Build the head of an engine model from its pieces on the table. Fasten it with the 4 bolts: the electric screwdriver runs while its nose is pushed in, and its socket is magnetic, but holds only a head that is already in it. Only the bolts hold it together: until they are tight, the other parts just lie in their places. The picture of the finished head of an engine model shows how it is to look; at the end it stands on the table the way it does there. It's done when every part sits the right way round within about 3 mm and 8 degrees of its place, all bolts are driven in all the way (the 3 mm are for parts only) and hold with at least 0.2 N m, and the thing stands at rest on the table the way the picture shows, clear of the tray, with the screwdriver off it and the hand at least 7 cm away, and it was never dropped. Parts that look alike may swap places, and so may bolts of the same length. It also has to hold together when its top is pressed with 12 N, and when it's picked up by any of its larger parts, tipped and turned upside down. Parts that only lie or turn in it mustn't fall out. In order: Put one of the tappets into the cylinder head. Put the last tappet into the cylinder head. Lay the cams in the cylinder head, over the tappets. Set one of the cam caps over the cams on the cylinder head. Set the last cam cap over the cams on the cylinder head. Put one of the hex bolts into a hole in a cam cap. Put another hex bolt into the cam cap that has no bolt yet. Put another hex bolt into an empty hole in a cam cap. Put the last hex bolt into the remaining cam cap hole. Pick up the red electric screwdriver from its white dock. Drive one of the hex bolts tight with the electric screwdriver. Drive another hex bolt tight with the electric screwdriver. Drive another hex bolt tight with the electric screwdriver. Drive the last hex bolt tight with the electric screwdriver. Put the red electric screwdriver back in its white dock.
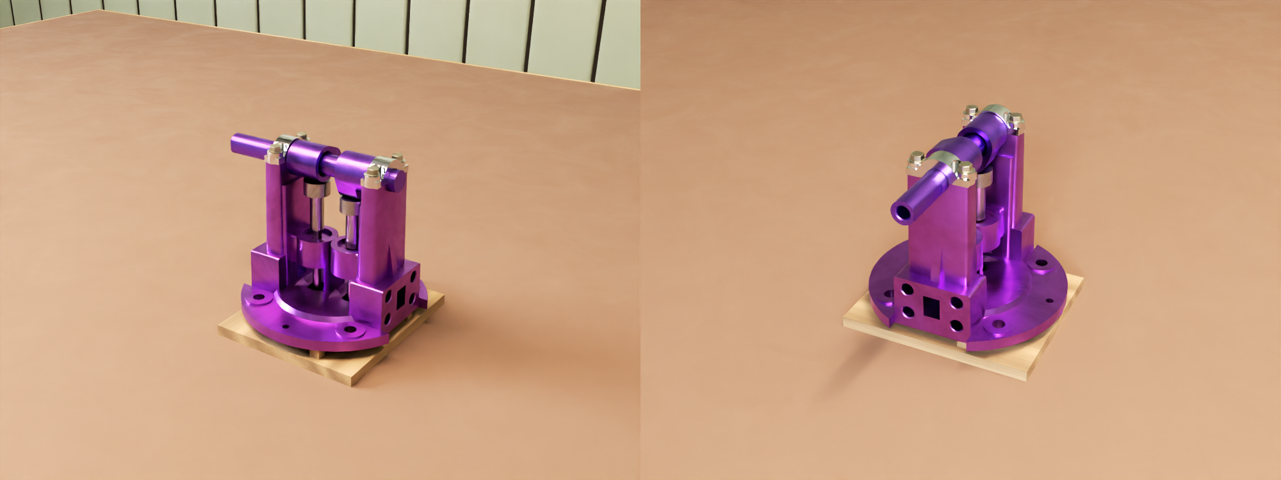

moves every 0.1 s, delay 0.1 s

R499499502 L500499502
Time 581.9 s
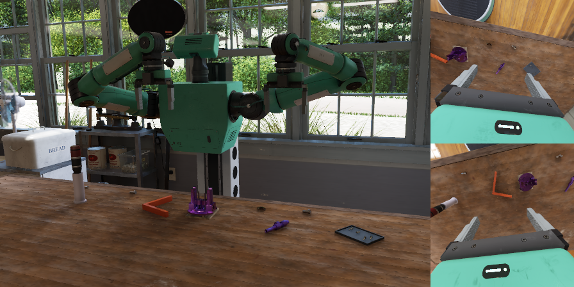C511 R447537602500600500592500460110e375522644 L556542588500600500592500461110e626513643

hold
hold
R500499501 L499499501
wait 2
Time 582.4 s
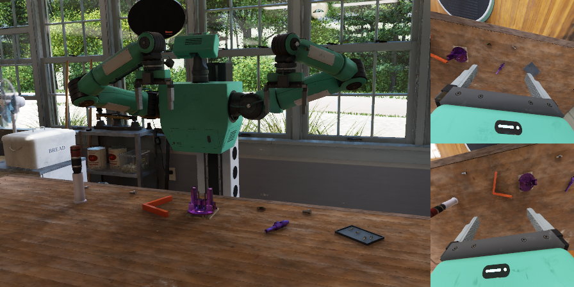C511 R447537602500600500592500461110e375522644 L556542588499600500592500461110e626513643

hold
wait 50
L501503502500503500500
L502508502500507500500e502505501
L504516501500513501500e504506504
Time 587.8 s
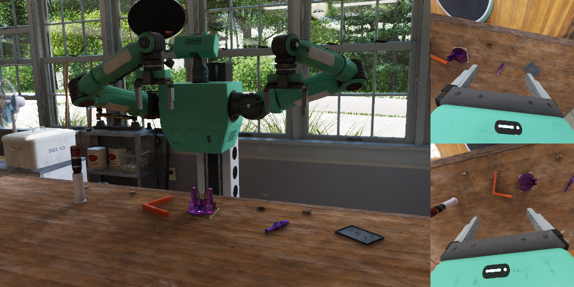C511 R447537602500600500592500461110e375522644 L556543588499600500591501458110e626514642

L505522500501520502500e505509505
L508532500501526503500e507516506
L510539500501531503460e508516509
L510542501500534503460e508516510
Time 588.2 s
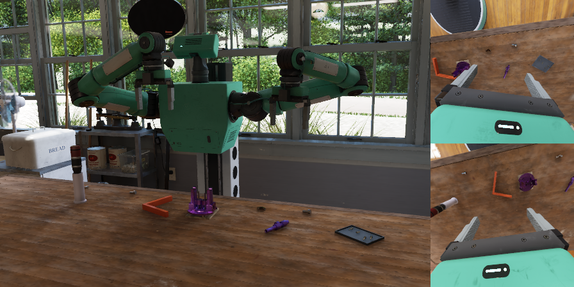C511 R447537602500600500592500461110e375522644 L559555587496600502572504431110e629519645

L510543501500535503460
L511544501500536503460
L512544500500536504462
L511543499499536504500
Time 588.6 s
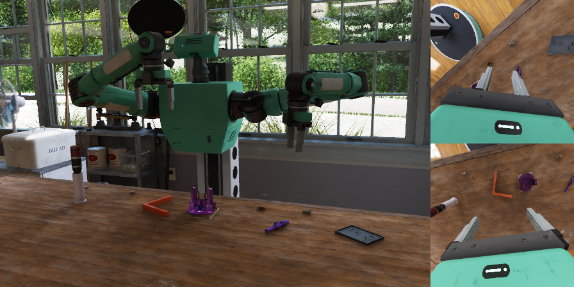C511 R447537602500600500592500461110e375522644 L564575587493600505527507404035e632523650

L511543499499536505500
L511543499499536505500
L511542500498535505500
L510541500497532505500
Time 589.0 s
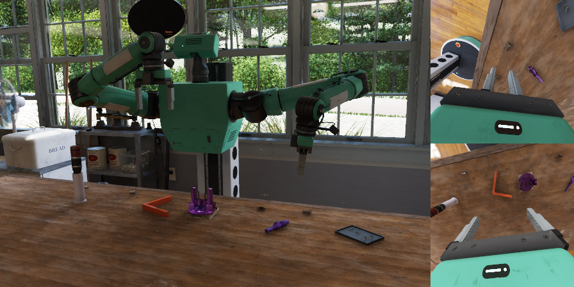C511 R448537602500600500592500461110e375522644 L569594585489599509473506404028e632523652

L509539500498528505500
L507536500498523503500
L505531501498517502500
L503525501499510502500
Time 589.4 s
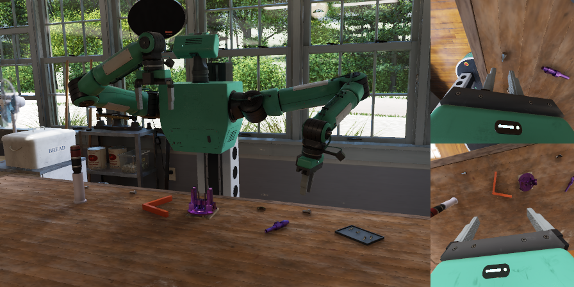C511 R448537602500600500592500461110e375522644 L572611585487599511438501421028e632526650

L501518501
L500511501
L500506501
hold
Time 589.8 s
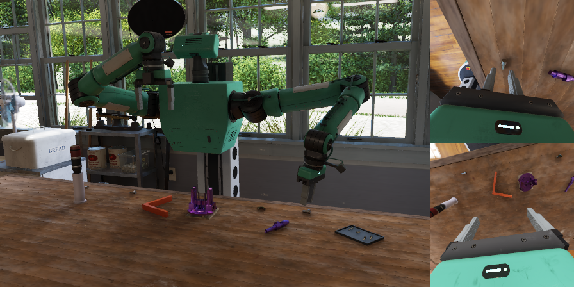C511 R448537602500600500592500461110e375522644 L573619585486598511434500425028e632528648

hold
hold
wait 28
L500500501501501502500
L500500500504501505500
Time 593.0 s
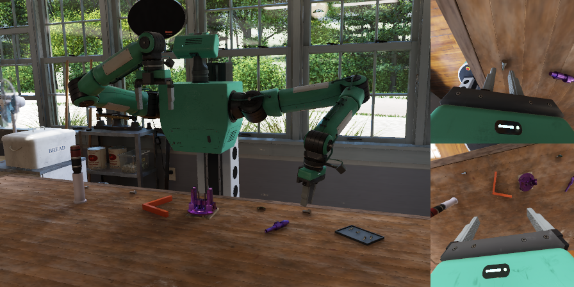C511 R447537602500600500592500461110e375522644 L573619585487598511434500425028e632528647

L500501500509500510500
L501501499515499517500
L501501498518499520500
L501502498518499520500
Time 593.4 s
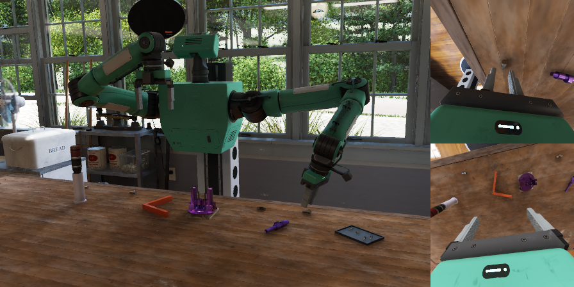C511 R447537602500600500592500461110e375522644 L573620585472593524434500425028e632532645

L500503498514499516500
L500505499509500510500
L500506501504500505500
L500507502
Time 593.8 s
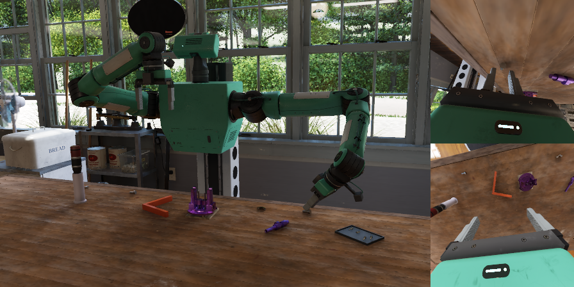C511 R448537601500600500592500461110e375522644 L574622583452578541435500424028e630540640

L500507502
L500505501
hold
L500500501
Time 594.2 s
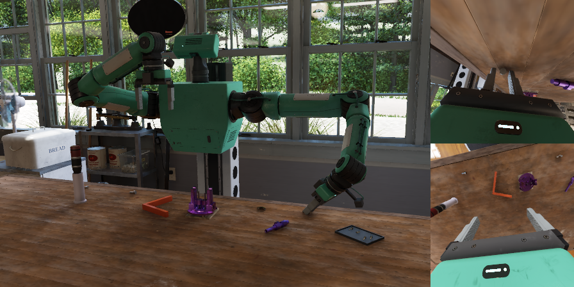C511 R447537602500600500592500461110e375522644 L574625583450575542435500424028e630542639

L500499501500500500471
hold
hold
hold
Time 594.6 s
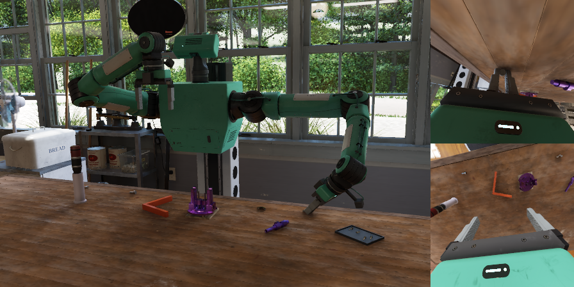C511 R447537602500600500592500461110e375522644 L574625583450575543435500424013e630542639

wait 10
L500498501
L500496501
L499491501
L499486501
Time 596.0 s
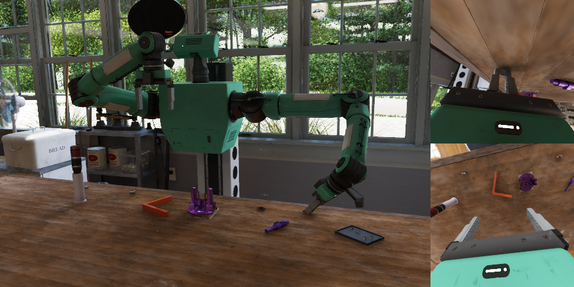C511 R448537602500600500592500461110e375522644 L574625583450575543435500424013e630542639

L497483501501498498500
L492481502503495497500
L486481503506490495500
L480482503509484492500
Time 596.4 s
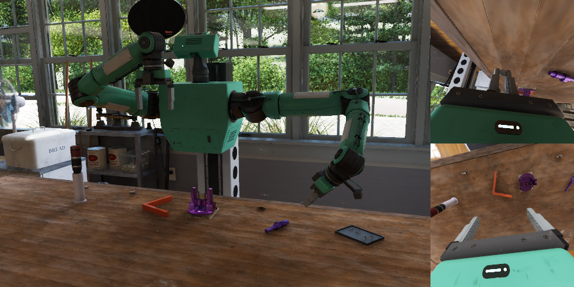C511 R447537602500600500592500461110e375522644 L572618583450576542439504421013e631540640

L474485503512478490500
L469488503515474488500
L466490504517472487500
L465490505517470486500
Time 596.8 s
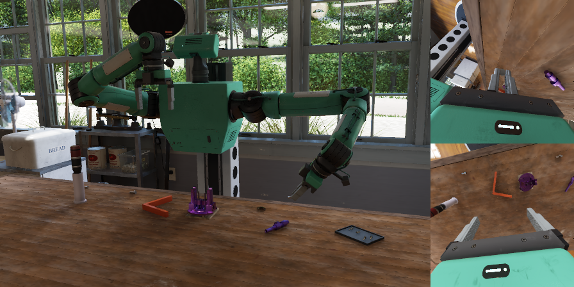C511 R447537602500600500592500461110e375522644 L562612584448576540466525409013e631539641

L465490505517470486500
L464490506518470487500
L465491506518470488500
L466490505518470488500
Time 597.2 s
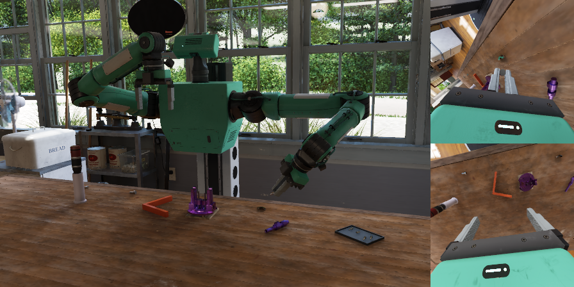C511 R447537602500600500592500461110e375522644 L545608586447576536520553418013e630542638

L466490505518470488500
L467490504518470488500
L466490505519469488500
L465489505519469489500
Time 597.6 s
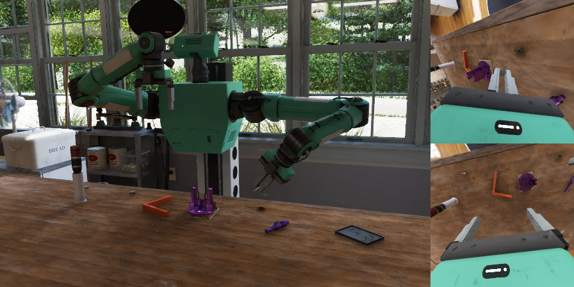C511 R447537602500600500592500461110e375522644 L533605587445577533557563447013e628548634

L465489505519470490500
L465490505519470490500
L465490505519470490500
L465490503519469490500e483517479
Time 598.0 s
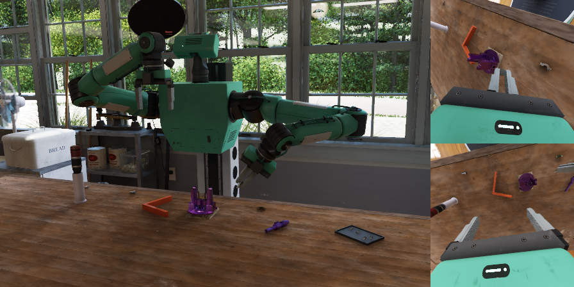C511 R448537602500600500592500461110e375522644 L516600589443577529581559504013e623556628

L465490503520469490500
L466490504520470491500
L466490505520470491500
L466489505520469491500
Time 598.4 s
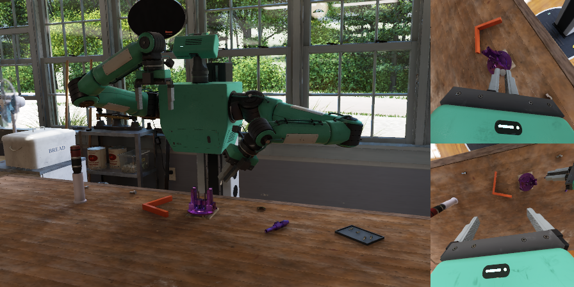C511 R447537602500600500592500461110e375522644 L502597590442577526577542549013e616563619

L467490505519470492500
L469493504518472493500
L474499503515477494500
L480505503511483496500
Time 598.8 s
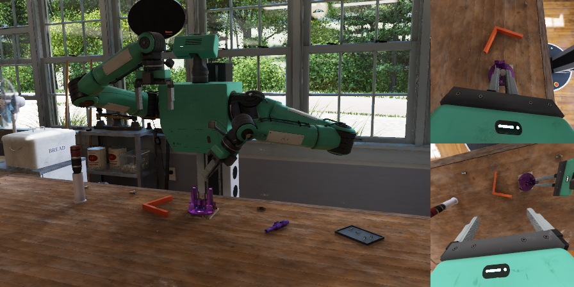C511 R447537602500600500592500461110e375522644 L487593592440577522546511588013e607568610

L486511503508488497500
L493514503504494499500
L497514502501498500500
L500510502500499500500
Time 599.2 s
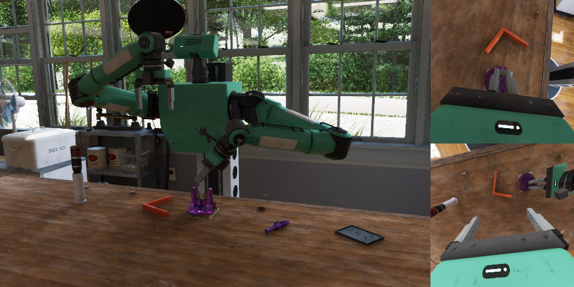C511 R447537602500600500592500461110e375522644 L482599592439577521533500594013e602571607

L500505501
L500502501
hold
hold
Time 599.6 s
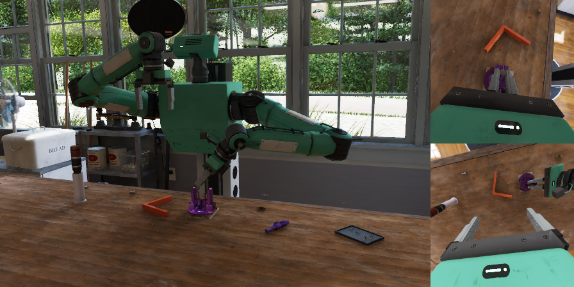C511 R447537602500600500592500461110e375522644 L482601592439577521533500595013e603572608

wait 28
L500501501
L500503501
L500503501
hold
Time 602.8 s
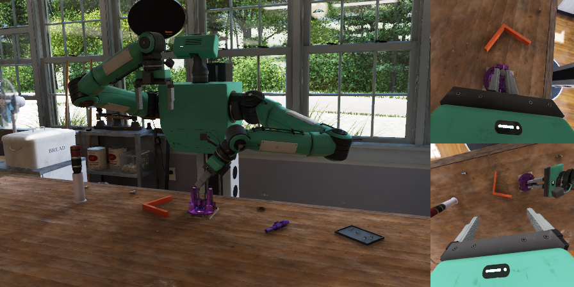C511 R447537602500600500592500461110e375522644 L482602592439577521533500595013e603573608

L500500501
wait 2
L499499502
L498499501
hold
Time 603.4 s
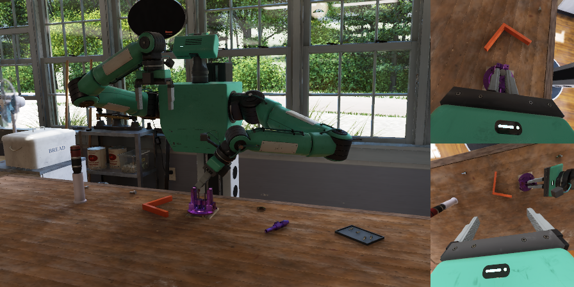C511 R447537602500600500592500461110e375522644 L482603592439577521533500595013e603573608

L499499500
L500500500
L501500501
L501500502
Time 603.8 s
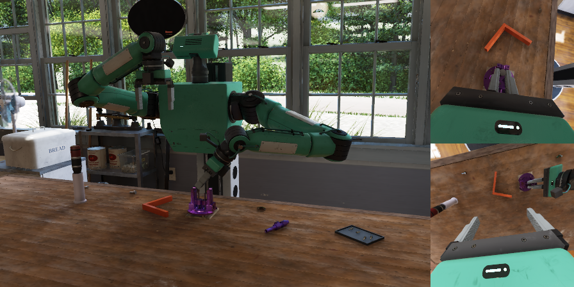C511 R447537602500600500592500461110e375522644 L482603592439577521533500595013e603573608

L500499503
L499499503
L499500502
L499501501
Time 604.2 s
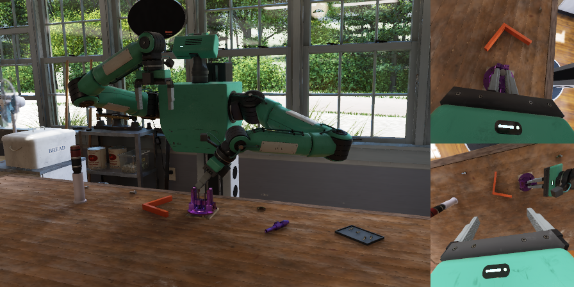C511 R447537602500600500592500461110e375522644 L482603592439577520532501595013e603573608

L499502501
L499503501
L499503501
L500503501
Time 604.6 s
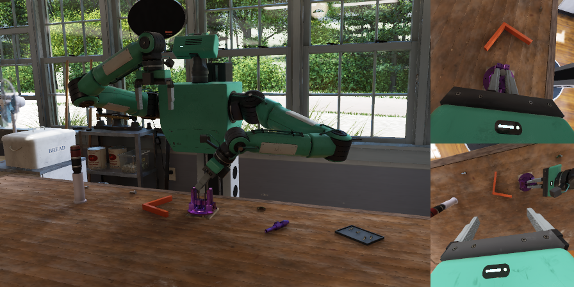C511 R447537602500600500592500461110e375522644 L482604592439577521533500595013e603573608

L500504501
L499504501
L499504501
L500504501
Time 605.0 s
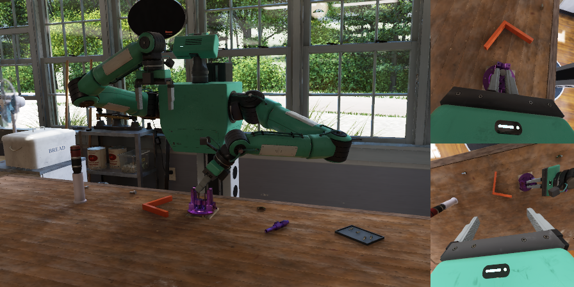C511 R448537602500600500592500461110e375522644 L482606592439577521533500595013e603574609

L500505501
L500504501
L500503501
hold
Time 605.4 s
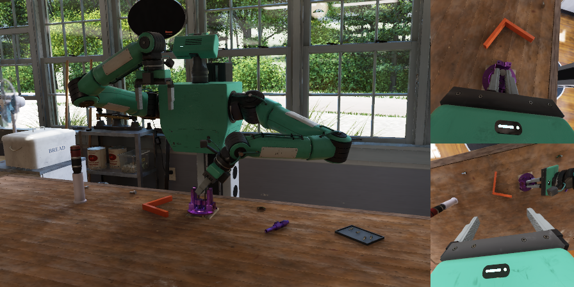C511 R447537602500600500592500461110e375522644 L482608592439577521533500595013e603575609

L500501501
hold
hold
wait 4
L500499501500500499515
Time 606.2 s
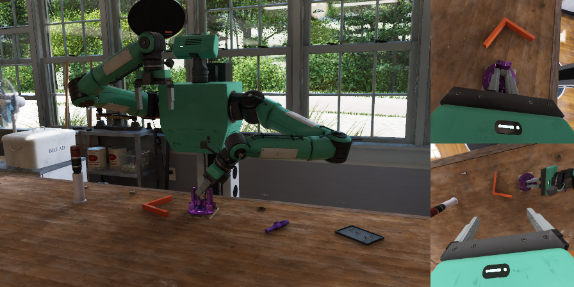C511 R447537602500600500592500461110e375522644 L482609592439577521533500595013e603575609

L500499501500500499509
hold
hold
hold
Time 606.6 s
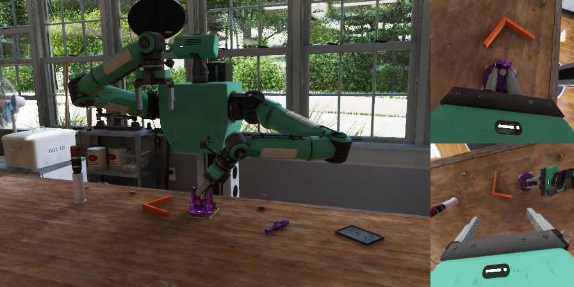C511 R448537602500600500592500461110e375522644 L482609592440577521533500595022e603575609

L499496501
L499491501
L500485502e500493498
L500481502
L500479501
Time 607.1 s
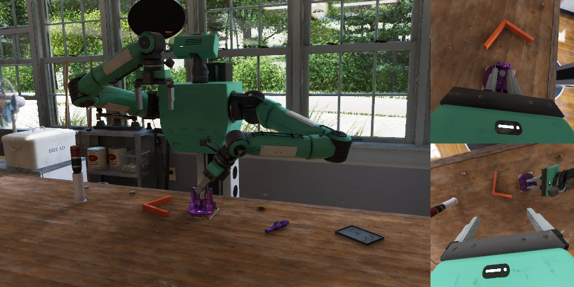C511 R448537602500600500592500461110e375522644 L482606592440577521533500595022e603573608

L499480501
L499485501
L499490502
L499495502
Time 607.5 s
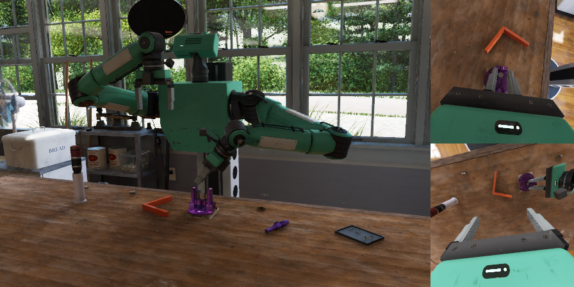C511 R447537602500600500592500461110e375522644 L482598592440577521533500595022e602571607

hold
L500499501
hold
hold
hold
hold
hold
L499499501
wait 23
R499500503500501500500
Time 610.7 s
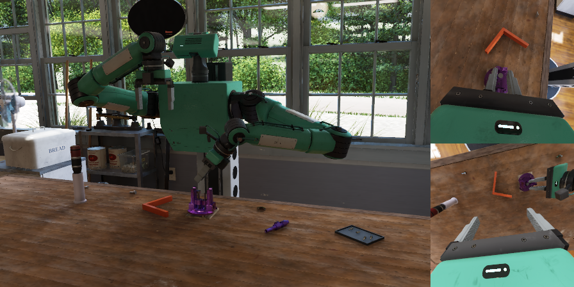C511 R447537602500600500592500461110e375522644 L482597592440577521533500595022e602571607

R497503505500503500500e495499504
R494508508500506500500e489495509
R491515513499510500500e481490515
R488522519499514500500e475485522
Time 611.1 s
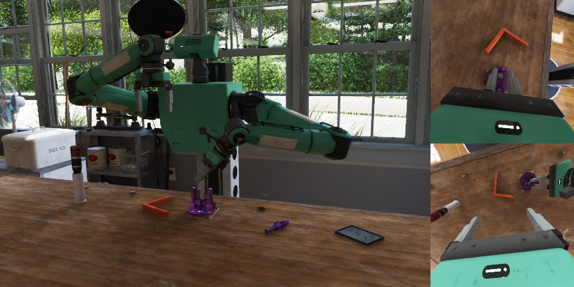C511 R446540604500600500589500455110e373521646 L482597592440577521533500595022e602571607

R484529524500518500500e471480529
R482533527500521499460e471483530
R481536530500523499460
R481538530500524500460
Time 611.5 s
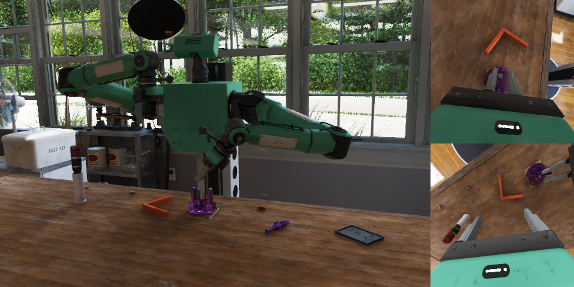C511 R439553614500600499573499431087e361513657 L482597592440577521533500595022e602571607

R481539527501524500460e476514520
R481538526501524499460
R480536527500524500477
R479536529500523500500
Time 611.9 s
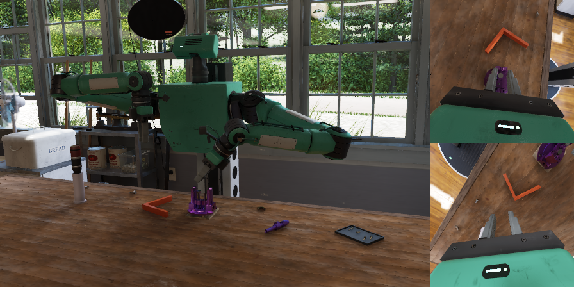C511 R431570625500600500543500410024e350518667 L482597592440577521533500595022e602571607

R480537530500523500500
R481537530500524500500
R481537529500524500500e481517525
R481538528500524500500
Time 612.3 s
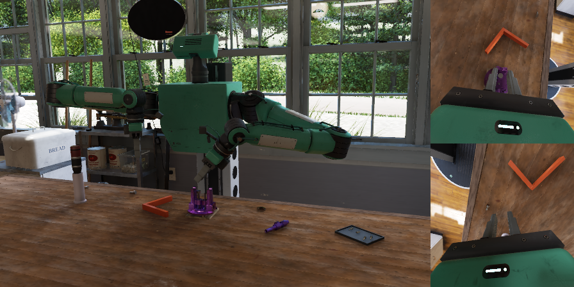C511 R422587637500600500509500400024e340526677 L482597592440577521533500595022e602571607

R482537529500523500500
R483537528500522500500
R484536525500521500500
R486535521500518500500
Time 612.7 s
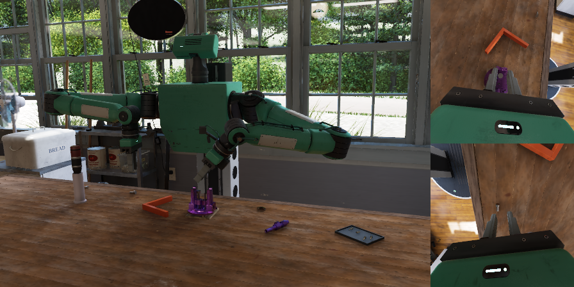C511 R415601648500600500479500402024e333535688 L482597592440577521533500595022e602571607

R489532516500513500500e493516516
R493527512500509500500
R496521507500505501500
R499515503500502501500
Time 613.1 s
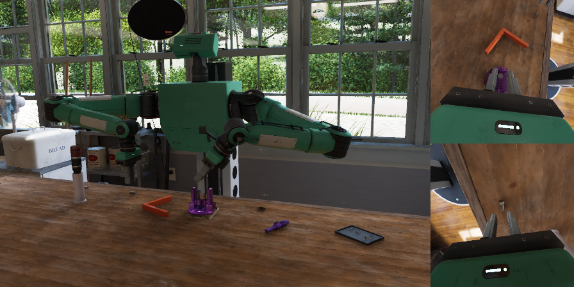C511 R410617655500600500458500409024e329542696 L482597592440577521533500595022e602571607

R500510500
R500505500
hold
R500500501
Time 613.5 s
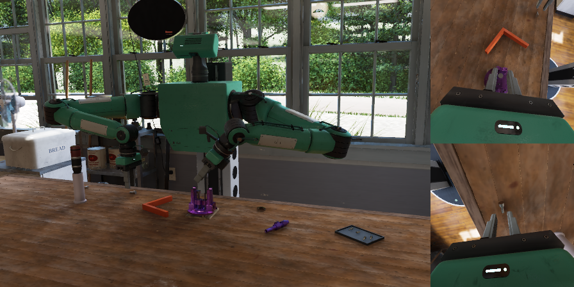C511 R410621655499600500457500410024e329546695 L482597592440577521533500595022e602571607

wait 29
R500501501
R500504500
R499509500
R499513500500501500500
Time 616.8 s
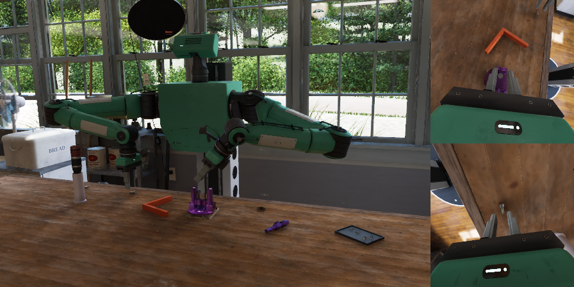C511 R410622655499600500457500410024e329546695 L482597592440577521533500595022e602571607

R499512500
R500509500
R500504500
hold
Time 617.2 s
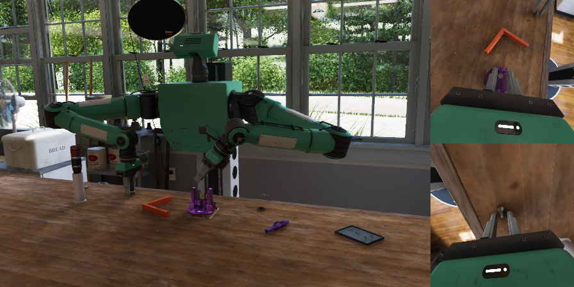C511 R410627655499600500456500410024e330549695 L482597592440577521533500595022e602571607

R500499501500500500493
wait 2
R500500501499500500504
hold
R500499501500500500493
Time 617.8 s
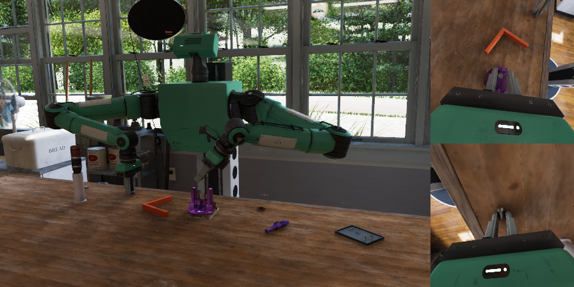C511 R410627655499600500456499410018e329549695 L482597592440577521533500595022e602571607

hold
R500500501500500500496
R500500501
R500499501500500500497
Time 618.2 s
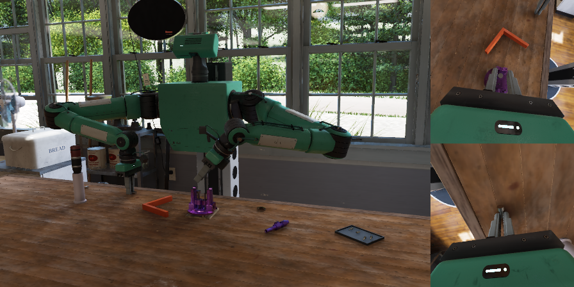C511 R410627655499600500456499410007e329549695 L482597592440577521533500595022e602571607

hold
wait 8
L499498502
R500496501 L496495504500503499500
R500492501 L491490506500506498500
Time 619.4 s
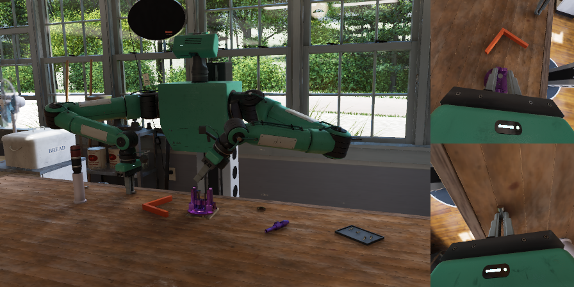C511 R410627655499600500456500410007e329549695 L481597593440577521533500594022e602571607

R500487501 L483483508501510497500
R502482499500500498500 L477476511503514495506
R506476495500501494500e498487505 L471470515503517494500
R511471490499503490500 L468466518504520494500
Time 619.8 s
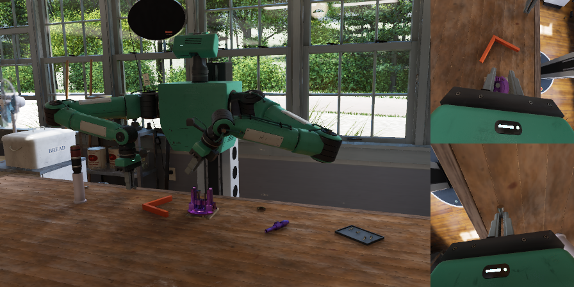C511 R410622655500600500456500410007e329547696 L475590595447579531546496589028e591572599

R518468484498505483500 L467465520505521494500
R523467478499507477500 L467467519505521494500
R527463472499508473500 L467466518505521495500
R529460469500508470500 L470470518506519496500
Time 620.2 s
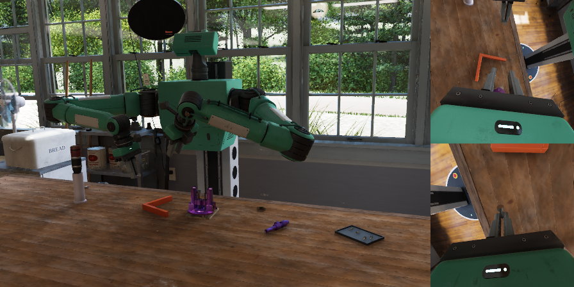C511 R418607646528596498450512414007e328543700 L459574604470580552572484567028e564567586

R530459468500508469500 L476479518505514498500
R531459469501508469500 L483490517504510499500
R532460468502507469500 L490500515502506499500
R531463468502506471500e505519486 L495505512501503499500
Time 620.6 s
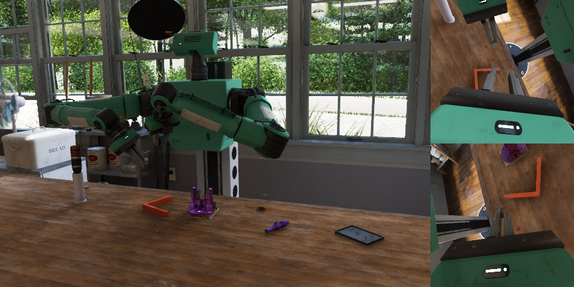C511 R431589632567574493452536420007e328547701 L449567611484577562583477550028e543563582

R529469473502505475500 L498506509
R527477480501503480500 L500504505
R524488487501502487500 L501501503
R520497494501501493500
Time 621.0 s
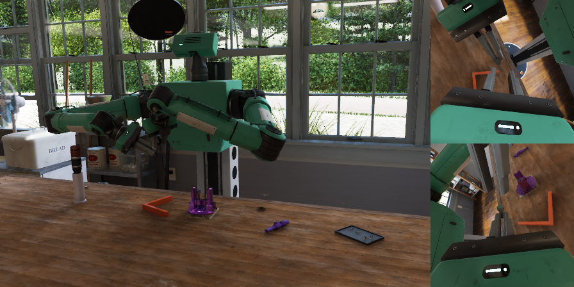C511 R443578622587549491462553424007e330555694 L448569614486577563584476549028e540564582

R514501498
R507502500
R504501500
hold
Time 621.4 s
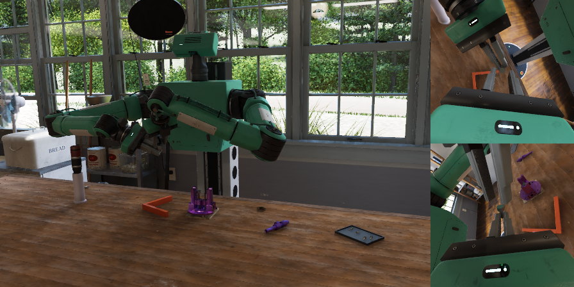C511 R447578621589545491464555425007e332558690 L448569614486577563584476549028e540565582

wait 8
L501500501
hold
hold
hold
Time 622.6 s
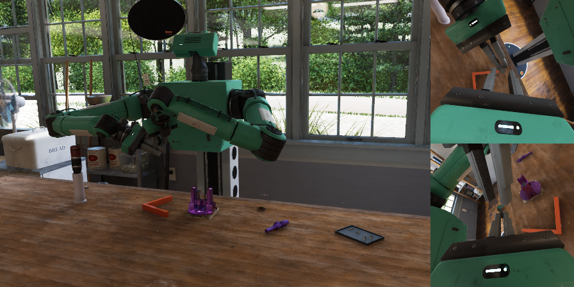C511 R448579620589545491464555425007e332558690 L448570614486577563584476549028e541565582

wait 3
L501501502
L501503503
L501506505500500501500
L501507506
L501507506
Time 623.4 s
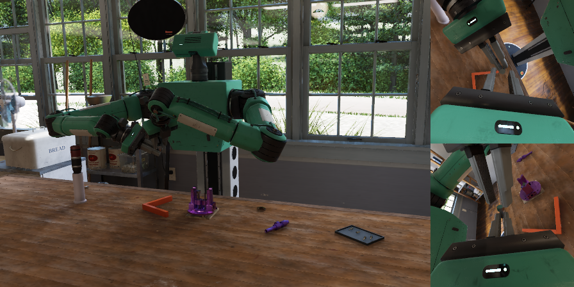C511 R448579620589545491464555425007e332558690 L448571615485577563584476549028e541566582

L500505505
L500504505
L500502504
hold
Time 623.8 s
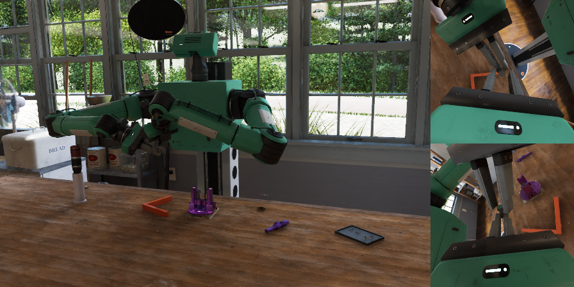C511 R448579620589545491464555425007e332558690 L448574617485577563584477549028e541568583

L500499501500500500472
hold
hold
hold
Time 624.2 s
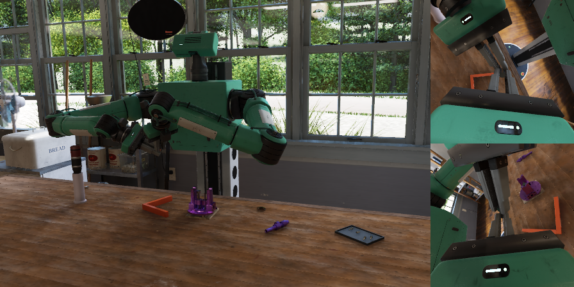C511 R448579620589545491464555425007e332558690 L447574617485577563584476549013e541568583

hold
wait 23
R501499501499500500515
hold
hold
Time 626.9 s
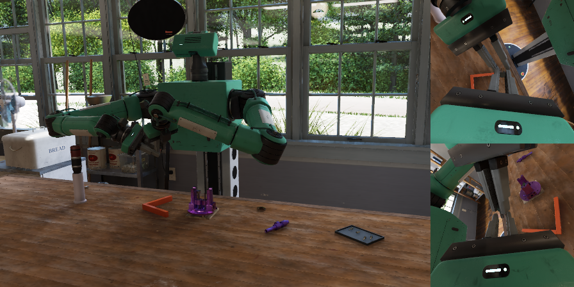C511 R448578620589545490464555425022e332558690 L447574617485577563584476549013e541568583

hold
R500499501
R498499502 L502498499
R496498502 L503497498
R493496502 L505496496499499499500
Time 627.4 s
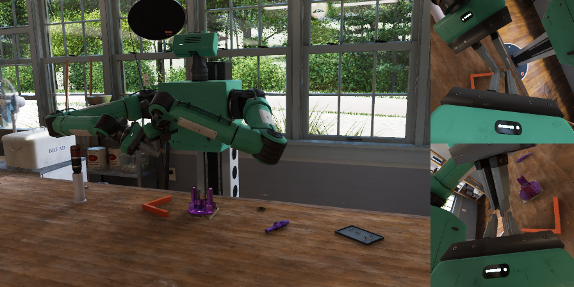C511 R447578621589545490464555425022e332558691 L448574617485576563584476549013e541568583

R490494502501500500500 L509497492497497497500
R489494503502498501500 L517501487493494494500
R490496503504496502500 L526507483489491491500
R496500504507492503500 L535513478485487489500e537472499
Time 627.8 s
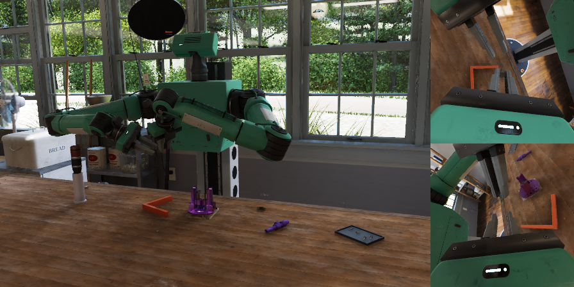C511 R442576621588546493465556425022e331557693 L453574612486582556579475556013e545565582

R501504505509489504500 L541518474481484487500
R505507505510487505500 L545520472480482487500
R506508504510488505500 L545521472479481488500
R506506503508491503500 L543521473480482490500
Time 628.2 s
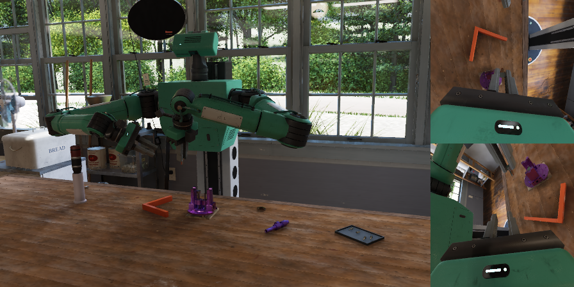C511 R442579623585551514473564428022e334556687 L470582601492595529558480579013e562555583

R504504504505494502500 L539521475481483492500
L530522481485486495500
L520523488490491496500e518502507
L511521494494495498500
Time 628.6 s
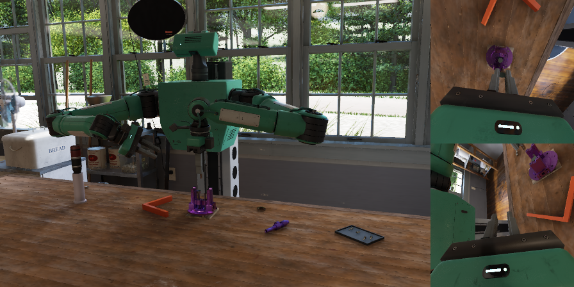C511 R444580624582552523476568431022e337556681 L485592592499600504536497593013e576553587

L504517498497498499500
L502512500
L501507501
L500503501
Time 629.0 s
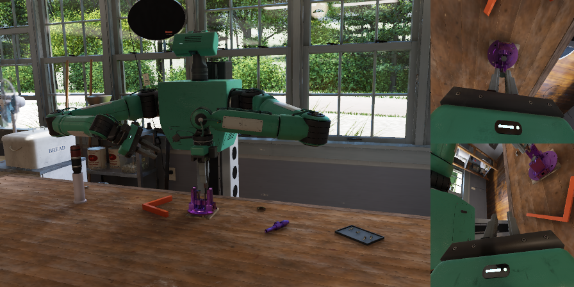C511 R444580624582552523476568431022e337556681 L487599590500600500533500594013e579555589

hold
hold
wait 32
L500501501
L500503501
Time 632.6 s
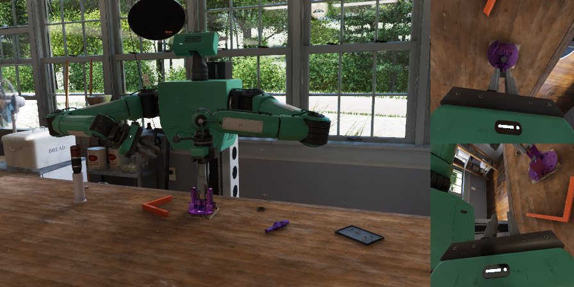C511 R444580624582552523476568431022e337556681 L487600590500600500534500594013e579556589

L500504501
L500503501
L500503501
L500503501
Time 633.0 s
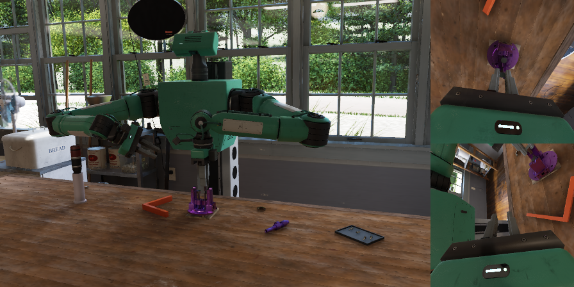C511 R444580624582552523476568431022e337556681 L487602590500600500533500594013e579557589

L500503501
L500502501
L500501501
L500501501
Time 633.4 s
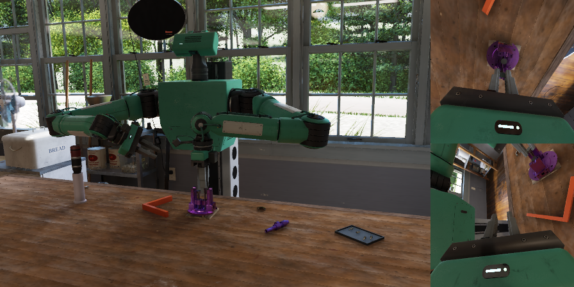C511 R444580624582552523476568431022e337556681 L487603590500600500534500594013e579557589

L501501501
hold
hold
L500499502
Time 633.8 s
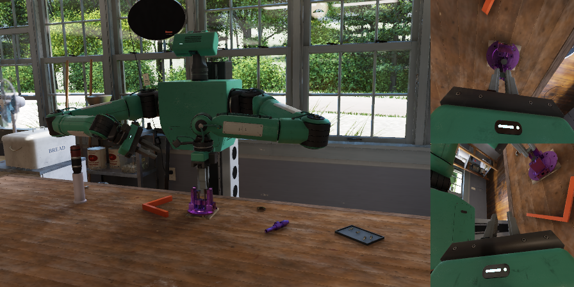C511 R444580624582552523476568431022e337556681 L487604590500600500534500594013e580558590

L499499501
hold
L500500500
L501500500
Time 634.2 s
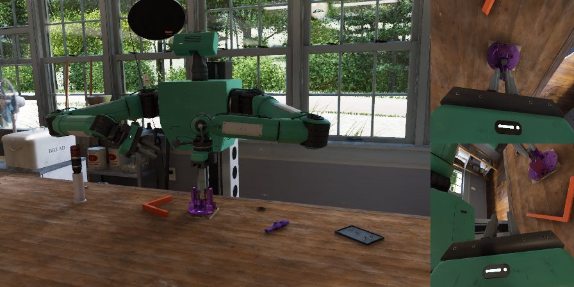C511 R444580624582552523476568431022e337556681 L487604590500600500534500594013e579558589

hold
L501499502
L500499502
hold
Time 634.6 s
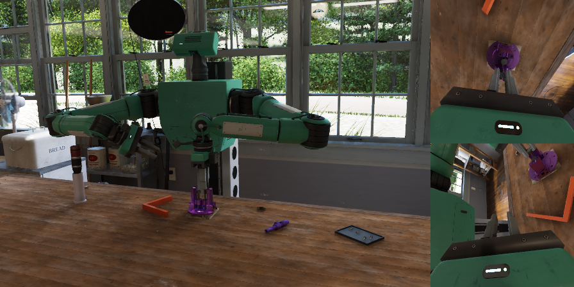C511 R444580624582552523476568431022e337556681 L487604590500600500533500594013e580558590

L500500501
hold
L500501501
L500502501
L500504501
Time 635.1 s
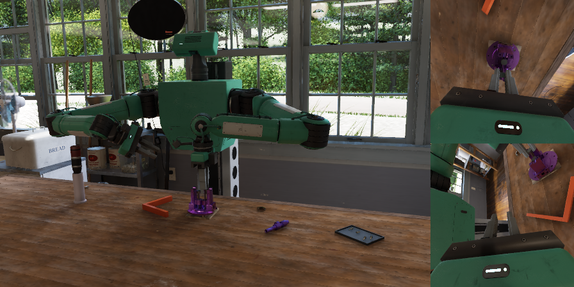C511 R444580624582552523476568431022e337556681 L487604590500600500533500594013e579558590

L500505501
L500504501
L500504501
L500504501
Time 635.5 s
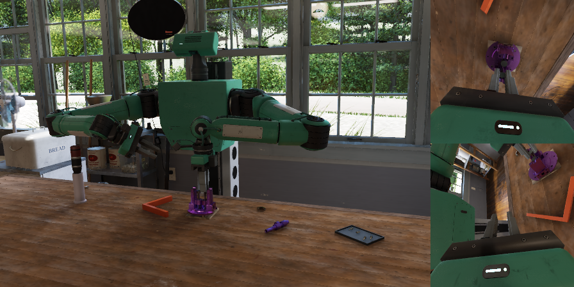C511 R444580624582552523476568431022e337556681 L487606590500600500533500594013e580559590

L500504501
L500503501
L500504501
L500504501
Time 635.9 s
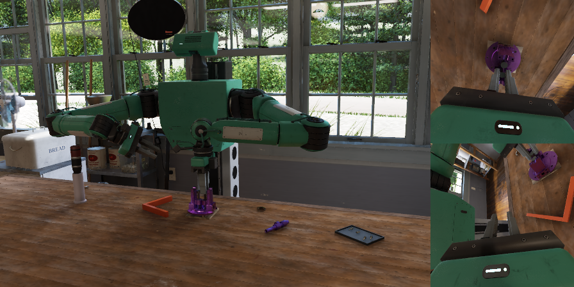C511 R444580624582552523476568431022e337556681 L487608590500600500533500594013e580560590

L500503501
L500502501
hold
L500501501
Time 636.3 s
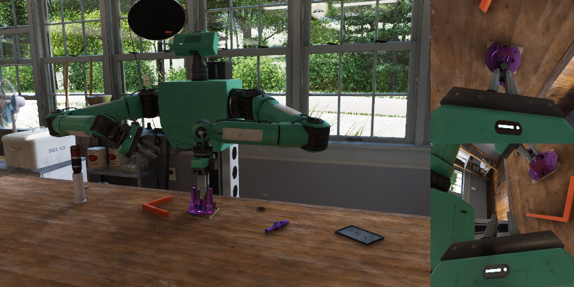C511 R444580624582552523476568431022e337556681 L487609590500600500533500594013e580560590

hold
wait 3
L500500501500500500515
L500500501500500500509
hold
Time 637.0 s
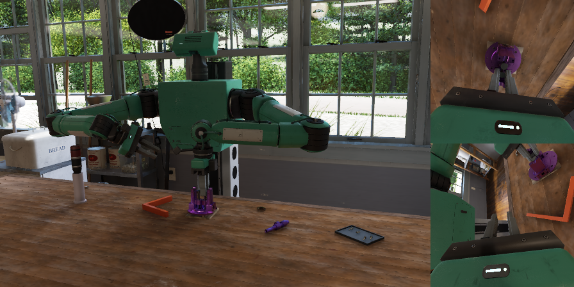C511 R444580624582552523476568431022e337556681 L487610590500600500533500594016e580560590

hold
L500498501
L500495500
L500490500
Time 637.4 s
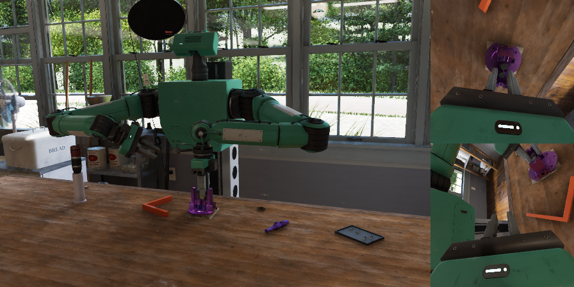C511 R444580624582552523476568431022e337556681 L487610590500600500534500594022e580561590

L500484501
L500480501
L500478501
L501481501e499489497
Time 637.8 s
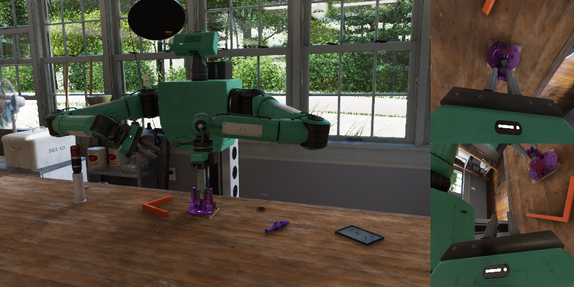C511 R444580624582552523476568431022e337556681 L487603590500600500533500594022e579558589

L500487501
L500492501
hold
R501500501
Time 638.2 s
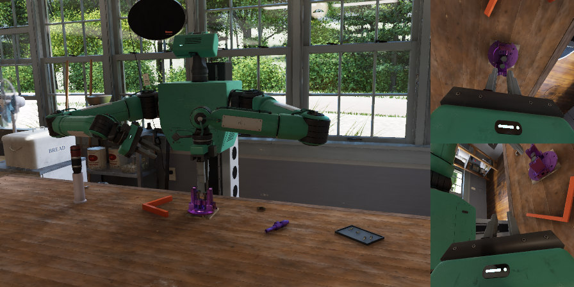C511 R444580624582552523476568431022e337557681 L487598590500600500534500594022e579555589

hold
hold
hold
R500499501
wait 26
L502499500500501500500
L505500498501505500500
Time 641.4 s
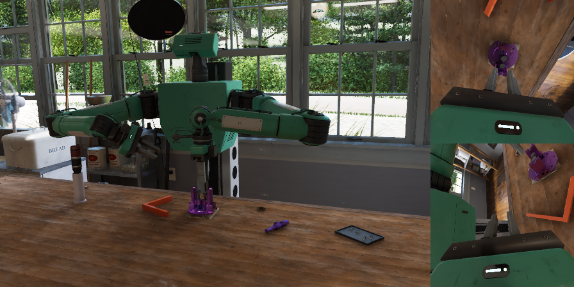C511 R444580624582552523476568431022e337557681 L487598590500600500534500594022e579555589

L509501493501510500500
L516503487501518499500
L522504482502525498508
L528505477503532498500
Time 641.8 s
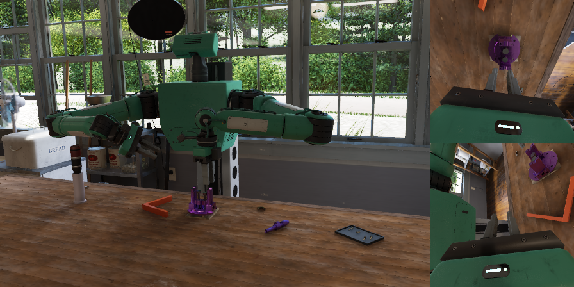C511 R444580624582552523476568431022e337557681 L492599586502600502552498585023e583555590

L531506475504535498500
L532506474505536499500
L531506474505537499500e515496509
L531507475505537499500
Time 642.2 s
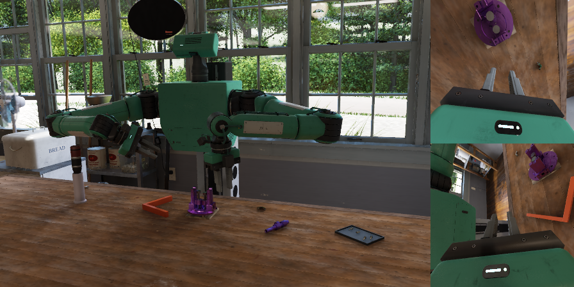C511 R444580624582552523476568431022e337557681 L506602574506600506587492548030e591555595

L531507476505537500500
L530506475506537500500
L530504474506537500500
L531505474507537501500
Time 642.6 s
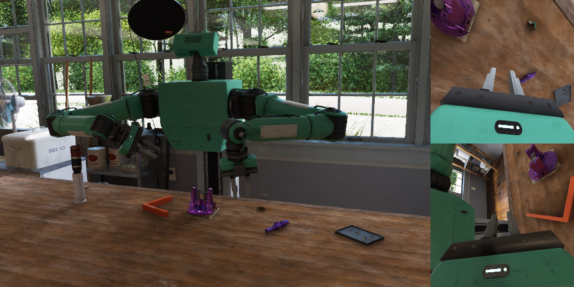C511 R444580624582552523476568431022e337556681 L519605563510599511599490494030e596553599

L531505475507536501500
L530506476507535501500
L527508478506531502500e500498499
Re501499498 L521512482505525502500
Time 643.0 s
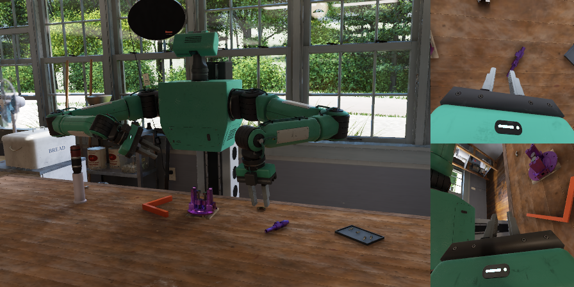C511 R444580624582552523476568431022e337556681 L533608552515598515583496444030e599553600

L514514488504518501500
L507515494502510500500
L504515498500504500500
L501511500
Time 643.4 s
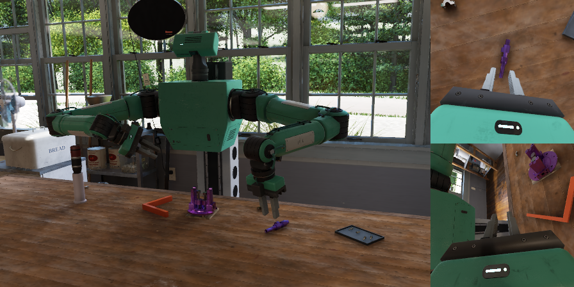C511 R444580624582552523476568431022e337556681 L538615547517597516568501427030e598553600

L500506501
hold
hold
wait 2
L500499501
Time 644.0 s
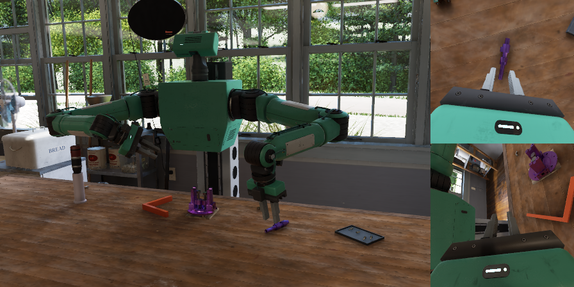C511 R444580624582552523476568431022e337556681 L538618547517597516568500426030e598554600

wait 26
L500500501
L500502501500501499500
L500505501
L500509501
L500512501
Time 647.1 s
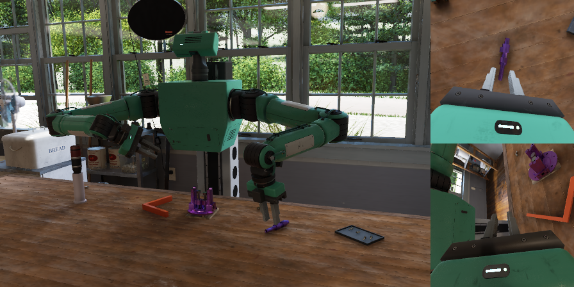C511 R444580624582552523476568431022e337556681 L539619547518597516567500426030e598555600

L499513501
L499510501
L499507501
L499503501
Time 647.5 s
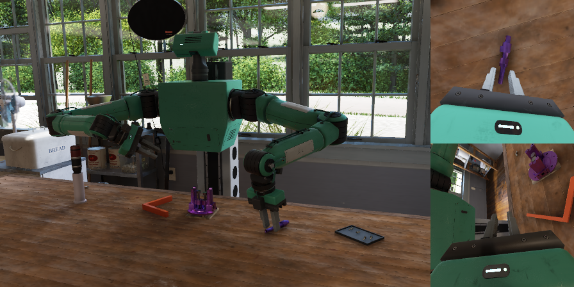C511 R444580624582552523476568431022e337556681 L539625547518597516567500426030e597557600

L500501501
hold
L500498501500500500470
hold
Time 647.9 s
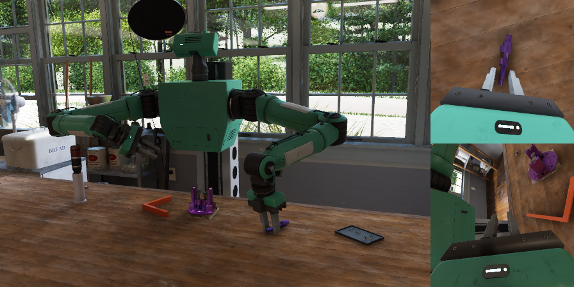C511 R444580624582552523476568431022e337556681 L539626547518597516567500426030e597557600

hold
hold
hold
L500499501
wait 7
L500496501
L499493501
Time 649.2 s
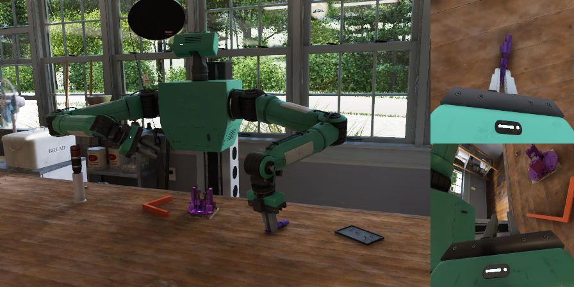C511 R444580624582552523476568431022e337556681 L539626547518597516567500426010e597557600

L499489501
L498485502500501500500
L495480505500503502500
L490476508500506504500
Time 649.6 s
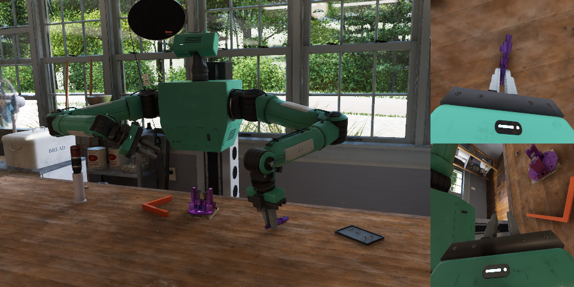C511 R444580624582552523476568431022e337556681 L538622547518597516567500426010e598556600

L484474512500510507500
L477474516499514509500
L470476521498518512500
L464476525497521514500
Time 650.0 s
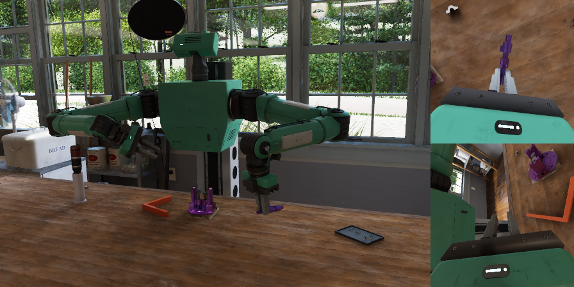C511 R444580624582552523476568431022e337556681 L532612551510599513555505417010e600554601

L463475527496522515500
L462473527495523515500
L461473527494523514500e500495499
L460473527493523514500
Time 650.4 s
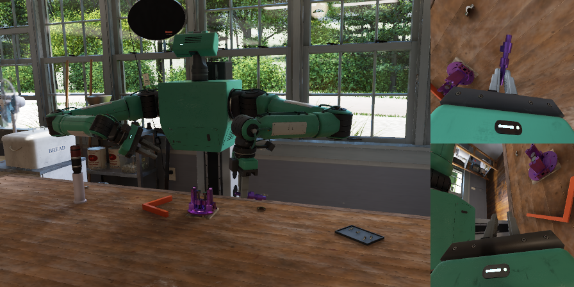C511 R444580624582552523476568431022e337556681 L516601562492600506524507403010e602553603

L461472527492523514500
L462472528490523513500
L463472528489522513500
R500499501500500501500 L462472529488522512500
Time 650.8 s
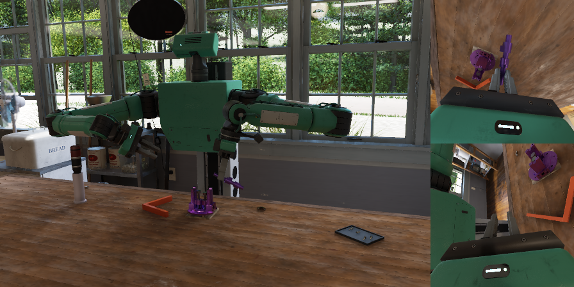C511 R444580624582552523476568431022e337556681 L499590573474596499488496401010e601551602

R499496498502501503500 L460473528487522512500e488497491
R499491494504503507500 L459474527486521512500
R497483489507506512500 L462474527485520511500
R496477484509510517516 L464474529483520510500
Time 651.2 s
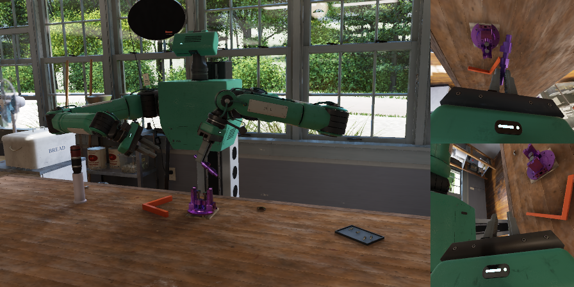C511 R444579623581554523473569432022e337552679 L484580583458590493463476410010e596550598

R494468478511514523500 L463472529482519510500
R494463474513516527500 L463472529482519510500e475495485
R493460471512519529500 L463471528481518510500
R494461471510521528500 L464472527480517509500
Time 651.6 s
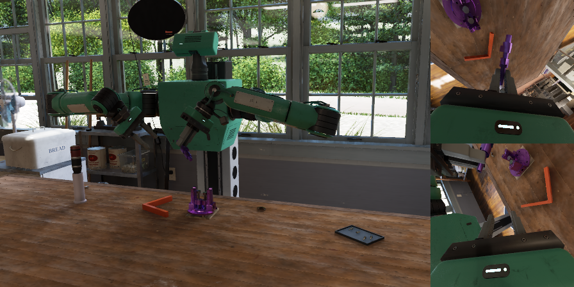C511 R441566613563575520439564453038e343532670 L465567597440579485444445438010e587549592

R494463473508521526500e536440482 L464473526480515508500
R495470477506519524500 L465477523482513507500
R497479482503516520500 L469484517485511506500
R500491487502512514500 L473491512489508505500
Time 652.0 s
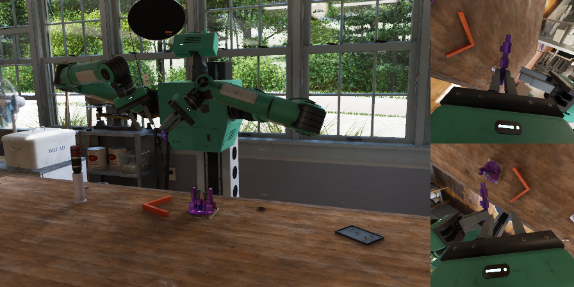C511 R439551601535592516409538484038e358507662 L450556607428566479441425470010e572546585

R501502494501507508500 L479498507493505503500
R502508499500503504500 L484502503496502501500
R502508502 L490503500
R502506502 L494503500
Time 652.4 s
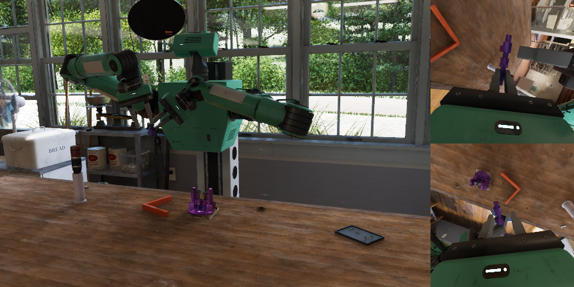C511 R439550597523596515403524496038e365501659 L440555610423560478442420485010e562546582

hold
R501500502
hold
hold
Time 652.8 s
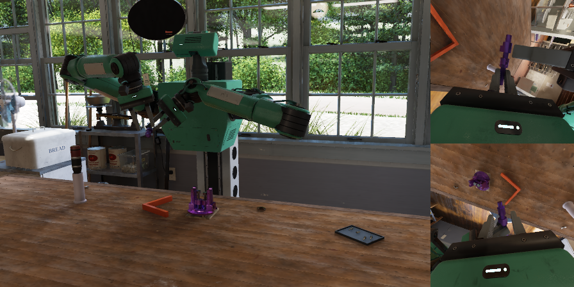C511 R440552597523596514403524496038e365501659 L439556610423560478442420485010e561547582

hold
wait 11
R501501501
R501503501
R502506502501499500500
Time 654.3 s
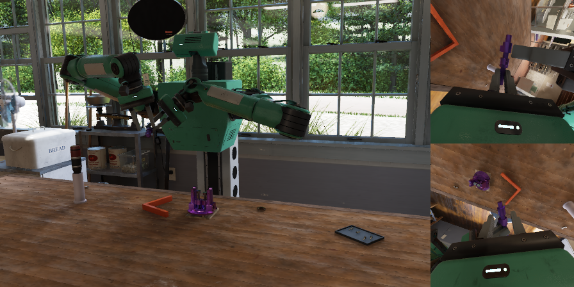C511 R440553597523596514403524496038e365501659 L439555610423560478442420485010e561547582

R503507502
R503508502
R502508503
R501506503
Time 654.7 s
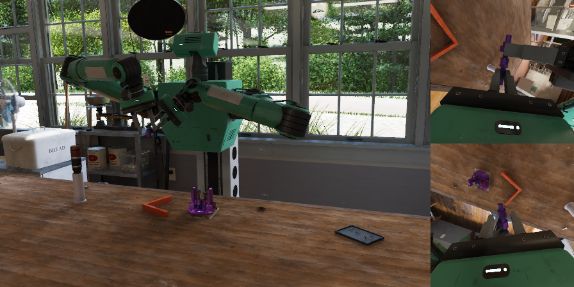C511 R441556598523596515403524495038e365503658 L439556610423560478442420485010e561547582

R500503502
R500501501
hold
R500499501500500500462
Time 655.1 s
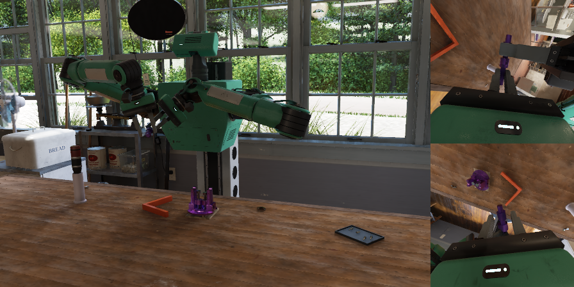C511 R441558598523596515403524495038e365504658 L439556610423560478442420485010e561547582

hold
hold
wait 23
L500499501499500500516
hold
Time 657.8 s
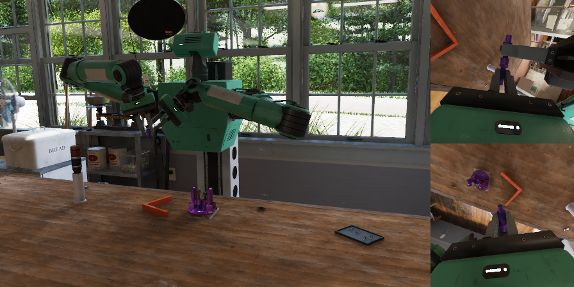C511 R441558598523596515403524495018e365504658 L439555610423560478442420485010e561547582

hold
hold
L500499502
L502498502
L504496503
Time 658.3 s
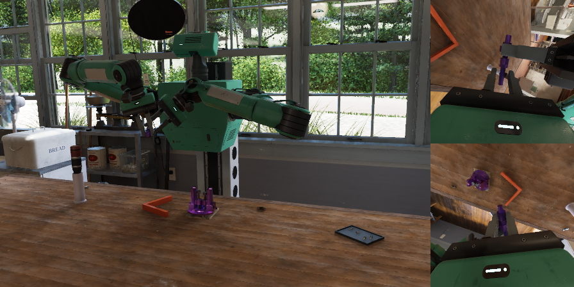C511 R441558598523596515403524495018e365504658 L439555610423560477442420485026e561547582

L508493504
L513491504
R500498501 L520490502501500499500
R501497501 L526491500501501498500
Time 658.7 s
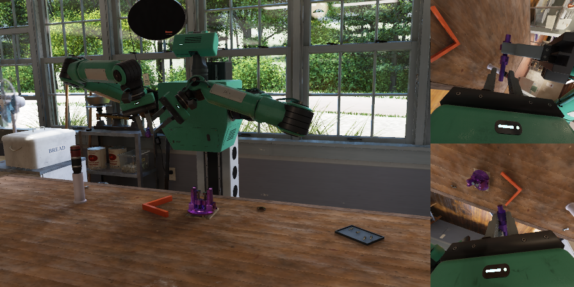C511 R441558598523596516403524495018e365504658 L442553611423560477442420485026e564545583

R502496500499498500500 L534492495501500496500
R504497500498496500500 L540494489502500494500
R510502500497492500500 L545495484502500493500
R517508499496488500500 L548497481502500492500
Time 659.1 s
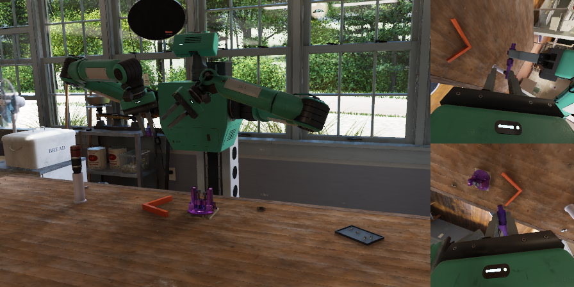C511 R442557598523596515403524492018e366504657 L457550608426564479438423484026e579542588

R525516497494482500500 L551499480502500491500e549496530
R531522496493478500500 L551499480502500491500
R535528496492475500500 L550499481503500491500
R537531496492474500500 L549499482503500491500
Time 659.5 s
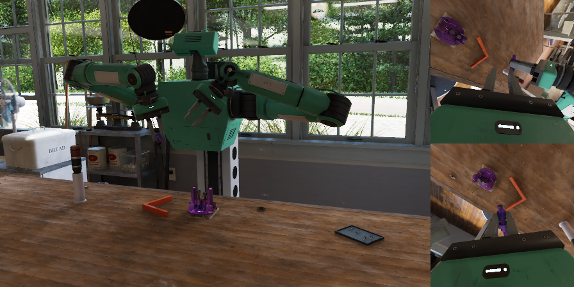C511 R452563596519597512408522466018e372506651 L479549599435573481429432482026e601541601

R537532496492473500500 L549499481502500491500
R538532496492473500500 L550498481502500491500
R539531495493473501500 L549498482502500491500
R538529495493474502500 L548498482502500491500
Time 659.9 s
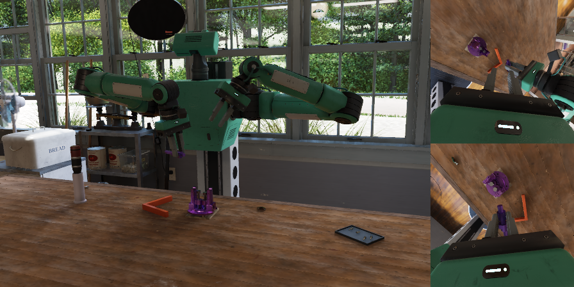C511 R469578594514599508429516431018e384514641 L500549591445582484421442479026e615541614

R534528495494477501500 L547499481503500491500
R528527497495480501500 L548498481503500491500
R520526498496485501500 L550498482502500490500
R514523500497490501500 L550498483502500490500
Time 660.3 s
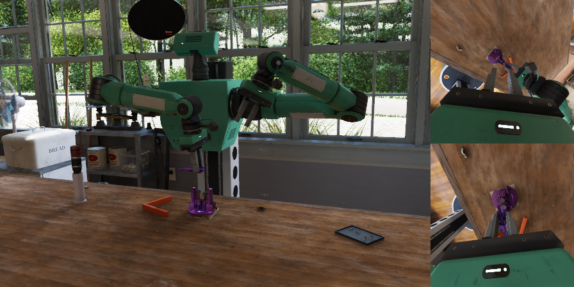C511 R484590591510599504458508410018e398522634 L522549582455589488414454477026e622540624

R507519501499495500500 L549498482502499491500
R502514501 L545499483501499492500
R499510501 L538499486501500493500
R499506502499500500500 L529498489501500494500
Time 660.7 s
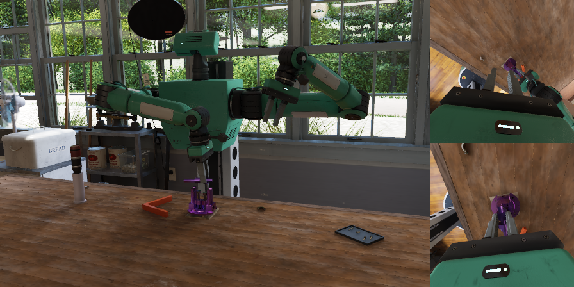C511 R488599591509600503467506406018e402527632 L543548575467594491409465476026e626540631

L519498493501500496500
L511499496500499497500
hold
L501499501
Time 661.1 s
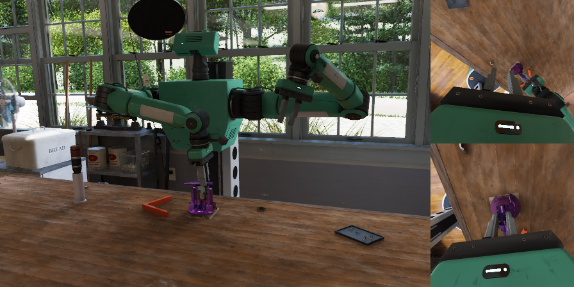C511 R488601591509600502467505406018e402528632 L553548571472596492407471475026e627540632

hold
hold
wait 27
R500500501
R499501501501499500500
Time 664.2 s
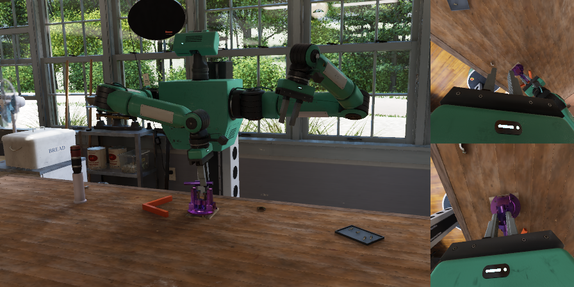C511 R488601591509600502467505406018e402528632 L553548571473596492407472475026e627540632

R499503500
R499503500
R499503500
R499502500
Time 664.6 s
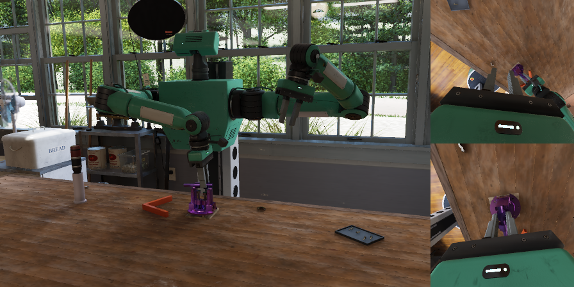C511 R488603590509600503468506406018e402529632 L553548571473596492407472475026e627540632

R499502500
hold
R498500502
hold
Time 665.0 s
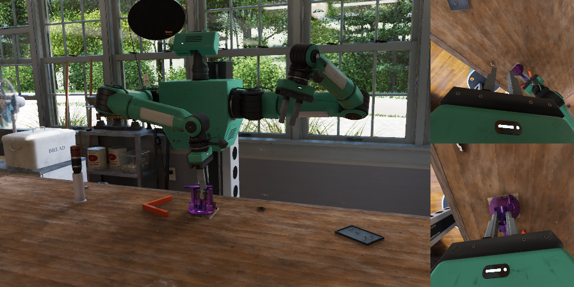C511 R487604590509600503468506406018e402530632 L553548571473596492407472475026e627540632

R498500502500500501500
R499501501500500502500
R499501501501500503500
R499501501501500504500
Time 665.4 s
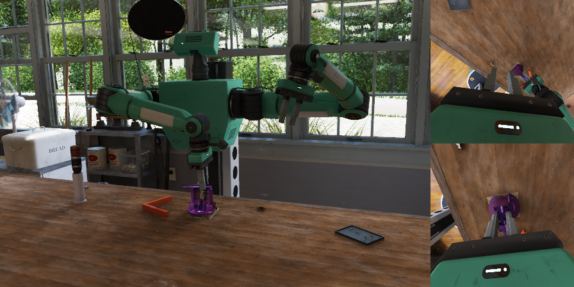C511 R487604590507600503468506406018e402530632 L553548571473596492407472475026e627540632

R499501501501500504500
R500501502501500503500
R500501501501500502500
R499500500500500502500
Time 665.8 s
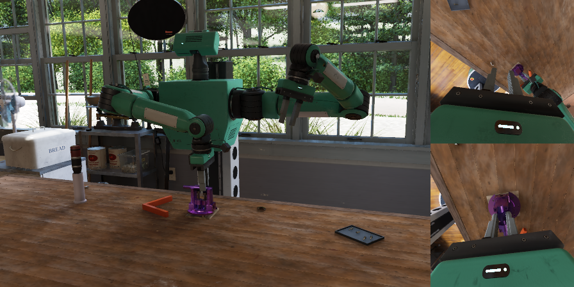C511 R487605590502600505467506406018e406529631 L553548571473596492407472475026e627540632

hold
R500500501 L499499501
R500501500500500500500
hold
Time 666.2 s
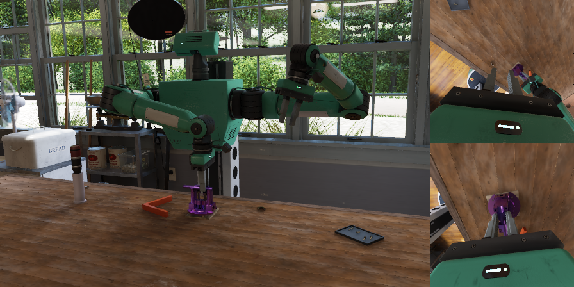C511 R487605590500600506467505406018e407529631 L553548571473596492407472475026e627540632

hold
hold
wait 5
R500501500500500500516
hold
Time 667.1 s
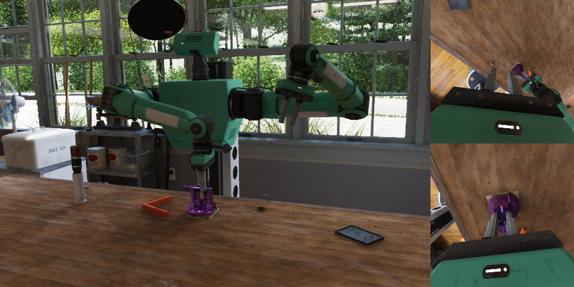C511 R487605590500600506468506406019e407530631 L553548571473596492407472475026e627540632

hold
hold
hold
R499496502
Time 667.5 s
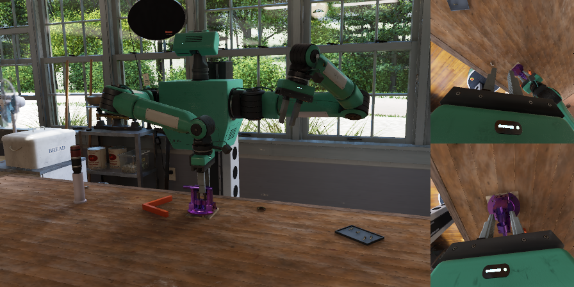C511 R487606590500600506468506406034e407530631 L553548571473596492407472475026e627540632

R499493502
R500487502
R500482502
R499479501
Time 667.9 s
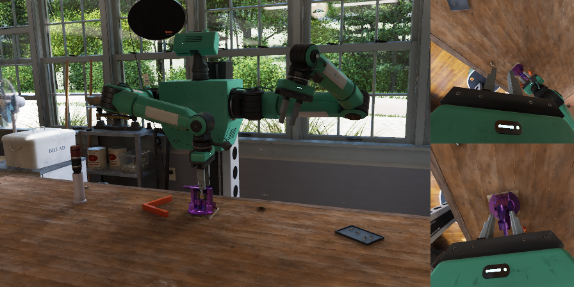C511 R487602590500600506467506406034e407528631 L553548571473596492407472475026e627540632

R499479501
R499483501
R500489502
R500494502
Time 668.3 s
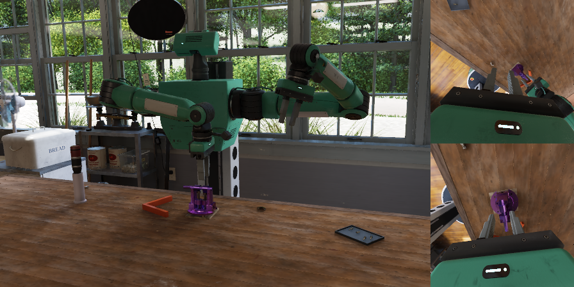C511 R487595590500600506468506406034e406524632 L553548571473596492407472475026e627540632

hold
hold
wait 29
R499497501 L500496502
R499491501e502491500 L500490502e499492499
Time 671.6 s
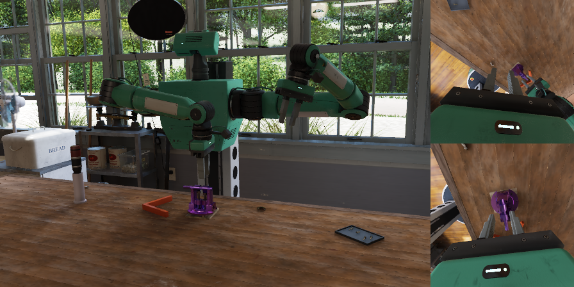C511 R487594590500600506468506406034e406523632 L553548571473596492407472475026e627540632

R499483501 L499482501e499483499
R500476502e502477499 L499476502e500475499
R500472502e502475499 L499472502e500472499
R499469501e502471499 L499469501e500469499
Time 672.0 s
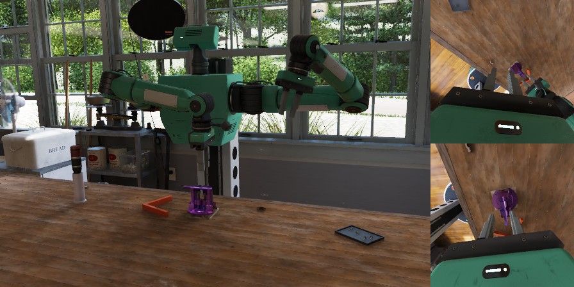C511 R487586590500600506468506406034e407516632 L553540571473596492407472475026e627534632

R499467501e502469498 L500467501e500468499
R499468501e501471498 L500467502e500468499
R500471501e501474497 L499470502e500471499
R500476502e501478496 L499476502e500476499
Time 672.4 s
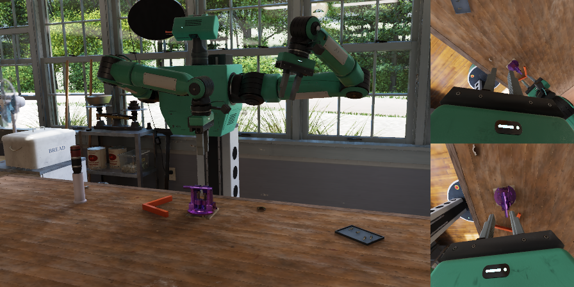C511 R487572590500600506467506406034e407503633 L553527571473596492407472475026e627520632

R500483502e501483496 L499483501e500482499
R499491501 L500490501
hold
hold
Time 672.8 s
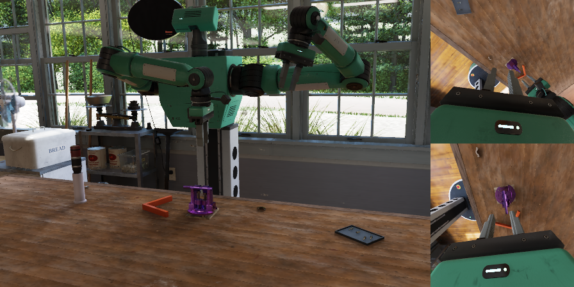C511 R487567590500600506468506406034e407496632 L553521571473596492407472475026e627512632

hold
hold
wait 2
L499500502
L498503503500497500500
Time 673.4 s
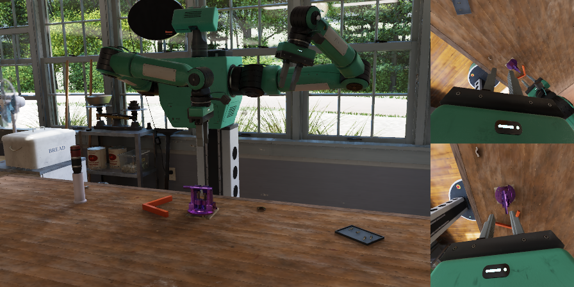C511 R487566590500600506468506406034e407496632 L553521571473596492407472475026e627513632

L497509504501493501500
L495517506501486502500
L495526508501480503500
L494534510501474505500
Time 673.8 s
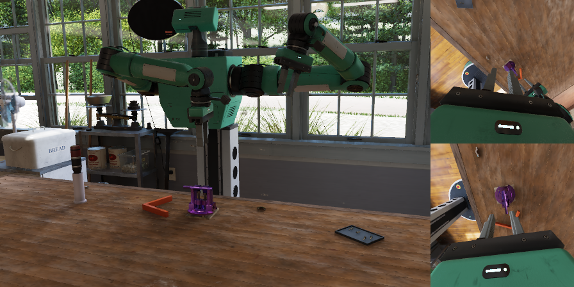C511 R487566590500600506467506406034e407496632 L552527572473596489413470461026e628514634

L493540511502469506520
L492543512502467507500
L491544513502466508500
L490543514502466509500
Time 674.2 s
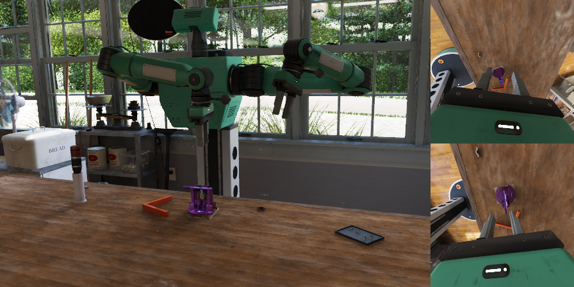C511 R487566590500600506468506406034e407496632 L549545576471593478443465426046e632519644

L489544515503466510500e506507520
L490544515503467511500
L490544514502467512500
L491545513502466513500
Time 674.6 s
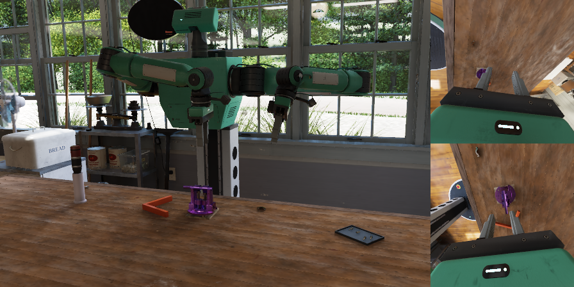C511 R487566590500600506467506406034e407496632 L545565582471590467491463407046e635521654

L491545513503467514500e501501506
L491544512503468516500
L491544512502468516500
L491543513502469516500
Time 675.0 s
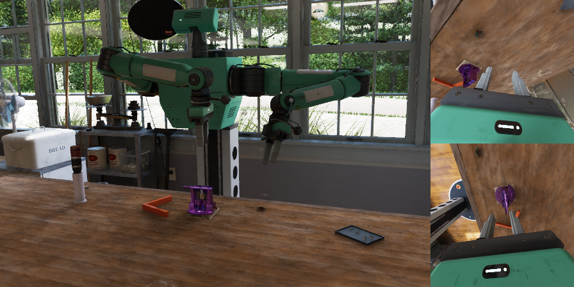C511 R487566590500600506467506406034e407496632 L541585587471585456544471415046e636521657

L491542512503471517500
L492541511502474517500
L493540510502476515500e487498464
L494537509502481512500
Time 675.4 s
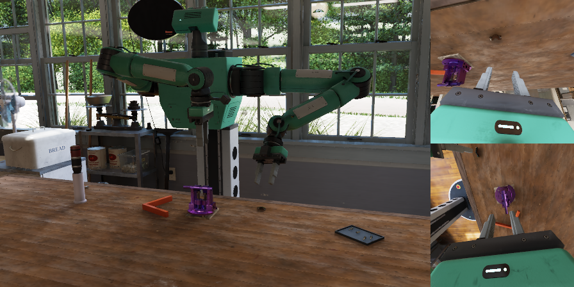C511 R487566590500600506467506406034e407496632 L537604591471579446579489440046e634521649

L495533508501486509500
L497526505500492506500e488508476
L499518503500496503500
R500498502 L500511503
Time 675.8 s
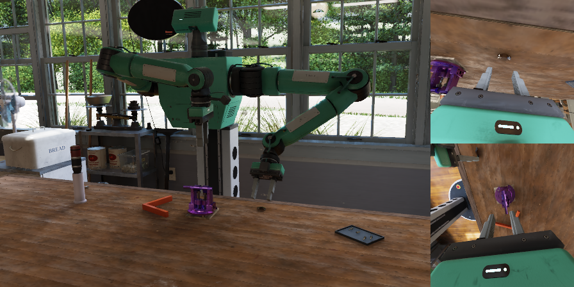C511 R487567590500600506468506406034e407496632 L536618594471576442589500455046e628523634

L499505502e497504496
L499502501
hold
hold
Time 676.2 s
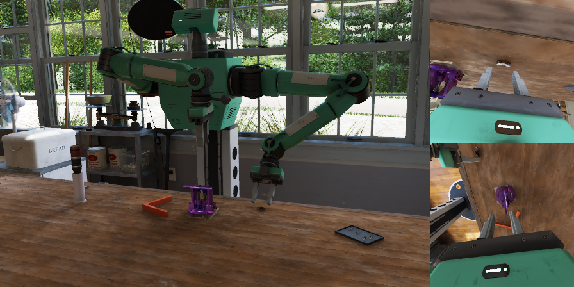C511 R487566590500600506468506406034e407497632 L536621594471576442590500456046e626525632

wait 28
L499501501
L499503501500499500500
L500506501500498500500
L500509501500498500500
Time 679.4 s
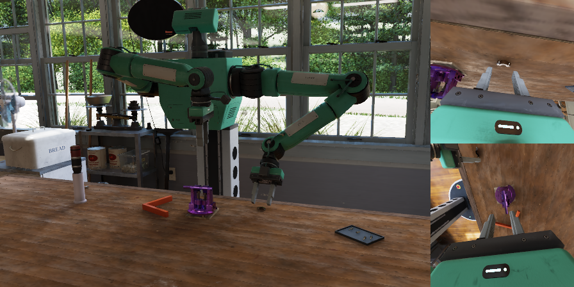C511 R487566590500600506467506406034e407496633 L535621594472576442590500456046e626525631

L500510501e495507492
L500507501500499500500
L499502501
L499500502
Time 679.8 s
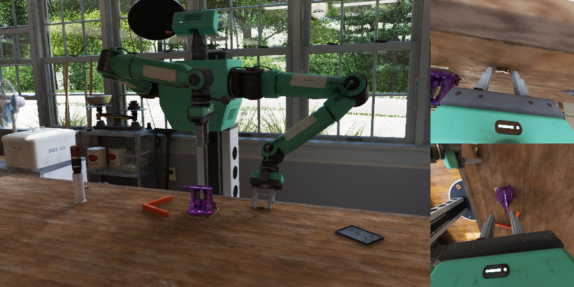C511 R487567590500600506468506406034e407497633 L536625594473576442591500458046e624527628

hold
hold
L500500501500500500494
hold
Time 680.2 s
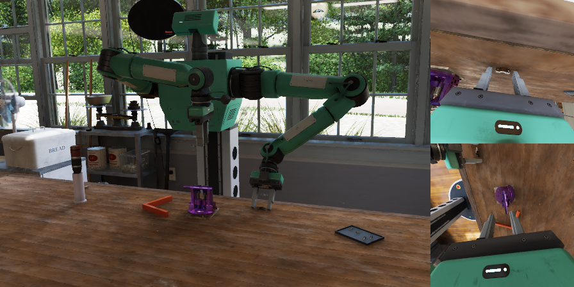C511 R487566590500600506467506406034e407497633 L536625594473576441591500458046e624527627

L500500501500500500494
hold
L499500501500500500494
hold
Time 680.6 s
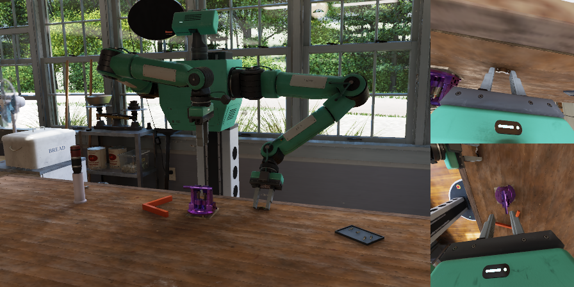C511 R487566590500600506467506406034e407497633 L536625594473576441591500458032e624527627

L499500501500500500494
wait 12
L499498501
L499495501
L499490502
L499486502
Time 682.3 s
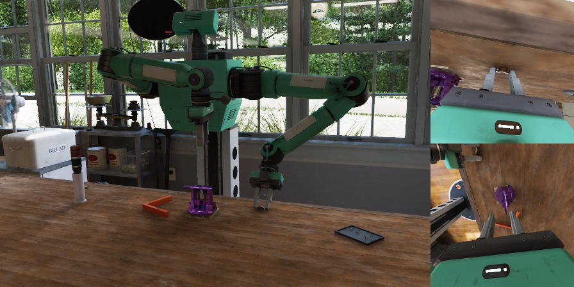C511 R487566590500600506467506406034e407497633 L535625594473576441591500458031e624527628

L497483501502499502500
L494480500505497505500
L490480499508493510500
L486482499512491514500
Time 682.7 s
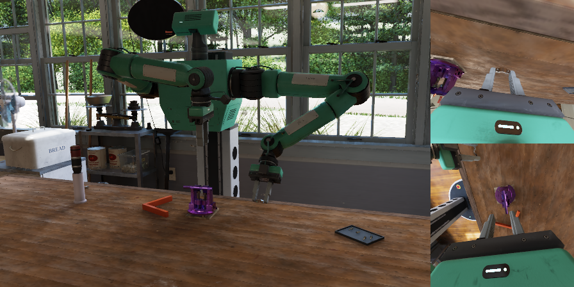C511 R487566590500600506468506406034e407497633 L534618594472578444592505460031e627525633

L482485498517488517500
L478486497521485520500
L475486497524483520500
L474487498525483519500
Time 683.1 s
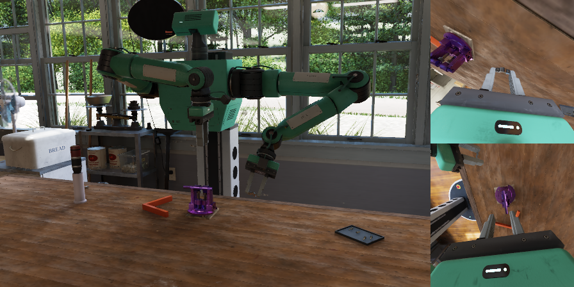C511 R487566590500600506467506406034e407497633 L527612593461581457592535482031e628524635

L474487498526483518500
L475486498527483517500e493502488
L475486498529483515500
L475486499530483513500
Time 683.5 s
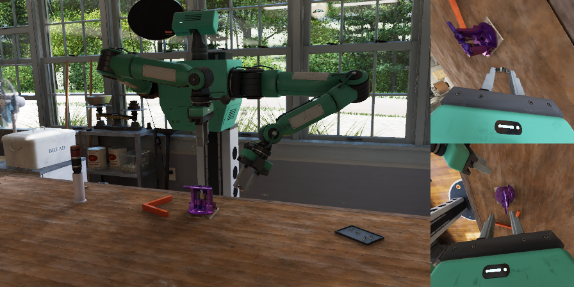C511 R487566590500600506468506406034e407498633 L516606591447581477578558524031e626524630

L475485498530484511500
L476485498531484509500e486502480
L476486498533485507500
L476486499533485506500
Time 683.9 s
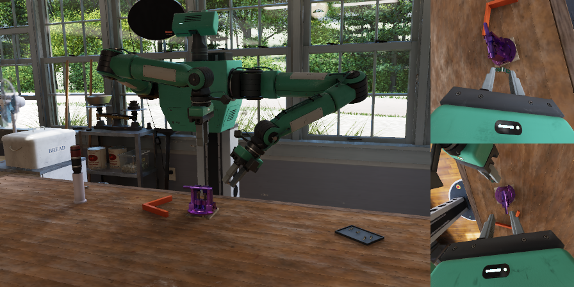C511 R487566590500600506468506406034e407498633 L506600589436577499557548566031e621524622

L477488499530487504500
L480492500527489502500
L485499500521492501500
L489506500515494501500
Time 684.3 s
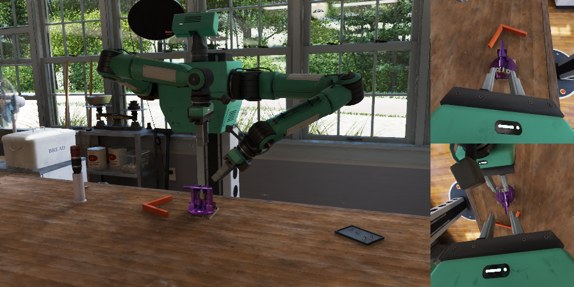C511 R487566590500600506468506406034e407498633 L496596588430569519539515591031e614525613

L493510501509496501500
L497512501504498500500
L499511502
L500507502
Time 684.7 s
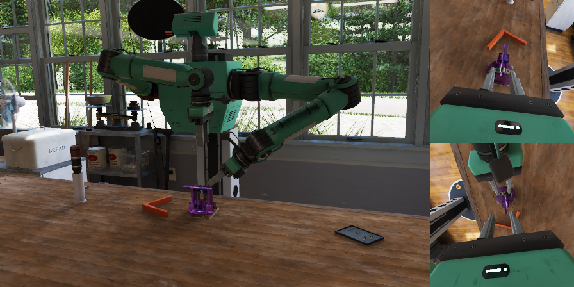C511 R487566590500600506468506406034e407498633 L493599588428564525533501594031e610527610

L500503502
L500500501500500500500
hold
hold
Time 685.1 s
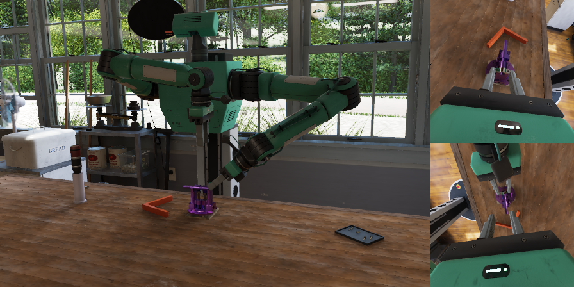C511 R487566590500600506468506406034e407498633 L493602588428564525533500594031e610528609

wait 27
L499500502
L499501502
L499502502
L499502502
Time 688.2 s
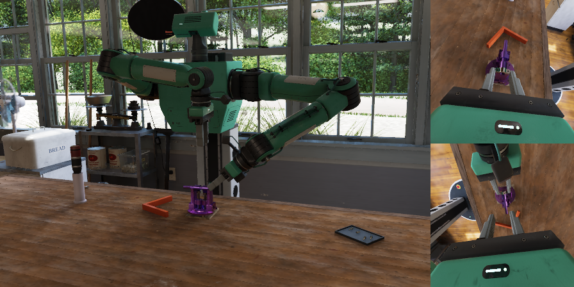C511 R487566590500600506468506406034e407498633 L493603588428564525533500594031e609528609

L499502502
L499502502
L499502502
L499502501
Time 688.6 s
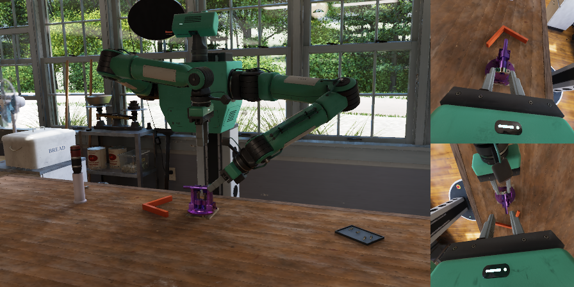C511 R487566590500600506468506406034e407498633 L493604588428564525533500594031e609529609

L499502501
L498501502
hold
hold
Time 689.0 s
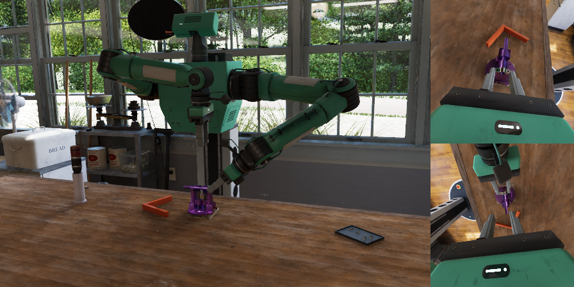C511 R487566590500600506468506406034e407498633 L492605588428564525533500594031e609529608

L499500501
hold
hold
hold
L500500502
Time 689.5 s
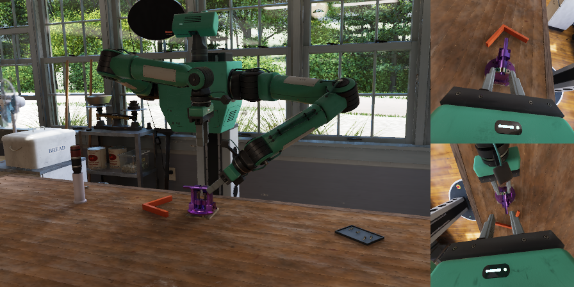C511 R487566590500600506468506406034e407498633 L492605589428564525533500594031e608529608

hold
hold
L499500501
hold
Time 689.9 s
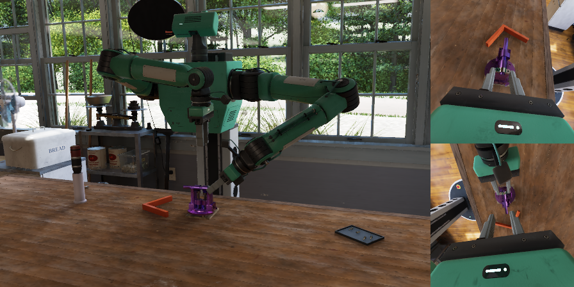C511 R487566590500600506467506406034e407498633 L492605589428564525533500594031e608529608

hold
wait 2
L500500501500500500515
L500500501500500500510
L499500501
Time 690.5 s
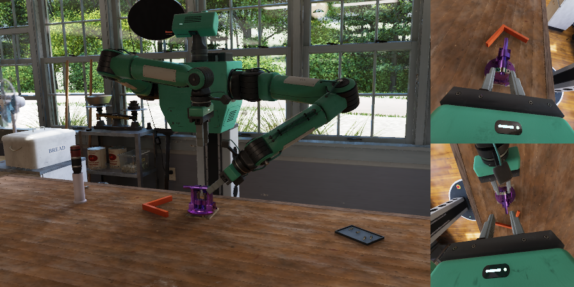C511 R487566590500600506468506406034e407498633 L492606589428564525533500594042e608530608

hold
L500498501
L502496501
L504493500
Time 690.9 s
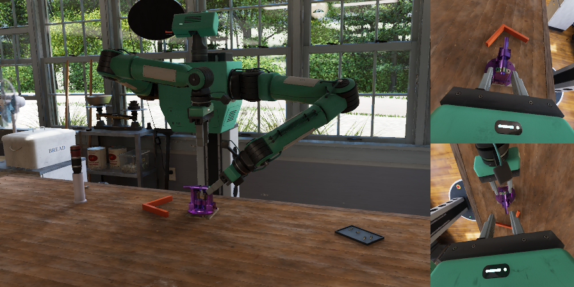C511 R487566590500600506468506406034e407498633 L492606589428564525533500594041e608530608

L507489499
L509486498
L509486497
L508487498
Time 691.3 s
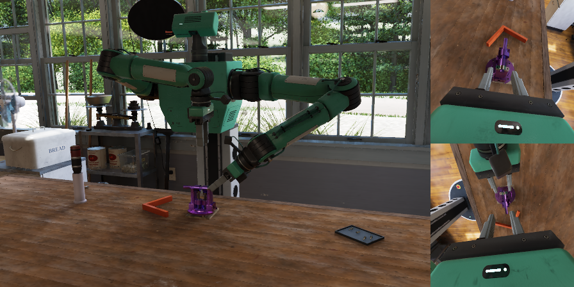C511 R487566590500600506468506406034e407498633 L495603588428564525533500594041e611528611

L505490499
L503494500
hold
hold
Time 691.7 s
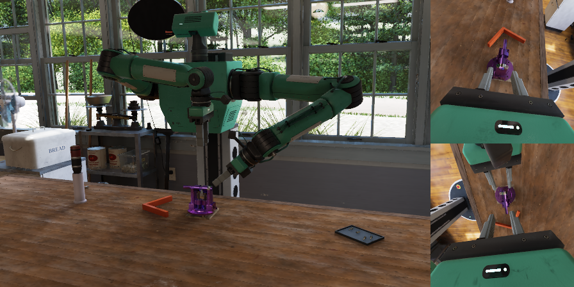C511 R487566590500600506468506406034e407498633 L498598586428564525533500594041e613527613

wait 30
R498499502
R495501505500501501500
R489503509500502501500
R482506514501503501500
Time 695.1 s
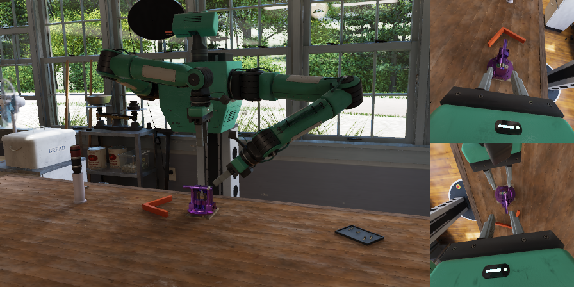C511 R486567591500600506467506406034e406498633 L498598586427564525533500594041e613527613

R474508518502503502500
R466510524503504502500
R461511528503505503500
R458513530503506503500
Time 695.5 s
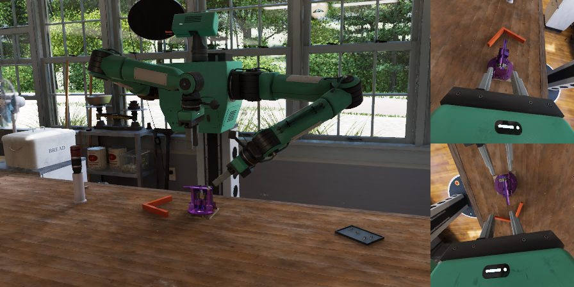C511 R478570596498600508463507407034e396498636 L498598586427564525533500594041e613527613

R459514531503506503512
R458516531504506504500
R458515530504506504500e470499516
R456515531503506504500
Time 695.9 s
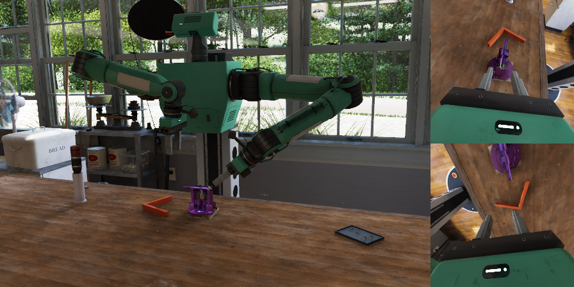C511 R458577610494599513454509412046e380498642 L498598586428564525533500594041e613527613

R456514531503506504500
R456514530503506504500
R456514529503505504500
R455514531503505505500
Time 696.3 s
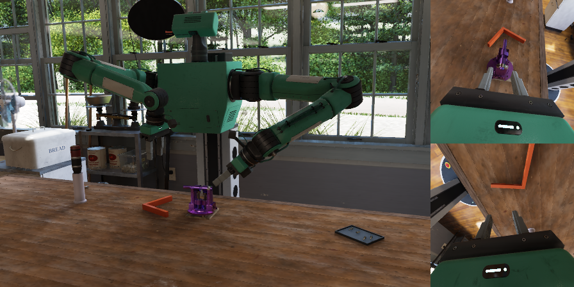C511 R439584623490598518445510417046e366498651 L498598586427564525533500594041e613527613

R455514532503506505500e471501526
R456513531503506504500
R457514530503506504500
R458515530503506505500
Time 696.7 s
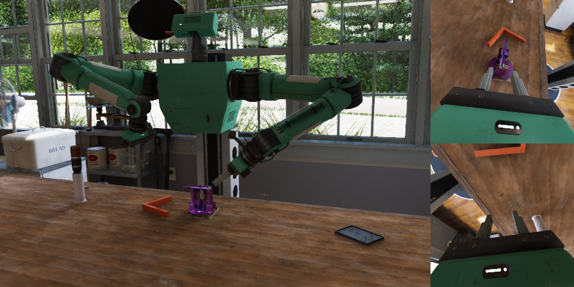C511 R422589634486596523439510422046e352499662 L498598586428564525533500594041e614527613

R459514530502505505500e478503528
R459513529502505505500
R459513528502505505500
R457514528503506505500e475517537
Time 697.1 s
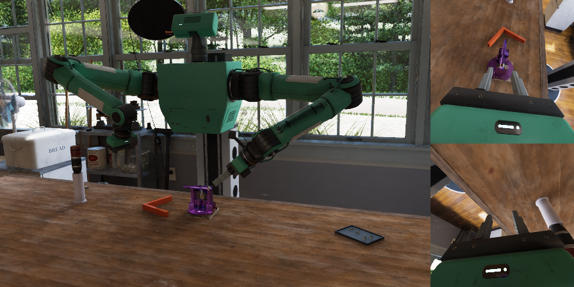C511 R402596648481594528431508428046e342501675 L498598586427564525533500594041e614528613

R456515529503506505500e473526542 Le497497497
R457516530502505505500e475529546
R457516530502505505500e479530549
R456515529502505505500 Le498500498
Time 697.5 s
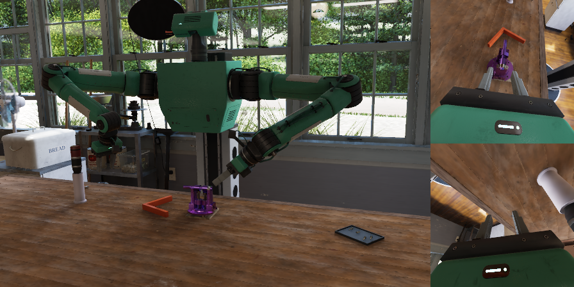C511 R383603660477592533425505434046e331511694 L498598586427564525533500594041e613527613

R457513527502505505500e488514543
R461514526501505505500e491519542 Le498498497
R467518525501504505500
R475518519501503504500
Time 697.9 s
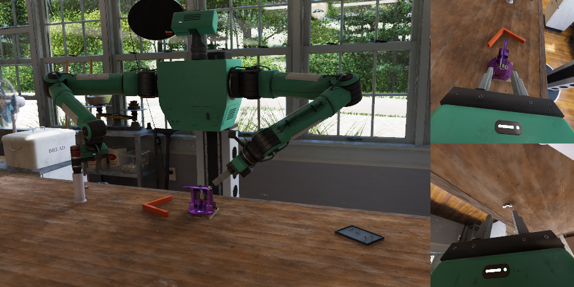C511 R366609670475589537420502440046e325519714 L498598587427564525533500594041e613526613

R482517513501502503500e499510513
R490517509 Le498500498
R496513505e500514504
R499509502 Le497496497
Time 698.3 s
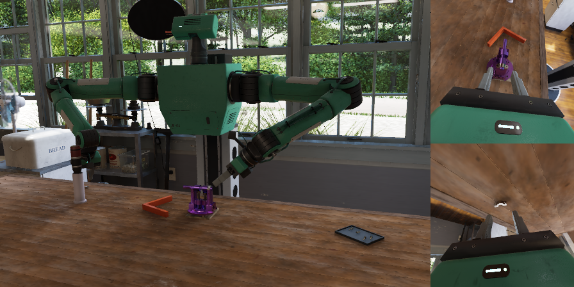C511 R356617678472587540418499443046e324523721 L498598587428564525533500594041e614528613

R500508502e500509500
hold
hold
hold
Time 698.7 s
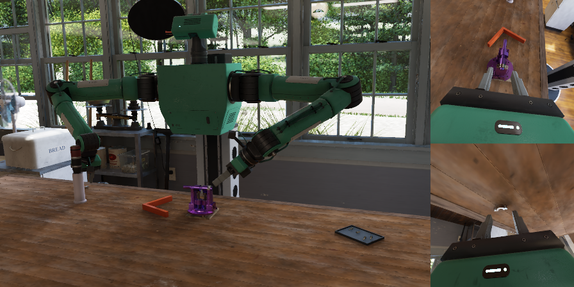C511 R356621679472587540418499443046e324527722 L498598587428564525533500594041e613528613

hold
hold
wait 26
R500501501
R501503501500498500500
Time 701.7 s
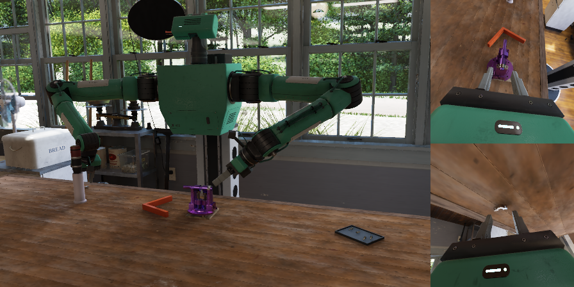C511 R356621678472587540418499443046e324527722 L498598587428564525533500594041e614528613

R501506501500496500500
R501509501500496500500
R501509501e500509498
R501506501500499500500 Le499500498
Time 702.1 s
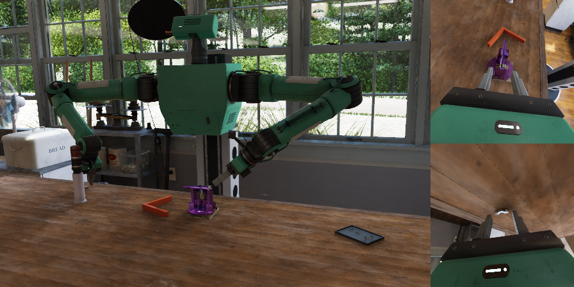C511 R356624678470587538420499440046e324528721 L498598587428564525533500594041e614528613

R500503501e500507502
hold
hold
hold
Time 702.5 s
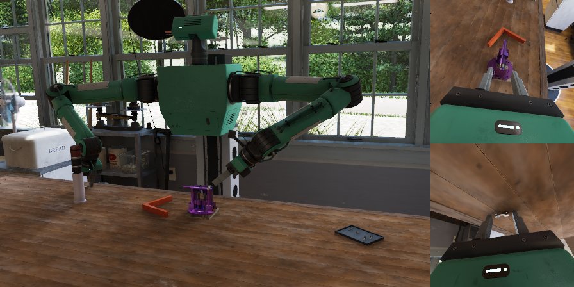C511 R356626678470587538421499439046e324531721 L498598587428564525533500594041e613527613

R501499501500500500494
L500499501
R500499501500500500494
hold
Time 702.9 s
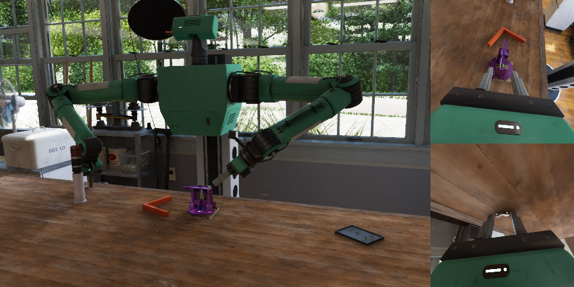C511 R356626678470587538421499439034e324531721 L498598587428564525533500594041e613527613

R500499500500500500494
hold
hold
R500500501
R500500501500500500494
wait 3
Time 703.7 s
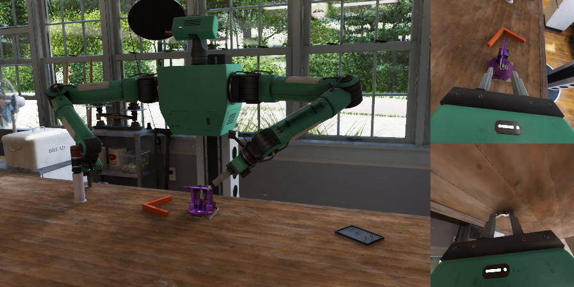C511 R356626678470587539421499439031e324531721 L498598587428564525533500594041e613527613

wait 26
R500498501 L500498501
R500492501e500493499 L500492501
R500484501e500484499 L500483501e499486499
R501477501e500477498 L501476501e499478499
R501474501e500474498 L501474501e498474498
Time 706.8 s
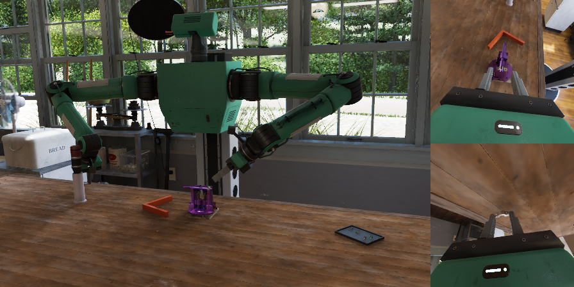C511 R356621678470587539421499439031e324528722 L498593587428564525533500594041e614524613

R500475500e500475498 L500475501e498475498
R500479500e500479499 L500479501e498480498
R500487501 L500487501
hold
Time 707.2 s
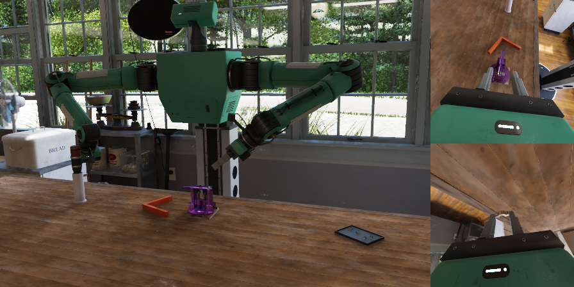C511 R356611678470587539421499439031e324517721 L498583587428564525533500594041e614514613

hold
hold
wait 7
R501499500
R504499498499500499500
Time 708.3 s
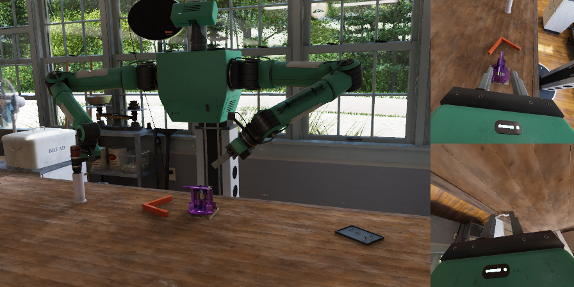C511 R356611678470587539421499439031e324517722 L498583587428564525533500594041e614513613

R509498495498499497500
R517498490498499494500
R525497485497498491500
R534496477496497487500
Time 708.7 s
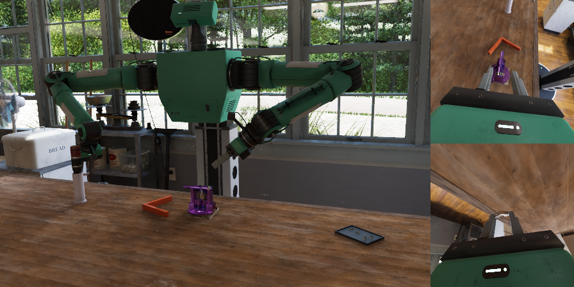C511 R359610677472589537421501439031e324517720 L498583587428564525533500594041e614513613

R541494472494497484500
R544494470493496483500e503501478
R545495469493496483500 Le499500499
R547494468493496483500e505504476
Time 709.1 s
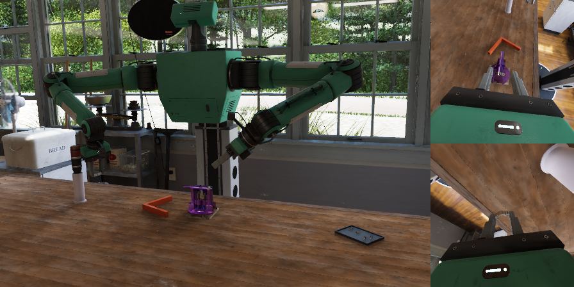C511 R376609664492596528426513434031e325517712 L498583587428564525533500594041e614514614

R549493467491496483500
R548495469491496483500
R548494468490496484500
R547494468490496484500e508510477
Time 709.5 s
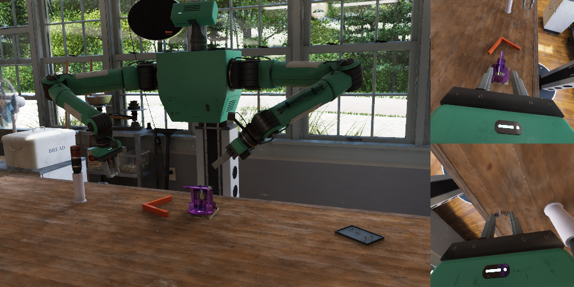C511 R395606652511597519434522428031e328520702 L498583587428564525533500594041e614513613

R547494468490496484500
R547493467489496484500
R547492467488496484500
R546491468488497485500e512514478
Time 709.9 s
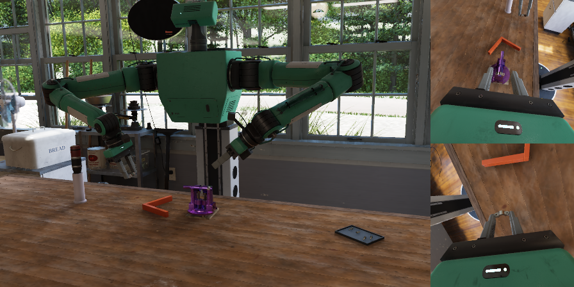C511 R415604638533594507444526421031e331525692 L498583587428564525533500594041e614513613

R546492468488497485500
R546492468487497485500
R546491469487497486500
R545490469487498486500e518520479
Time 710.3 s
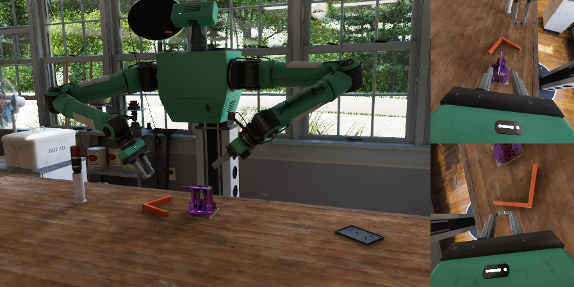C511 R436601624553585495454523414031e337533683 L498583587428564525533500594041e614513613

R544490468486498486500
R543491468485498487500
R543492470486499487500
R540494472487499488500
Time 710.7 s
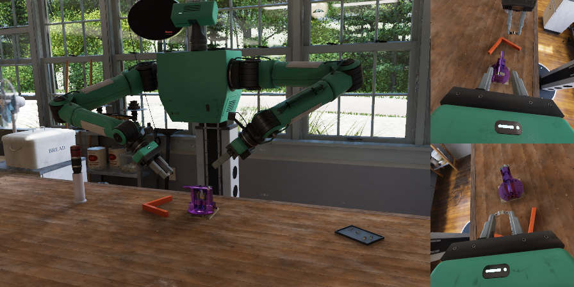C511 R457597608571568481462513408031e346542674 L498583586428564525533500594041e614513613

R535497475488499489500
R527504480490500492500e521522490
R519510486493501494500
R511513492495500497500
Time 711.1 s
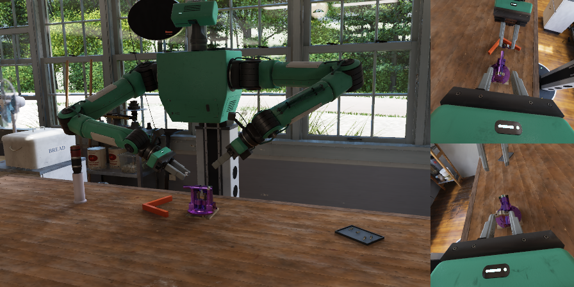C511 R473596597581552472465504406031e355552668 L498583586428564525533500594041e614513613

R505514498
R501510500
R500506501
hold
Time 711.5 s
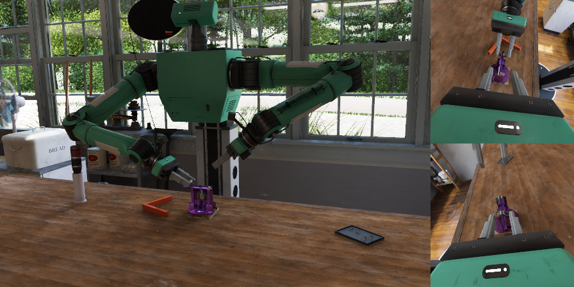C511 R476601594582549470465501406031e359558668 L498583586428564525533500594041e614513613

R500500502
hold
hold
R499499501
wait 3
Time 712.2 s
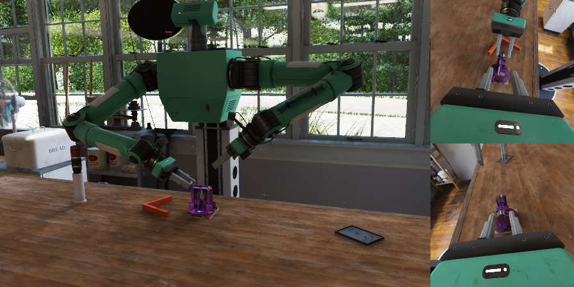C511 R476602594582549470465500406031e359558668 L498583586428564525533500594041e614513613

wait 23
R500500501
R500501501
R501502500
R501502500
R501502500
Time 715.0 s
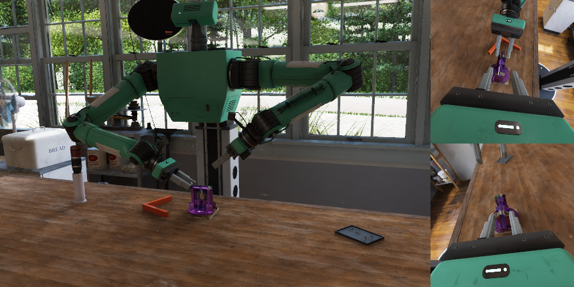C511 R476603594582549470465501406031e360559668 L498583586428564525533500594041e614513613

R500502501
R501502501
R501502501
R501502501
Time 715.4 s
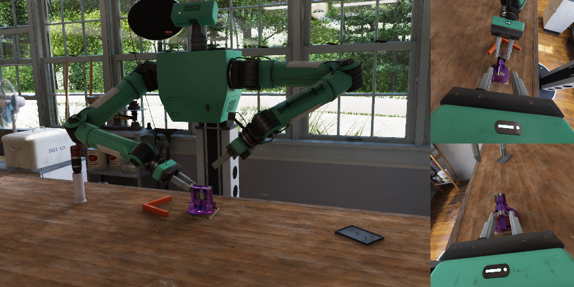C511 R477605594582549470465501406031e361560668 L498583586428564525533500594041e614513613

hold
R500500501
hold
R500500501
R501500501
R501501501
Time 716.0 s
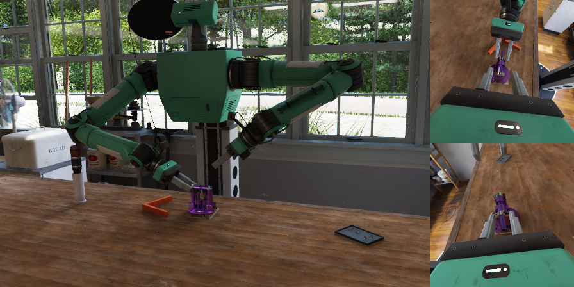C511 R477605593582549470465500406031e361561668 L498583587428564525533500594041e614513613

hold
R500501501
R500502501
hold
hold
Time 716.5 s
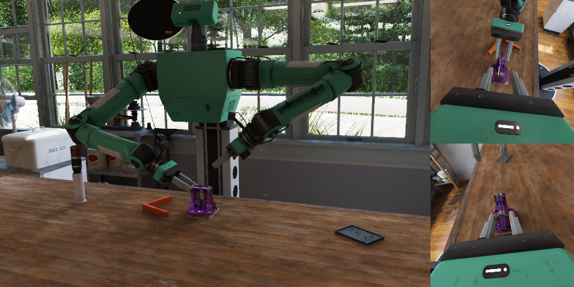C511 R478605593582548470465500406031e361561668 L498583587428564525533500594041e614513613

hold
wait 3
R499501501501500500515
R499501501501500500510
R500501501
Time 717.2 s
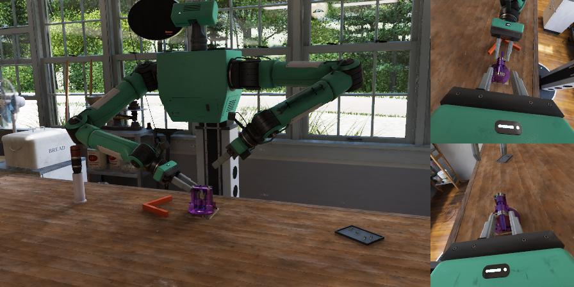C511 R477606593582548470465501406037e361561668 L498583587428564525533500594041e614513613

hold
R499498502
R498496502
R495494502
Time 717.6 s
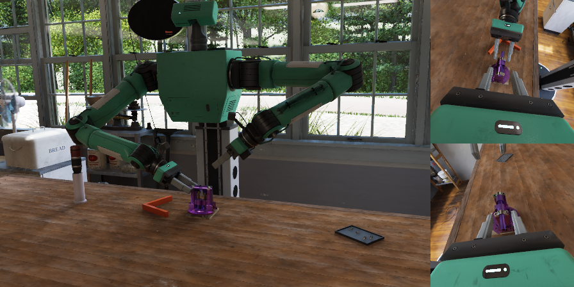C511 R478606593582549470465501406041e361561668 L498583586428564525533500594041e614513613

R492491504
R489489505
R489488505
R489489505
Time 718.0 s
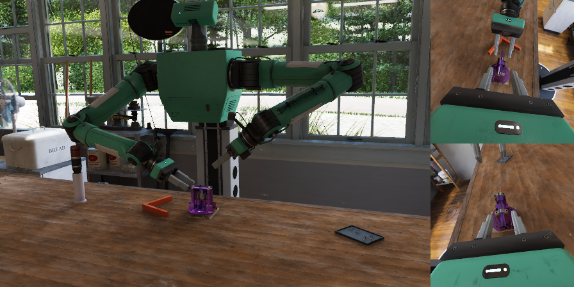C511 R474603594582549470465501406041e359559669 L498583586427564525533500594041e614513613

R493492505
R496495503
hold
hold
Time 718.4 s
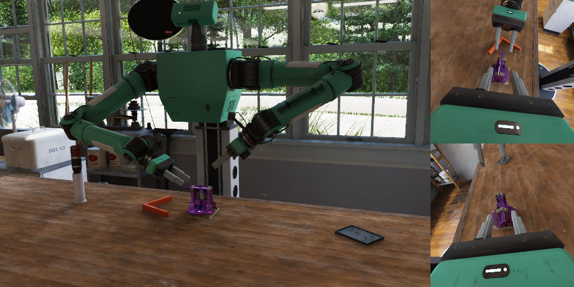C511 R471600596582549470465501406041e356557671 L498583587428564525533500594041e614513613

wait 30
L500499501
L503500500500500498500
L508501498501499497500
L516504494502497494500
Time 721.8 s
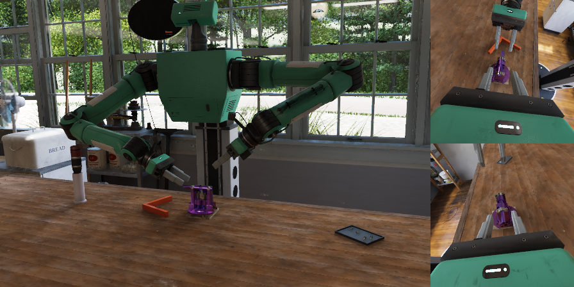C511 R471600596582549470465501406041e356557671 L498583586428565525533500594041e614513613

L525507490503496491500
L534509486504494489500
L540510483504493486474
L544511480504492484500
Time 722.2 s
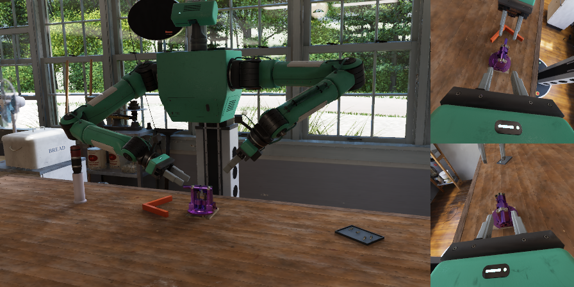C511 R471600596582549470465501406041e356557671 L509586582435572524527492596041e616512617

L545512478504492484500
L546513477504491484500
L547513478503491484500
L547512478502491484500e500496499
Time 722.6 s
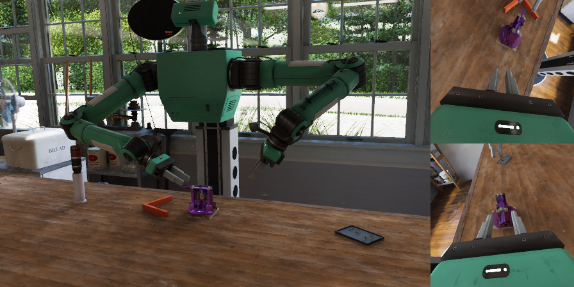C511 R471600596582549470465501406041e356557671 L526591573447582523514482597015e619512620

L548511478502490484500
L548511478502490484500
L549512480501490484500
L548511479500489484500
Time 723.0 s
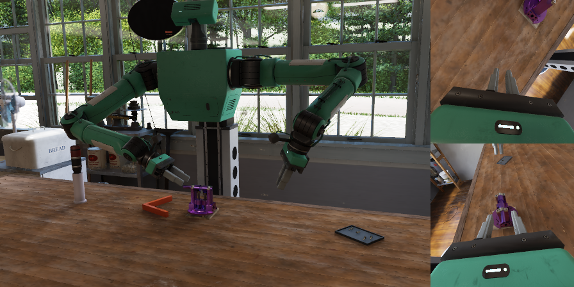C511 R471599596582549470465501406041e356557671 L547597564464591520494477597015e619511621

L547511478499489484500
R499499502 L546511478499489484500e493498491
L546511478498489484500
L546510477497489485500
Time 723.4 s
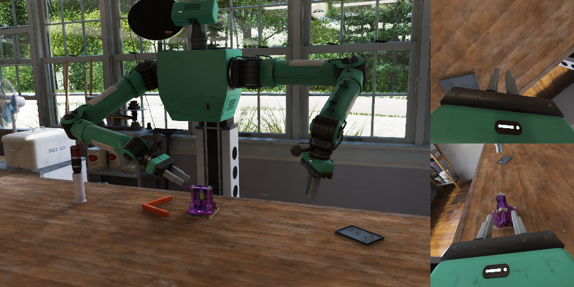C511 R471600596582549470465501406041e356557672 L571603553486598516471480594015e619511619

L546511477497489485500
L542512479497490486500
L537513482497491488500
L530515486497493490500
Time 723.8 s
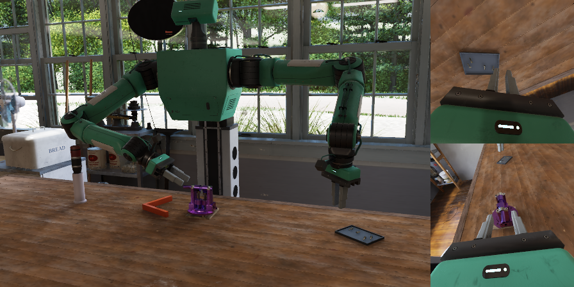C511 R471600596582549470465501406041e356557672 L590608543504599512453491588015e616512616

L522516490497495493500
L513516494498497496500
L505513497498499498500
L501509500
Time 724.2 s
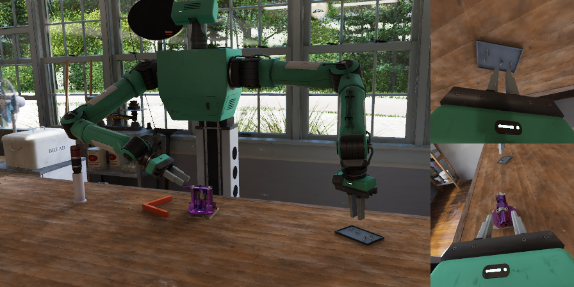C511 R471600596582549470465501406041e356557672 L601615538514599510445499584015e612514612

L499506501
hold
hold
hold
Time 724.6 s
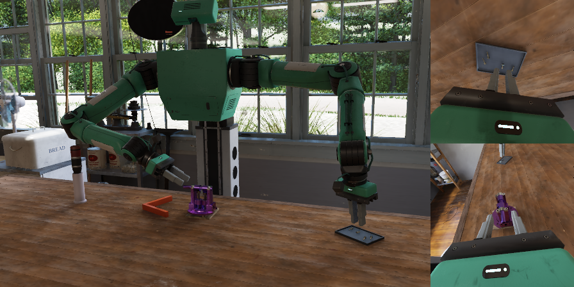C511 R471600596582549470465501406041e356557672 L601619538514599509445500584015e611516611

hold
R500499501
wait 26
L500500502502500497500
L500501502504500494500
L500503501507500488500
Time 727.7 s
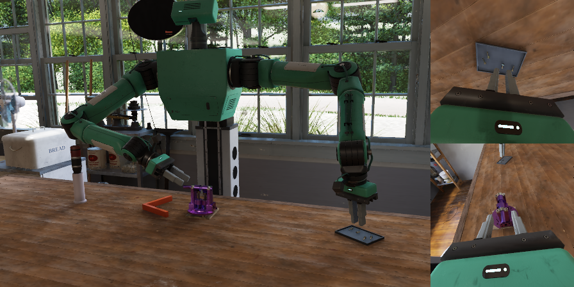C511 R471600596582549470465501406041e356557672 L601619538516598510445500584015e610516610

L500504502511500482500
L500504502514501478500
L500504501515501477500
L499502501512500481500e459523477
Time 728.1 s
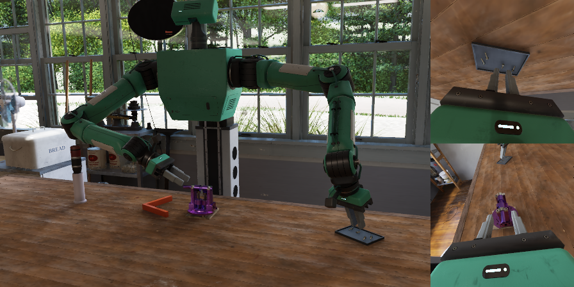C511 R471600596582549470465501406041e356557672 L601621538538589525446500584015e598519600

L499501503508500487500
L500500503504500492500
L500498502
hold
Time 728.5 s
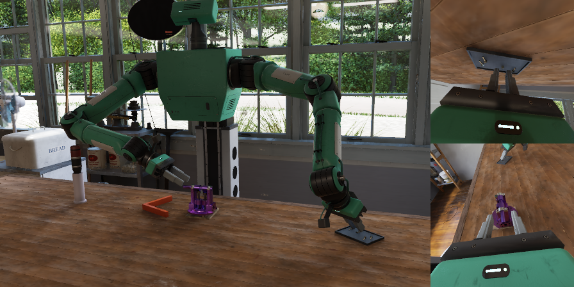C511 R471600595582549470465501406041e356557672 L601623538554576535445500584015e586526593

hold
hold
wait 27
L500500501
L500501501
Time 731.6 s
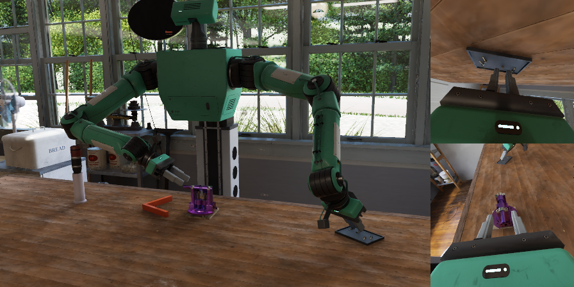C511 R471600596582549470465501406041e356557672 L601622539556575536446500584015e586526593

L501503501
L501504501
L500503501
hold
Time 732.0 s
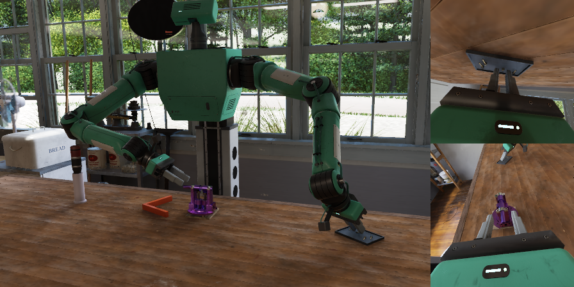C511 R471600596582549470465501406041e356557672 L602624538556575536446500584015e585527593

hold
L499500501500500500484
hold
hold
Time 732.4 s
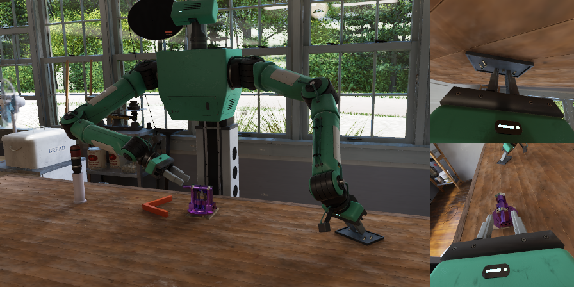C511 R471600596582549470465501406041e356557672 L602625538556575536445500584016e585528593

hold
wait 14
L500499501
L500497501
L500494501
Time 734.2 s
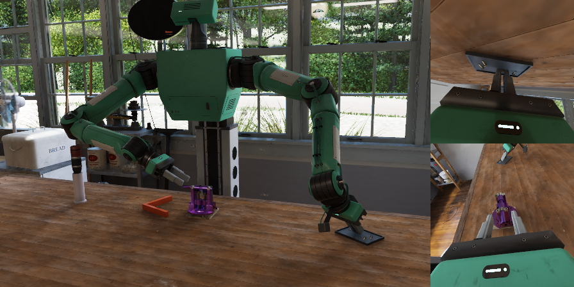C511 R471600596582549470465501406041e356557672 L601625538556575536445500584006e585528593

L499488502
L498483503501501500500
L492480504503503502500
L485480507506506505500
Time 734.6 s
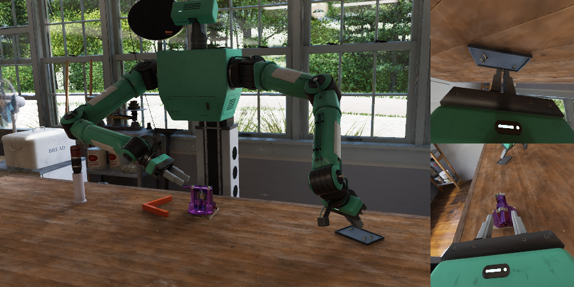C511 R471600596582549470465501406041e356557672 L601620539556575536447499585006e587525593

L475481511510510508500
L467484515513513511500e501489499
L458486519516517515500
L454486521518519517500
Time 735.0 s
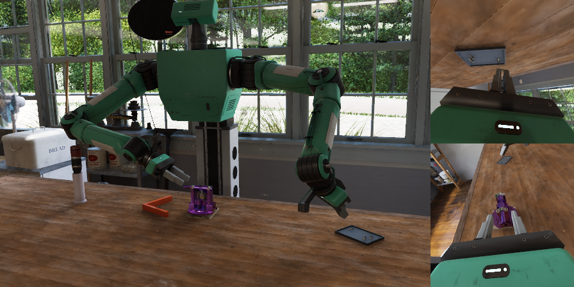C511 R471600596582549470465501406041e356557672 L589613543552577538463479591006e590520594

L452486521518520518500
L450487520518520519500e491496495
L449488520517521519500
L448489521517521519500
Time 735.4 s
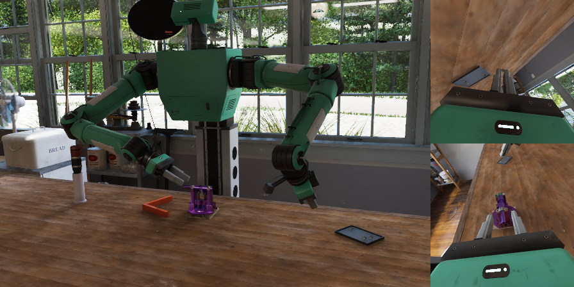C511 R471600596582549470465501406041e356557672 L571608550544579543496453588006e590517594

L447489522516521520500
L447488521515521521500e486500492
L448488522514521521500
L449487522514521521500
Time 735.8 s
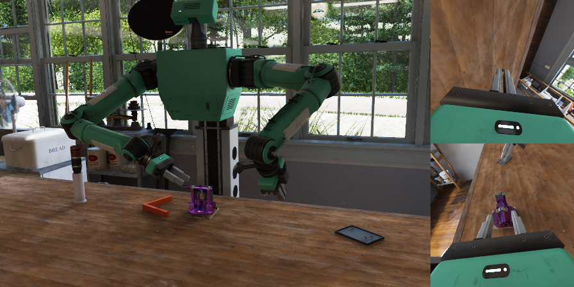C511 R471600596582549470465501406041e356557672 L546603560535580549544440567006e586516592

L451486522513521521500
L451487522512521522500e484502493
L450488521511521523500
L449489520510521523500
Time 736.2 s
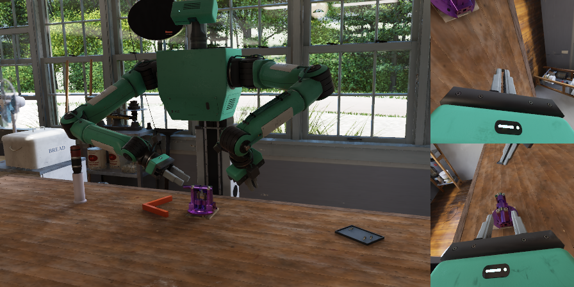C511 R471600596582549470465501406041e356556672 L527598568527580554575448540006e581517589

L450489520510521523500
L451489519509520523500e478507492
L455492518508519521500
L459494517506517519500
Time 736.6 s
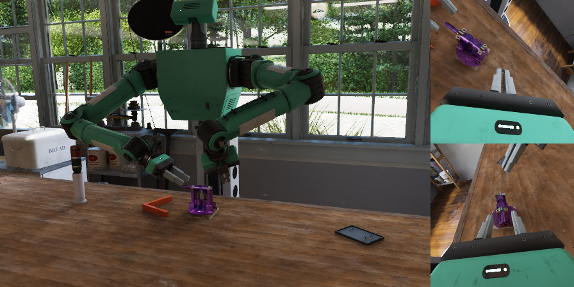C511 R471600596582549470465501406041e356556672 L503593576516579559598478502006e573520586

L469501514504513515500
L479508510503509511500
L489513506502504506500
L495513502501501502500
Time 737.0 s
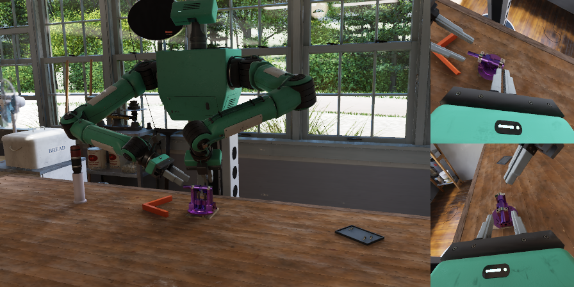C511 R471600596582549470465501406041e356557672 L491595581511578561599499484006e566524584

L499511501
L500507501e495501499
L500503502499500500500
L500500501
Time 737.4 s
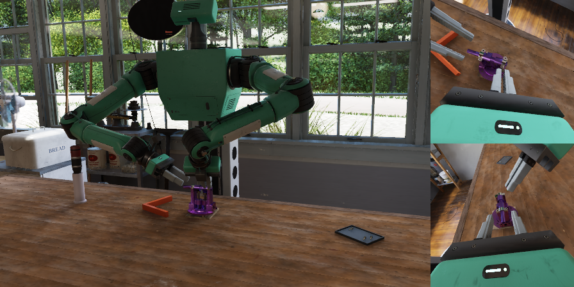C511 R471600596582549470465501406041e356557672 L490600581511578562599500483006e564527584

hold
hold
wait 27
L500499502501501500500
L500499504501502500500
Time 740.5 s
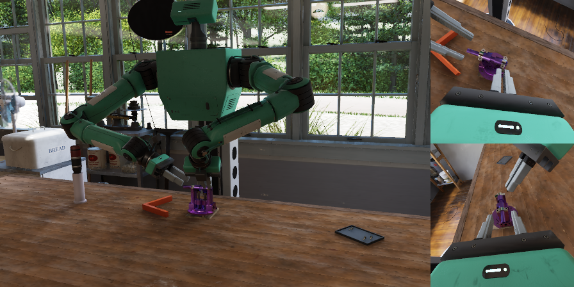C511 R471600596582549470465501406041e356557672 L490600581511578561599500483006e564526584

L500500505
L501500505
L501501505
L501501505
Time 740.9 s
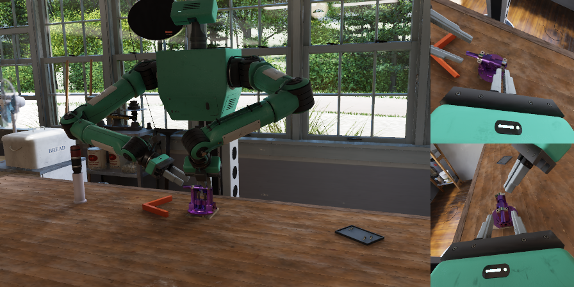C511 R471600596582549470465501406041e356557672 L490600583512578562598500481006e564527584

L501501505
L501500505
L500500504
L500500502
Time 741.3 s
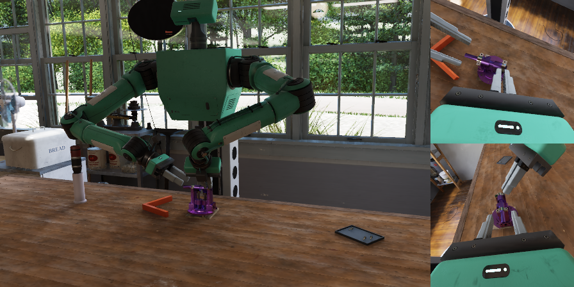C511 R471600596582549470465501406041e356557672 L491601585512578562598500482006e565527585

L500500501
L500500501
hold
L500501501
hold
L499502501
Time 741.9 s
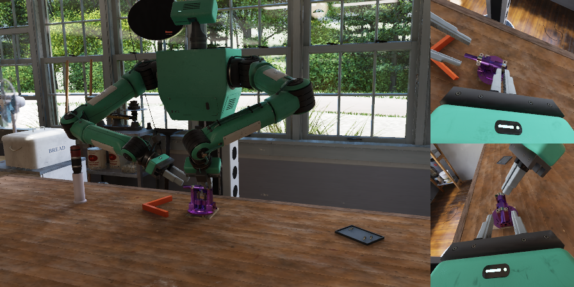C511 R471600596582549470465501406041e356556672 L491601585512578562598500481006e565527585

hold
L500503501
L501501501
L501501501
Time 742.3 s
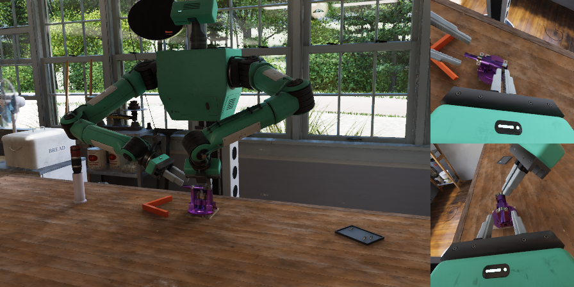C511 R471600596582549470465501406041e356557672 L490602585512578562598500481006e565528585

L500501501
hold
L500500501
L500501501
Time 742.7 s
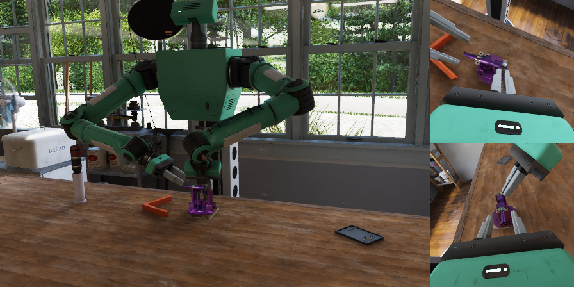C511 R471600596582549470465501406041e356556672 L491603585512578562598500481006e565528585

hold
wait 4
L500501501500500500514
L500501501500500500507
hold
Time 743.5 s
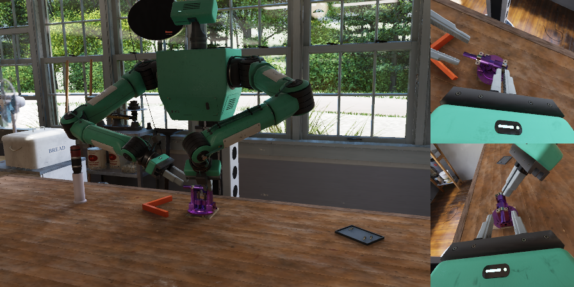C511 R471600596582549470465501406041e356557672 L491603585512577563598500482007e564528585

hold
hold
L500497500
L500496499
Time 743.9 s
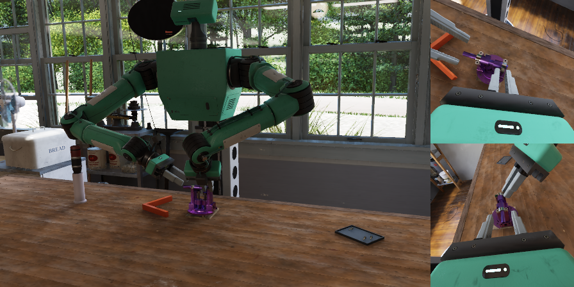C511 R471600596582549470465501406041e356557672 L491604585512577562598500482013e564529585

L499493497
L498490494
L497488493
L497489493
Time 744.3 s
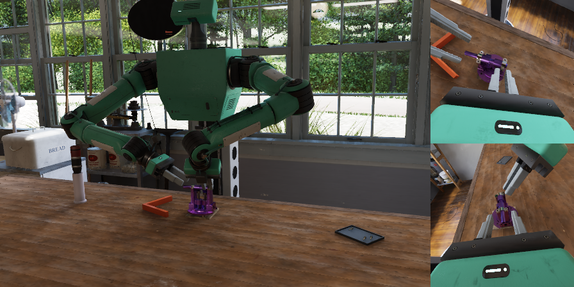C511 R471600596582549470465501406041e356556672 L490601583512577562598500482013e564528584

L498491494
L499494497
L499496499
hold
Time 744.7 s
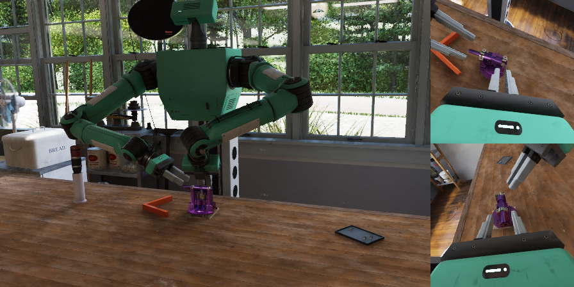C511 R471600596582549470465501406041e356556672 L490598580512577562598500482013e563526584

L500499501
hold
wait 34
R499499502 L501499501
R496499504 L505500499498501501500
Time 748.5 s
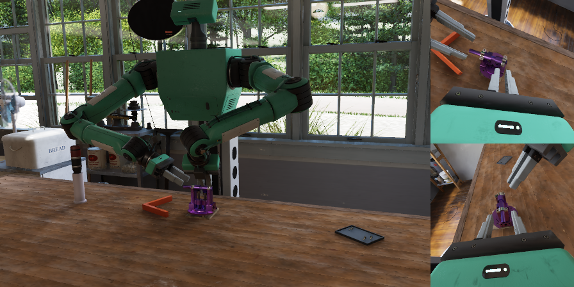C511 R471600596582549470465501406041e356557672 L490597580512577562598500482013e563526584

R491498507 L511501496496501502500
R484496512 L520502492494501504500e518494504
R477495517 L529504488492501505500
R469495522 L538505485489501506500
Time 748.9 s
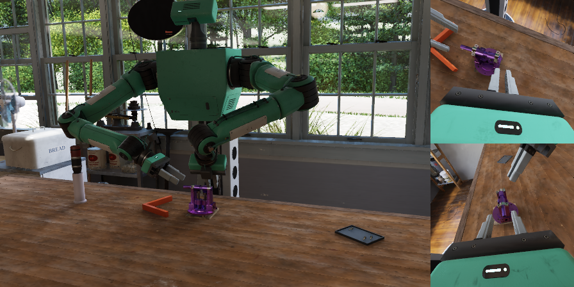C511 R465599599582549470465501406041e353556675 L496598577509582557598503480013e568525585

R464494525 L544507483486502507503
R461494527 L547507480485502508500
R463494526 L547507479485503508500e542492522
R468495522 L548507478485503507500
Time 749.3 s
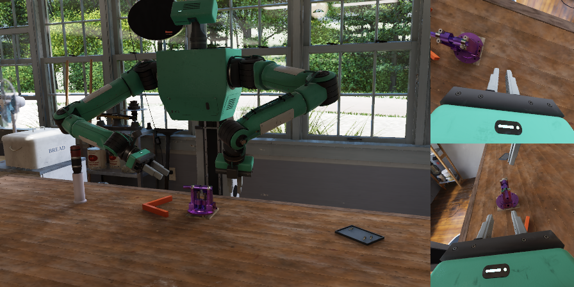C511 R452597608582549470465501406041e342554690 L512601570502591542597508477016e587522593

R474496517 L548506478485503506500
R482497511 L547506479485502506500
R489498508 L547506479485502507500
R495499505 L547506479485503507500
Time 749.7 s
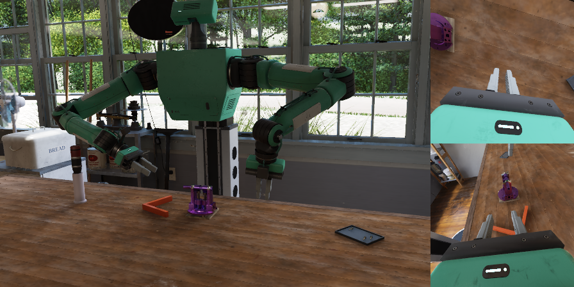C511 R440595615582549470465501406041e336551702 L536605559493598518595512470016e604519605

L548506478485503506500
L548505478484503505500
L548505478484503505500
L548505478484502505500
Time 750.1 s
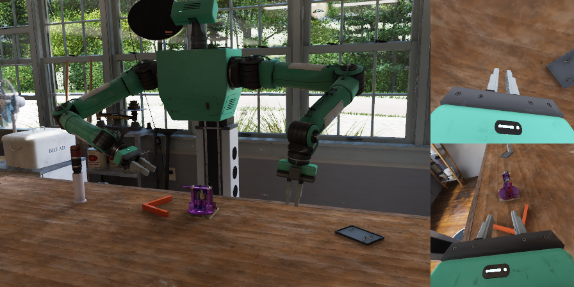C511 R439595616582549470465501406041e336551704 L554607550486599498592513463016e617518618

L548505477484502505500
L547505478484503504500
L547505479484503504500
L547504480484502504500
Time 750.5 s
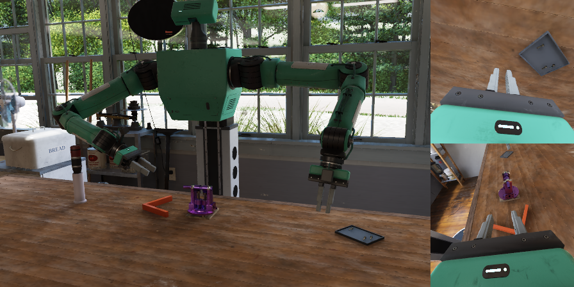C511 R439595616582549470465501406041e336551704 L575610540478595476590510457016e624516628

L547503481484502504500
L544504482484502504500
L541507484486502503500
L533510487489501501500
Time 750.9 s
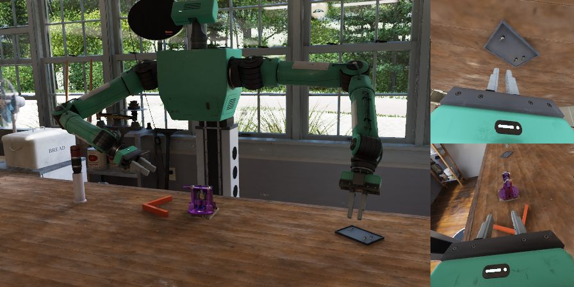C511 R439595616582549470465501406041e336551704 L598613531471584454587504452016e627515632

L523513491491500501500
L511515495
L505514498497500500500e493507490
L500510500
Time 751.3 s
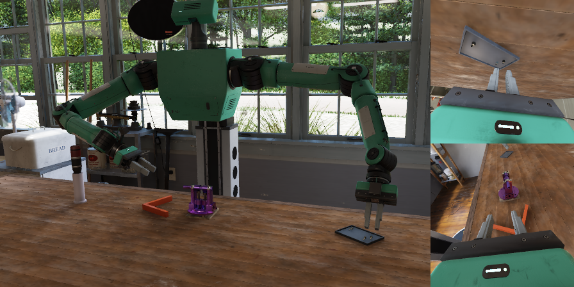C511 R439595616582549470465501406041e336551704 L607619527469578446587500451016e625518631

L499506501
hold
hold
hold
hold
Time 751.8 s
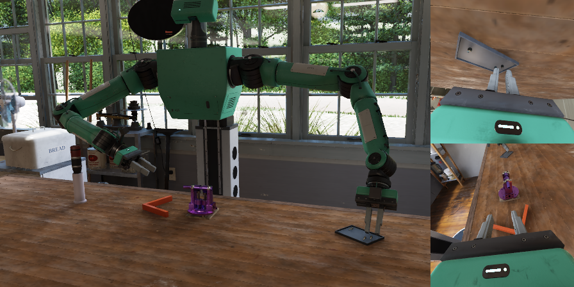C511 R439595616582549470465501406041e336551704 L607622527470578445587499451016e624520629

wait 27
L500499502
L499501502
L499502502
L499504502
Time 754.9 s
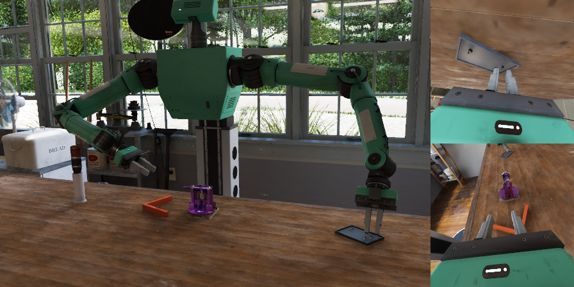C511 R439595616582549470465501406041e336551704 L607623527470578445587499451016e624520629

L499504502
L499503501
hold
hold
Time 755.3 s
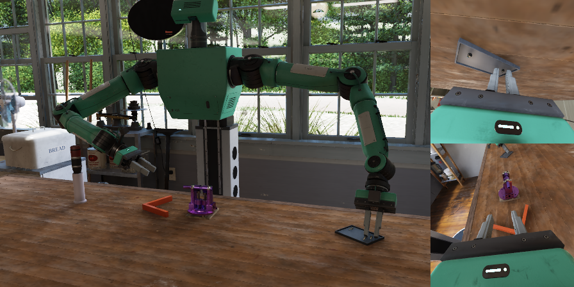C511 R439595616582549470465501406041e336551704 L606625527470578445587499451016e623521628

L500499501500500500484
hold
hold
hold
hold
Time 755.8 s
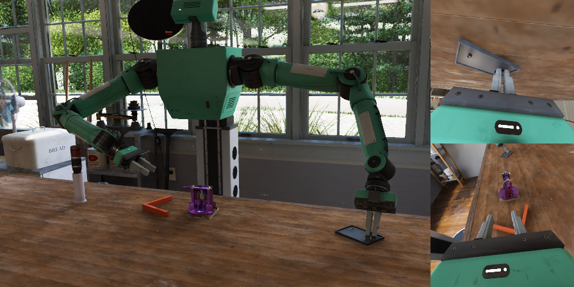C511 R439595616582549470465501406041e336551704 L606625527469578445587500451006e623521628

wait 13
L500498501
L500496501
L499493501
L499488501
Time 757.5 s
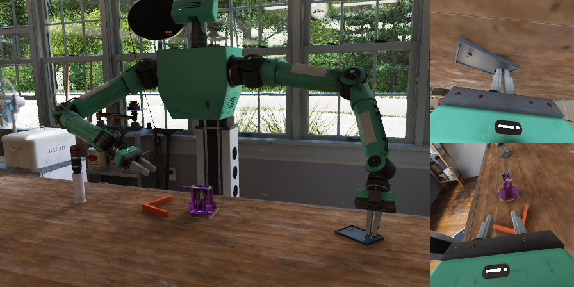C511 R439595616582549470465501406041e336551704 L607624527469578445587500451006e624521628

L498484502501500500500
L492482504502500499500
L485481507504500499500
L477483511506500498500
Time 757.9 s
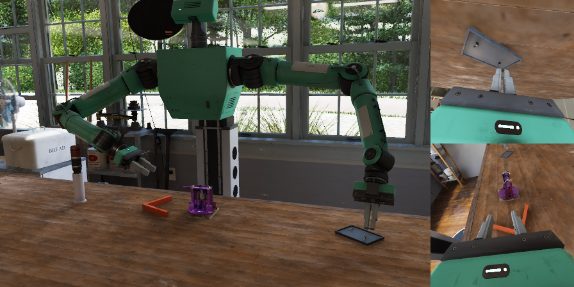C511 R439595616582549470465501406041e336551704 L604618528470579447587500451006e625517630

L470485514508500496500
L462488518511500495500
L458490522513500495500
L455492523513499494500
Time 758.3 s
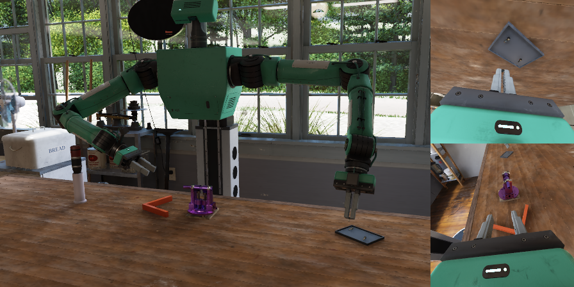C511 R439595616582549470465501406041e336551704 L590612534475587459587502451006e627514632

L454493524513499494500
L453492523513499494500
L453491523513499494500
L453491523513500494500
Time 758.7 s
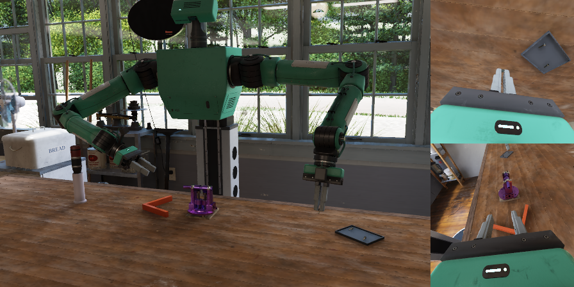C511 R439595616582549470465501406041e336551704 L570609544483596476588503453006e624514628

L453491523513500494500
L453490522514500493500
L454490522514499493500
L454490522513499494500
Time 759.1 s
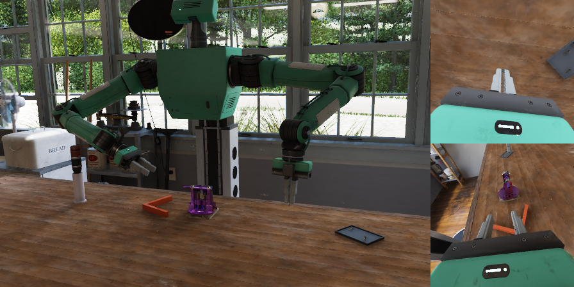C511 R439595616582549470465501406041e336551704 L550606553493600495589504454006e617518618

L455490522513499494500
L455490522513499494500e466506468
L455490522513500493500
L454490523513500493500
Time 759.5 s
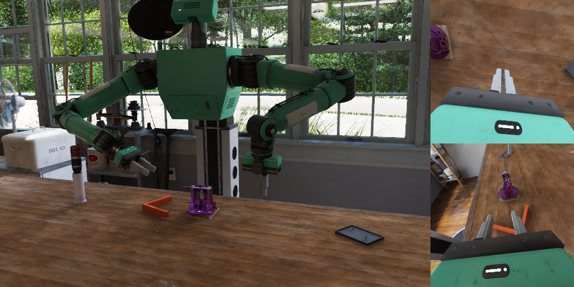C511 R439595616582549470465501406041e336551704 L531602562502599515590504457006e605521606

L454489523513499494500
L454488522512499494500
L453487522512500493500e452505475
L453488523513500493500
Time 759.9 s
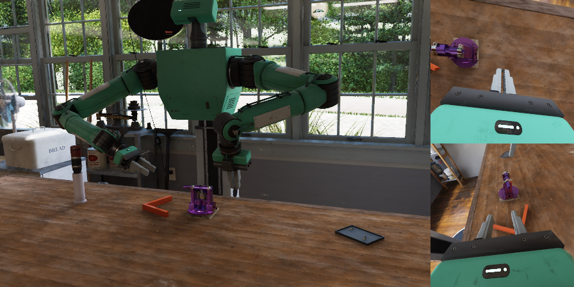C511 R439595616582549470465501406041e336551704 L510597571511594533591504458006e588525594

L453489523513499493500
L455490523513499493500
L458491521512500494500e450506487
L461494519511500494500
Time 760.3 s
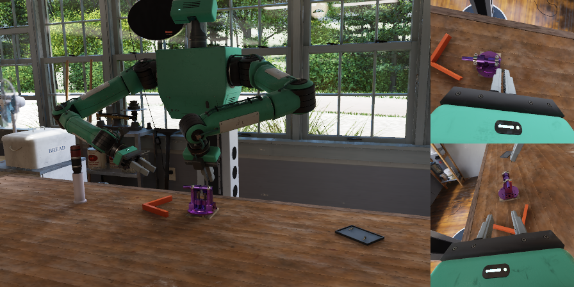C511 R439595616582549470465501406041e336550704 L490593580521584551591502459006e567528585

L466498516509499495500
L475504512506499496500
L485510508504500498500
L492514505
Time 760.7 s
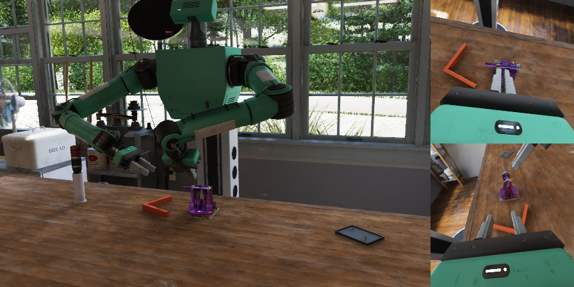C511 R438595616582549470465501406041e336550704 L478593586526576560592500460006e550531583

L496514502501500500500
L499510501
L500506501
hold
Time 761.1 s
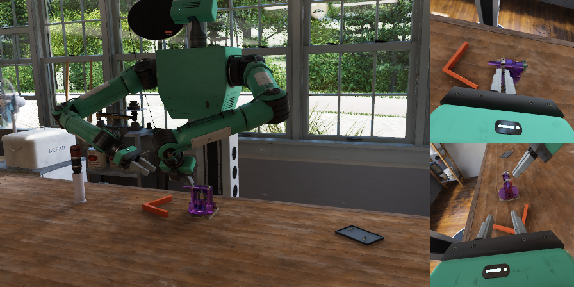C511 R439595616582549470465501406041e336550704 L475599587526574562592501460006e545535583

hold
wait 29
L501500502
L502501503
L502501504
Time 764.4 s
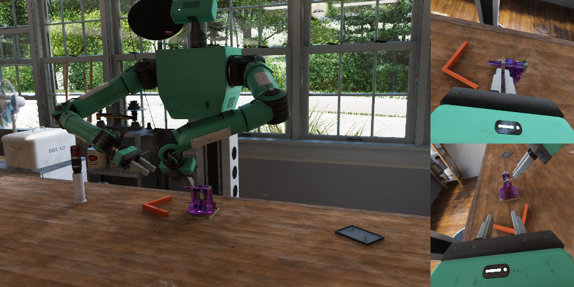C511 R439595616582549470465501406041e336550704 L475599587526574562592501460006e545535583

L502500504
L502500504
L503500504
L503500505
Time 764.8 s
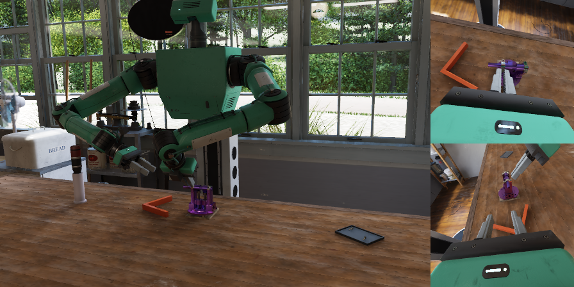C511 R439595616582549470465501406041e336550704 L476600588526574562592501460006e546535583

L503500504
L502501503
hold
L500501501
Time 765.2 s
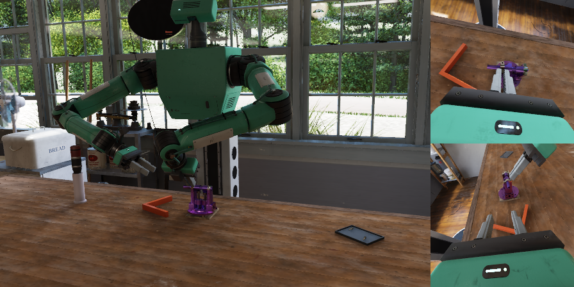C511 R439595616582549470465501406041e336550704 L476600590526574562592501460006e548536584

hold
hold
L501500501
hold
L501500501
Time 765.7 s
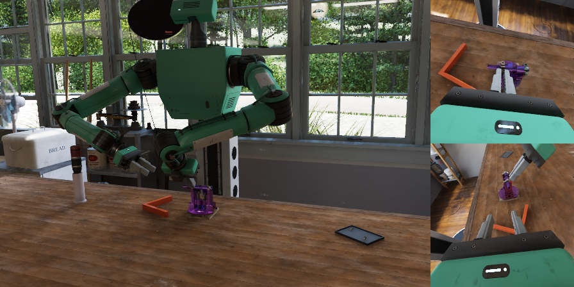C511 R439595616582549470465501406041e336550704 L476601590526574562592501460006e547536584

L501500501
L501501501
L501501501
L500502501
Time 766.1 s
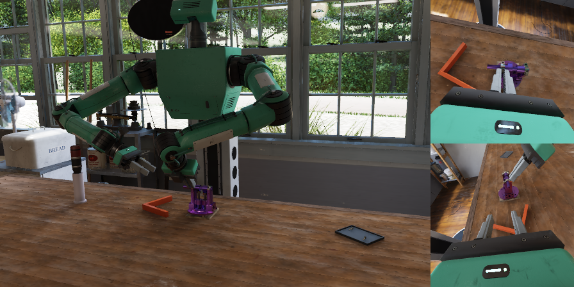C511 R439595616582549470465501406041e336550704 L476602590526574562592501460006e548536584

L500502501
L501501501
L501501501
hold
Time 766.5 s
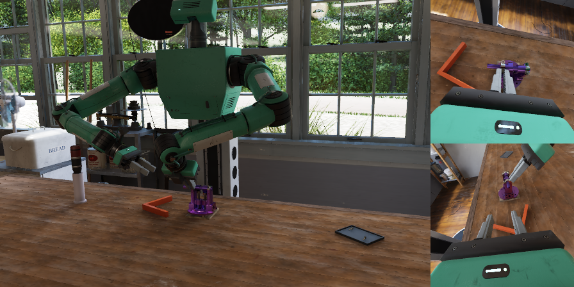C511 R439595616582549470465501406041e336550704 L476603590526574562592501460006e547537584

L501501501
hold
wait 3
L501501501499500500515
L501501501499500500507
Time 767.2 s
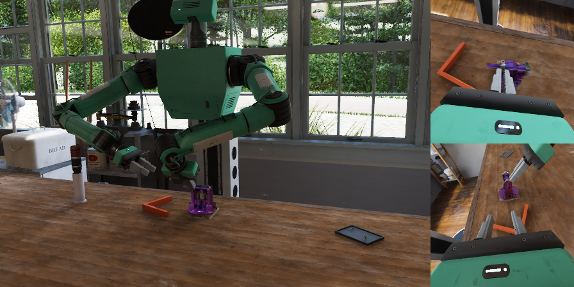C511 R439595616582549470465501406041e336550704 L476603590526574562592501460006e547537584

hold
L500497500
L499496499
L498494497
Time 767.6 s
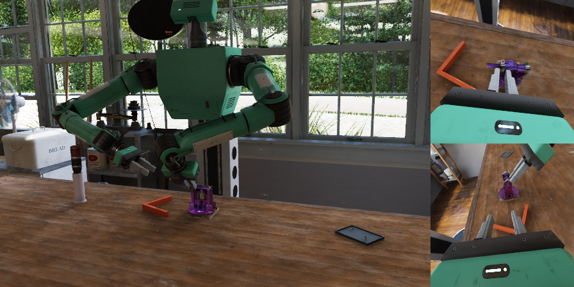C511 R439595616582549470465501406041e336550704 L476603590526574561592500460013e547537584

L497491495e493494498
L497489493
L497489492
L498491494
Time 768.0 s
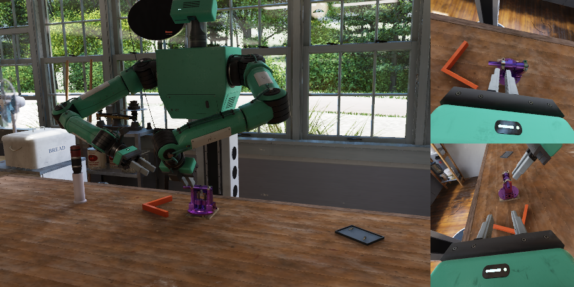C511 R438595616582549470465501406041e336550704 L475599587526574561592500460013e546535583

L498493497
hold
hold
hold
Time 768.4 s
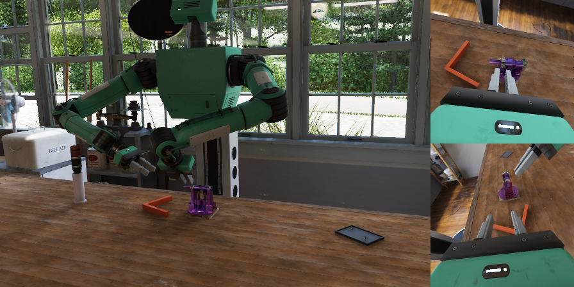C511 R439595616582549470465501406041e336550704 L474597585526574561592500460013e544533583

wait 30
L503499499
L508500497499500501500
L516502494496500503500
L526504490493501506500
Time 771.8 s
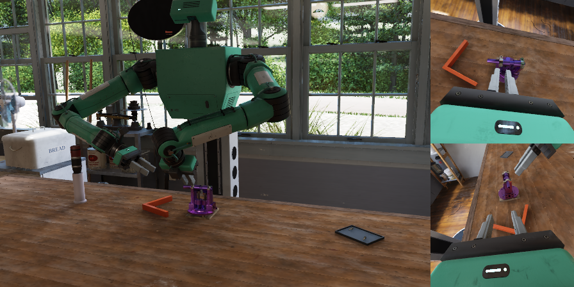C511 R438595616582549470465501406041e336550704 L476597584526575561592501460013e546533583

L536504486491501507500
L543504482490501508500e547490507
L546506480488501509500
L547508479487501509500
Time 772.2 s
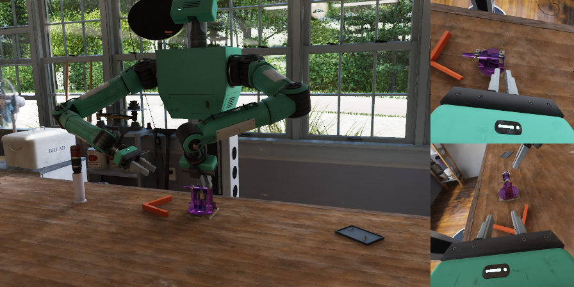C511 R439595616582549470465501406041e336550704 L492600577518585549591505458013e563530585

L547508479488502509503
L548507478488502509500e547491520
L548506478487502509500
L547505479487502509500
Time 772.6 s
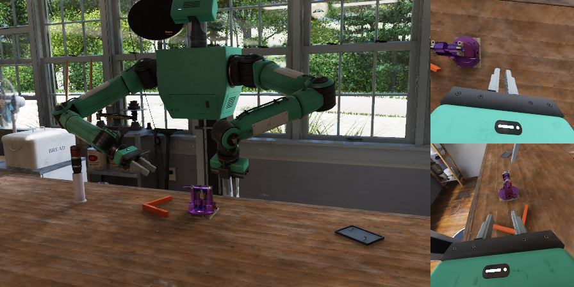C511 R439595616582549470465501406041e336550704 L513603568506595531589509455013e585527593

L546505480487502508500
L546504479487501508500
L546505478487501508500
L547506478486502508500
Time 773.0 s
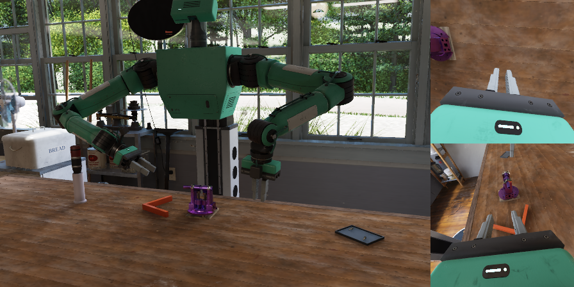C511 R439595616582549470465501406041e336550704 L533606558495599513586511451016e604523605

L547506477486502508500
L546506477486502508500
L546506477486502507500
L546504478486501507500
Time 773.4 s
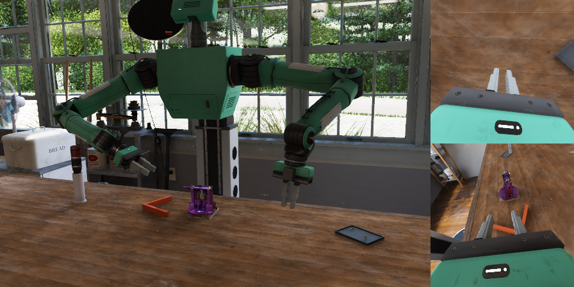C511 R439595616582549470465501406041e336550704 L554609548483598492583510445016e616520618

L547504478486501507500
L548504478486502507500
L547503478486502507500
L547502478485501507500
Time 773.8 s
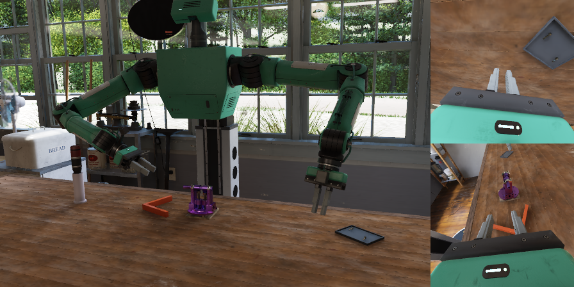C511 R439595616582549470465501406041e336550704 L574611538472592474581507441016e623517627

L545502480486501507500
L544503481486501506500
L537506484488501504500
L529511488490501503500
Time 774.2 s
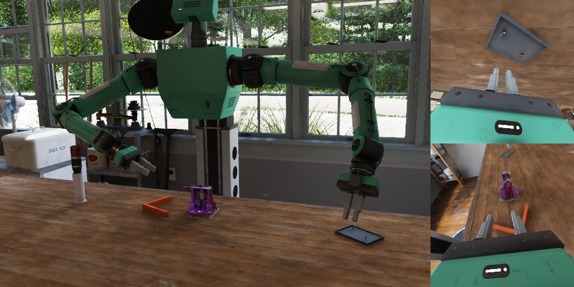C511 R439595616582549470465501406041e336550704 L592613530464583458579503439016e625516630

L518513492493501502500e494511492
L510515496496500501500
L503512499
L500509501
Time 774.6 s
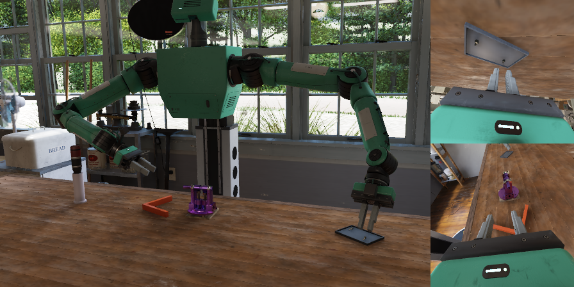C511 R439595616582549470465501406041e336550704 L601619526461577450579500438016e624521628

L499504501500500500500
hold
hold
hold
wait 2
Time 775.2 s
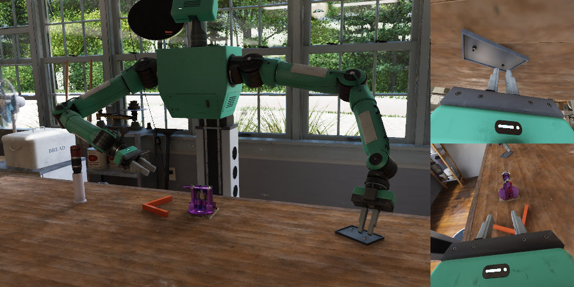C511 R439595616582549470465501406041e337550704 L601622526461577450579500438016e623523628

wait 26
L500500501
L500502502
L500504502
L500505502
L499504501
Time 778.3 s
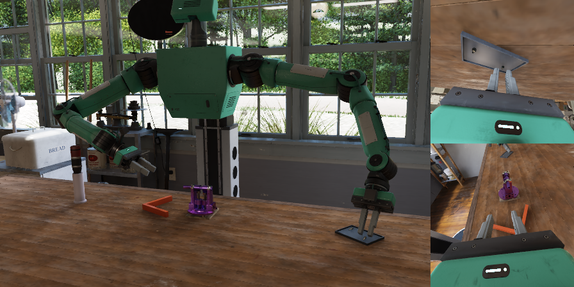C511 R439595616582549470465501406041e337550704 L602623526461577450579500439016e622523627

L499502501
hold
hold
L500499501500500500484
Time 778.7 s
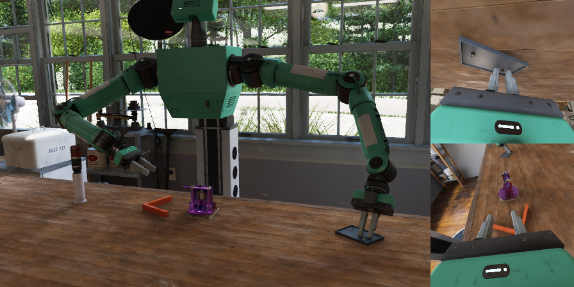C511 R439595616582549470465501406041e337550704 L602625526461577450579500438016e622524627

hold
hold
hold
hold
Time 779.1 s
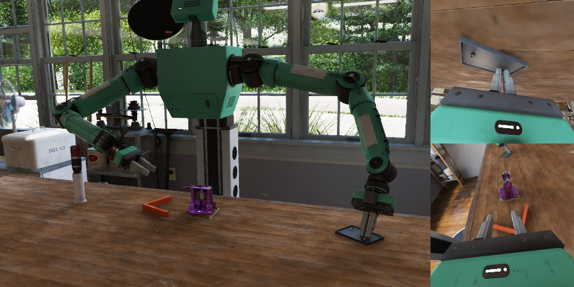C511 R439595616582549470465501406041e337550704 L602625526461577450579500438006e622524627

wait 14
L499497501
L499494501
L500489501
L499485502499501499500
L494482505498503498500
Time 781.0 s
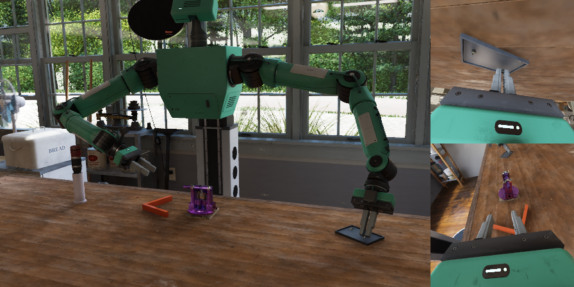C511 R439595616582549470465501406041e337550704 L602623526461577450579500439006e623523627

L488481508497505496500
L481482512495509493500
L473484517493512490500
L466488521491515488500
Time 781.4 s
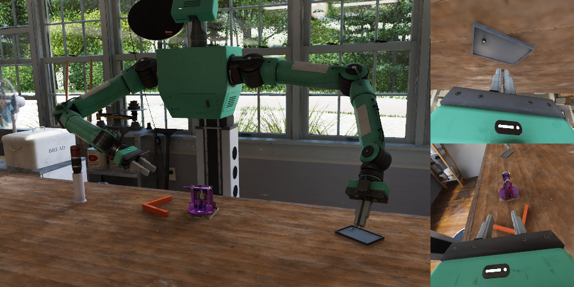C511 R439595616582549470465501406041e336550704 L598616528462577449575494434006e626517631

L462490523490517486500
L464492523491516486500
L467491521492515488500
L467491521492515488500
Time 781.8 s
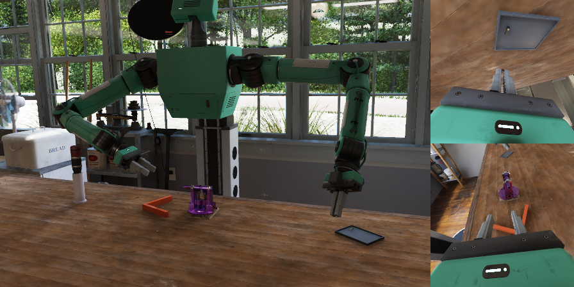C511 R439595616582549470465501406041e337550704 L582612538466578447553469421006e628512635

L467492522492516487500
L467492522492516486500
L463492523491517485500
L459490525490518484500
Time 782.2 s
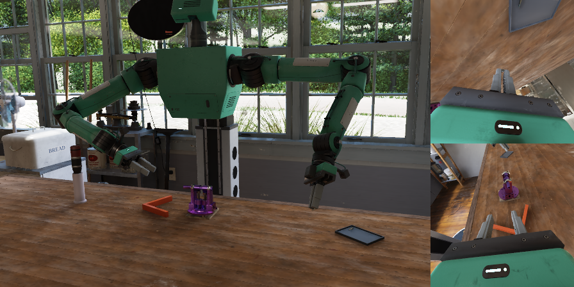C511 R439595616582549470465501406041e337550704 L568608547469578446526452416006e629510637

L458490527490520483500
L458490527490520482500
L457490527491520482500
L455490527491519482500
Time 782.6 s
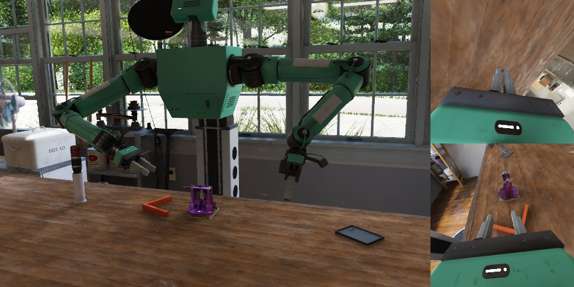C511 R439595616582549470465501406041e337550704 L550605557473578443488439422006e628512635

L455490527492519482500
L455490528492520482500
L456490528492520481500
L457492527492519481500
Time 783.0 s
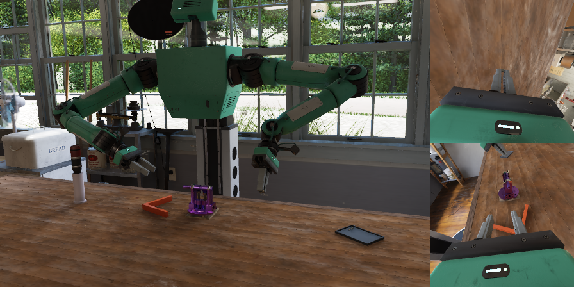C511 R439595616582549470465501406041e337550704 L530601569477577441450439439006e623520628

L458491526493519481500e471526468
L458489526493520481500
L458489526494519481500
L458491529494519481500
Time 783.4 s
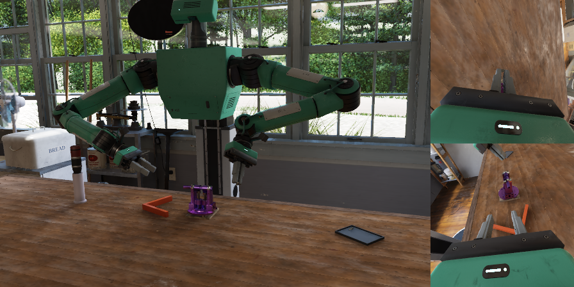C511 R439595616582549470465501406041e336551704 L512597580482577439419452465006e612531615

L457490530494519481500
L458490529495519481500
L461492526495518482500e439516469
L466497523496515484500
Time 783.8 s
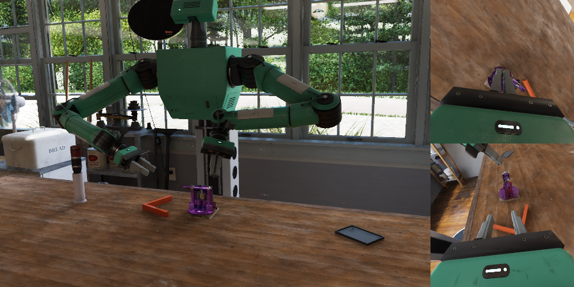C511 R439595616582549470465501406041e336550704 L493593592486576437403477493006e590543601

L474503518497512487500
L481508514498509491500
L489512508499505495500
L496514504499502498500
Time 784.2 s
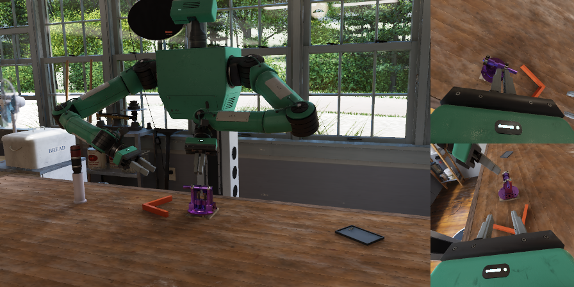C511 R438595616582549470465501406041e336551704 L481594600489576436401497513006e570548593

L499512502
L500508501
hold
hold
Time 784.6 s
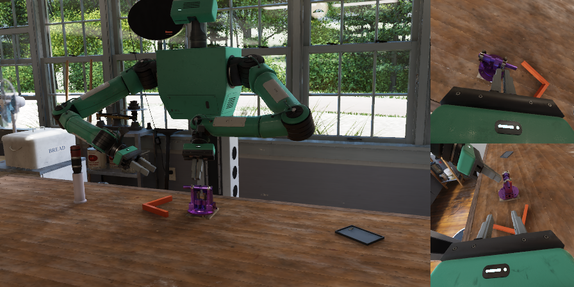C511 R439595616582549470465501406041e336551704 L479599601489575435401499515006e567550593

hold
hold
hold
L500500501
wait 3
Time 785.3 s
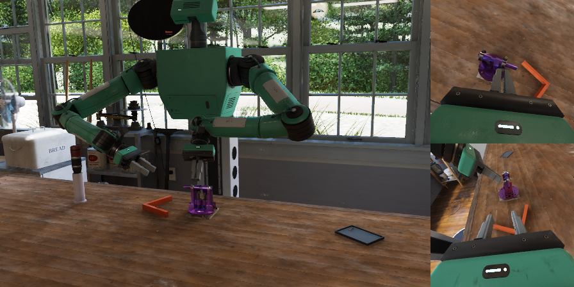C511 R439595616582549470465501406041e336551704 L479599600489575435401499515006e567550593

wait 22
L501499500
L500500499
L500500498
L499500497
L499500496
L499500497
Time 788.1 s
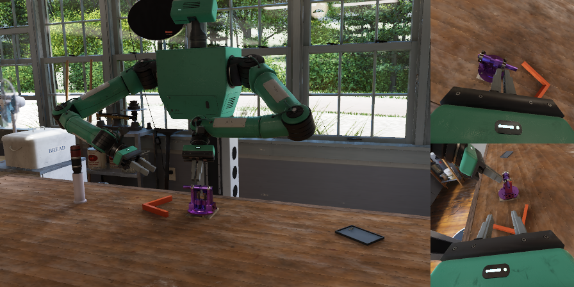C511 R439595616582549470465501406041e336551704 L479600599489575435401499515006e568550593

L500500497
L500500497
L500500498
L500501499
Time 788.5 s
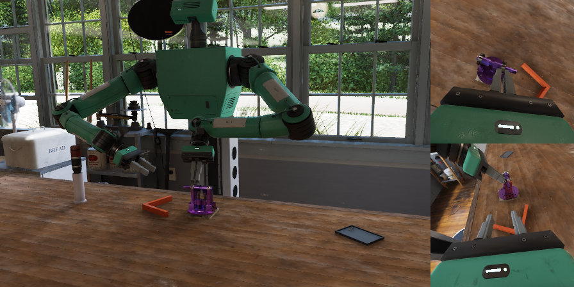C511 R439595616582549470465501406041e336551704 L479600598489575435401499515006e568550593

hold
L500501501
hold
L501500501
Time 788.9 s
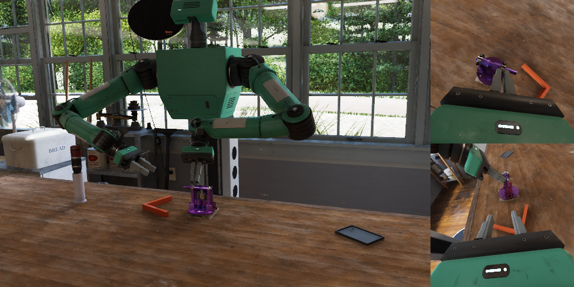C511 R439595616582549470465501406041e336551704 L478601597489575435401499515006e568550593

L501500501
L501501500
L500501500
hold
L500502501
L501503501
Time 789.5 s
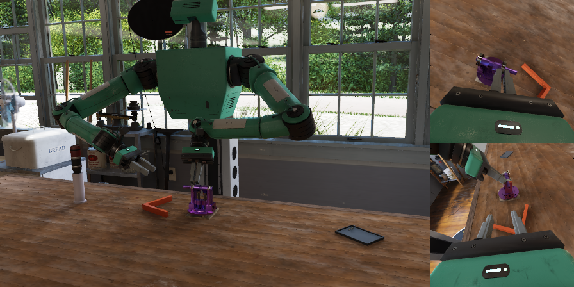C511 R439595616582549470465501406041e336551704 L478601597489575435401499515006e568550593

L501504501
L501505501
L501500501
hold
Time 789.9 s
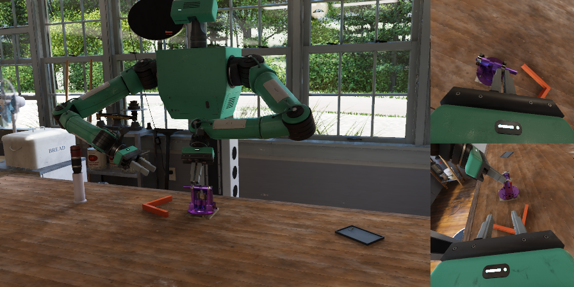C511 R439595616582549470465501406041e336551704 L479601597489574434401498515006e568550593

hold
hold
hold
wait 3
L501499500
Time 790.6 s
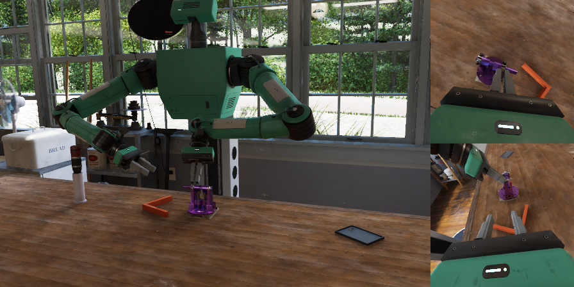C511 R439595616582549470465501406041e336551704 L479601597489575435401498515006e568550593

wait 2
L501499501
hold
L501500501
hold
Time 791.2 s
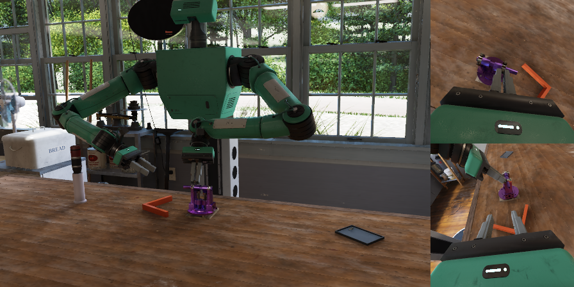C511 R439595616582549470465501406041e336551704 L479601597489575435401499515006e568550593

hold
L500501501
hold
L499501501
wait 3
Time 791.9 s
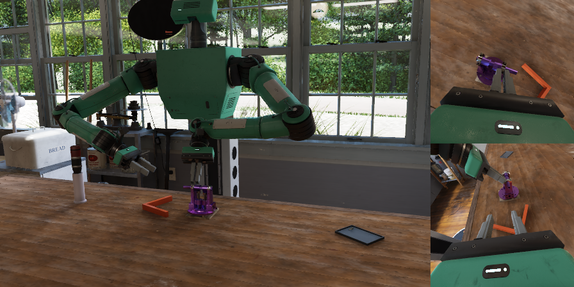C511 R439595616582549470465501406041e336551704 L479601597489575435401499514006e568550593

L501501501
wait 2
L501502501
hold
L501503501501500499500
L501504501
L501499501500500500500
hold
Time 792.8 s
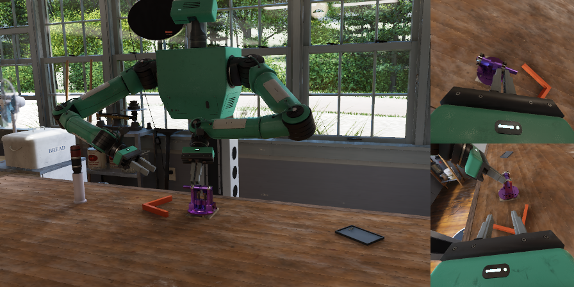C511 R439595616582549470465501406041e336551704 L479601597490575435401499515006e568550593

hold
hold
hold
hold
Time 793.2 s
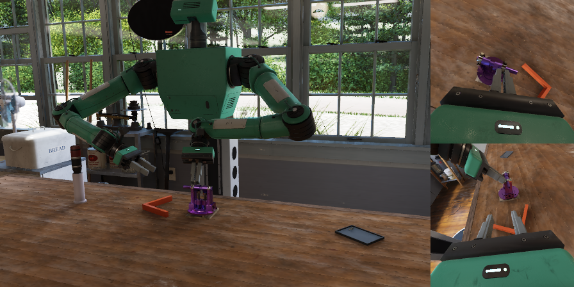C511 R439595616582549470465501406041e336551704 L479601597489575435401499515006e568550593

L500500500
L500500500501500500500
L501499501
L501498500
L500499501
hold
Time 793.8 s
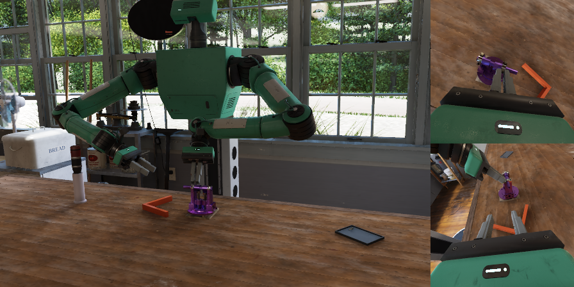C511 R439595616582549470465501406041e336551704 L479601597489576435401499515006e568550593

L500500501
L501500500
hold
L501500501
L500500502
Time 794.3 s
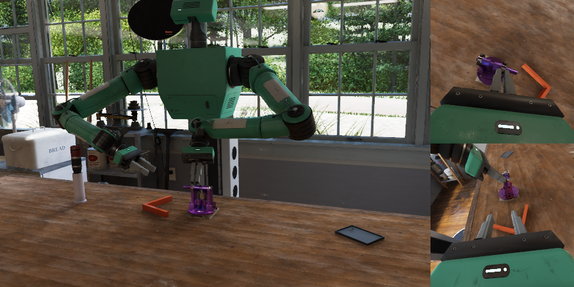C511 R439595616582549470465501406041e336551704 L479601597489576435401499515006e568550593

hold
L499500501
L499500500
hold
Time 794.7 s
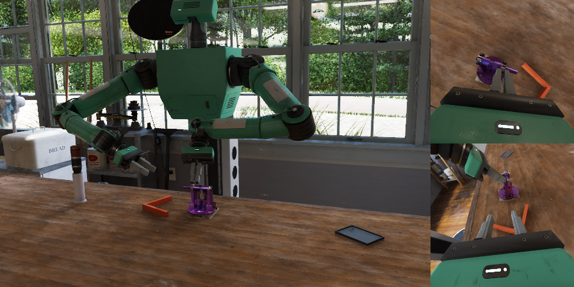C511 R439595616582549470465501406041e336551704 L479601597490576435401499515006e568550593

hold
L500501500
L501501500
hold
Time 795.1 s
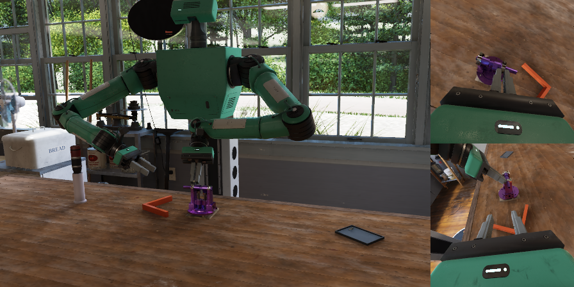C511 R439595616582549470465501406041e336551704 L478601597490576435401499514006e568550593

hold
hold
L500500501
L500501501
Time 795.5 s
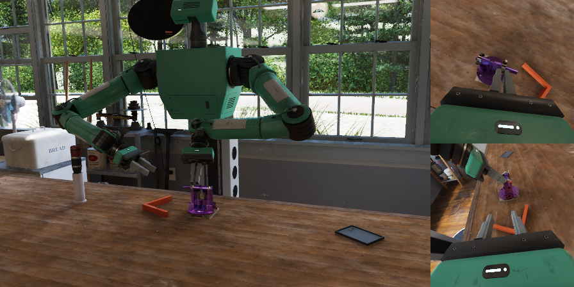C511 R439595616582549470465501406041e336551704 L479602597489576435401499515006e568550593

L500502501
hold
L501501501
L501502501
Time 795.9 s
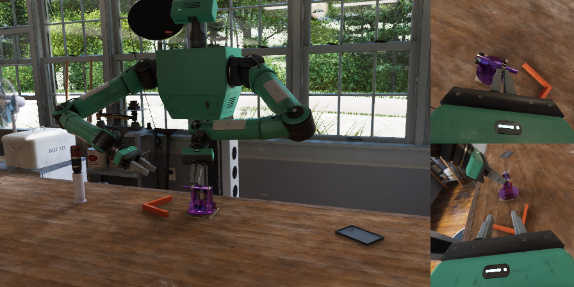C511 R439595616582549470465501406041e336551704 L478602597489576435401499515006e568551594

hold
hold
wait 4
L501501501500500499514
L501501501500500499507
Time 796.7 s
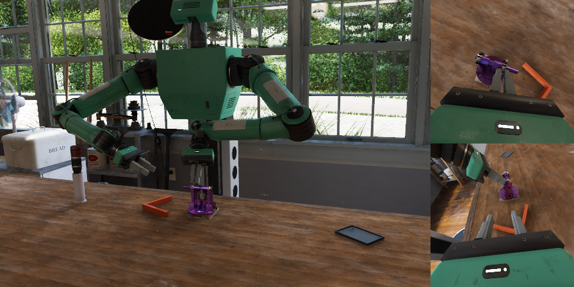C511 R439595616582549470465501406041e336551704 L479603597489575435401499515006e568551594

hold
hold
hold
L500497502
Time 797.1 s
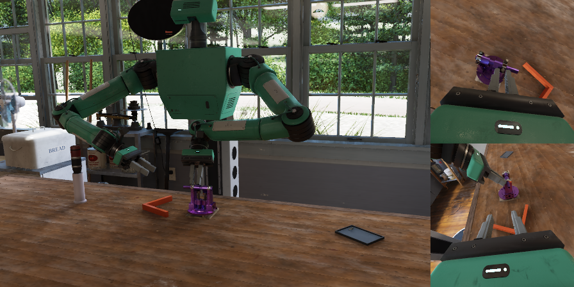C511 R439595616582549470465501406041e336551704 L479603597490575435401499515013e568551594

L501495504
L501491507
L502489509
L502489510
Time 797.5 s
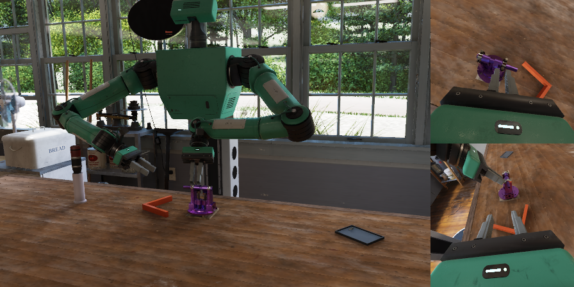C511 R439595616582549470465501406041e336551704 L479601599490575435401499515013e567551594

L502490509
L501493506
L500496504
hold
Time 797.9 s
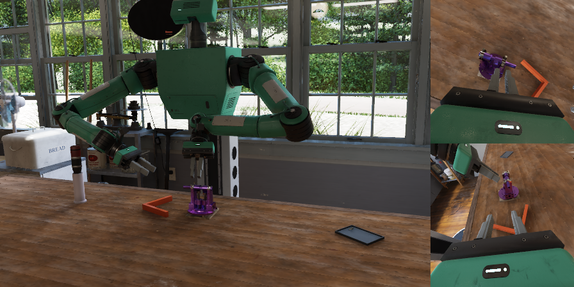C511 R439595616582549470465501406041e336551704 L479597602490576435401499515013e566551593

L501499501
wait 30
L501499500500500501500
L505498499501499502500
L511498496502497504500
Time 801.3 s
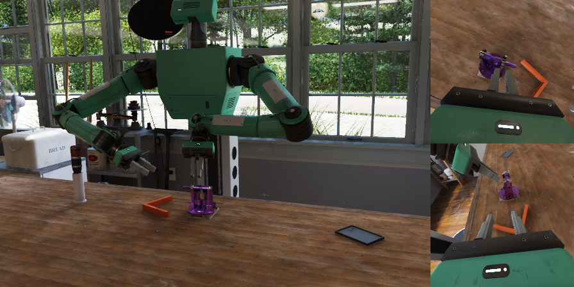C511 R439595616582549470465501406041e336551704 L479597602490575435401499515013e566551593

L518498492503494508500
L526498488504491511500
L534498484505488515500
L540498481506485518500
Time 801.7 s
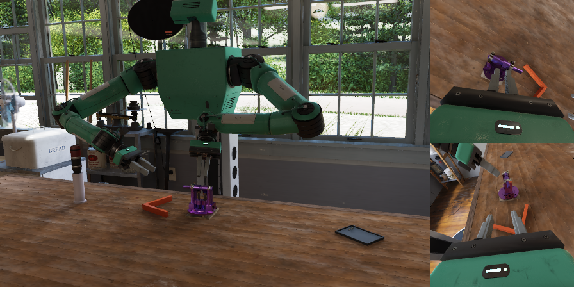C511 R439595616582549470465501406041e336551704 L487596599487577438401488506013e579548597

L544499479508484519500
L545501478509483519503
L545501477509483519500
L545501477509483518500
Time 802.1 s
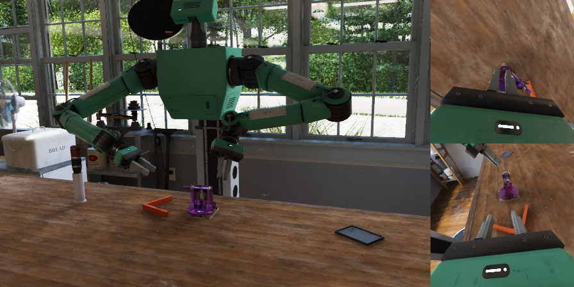C511 R439595616582549470465501406041e336551704 L505597590480579442410462480014e607536612

L545502478510483518500
L545503478511483518500
L545502478511483518500
L545502478512482517500
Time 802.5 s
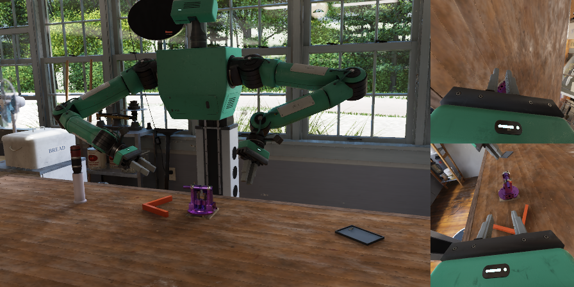C511 R439595616582549470465501406041e336551704 L525598579472581448431445452016e624519629

L545504479512483516500
L544505478512483516500
L544506478513483515500
L543507478513483514500
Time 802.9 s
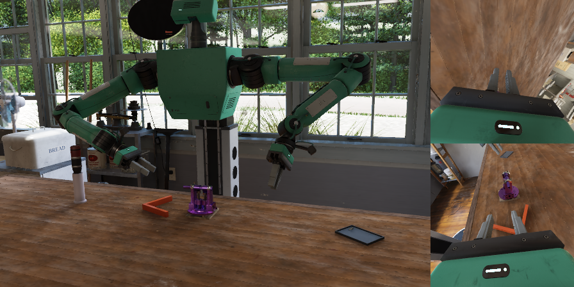C511 R439595616582549470465501406041e336551704 L542599571465581454458442430016e631508640

L541507479513484514500
L539507481513484513500
L539507481513484512500
L541507481514484512500
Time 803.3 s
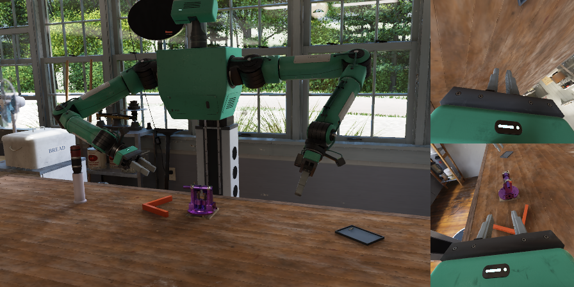C511 R439595616582549470465501406041e336551704 L563603560458582461493454412016e632505643

L542508481515483513500
L543509481515483513500
L540511482515484512500
L536514484514485510500
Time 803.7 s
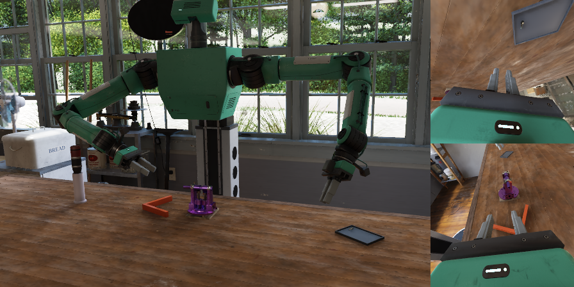C511 R439595616582549470465501406041e336551704 L582607551451581467523475406016e631507641

L530516486512487508500
L524518490509490506500
L515518494506494504500
L508517498503497501500
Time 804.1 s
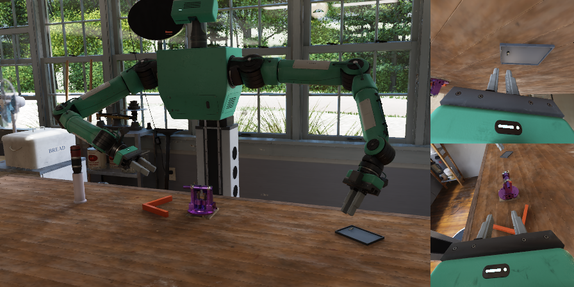C511 R439595616582549470465501406041e336551704 L596615545446579472542496409016e628514634

L503513500501499500500
L500508501e495504493
L500504500
hold
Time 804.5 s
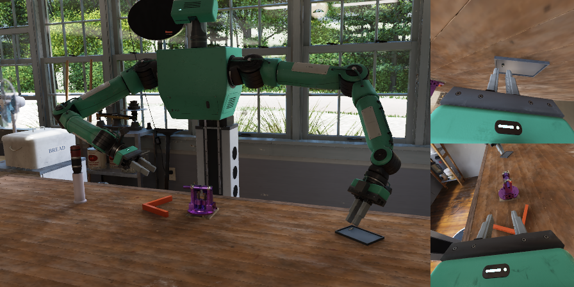C511 R439595616582549470465501406041e336550704 L598621544445579473545500411016e626518631

hold
hold
hold
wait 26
L499499502500499500495
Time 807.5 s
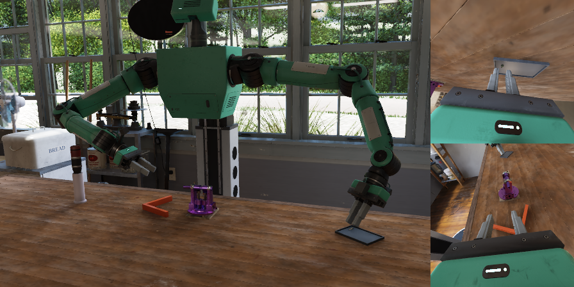C511 R439595616582549470465501406041e337550704 L598622544446579473545500411016e625518630

L499500501
L499502501
L499504501
L499506501500499500500
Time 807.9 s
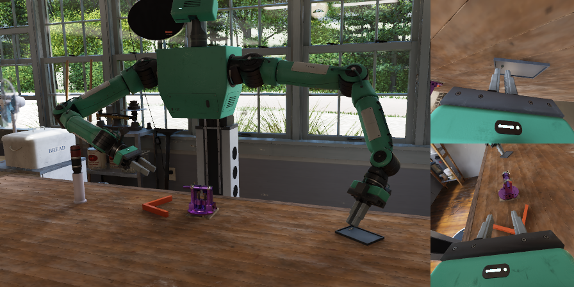C511 R439595616582549470465501406041e337550704 L598622544446579472545500411011e625519630

L499505501
L499503501
hold
hold
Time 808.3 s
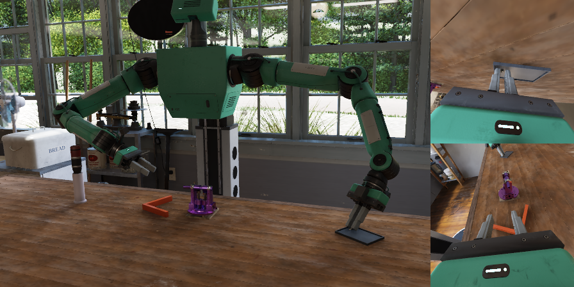C511 R439595616582549470465501406041e336550704 L598625544446579472546500411011e624520630

L499500501499500500489
hold
hold
hold
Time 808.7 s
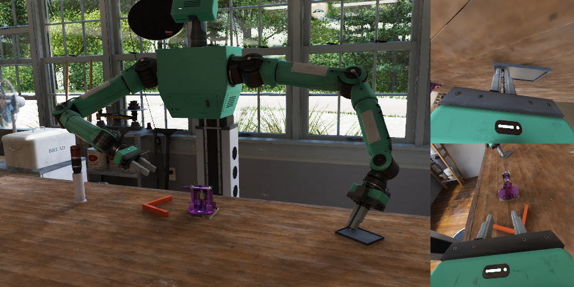C511 R439595616582549470465501406041e337550704 L598625544446579471546500411006e624520630

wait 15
L499498501
L499496501
L499491501
L499485501
L496481503498502499500
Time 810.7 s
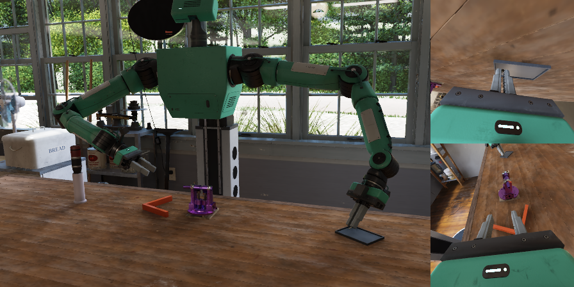C511 R439595616582549470465501406041e337550704 L597623544446579471546499411006e625519630

L491480506496504497500
L482480509493508495500
L474481513489511494500
L467485517486515491500
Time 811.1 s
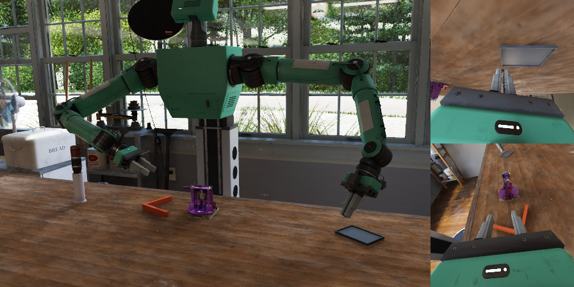C511 R439595616582549470465501406041e337550704 L592615546448580470538490408006e628513634

L461488520484518489500
L458489521482519487500
L458490521482519487500
L461491520484518488500
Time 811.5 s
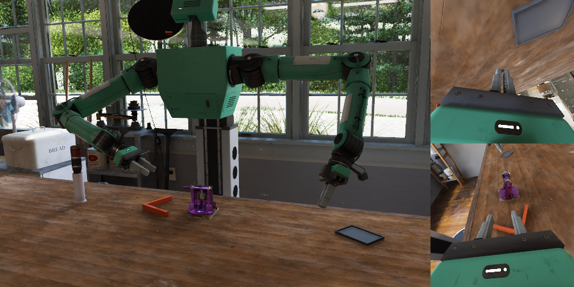C511 R439595616582549470465501406041e337550704 L575610554454580463509462408006e630507640

L468492518487515489500
L471492516489514490500
L471492516489514490500
L471492516489514489500
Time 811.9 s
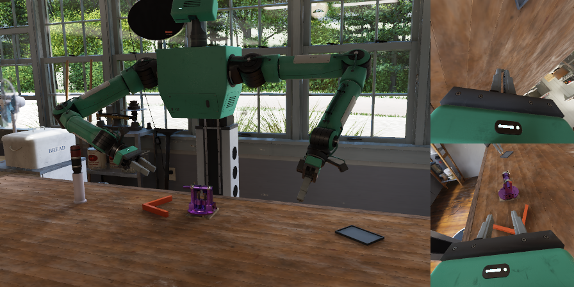C511 R439595616582549470465501406041e337550704 L563607560457580458484448416006e631505641

L469491516488514489500
L465490518487516487500
L460489521485518484500
L458489522484519482500
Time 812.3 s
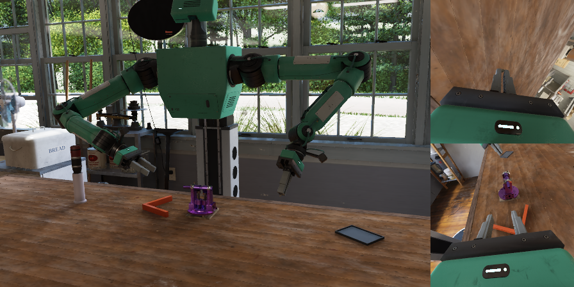C511 R439595616582549470465501406041e337550704 L547603568462580453453439435006e630507640

L457489522484520482500
L458489523486520482500
L458488523486519481500e483527474
L457488523486519480500
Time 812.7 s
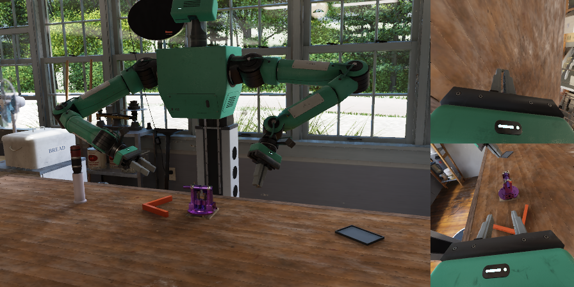C511 R439595616582549470465501406041e337550704 L528599578469578445423446467006e627515633

L456488523487519480500
L456489524489519479500
L457489523489518479500
L461492522489517480500
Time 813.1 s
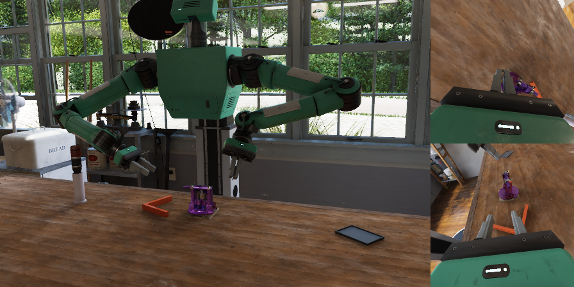C511 R439595616582549470465501406041e336550704 L509594588476575439405470501006e615529619

L467496519491514483500
L474503514494511487500
L481509510496508490500
L490513506497504494500
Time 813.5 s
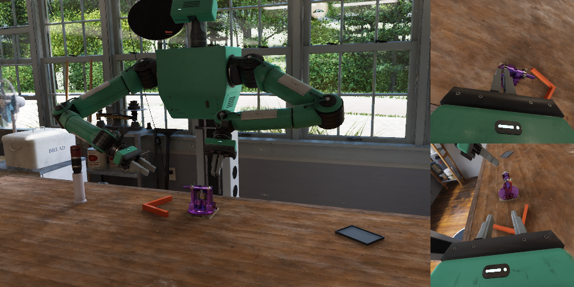C511 R439595616582549470465501406041e336550704 L496594594481573435403494522006e596543606

L496513504498502498500
L499511502
L500507501
L500503500
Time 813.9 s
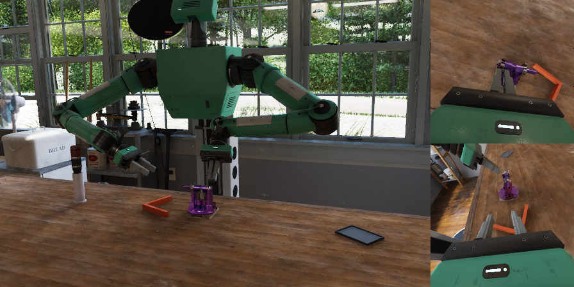C511 R439595616582549470465501406041e336550704 L493599596482572433403498525006e592548605

hold
hold
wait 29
L500500499
L500500498
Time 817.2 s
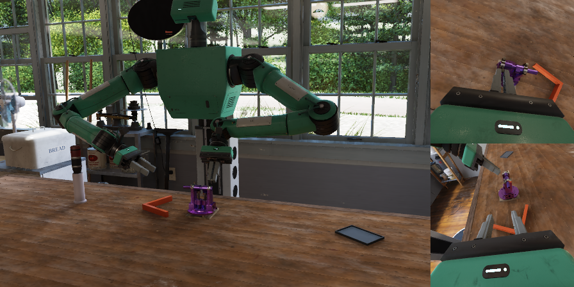C511 R439595616582549470465501406041e336550704 L493600595482572434403498525006e592548605

L500500497
L499500497
L499500498
L499500498
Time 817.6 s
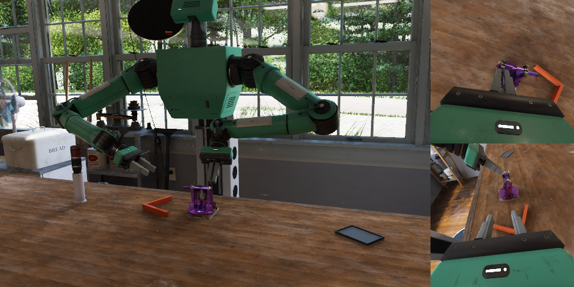C511 R439595616582549470465501406041e336550704 L493600594482572433403498525006e592548605

L500500498
L500500498
hold
L500501501
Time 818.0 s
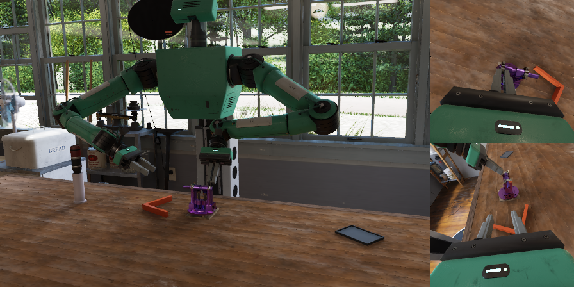C511 R439595616582549470465501406041e336550704 L493601592482572434403498525006e592547605

hold
L500501501
hold
hold
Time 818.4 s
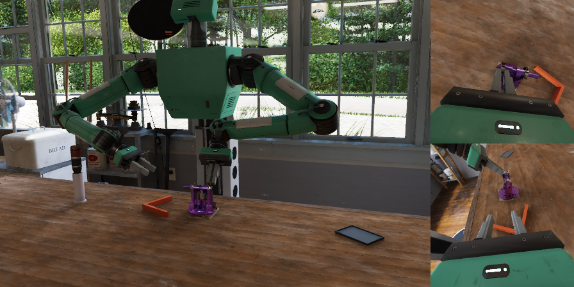C511 R439595616582549470465501406041e336550704 L493601592482572434403498525006e592548605

L500501500
hold
L500500501
L500501502
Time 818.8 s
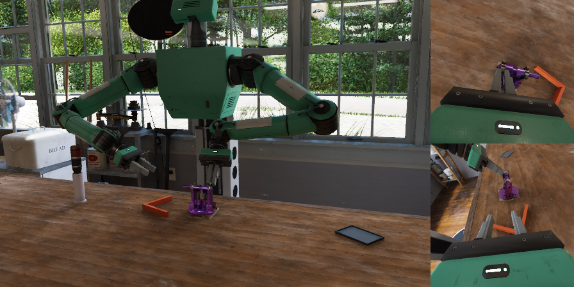C511 R439595616582549470465501406041e336550704 L493602592482572434403498525006e591548605

hold
L501501501
L500501500
L500501500
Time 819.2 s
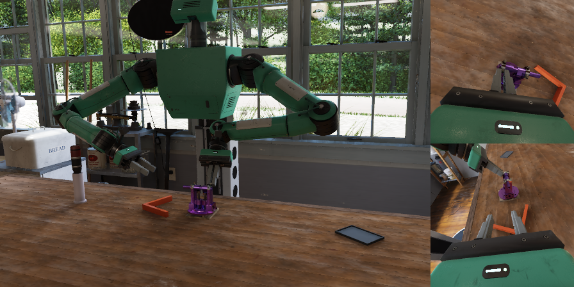C511 R439595616582549470465501406041e336550704 L493602593482572434403498525006e591548605

L500501501
hold
hold
hold
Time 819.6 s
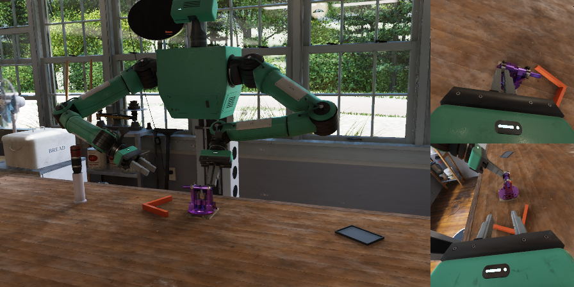C511 R439595616582549470465501406041e336550704 L493603592482572433403498525006e591548605

hold
hold
hold
L499500501501500500515
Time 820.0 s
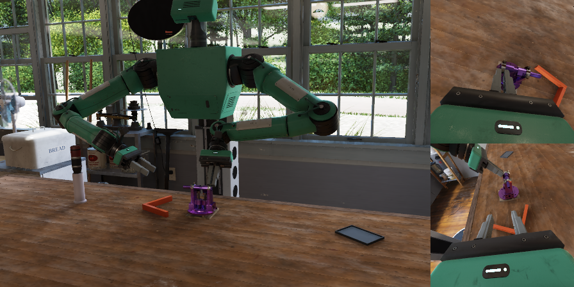C511 R439595616582549470465501406041e336550704 L493603592482572433403498525006e591548605

L499500501501500500507
hold
hold
L501499502
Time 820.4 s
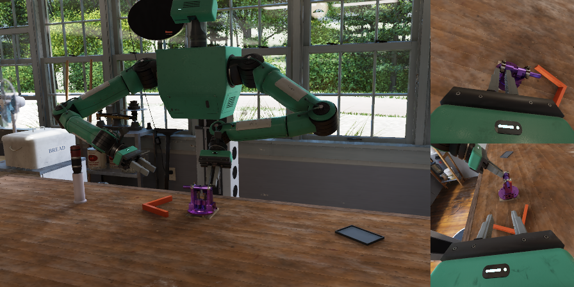C511 R439595616582549470465501406041e336550704 L492603592482573434403498525013e591549605

L501498503
L501495504
L502492506
L503490508
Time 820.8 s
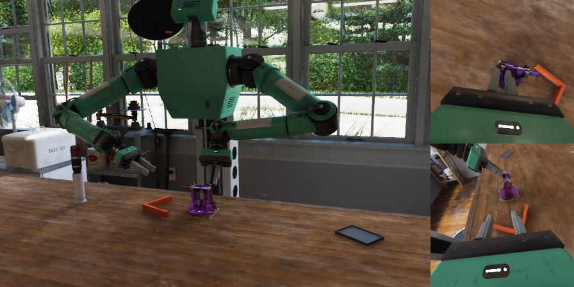C511 R439595616582549470465501406041e336550704 L493602593482573434403498525013e591548605

L503489510
L502490510
L502493507
L501496504
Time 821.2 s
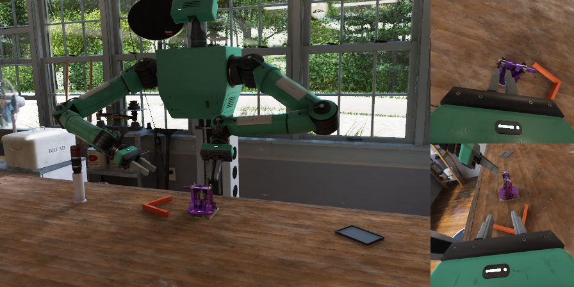C511 R439595616582549470465501406041e336550704 L494598597482573434403498525013e592548605

hold
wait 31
R499498501500500501500
R495497502501500502500
R489494504501500505500
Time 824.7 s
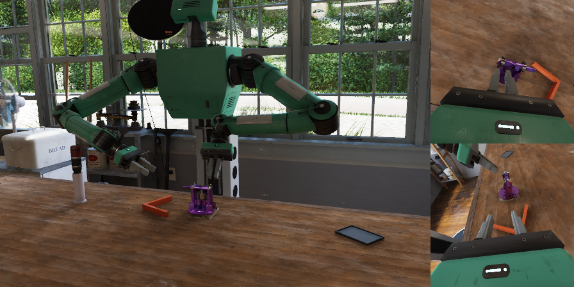C511 R439595616582549470465501406041e336550704 L494597598482573434403498525013e592548605

R481490505502499508500
R472487507503499512500
R462483509505499515500
R456480511505499517518
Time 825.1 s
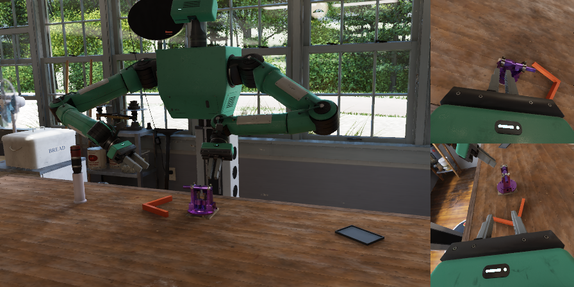C511 R430592618576559472466500406041e332542705 L494597598482573434403498525013e592548605

R453480513506499519500
R453480514506498520500e490466509
R452478513506498520500
R452477512507498520500
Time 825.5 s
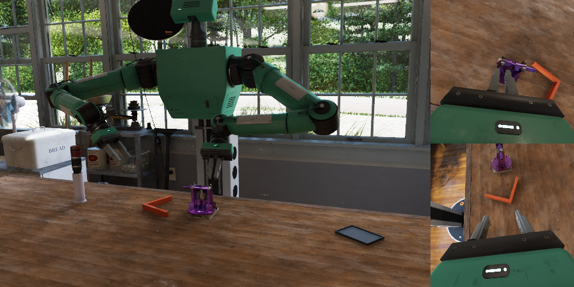C511 R410583623557579479468498405059e327527711 L494597598482573434403498525013e592548605

R452476512507498519500
R451476513507498519500
R451477514507498520500e497477506
R454479514506498519500
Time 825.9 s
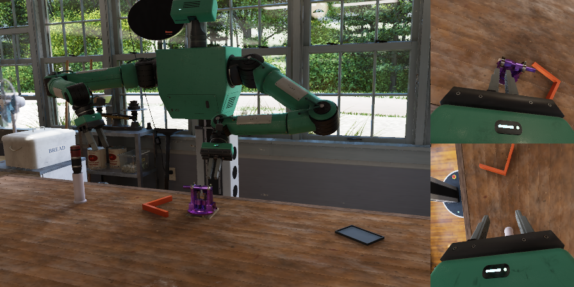C511 R389573628533594488471498404059e325517715 L494597598482573434403498525013e592548605

R457481513506498518500
R463488511506498515500
R472496507505499512500
R481503505503499508500
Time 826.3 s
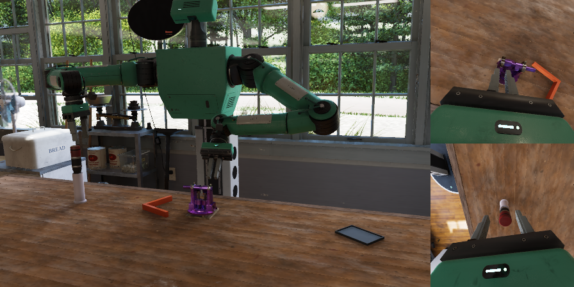C511 R370566633508600497473499404059e324510718 L494597598482573434403498525013e592548605

R490508503502499504500
R496510502501500502500
R500508501
R501505501
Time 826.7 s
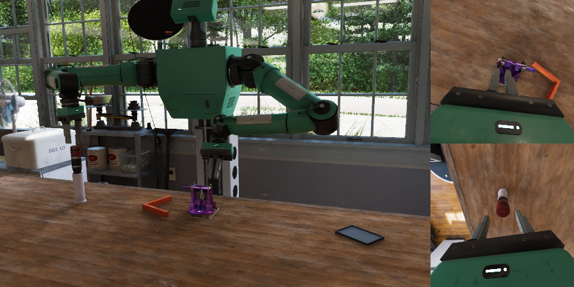C511 R365569634500600500474500403059e324510718 L494597598482573434403498525013e592548605

hold
hold
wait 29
R501501501
R502505500
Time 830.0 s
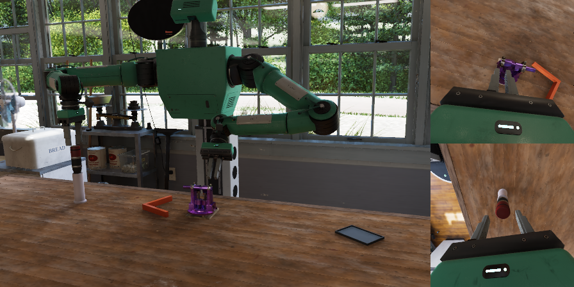C511 R365571634500600500474500403059e324511718 L494597598482573434403498525013e592548605

R502509499
R502513499
R502516499
R501518500
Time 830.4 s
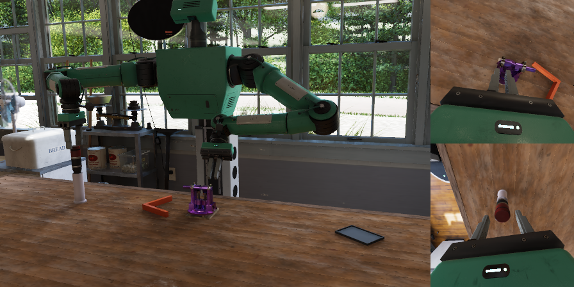C511 R365575633500600500474500403059e324512717 L494597598482573434403498525013e592548605

R501519500e501504496
R502520501
R501520501
R501518501
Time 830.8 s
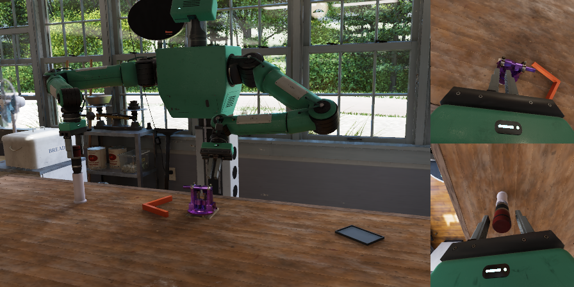C511 R366583633500600500474500403059e325515716 L494597598482573434403498525013e592547605

R501513501
R501508501
R500504501
hold
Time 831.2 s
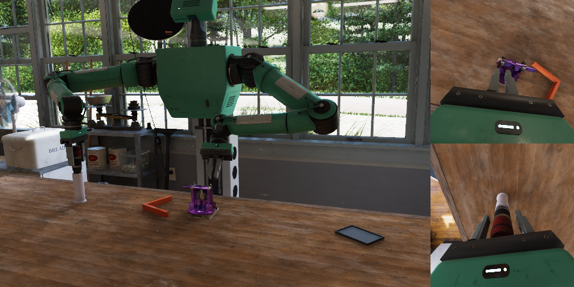C511 R366590633500600500474500403059e325517715 L494597598482573434403498525013e592547605

hold
R501499501500500500460
R501499501500500500460
R501499501500500500460
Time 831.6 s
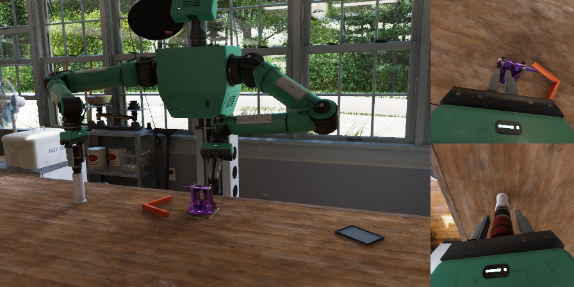C511 R365590633500600500474500403058e325517715 L494597598482573434403498525013e592547605

R501499500500500501463
R501499501
R501499501500500500500
hold
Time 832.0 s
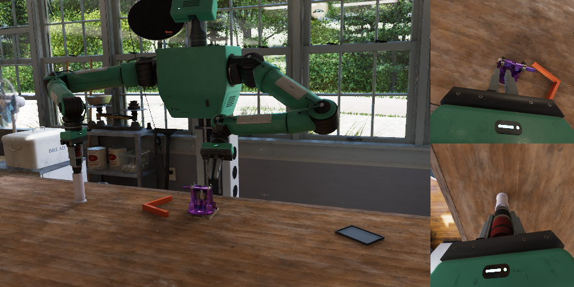C511 R366590633500600500474500403036e325517715 L494597598482573434403498525013e592547605

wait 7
L501499501499500500500
R501496501 L501500504497501500500
R501491501 L500500508495501501540
R501483501 L499500514490502503540
R500475500 L498500520486503504540
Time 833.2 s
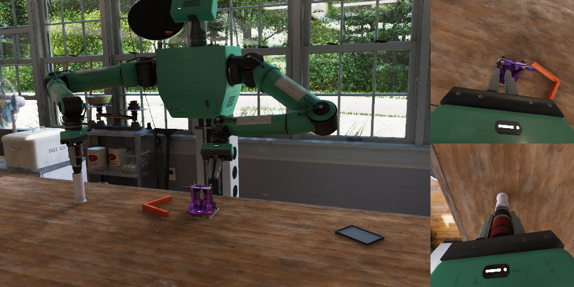C511 R366589633500600500474500403036e325517715 L494597599481570431403499526013e591549606

R500468500 L497500521483503505540
R500463500 L495501520482503505539
R501461501 L495502513484503504500
R501460501e499485500 L494503504488502503500
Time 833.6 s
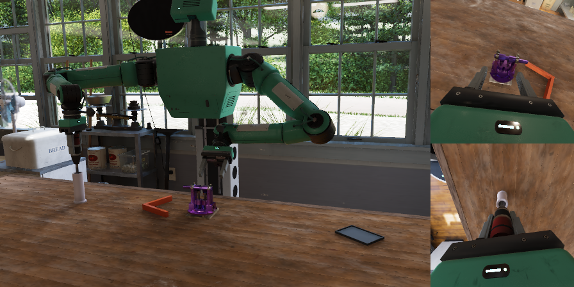C511 R365579633500600500474500403036e324513716 L492598606475554419404499530067e588558609

R505462499 L495505497493501502500e494504497
R511466496 L497505492
R520473493 L498503491
R529479490 L500503495
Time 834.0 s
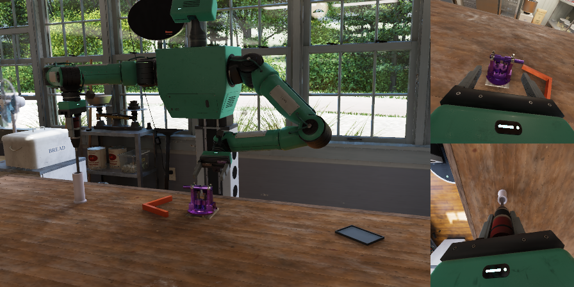C511 R367561633500600500474500403036e324507715 L490600607471540413405500532092e586561609

R538487487 L501501498
R546492484 L501500500
R549496483e513496455
R548497482
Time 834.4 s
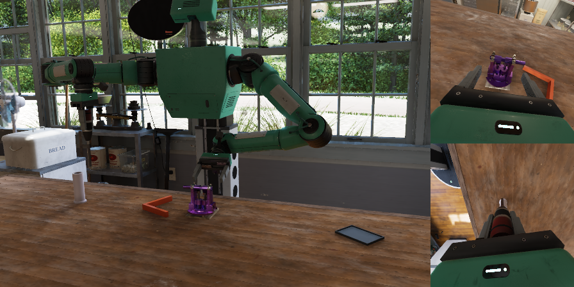C511 R383555627500600500474500403036e327506701 L489601605471540413405500532092e586561609

R548497482
R549498483
R550498483499500500500
R550497482e527496456
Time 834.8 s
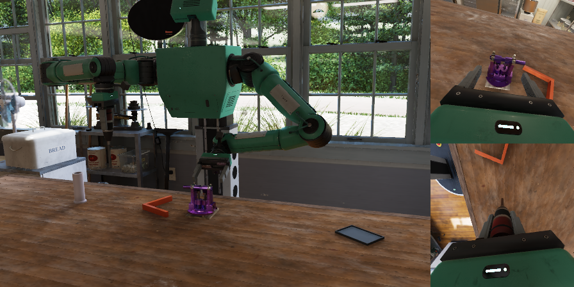C511 R404555619500600500474500403036e335505681 L489601605471540413405500532092e586560609

R550497482
R550497481
R551497481
R551496482
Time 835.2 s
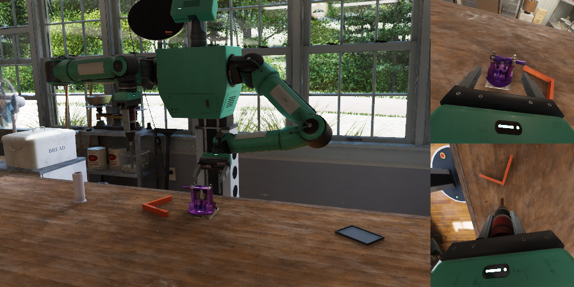C511 R425555611499600500474500403036e349503662 L490601605471540413405500532092e586561609

R551497483
R549498484
R548499483
R548499481
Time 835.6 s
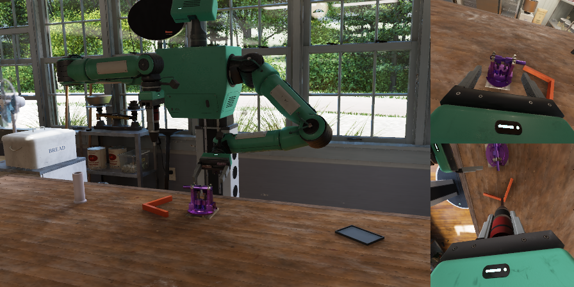C511 R447554603499600500474500403036e366503647 L490601605471540413405500532092e586561609

R547499482
R544500484
R536504488
R528509491
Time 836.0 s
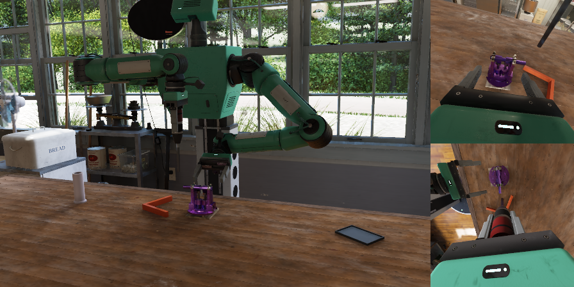C511 R468555594499600500474500403036e385503636 L490601605471540413405500532092e586561609

R517511494
R509512497
R502509500
R500506501
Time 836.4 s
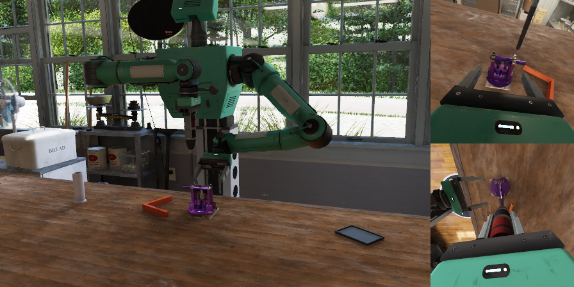C511 R477559591499600500474500403036e394506633 L490601605471540413405500532092e586561609

R499502502
R499500502
hold
hold
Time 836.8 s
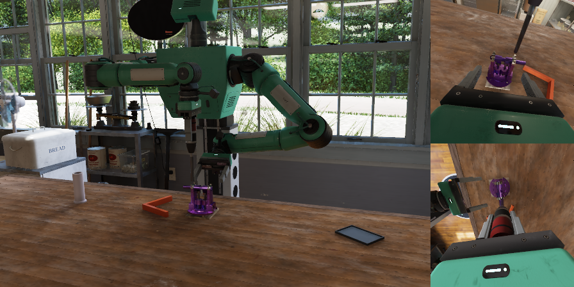C511 R477562591500600500474500403036e394507633 L490601605471540413405500532092e586561609

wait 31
L499500499
L498501496
L496503492
L494505488
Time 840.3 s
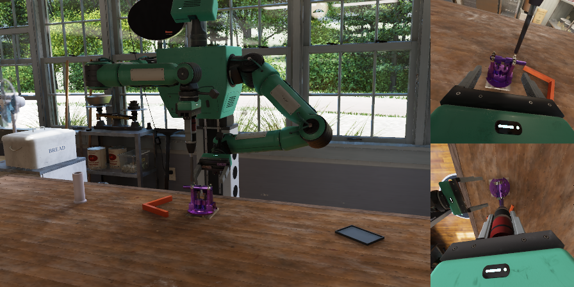C511 R477562591500600500474500403036e394507633 L489601604471540413405500532092e586560609

L493506486
L494506487
L495505489
L496503491
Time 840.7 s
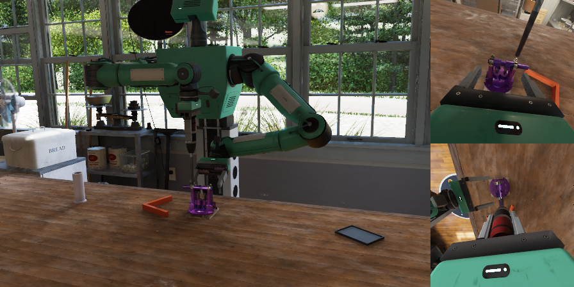C511 R477563591500600500474500403036e394507633 L487604598471540413405500532092e585560608

L497502494
L498501497
hold
L499500501
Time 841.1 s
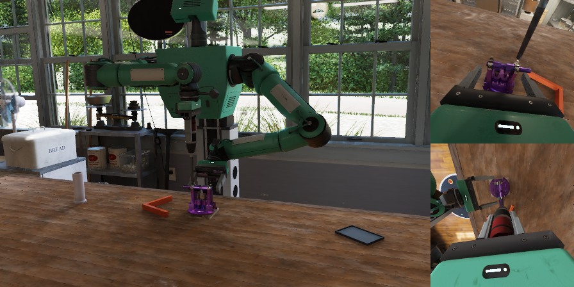C511 R477562591500600500474500403036e394507633 L486606594471540413405500532092e584559607

L499500501501500499460
L499499501501500499460
L500498502500500500460
L500499502499500500490
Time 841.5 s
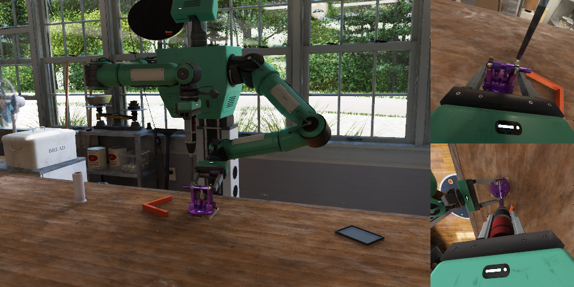C511 R477562591500600500474500403036e394507633 L486606594471541414405500532069e584559607

L499499502499500500490
L499499502500500500490
L499500502
hold
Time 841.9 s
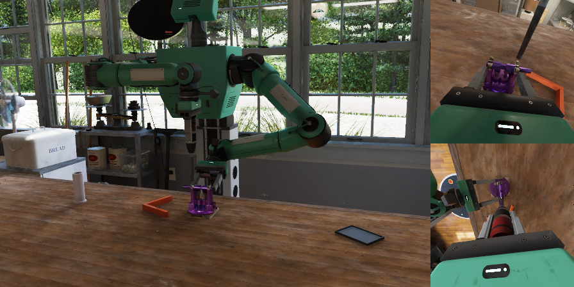C511 R477562591500600500474500403036e394507633 L486606594471541413405500532069e584559607

hold
hold
hold
hold
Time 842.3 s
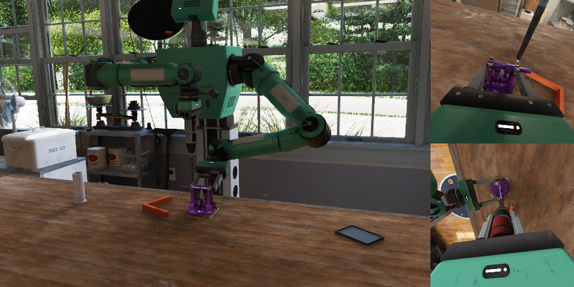C511 R477562591500600500474500403036e394507633 L486606594471541413405500532069e584559607

hold
hold
hold
hold
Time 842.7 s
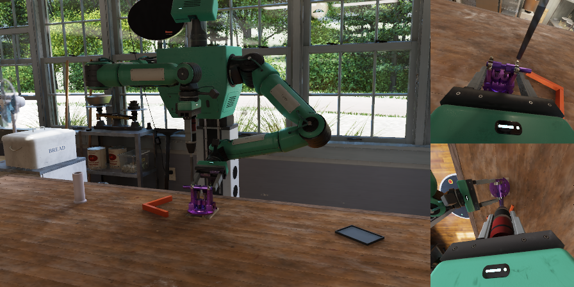C511 R477562591500600500474500403036e394507633 L486606594471541413405500532069e584559607

hold
hold
hold
hold
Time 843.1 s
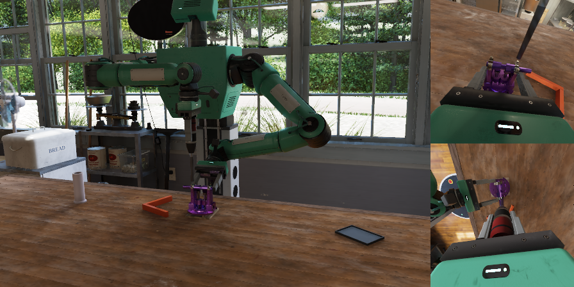C511 R477562591500600500474500403036e394507633 L486606594471541413405500532069e584559607

hold
hold
hold
hold
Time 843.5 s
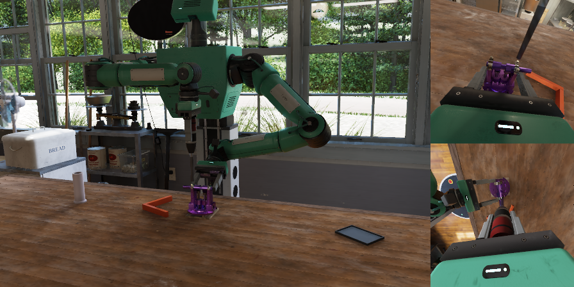C511 R477562591500600500474500403036e394507633 L486606594471541413405500532069e584559607

hold
hold
hold
hold
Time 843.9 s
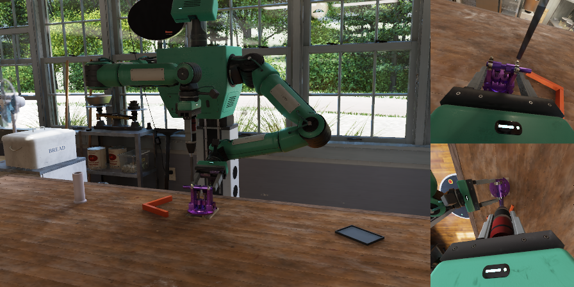C511 R477562591500600500474500403036e394507633 L486606594471541413405500532069e584559607

hold
hold
hold
hold
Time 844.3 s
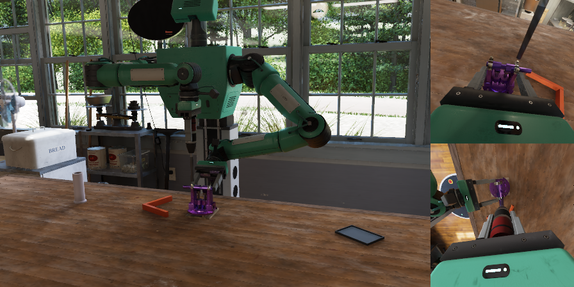C511 R477562591500600500474500403036e394507633 L486606594471541413405500532069e584559607

hold
hold
hold
hold
hold
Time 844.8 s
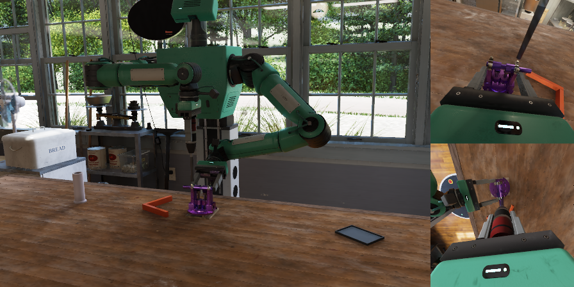C511 R477562591500600500474500403036e394507633 L486606594471541413405500532069e584559607

hold
hold
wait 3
R499500501
R498502500
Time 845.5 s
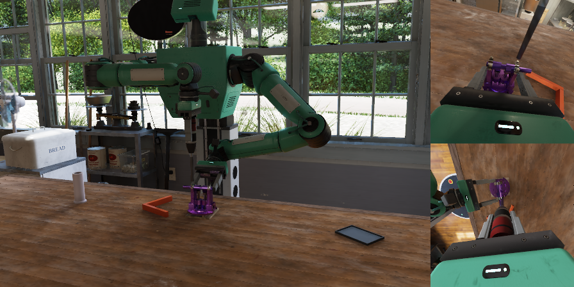C511 R477562591500600500474500403036e394507633 L486606594471541413405500532069e584559607

R498504500
R498505501
R499505501
R499504501
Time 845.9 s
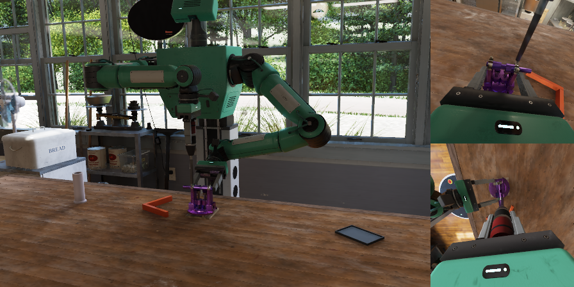C511 R477565591500600500474500403036e394508633 L486606594471541413405500532069e584559607

R500504501
R500505502
R501503501499501499500
R501502501
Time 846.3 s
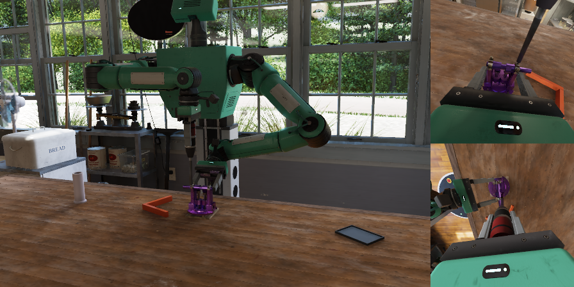C511 R476566591498600500474500403036e394509633 L486606594471541413405500532069e584559607

R501503501
hold
R502503501
hold
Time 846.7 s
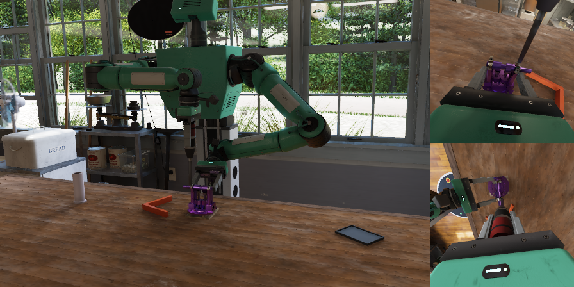C511 R476567591497600500473499404036e395509633 L486606594471541413405500532069e584559607

R502503501
R502503501
R502504501
hold
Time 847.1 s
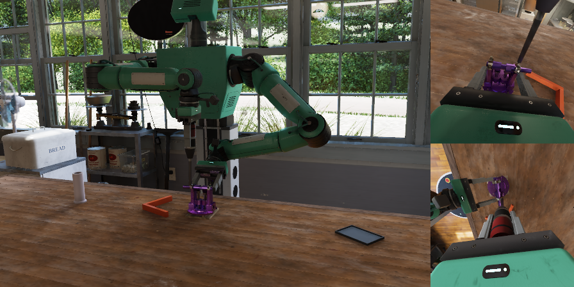C511 R476567591497600500473499404036e395509633 L486606594471541413405500532069e584559607

R502504502500501497500
hold
hold
hold
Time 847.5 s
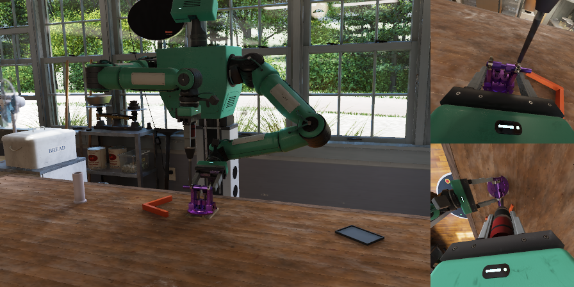C511 R476567590497600500472499404036e395509633 L486606594471541413405500532069e584559607

hold
hold
hold
hold
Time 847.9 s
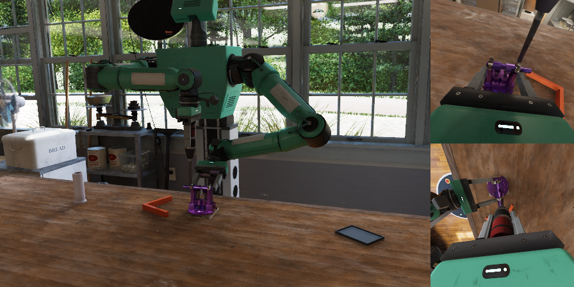C511 R476567590497600500472499404036e395509633 L486606594471541413405500532069e584559607

R502504502500501497500
hold
hold
hold
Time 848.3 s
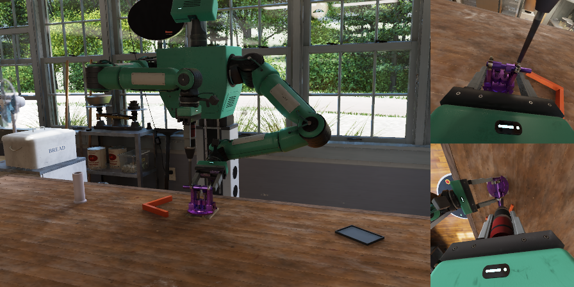C511 R476567590497600499471499404036e395509633 L486606594471541413405500532069e584559607

hold
hold
hold
hold
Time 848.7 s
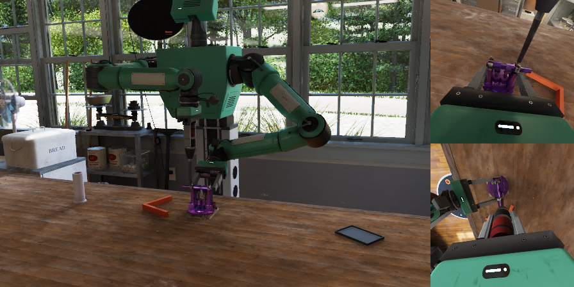C511 R476567590497600499471499404036e395509633 L486606594471541413405500532069e584559607

hold
R502505502
R502504502500501497500
hold
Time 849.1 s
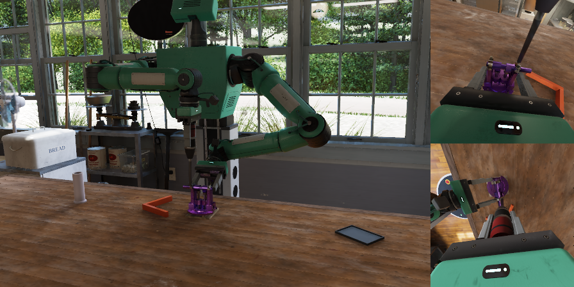C511 R476567590497600499471499404036e395509633 L486606594471541413405500532069e584559607

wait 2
R502505502
hold
R502504502
hold
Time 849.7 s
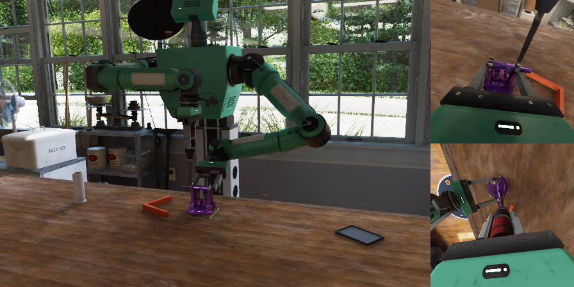C511 R476567590497600499470498405036e395509633 L486606594471541413405500532069e584559607

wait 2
R502505502500501497500
hold
R502504502
hold
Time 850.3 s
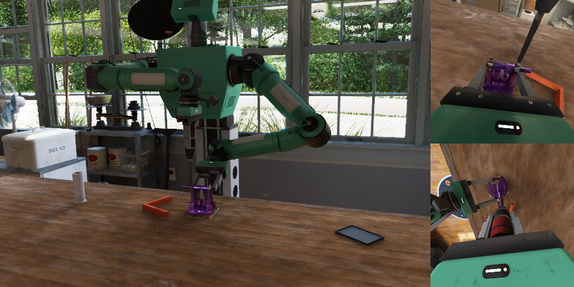C511 R476567590497600499469498405036e395509633 L486606594471541413405500532069e584559607

hold
hold
hold
hold
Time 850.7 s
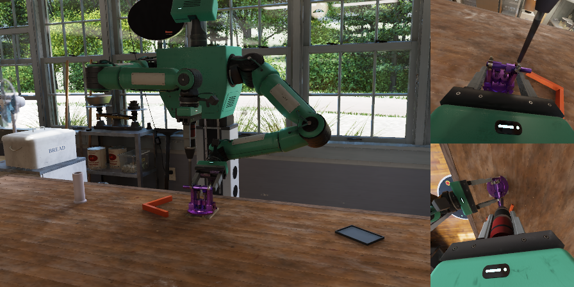C511 R476567590497600499469498405036e395509633 L486606594471541413405500532069e584559607

hold
R502505502
R502505502500501497500
R503504502
hold
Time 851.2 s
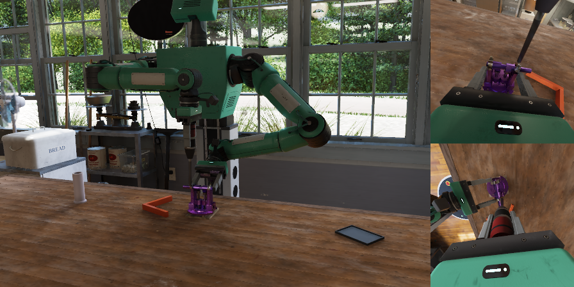C511 R476567590497600499468498405036e395509633 L486606594471541413405500532069e584559607

hold
R502505502
hold
R502504502
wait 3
R502505502500501497500
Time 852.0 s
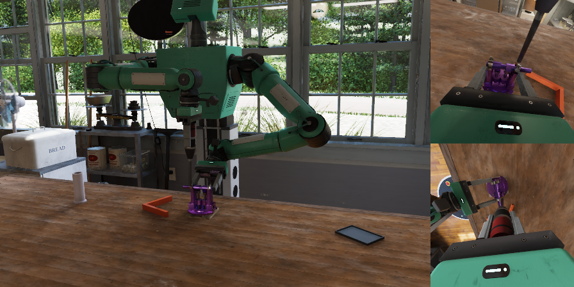C511 R476567590497600499468498405036e395509633 L486606594471541413405500532069e584559607

hold
R502504502
hold
hold
hold
hold
R502505502
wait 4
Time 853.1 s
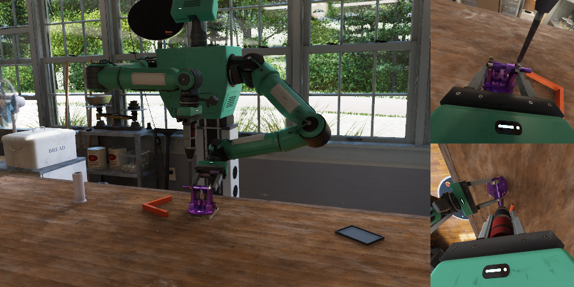C511 R476567590497600499467498406036e395509633 L486606594471541413405500532069e584559607

Re497498501
hold
hold
R502505502500501497500
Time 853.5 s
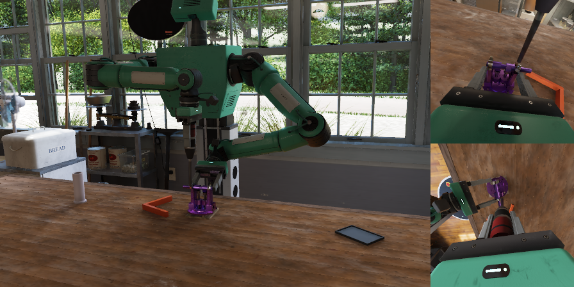C511 R476567590497600499467498406036e395507633 L486606594471541413405500532069e584559607

hold
hold
hold
hold
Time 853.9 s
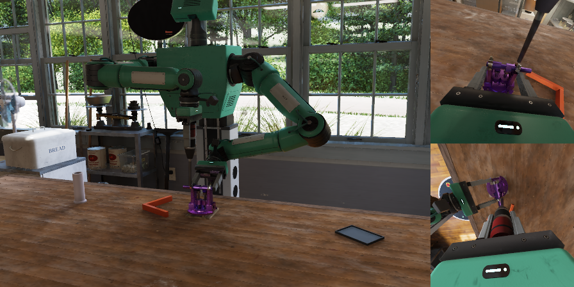C511 R476567590497600499466498406036e395507633 L486606594471541413405500532069e584559607

R502506502
hold
R502505502
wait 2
R502506502500501497500
hold
R502505502
hold
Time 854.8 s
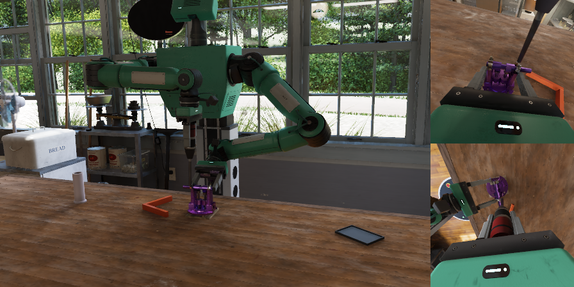C511 R476567590497600499465498406036e395507633 L486606594471541413405500532069e584559607

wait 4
R502506502
hold
R503505502500501497500
hold
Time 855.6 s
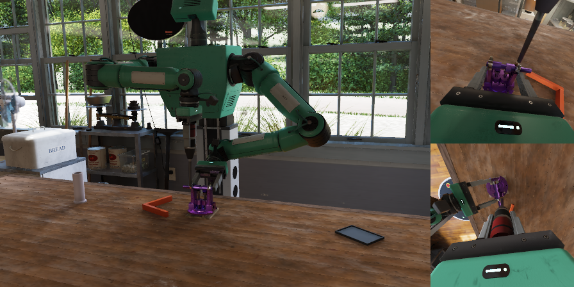C511 R476567590497600499465498406036e395507633 L486606594471541413405500532069e584559607

hold
R502506502
hold
R502505502
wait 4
R502506502500501497500
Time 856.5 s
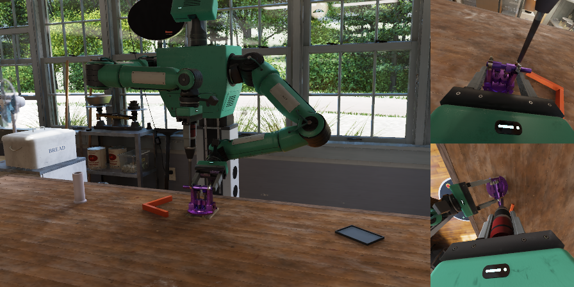C511 R476567590497600499464498407036e395507633 L486606594471541413405500532069e584559607

hold
R502505502
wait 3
R502506502
hold
R502505502
hold
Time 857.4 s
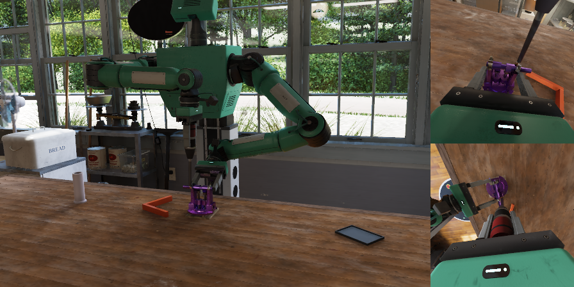C511 R476567590497600499463498407036e395507633 L486606594471541413405500532069e584559607

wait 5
R502503502
R502501502
R502499502
R502498502
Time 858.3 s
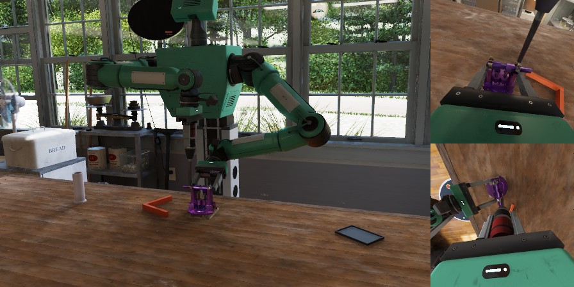C511 R476567590497600499463498407036e395506633 L486606594471541413405500532069e584559607

R505498503
R508499503500500497500
R508500503
hold
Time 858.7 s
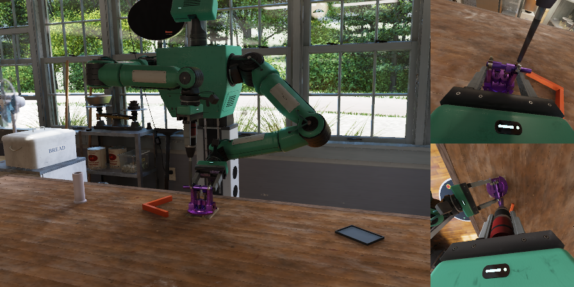C511 R477566591496600499463497407036e396506632 L486606594471541413405500532069e584559607

hold
hold
hold
R499502503
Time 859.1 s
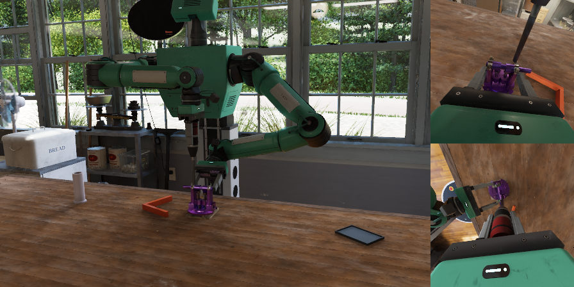C511 R478566591499600499463499407036e396506632 L486606594471541413405500532069e584559607

R496503503
R494505503
R495505503501501500500
hold
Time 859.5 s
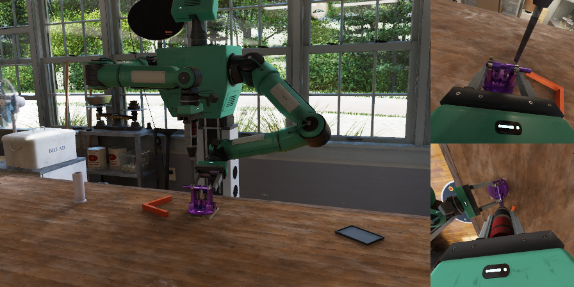C511 R477566591500600498463498407036e394507633 L486606594471541413405500532069e584559607

R498505503
R499505502
hold
R499505502
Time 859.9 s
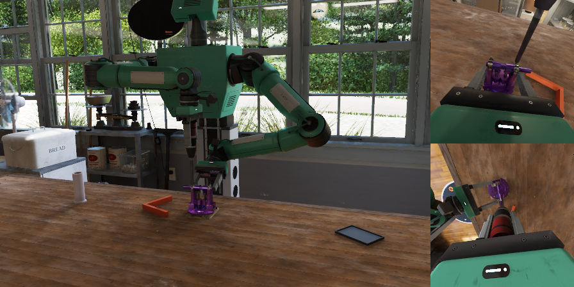C511 R477566591500600498462498407036e394507633 L486606594471541413405500532069e584559607

hold
R499506502501501500500
hold
hold
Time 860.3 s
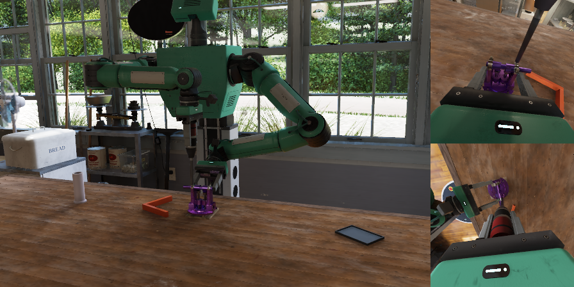C511 R477567591499600499462499408036e394507633 L486606594471541413405500532069e584559607

R500505502
R500504502
hold
R500505503
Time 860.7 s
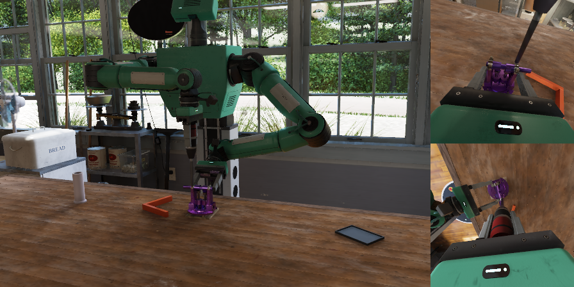C511 R477567591499600499462498408036e394507633 L486606594471541413405500532069e584559607

R499505503
R499505503
R498505503501501499500
hold
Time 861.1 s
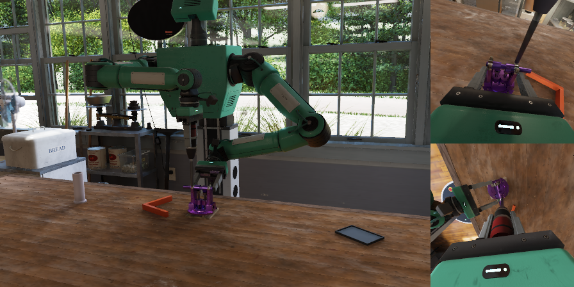C511 R477567591499600498462498408036e394507633 L486606594471541413405500532069e584559607

R499506502
R499505501
hold
R499505501
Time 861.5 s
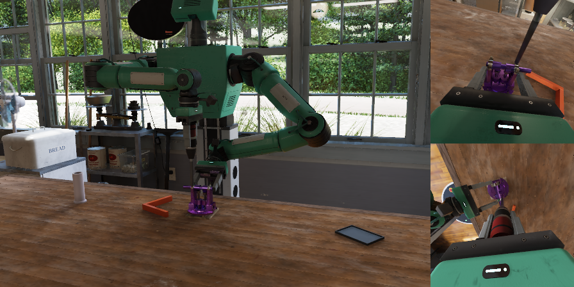C511 R477567591500600498461498408036e394507633 L486606594471541413405500532069e584559607

R500506502
hold
R500505502501501500500
R500505502501501500500
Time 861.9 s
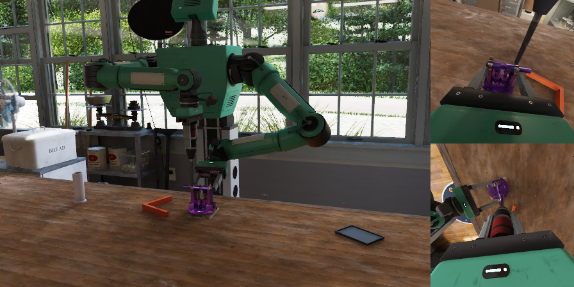C511 R477567591499600499461498408036e394507633 L486606594471541413405500532069e584559607

R500505503
hold
R499505503
R498505503
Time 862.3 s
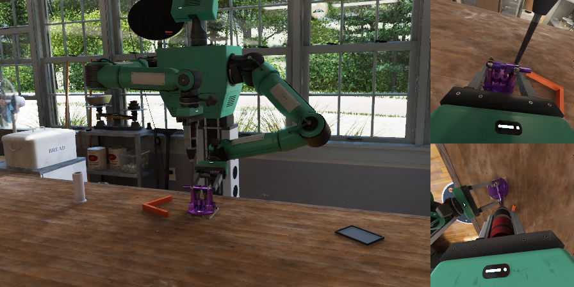C511 R477568591499600498460498408036e394507633 L486606594471541413405500532069e584559607

hold
R499506502501501500500
R499505501
hold
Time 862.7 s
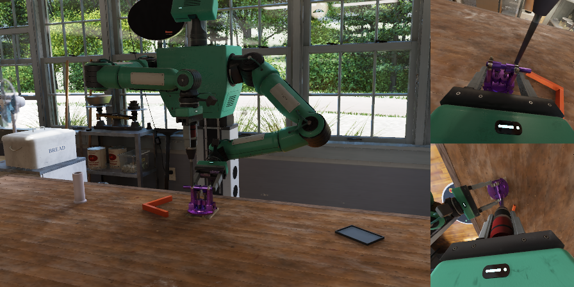C511 R477568591499600498460498408036e394508633 L486606594471541413405500532069e584559607

R499505501
R500506502
hold
R500505502
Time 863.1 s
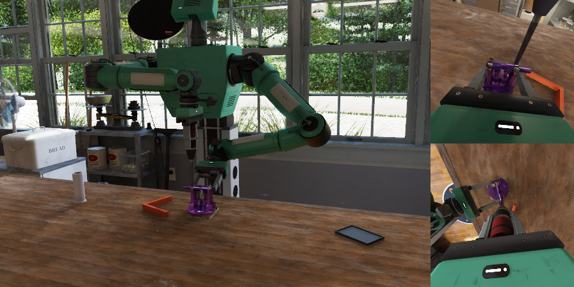C511 R477568591499600499459499409036e394508633 L486606594471541413405500532069e584559607

R500505503
hold
R499505503501501499500
hold
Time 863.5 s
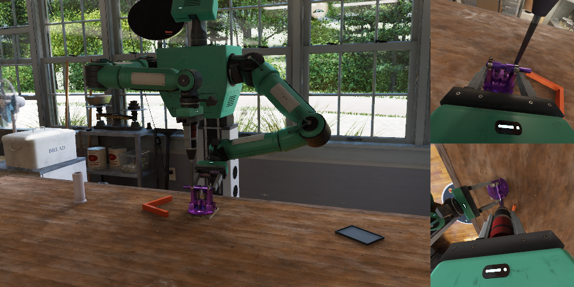C511 R477568591499600498459498409036e394508633 L486606594471541413405500532069e584559607

R499505502
R499505502501500500500
hold
R499506502
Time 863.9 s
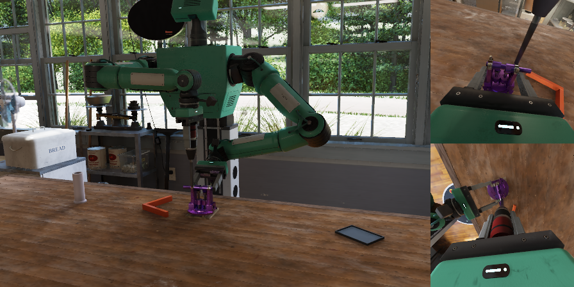C511 R477568591500600498459498409036e394508633 L486606594471541413405500532069e584559607

hold
R500505502501501500500
hold
hold
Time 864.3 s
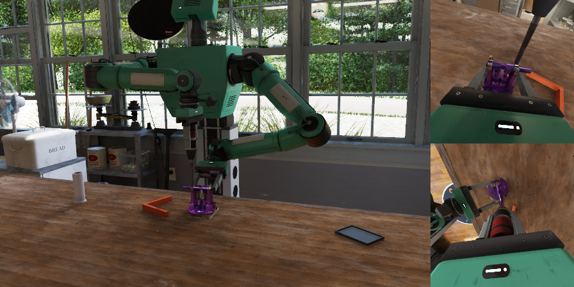C511 R477568591499600499459498409036e394508633 L486606594471541413405500532069e584559607

R499506503
hold
R499505502
hold
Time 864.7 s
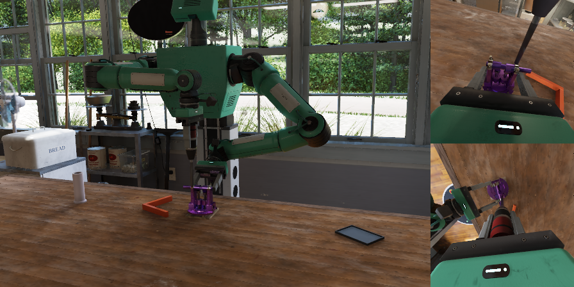C511 R477568591499600498458498409036e394508633 L486606594471541413405500532069e584559607

R499506502501501500500
hold
hold
R499505502
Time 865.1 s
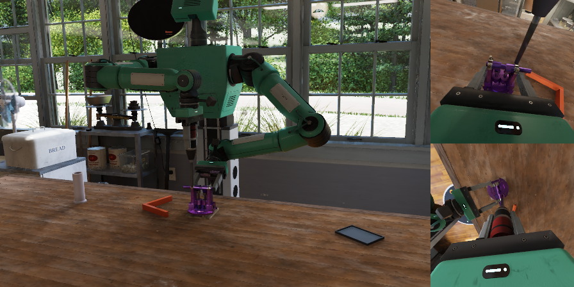C511 R477568591499600499457498410036e394508633 L486606594471541413405500532069e584559607

hold
hold
hold
R500506503
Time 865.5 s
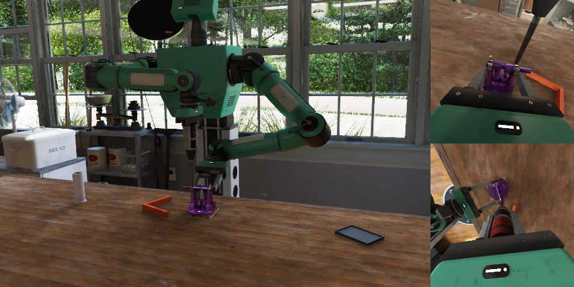C511 R477568591499600499457499410036e394508633 L486606594471541413405500532069e584559607

hold
R499505502501501500500
R499505502
hold
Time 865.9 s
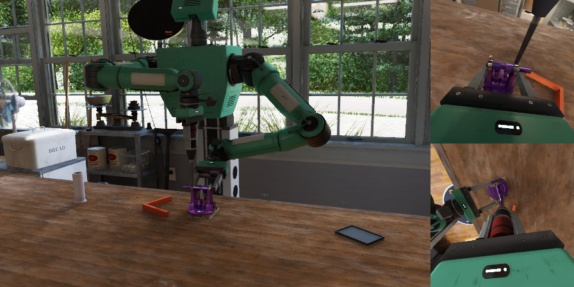C511 R477568591499600498457498410036e394508633 L486606594471541413405500532069e584559607

hold
R499506503
hold
hold
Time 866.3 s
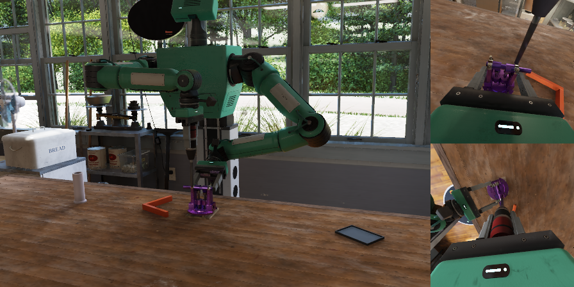C511 R477568591499600498456498410036e394508633 L486606594471541413405500532069e584559607

R499505502501501500500
hold
hold
hold
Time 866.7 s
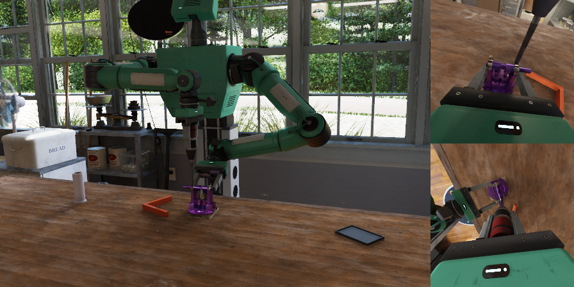C511 R477568591499600498456498410036e394508633 L486606594471541413405500532069e584559607

hold
hold
hold
hold
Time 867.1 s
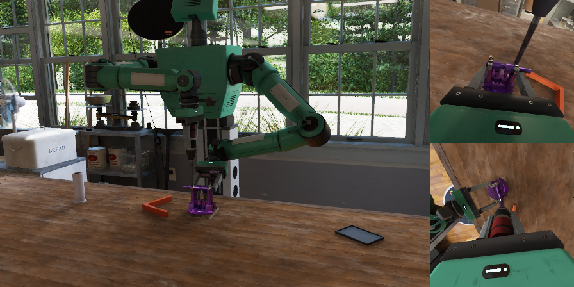C511 R477568591499600498456498410036e394508633 L486606594471541413405500532069e584559607

hold
hold
hold
hold
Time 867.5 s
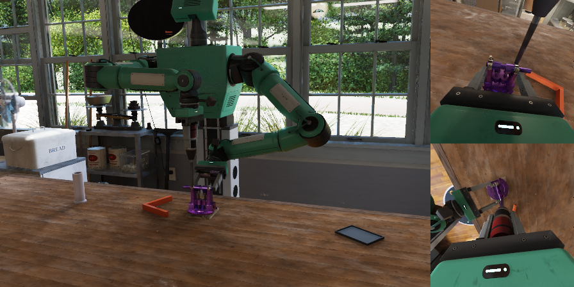C511 R477568591499600498456498410036e394508633 L486606594471541413405500532069e584559607

hold
hold
hold
hold
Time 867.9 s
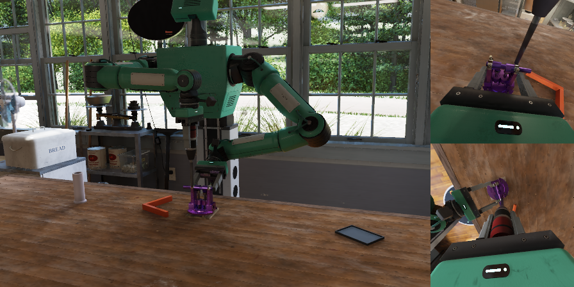C511 R477568591499600498456498410036e394508633 L486606594471541413405500532069e584559607

hold
hold
hold
hold
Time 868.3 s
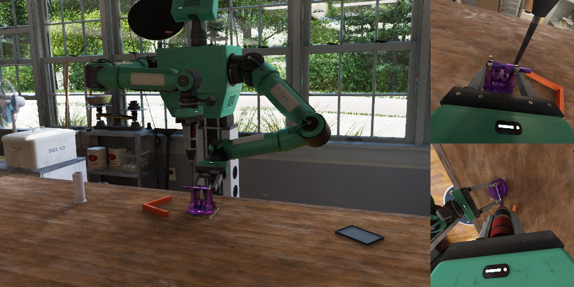C511 R477568591499600498456498410036e394508633 L486606594471541413405500532069e584559607

hold
hold
hold
hold
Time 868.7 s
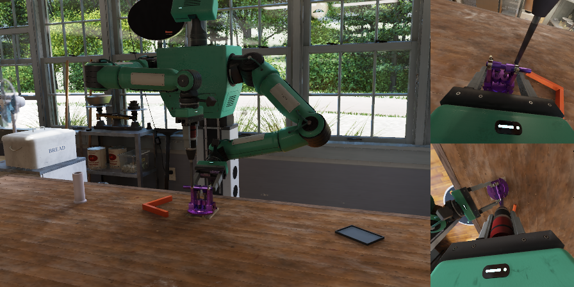C511 R477568591499600498456498410036e394508633 L486606594471541413405500532069e584559607

hold
hold
hold
hold
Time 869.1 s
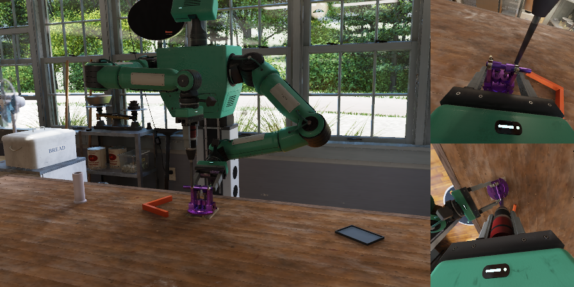C511 R477568591499600498456498410036e394508633 L486606594471541413405500532069e584559607

hold
hold
hold
hold
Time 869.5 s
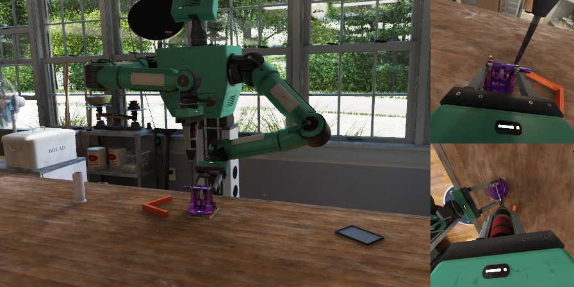C511 R477568591499600498456498410036e394508633 L486606594471541413405500532069e584559607

hold
hold
hold
hold
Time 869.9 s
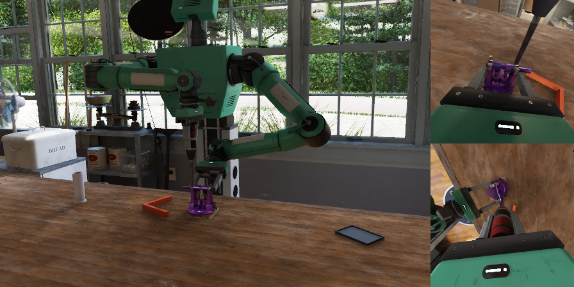C511 R477568591499600498456498410036e394508633 L486606594471541413405500532069e584559607

hold
hold
hold
hold
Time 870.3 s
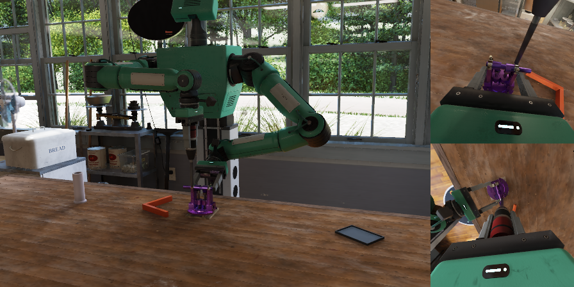C511 R477568591499600498456498410036e394508633 L486606594471541413405500532069e584559607

hold
hold
hold
hold
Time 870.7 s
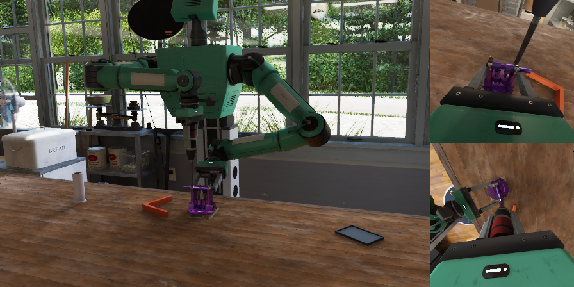C511 R477568591499600498456498410036e394508633 L486606594471541413405500532069e584559607

hold
hold
hold
hold
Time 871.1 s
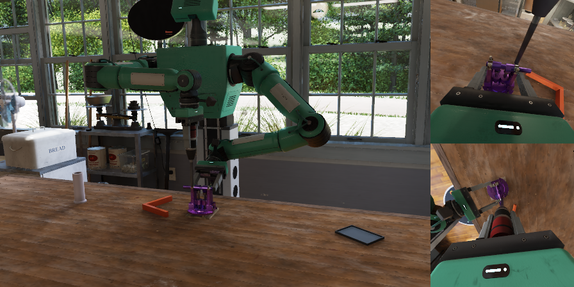C511 R477568591499600498456498410036e394508633 L486606594471541413405500532069e584559607

hold
hold
hold
hold
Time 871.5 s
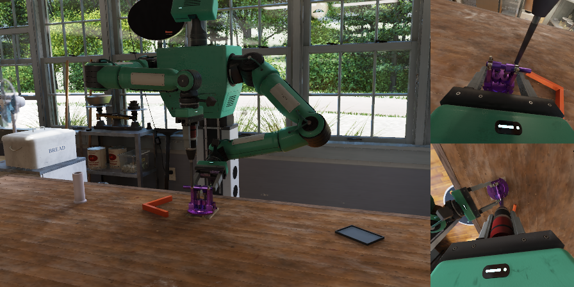C511 R477568591499600498456498410036e394508633 L486606594471541413405500532069e584559607

hold
hold
R499504502
R499501502
R499496502
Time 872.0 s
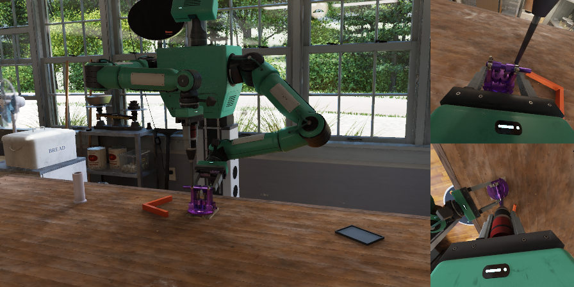C511 R477568591499600498456498410036e394508633 L486606594471541413405500532069e584559607

R499491502
R500488505501496500500
R502487511501491500500
R504491514501488500500
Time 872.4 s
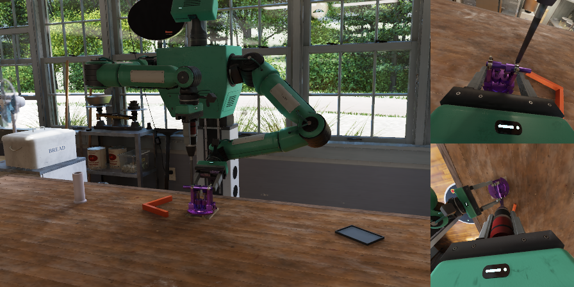C511 R477565591499600499458499409036e394506633 L486606594471541413405500532069e584559607

R503496513501488500500
R502498510501491500500
hold
hold
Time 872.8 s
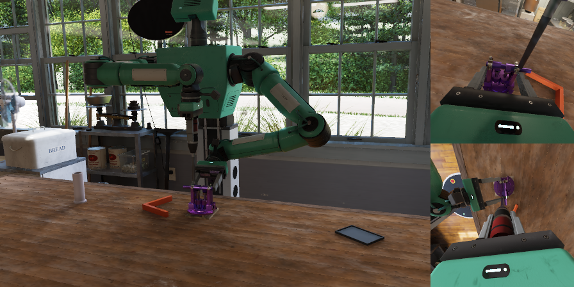C511 R478564596499600501474501404036e393505633 L486606594471541413405500532069e584559607

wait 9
L500500501
hold
hold
hold
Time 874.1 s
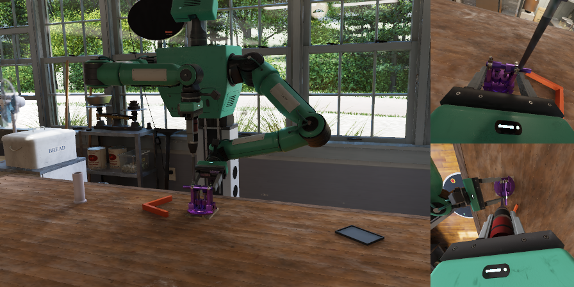C511 R478564596499600501474501404036e394505633 L486606594471541413405500532069e584559607

hold
hold
hold
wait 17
R500501501
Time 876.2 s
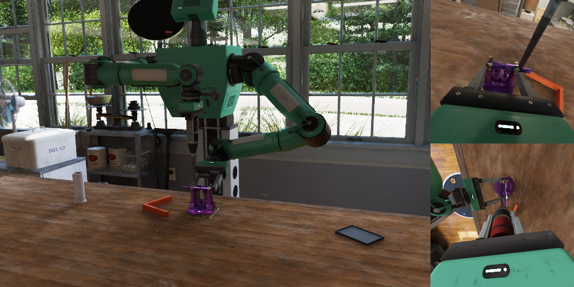C511 R478564596499600501474501404036e394506633 L486606594471541413405500532069e584559607

R501503499
R501504499
R500505501
R499505502
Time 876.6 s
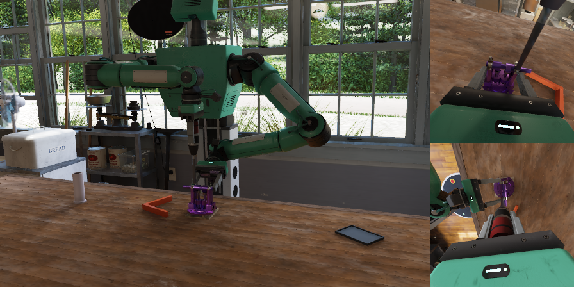C511 R479565596499600501473501404036e394506633 L486606594471541413405500532069e584559607

R499505501
R499504501
hold
hold
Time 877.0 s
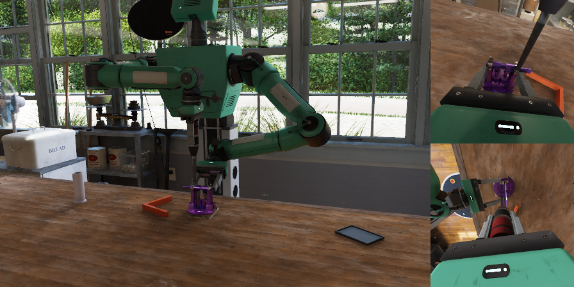C511 R479566596499600501474501404036e394507633 L486606594471541413405500532069e584559607

R500504501499501500500
hold
hold
R499503501
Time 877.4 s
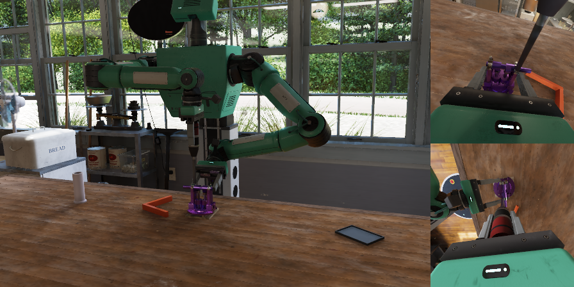C511 R479567596499600501473500404036e394507633 L486606594471541413405500532069e584559607

hold
R499503501
R499503501
R499504501
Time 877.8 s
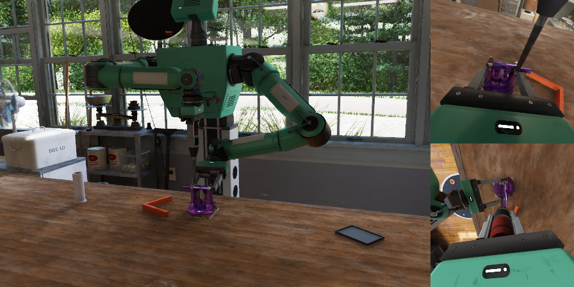C511 R479567596499600501473501404036e394507633 L486606594471541413405500532069e584559607

hold
hold
R500504501500501500500
hold
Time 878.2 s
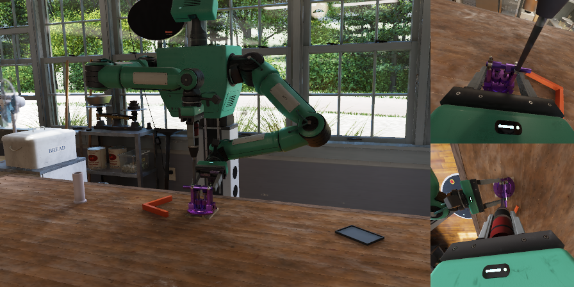C511 R479567596499600501473501404036e394508633 L486606594471541413405500532069e584559607

hold
hold
R499504501
hold
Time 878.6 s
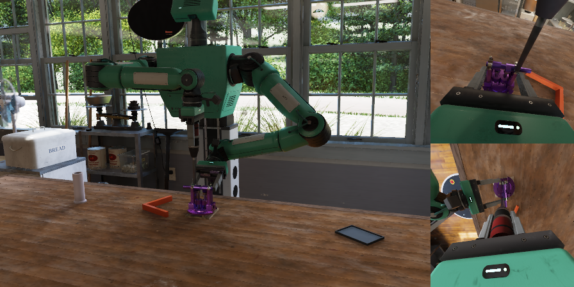C511 R479567596499600501472501404036e395508633 L486606594471541413405500532069e584559607

R499504502499501499500
hold
hold
hold
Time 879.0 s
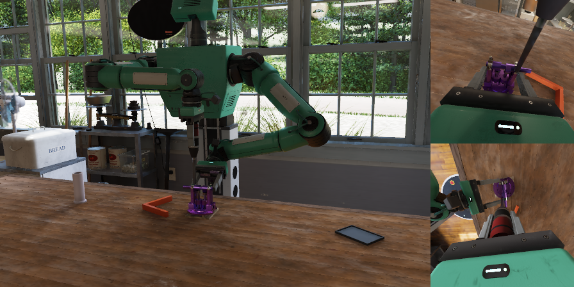C511 R479567596499600501471500404036e394508633 L486606594471541413405500532069e584559607

R500504501
hold
hold
hold
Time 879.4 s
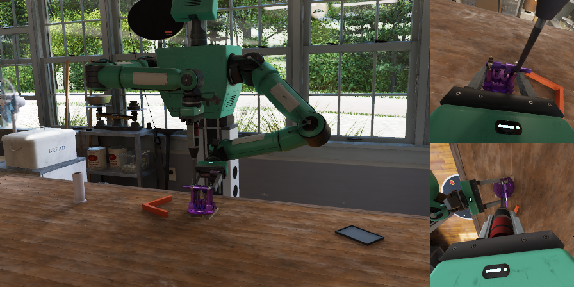C511 R479568596499600501471500404036e394508633 L486606594471541413405500532069e584559607

R499504501500501500500
hold
hold
R499504501
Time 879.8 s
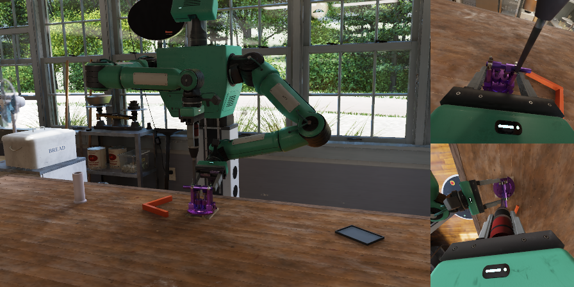C511 R479568596499600501470501404036e395508633 L486606594471541413405500532069e584559607

hold
hold
R500504501
R500504501499501500500
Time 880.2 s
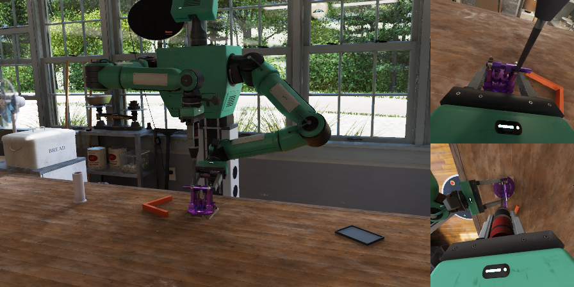C511 R479568596499600501470501404036e395508633 L486606594471541413405500532069e584559607

hold
R499504501
hold
R499504501
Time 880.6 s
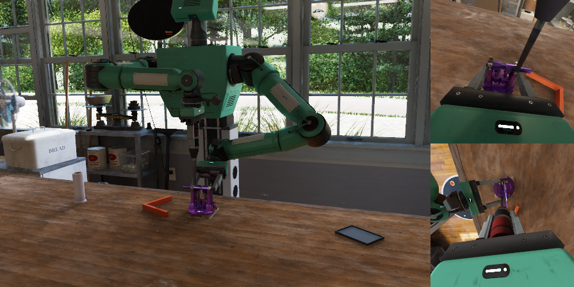C511 R479568596499600501470500405036e395508633 L486606594471541413405500532069e584559607

hold
hold
R499504501
hold
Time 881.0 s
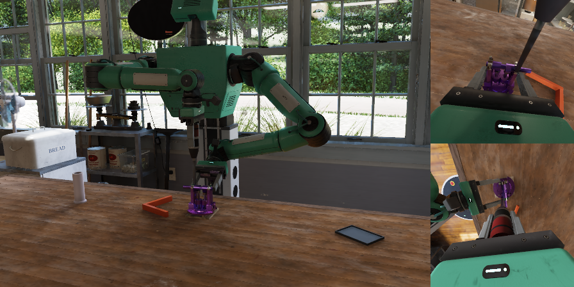C511 R479568596499600501470500405036e395508633 L486606594471541413405500532069e584559607

R499504501500501500500
hold
R500504501
hold
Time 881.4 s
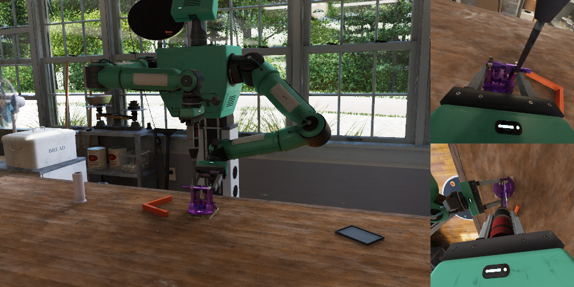C511 R479568596499600501469501405036e395508633 L486606594471541413405500532069e584559607

hold
R499504501
R499504501499501499500
hold
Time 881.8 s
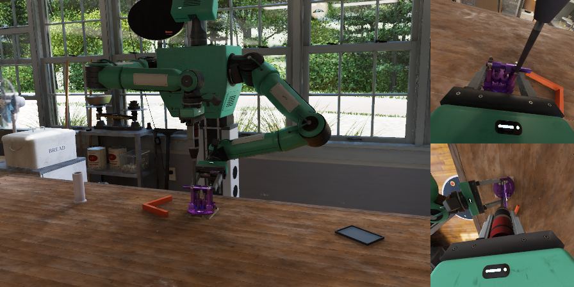C511 R479568596499600501469501405036e395508633 L486606594471541413405500532069e584559607

hold
R500505501
hold
R500498501500499500500 L500499501500500500500
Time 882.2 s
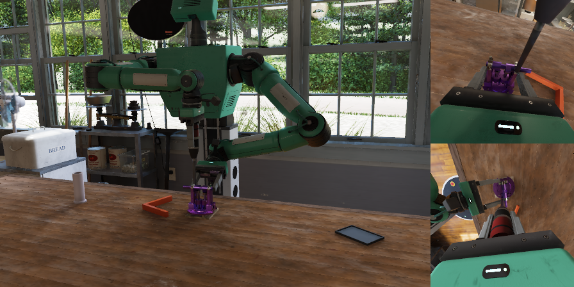C511 R479568596499600501469500405036e394508633 L486606594471541413405500532069e584559607

hold
hold
hold
hold
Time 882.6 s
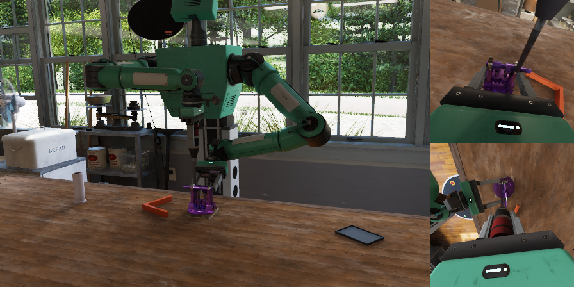C511 R479568596499600501470501405036e395508633 L486606594471541413405500532069e584559607

hold
R499501501
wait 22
R499500501
R499498501
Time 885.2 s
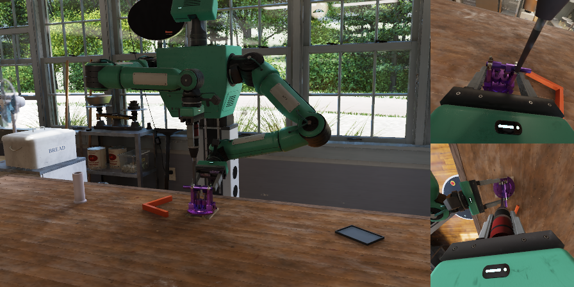C511 R479568596499600501470501405036e394508633 L486606594471541413405500532069e584559607

R499495501
R500491501
R503487498
R508489494
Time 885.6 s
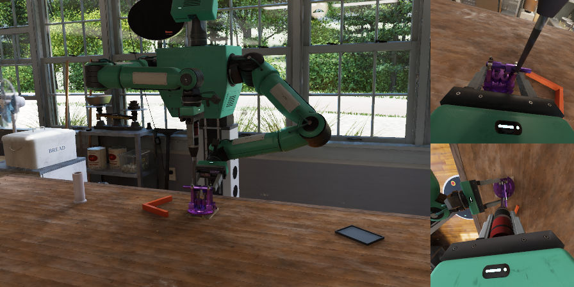C511 R479566596500600501470501405036e394507633 L486606594471541414405500532069e584559607

R513493491499499500500
R516497489499498500500
R517498487499498499500
R516499487499498499500
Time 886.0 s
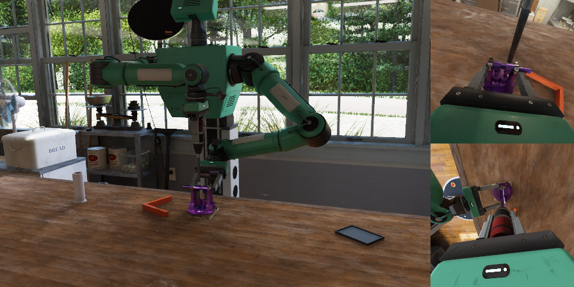C511 R484564591499600501471500404036e401505631 L486606594471541413405500532069e584559607

R514498490
R510498494499499500500
R505498497
R502498499
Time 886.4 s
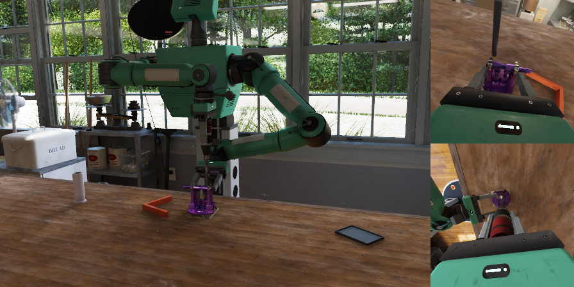C511 R490564586500600500473500404036e408506630 L486606594471541413405500532069e584559607

hold
hold
hold
hold
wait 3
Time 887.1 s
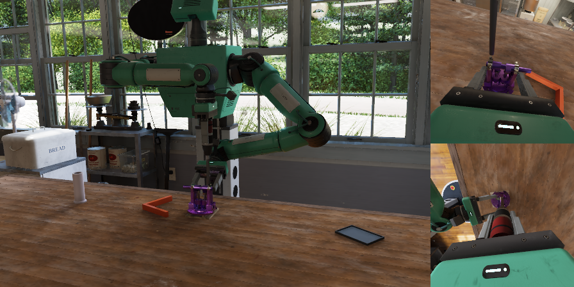C511 R491564586500600499473499404036e409506630 L486606594471541413405500532069e584559607

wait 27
R500501502
R500503503
R500504503
R500505502
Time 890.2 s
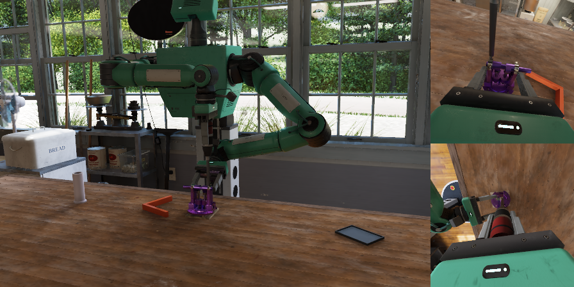C511 R491565586500600499473499404036e409506630 L486606594471541413405500532069e584559607

R500505501
R499505502500501500500
R498504502501501501500
hold
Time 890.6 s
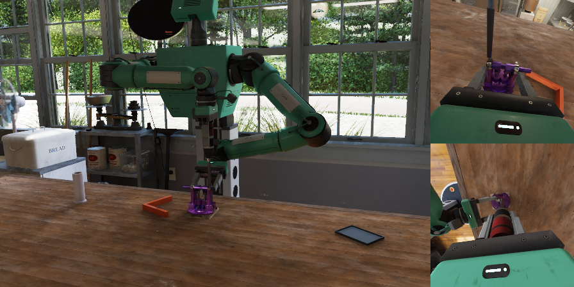C511 R492566586501600498473498404036e408507630 L486606594471541413405500532069e584559607

R498503502
hold
R497504503
hold
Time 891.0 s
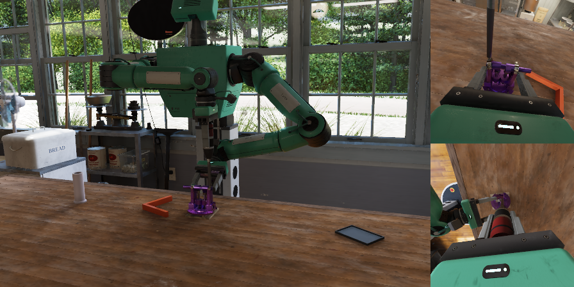C511 R492567586502600498473499404036e408508630 L486606594471541413405500532069e584559607

R497504502
R498504502
R498504502501501502500
hold
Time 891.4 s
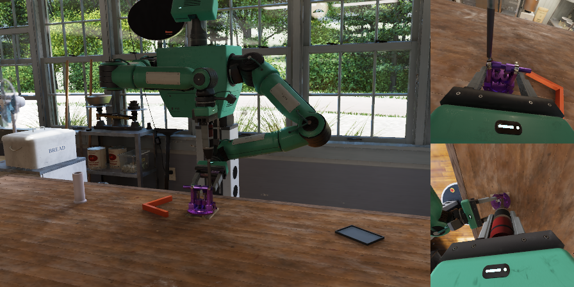C511 R492567586502600498473499404036e408508630 L486606594471541413405500532069e584559607

hold
R497505502
hold
R497504502
R497504502501501502500
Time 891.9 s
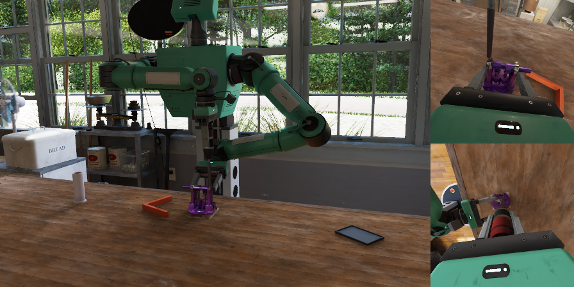C511 R491567586502600498472499404036e408508630 L486606594471541413405500532069e584559607

hold
hold
R498505502
hold
hold
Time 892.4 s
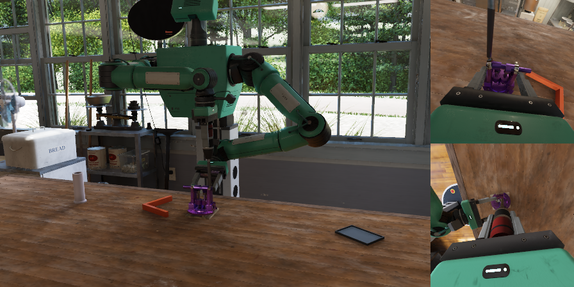C511 R491567586502600498471499404036e408508630 L486606594471541413405500532069e584559607

hold
R497504502501501502500
hold
hold
R498505502
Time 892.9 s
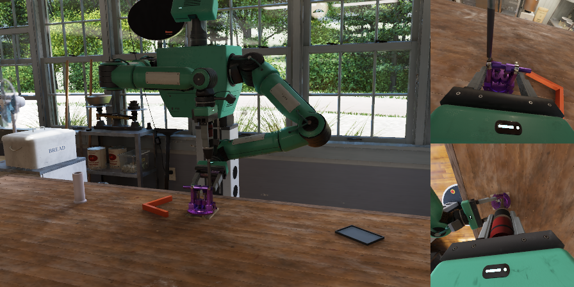C511 R491567586502600498470499404036e408508630 L486606594471541413405500532069e584559607

hold
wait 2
R497504502
R497504502501501502500
R497505502
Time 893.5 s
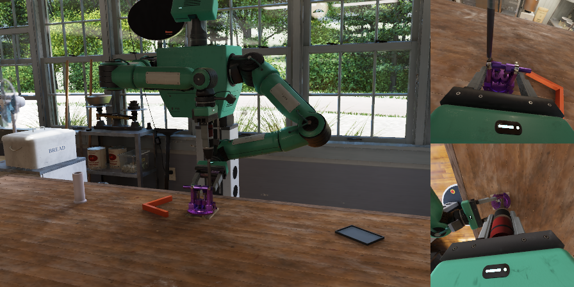C511 R491567586502600498470499405036e408508630 L486606594471541413405500532069e584559607

hold
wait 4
R498504502
hold
R497505502501501502500
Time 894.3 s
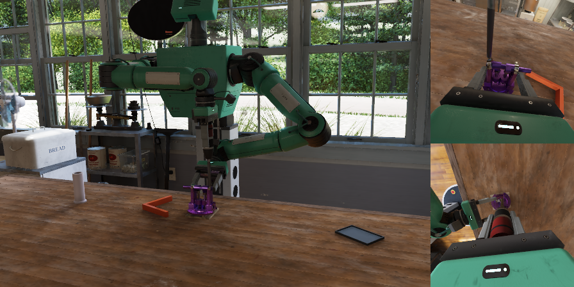C511 R491567586502600498470499405036e408508630 L486606594471541413405500532069e584559607

hold
hold
R498504502
hold
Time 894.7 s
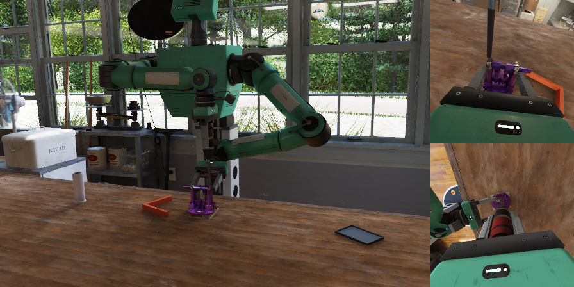C511 R491567586502600498469499405036e407508630 L486606594471541413405500532069e584559607

R498505502
hold
R497505503501501502500
hold
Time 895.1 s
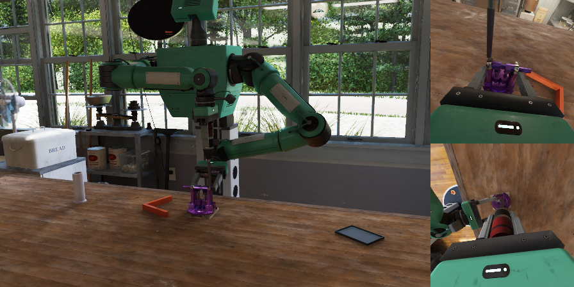C511 R491567586502600498469499405036e408508630 L486606594471541413405500532069e584559607

hold
hold
R498504502
hold
R498505502
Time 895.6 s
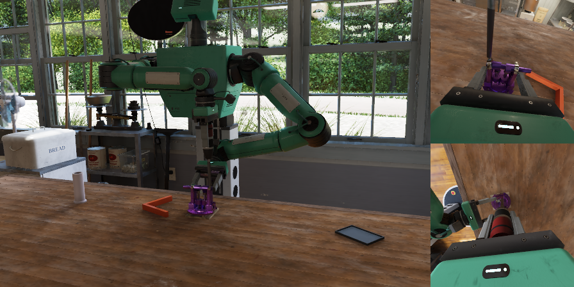C511 R491567586502600498468499405036e407508630 L486606594471541413405500532069e584559607

hold
R497505502501501502500
hold
hold
hold
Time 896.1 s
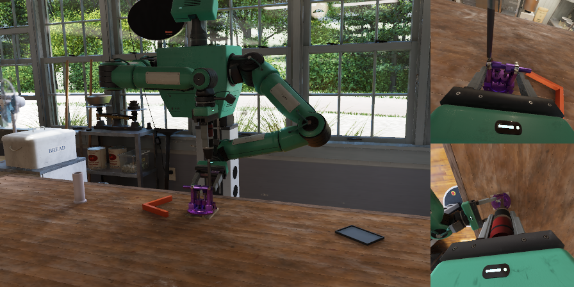C511 R491567586502600498467499405036e408508630 L486606594471541413405500532069e584559607

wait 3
R498504502
hold
R497505502501501502500
hold
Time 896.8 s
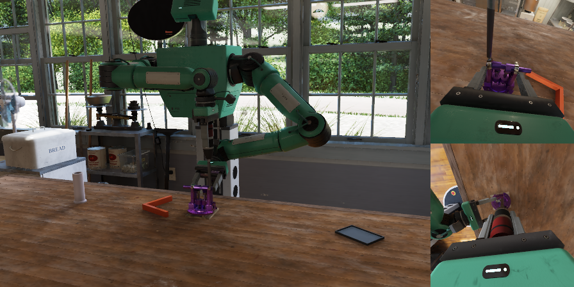C511 R491567586502600498467499406036e408508630 L486606594471541413405500532069e584559607

hold
hold
R498504502
hold
hold
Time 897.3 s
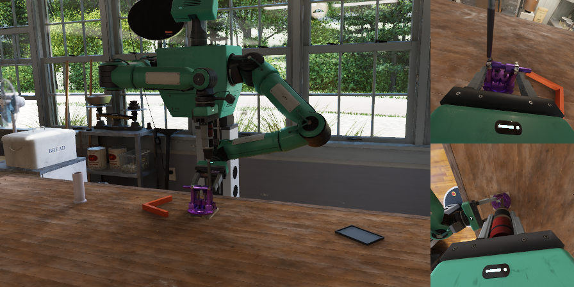C511 R491567586502600498467499406036e408508630 L486606594471541413405500532069e584559607

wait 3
Re505488499
hold
R498502503
R498500503
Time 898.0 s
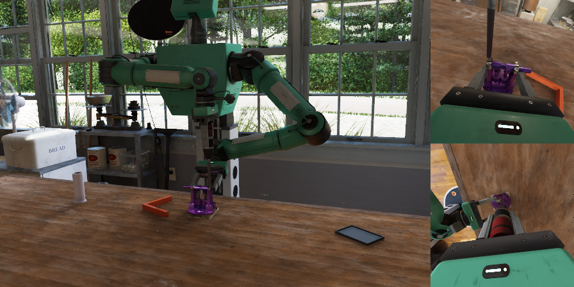C511 R491567586502600498467499406036e408504630 L486606594471541414405500532069e584557608

R498498502502501502500
R497498503
R495499505
R493500506
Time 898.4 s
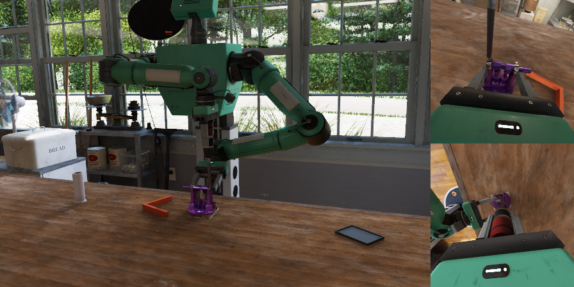C511 R491566586502600498466499406036e408504630 L486606594471541413405500532069e584558608

hold
hold
hold
hold
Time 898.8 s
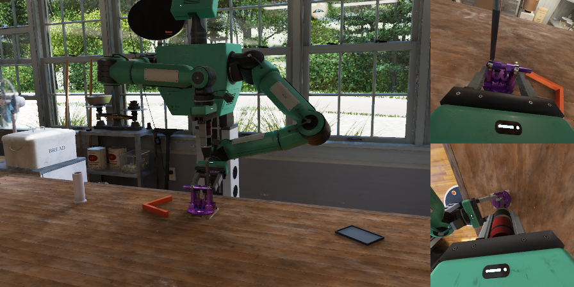C511 R490566587501600498466499406036e406503630 L486606594471541413405500532069e584557608

hold
R499501502
R499503501
R500504501
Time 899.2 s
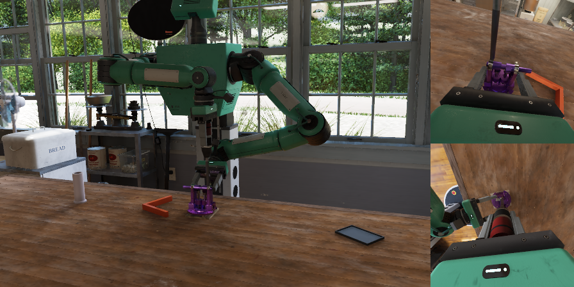C511 R490566587501600498466499406036e407503630 L486606594471541413405500532069e584557608

R499503501
R499503501
R499504501
hold
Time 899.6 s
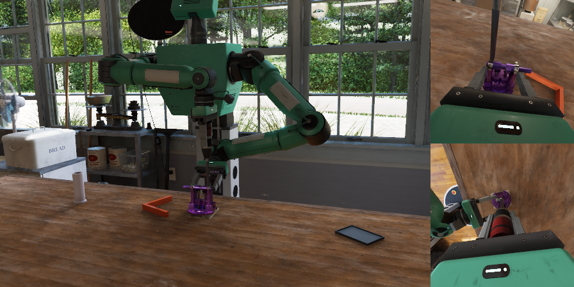C511 R490567587501600499466499406036e407504630 L486606594471541413405500532069e584557608

R499504502
R499505502500501501500
hold
R499505501
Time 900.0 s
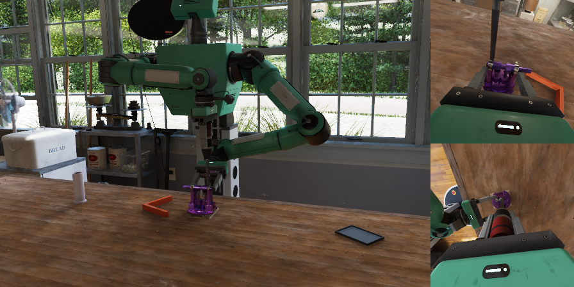C511 R490567587501600499465499406036e407504630 L486606594471541413405500532069e584557608

hold
R499505500
R499505501
hold
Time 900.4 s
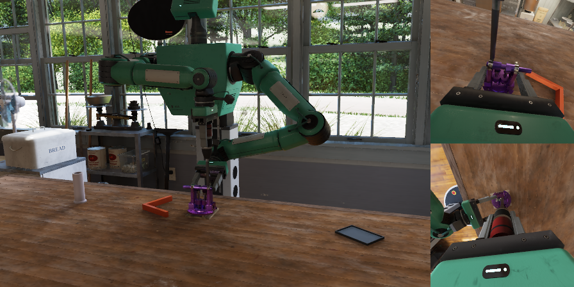C511 R490567587501600499465499406036e408504630 L486606594471541413405500532069e584557608

R499505502
hold
R499505502500501501500
hold
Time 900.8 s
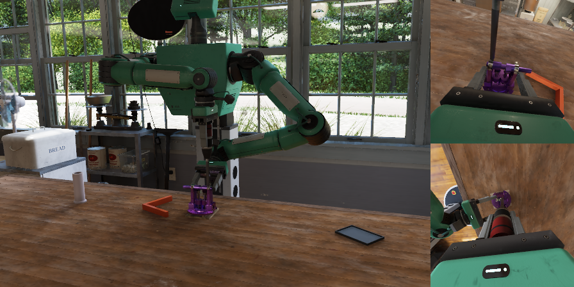C511 R490567587500600499465499406036e408504630 L486606594471541413405500532069e584557608

R498505502
hold
R498505501
R498505500
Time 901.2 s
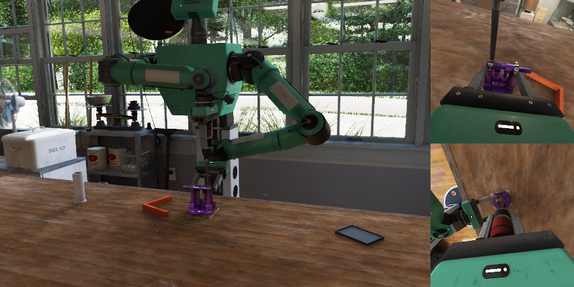C511 R490567587501600498464499407036e407504630 L486606594471541413405500532069e584557608

R498505500501501501500
hold
R499505501
hold
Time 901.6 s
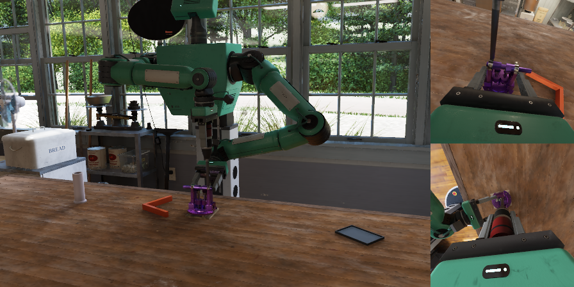C511 R490567586501600499464500407036e407504630 L486606594471541413405500532069e584557608

R500505502
hold
R499505502
R498505502
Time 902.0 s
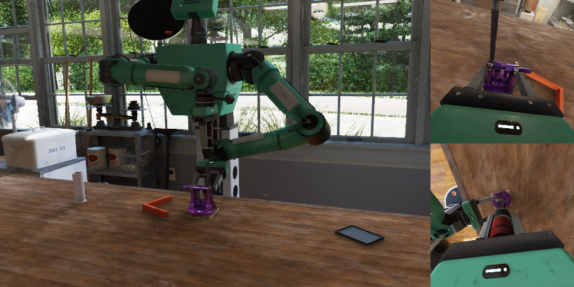C511 R490567587500600499464499407036e408504630 L486606594471541413405500532069e584557608

R498505502500501500500
R498505502
hold
hold
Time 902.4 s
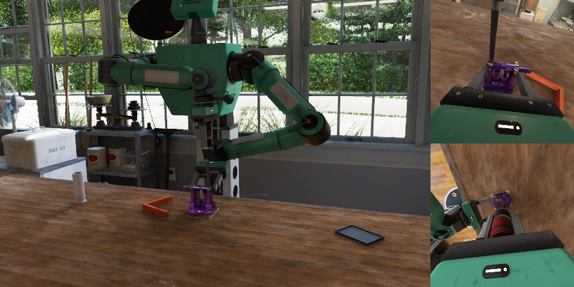C511 R490567587502600498463499407036e407504630 L486606594471541413405500532069e584557608

R498505502
R498505501
R499505501
R499505502501501502500
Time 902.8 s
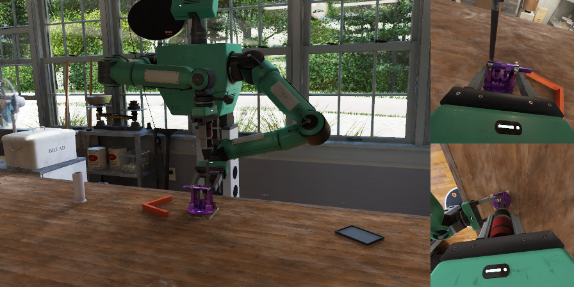C511 R490567586502600498463499407036e407504630 L486606594471541413405500532069e584557608

hold
R499505503
hold
hold
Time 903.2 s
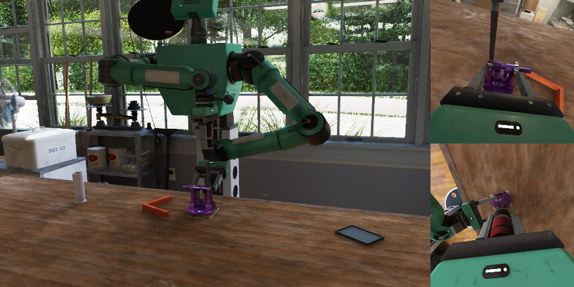C511 R490567586501600498462498407036e407504630 L486606594471541413405500532069e584557608

R498505503
hold
R498505502
R498505502502501501500
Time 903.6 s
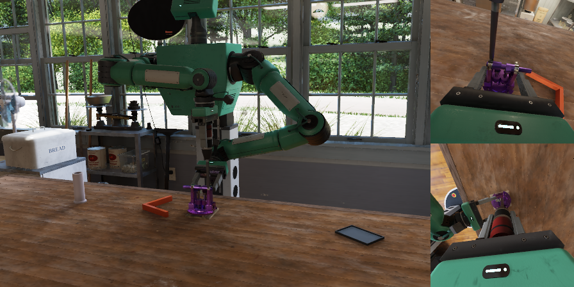C511 R490567587501600498462498407036e407504630 L486606594471541413405500532069e584557608

hold
hold
R499505503
hold
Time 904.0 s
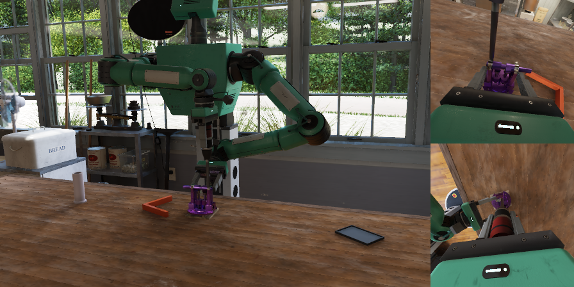C511 R490568586501600498461499408036e407504630 L486606594471541413405500532069e584557608

hold
R498506502
hold
R499505503501501502500
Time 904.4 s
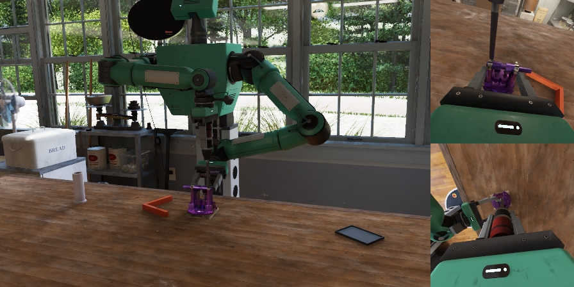C511 R490568586501600498461499408036e407504630 L486606594471541413405500532069e584557608

R499505503
hold
R498505502
hold
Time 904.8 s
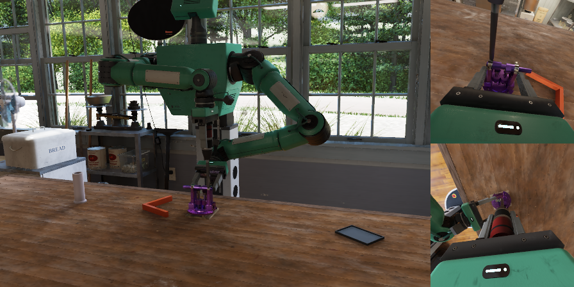C511 R490568586501600498461498408036e407504630 L486606594471541413405500532069e584557608

hold
R498505502501501501500
hold
hold
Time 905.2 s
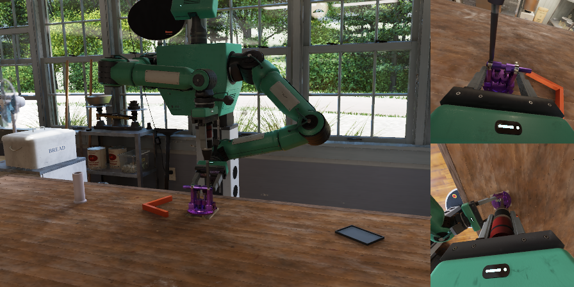C511 R490568586501600498460499408036e407504630 L486606594471541413405500532069e584557608

hold
R499506503
hold
R498505502
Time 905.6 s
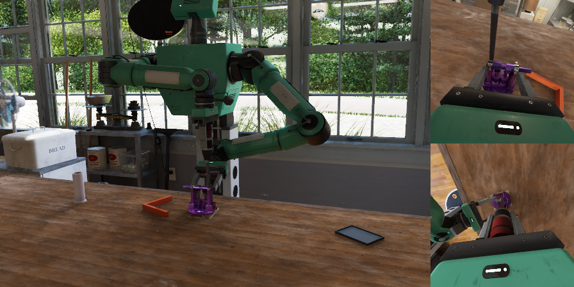C511 R490568586501600498460498408036e407505630 L486606594471541413405500532069e584557608

R498505502502501501500
hold
hold
hold
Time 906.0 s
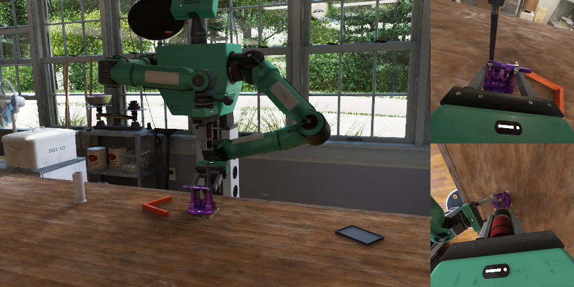C511 R490568586501600498459499409036e407505630 L486606594471541413405500532069e584557608

R499505503
hold
hold
R498506503
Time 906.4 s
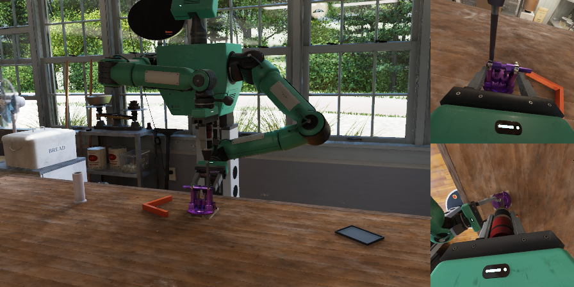C511 R490568586501600498459499409036e407505630 L486606594471541413405500532069e584557608

hold
hold
R499505502
R499498501500500500500
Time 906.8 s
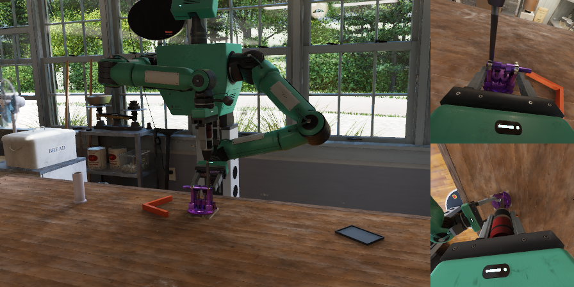C511 R490568586501600498460498408036e407505630 L486606594471541413405500532069e584557608

hold
hold
hold
hold
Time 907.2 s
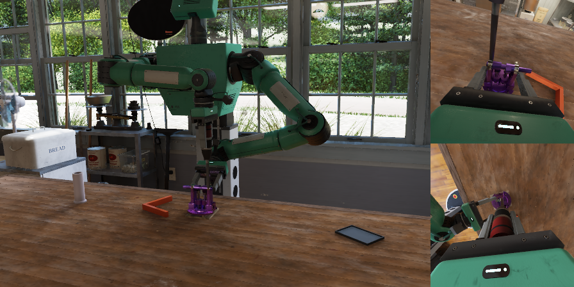C511 R490568586502600498460499408036e407505630 L486606594471541413405500532069e584557608

hold
hold
hold
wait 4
R500501501
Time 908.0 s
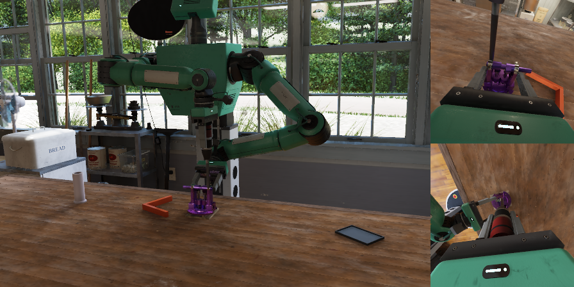C511 R490568586502600498460499408036e407504630 L486606594471541413405500532069e584557608

hold
hold
hold
hold
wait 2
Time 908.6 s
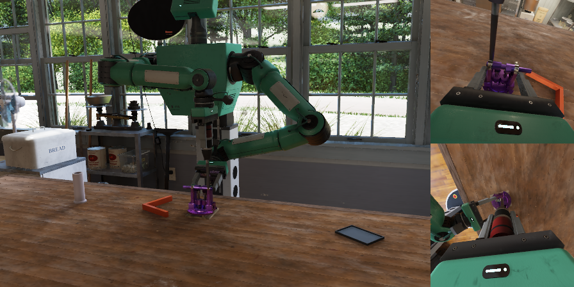C511 R490568586502600498460499408036e407504630 L486606594471541413405500532069e584557608

hold
hold
hold
hold
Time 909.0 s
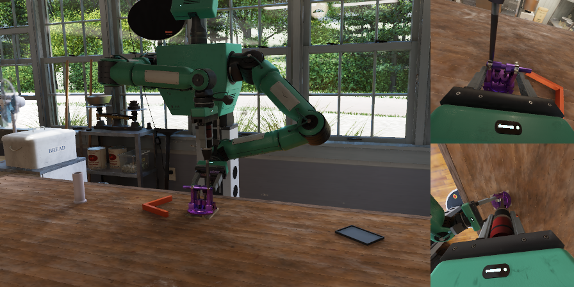C511 R490568586502600498460499408036e407504630 L486606594471541413405500532069e584557608

hold
hold
hold
hold
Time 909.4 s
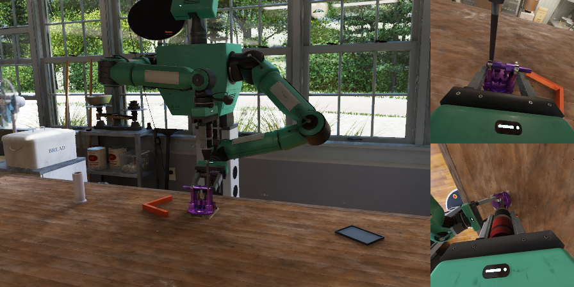C511 R490568586502600498460499408036e407504630 L486606594471541413405500532069e584557608

hold
hold
hold
R500499501
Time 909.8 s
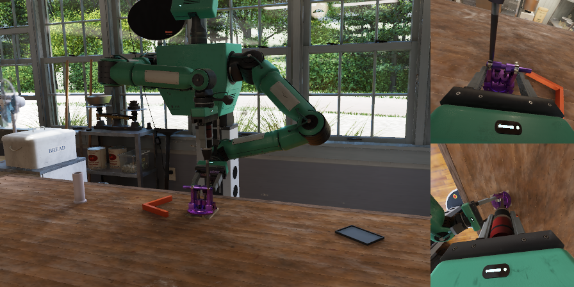C511 R490568586502600498460499408036e407504630 L486606594471541413405500532069e584557608

R500496502
R500492502500499500500
R501488504500498500500
R504487509500494501500
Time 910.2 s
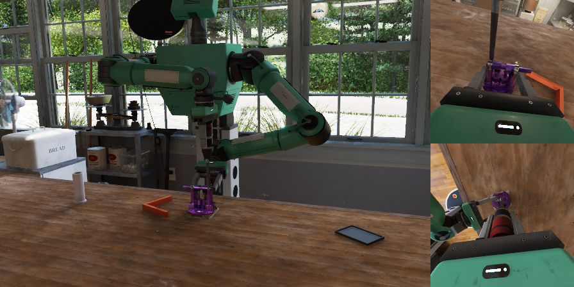C511 R490566586501600498461499408036e407504630 L486606594471541413405500532069e584558608

R506491513501491502500
R506495512501491501500
R504498509501493501500
hold
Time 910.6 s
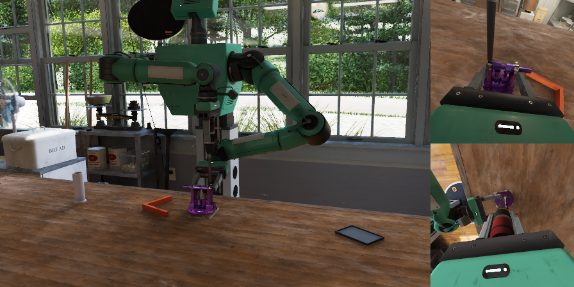C511 R493563591500600499472499404036e408502630 L486606594471541413405500532069e584557608

R500498503
hold
hold
hold
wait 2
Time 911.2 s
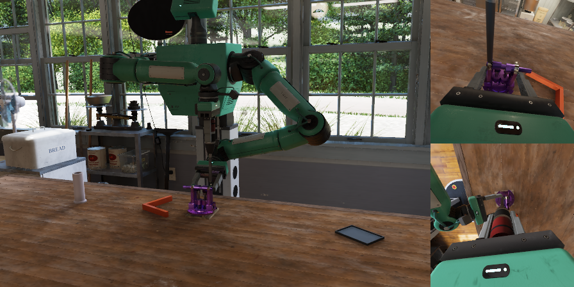C511 R493564591499600500474499404036e409502630 L486606594471541413405500532069e584557608

hold
hold
hold
hold
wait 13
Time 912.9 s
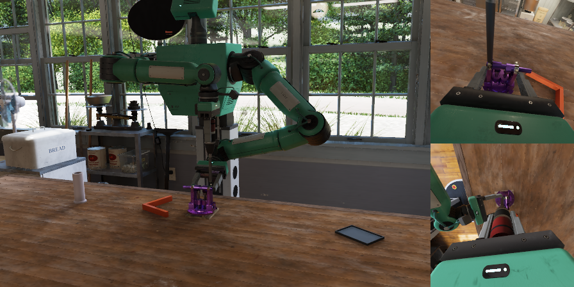C511 R493564591499600500474499404036e409502630 L486606594471541413405500532069e584557608

hold
hold
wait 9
R499500502
R499502502
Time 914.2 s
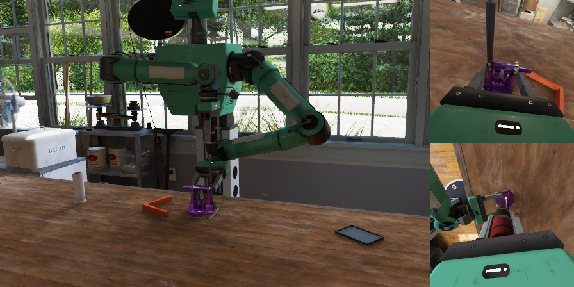C511 R493564591499600500474499404036e409502630 L486606594471541413405500532069e584557608

R500504501
R500504501
R500504502
R499505502
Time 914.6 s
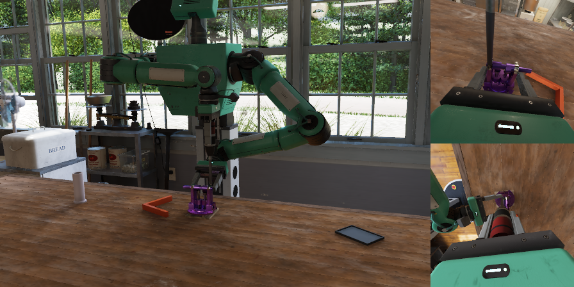C511 R493566591499600500474499404036e409503630 L486606594471541413405500532069e584557608

hold
R499503501500501500500
hold
R499502501
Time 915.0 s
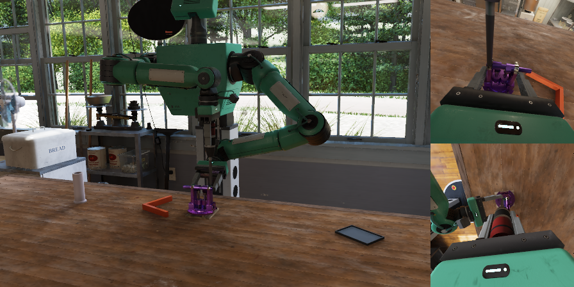C511 R493567591499600500473499404036e409503630 L486606594471541413405500532069e584557608

R499503501
hold
R499503501
R499503501
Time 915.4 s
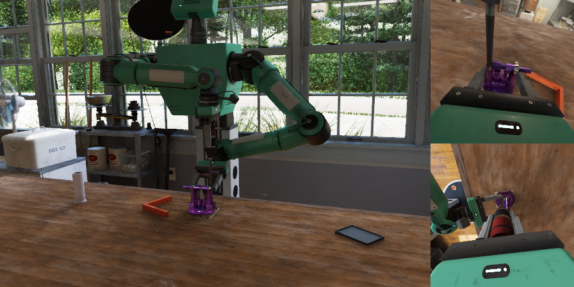C511 R493567591499600500473499404036e409504630 L486606594471541413405500532069e584557608

R499504501
R499504501500501500500
hold
hold
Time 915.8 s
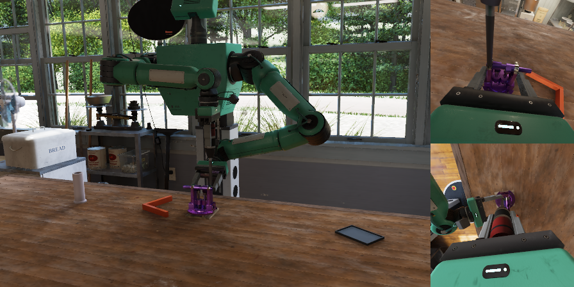C511 R493567591499600500472500404036e409504630 L486606594471541413405500532069e584557608

hold
R499504502
hold
hold
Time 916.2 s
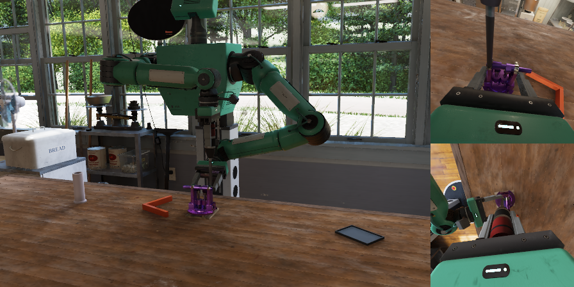C511 R493567591499600500472499404036e409504630 L486606594471541413405500532069e584557608

R499504501500501500500
hold
hold
R499504501
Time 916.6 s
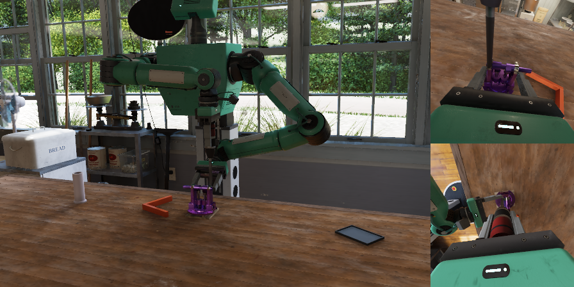C511 R493568591499600500471499404036e409504630 L486606594471541413405500532069e584557608

hold
hold
R499505501
hold
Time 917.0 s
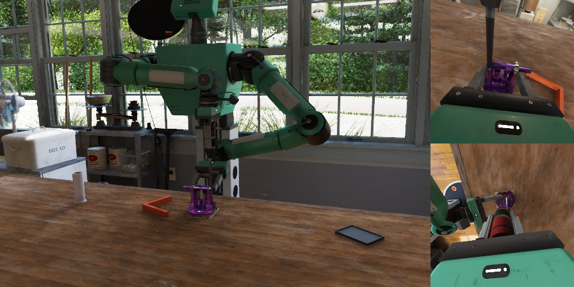C511 R493568591499600500471500404036e409504630 L486606594471541413405500532069e584557608

R499504502
R499504502500501500500
R499504501
hold
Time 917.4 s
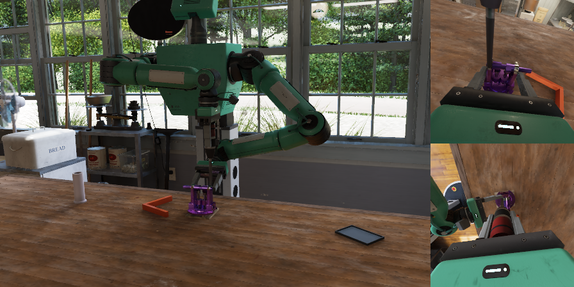C511 R493568591500600499471499404036e409504630 L486606594471541413405500532069e584557608

hold
hold
R499505502
R499504502499501500500
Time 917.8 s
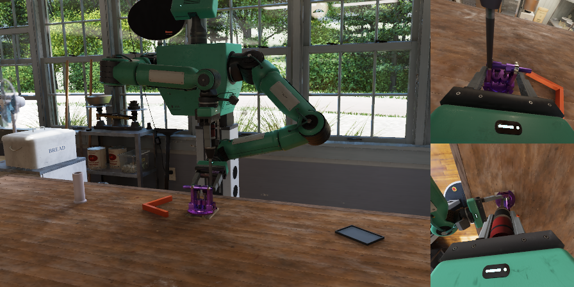C511 R493568591500600500471500404036e409504630 L486606594471541413405500532069e584557608

hold
R499504501
hold
R499505501
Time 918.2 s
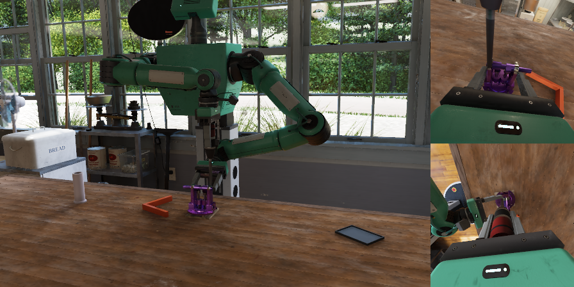C511 R493568591500600499470499405036e408504630 L486606594471541413405500532069e584557608

hold
R499504501
R499504501500501500500
hold
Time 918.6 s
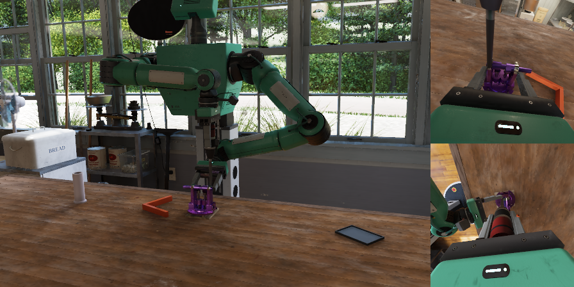C511 R493568591500600499470499405036e409504630 L486606594471541413405500532069e584557608

hold
R499505501
hold
hold
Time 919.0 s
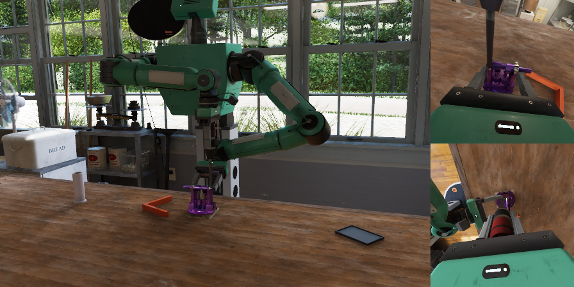C511 R493568591500600500469500405036e409504630 L486606594471541413405500532069e584557608

hold
hold
hold
hold
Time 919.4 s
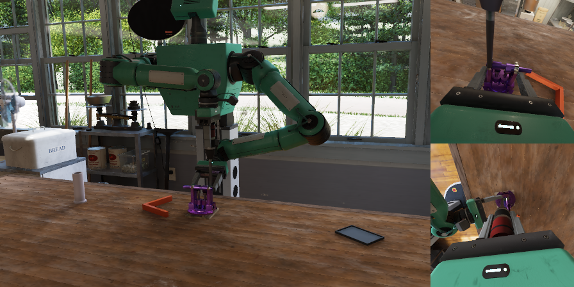C511 R493568591500600500469500405036e409504630 L486606594471541413405500532069e584557608

R500504501500501500500
R500498501500500500500
hold
hold
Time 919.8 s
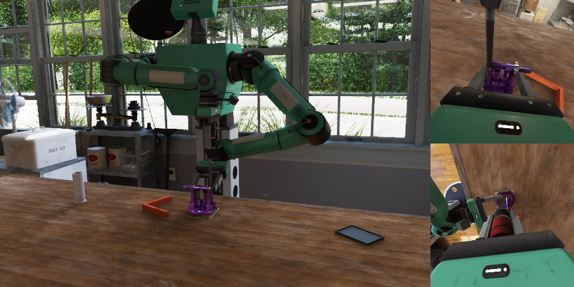C511 R493567591499600500470500405036e409504630 L486606594471541413405500532069e584557608

hold
hold
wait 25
R499499501
R499497502
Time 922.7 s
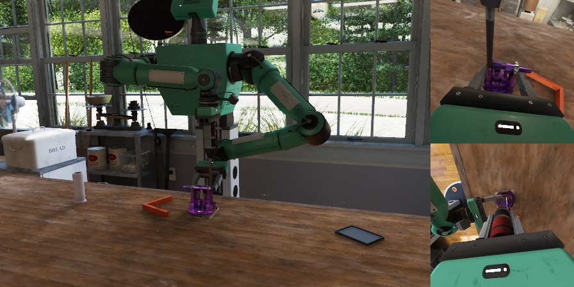C511 R493568591499600500470500405036e409504630 L486606594471541413405500532069e584557608

R500493502
R500487502
R499481501
R498480501
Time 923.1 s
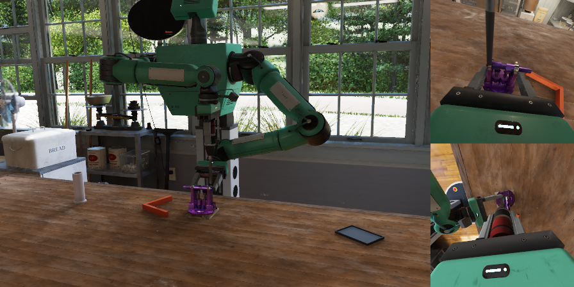C511 R493564591500600500470500405036e409503630 L486606594471541413405500532069e584558608

R493482503
R487484506
R478487509
R469491511 L500499501500500500523
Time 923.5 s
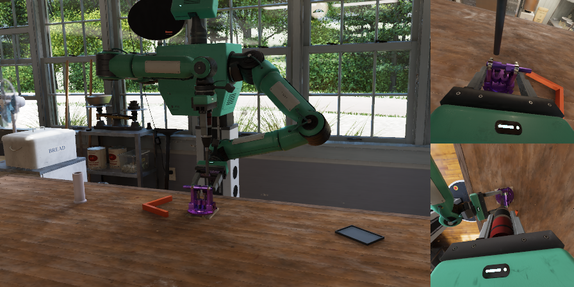C511 R489557593500600499470499405036e405499630 L486606594471541413405500532069e584557608

R461494514
R455496517500499500500 L499499501
R451497519
R450498519
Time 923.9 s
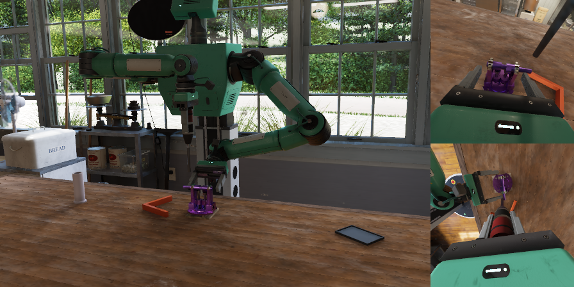C511 R472556598500600499471499404036e389497635 L486606594471541414405500532092e584557608

R450498518
R451499518
R451499517501499500500 L501499503
R451498517 L501499504
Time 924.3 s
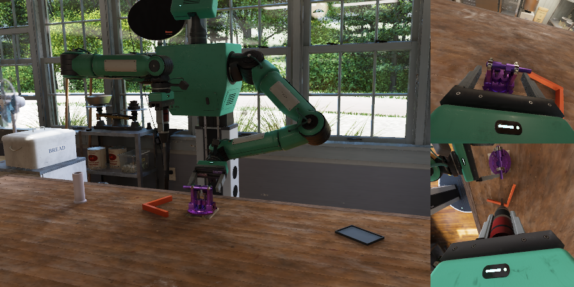C511 R451556605500600499471499404036e369497645 L486606594471541414405500532092e584557608

R450498518 L501499506
R450499519 L502501507
R449500519 L502504509501500500500
R450499518500499500500e467500540 L503508509
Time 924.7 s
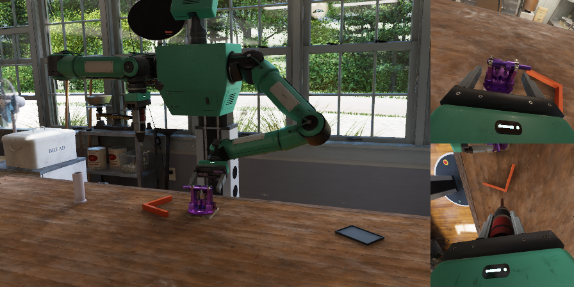C511 R429556613500600499472500404036e352498659 L486606596471541414405500532092e584558608

R450498518 L503512509501500499500
R452497518 L503515509502501499500
R452497517 L503514508
R451499515500499501500 L503512505501500499500
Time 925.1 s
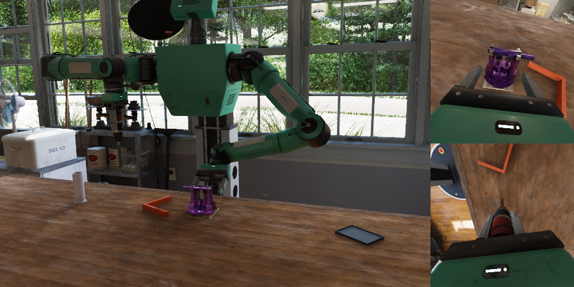C511 R407556620501600499473500404036e338499678 L488612600470543415406500533092e585560610

R451500516e481500543 L501509504501500499500
R452500517 L500505502
R454498518500500500500 L501502501
R456497517
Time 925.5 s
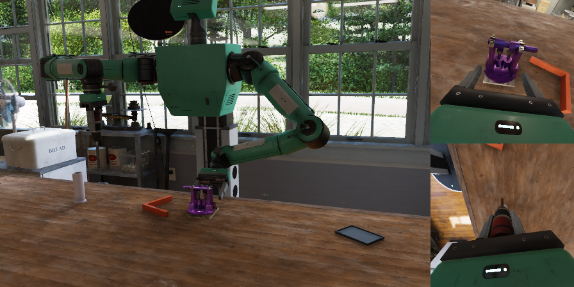C511 R386556626500600499474499404036e329499697 L488616601471545415406501533092e584562611

R459500515
R464506512
R473514509e497504519
R482521506500499500500
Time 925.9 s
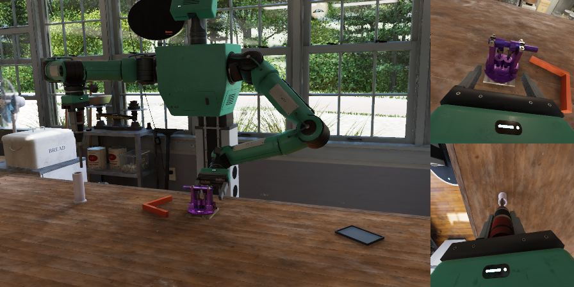C511 R370558632500600499474499404036e325502713 L488616601471545415406501533092e584562611

R491526503
R497530502
R501529501
R502529502
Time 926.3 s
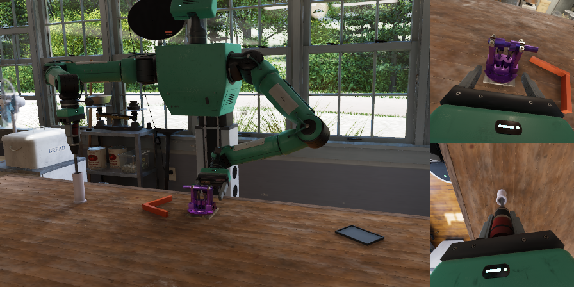C511 R365571633501600499474500403036e324505717 L488616601471545415406501533092e584561611

R502525502
R501519501
R501512501
R501507501e500500496
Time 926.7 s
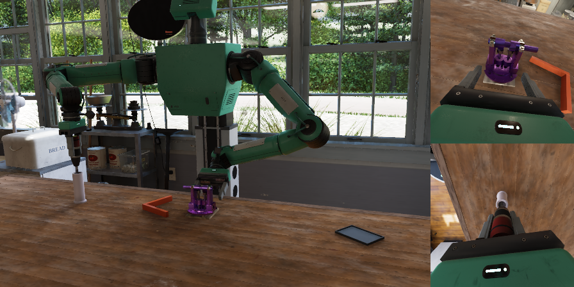C511 R365582633500600499475499403036e324509716 L488616601471545415406501533092e584561611

R501502501 Le499499498
Re500500498
Le498495500
Re501504499
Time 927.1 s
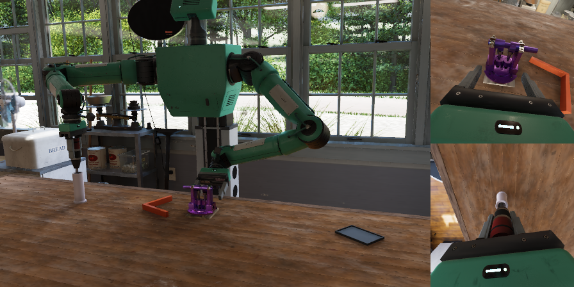C511 R365584633501600499474500403036e324509715 L488616601471545415406501533092e584562611

hold
hold
hold
R501498501
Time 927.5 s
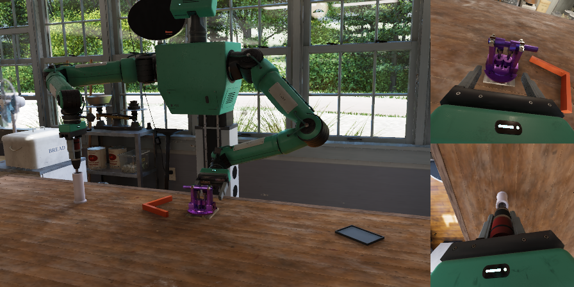C511 R365584633501600499474499403036e325510716 L488616601471545415406501533092e584560611

R502500500
R502503500
R502504500
R502504501
R502504501
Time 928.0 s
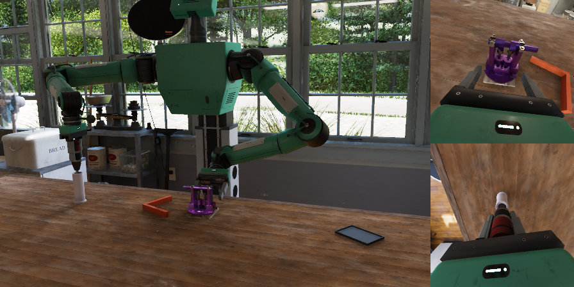C511 R365585633500600499474499403036e325510715 L488616601471545415406501533092e584560611

R501504501
R501503500
R501503500
R501502501
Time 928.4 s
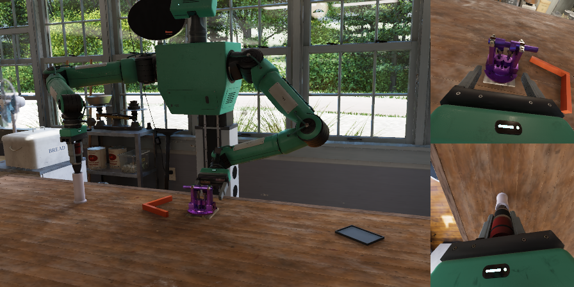C511 R366588633501600499474500403036e325511715 L488616601471545415406501533092e584560611

R501501501
R501501501
R501501501
R501501501
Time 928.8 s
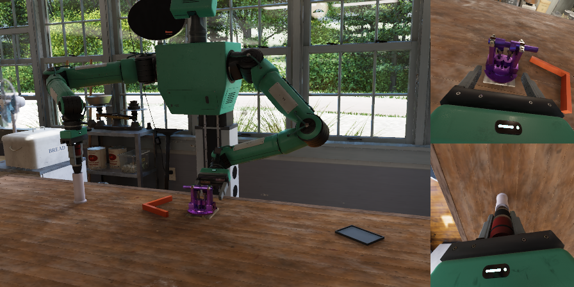C511 R366589633500600499474499403036e325512714 L488616601471545415406501533092e584560611

R501500501
hold
hold
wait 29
R502500501500500500524
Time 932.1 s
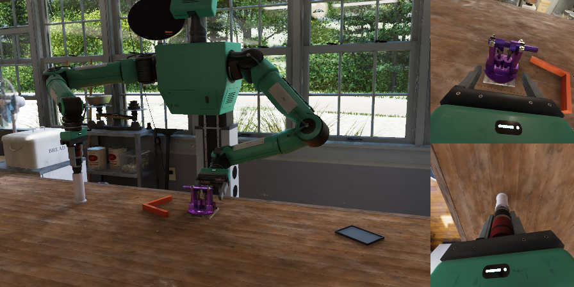C511 R366590633500600499474499403036e325512714 L488616601471545415406501533092e584560611

hold
hold
hold
R500498500
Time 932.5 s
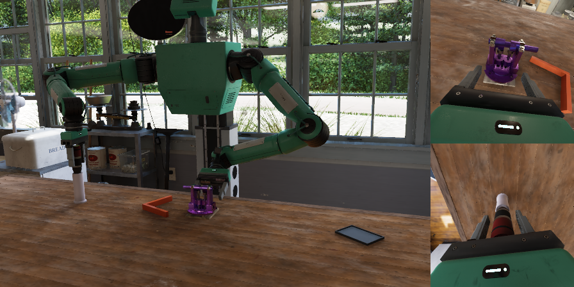C511 R366590633500600499474499403060e325512714 L488616601471545415406501533092e584560611

R500495500
R500491501
R501485501
R501478501
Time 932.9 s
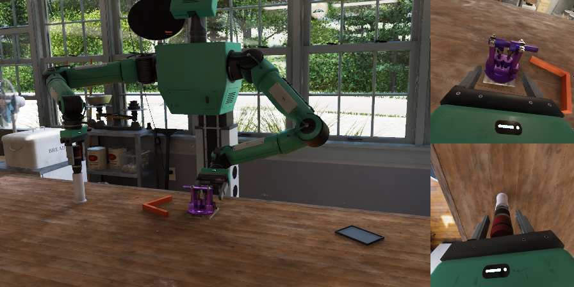C511 R366588633500600499474499403060e325512715 L488616601471545415406501533092e584560611

R500472501
R500469501
R501471501
R501474501
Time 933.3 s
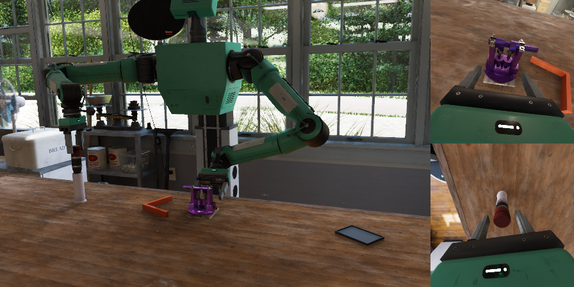C511 R366576633500600499474499403060e324508716 L488616601471545415406501533092e584560611

R501481500
R501487500
Re500495497
hold
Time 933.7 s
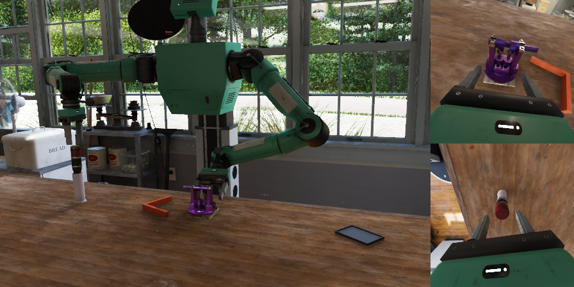C511 R366569633500600499474499403060e324506717 L488616601471545415406501533092e584560611

hold
hold
R500499501
hold
hold
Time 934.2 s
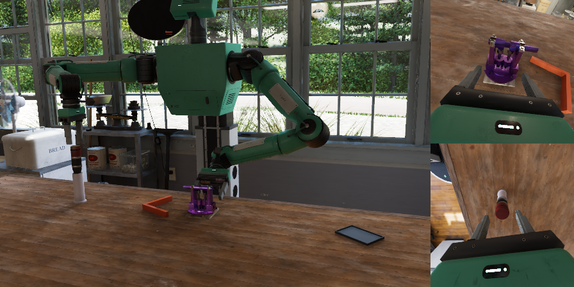C511 R366569633500600499474499403060e324505717 L488616601471545415406501533092e584561611

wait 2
L500499501501500501500
L497498503503499502500
L494496505506497505500
R501499501 L490493507511495508500
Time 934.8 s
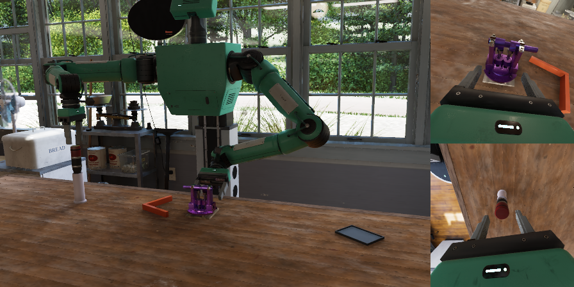C511 R366569633500600499474499403060e324505717 L487615601471546416405499532092e584561611

L486491509516492511460
L482488510522488514460e491501499
L481486511526485516460
L482485508527483517468
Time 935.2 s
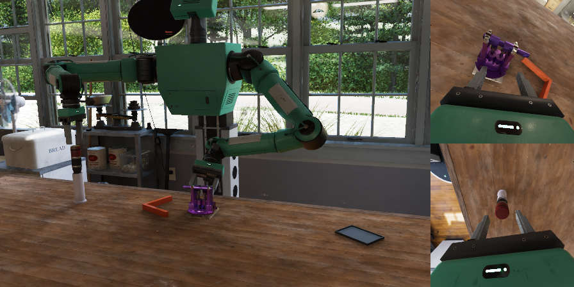C511 R366569633500600499474499403060e324504717 L481612605472560425404477518058e581562611

L484485506527482516500
L487484503527480513500
L490483500527478511500
L494483496527477510500
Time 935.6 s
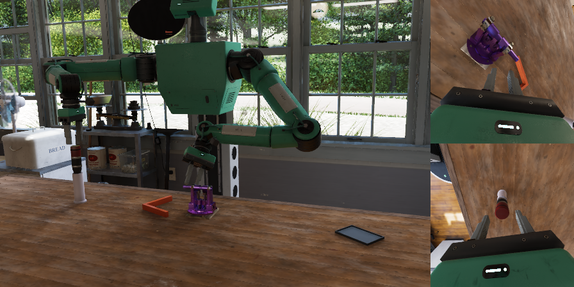C511 R366569633500600499474499403060e324504716 L475606607473578443411457483026e578564611

L496483493527476508500
L499482490526475505500
L502483487525475503500e493496492
L504485485524476502500
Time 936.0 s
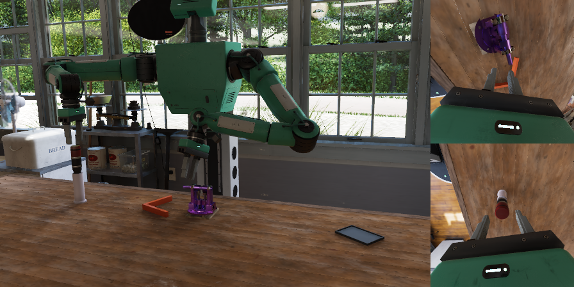C511 R366569633500600499474499403060e324504717 L472598604478594472435465433026e575564609

L504490485521479501500
L503497487516483500500
L502504490511488499500
L501509495506493499500
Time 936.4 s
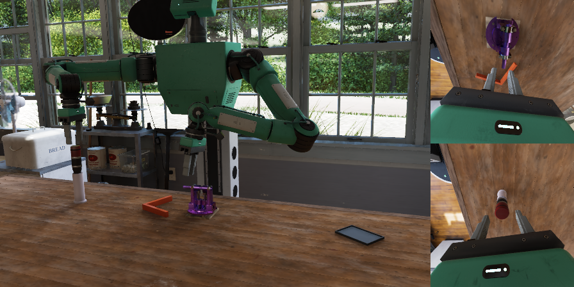C511 R366569633500600499474499403060e324504717 L473594597481598496462489408026e574563607

L500511498503497499500
L499509500
L499507501
L500503501
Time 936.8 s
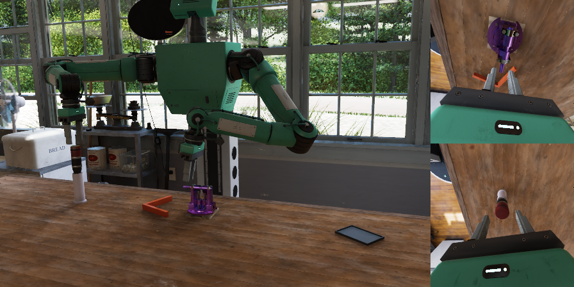C511 R366569633500600499474499403060e324504717 L473598595482598501468495405026e572565608

hold
hold
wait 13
L501500501
L501502501
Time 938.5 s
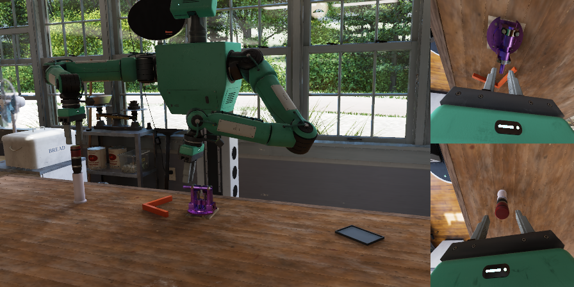C511 R366569633500600499474499403060e324504717 L473599595482598501467495406026e572565608

L500505501
L499509501
L499512501500501500500
L499510501
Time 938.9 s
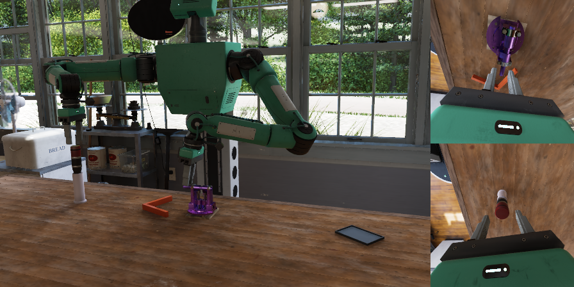C511 R366569633500600499474499403060e324504717 L472603596482598501467495406026e572566609

L500506501
hold
hold
L501500501500500500496
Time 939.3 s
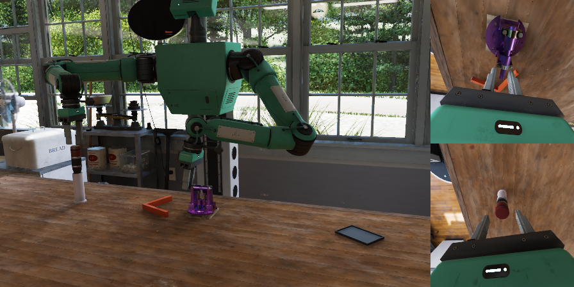C511 R366569633500600499474499403060e324504717 L472605596482598501467495406026e572567610

hold
L500499500500500500496
hold
L501499501500500500496
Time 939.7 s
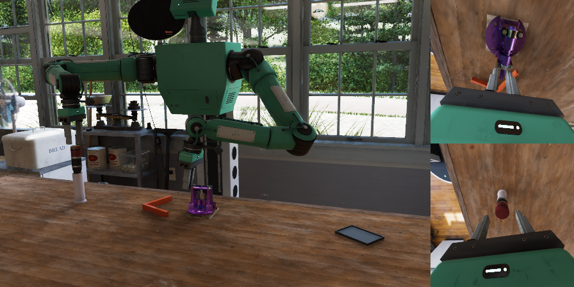C511 R366569633500600499474499403060e324504717 L472605595483598501467495406018e572567610

hold
L501499501500500500496
hold
L501499501500500500497
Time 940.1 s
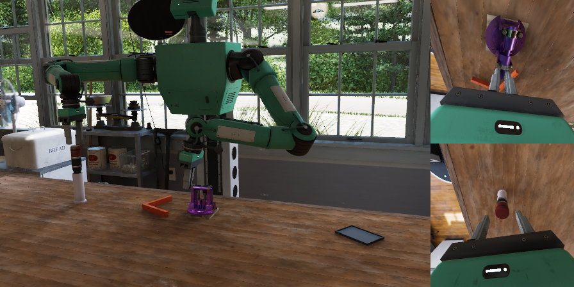C511 R366569633500600499474499403060e324504717 L472605596483598501467496406011e572567610

hold
hold
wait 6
L501500500501500500500
L501500500503500500500
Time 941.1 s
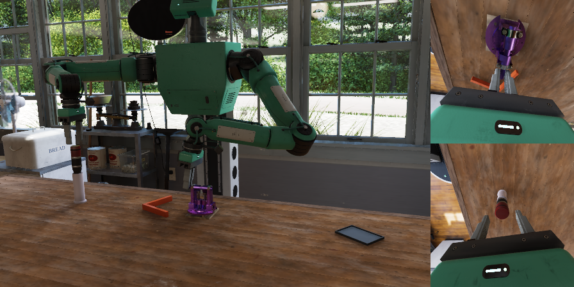C511 R366569633500600499474499403060e324504717 L472605596483598502466496406010e572567610

L501500501504499499500
L501500500505499498500
L501500501505500498500
L501500501503500499500
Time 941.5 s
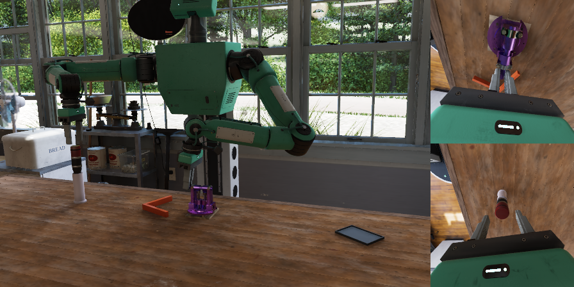C511 R366569633500600499474499403060e324504717 L472605596485598508467503406010e571567609

hold
hold
hold
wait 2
L500500500500500500515
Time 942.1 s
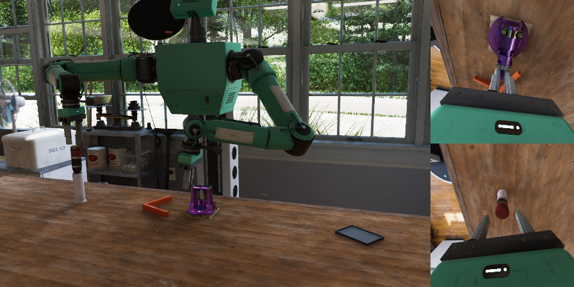C511 R366569633500600499474499403060e324504717 L472605596485598510466504406010e570567609

hold
hold
L501499501
L501498501
L502495500
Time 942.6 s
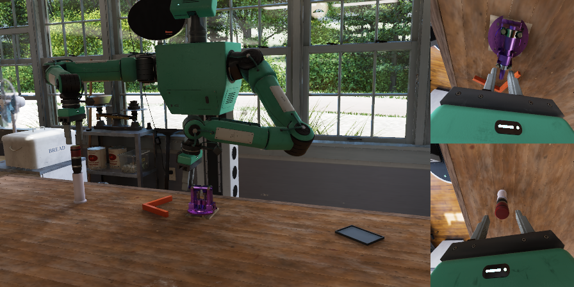C511 R366569633500600499474499403060e324504717 L472605596485598510466504406025e570567609

L503489500
L504480500
L506472499
L507466497
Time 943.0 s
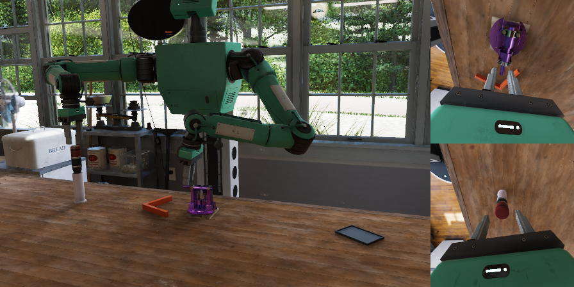C511 R366569633500600499474499403060e324504717 L473599595485598510467504406025e570565608

L507463496
L507462495e500482487
L507463495e504473483
L506466496e506469482
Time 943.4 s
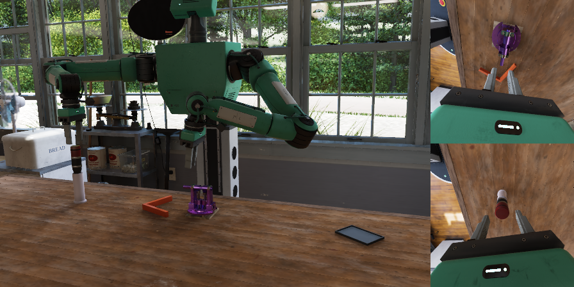C511 R366569633500600499474499403060e324504717 L476583593485598510466504406025e571559603

L505471498e505472484
L504479499
L502487501
L501494501
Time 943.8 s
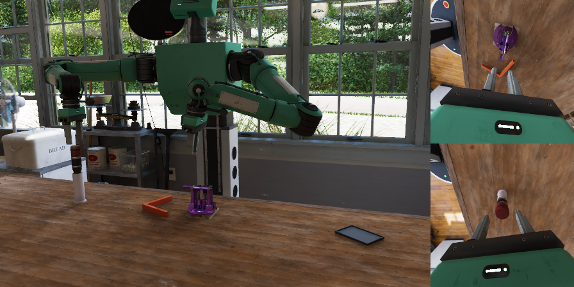C511 R366569633500600499474499403060e324504717 L477573592485598510466504406025e573548597

L501498501
hold
hold
hold
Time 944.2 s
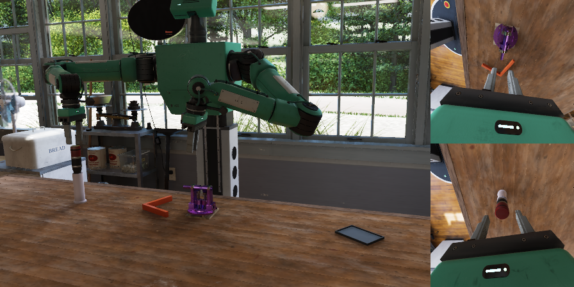C511 R366569633500600499474499403060e324504717 L477572592485598510466504406025e573547597

hold
hold
hold
hold
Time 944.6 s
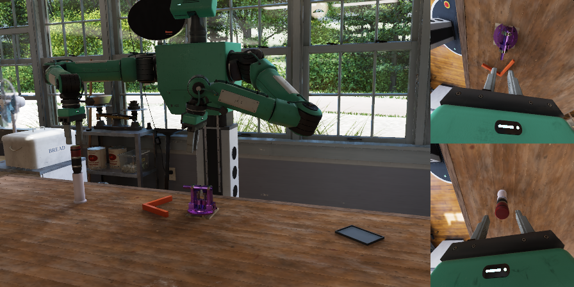C511 R366569633500600499474499403060e324504717 L477572592485598510466504406025e573547597

done
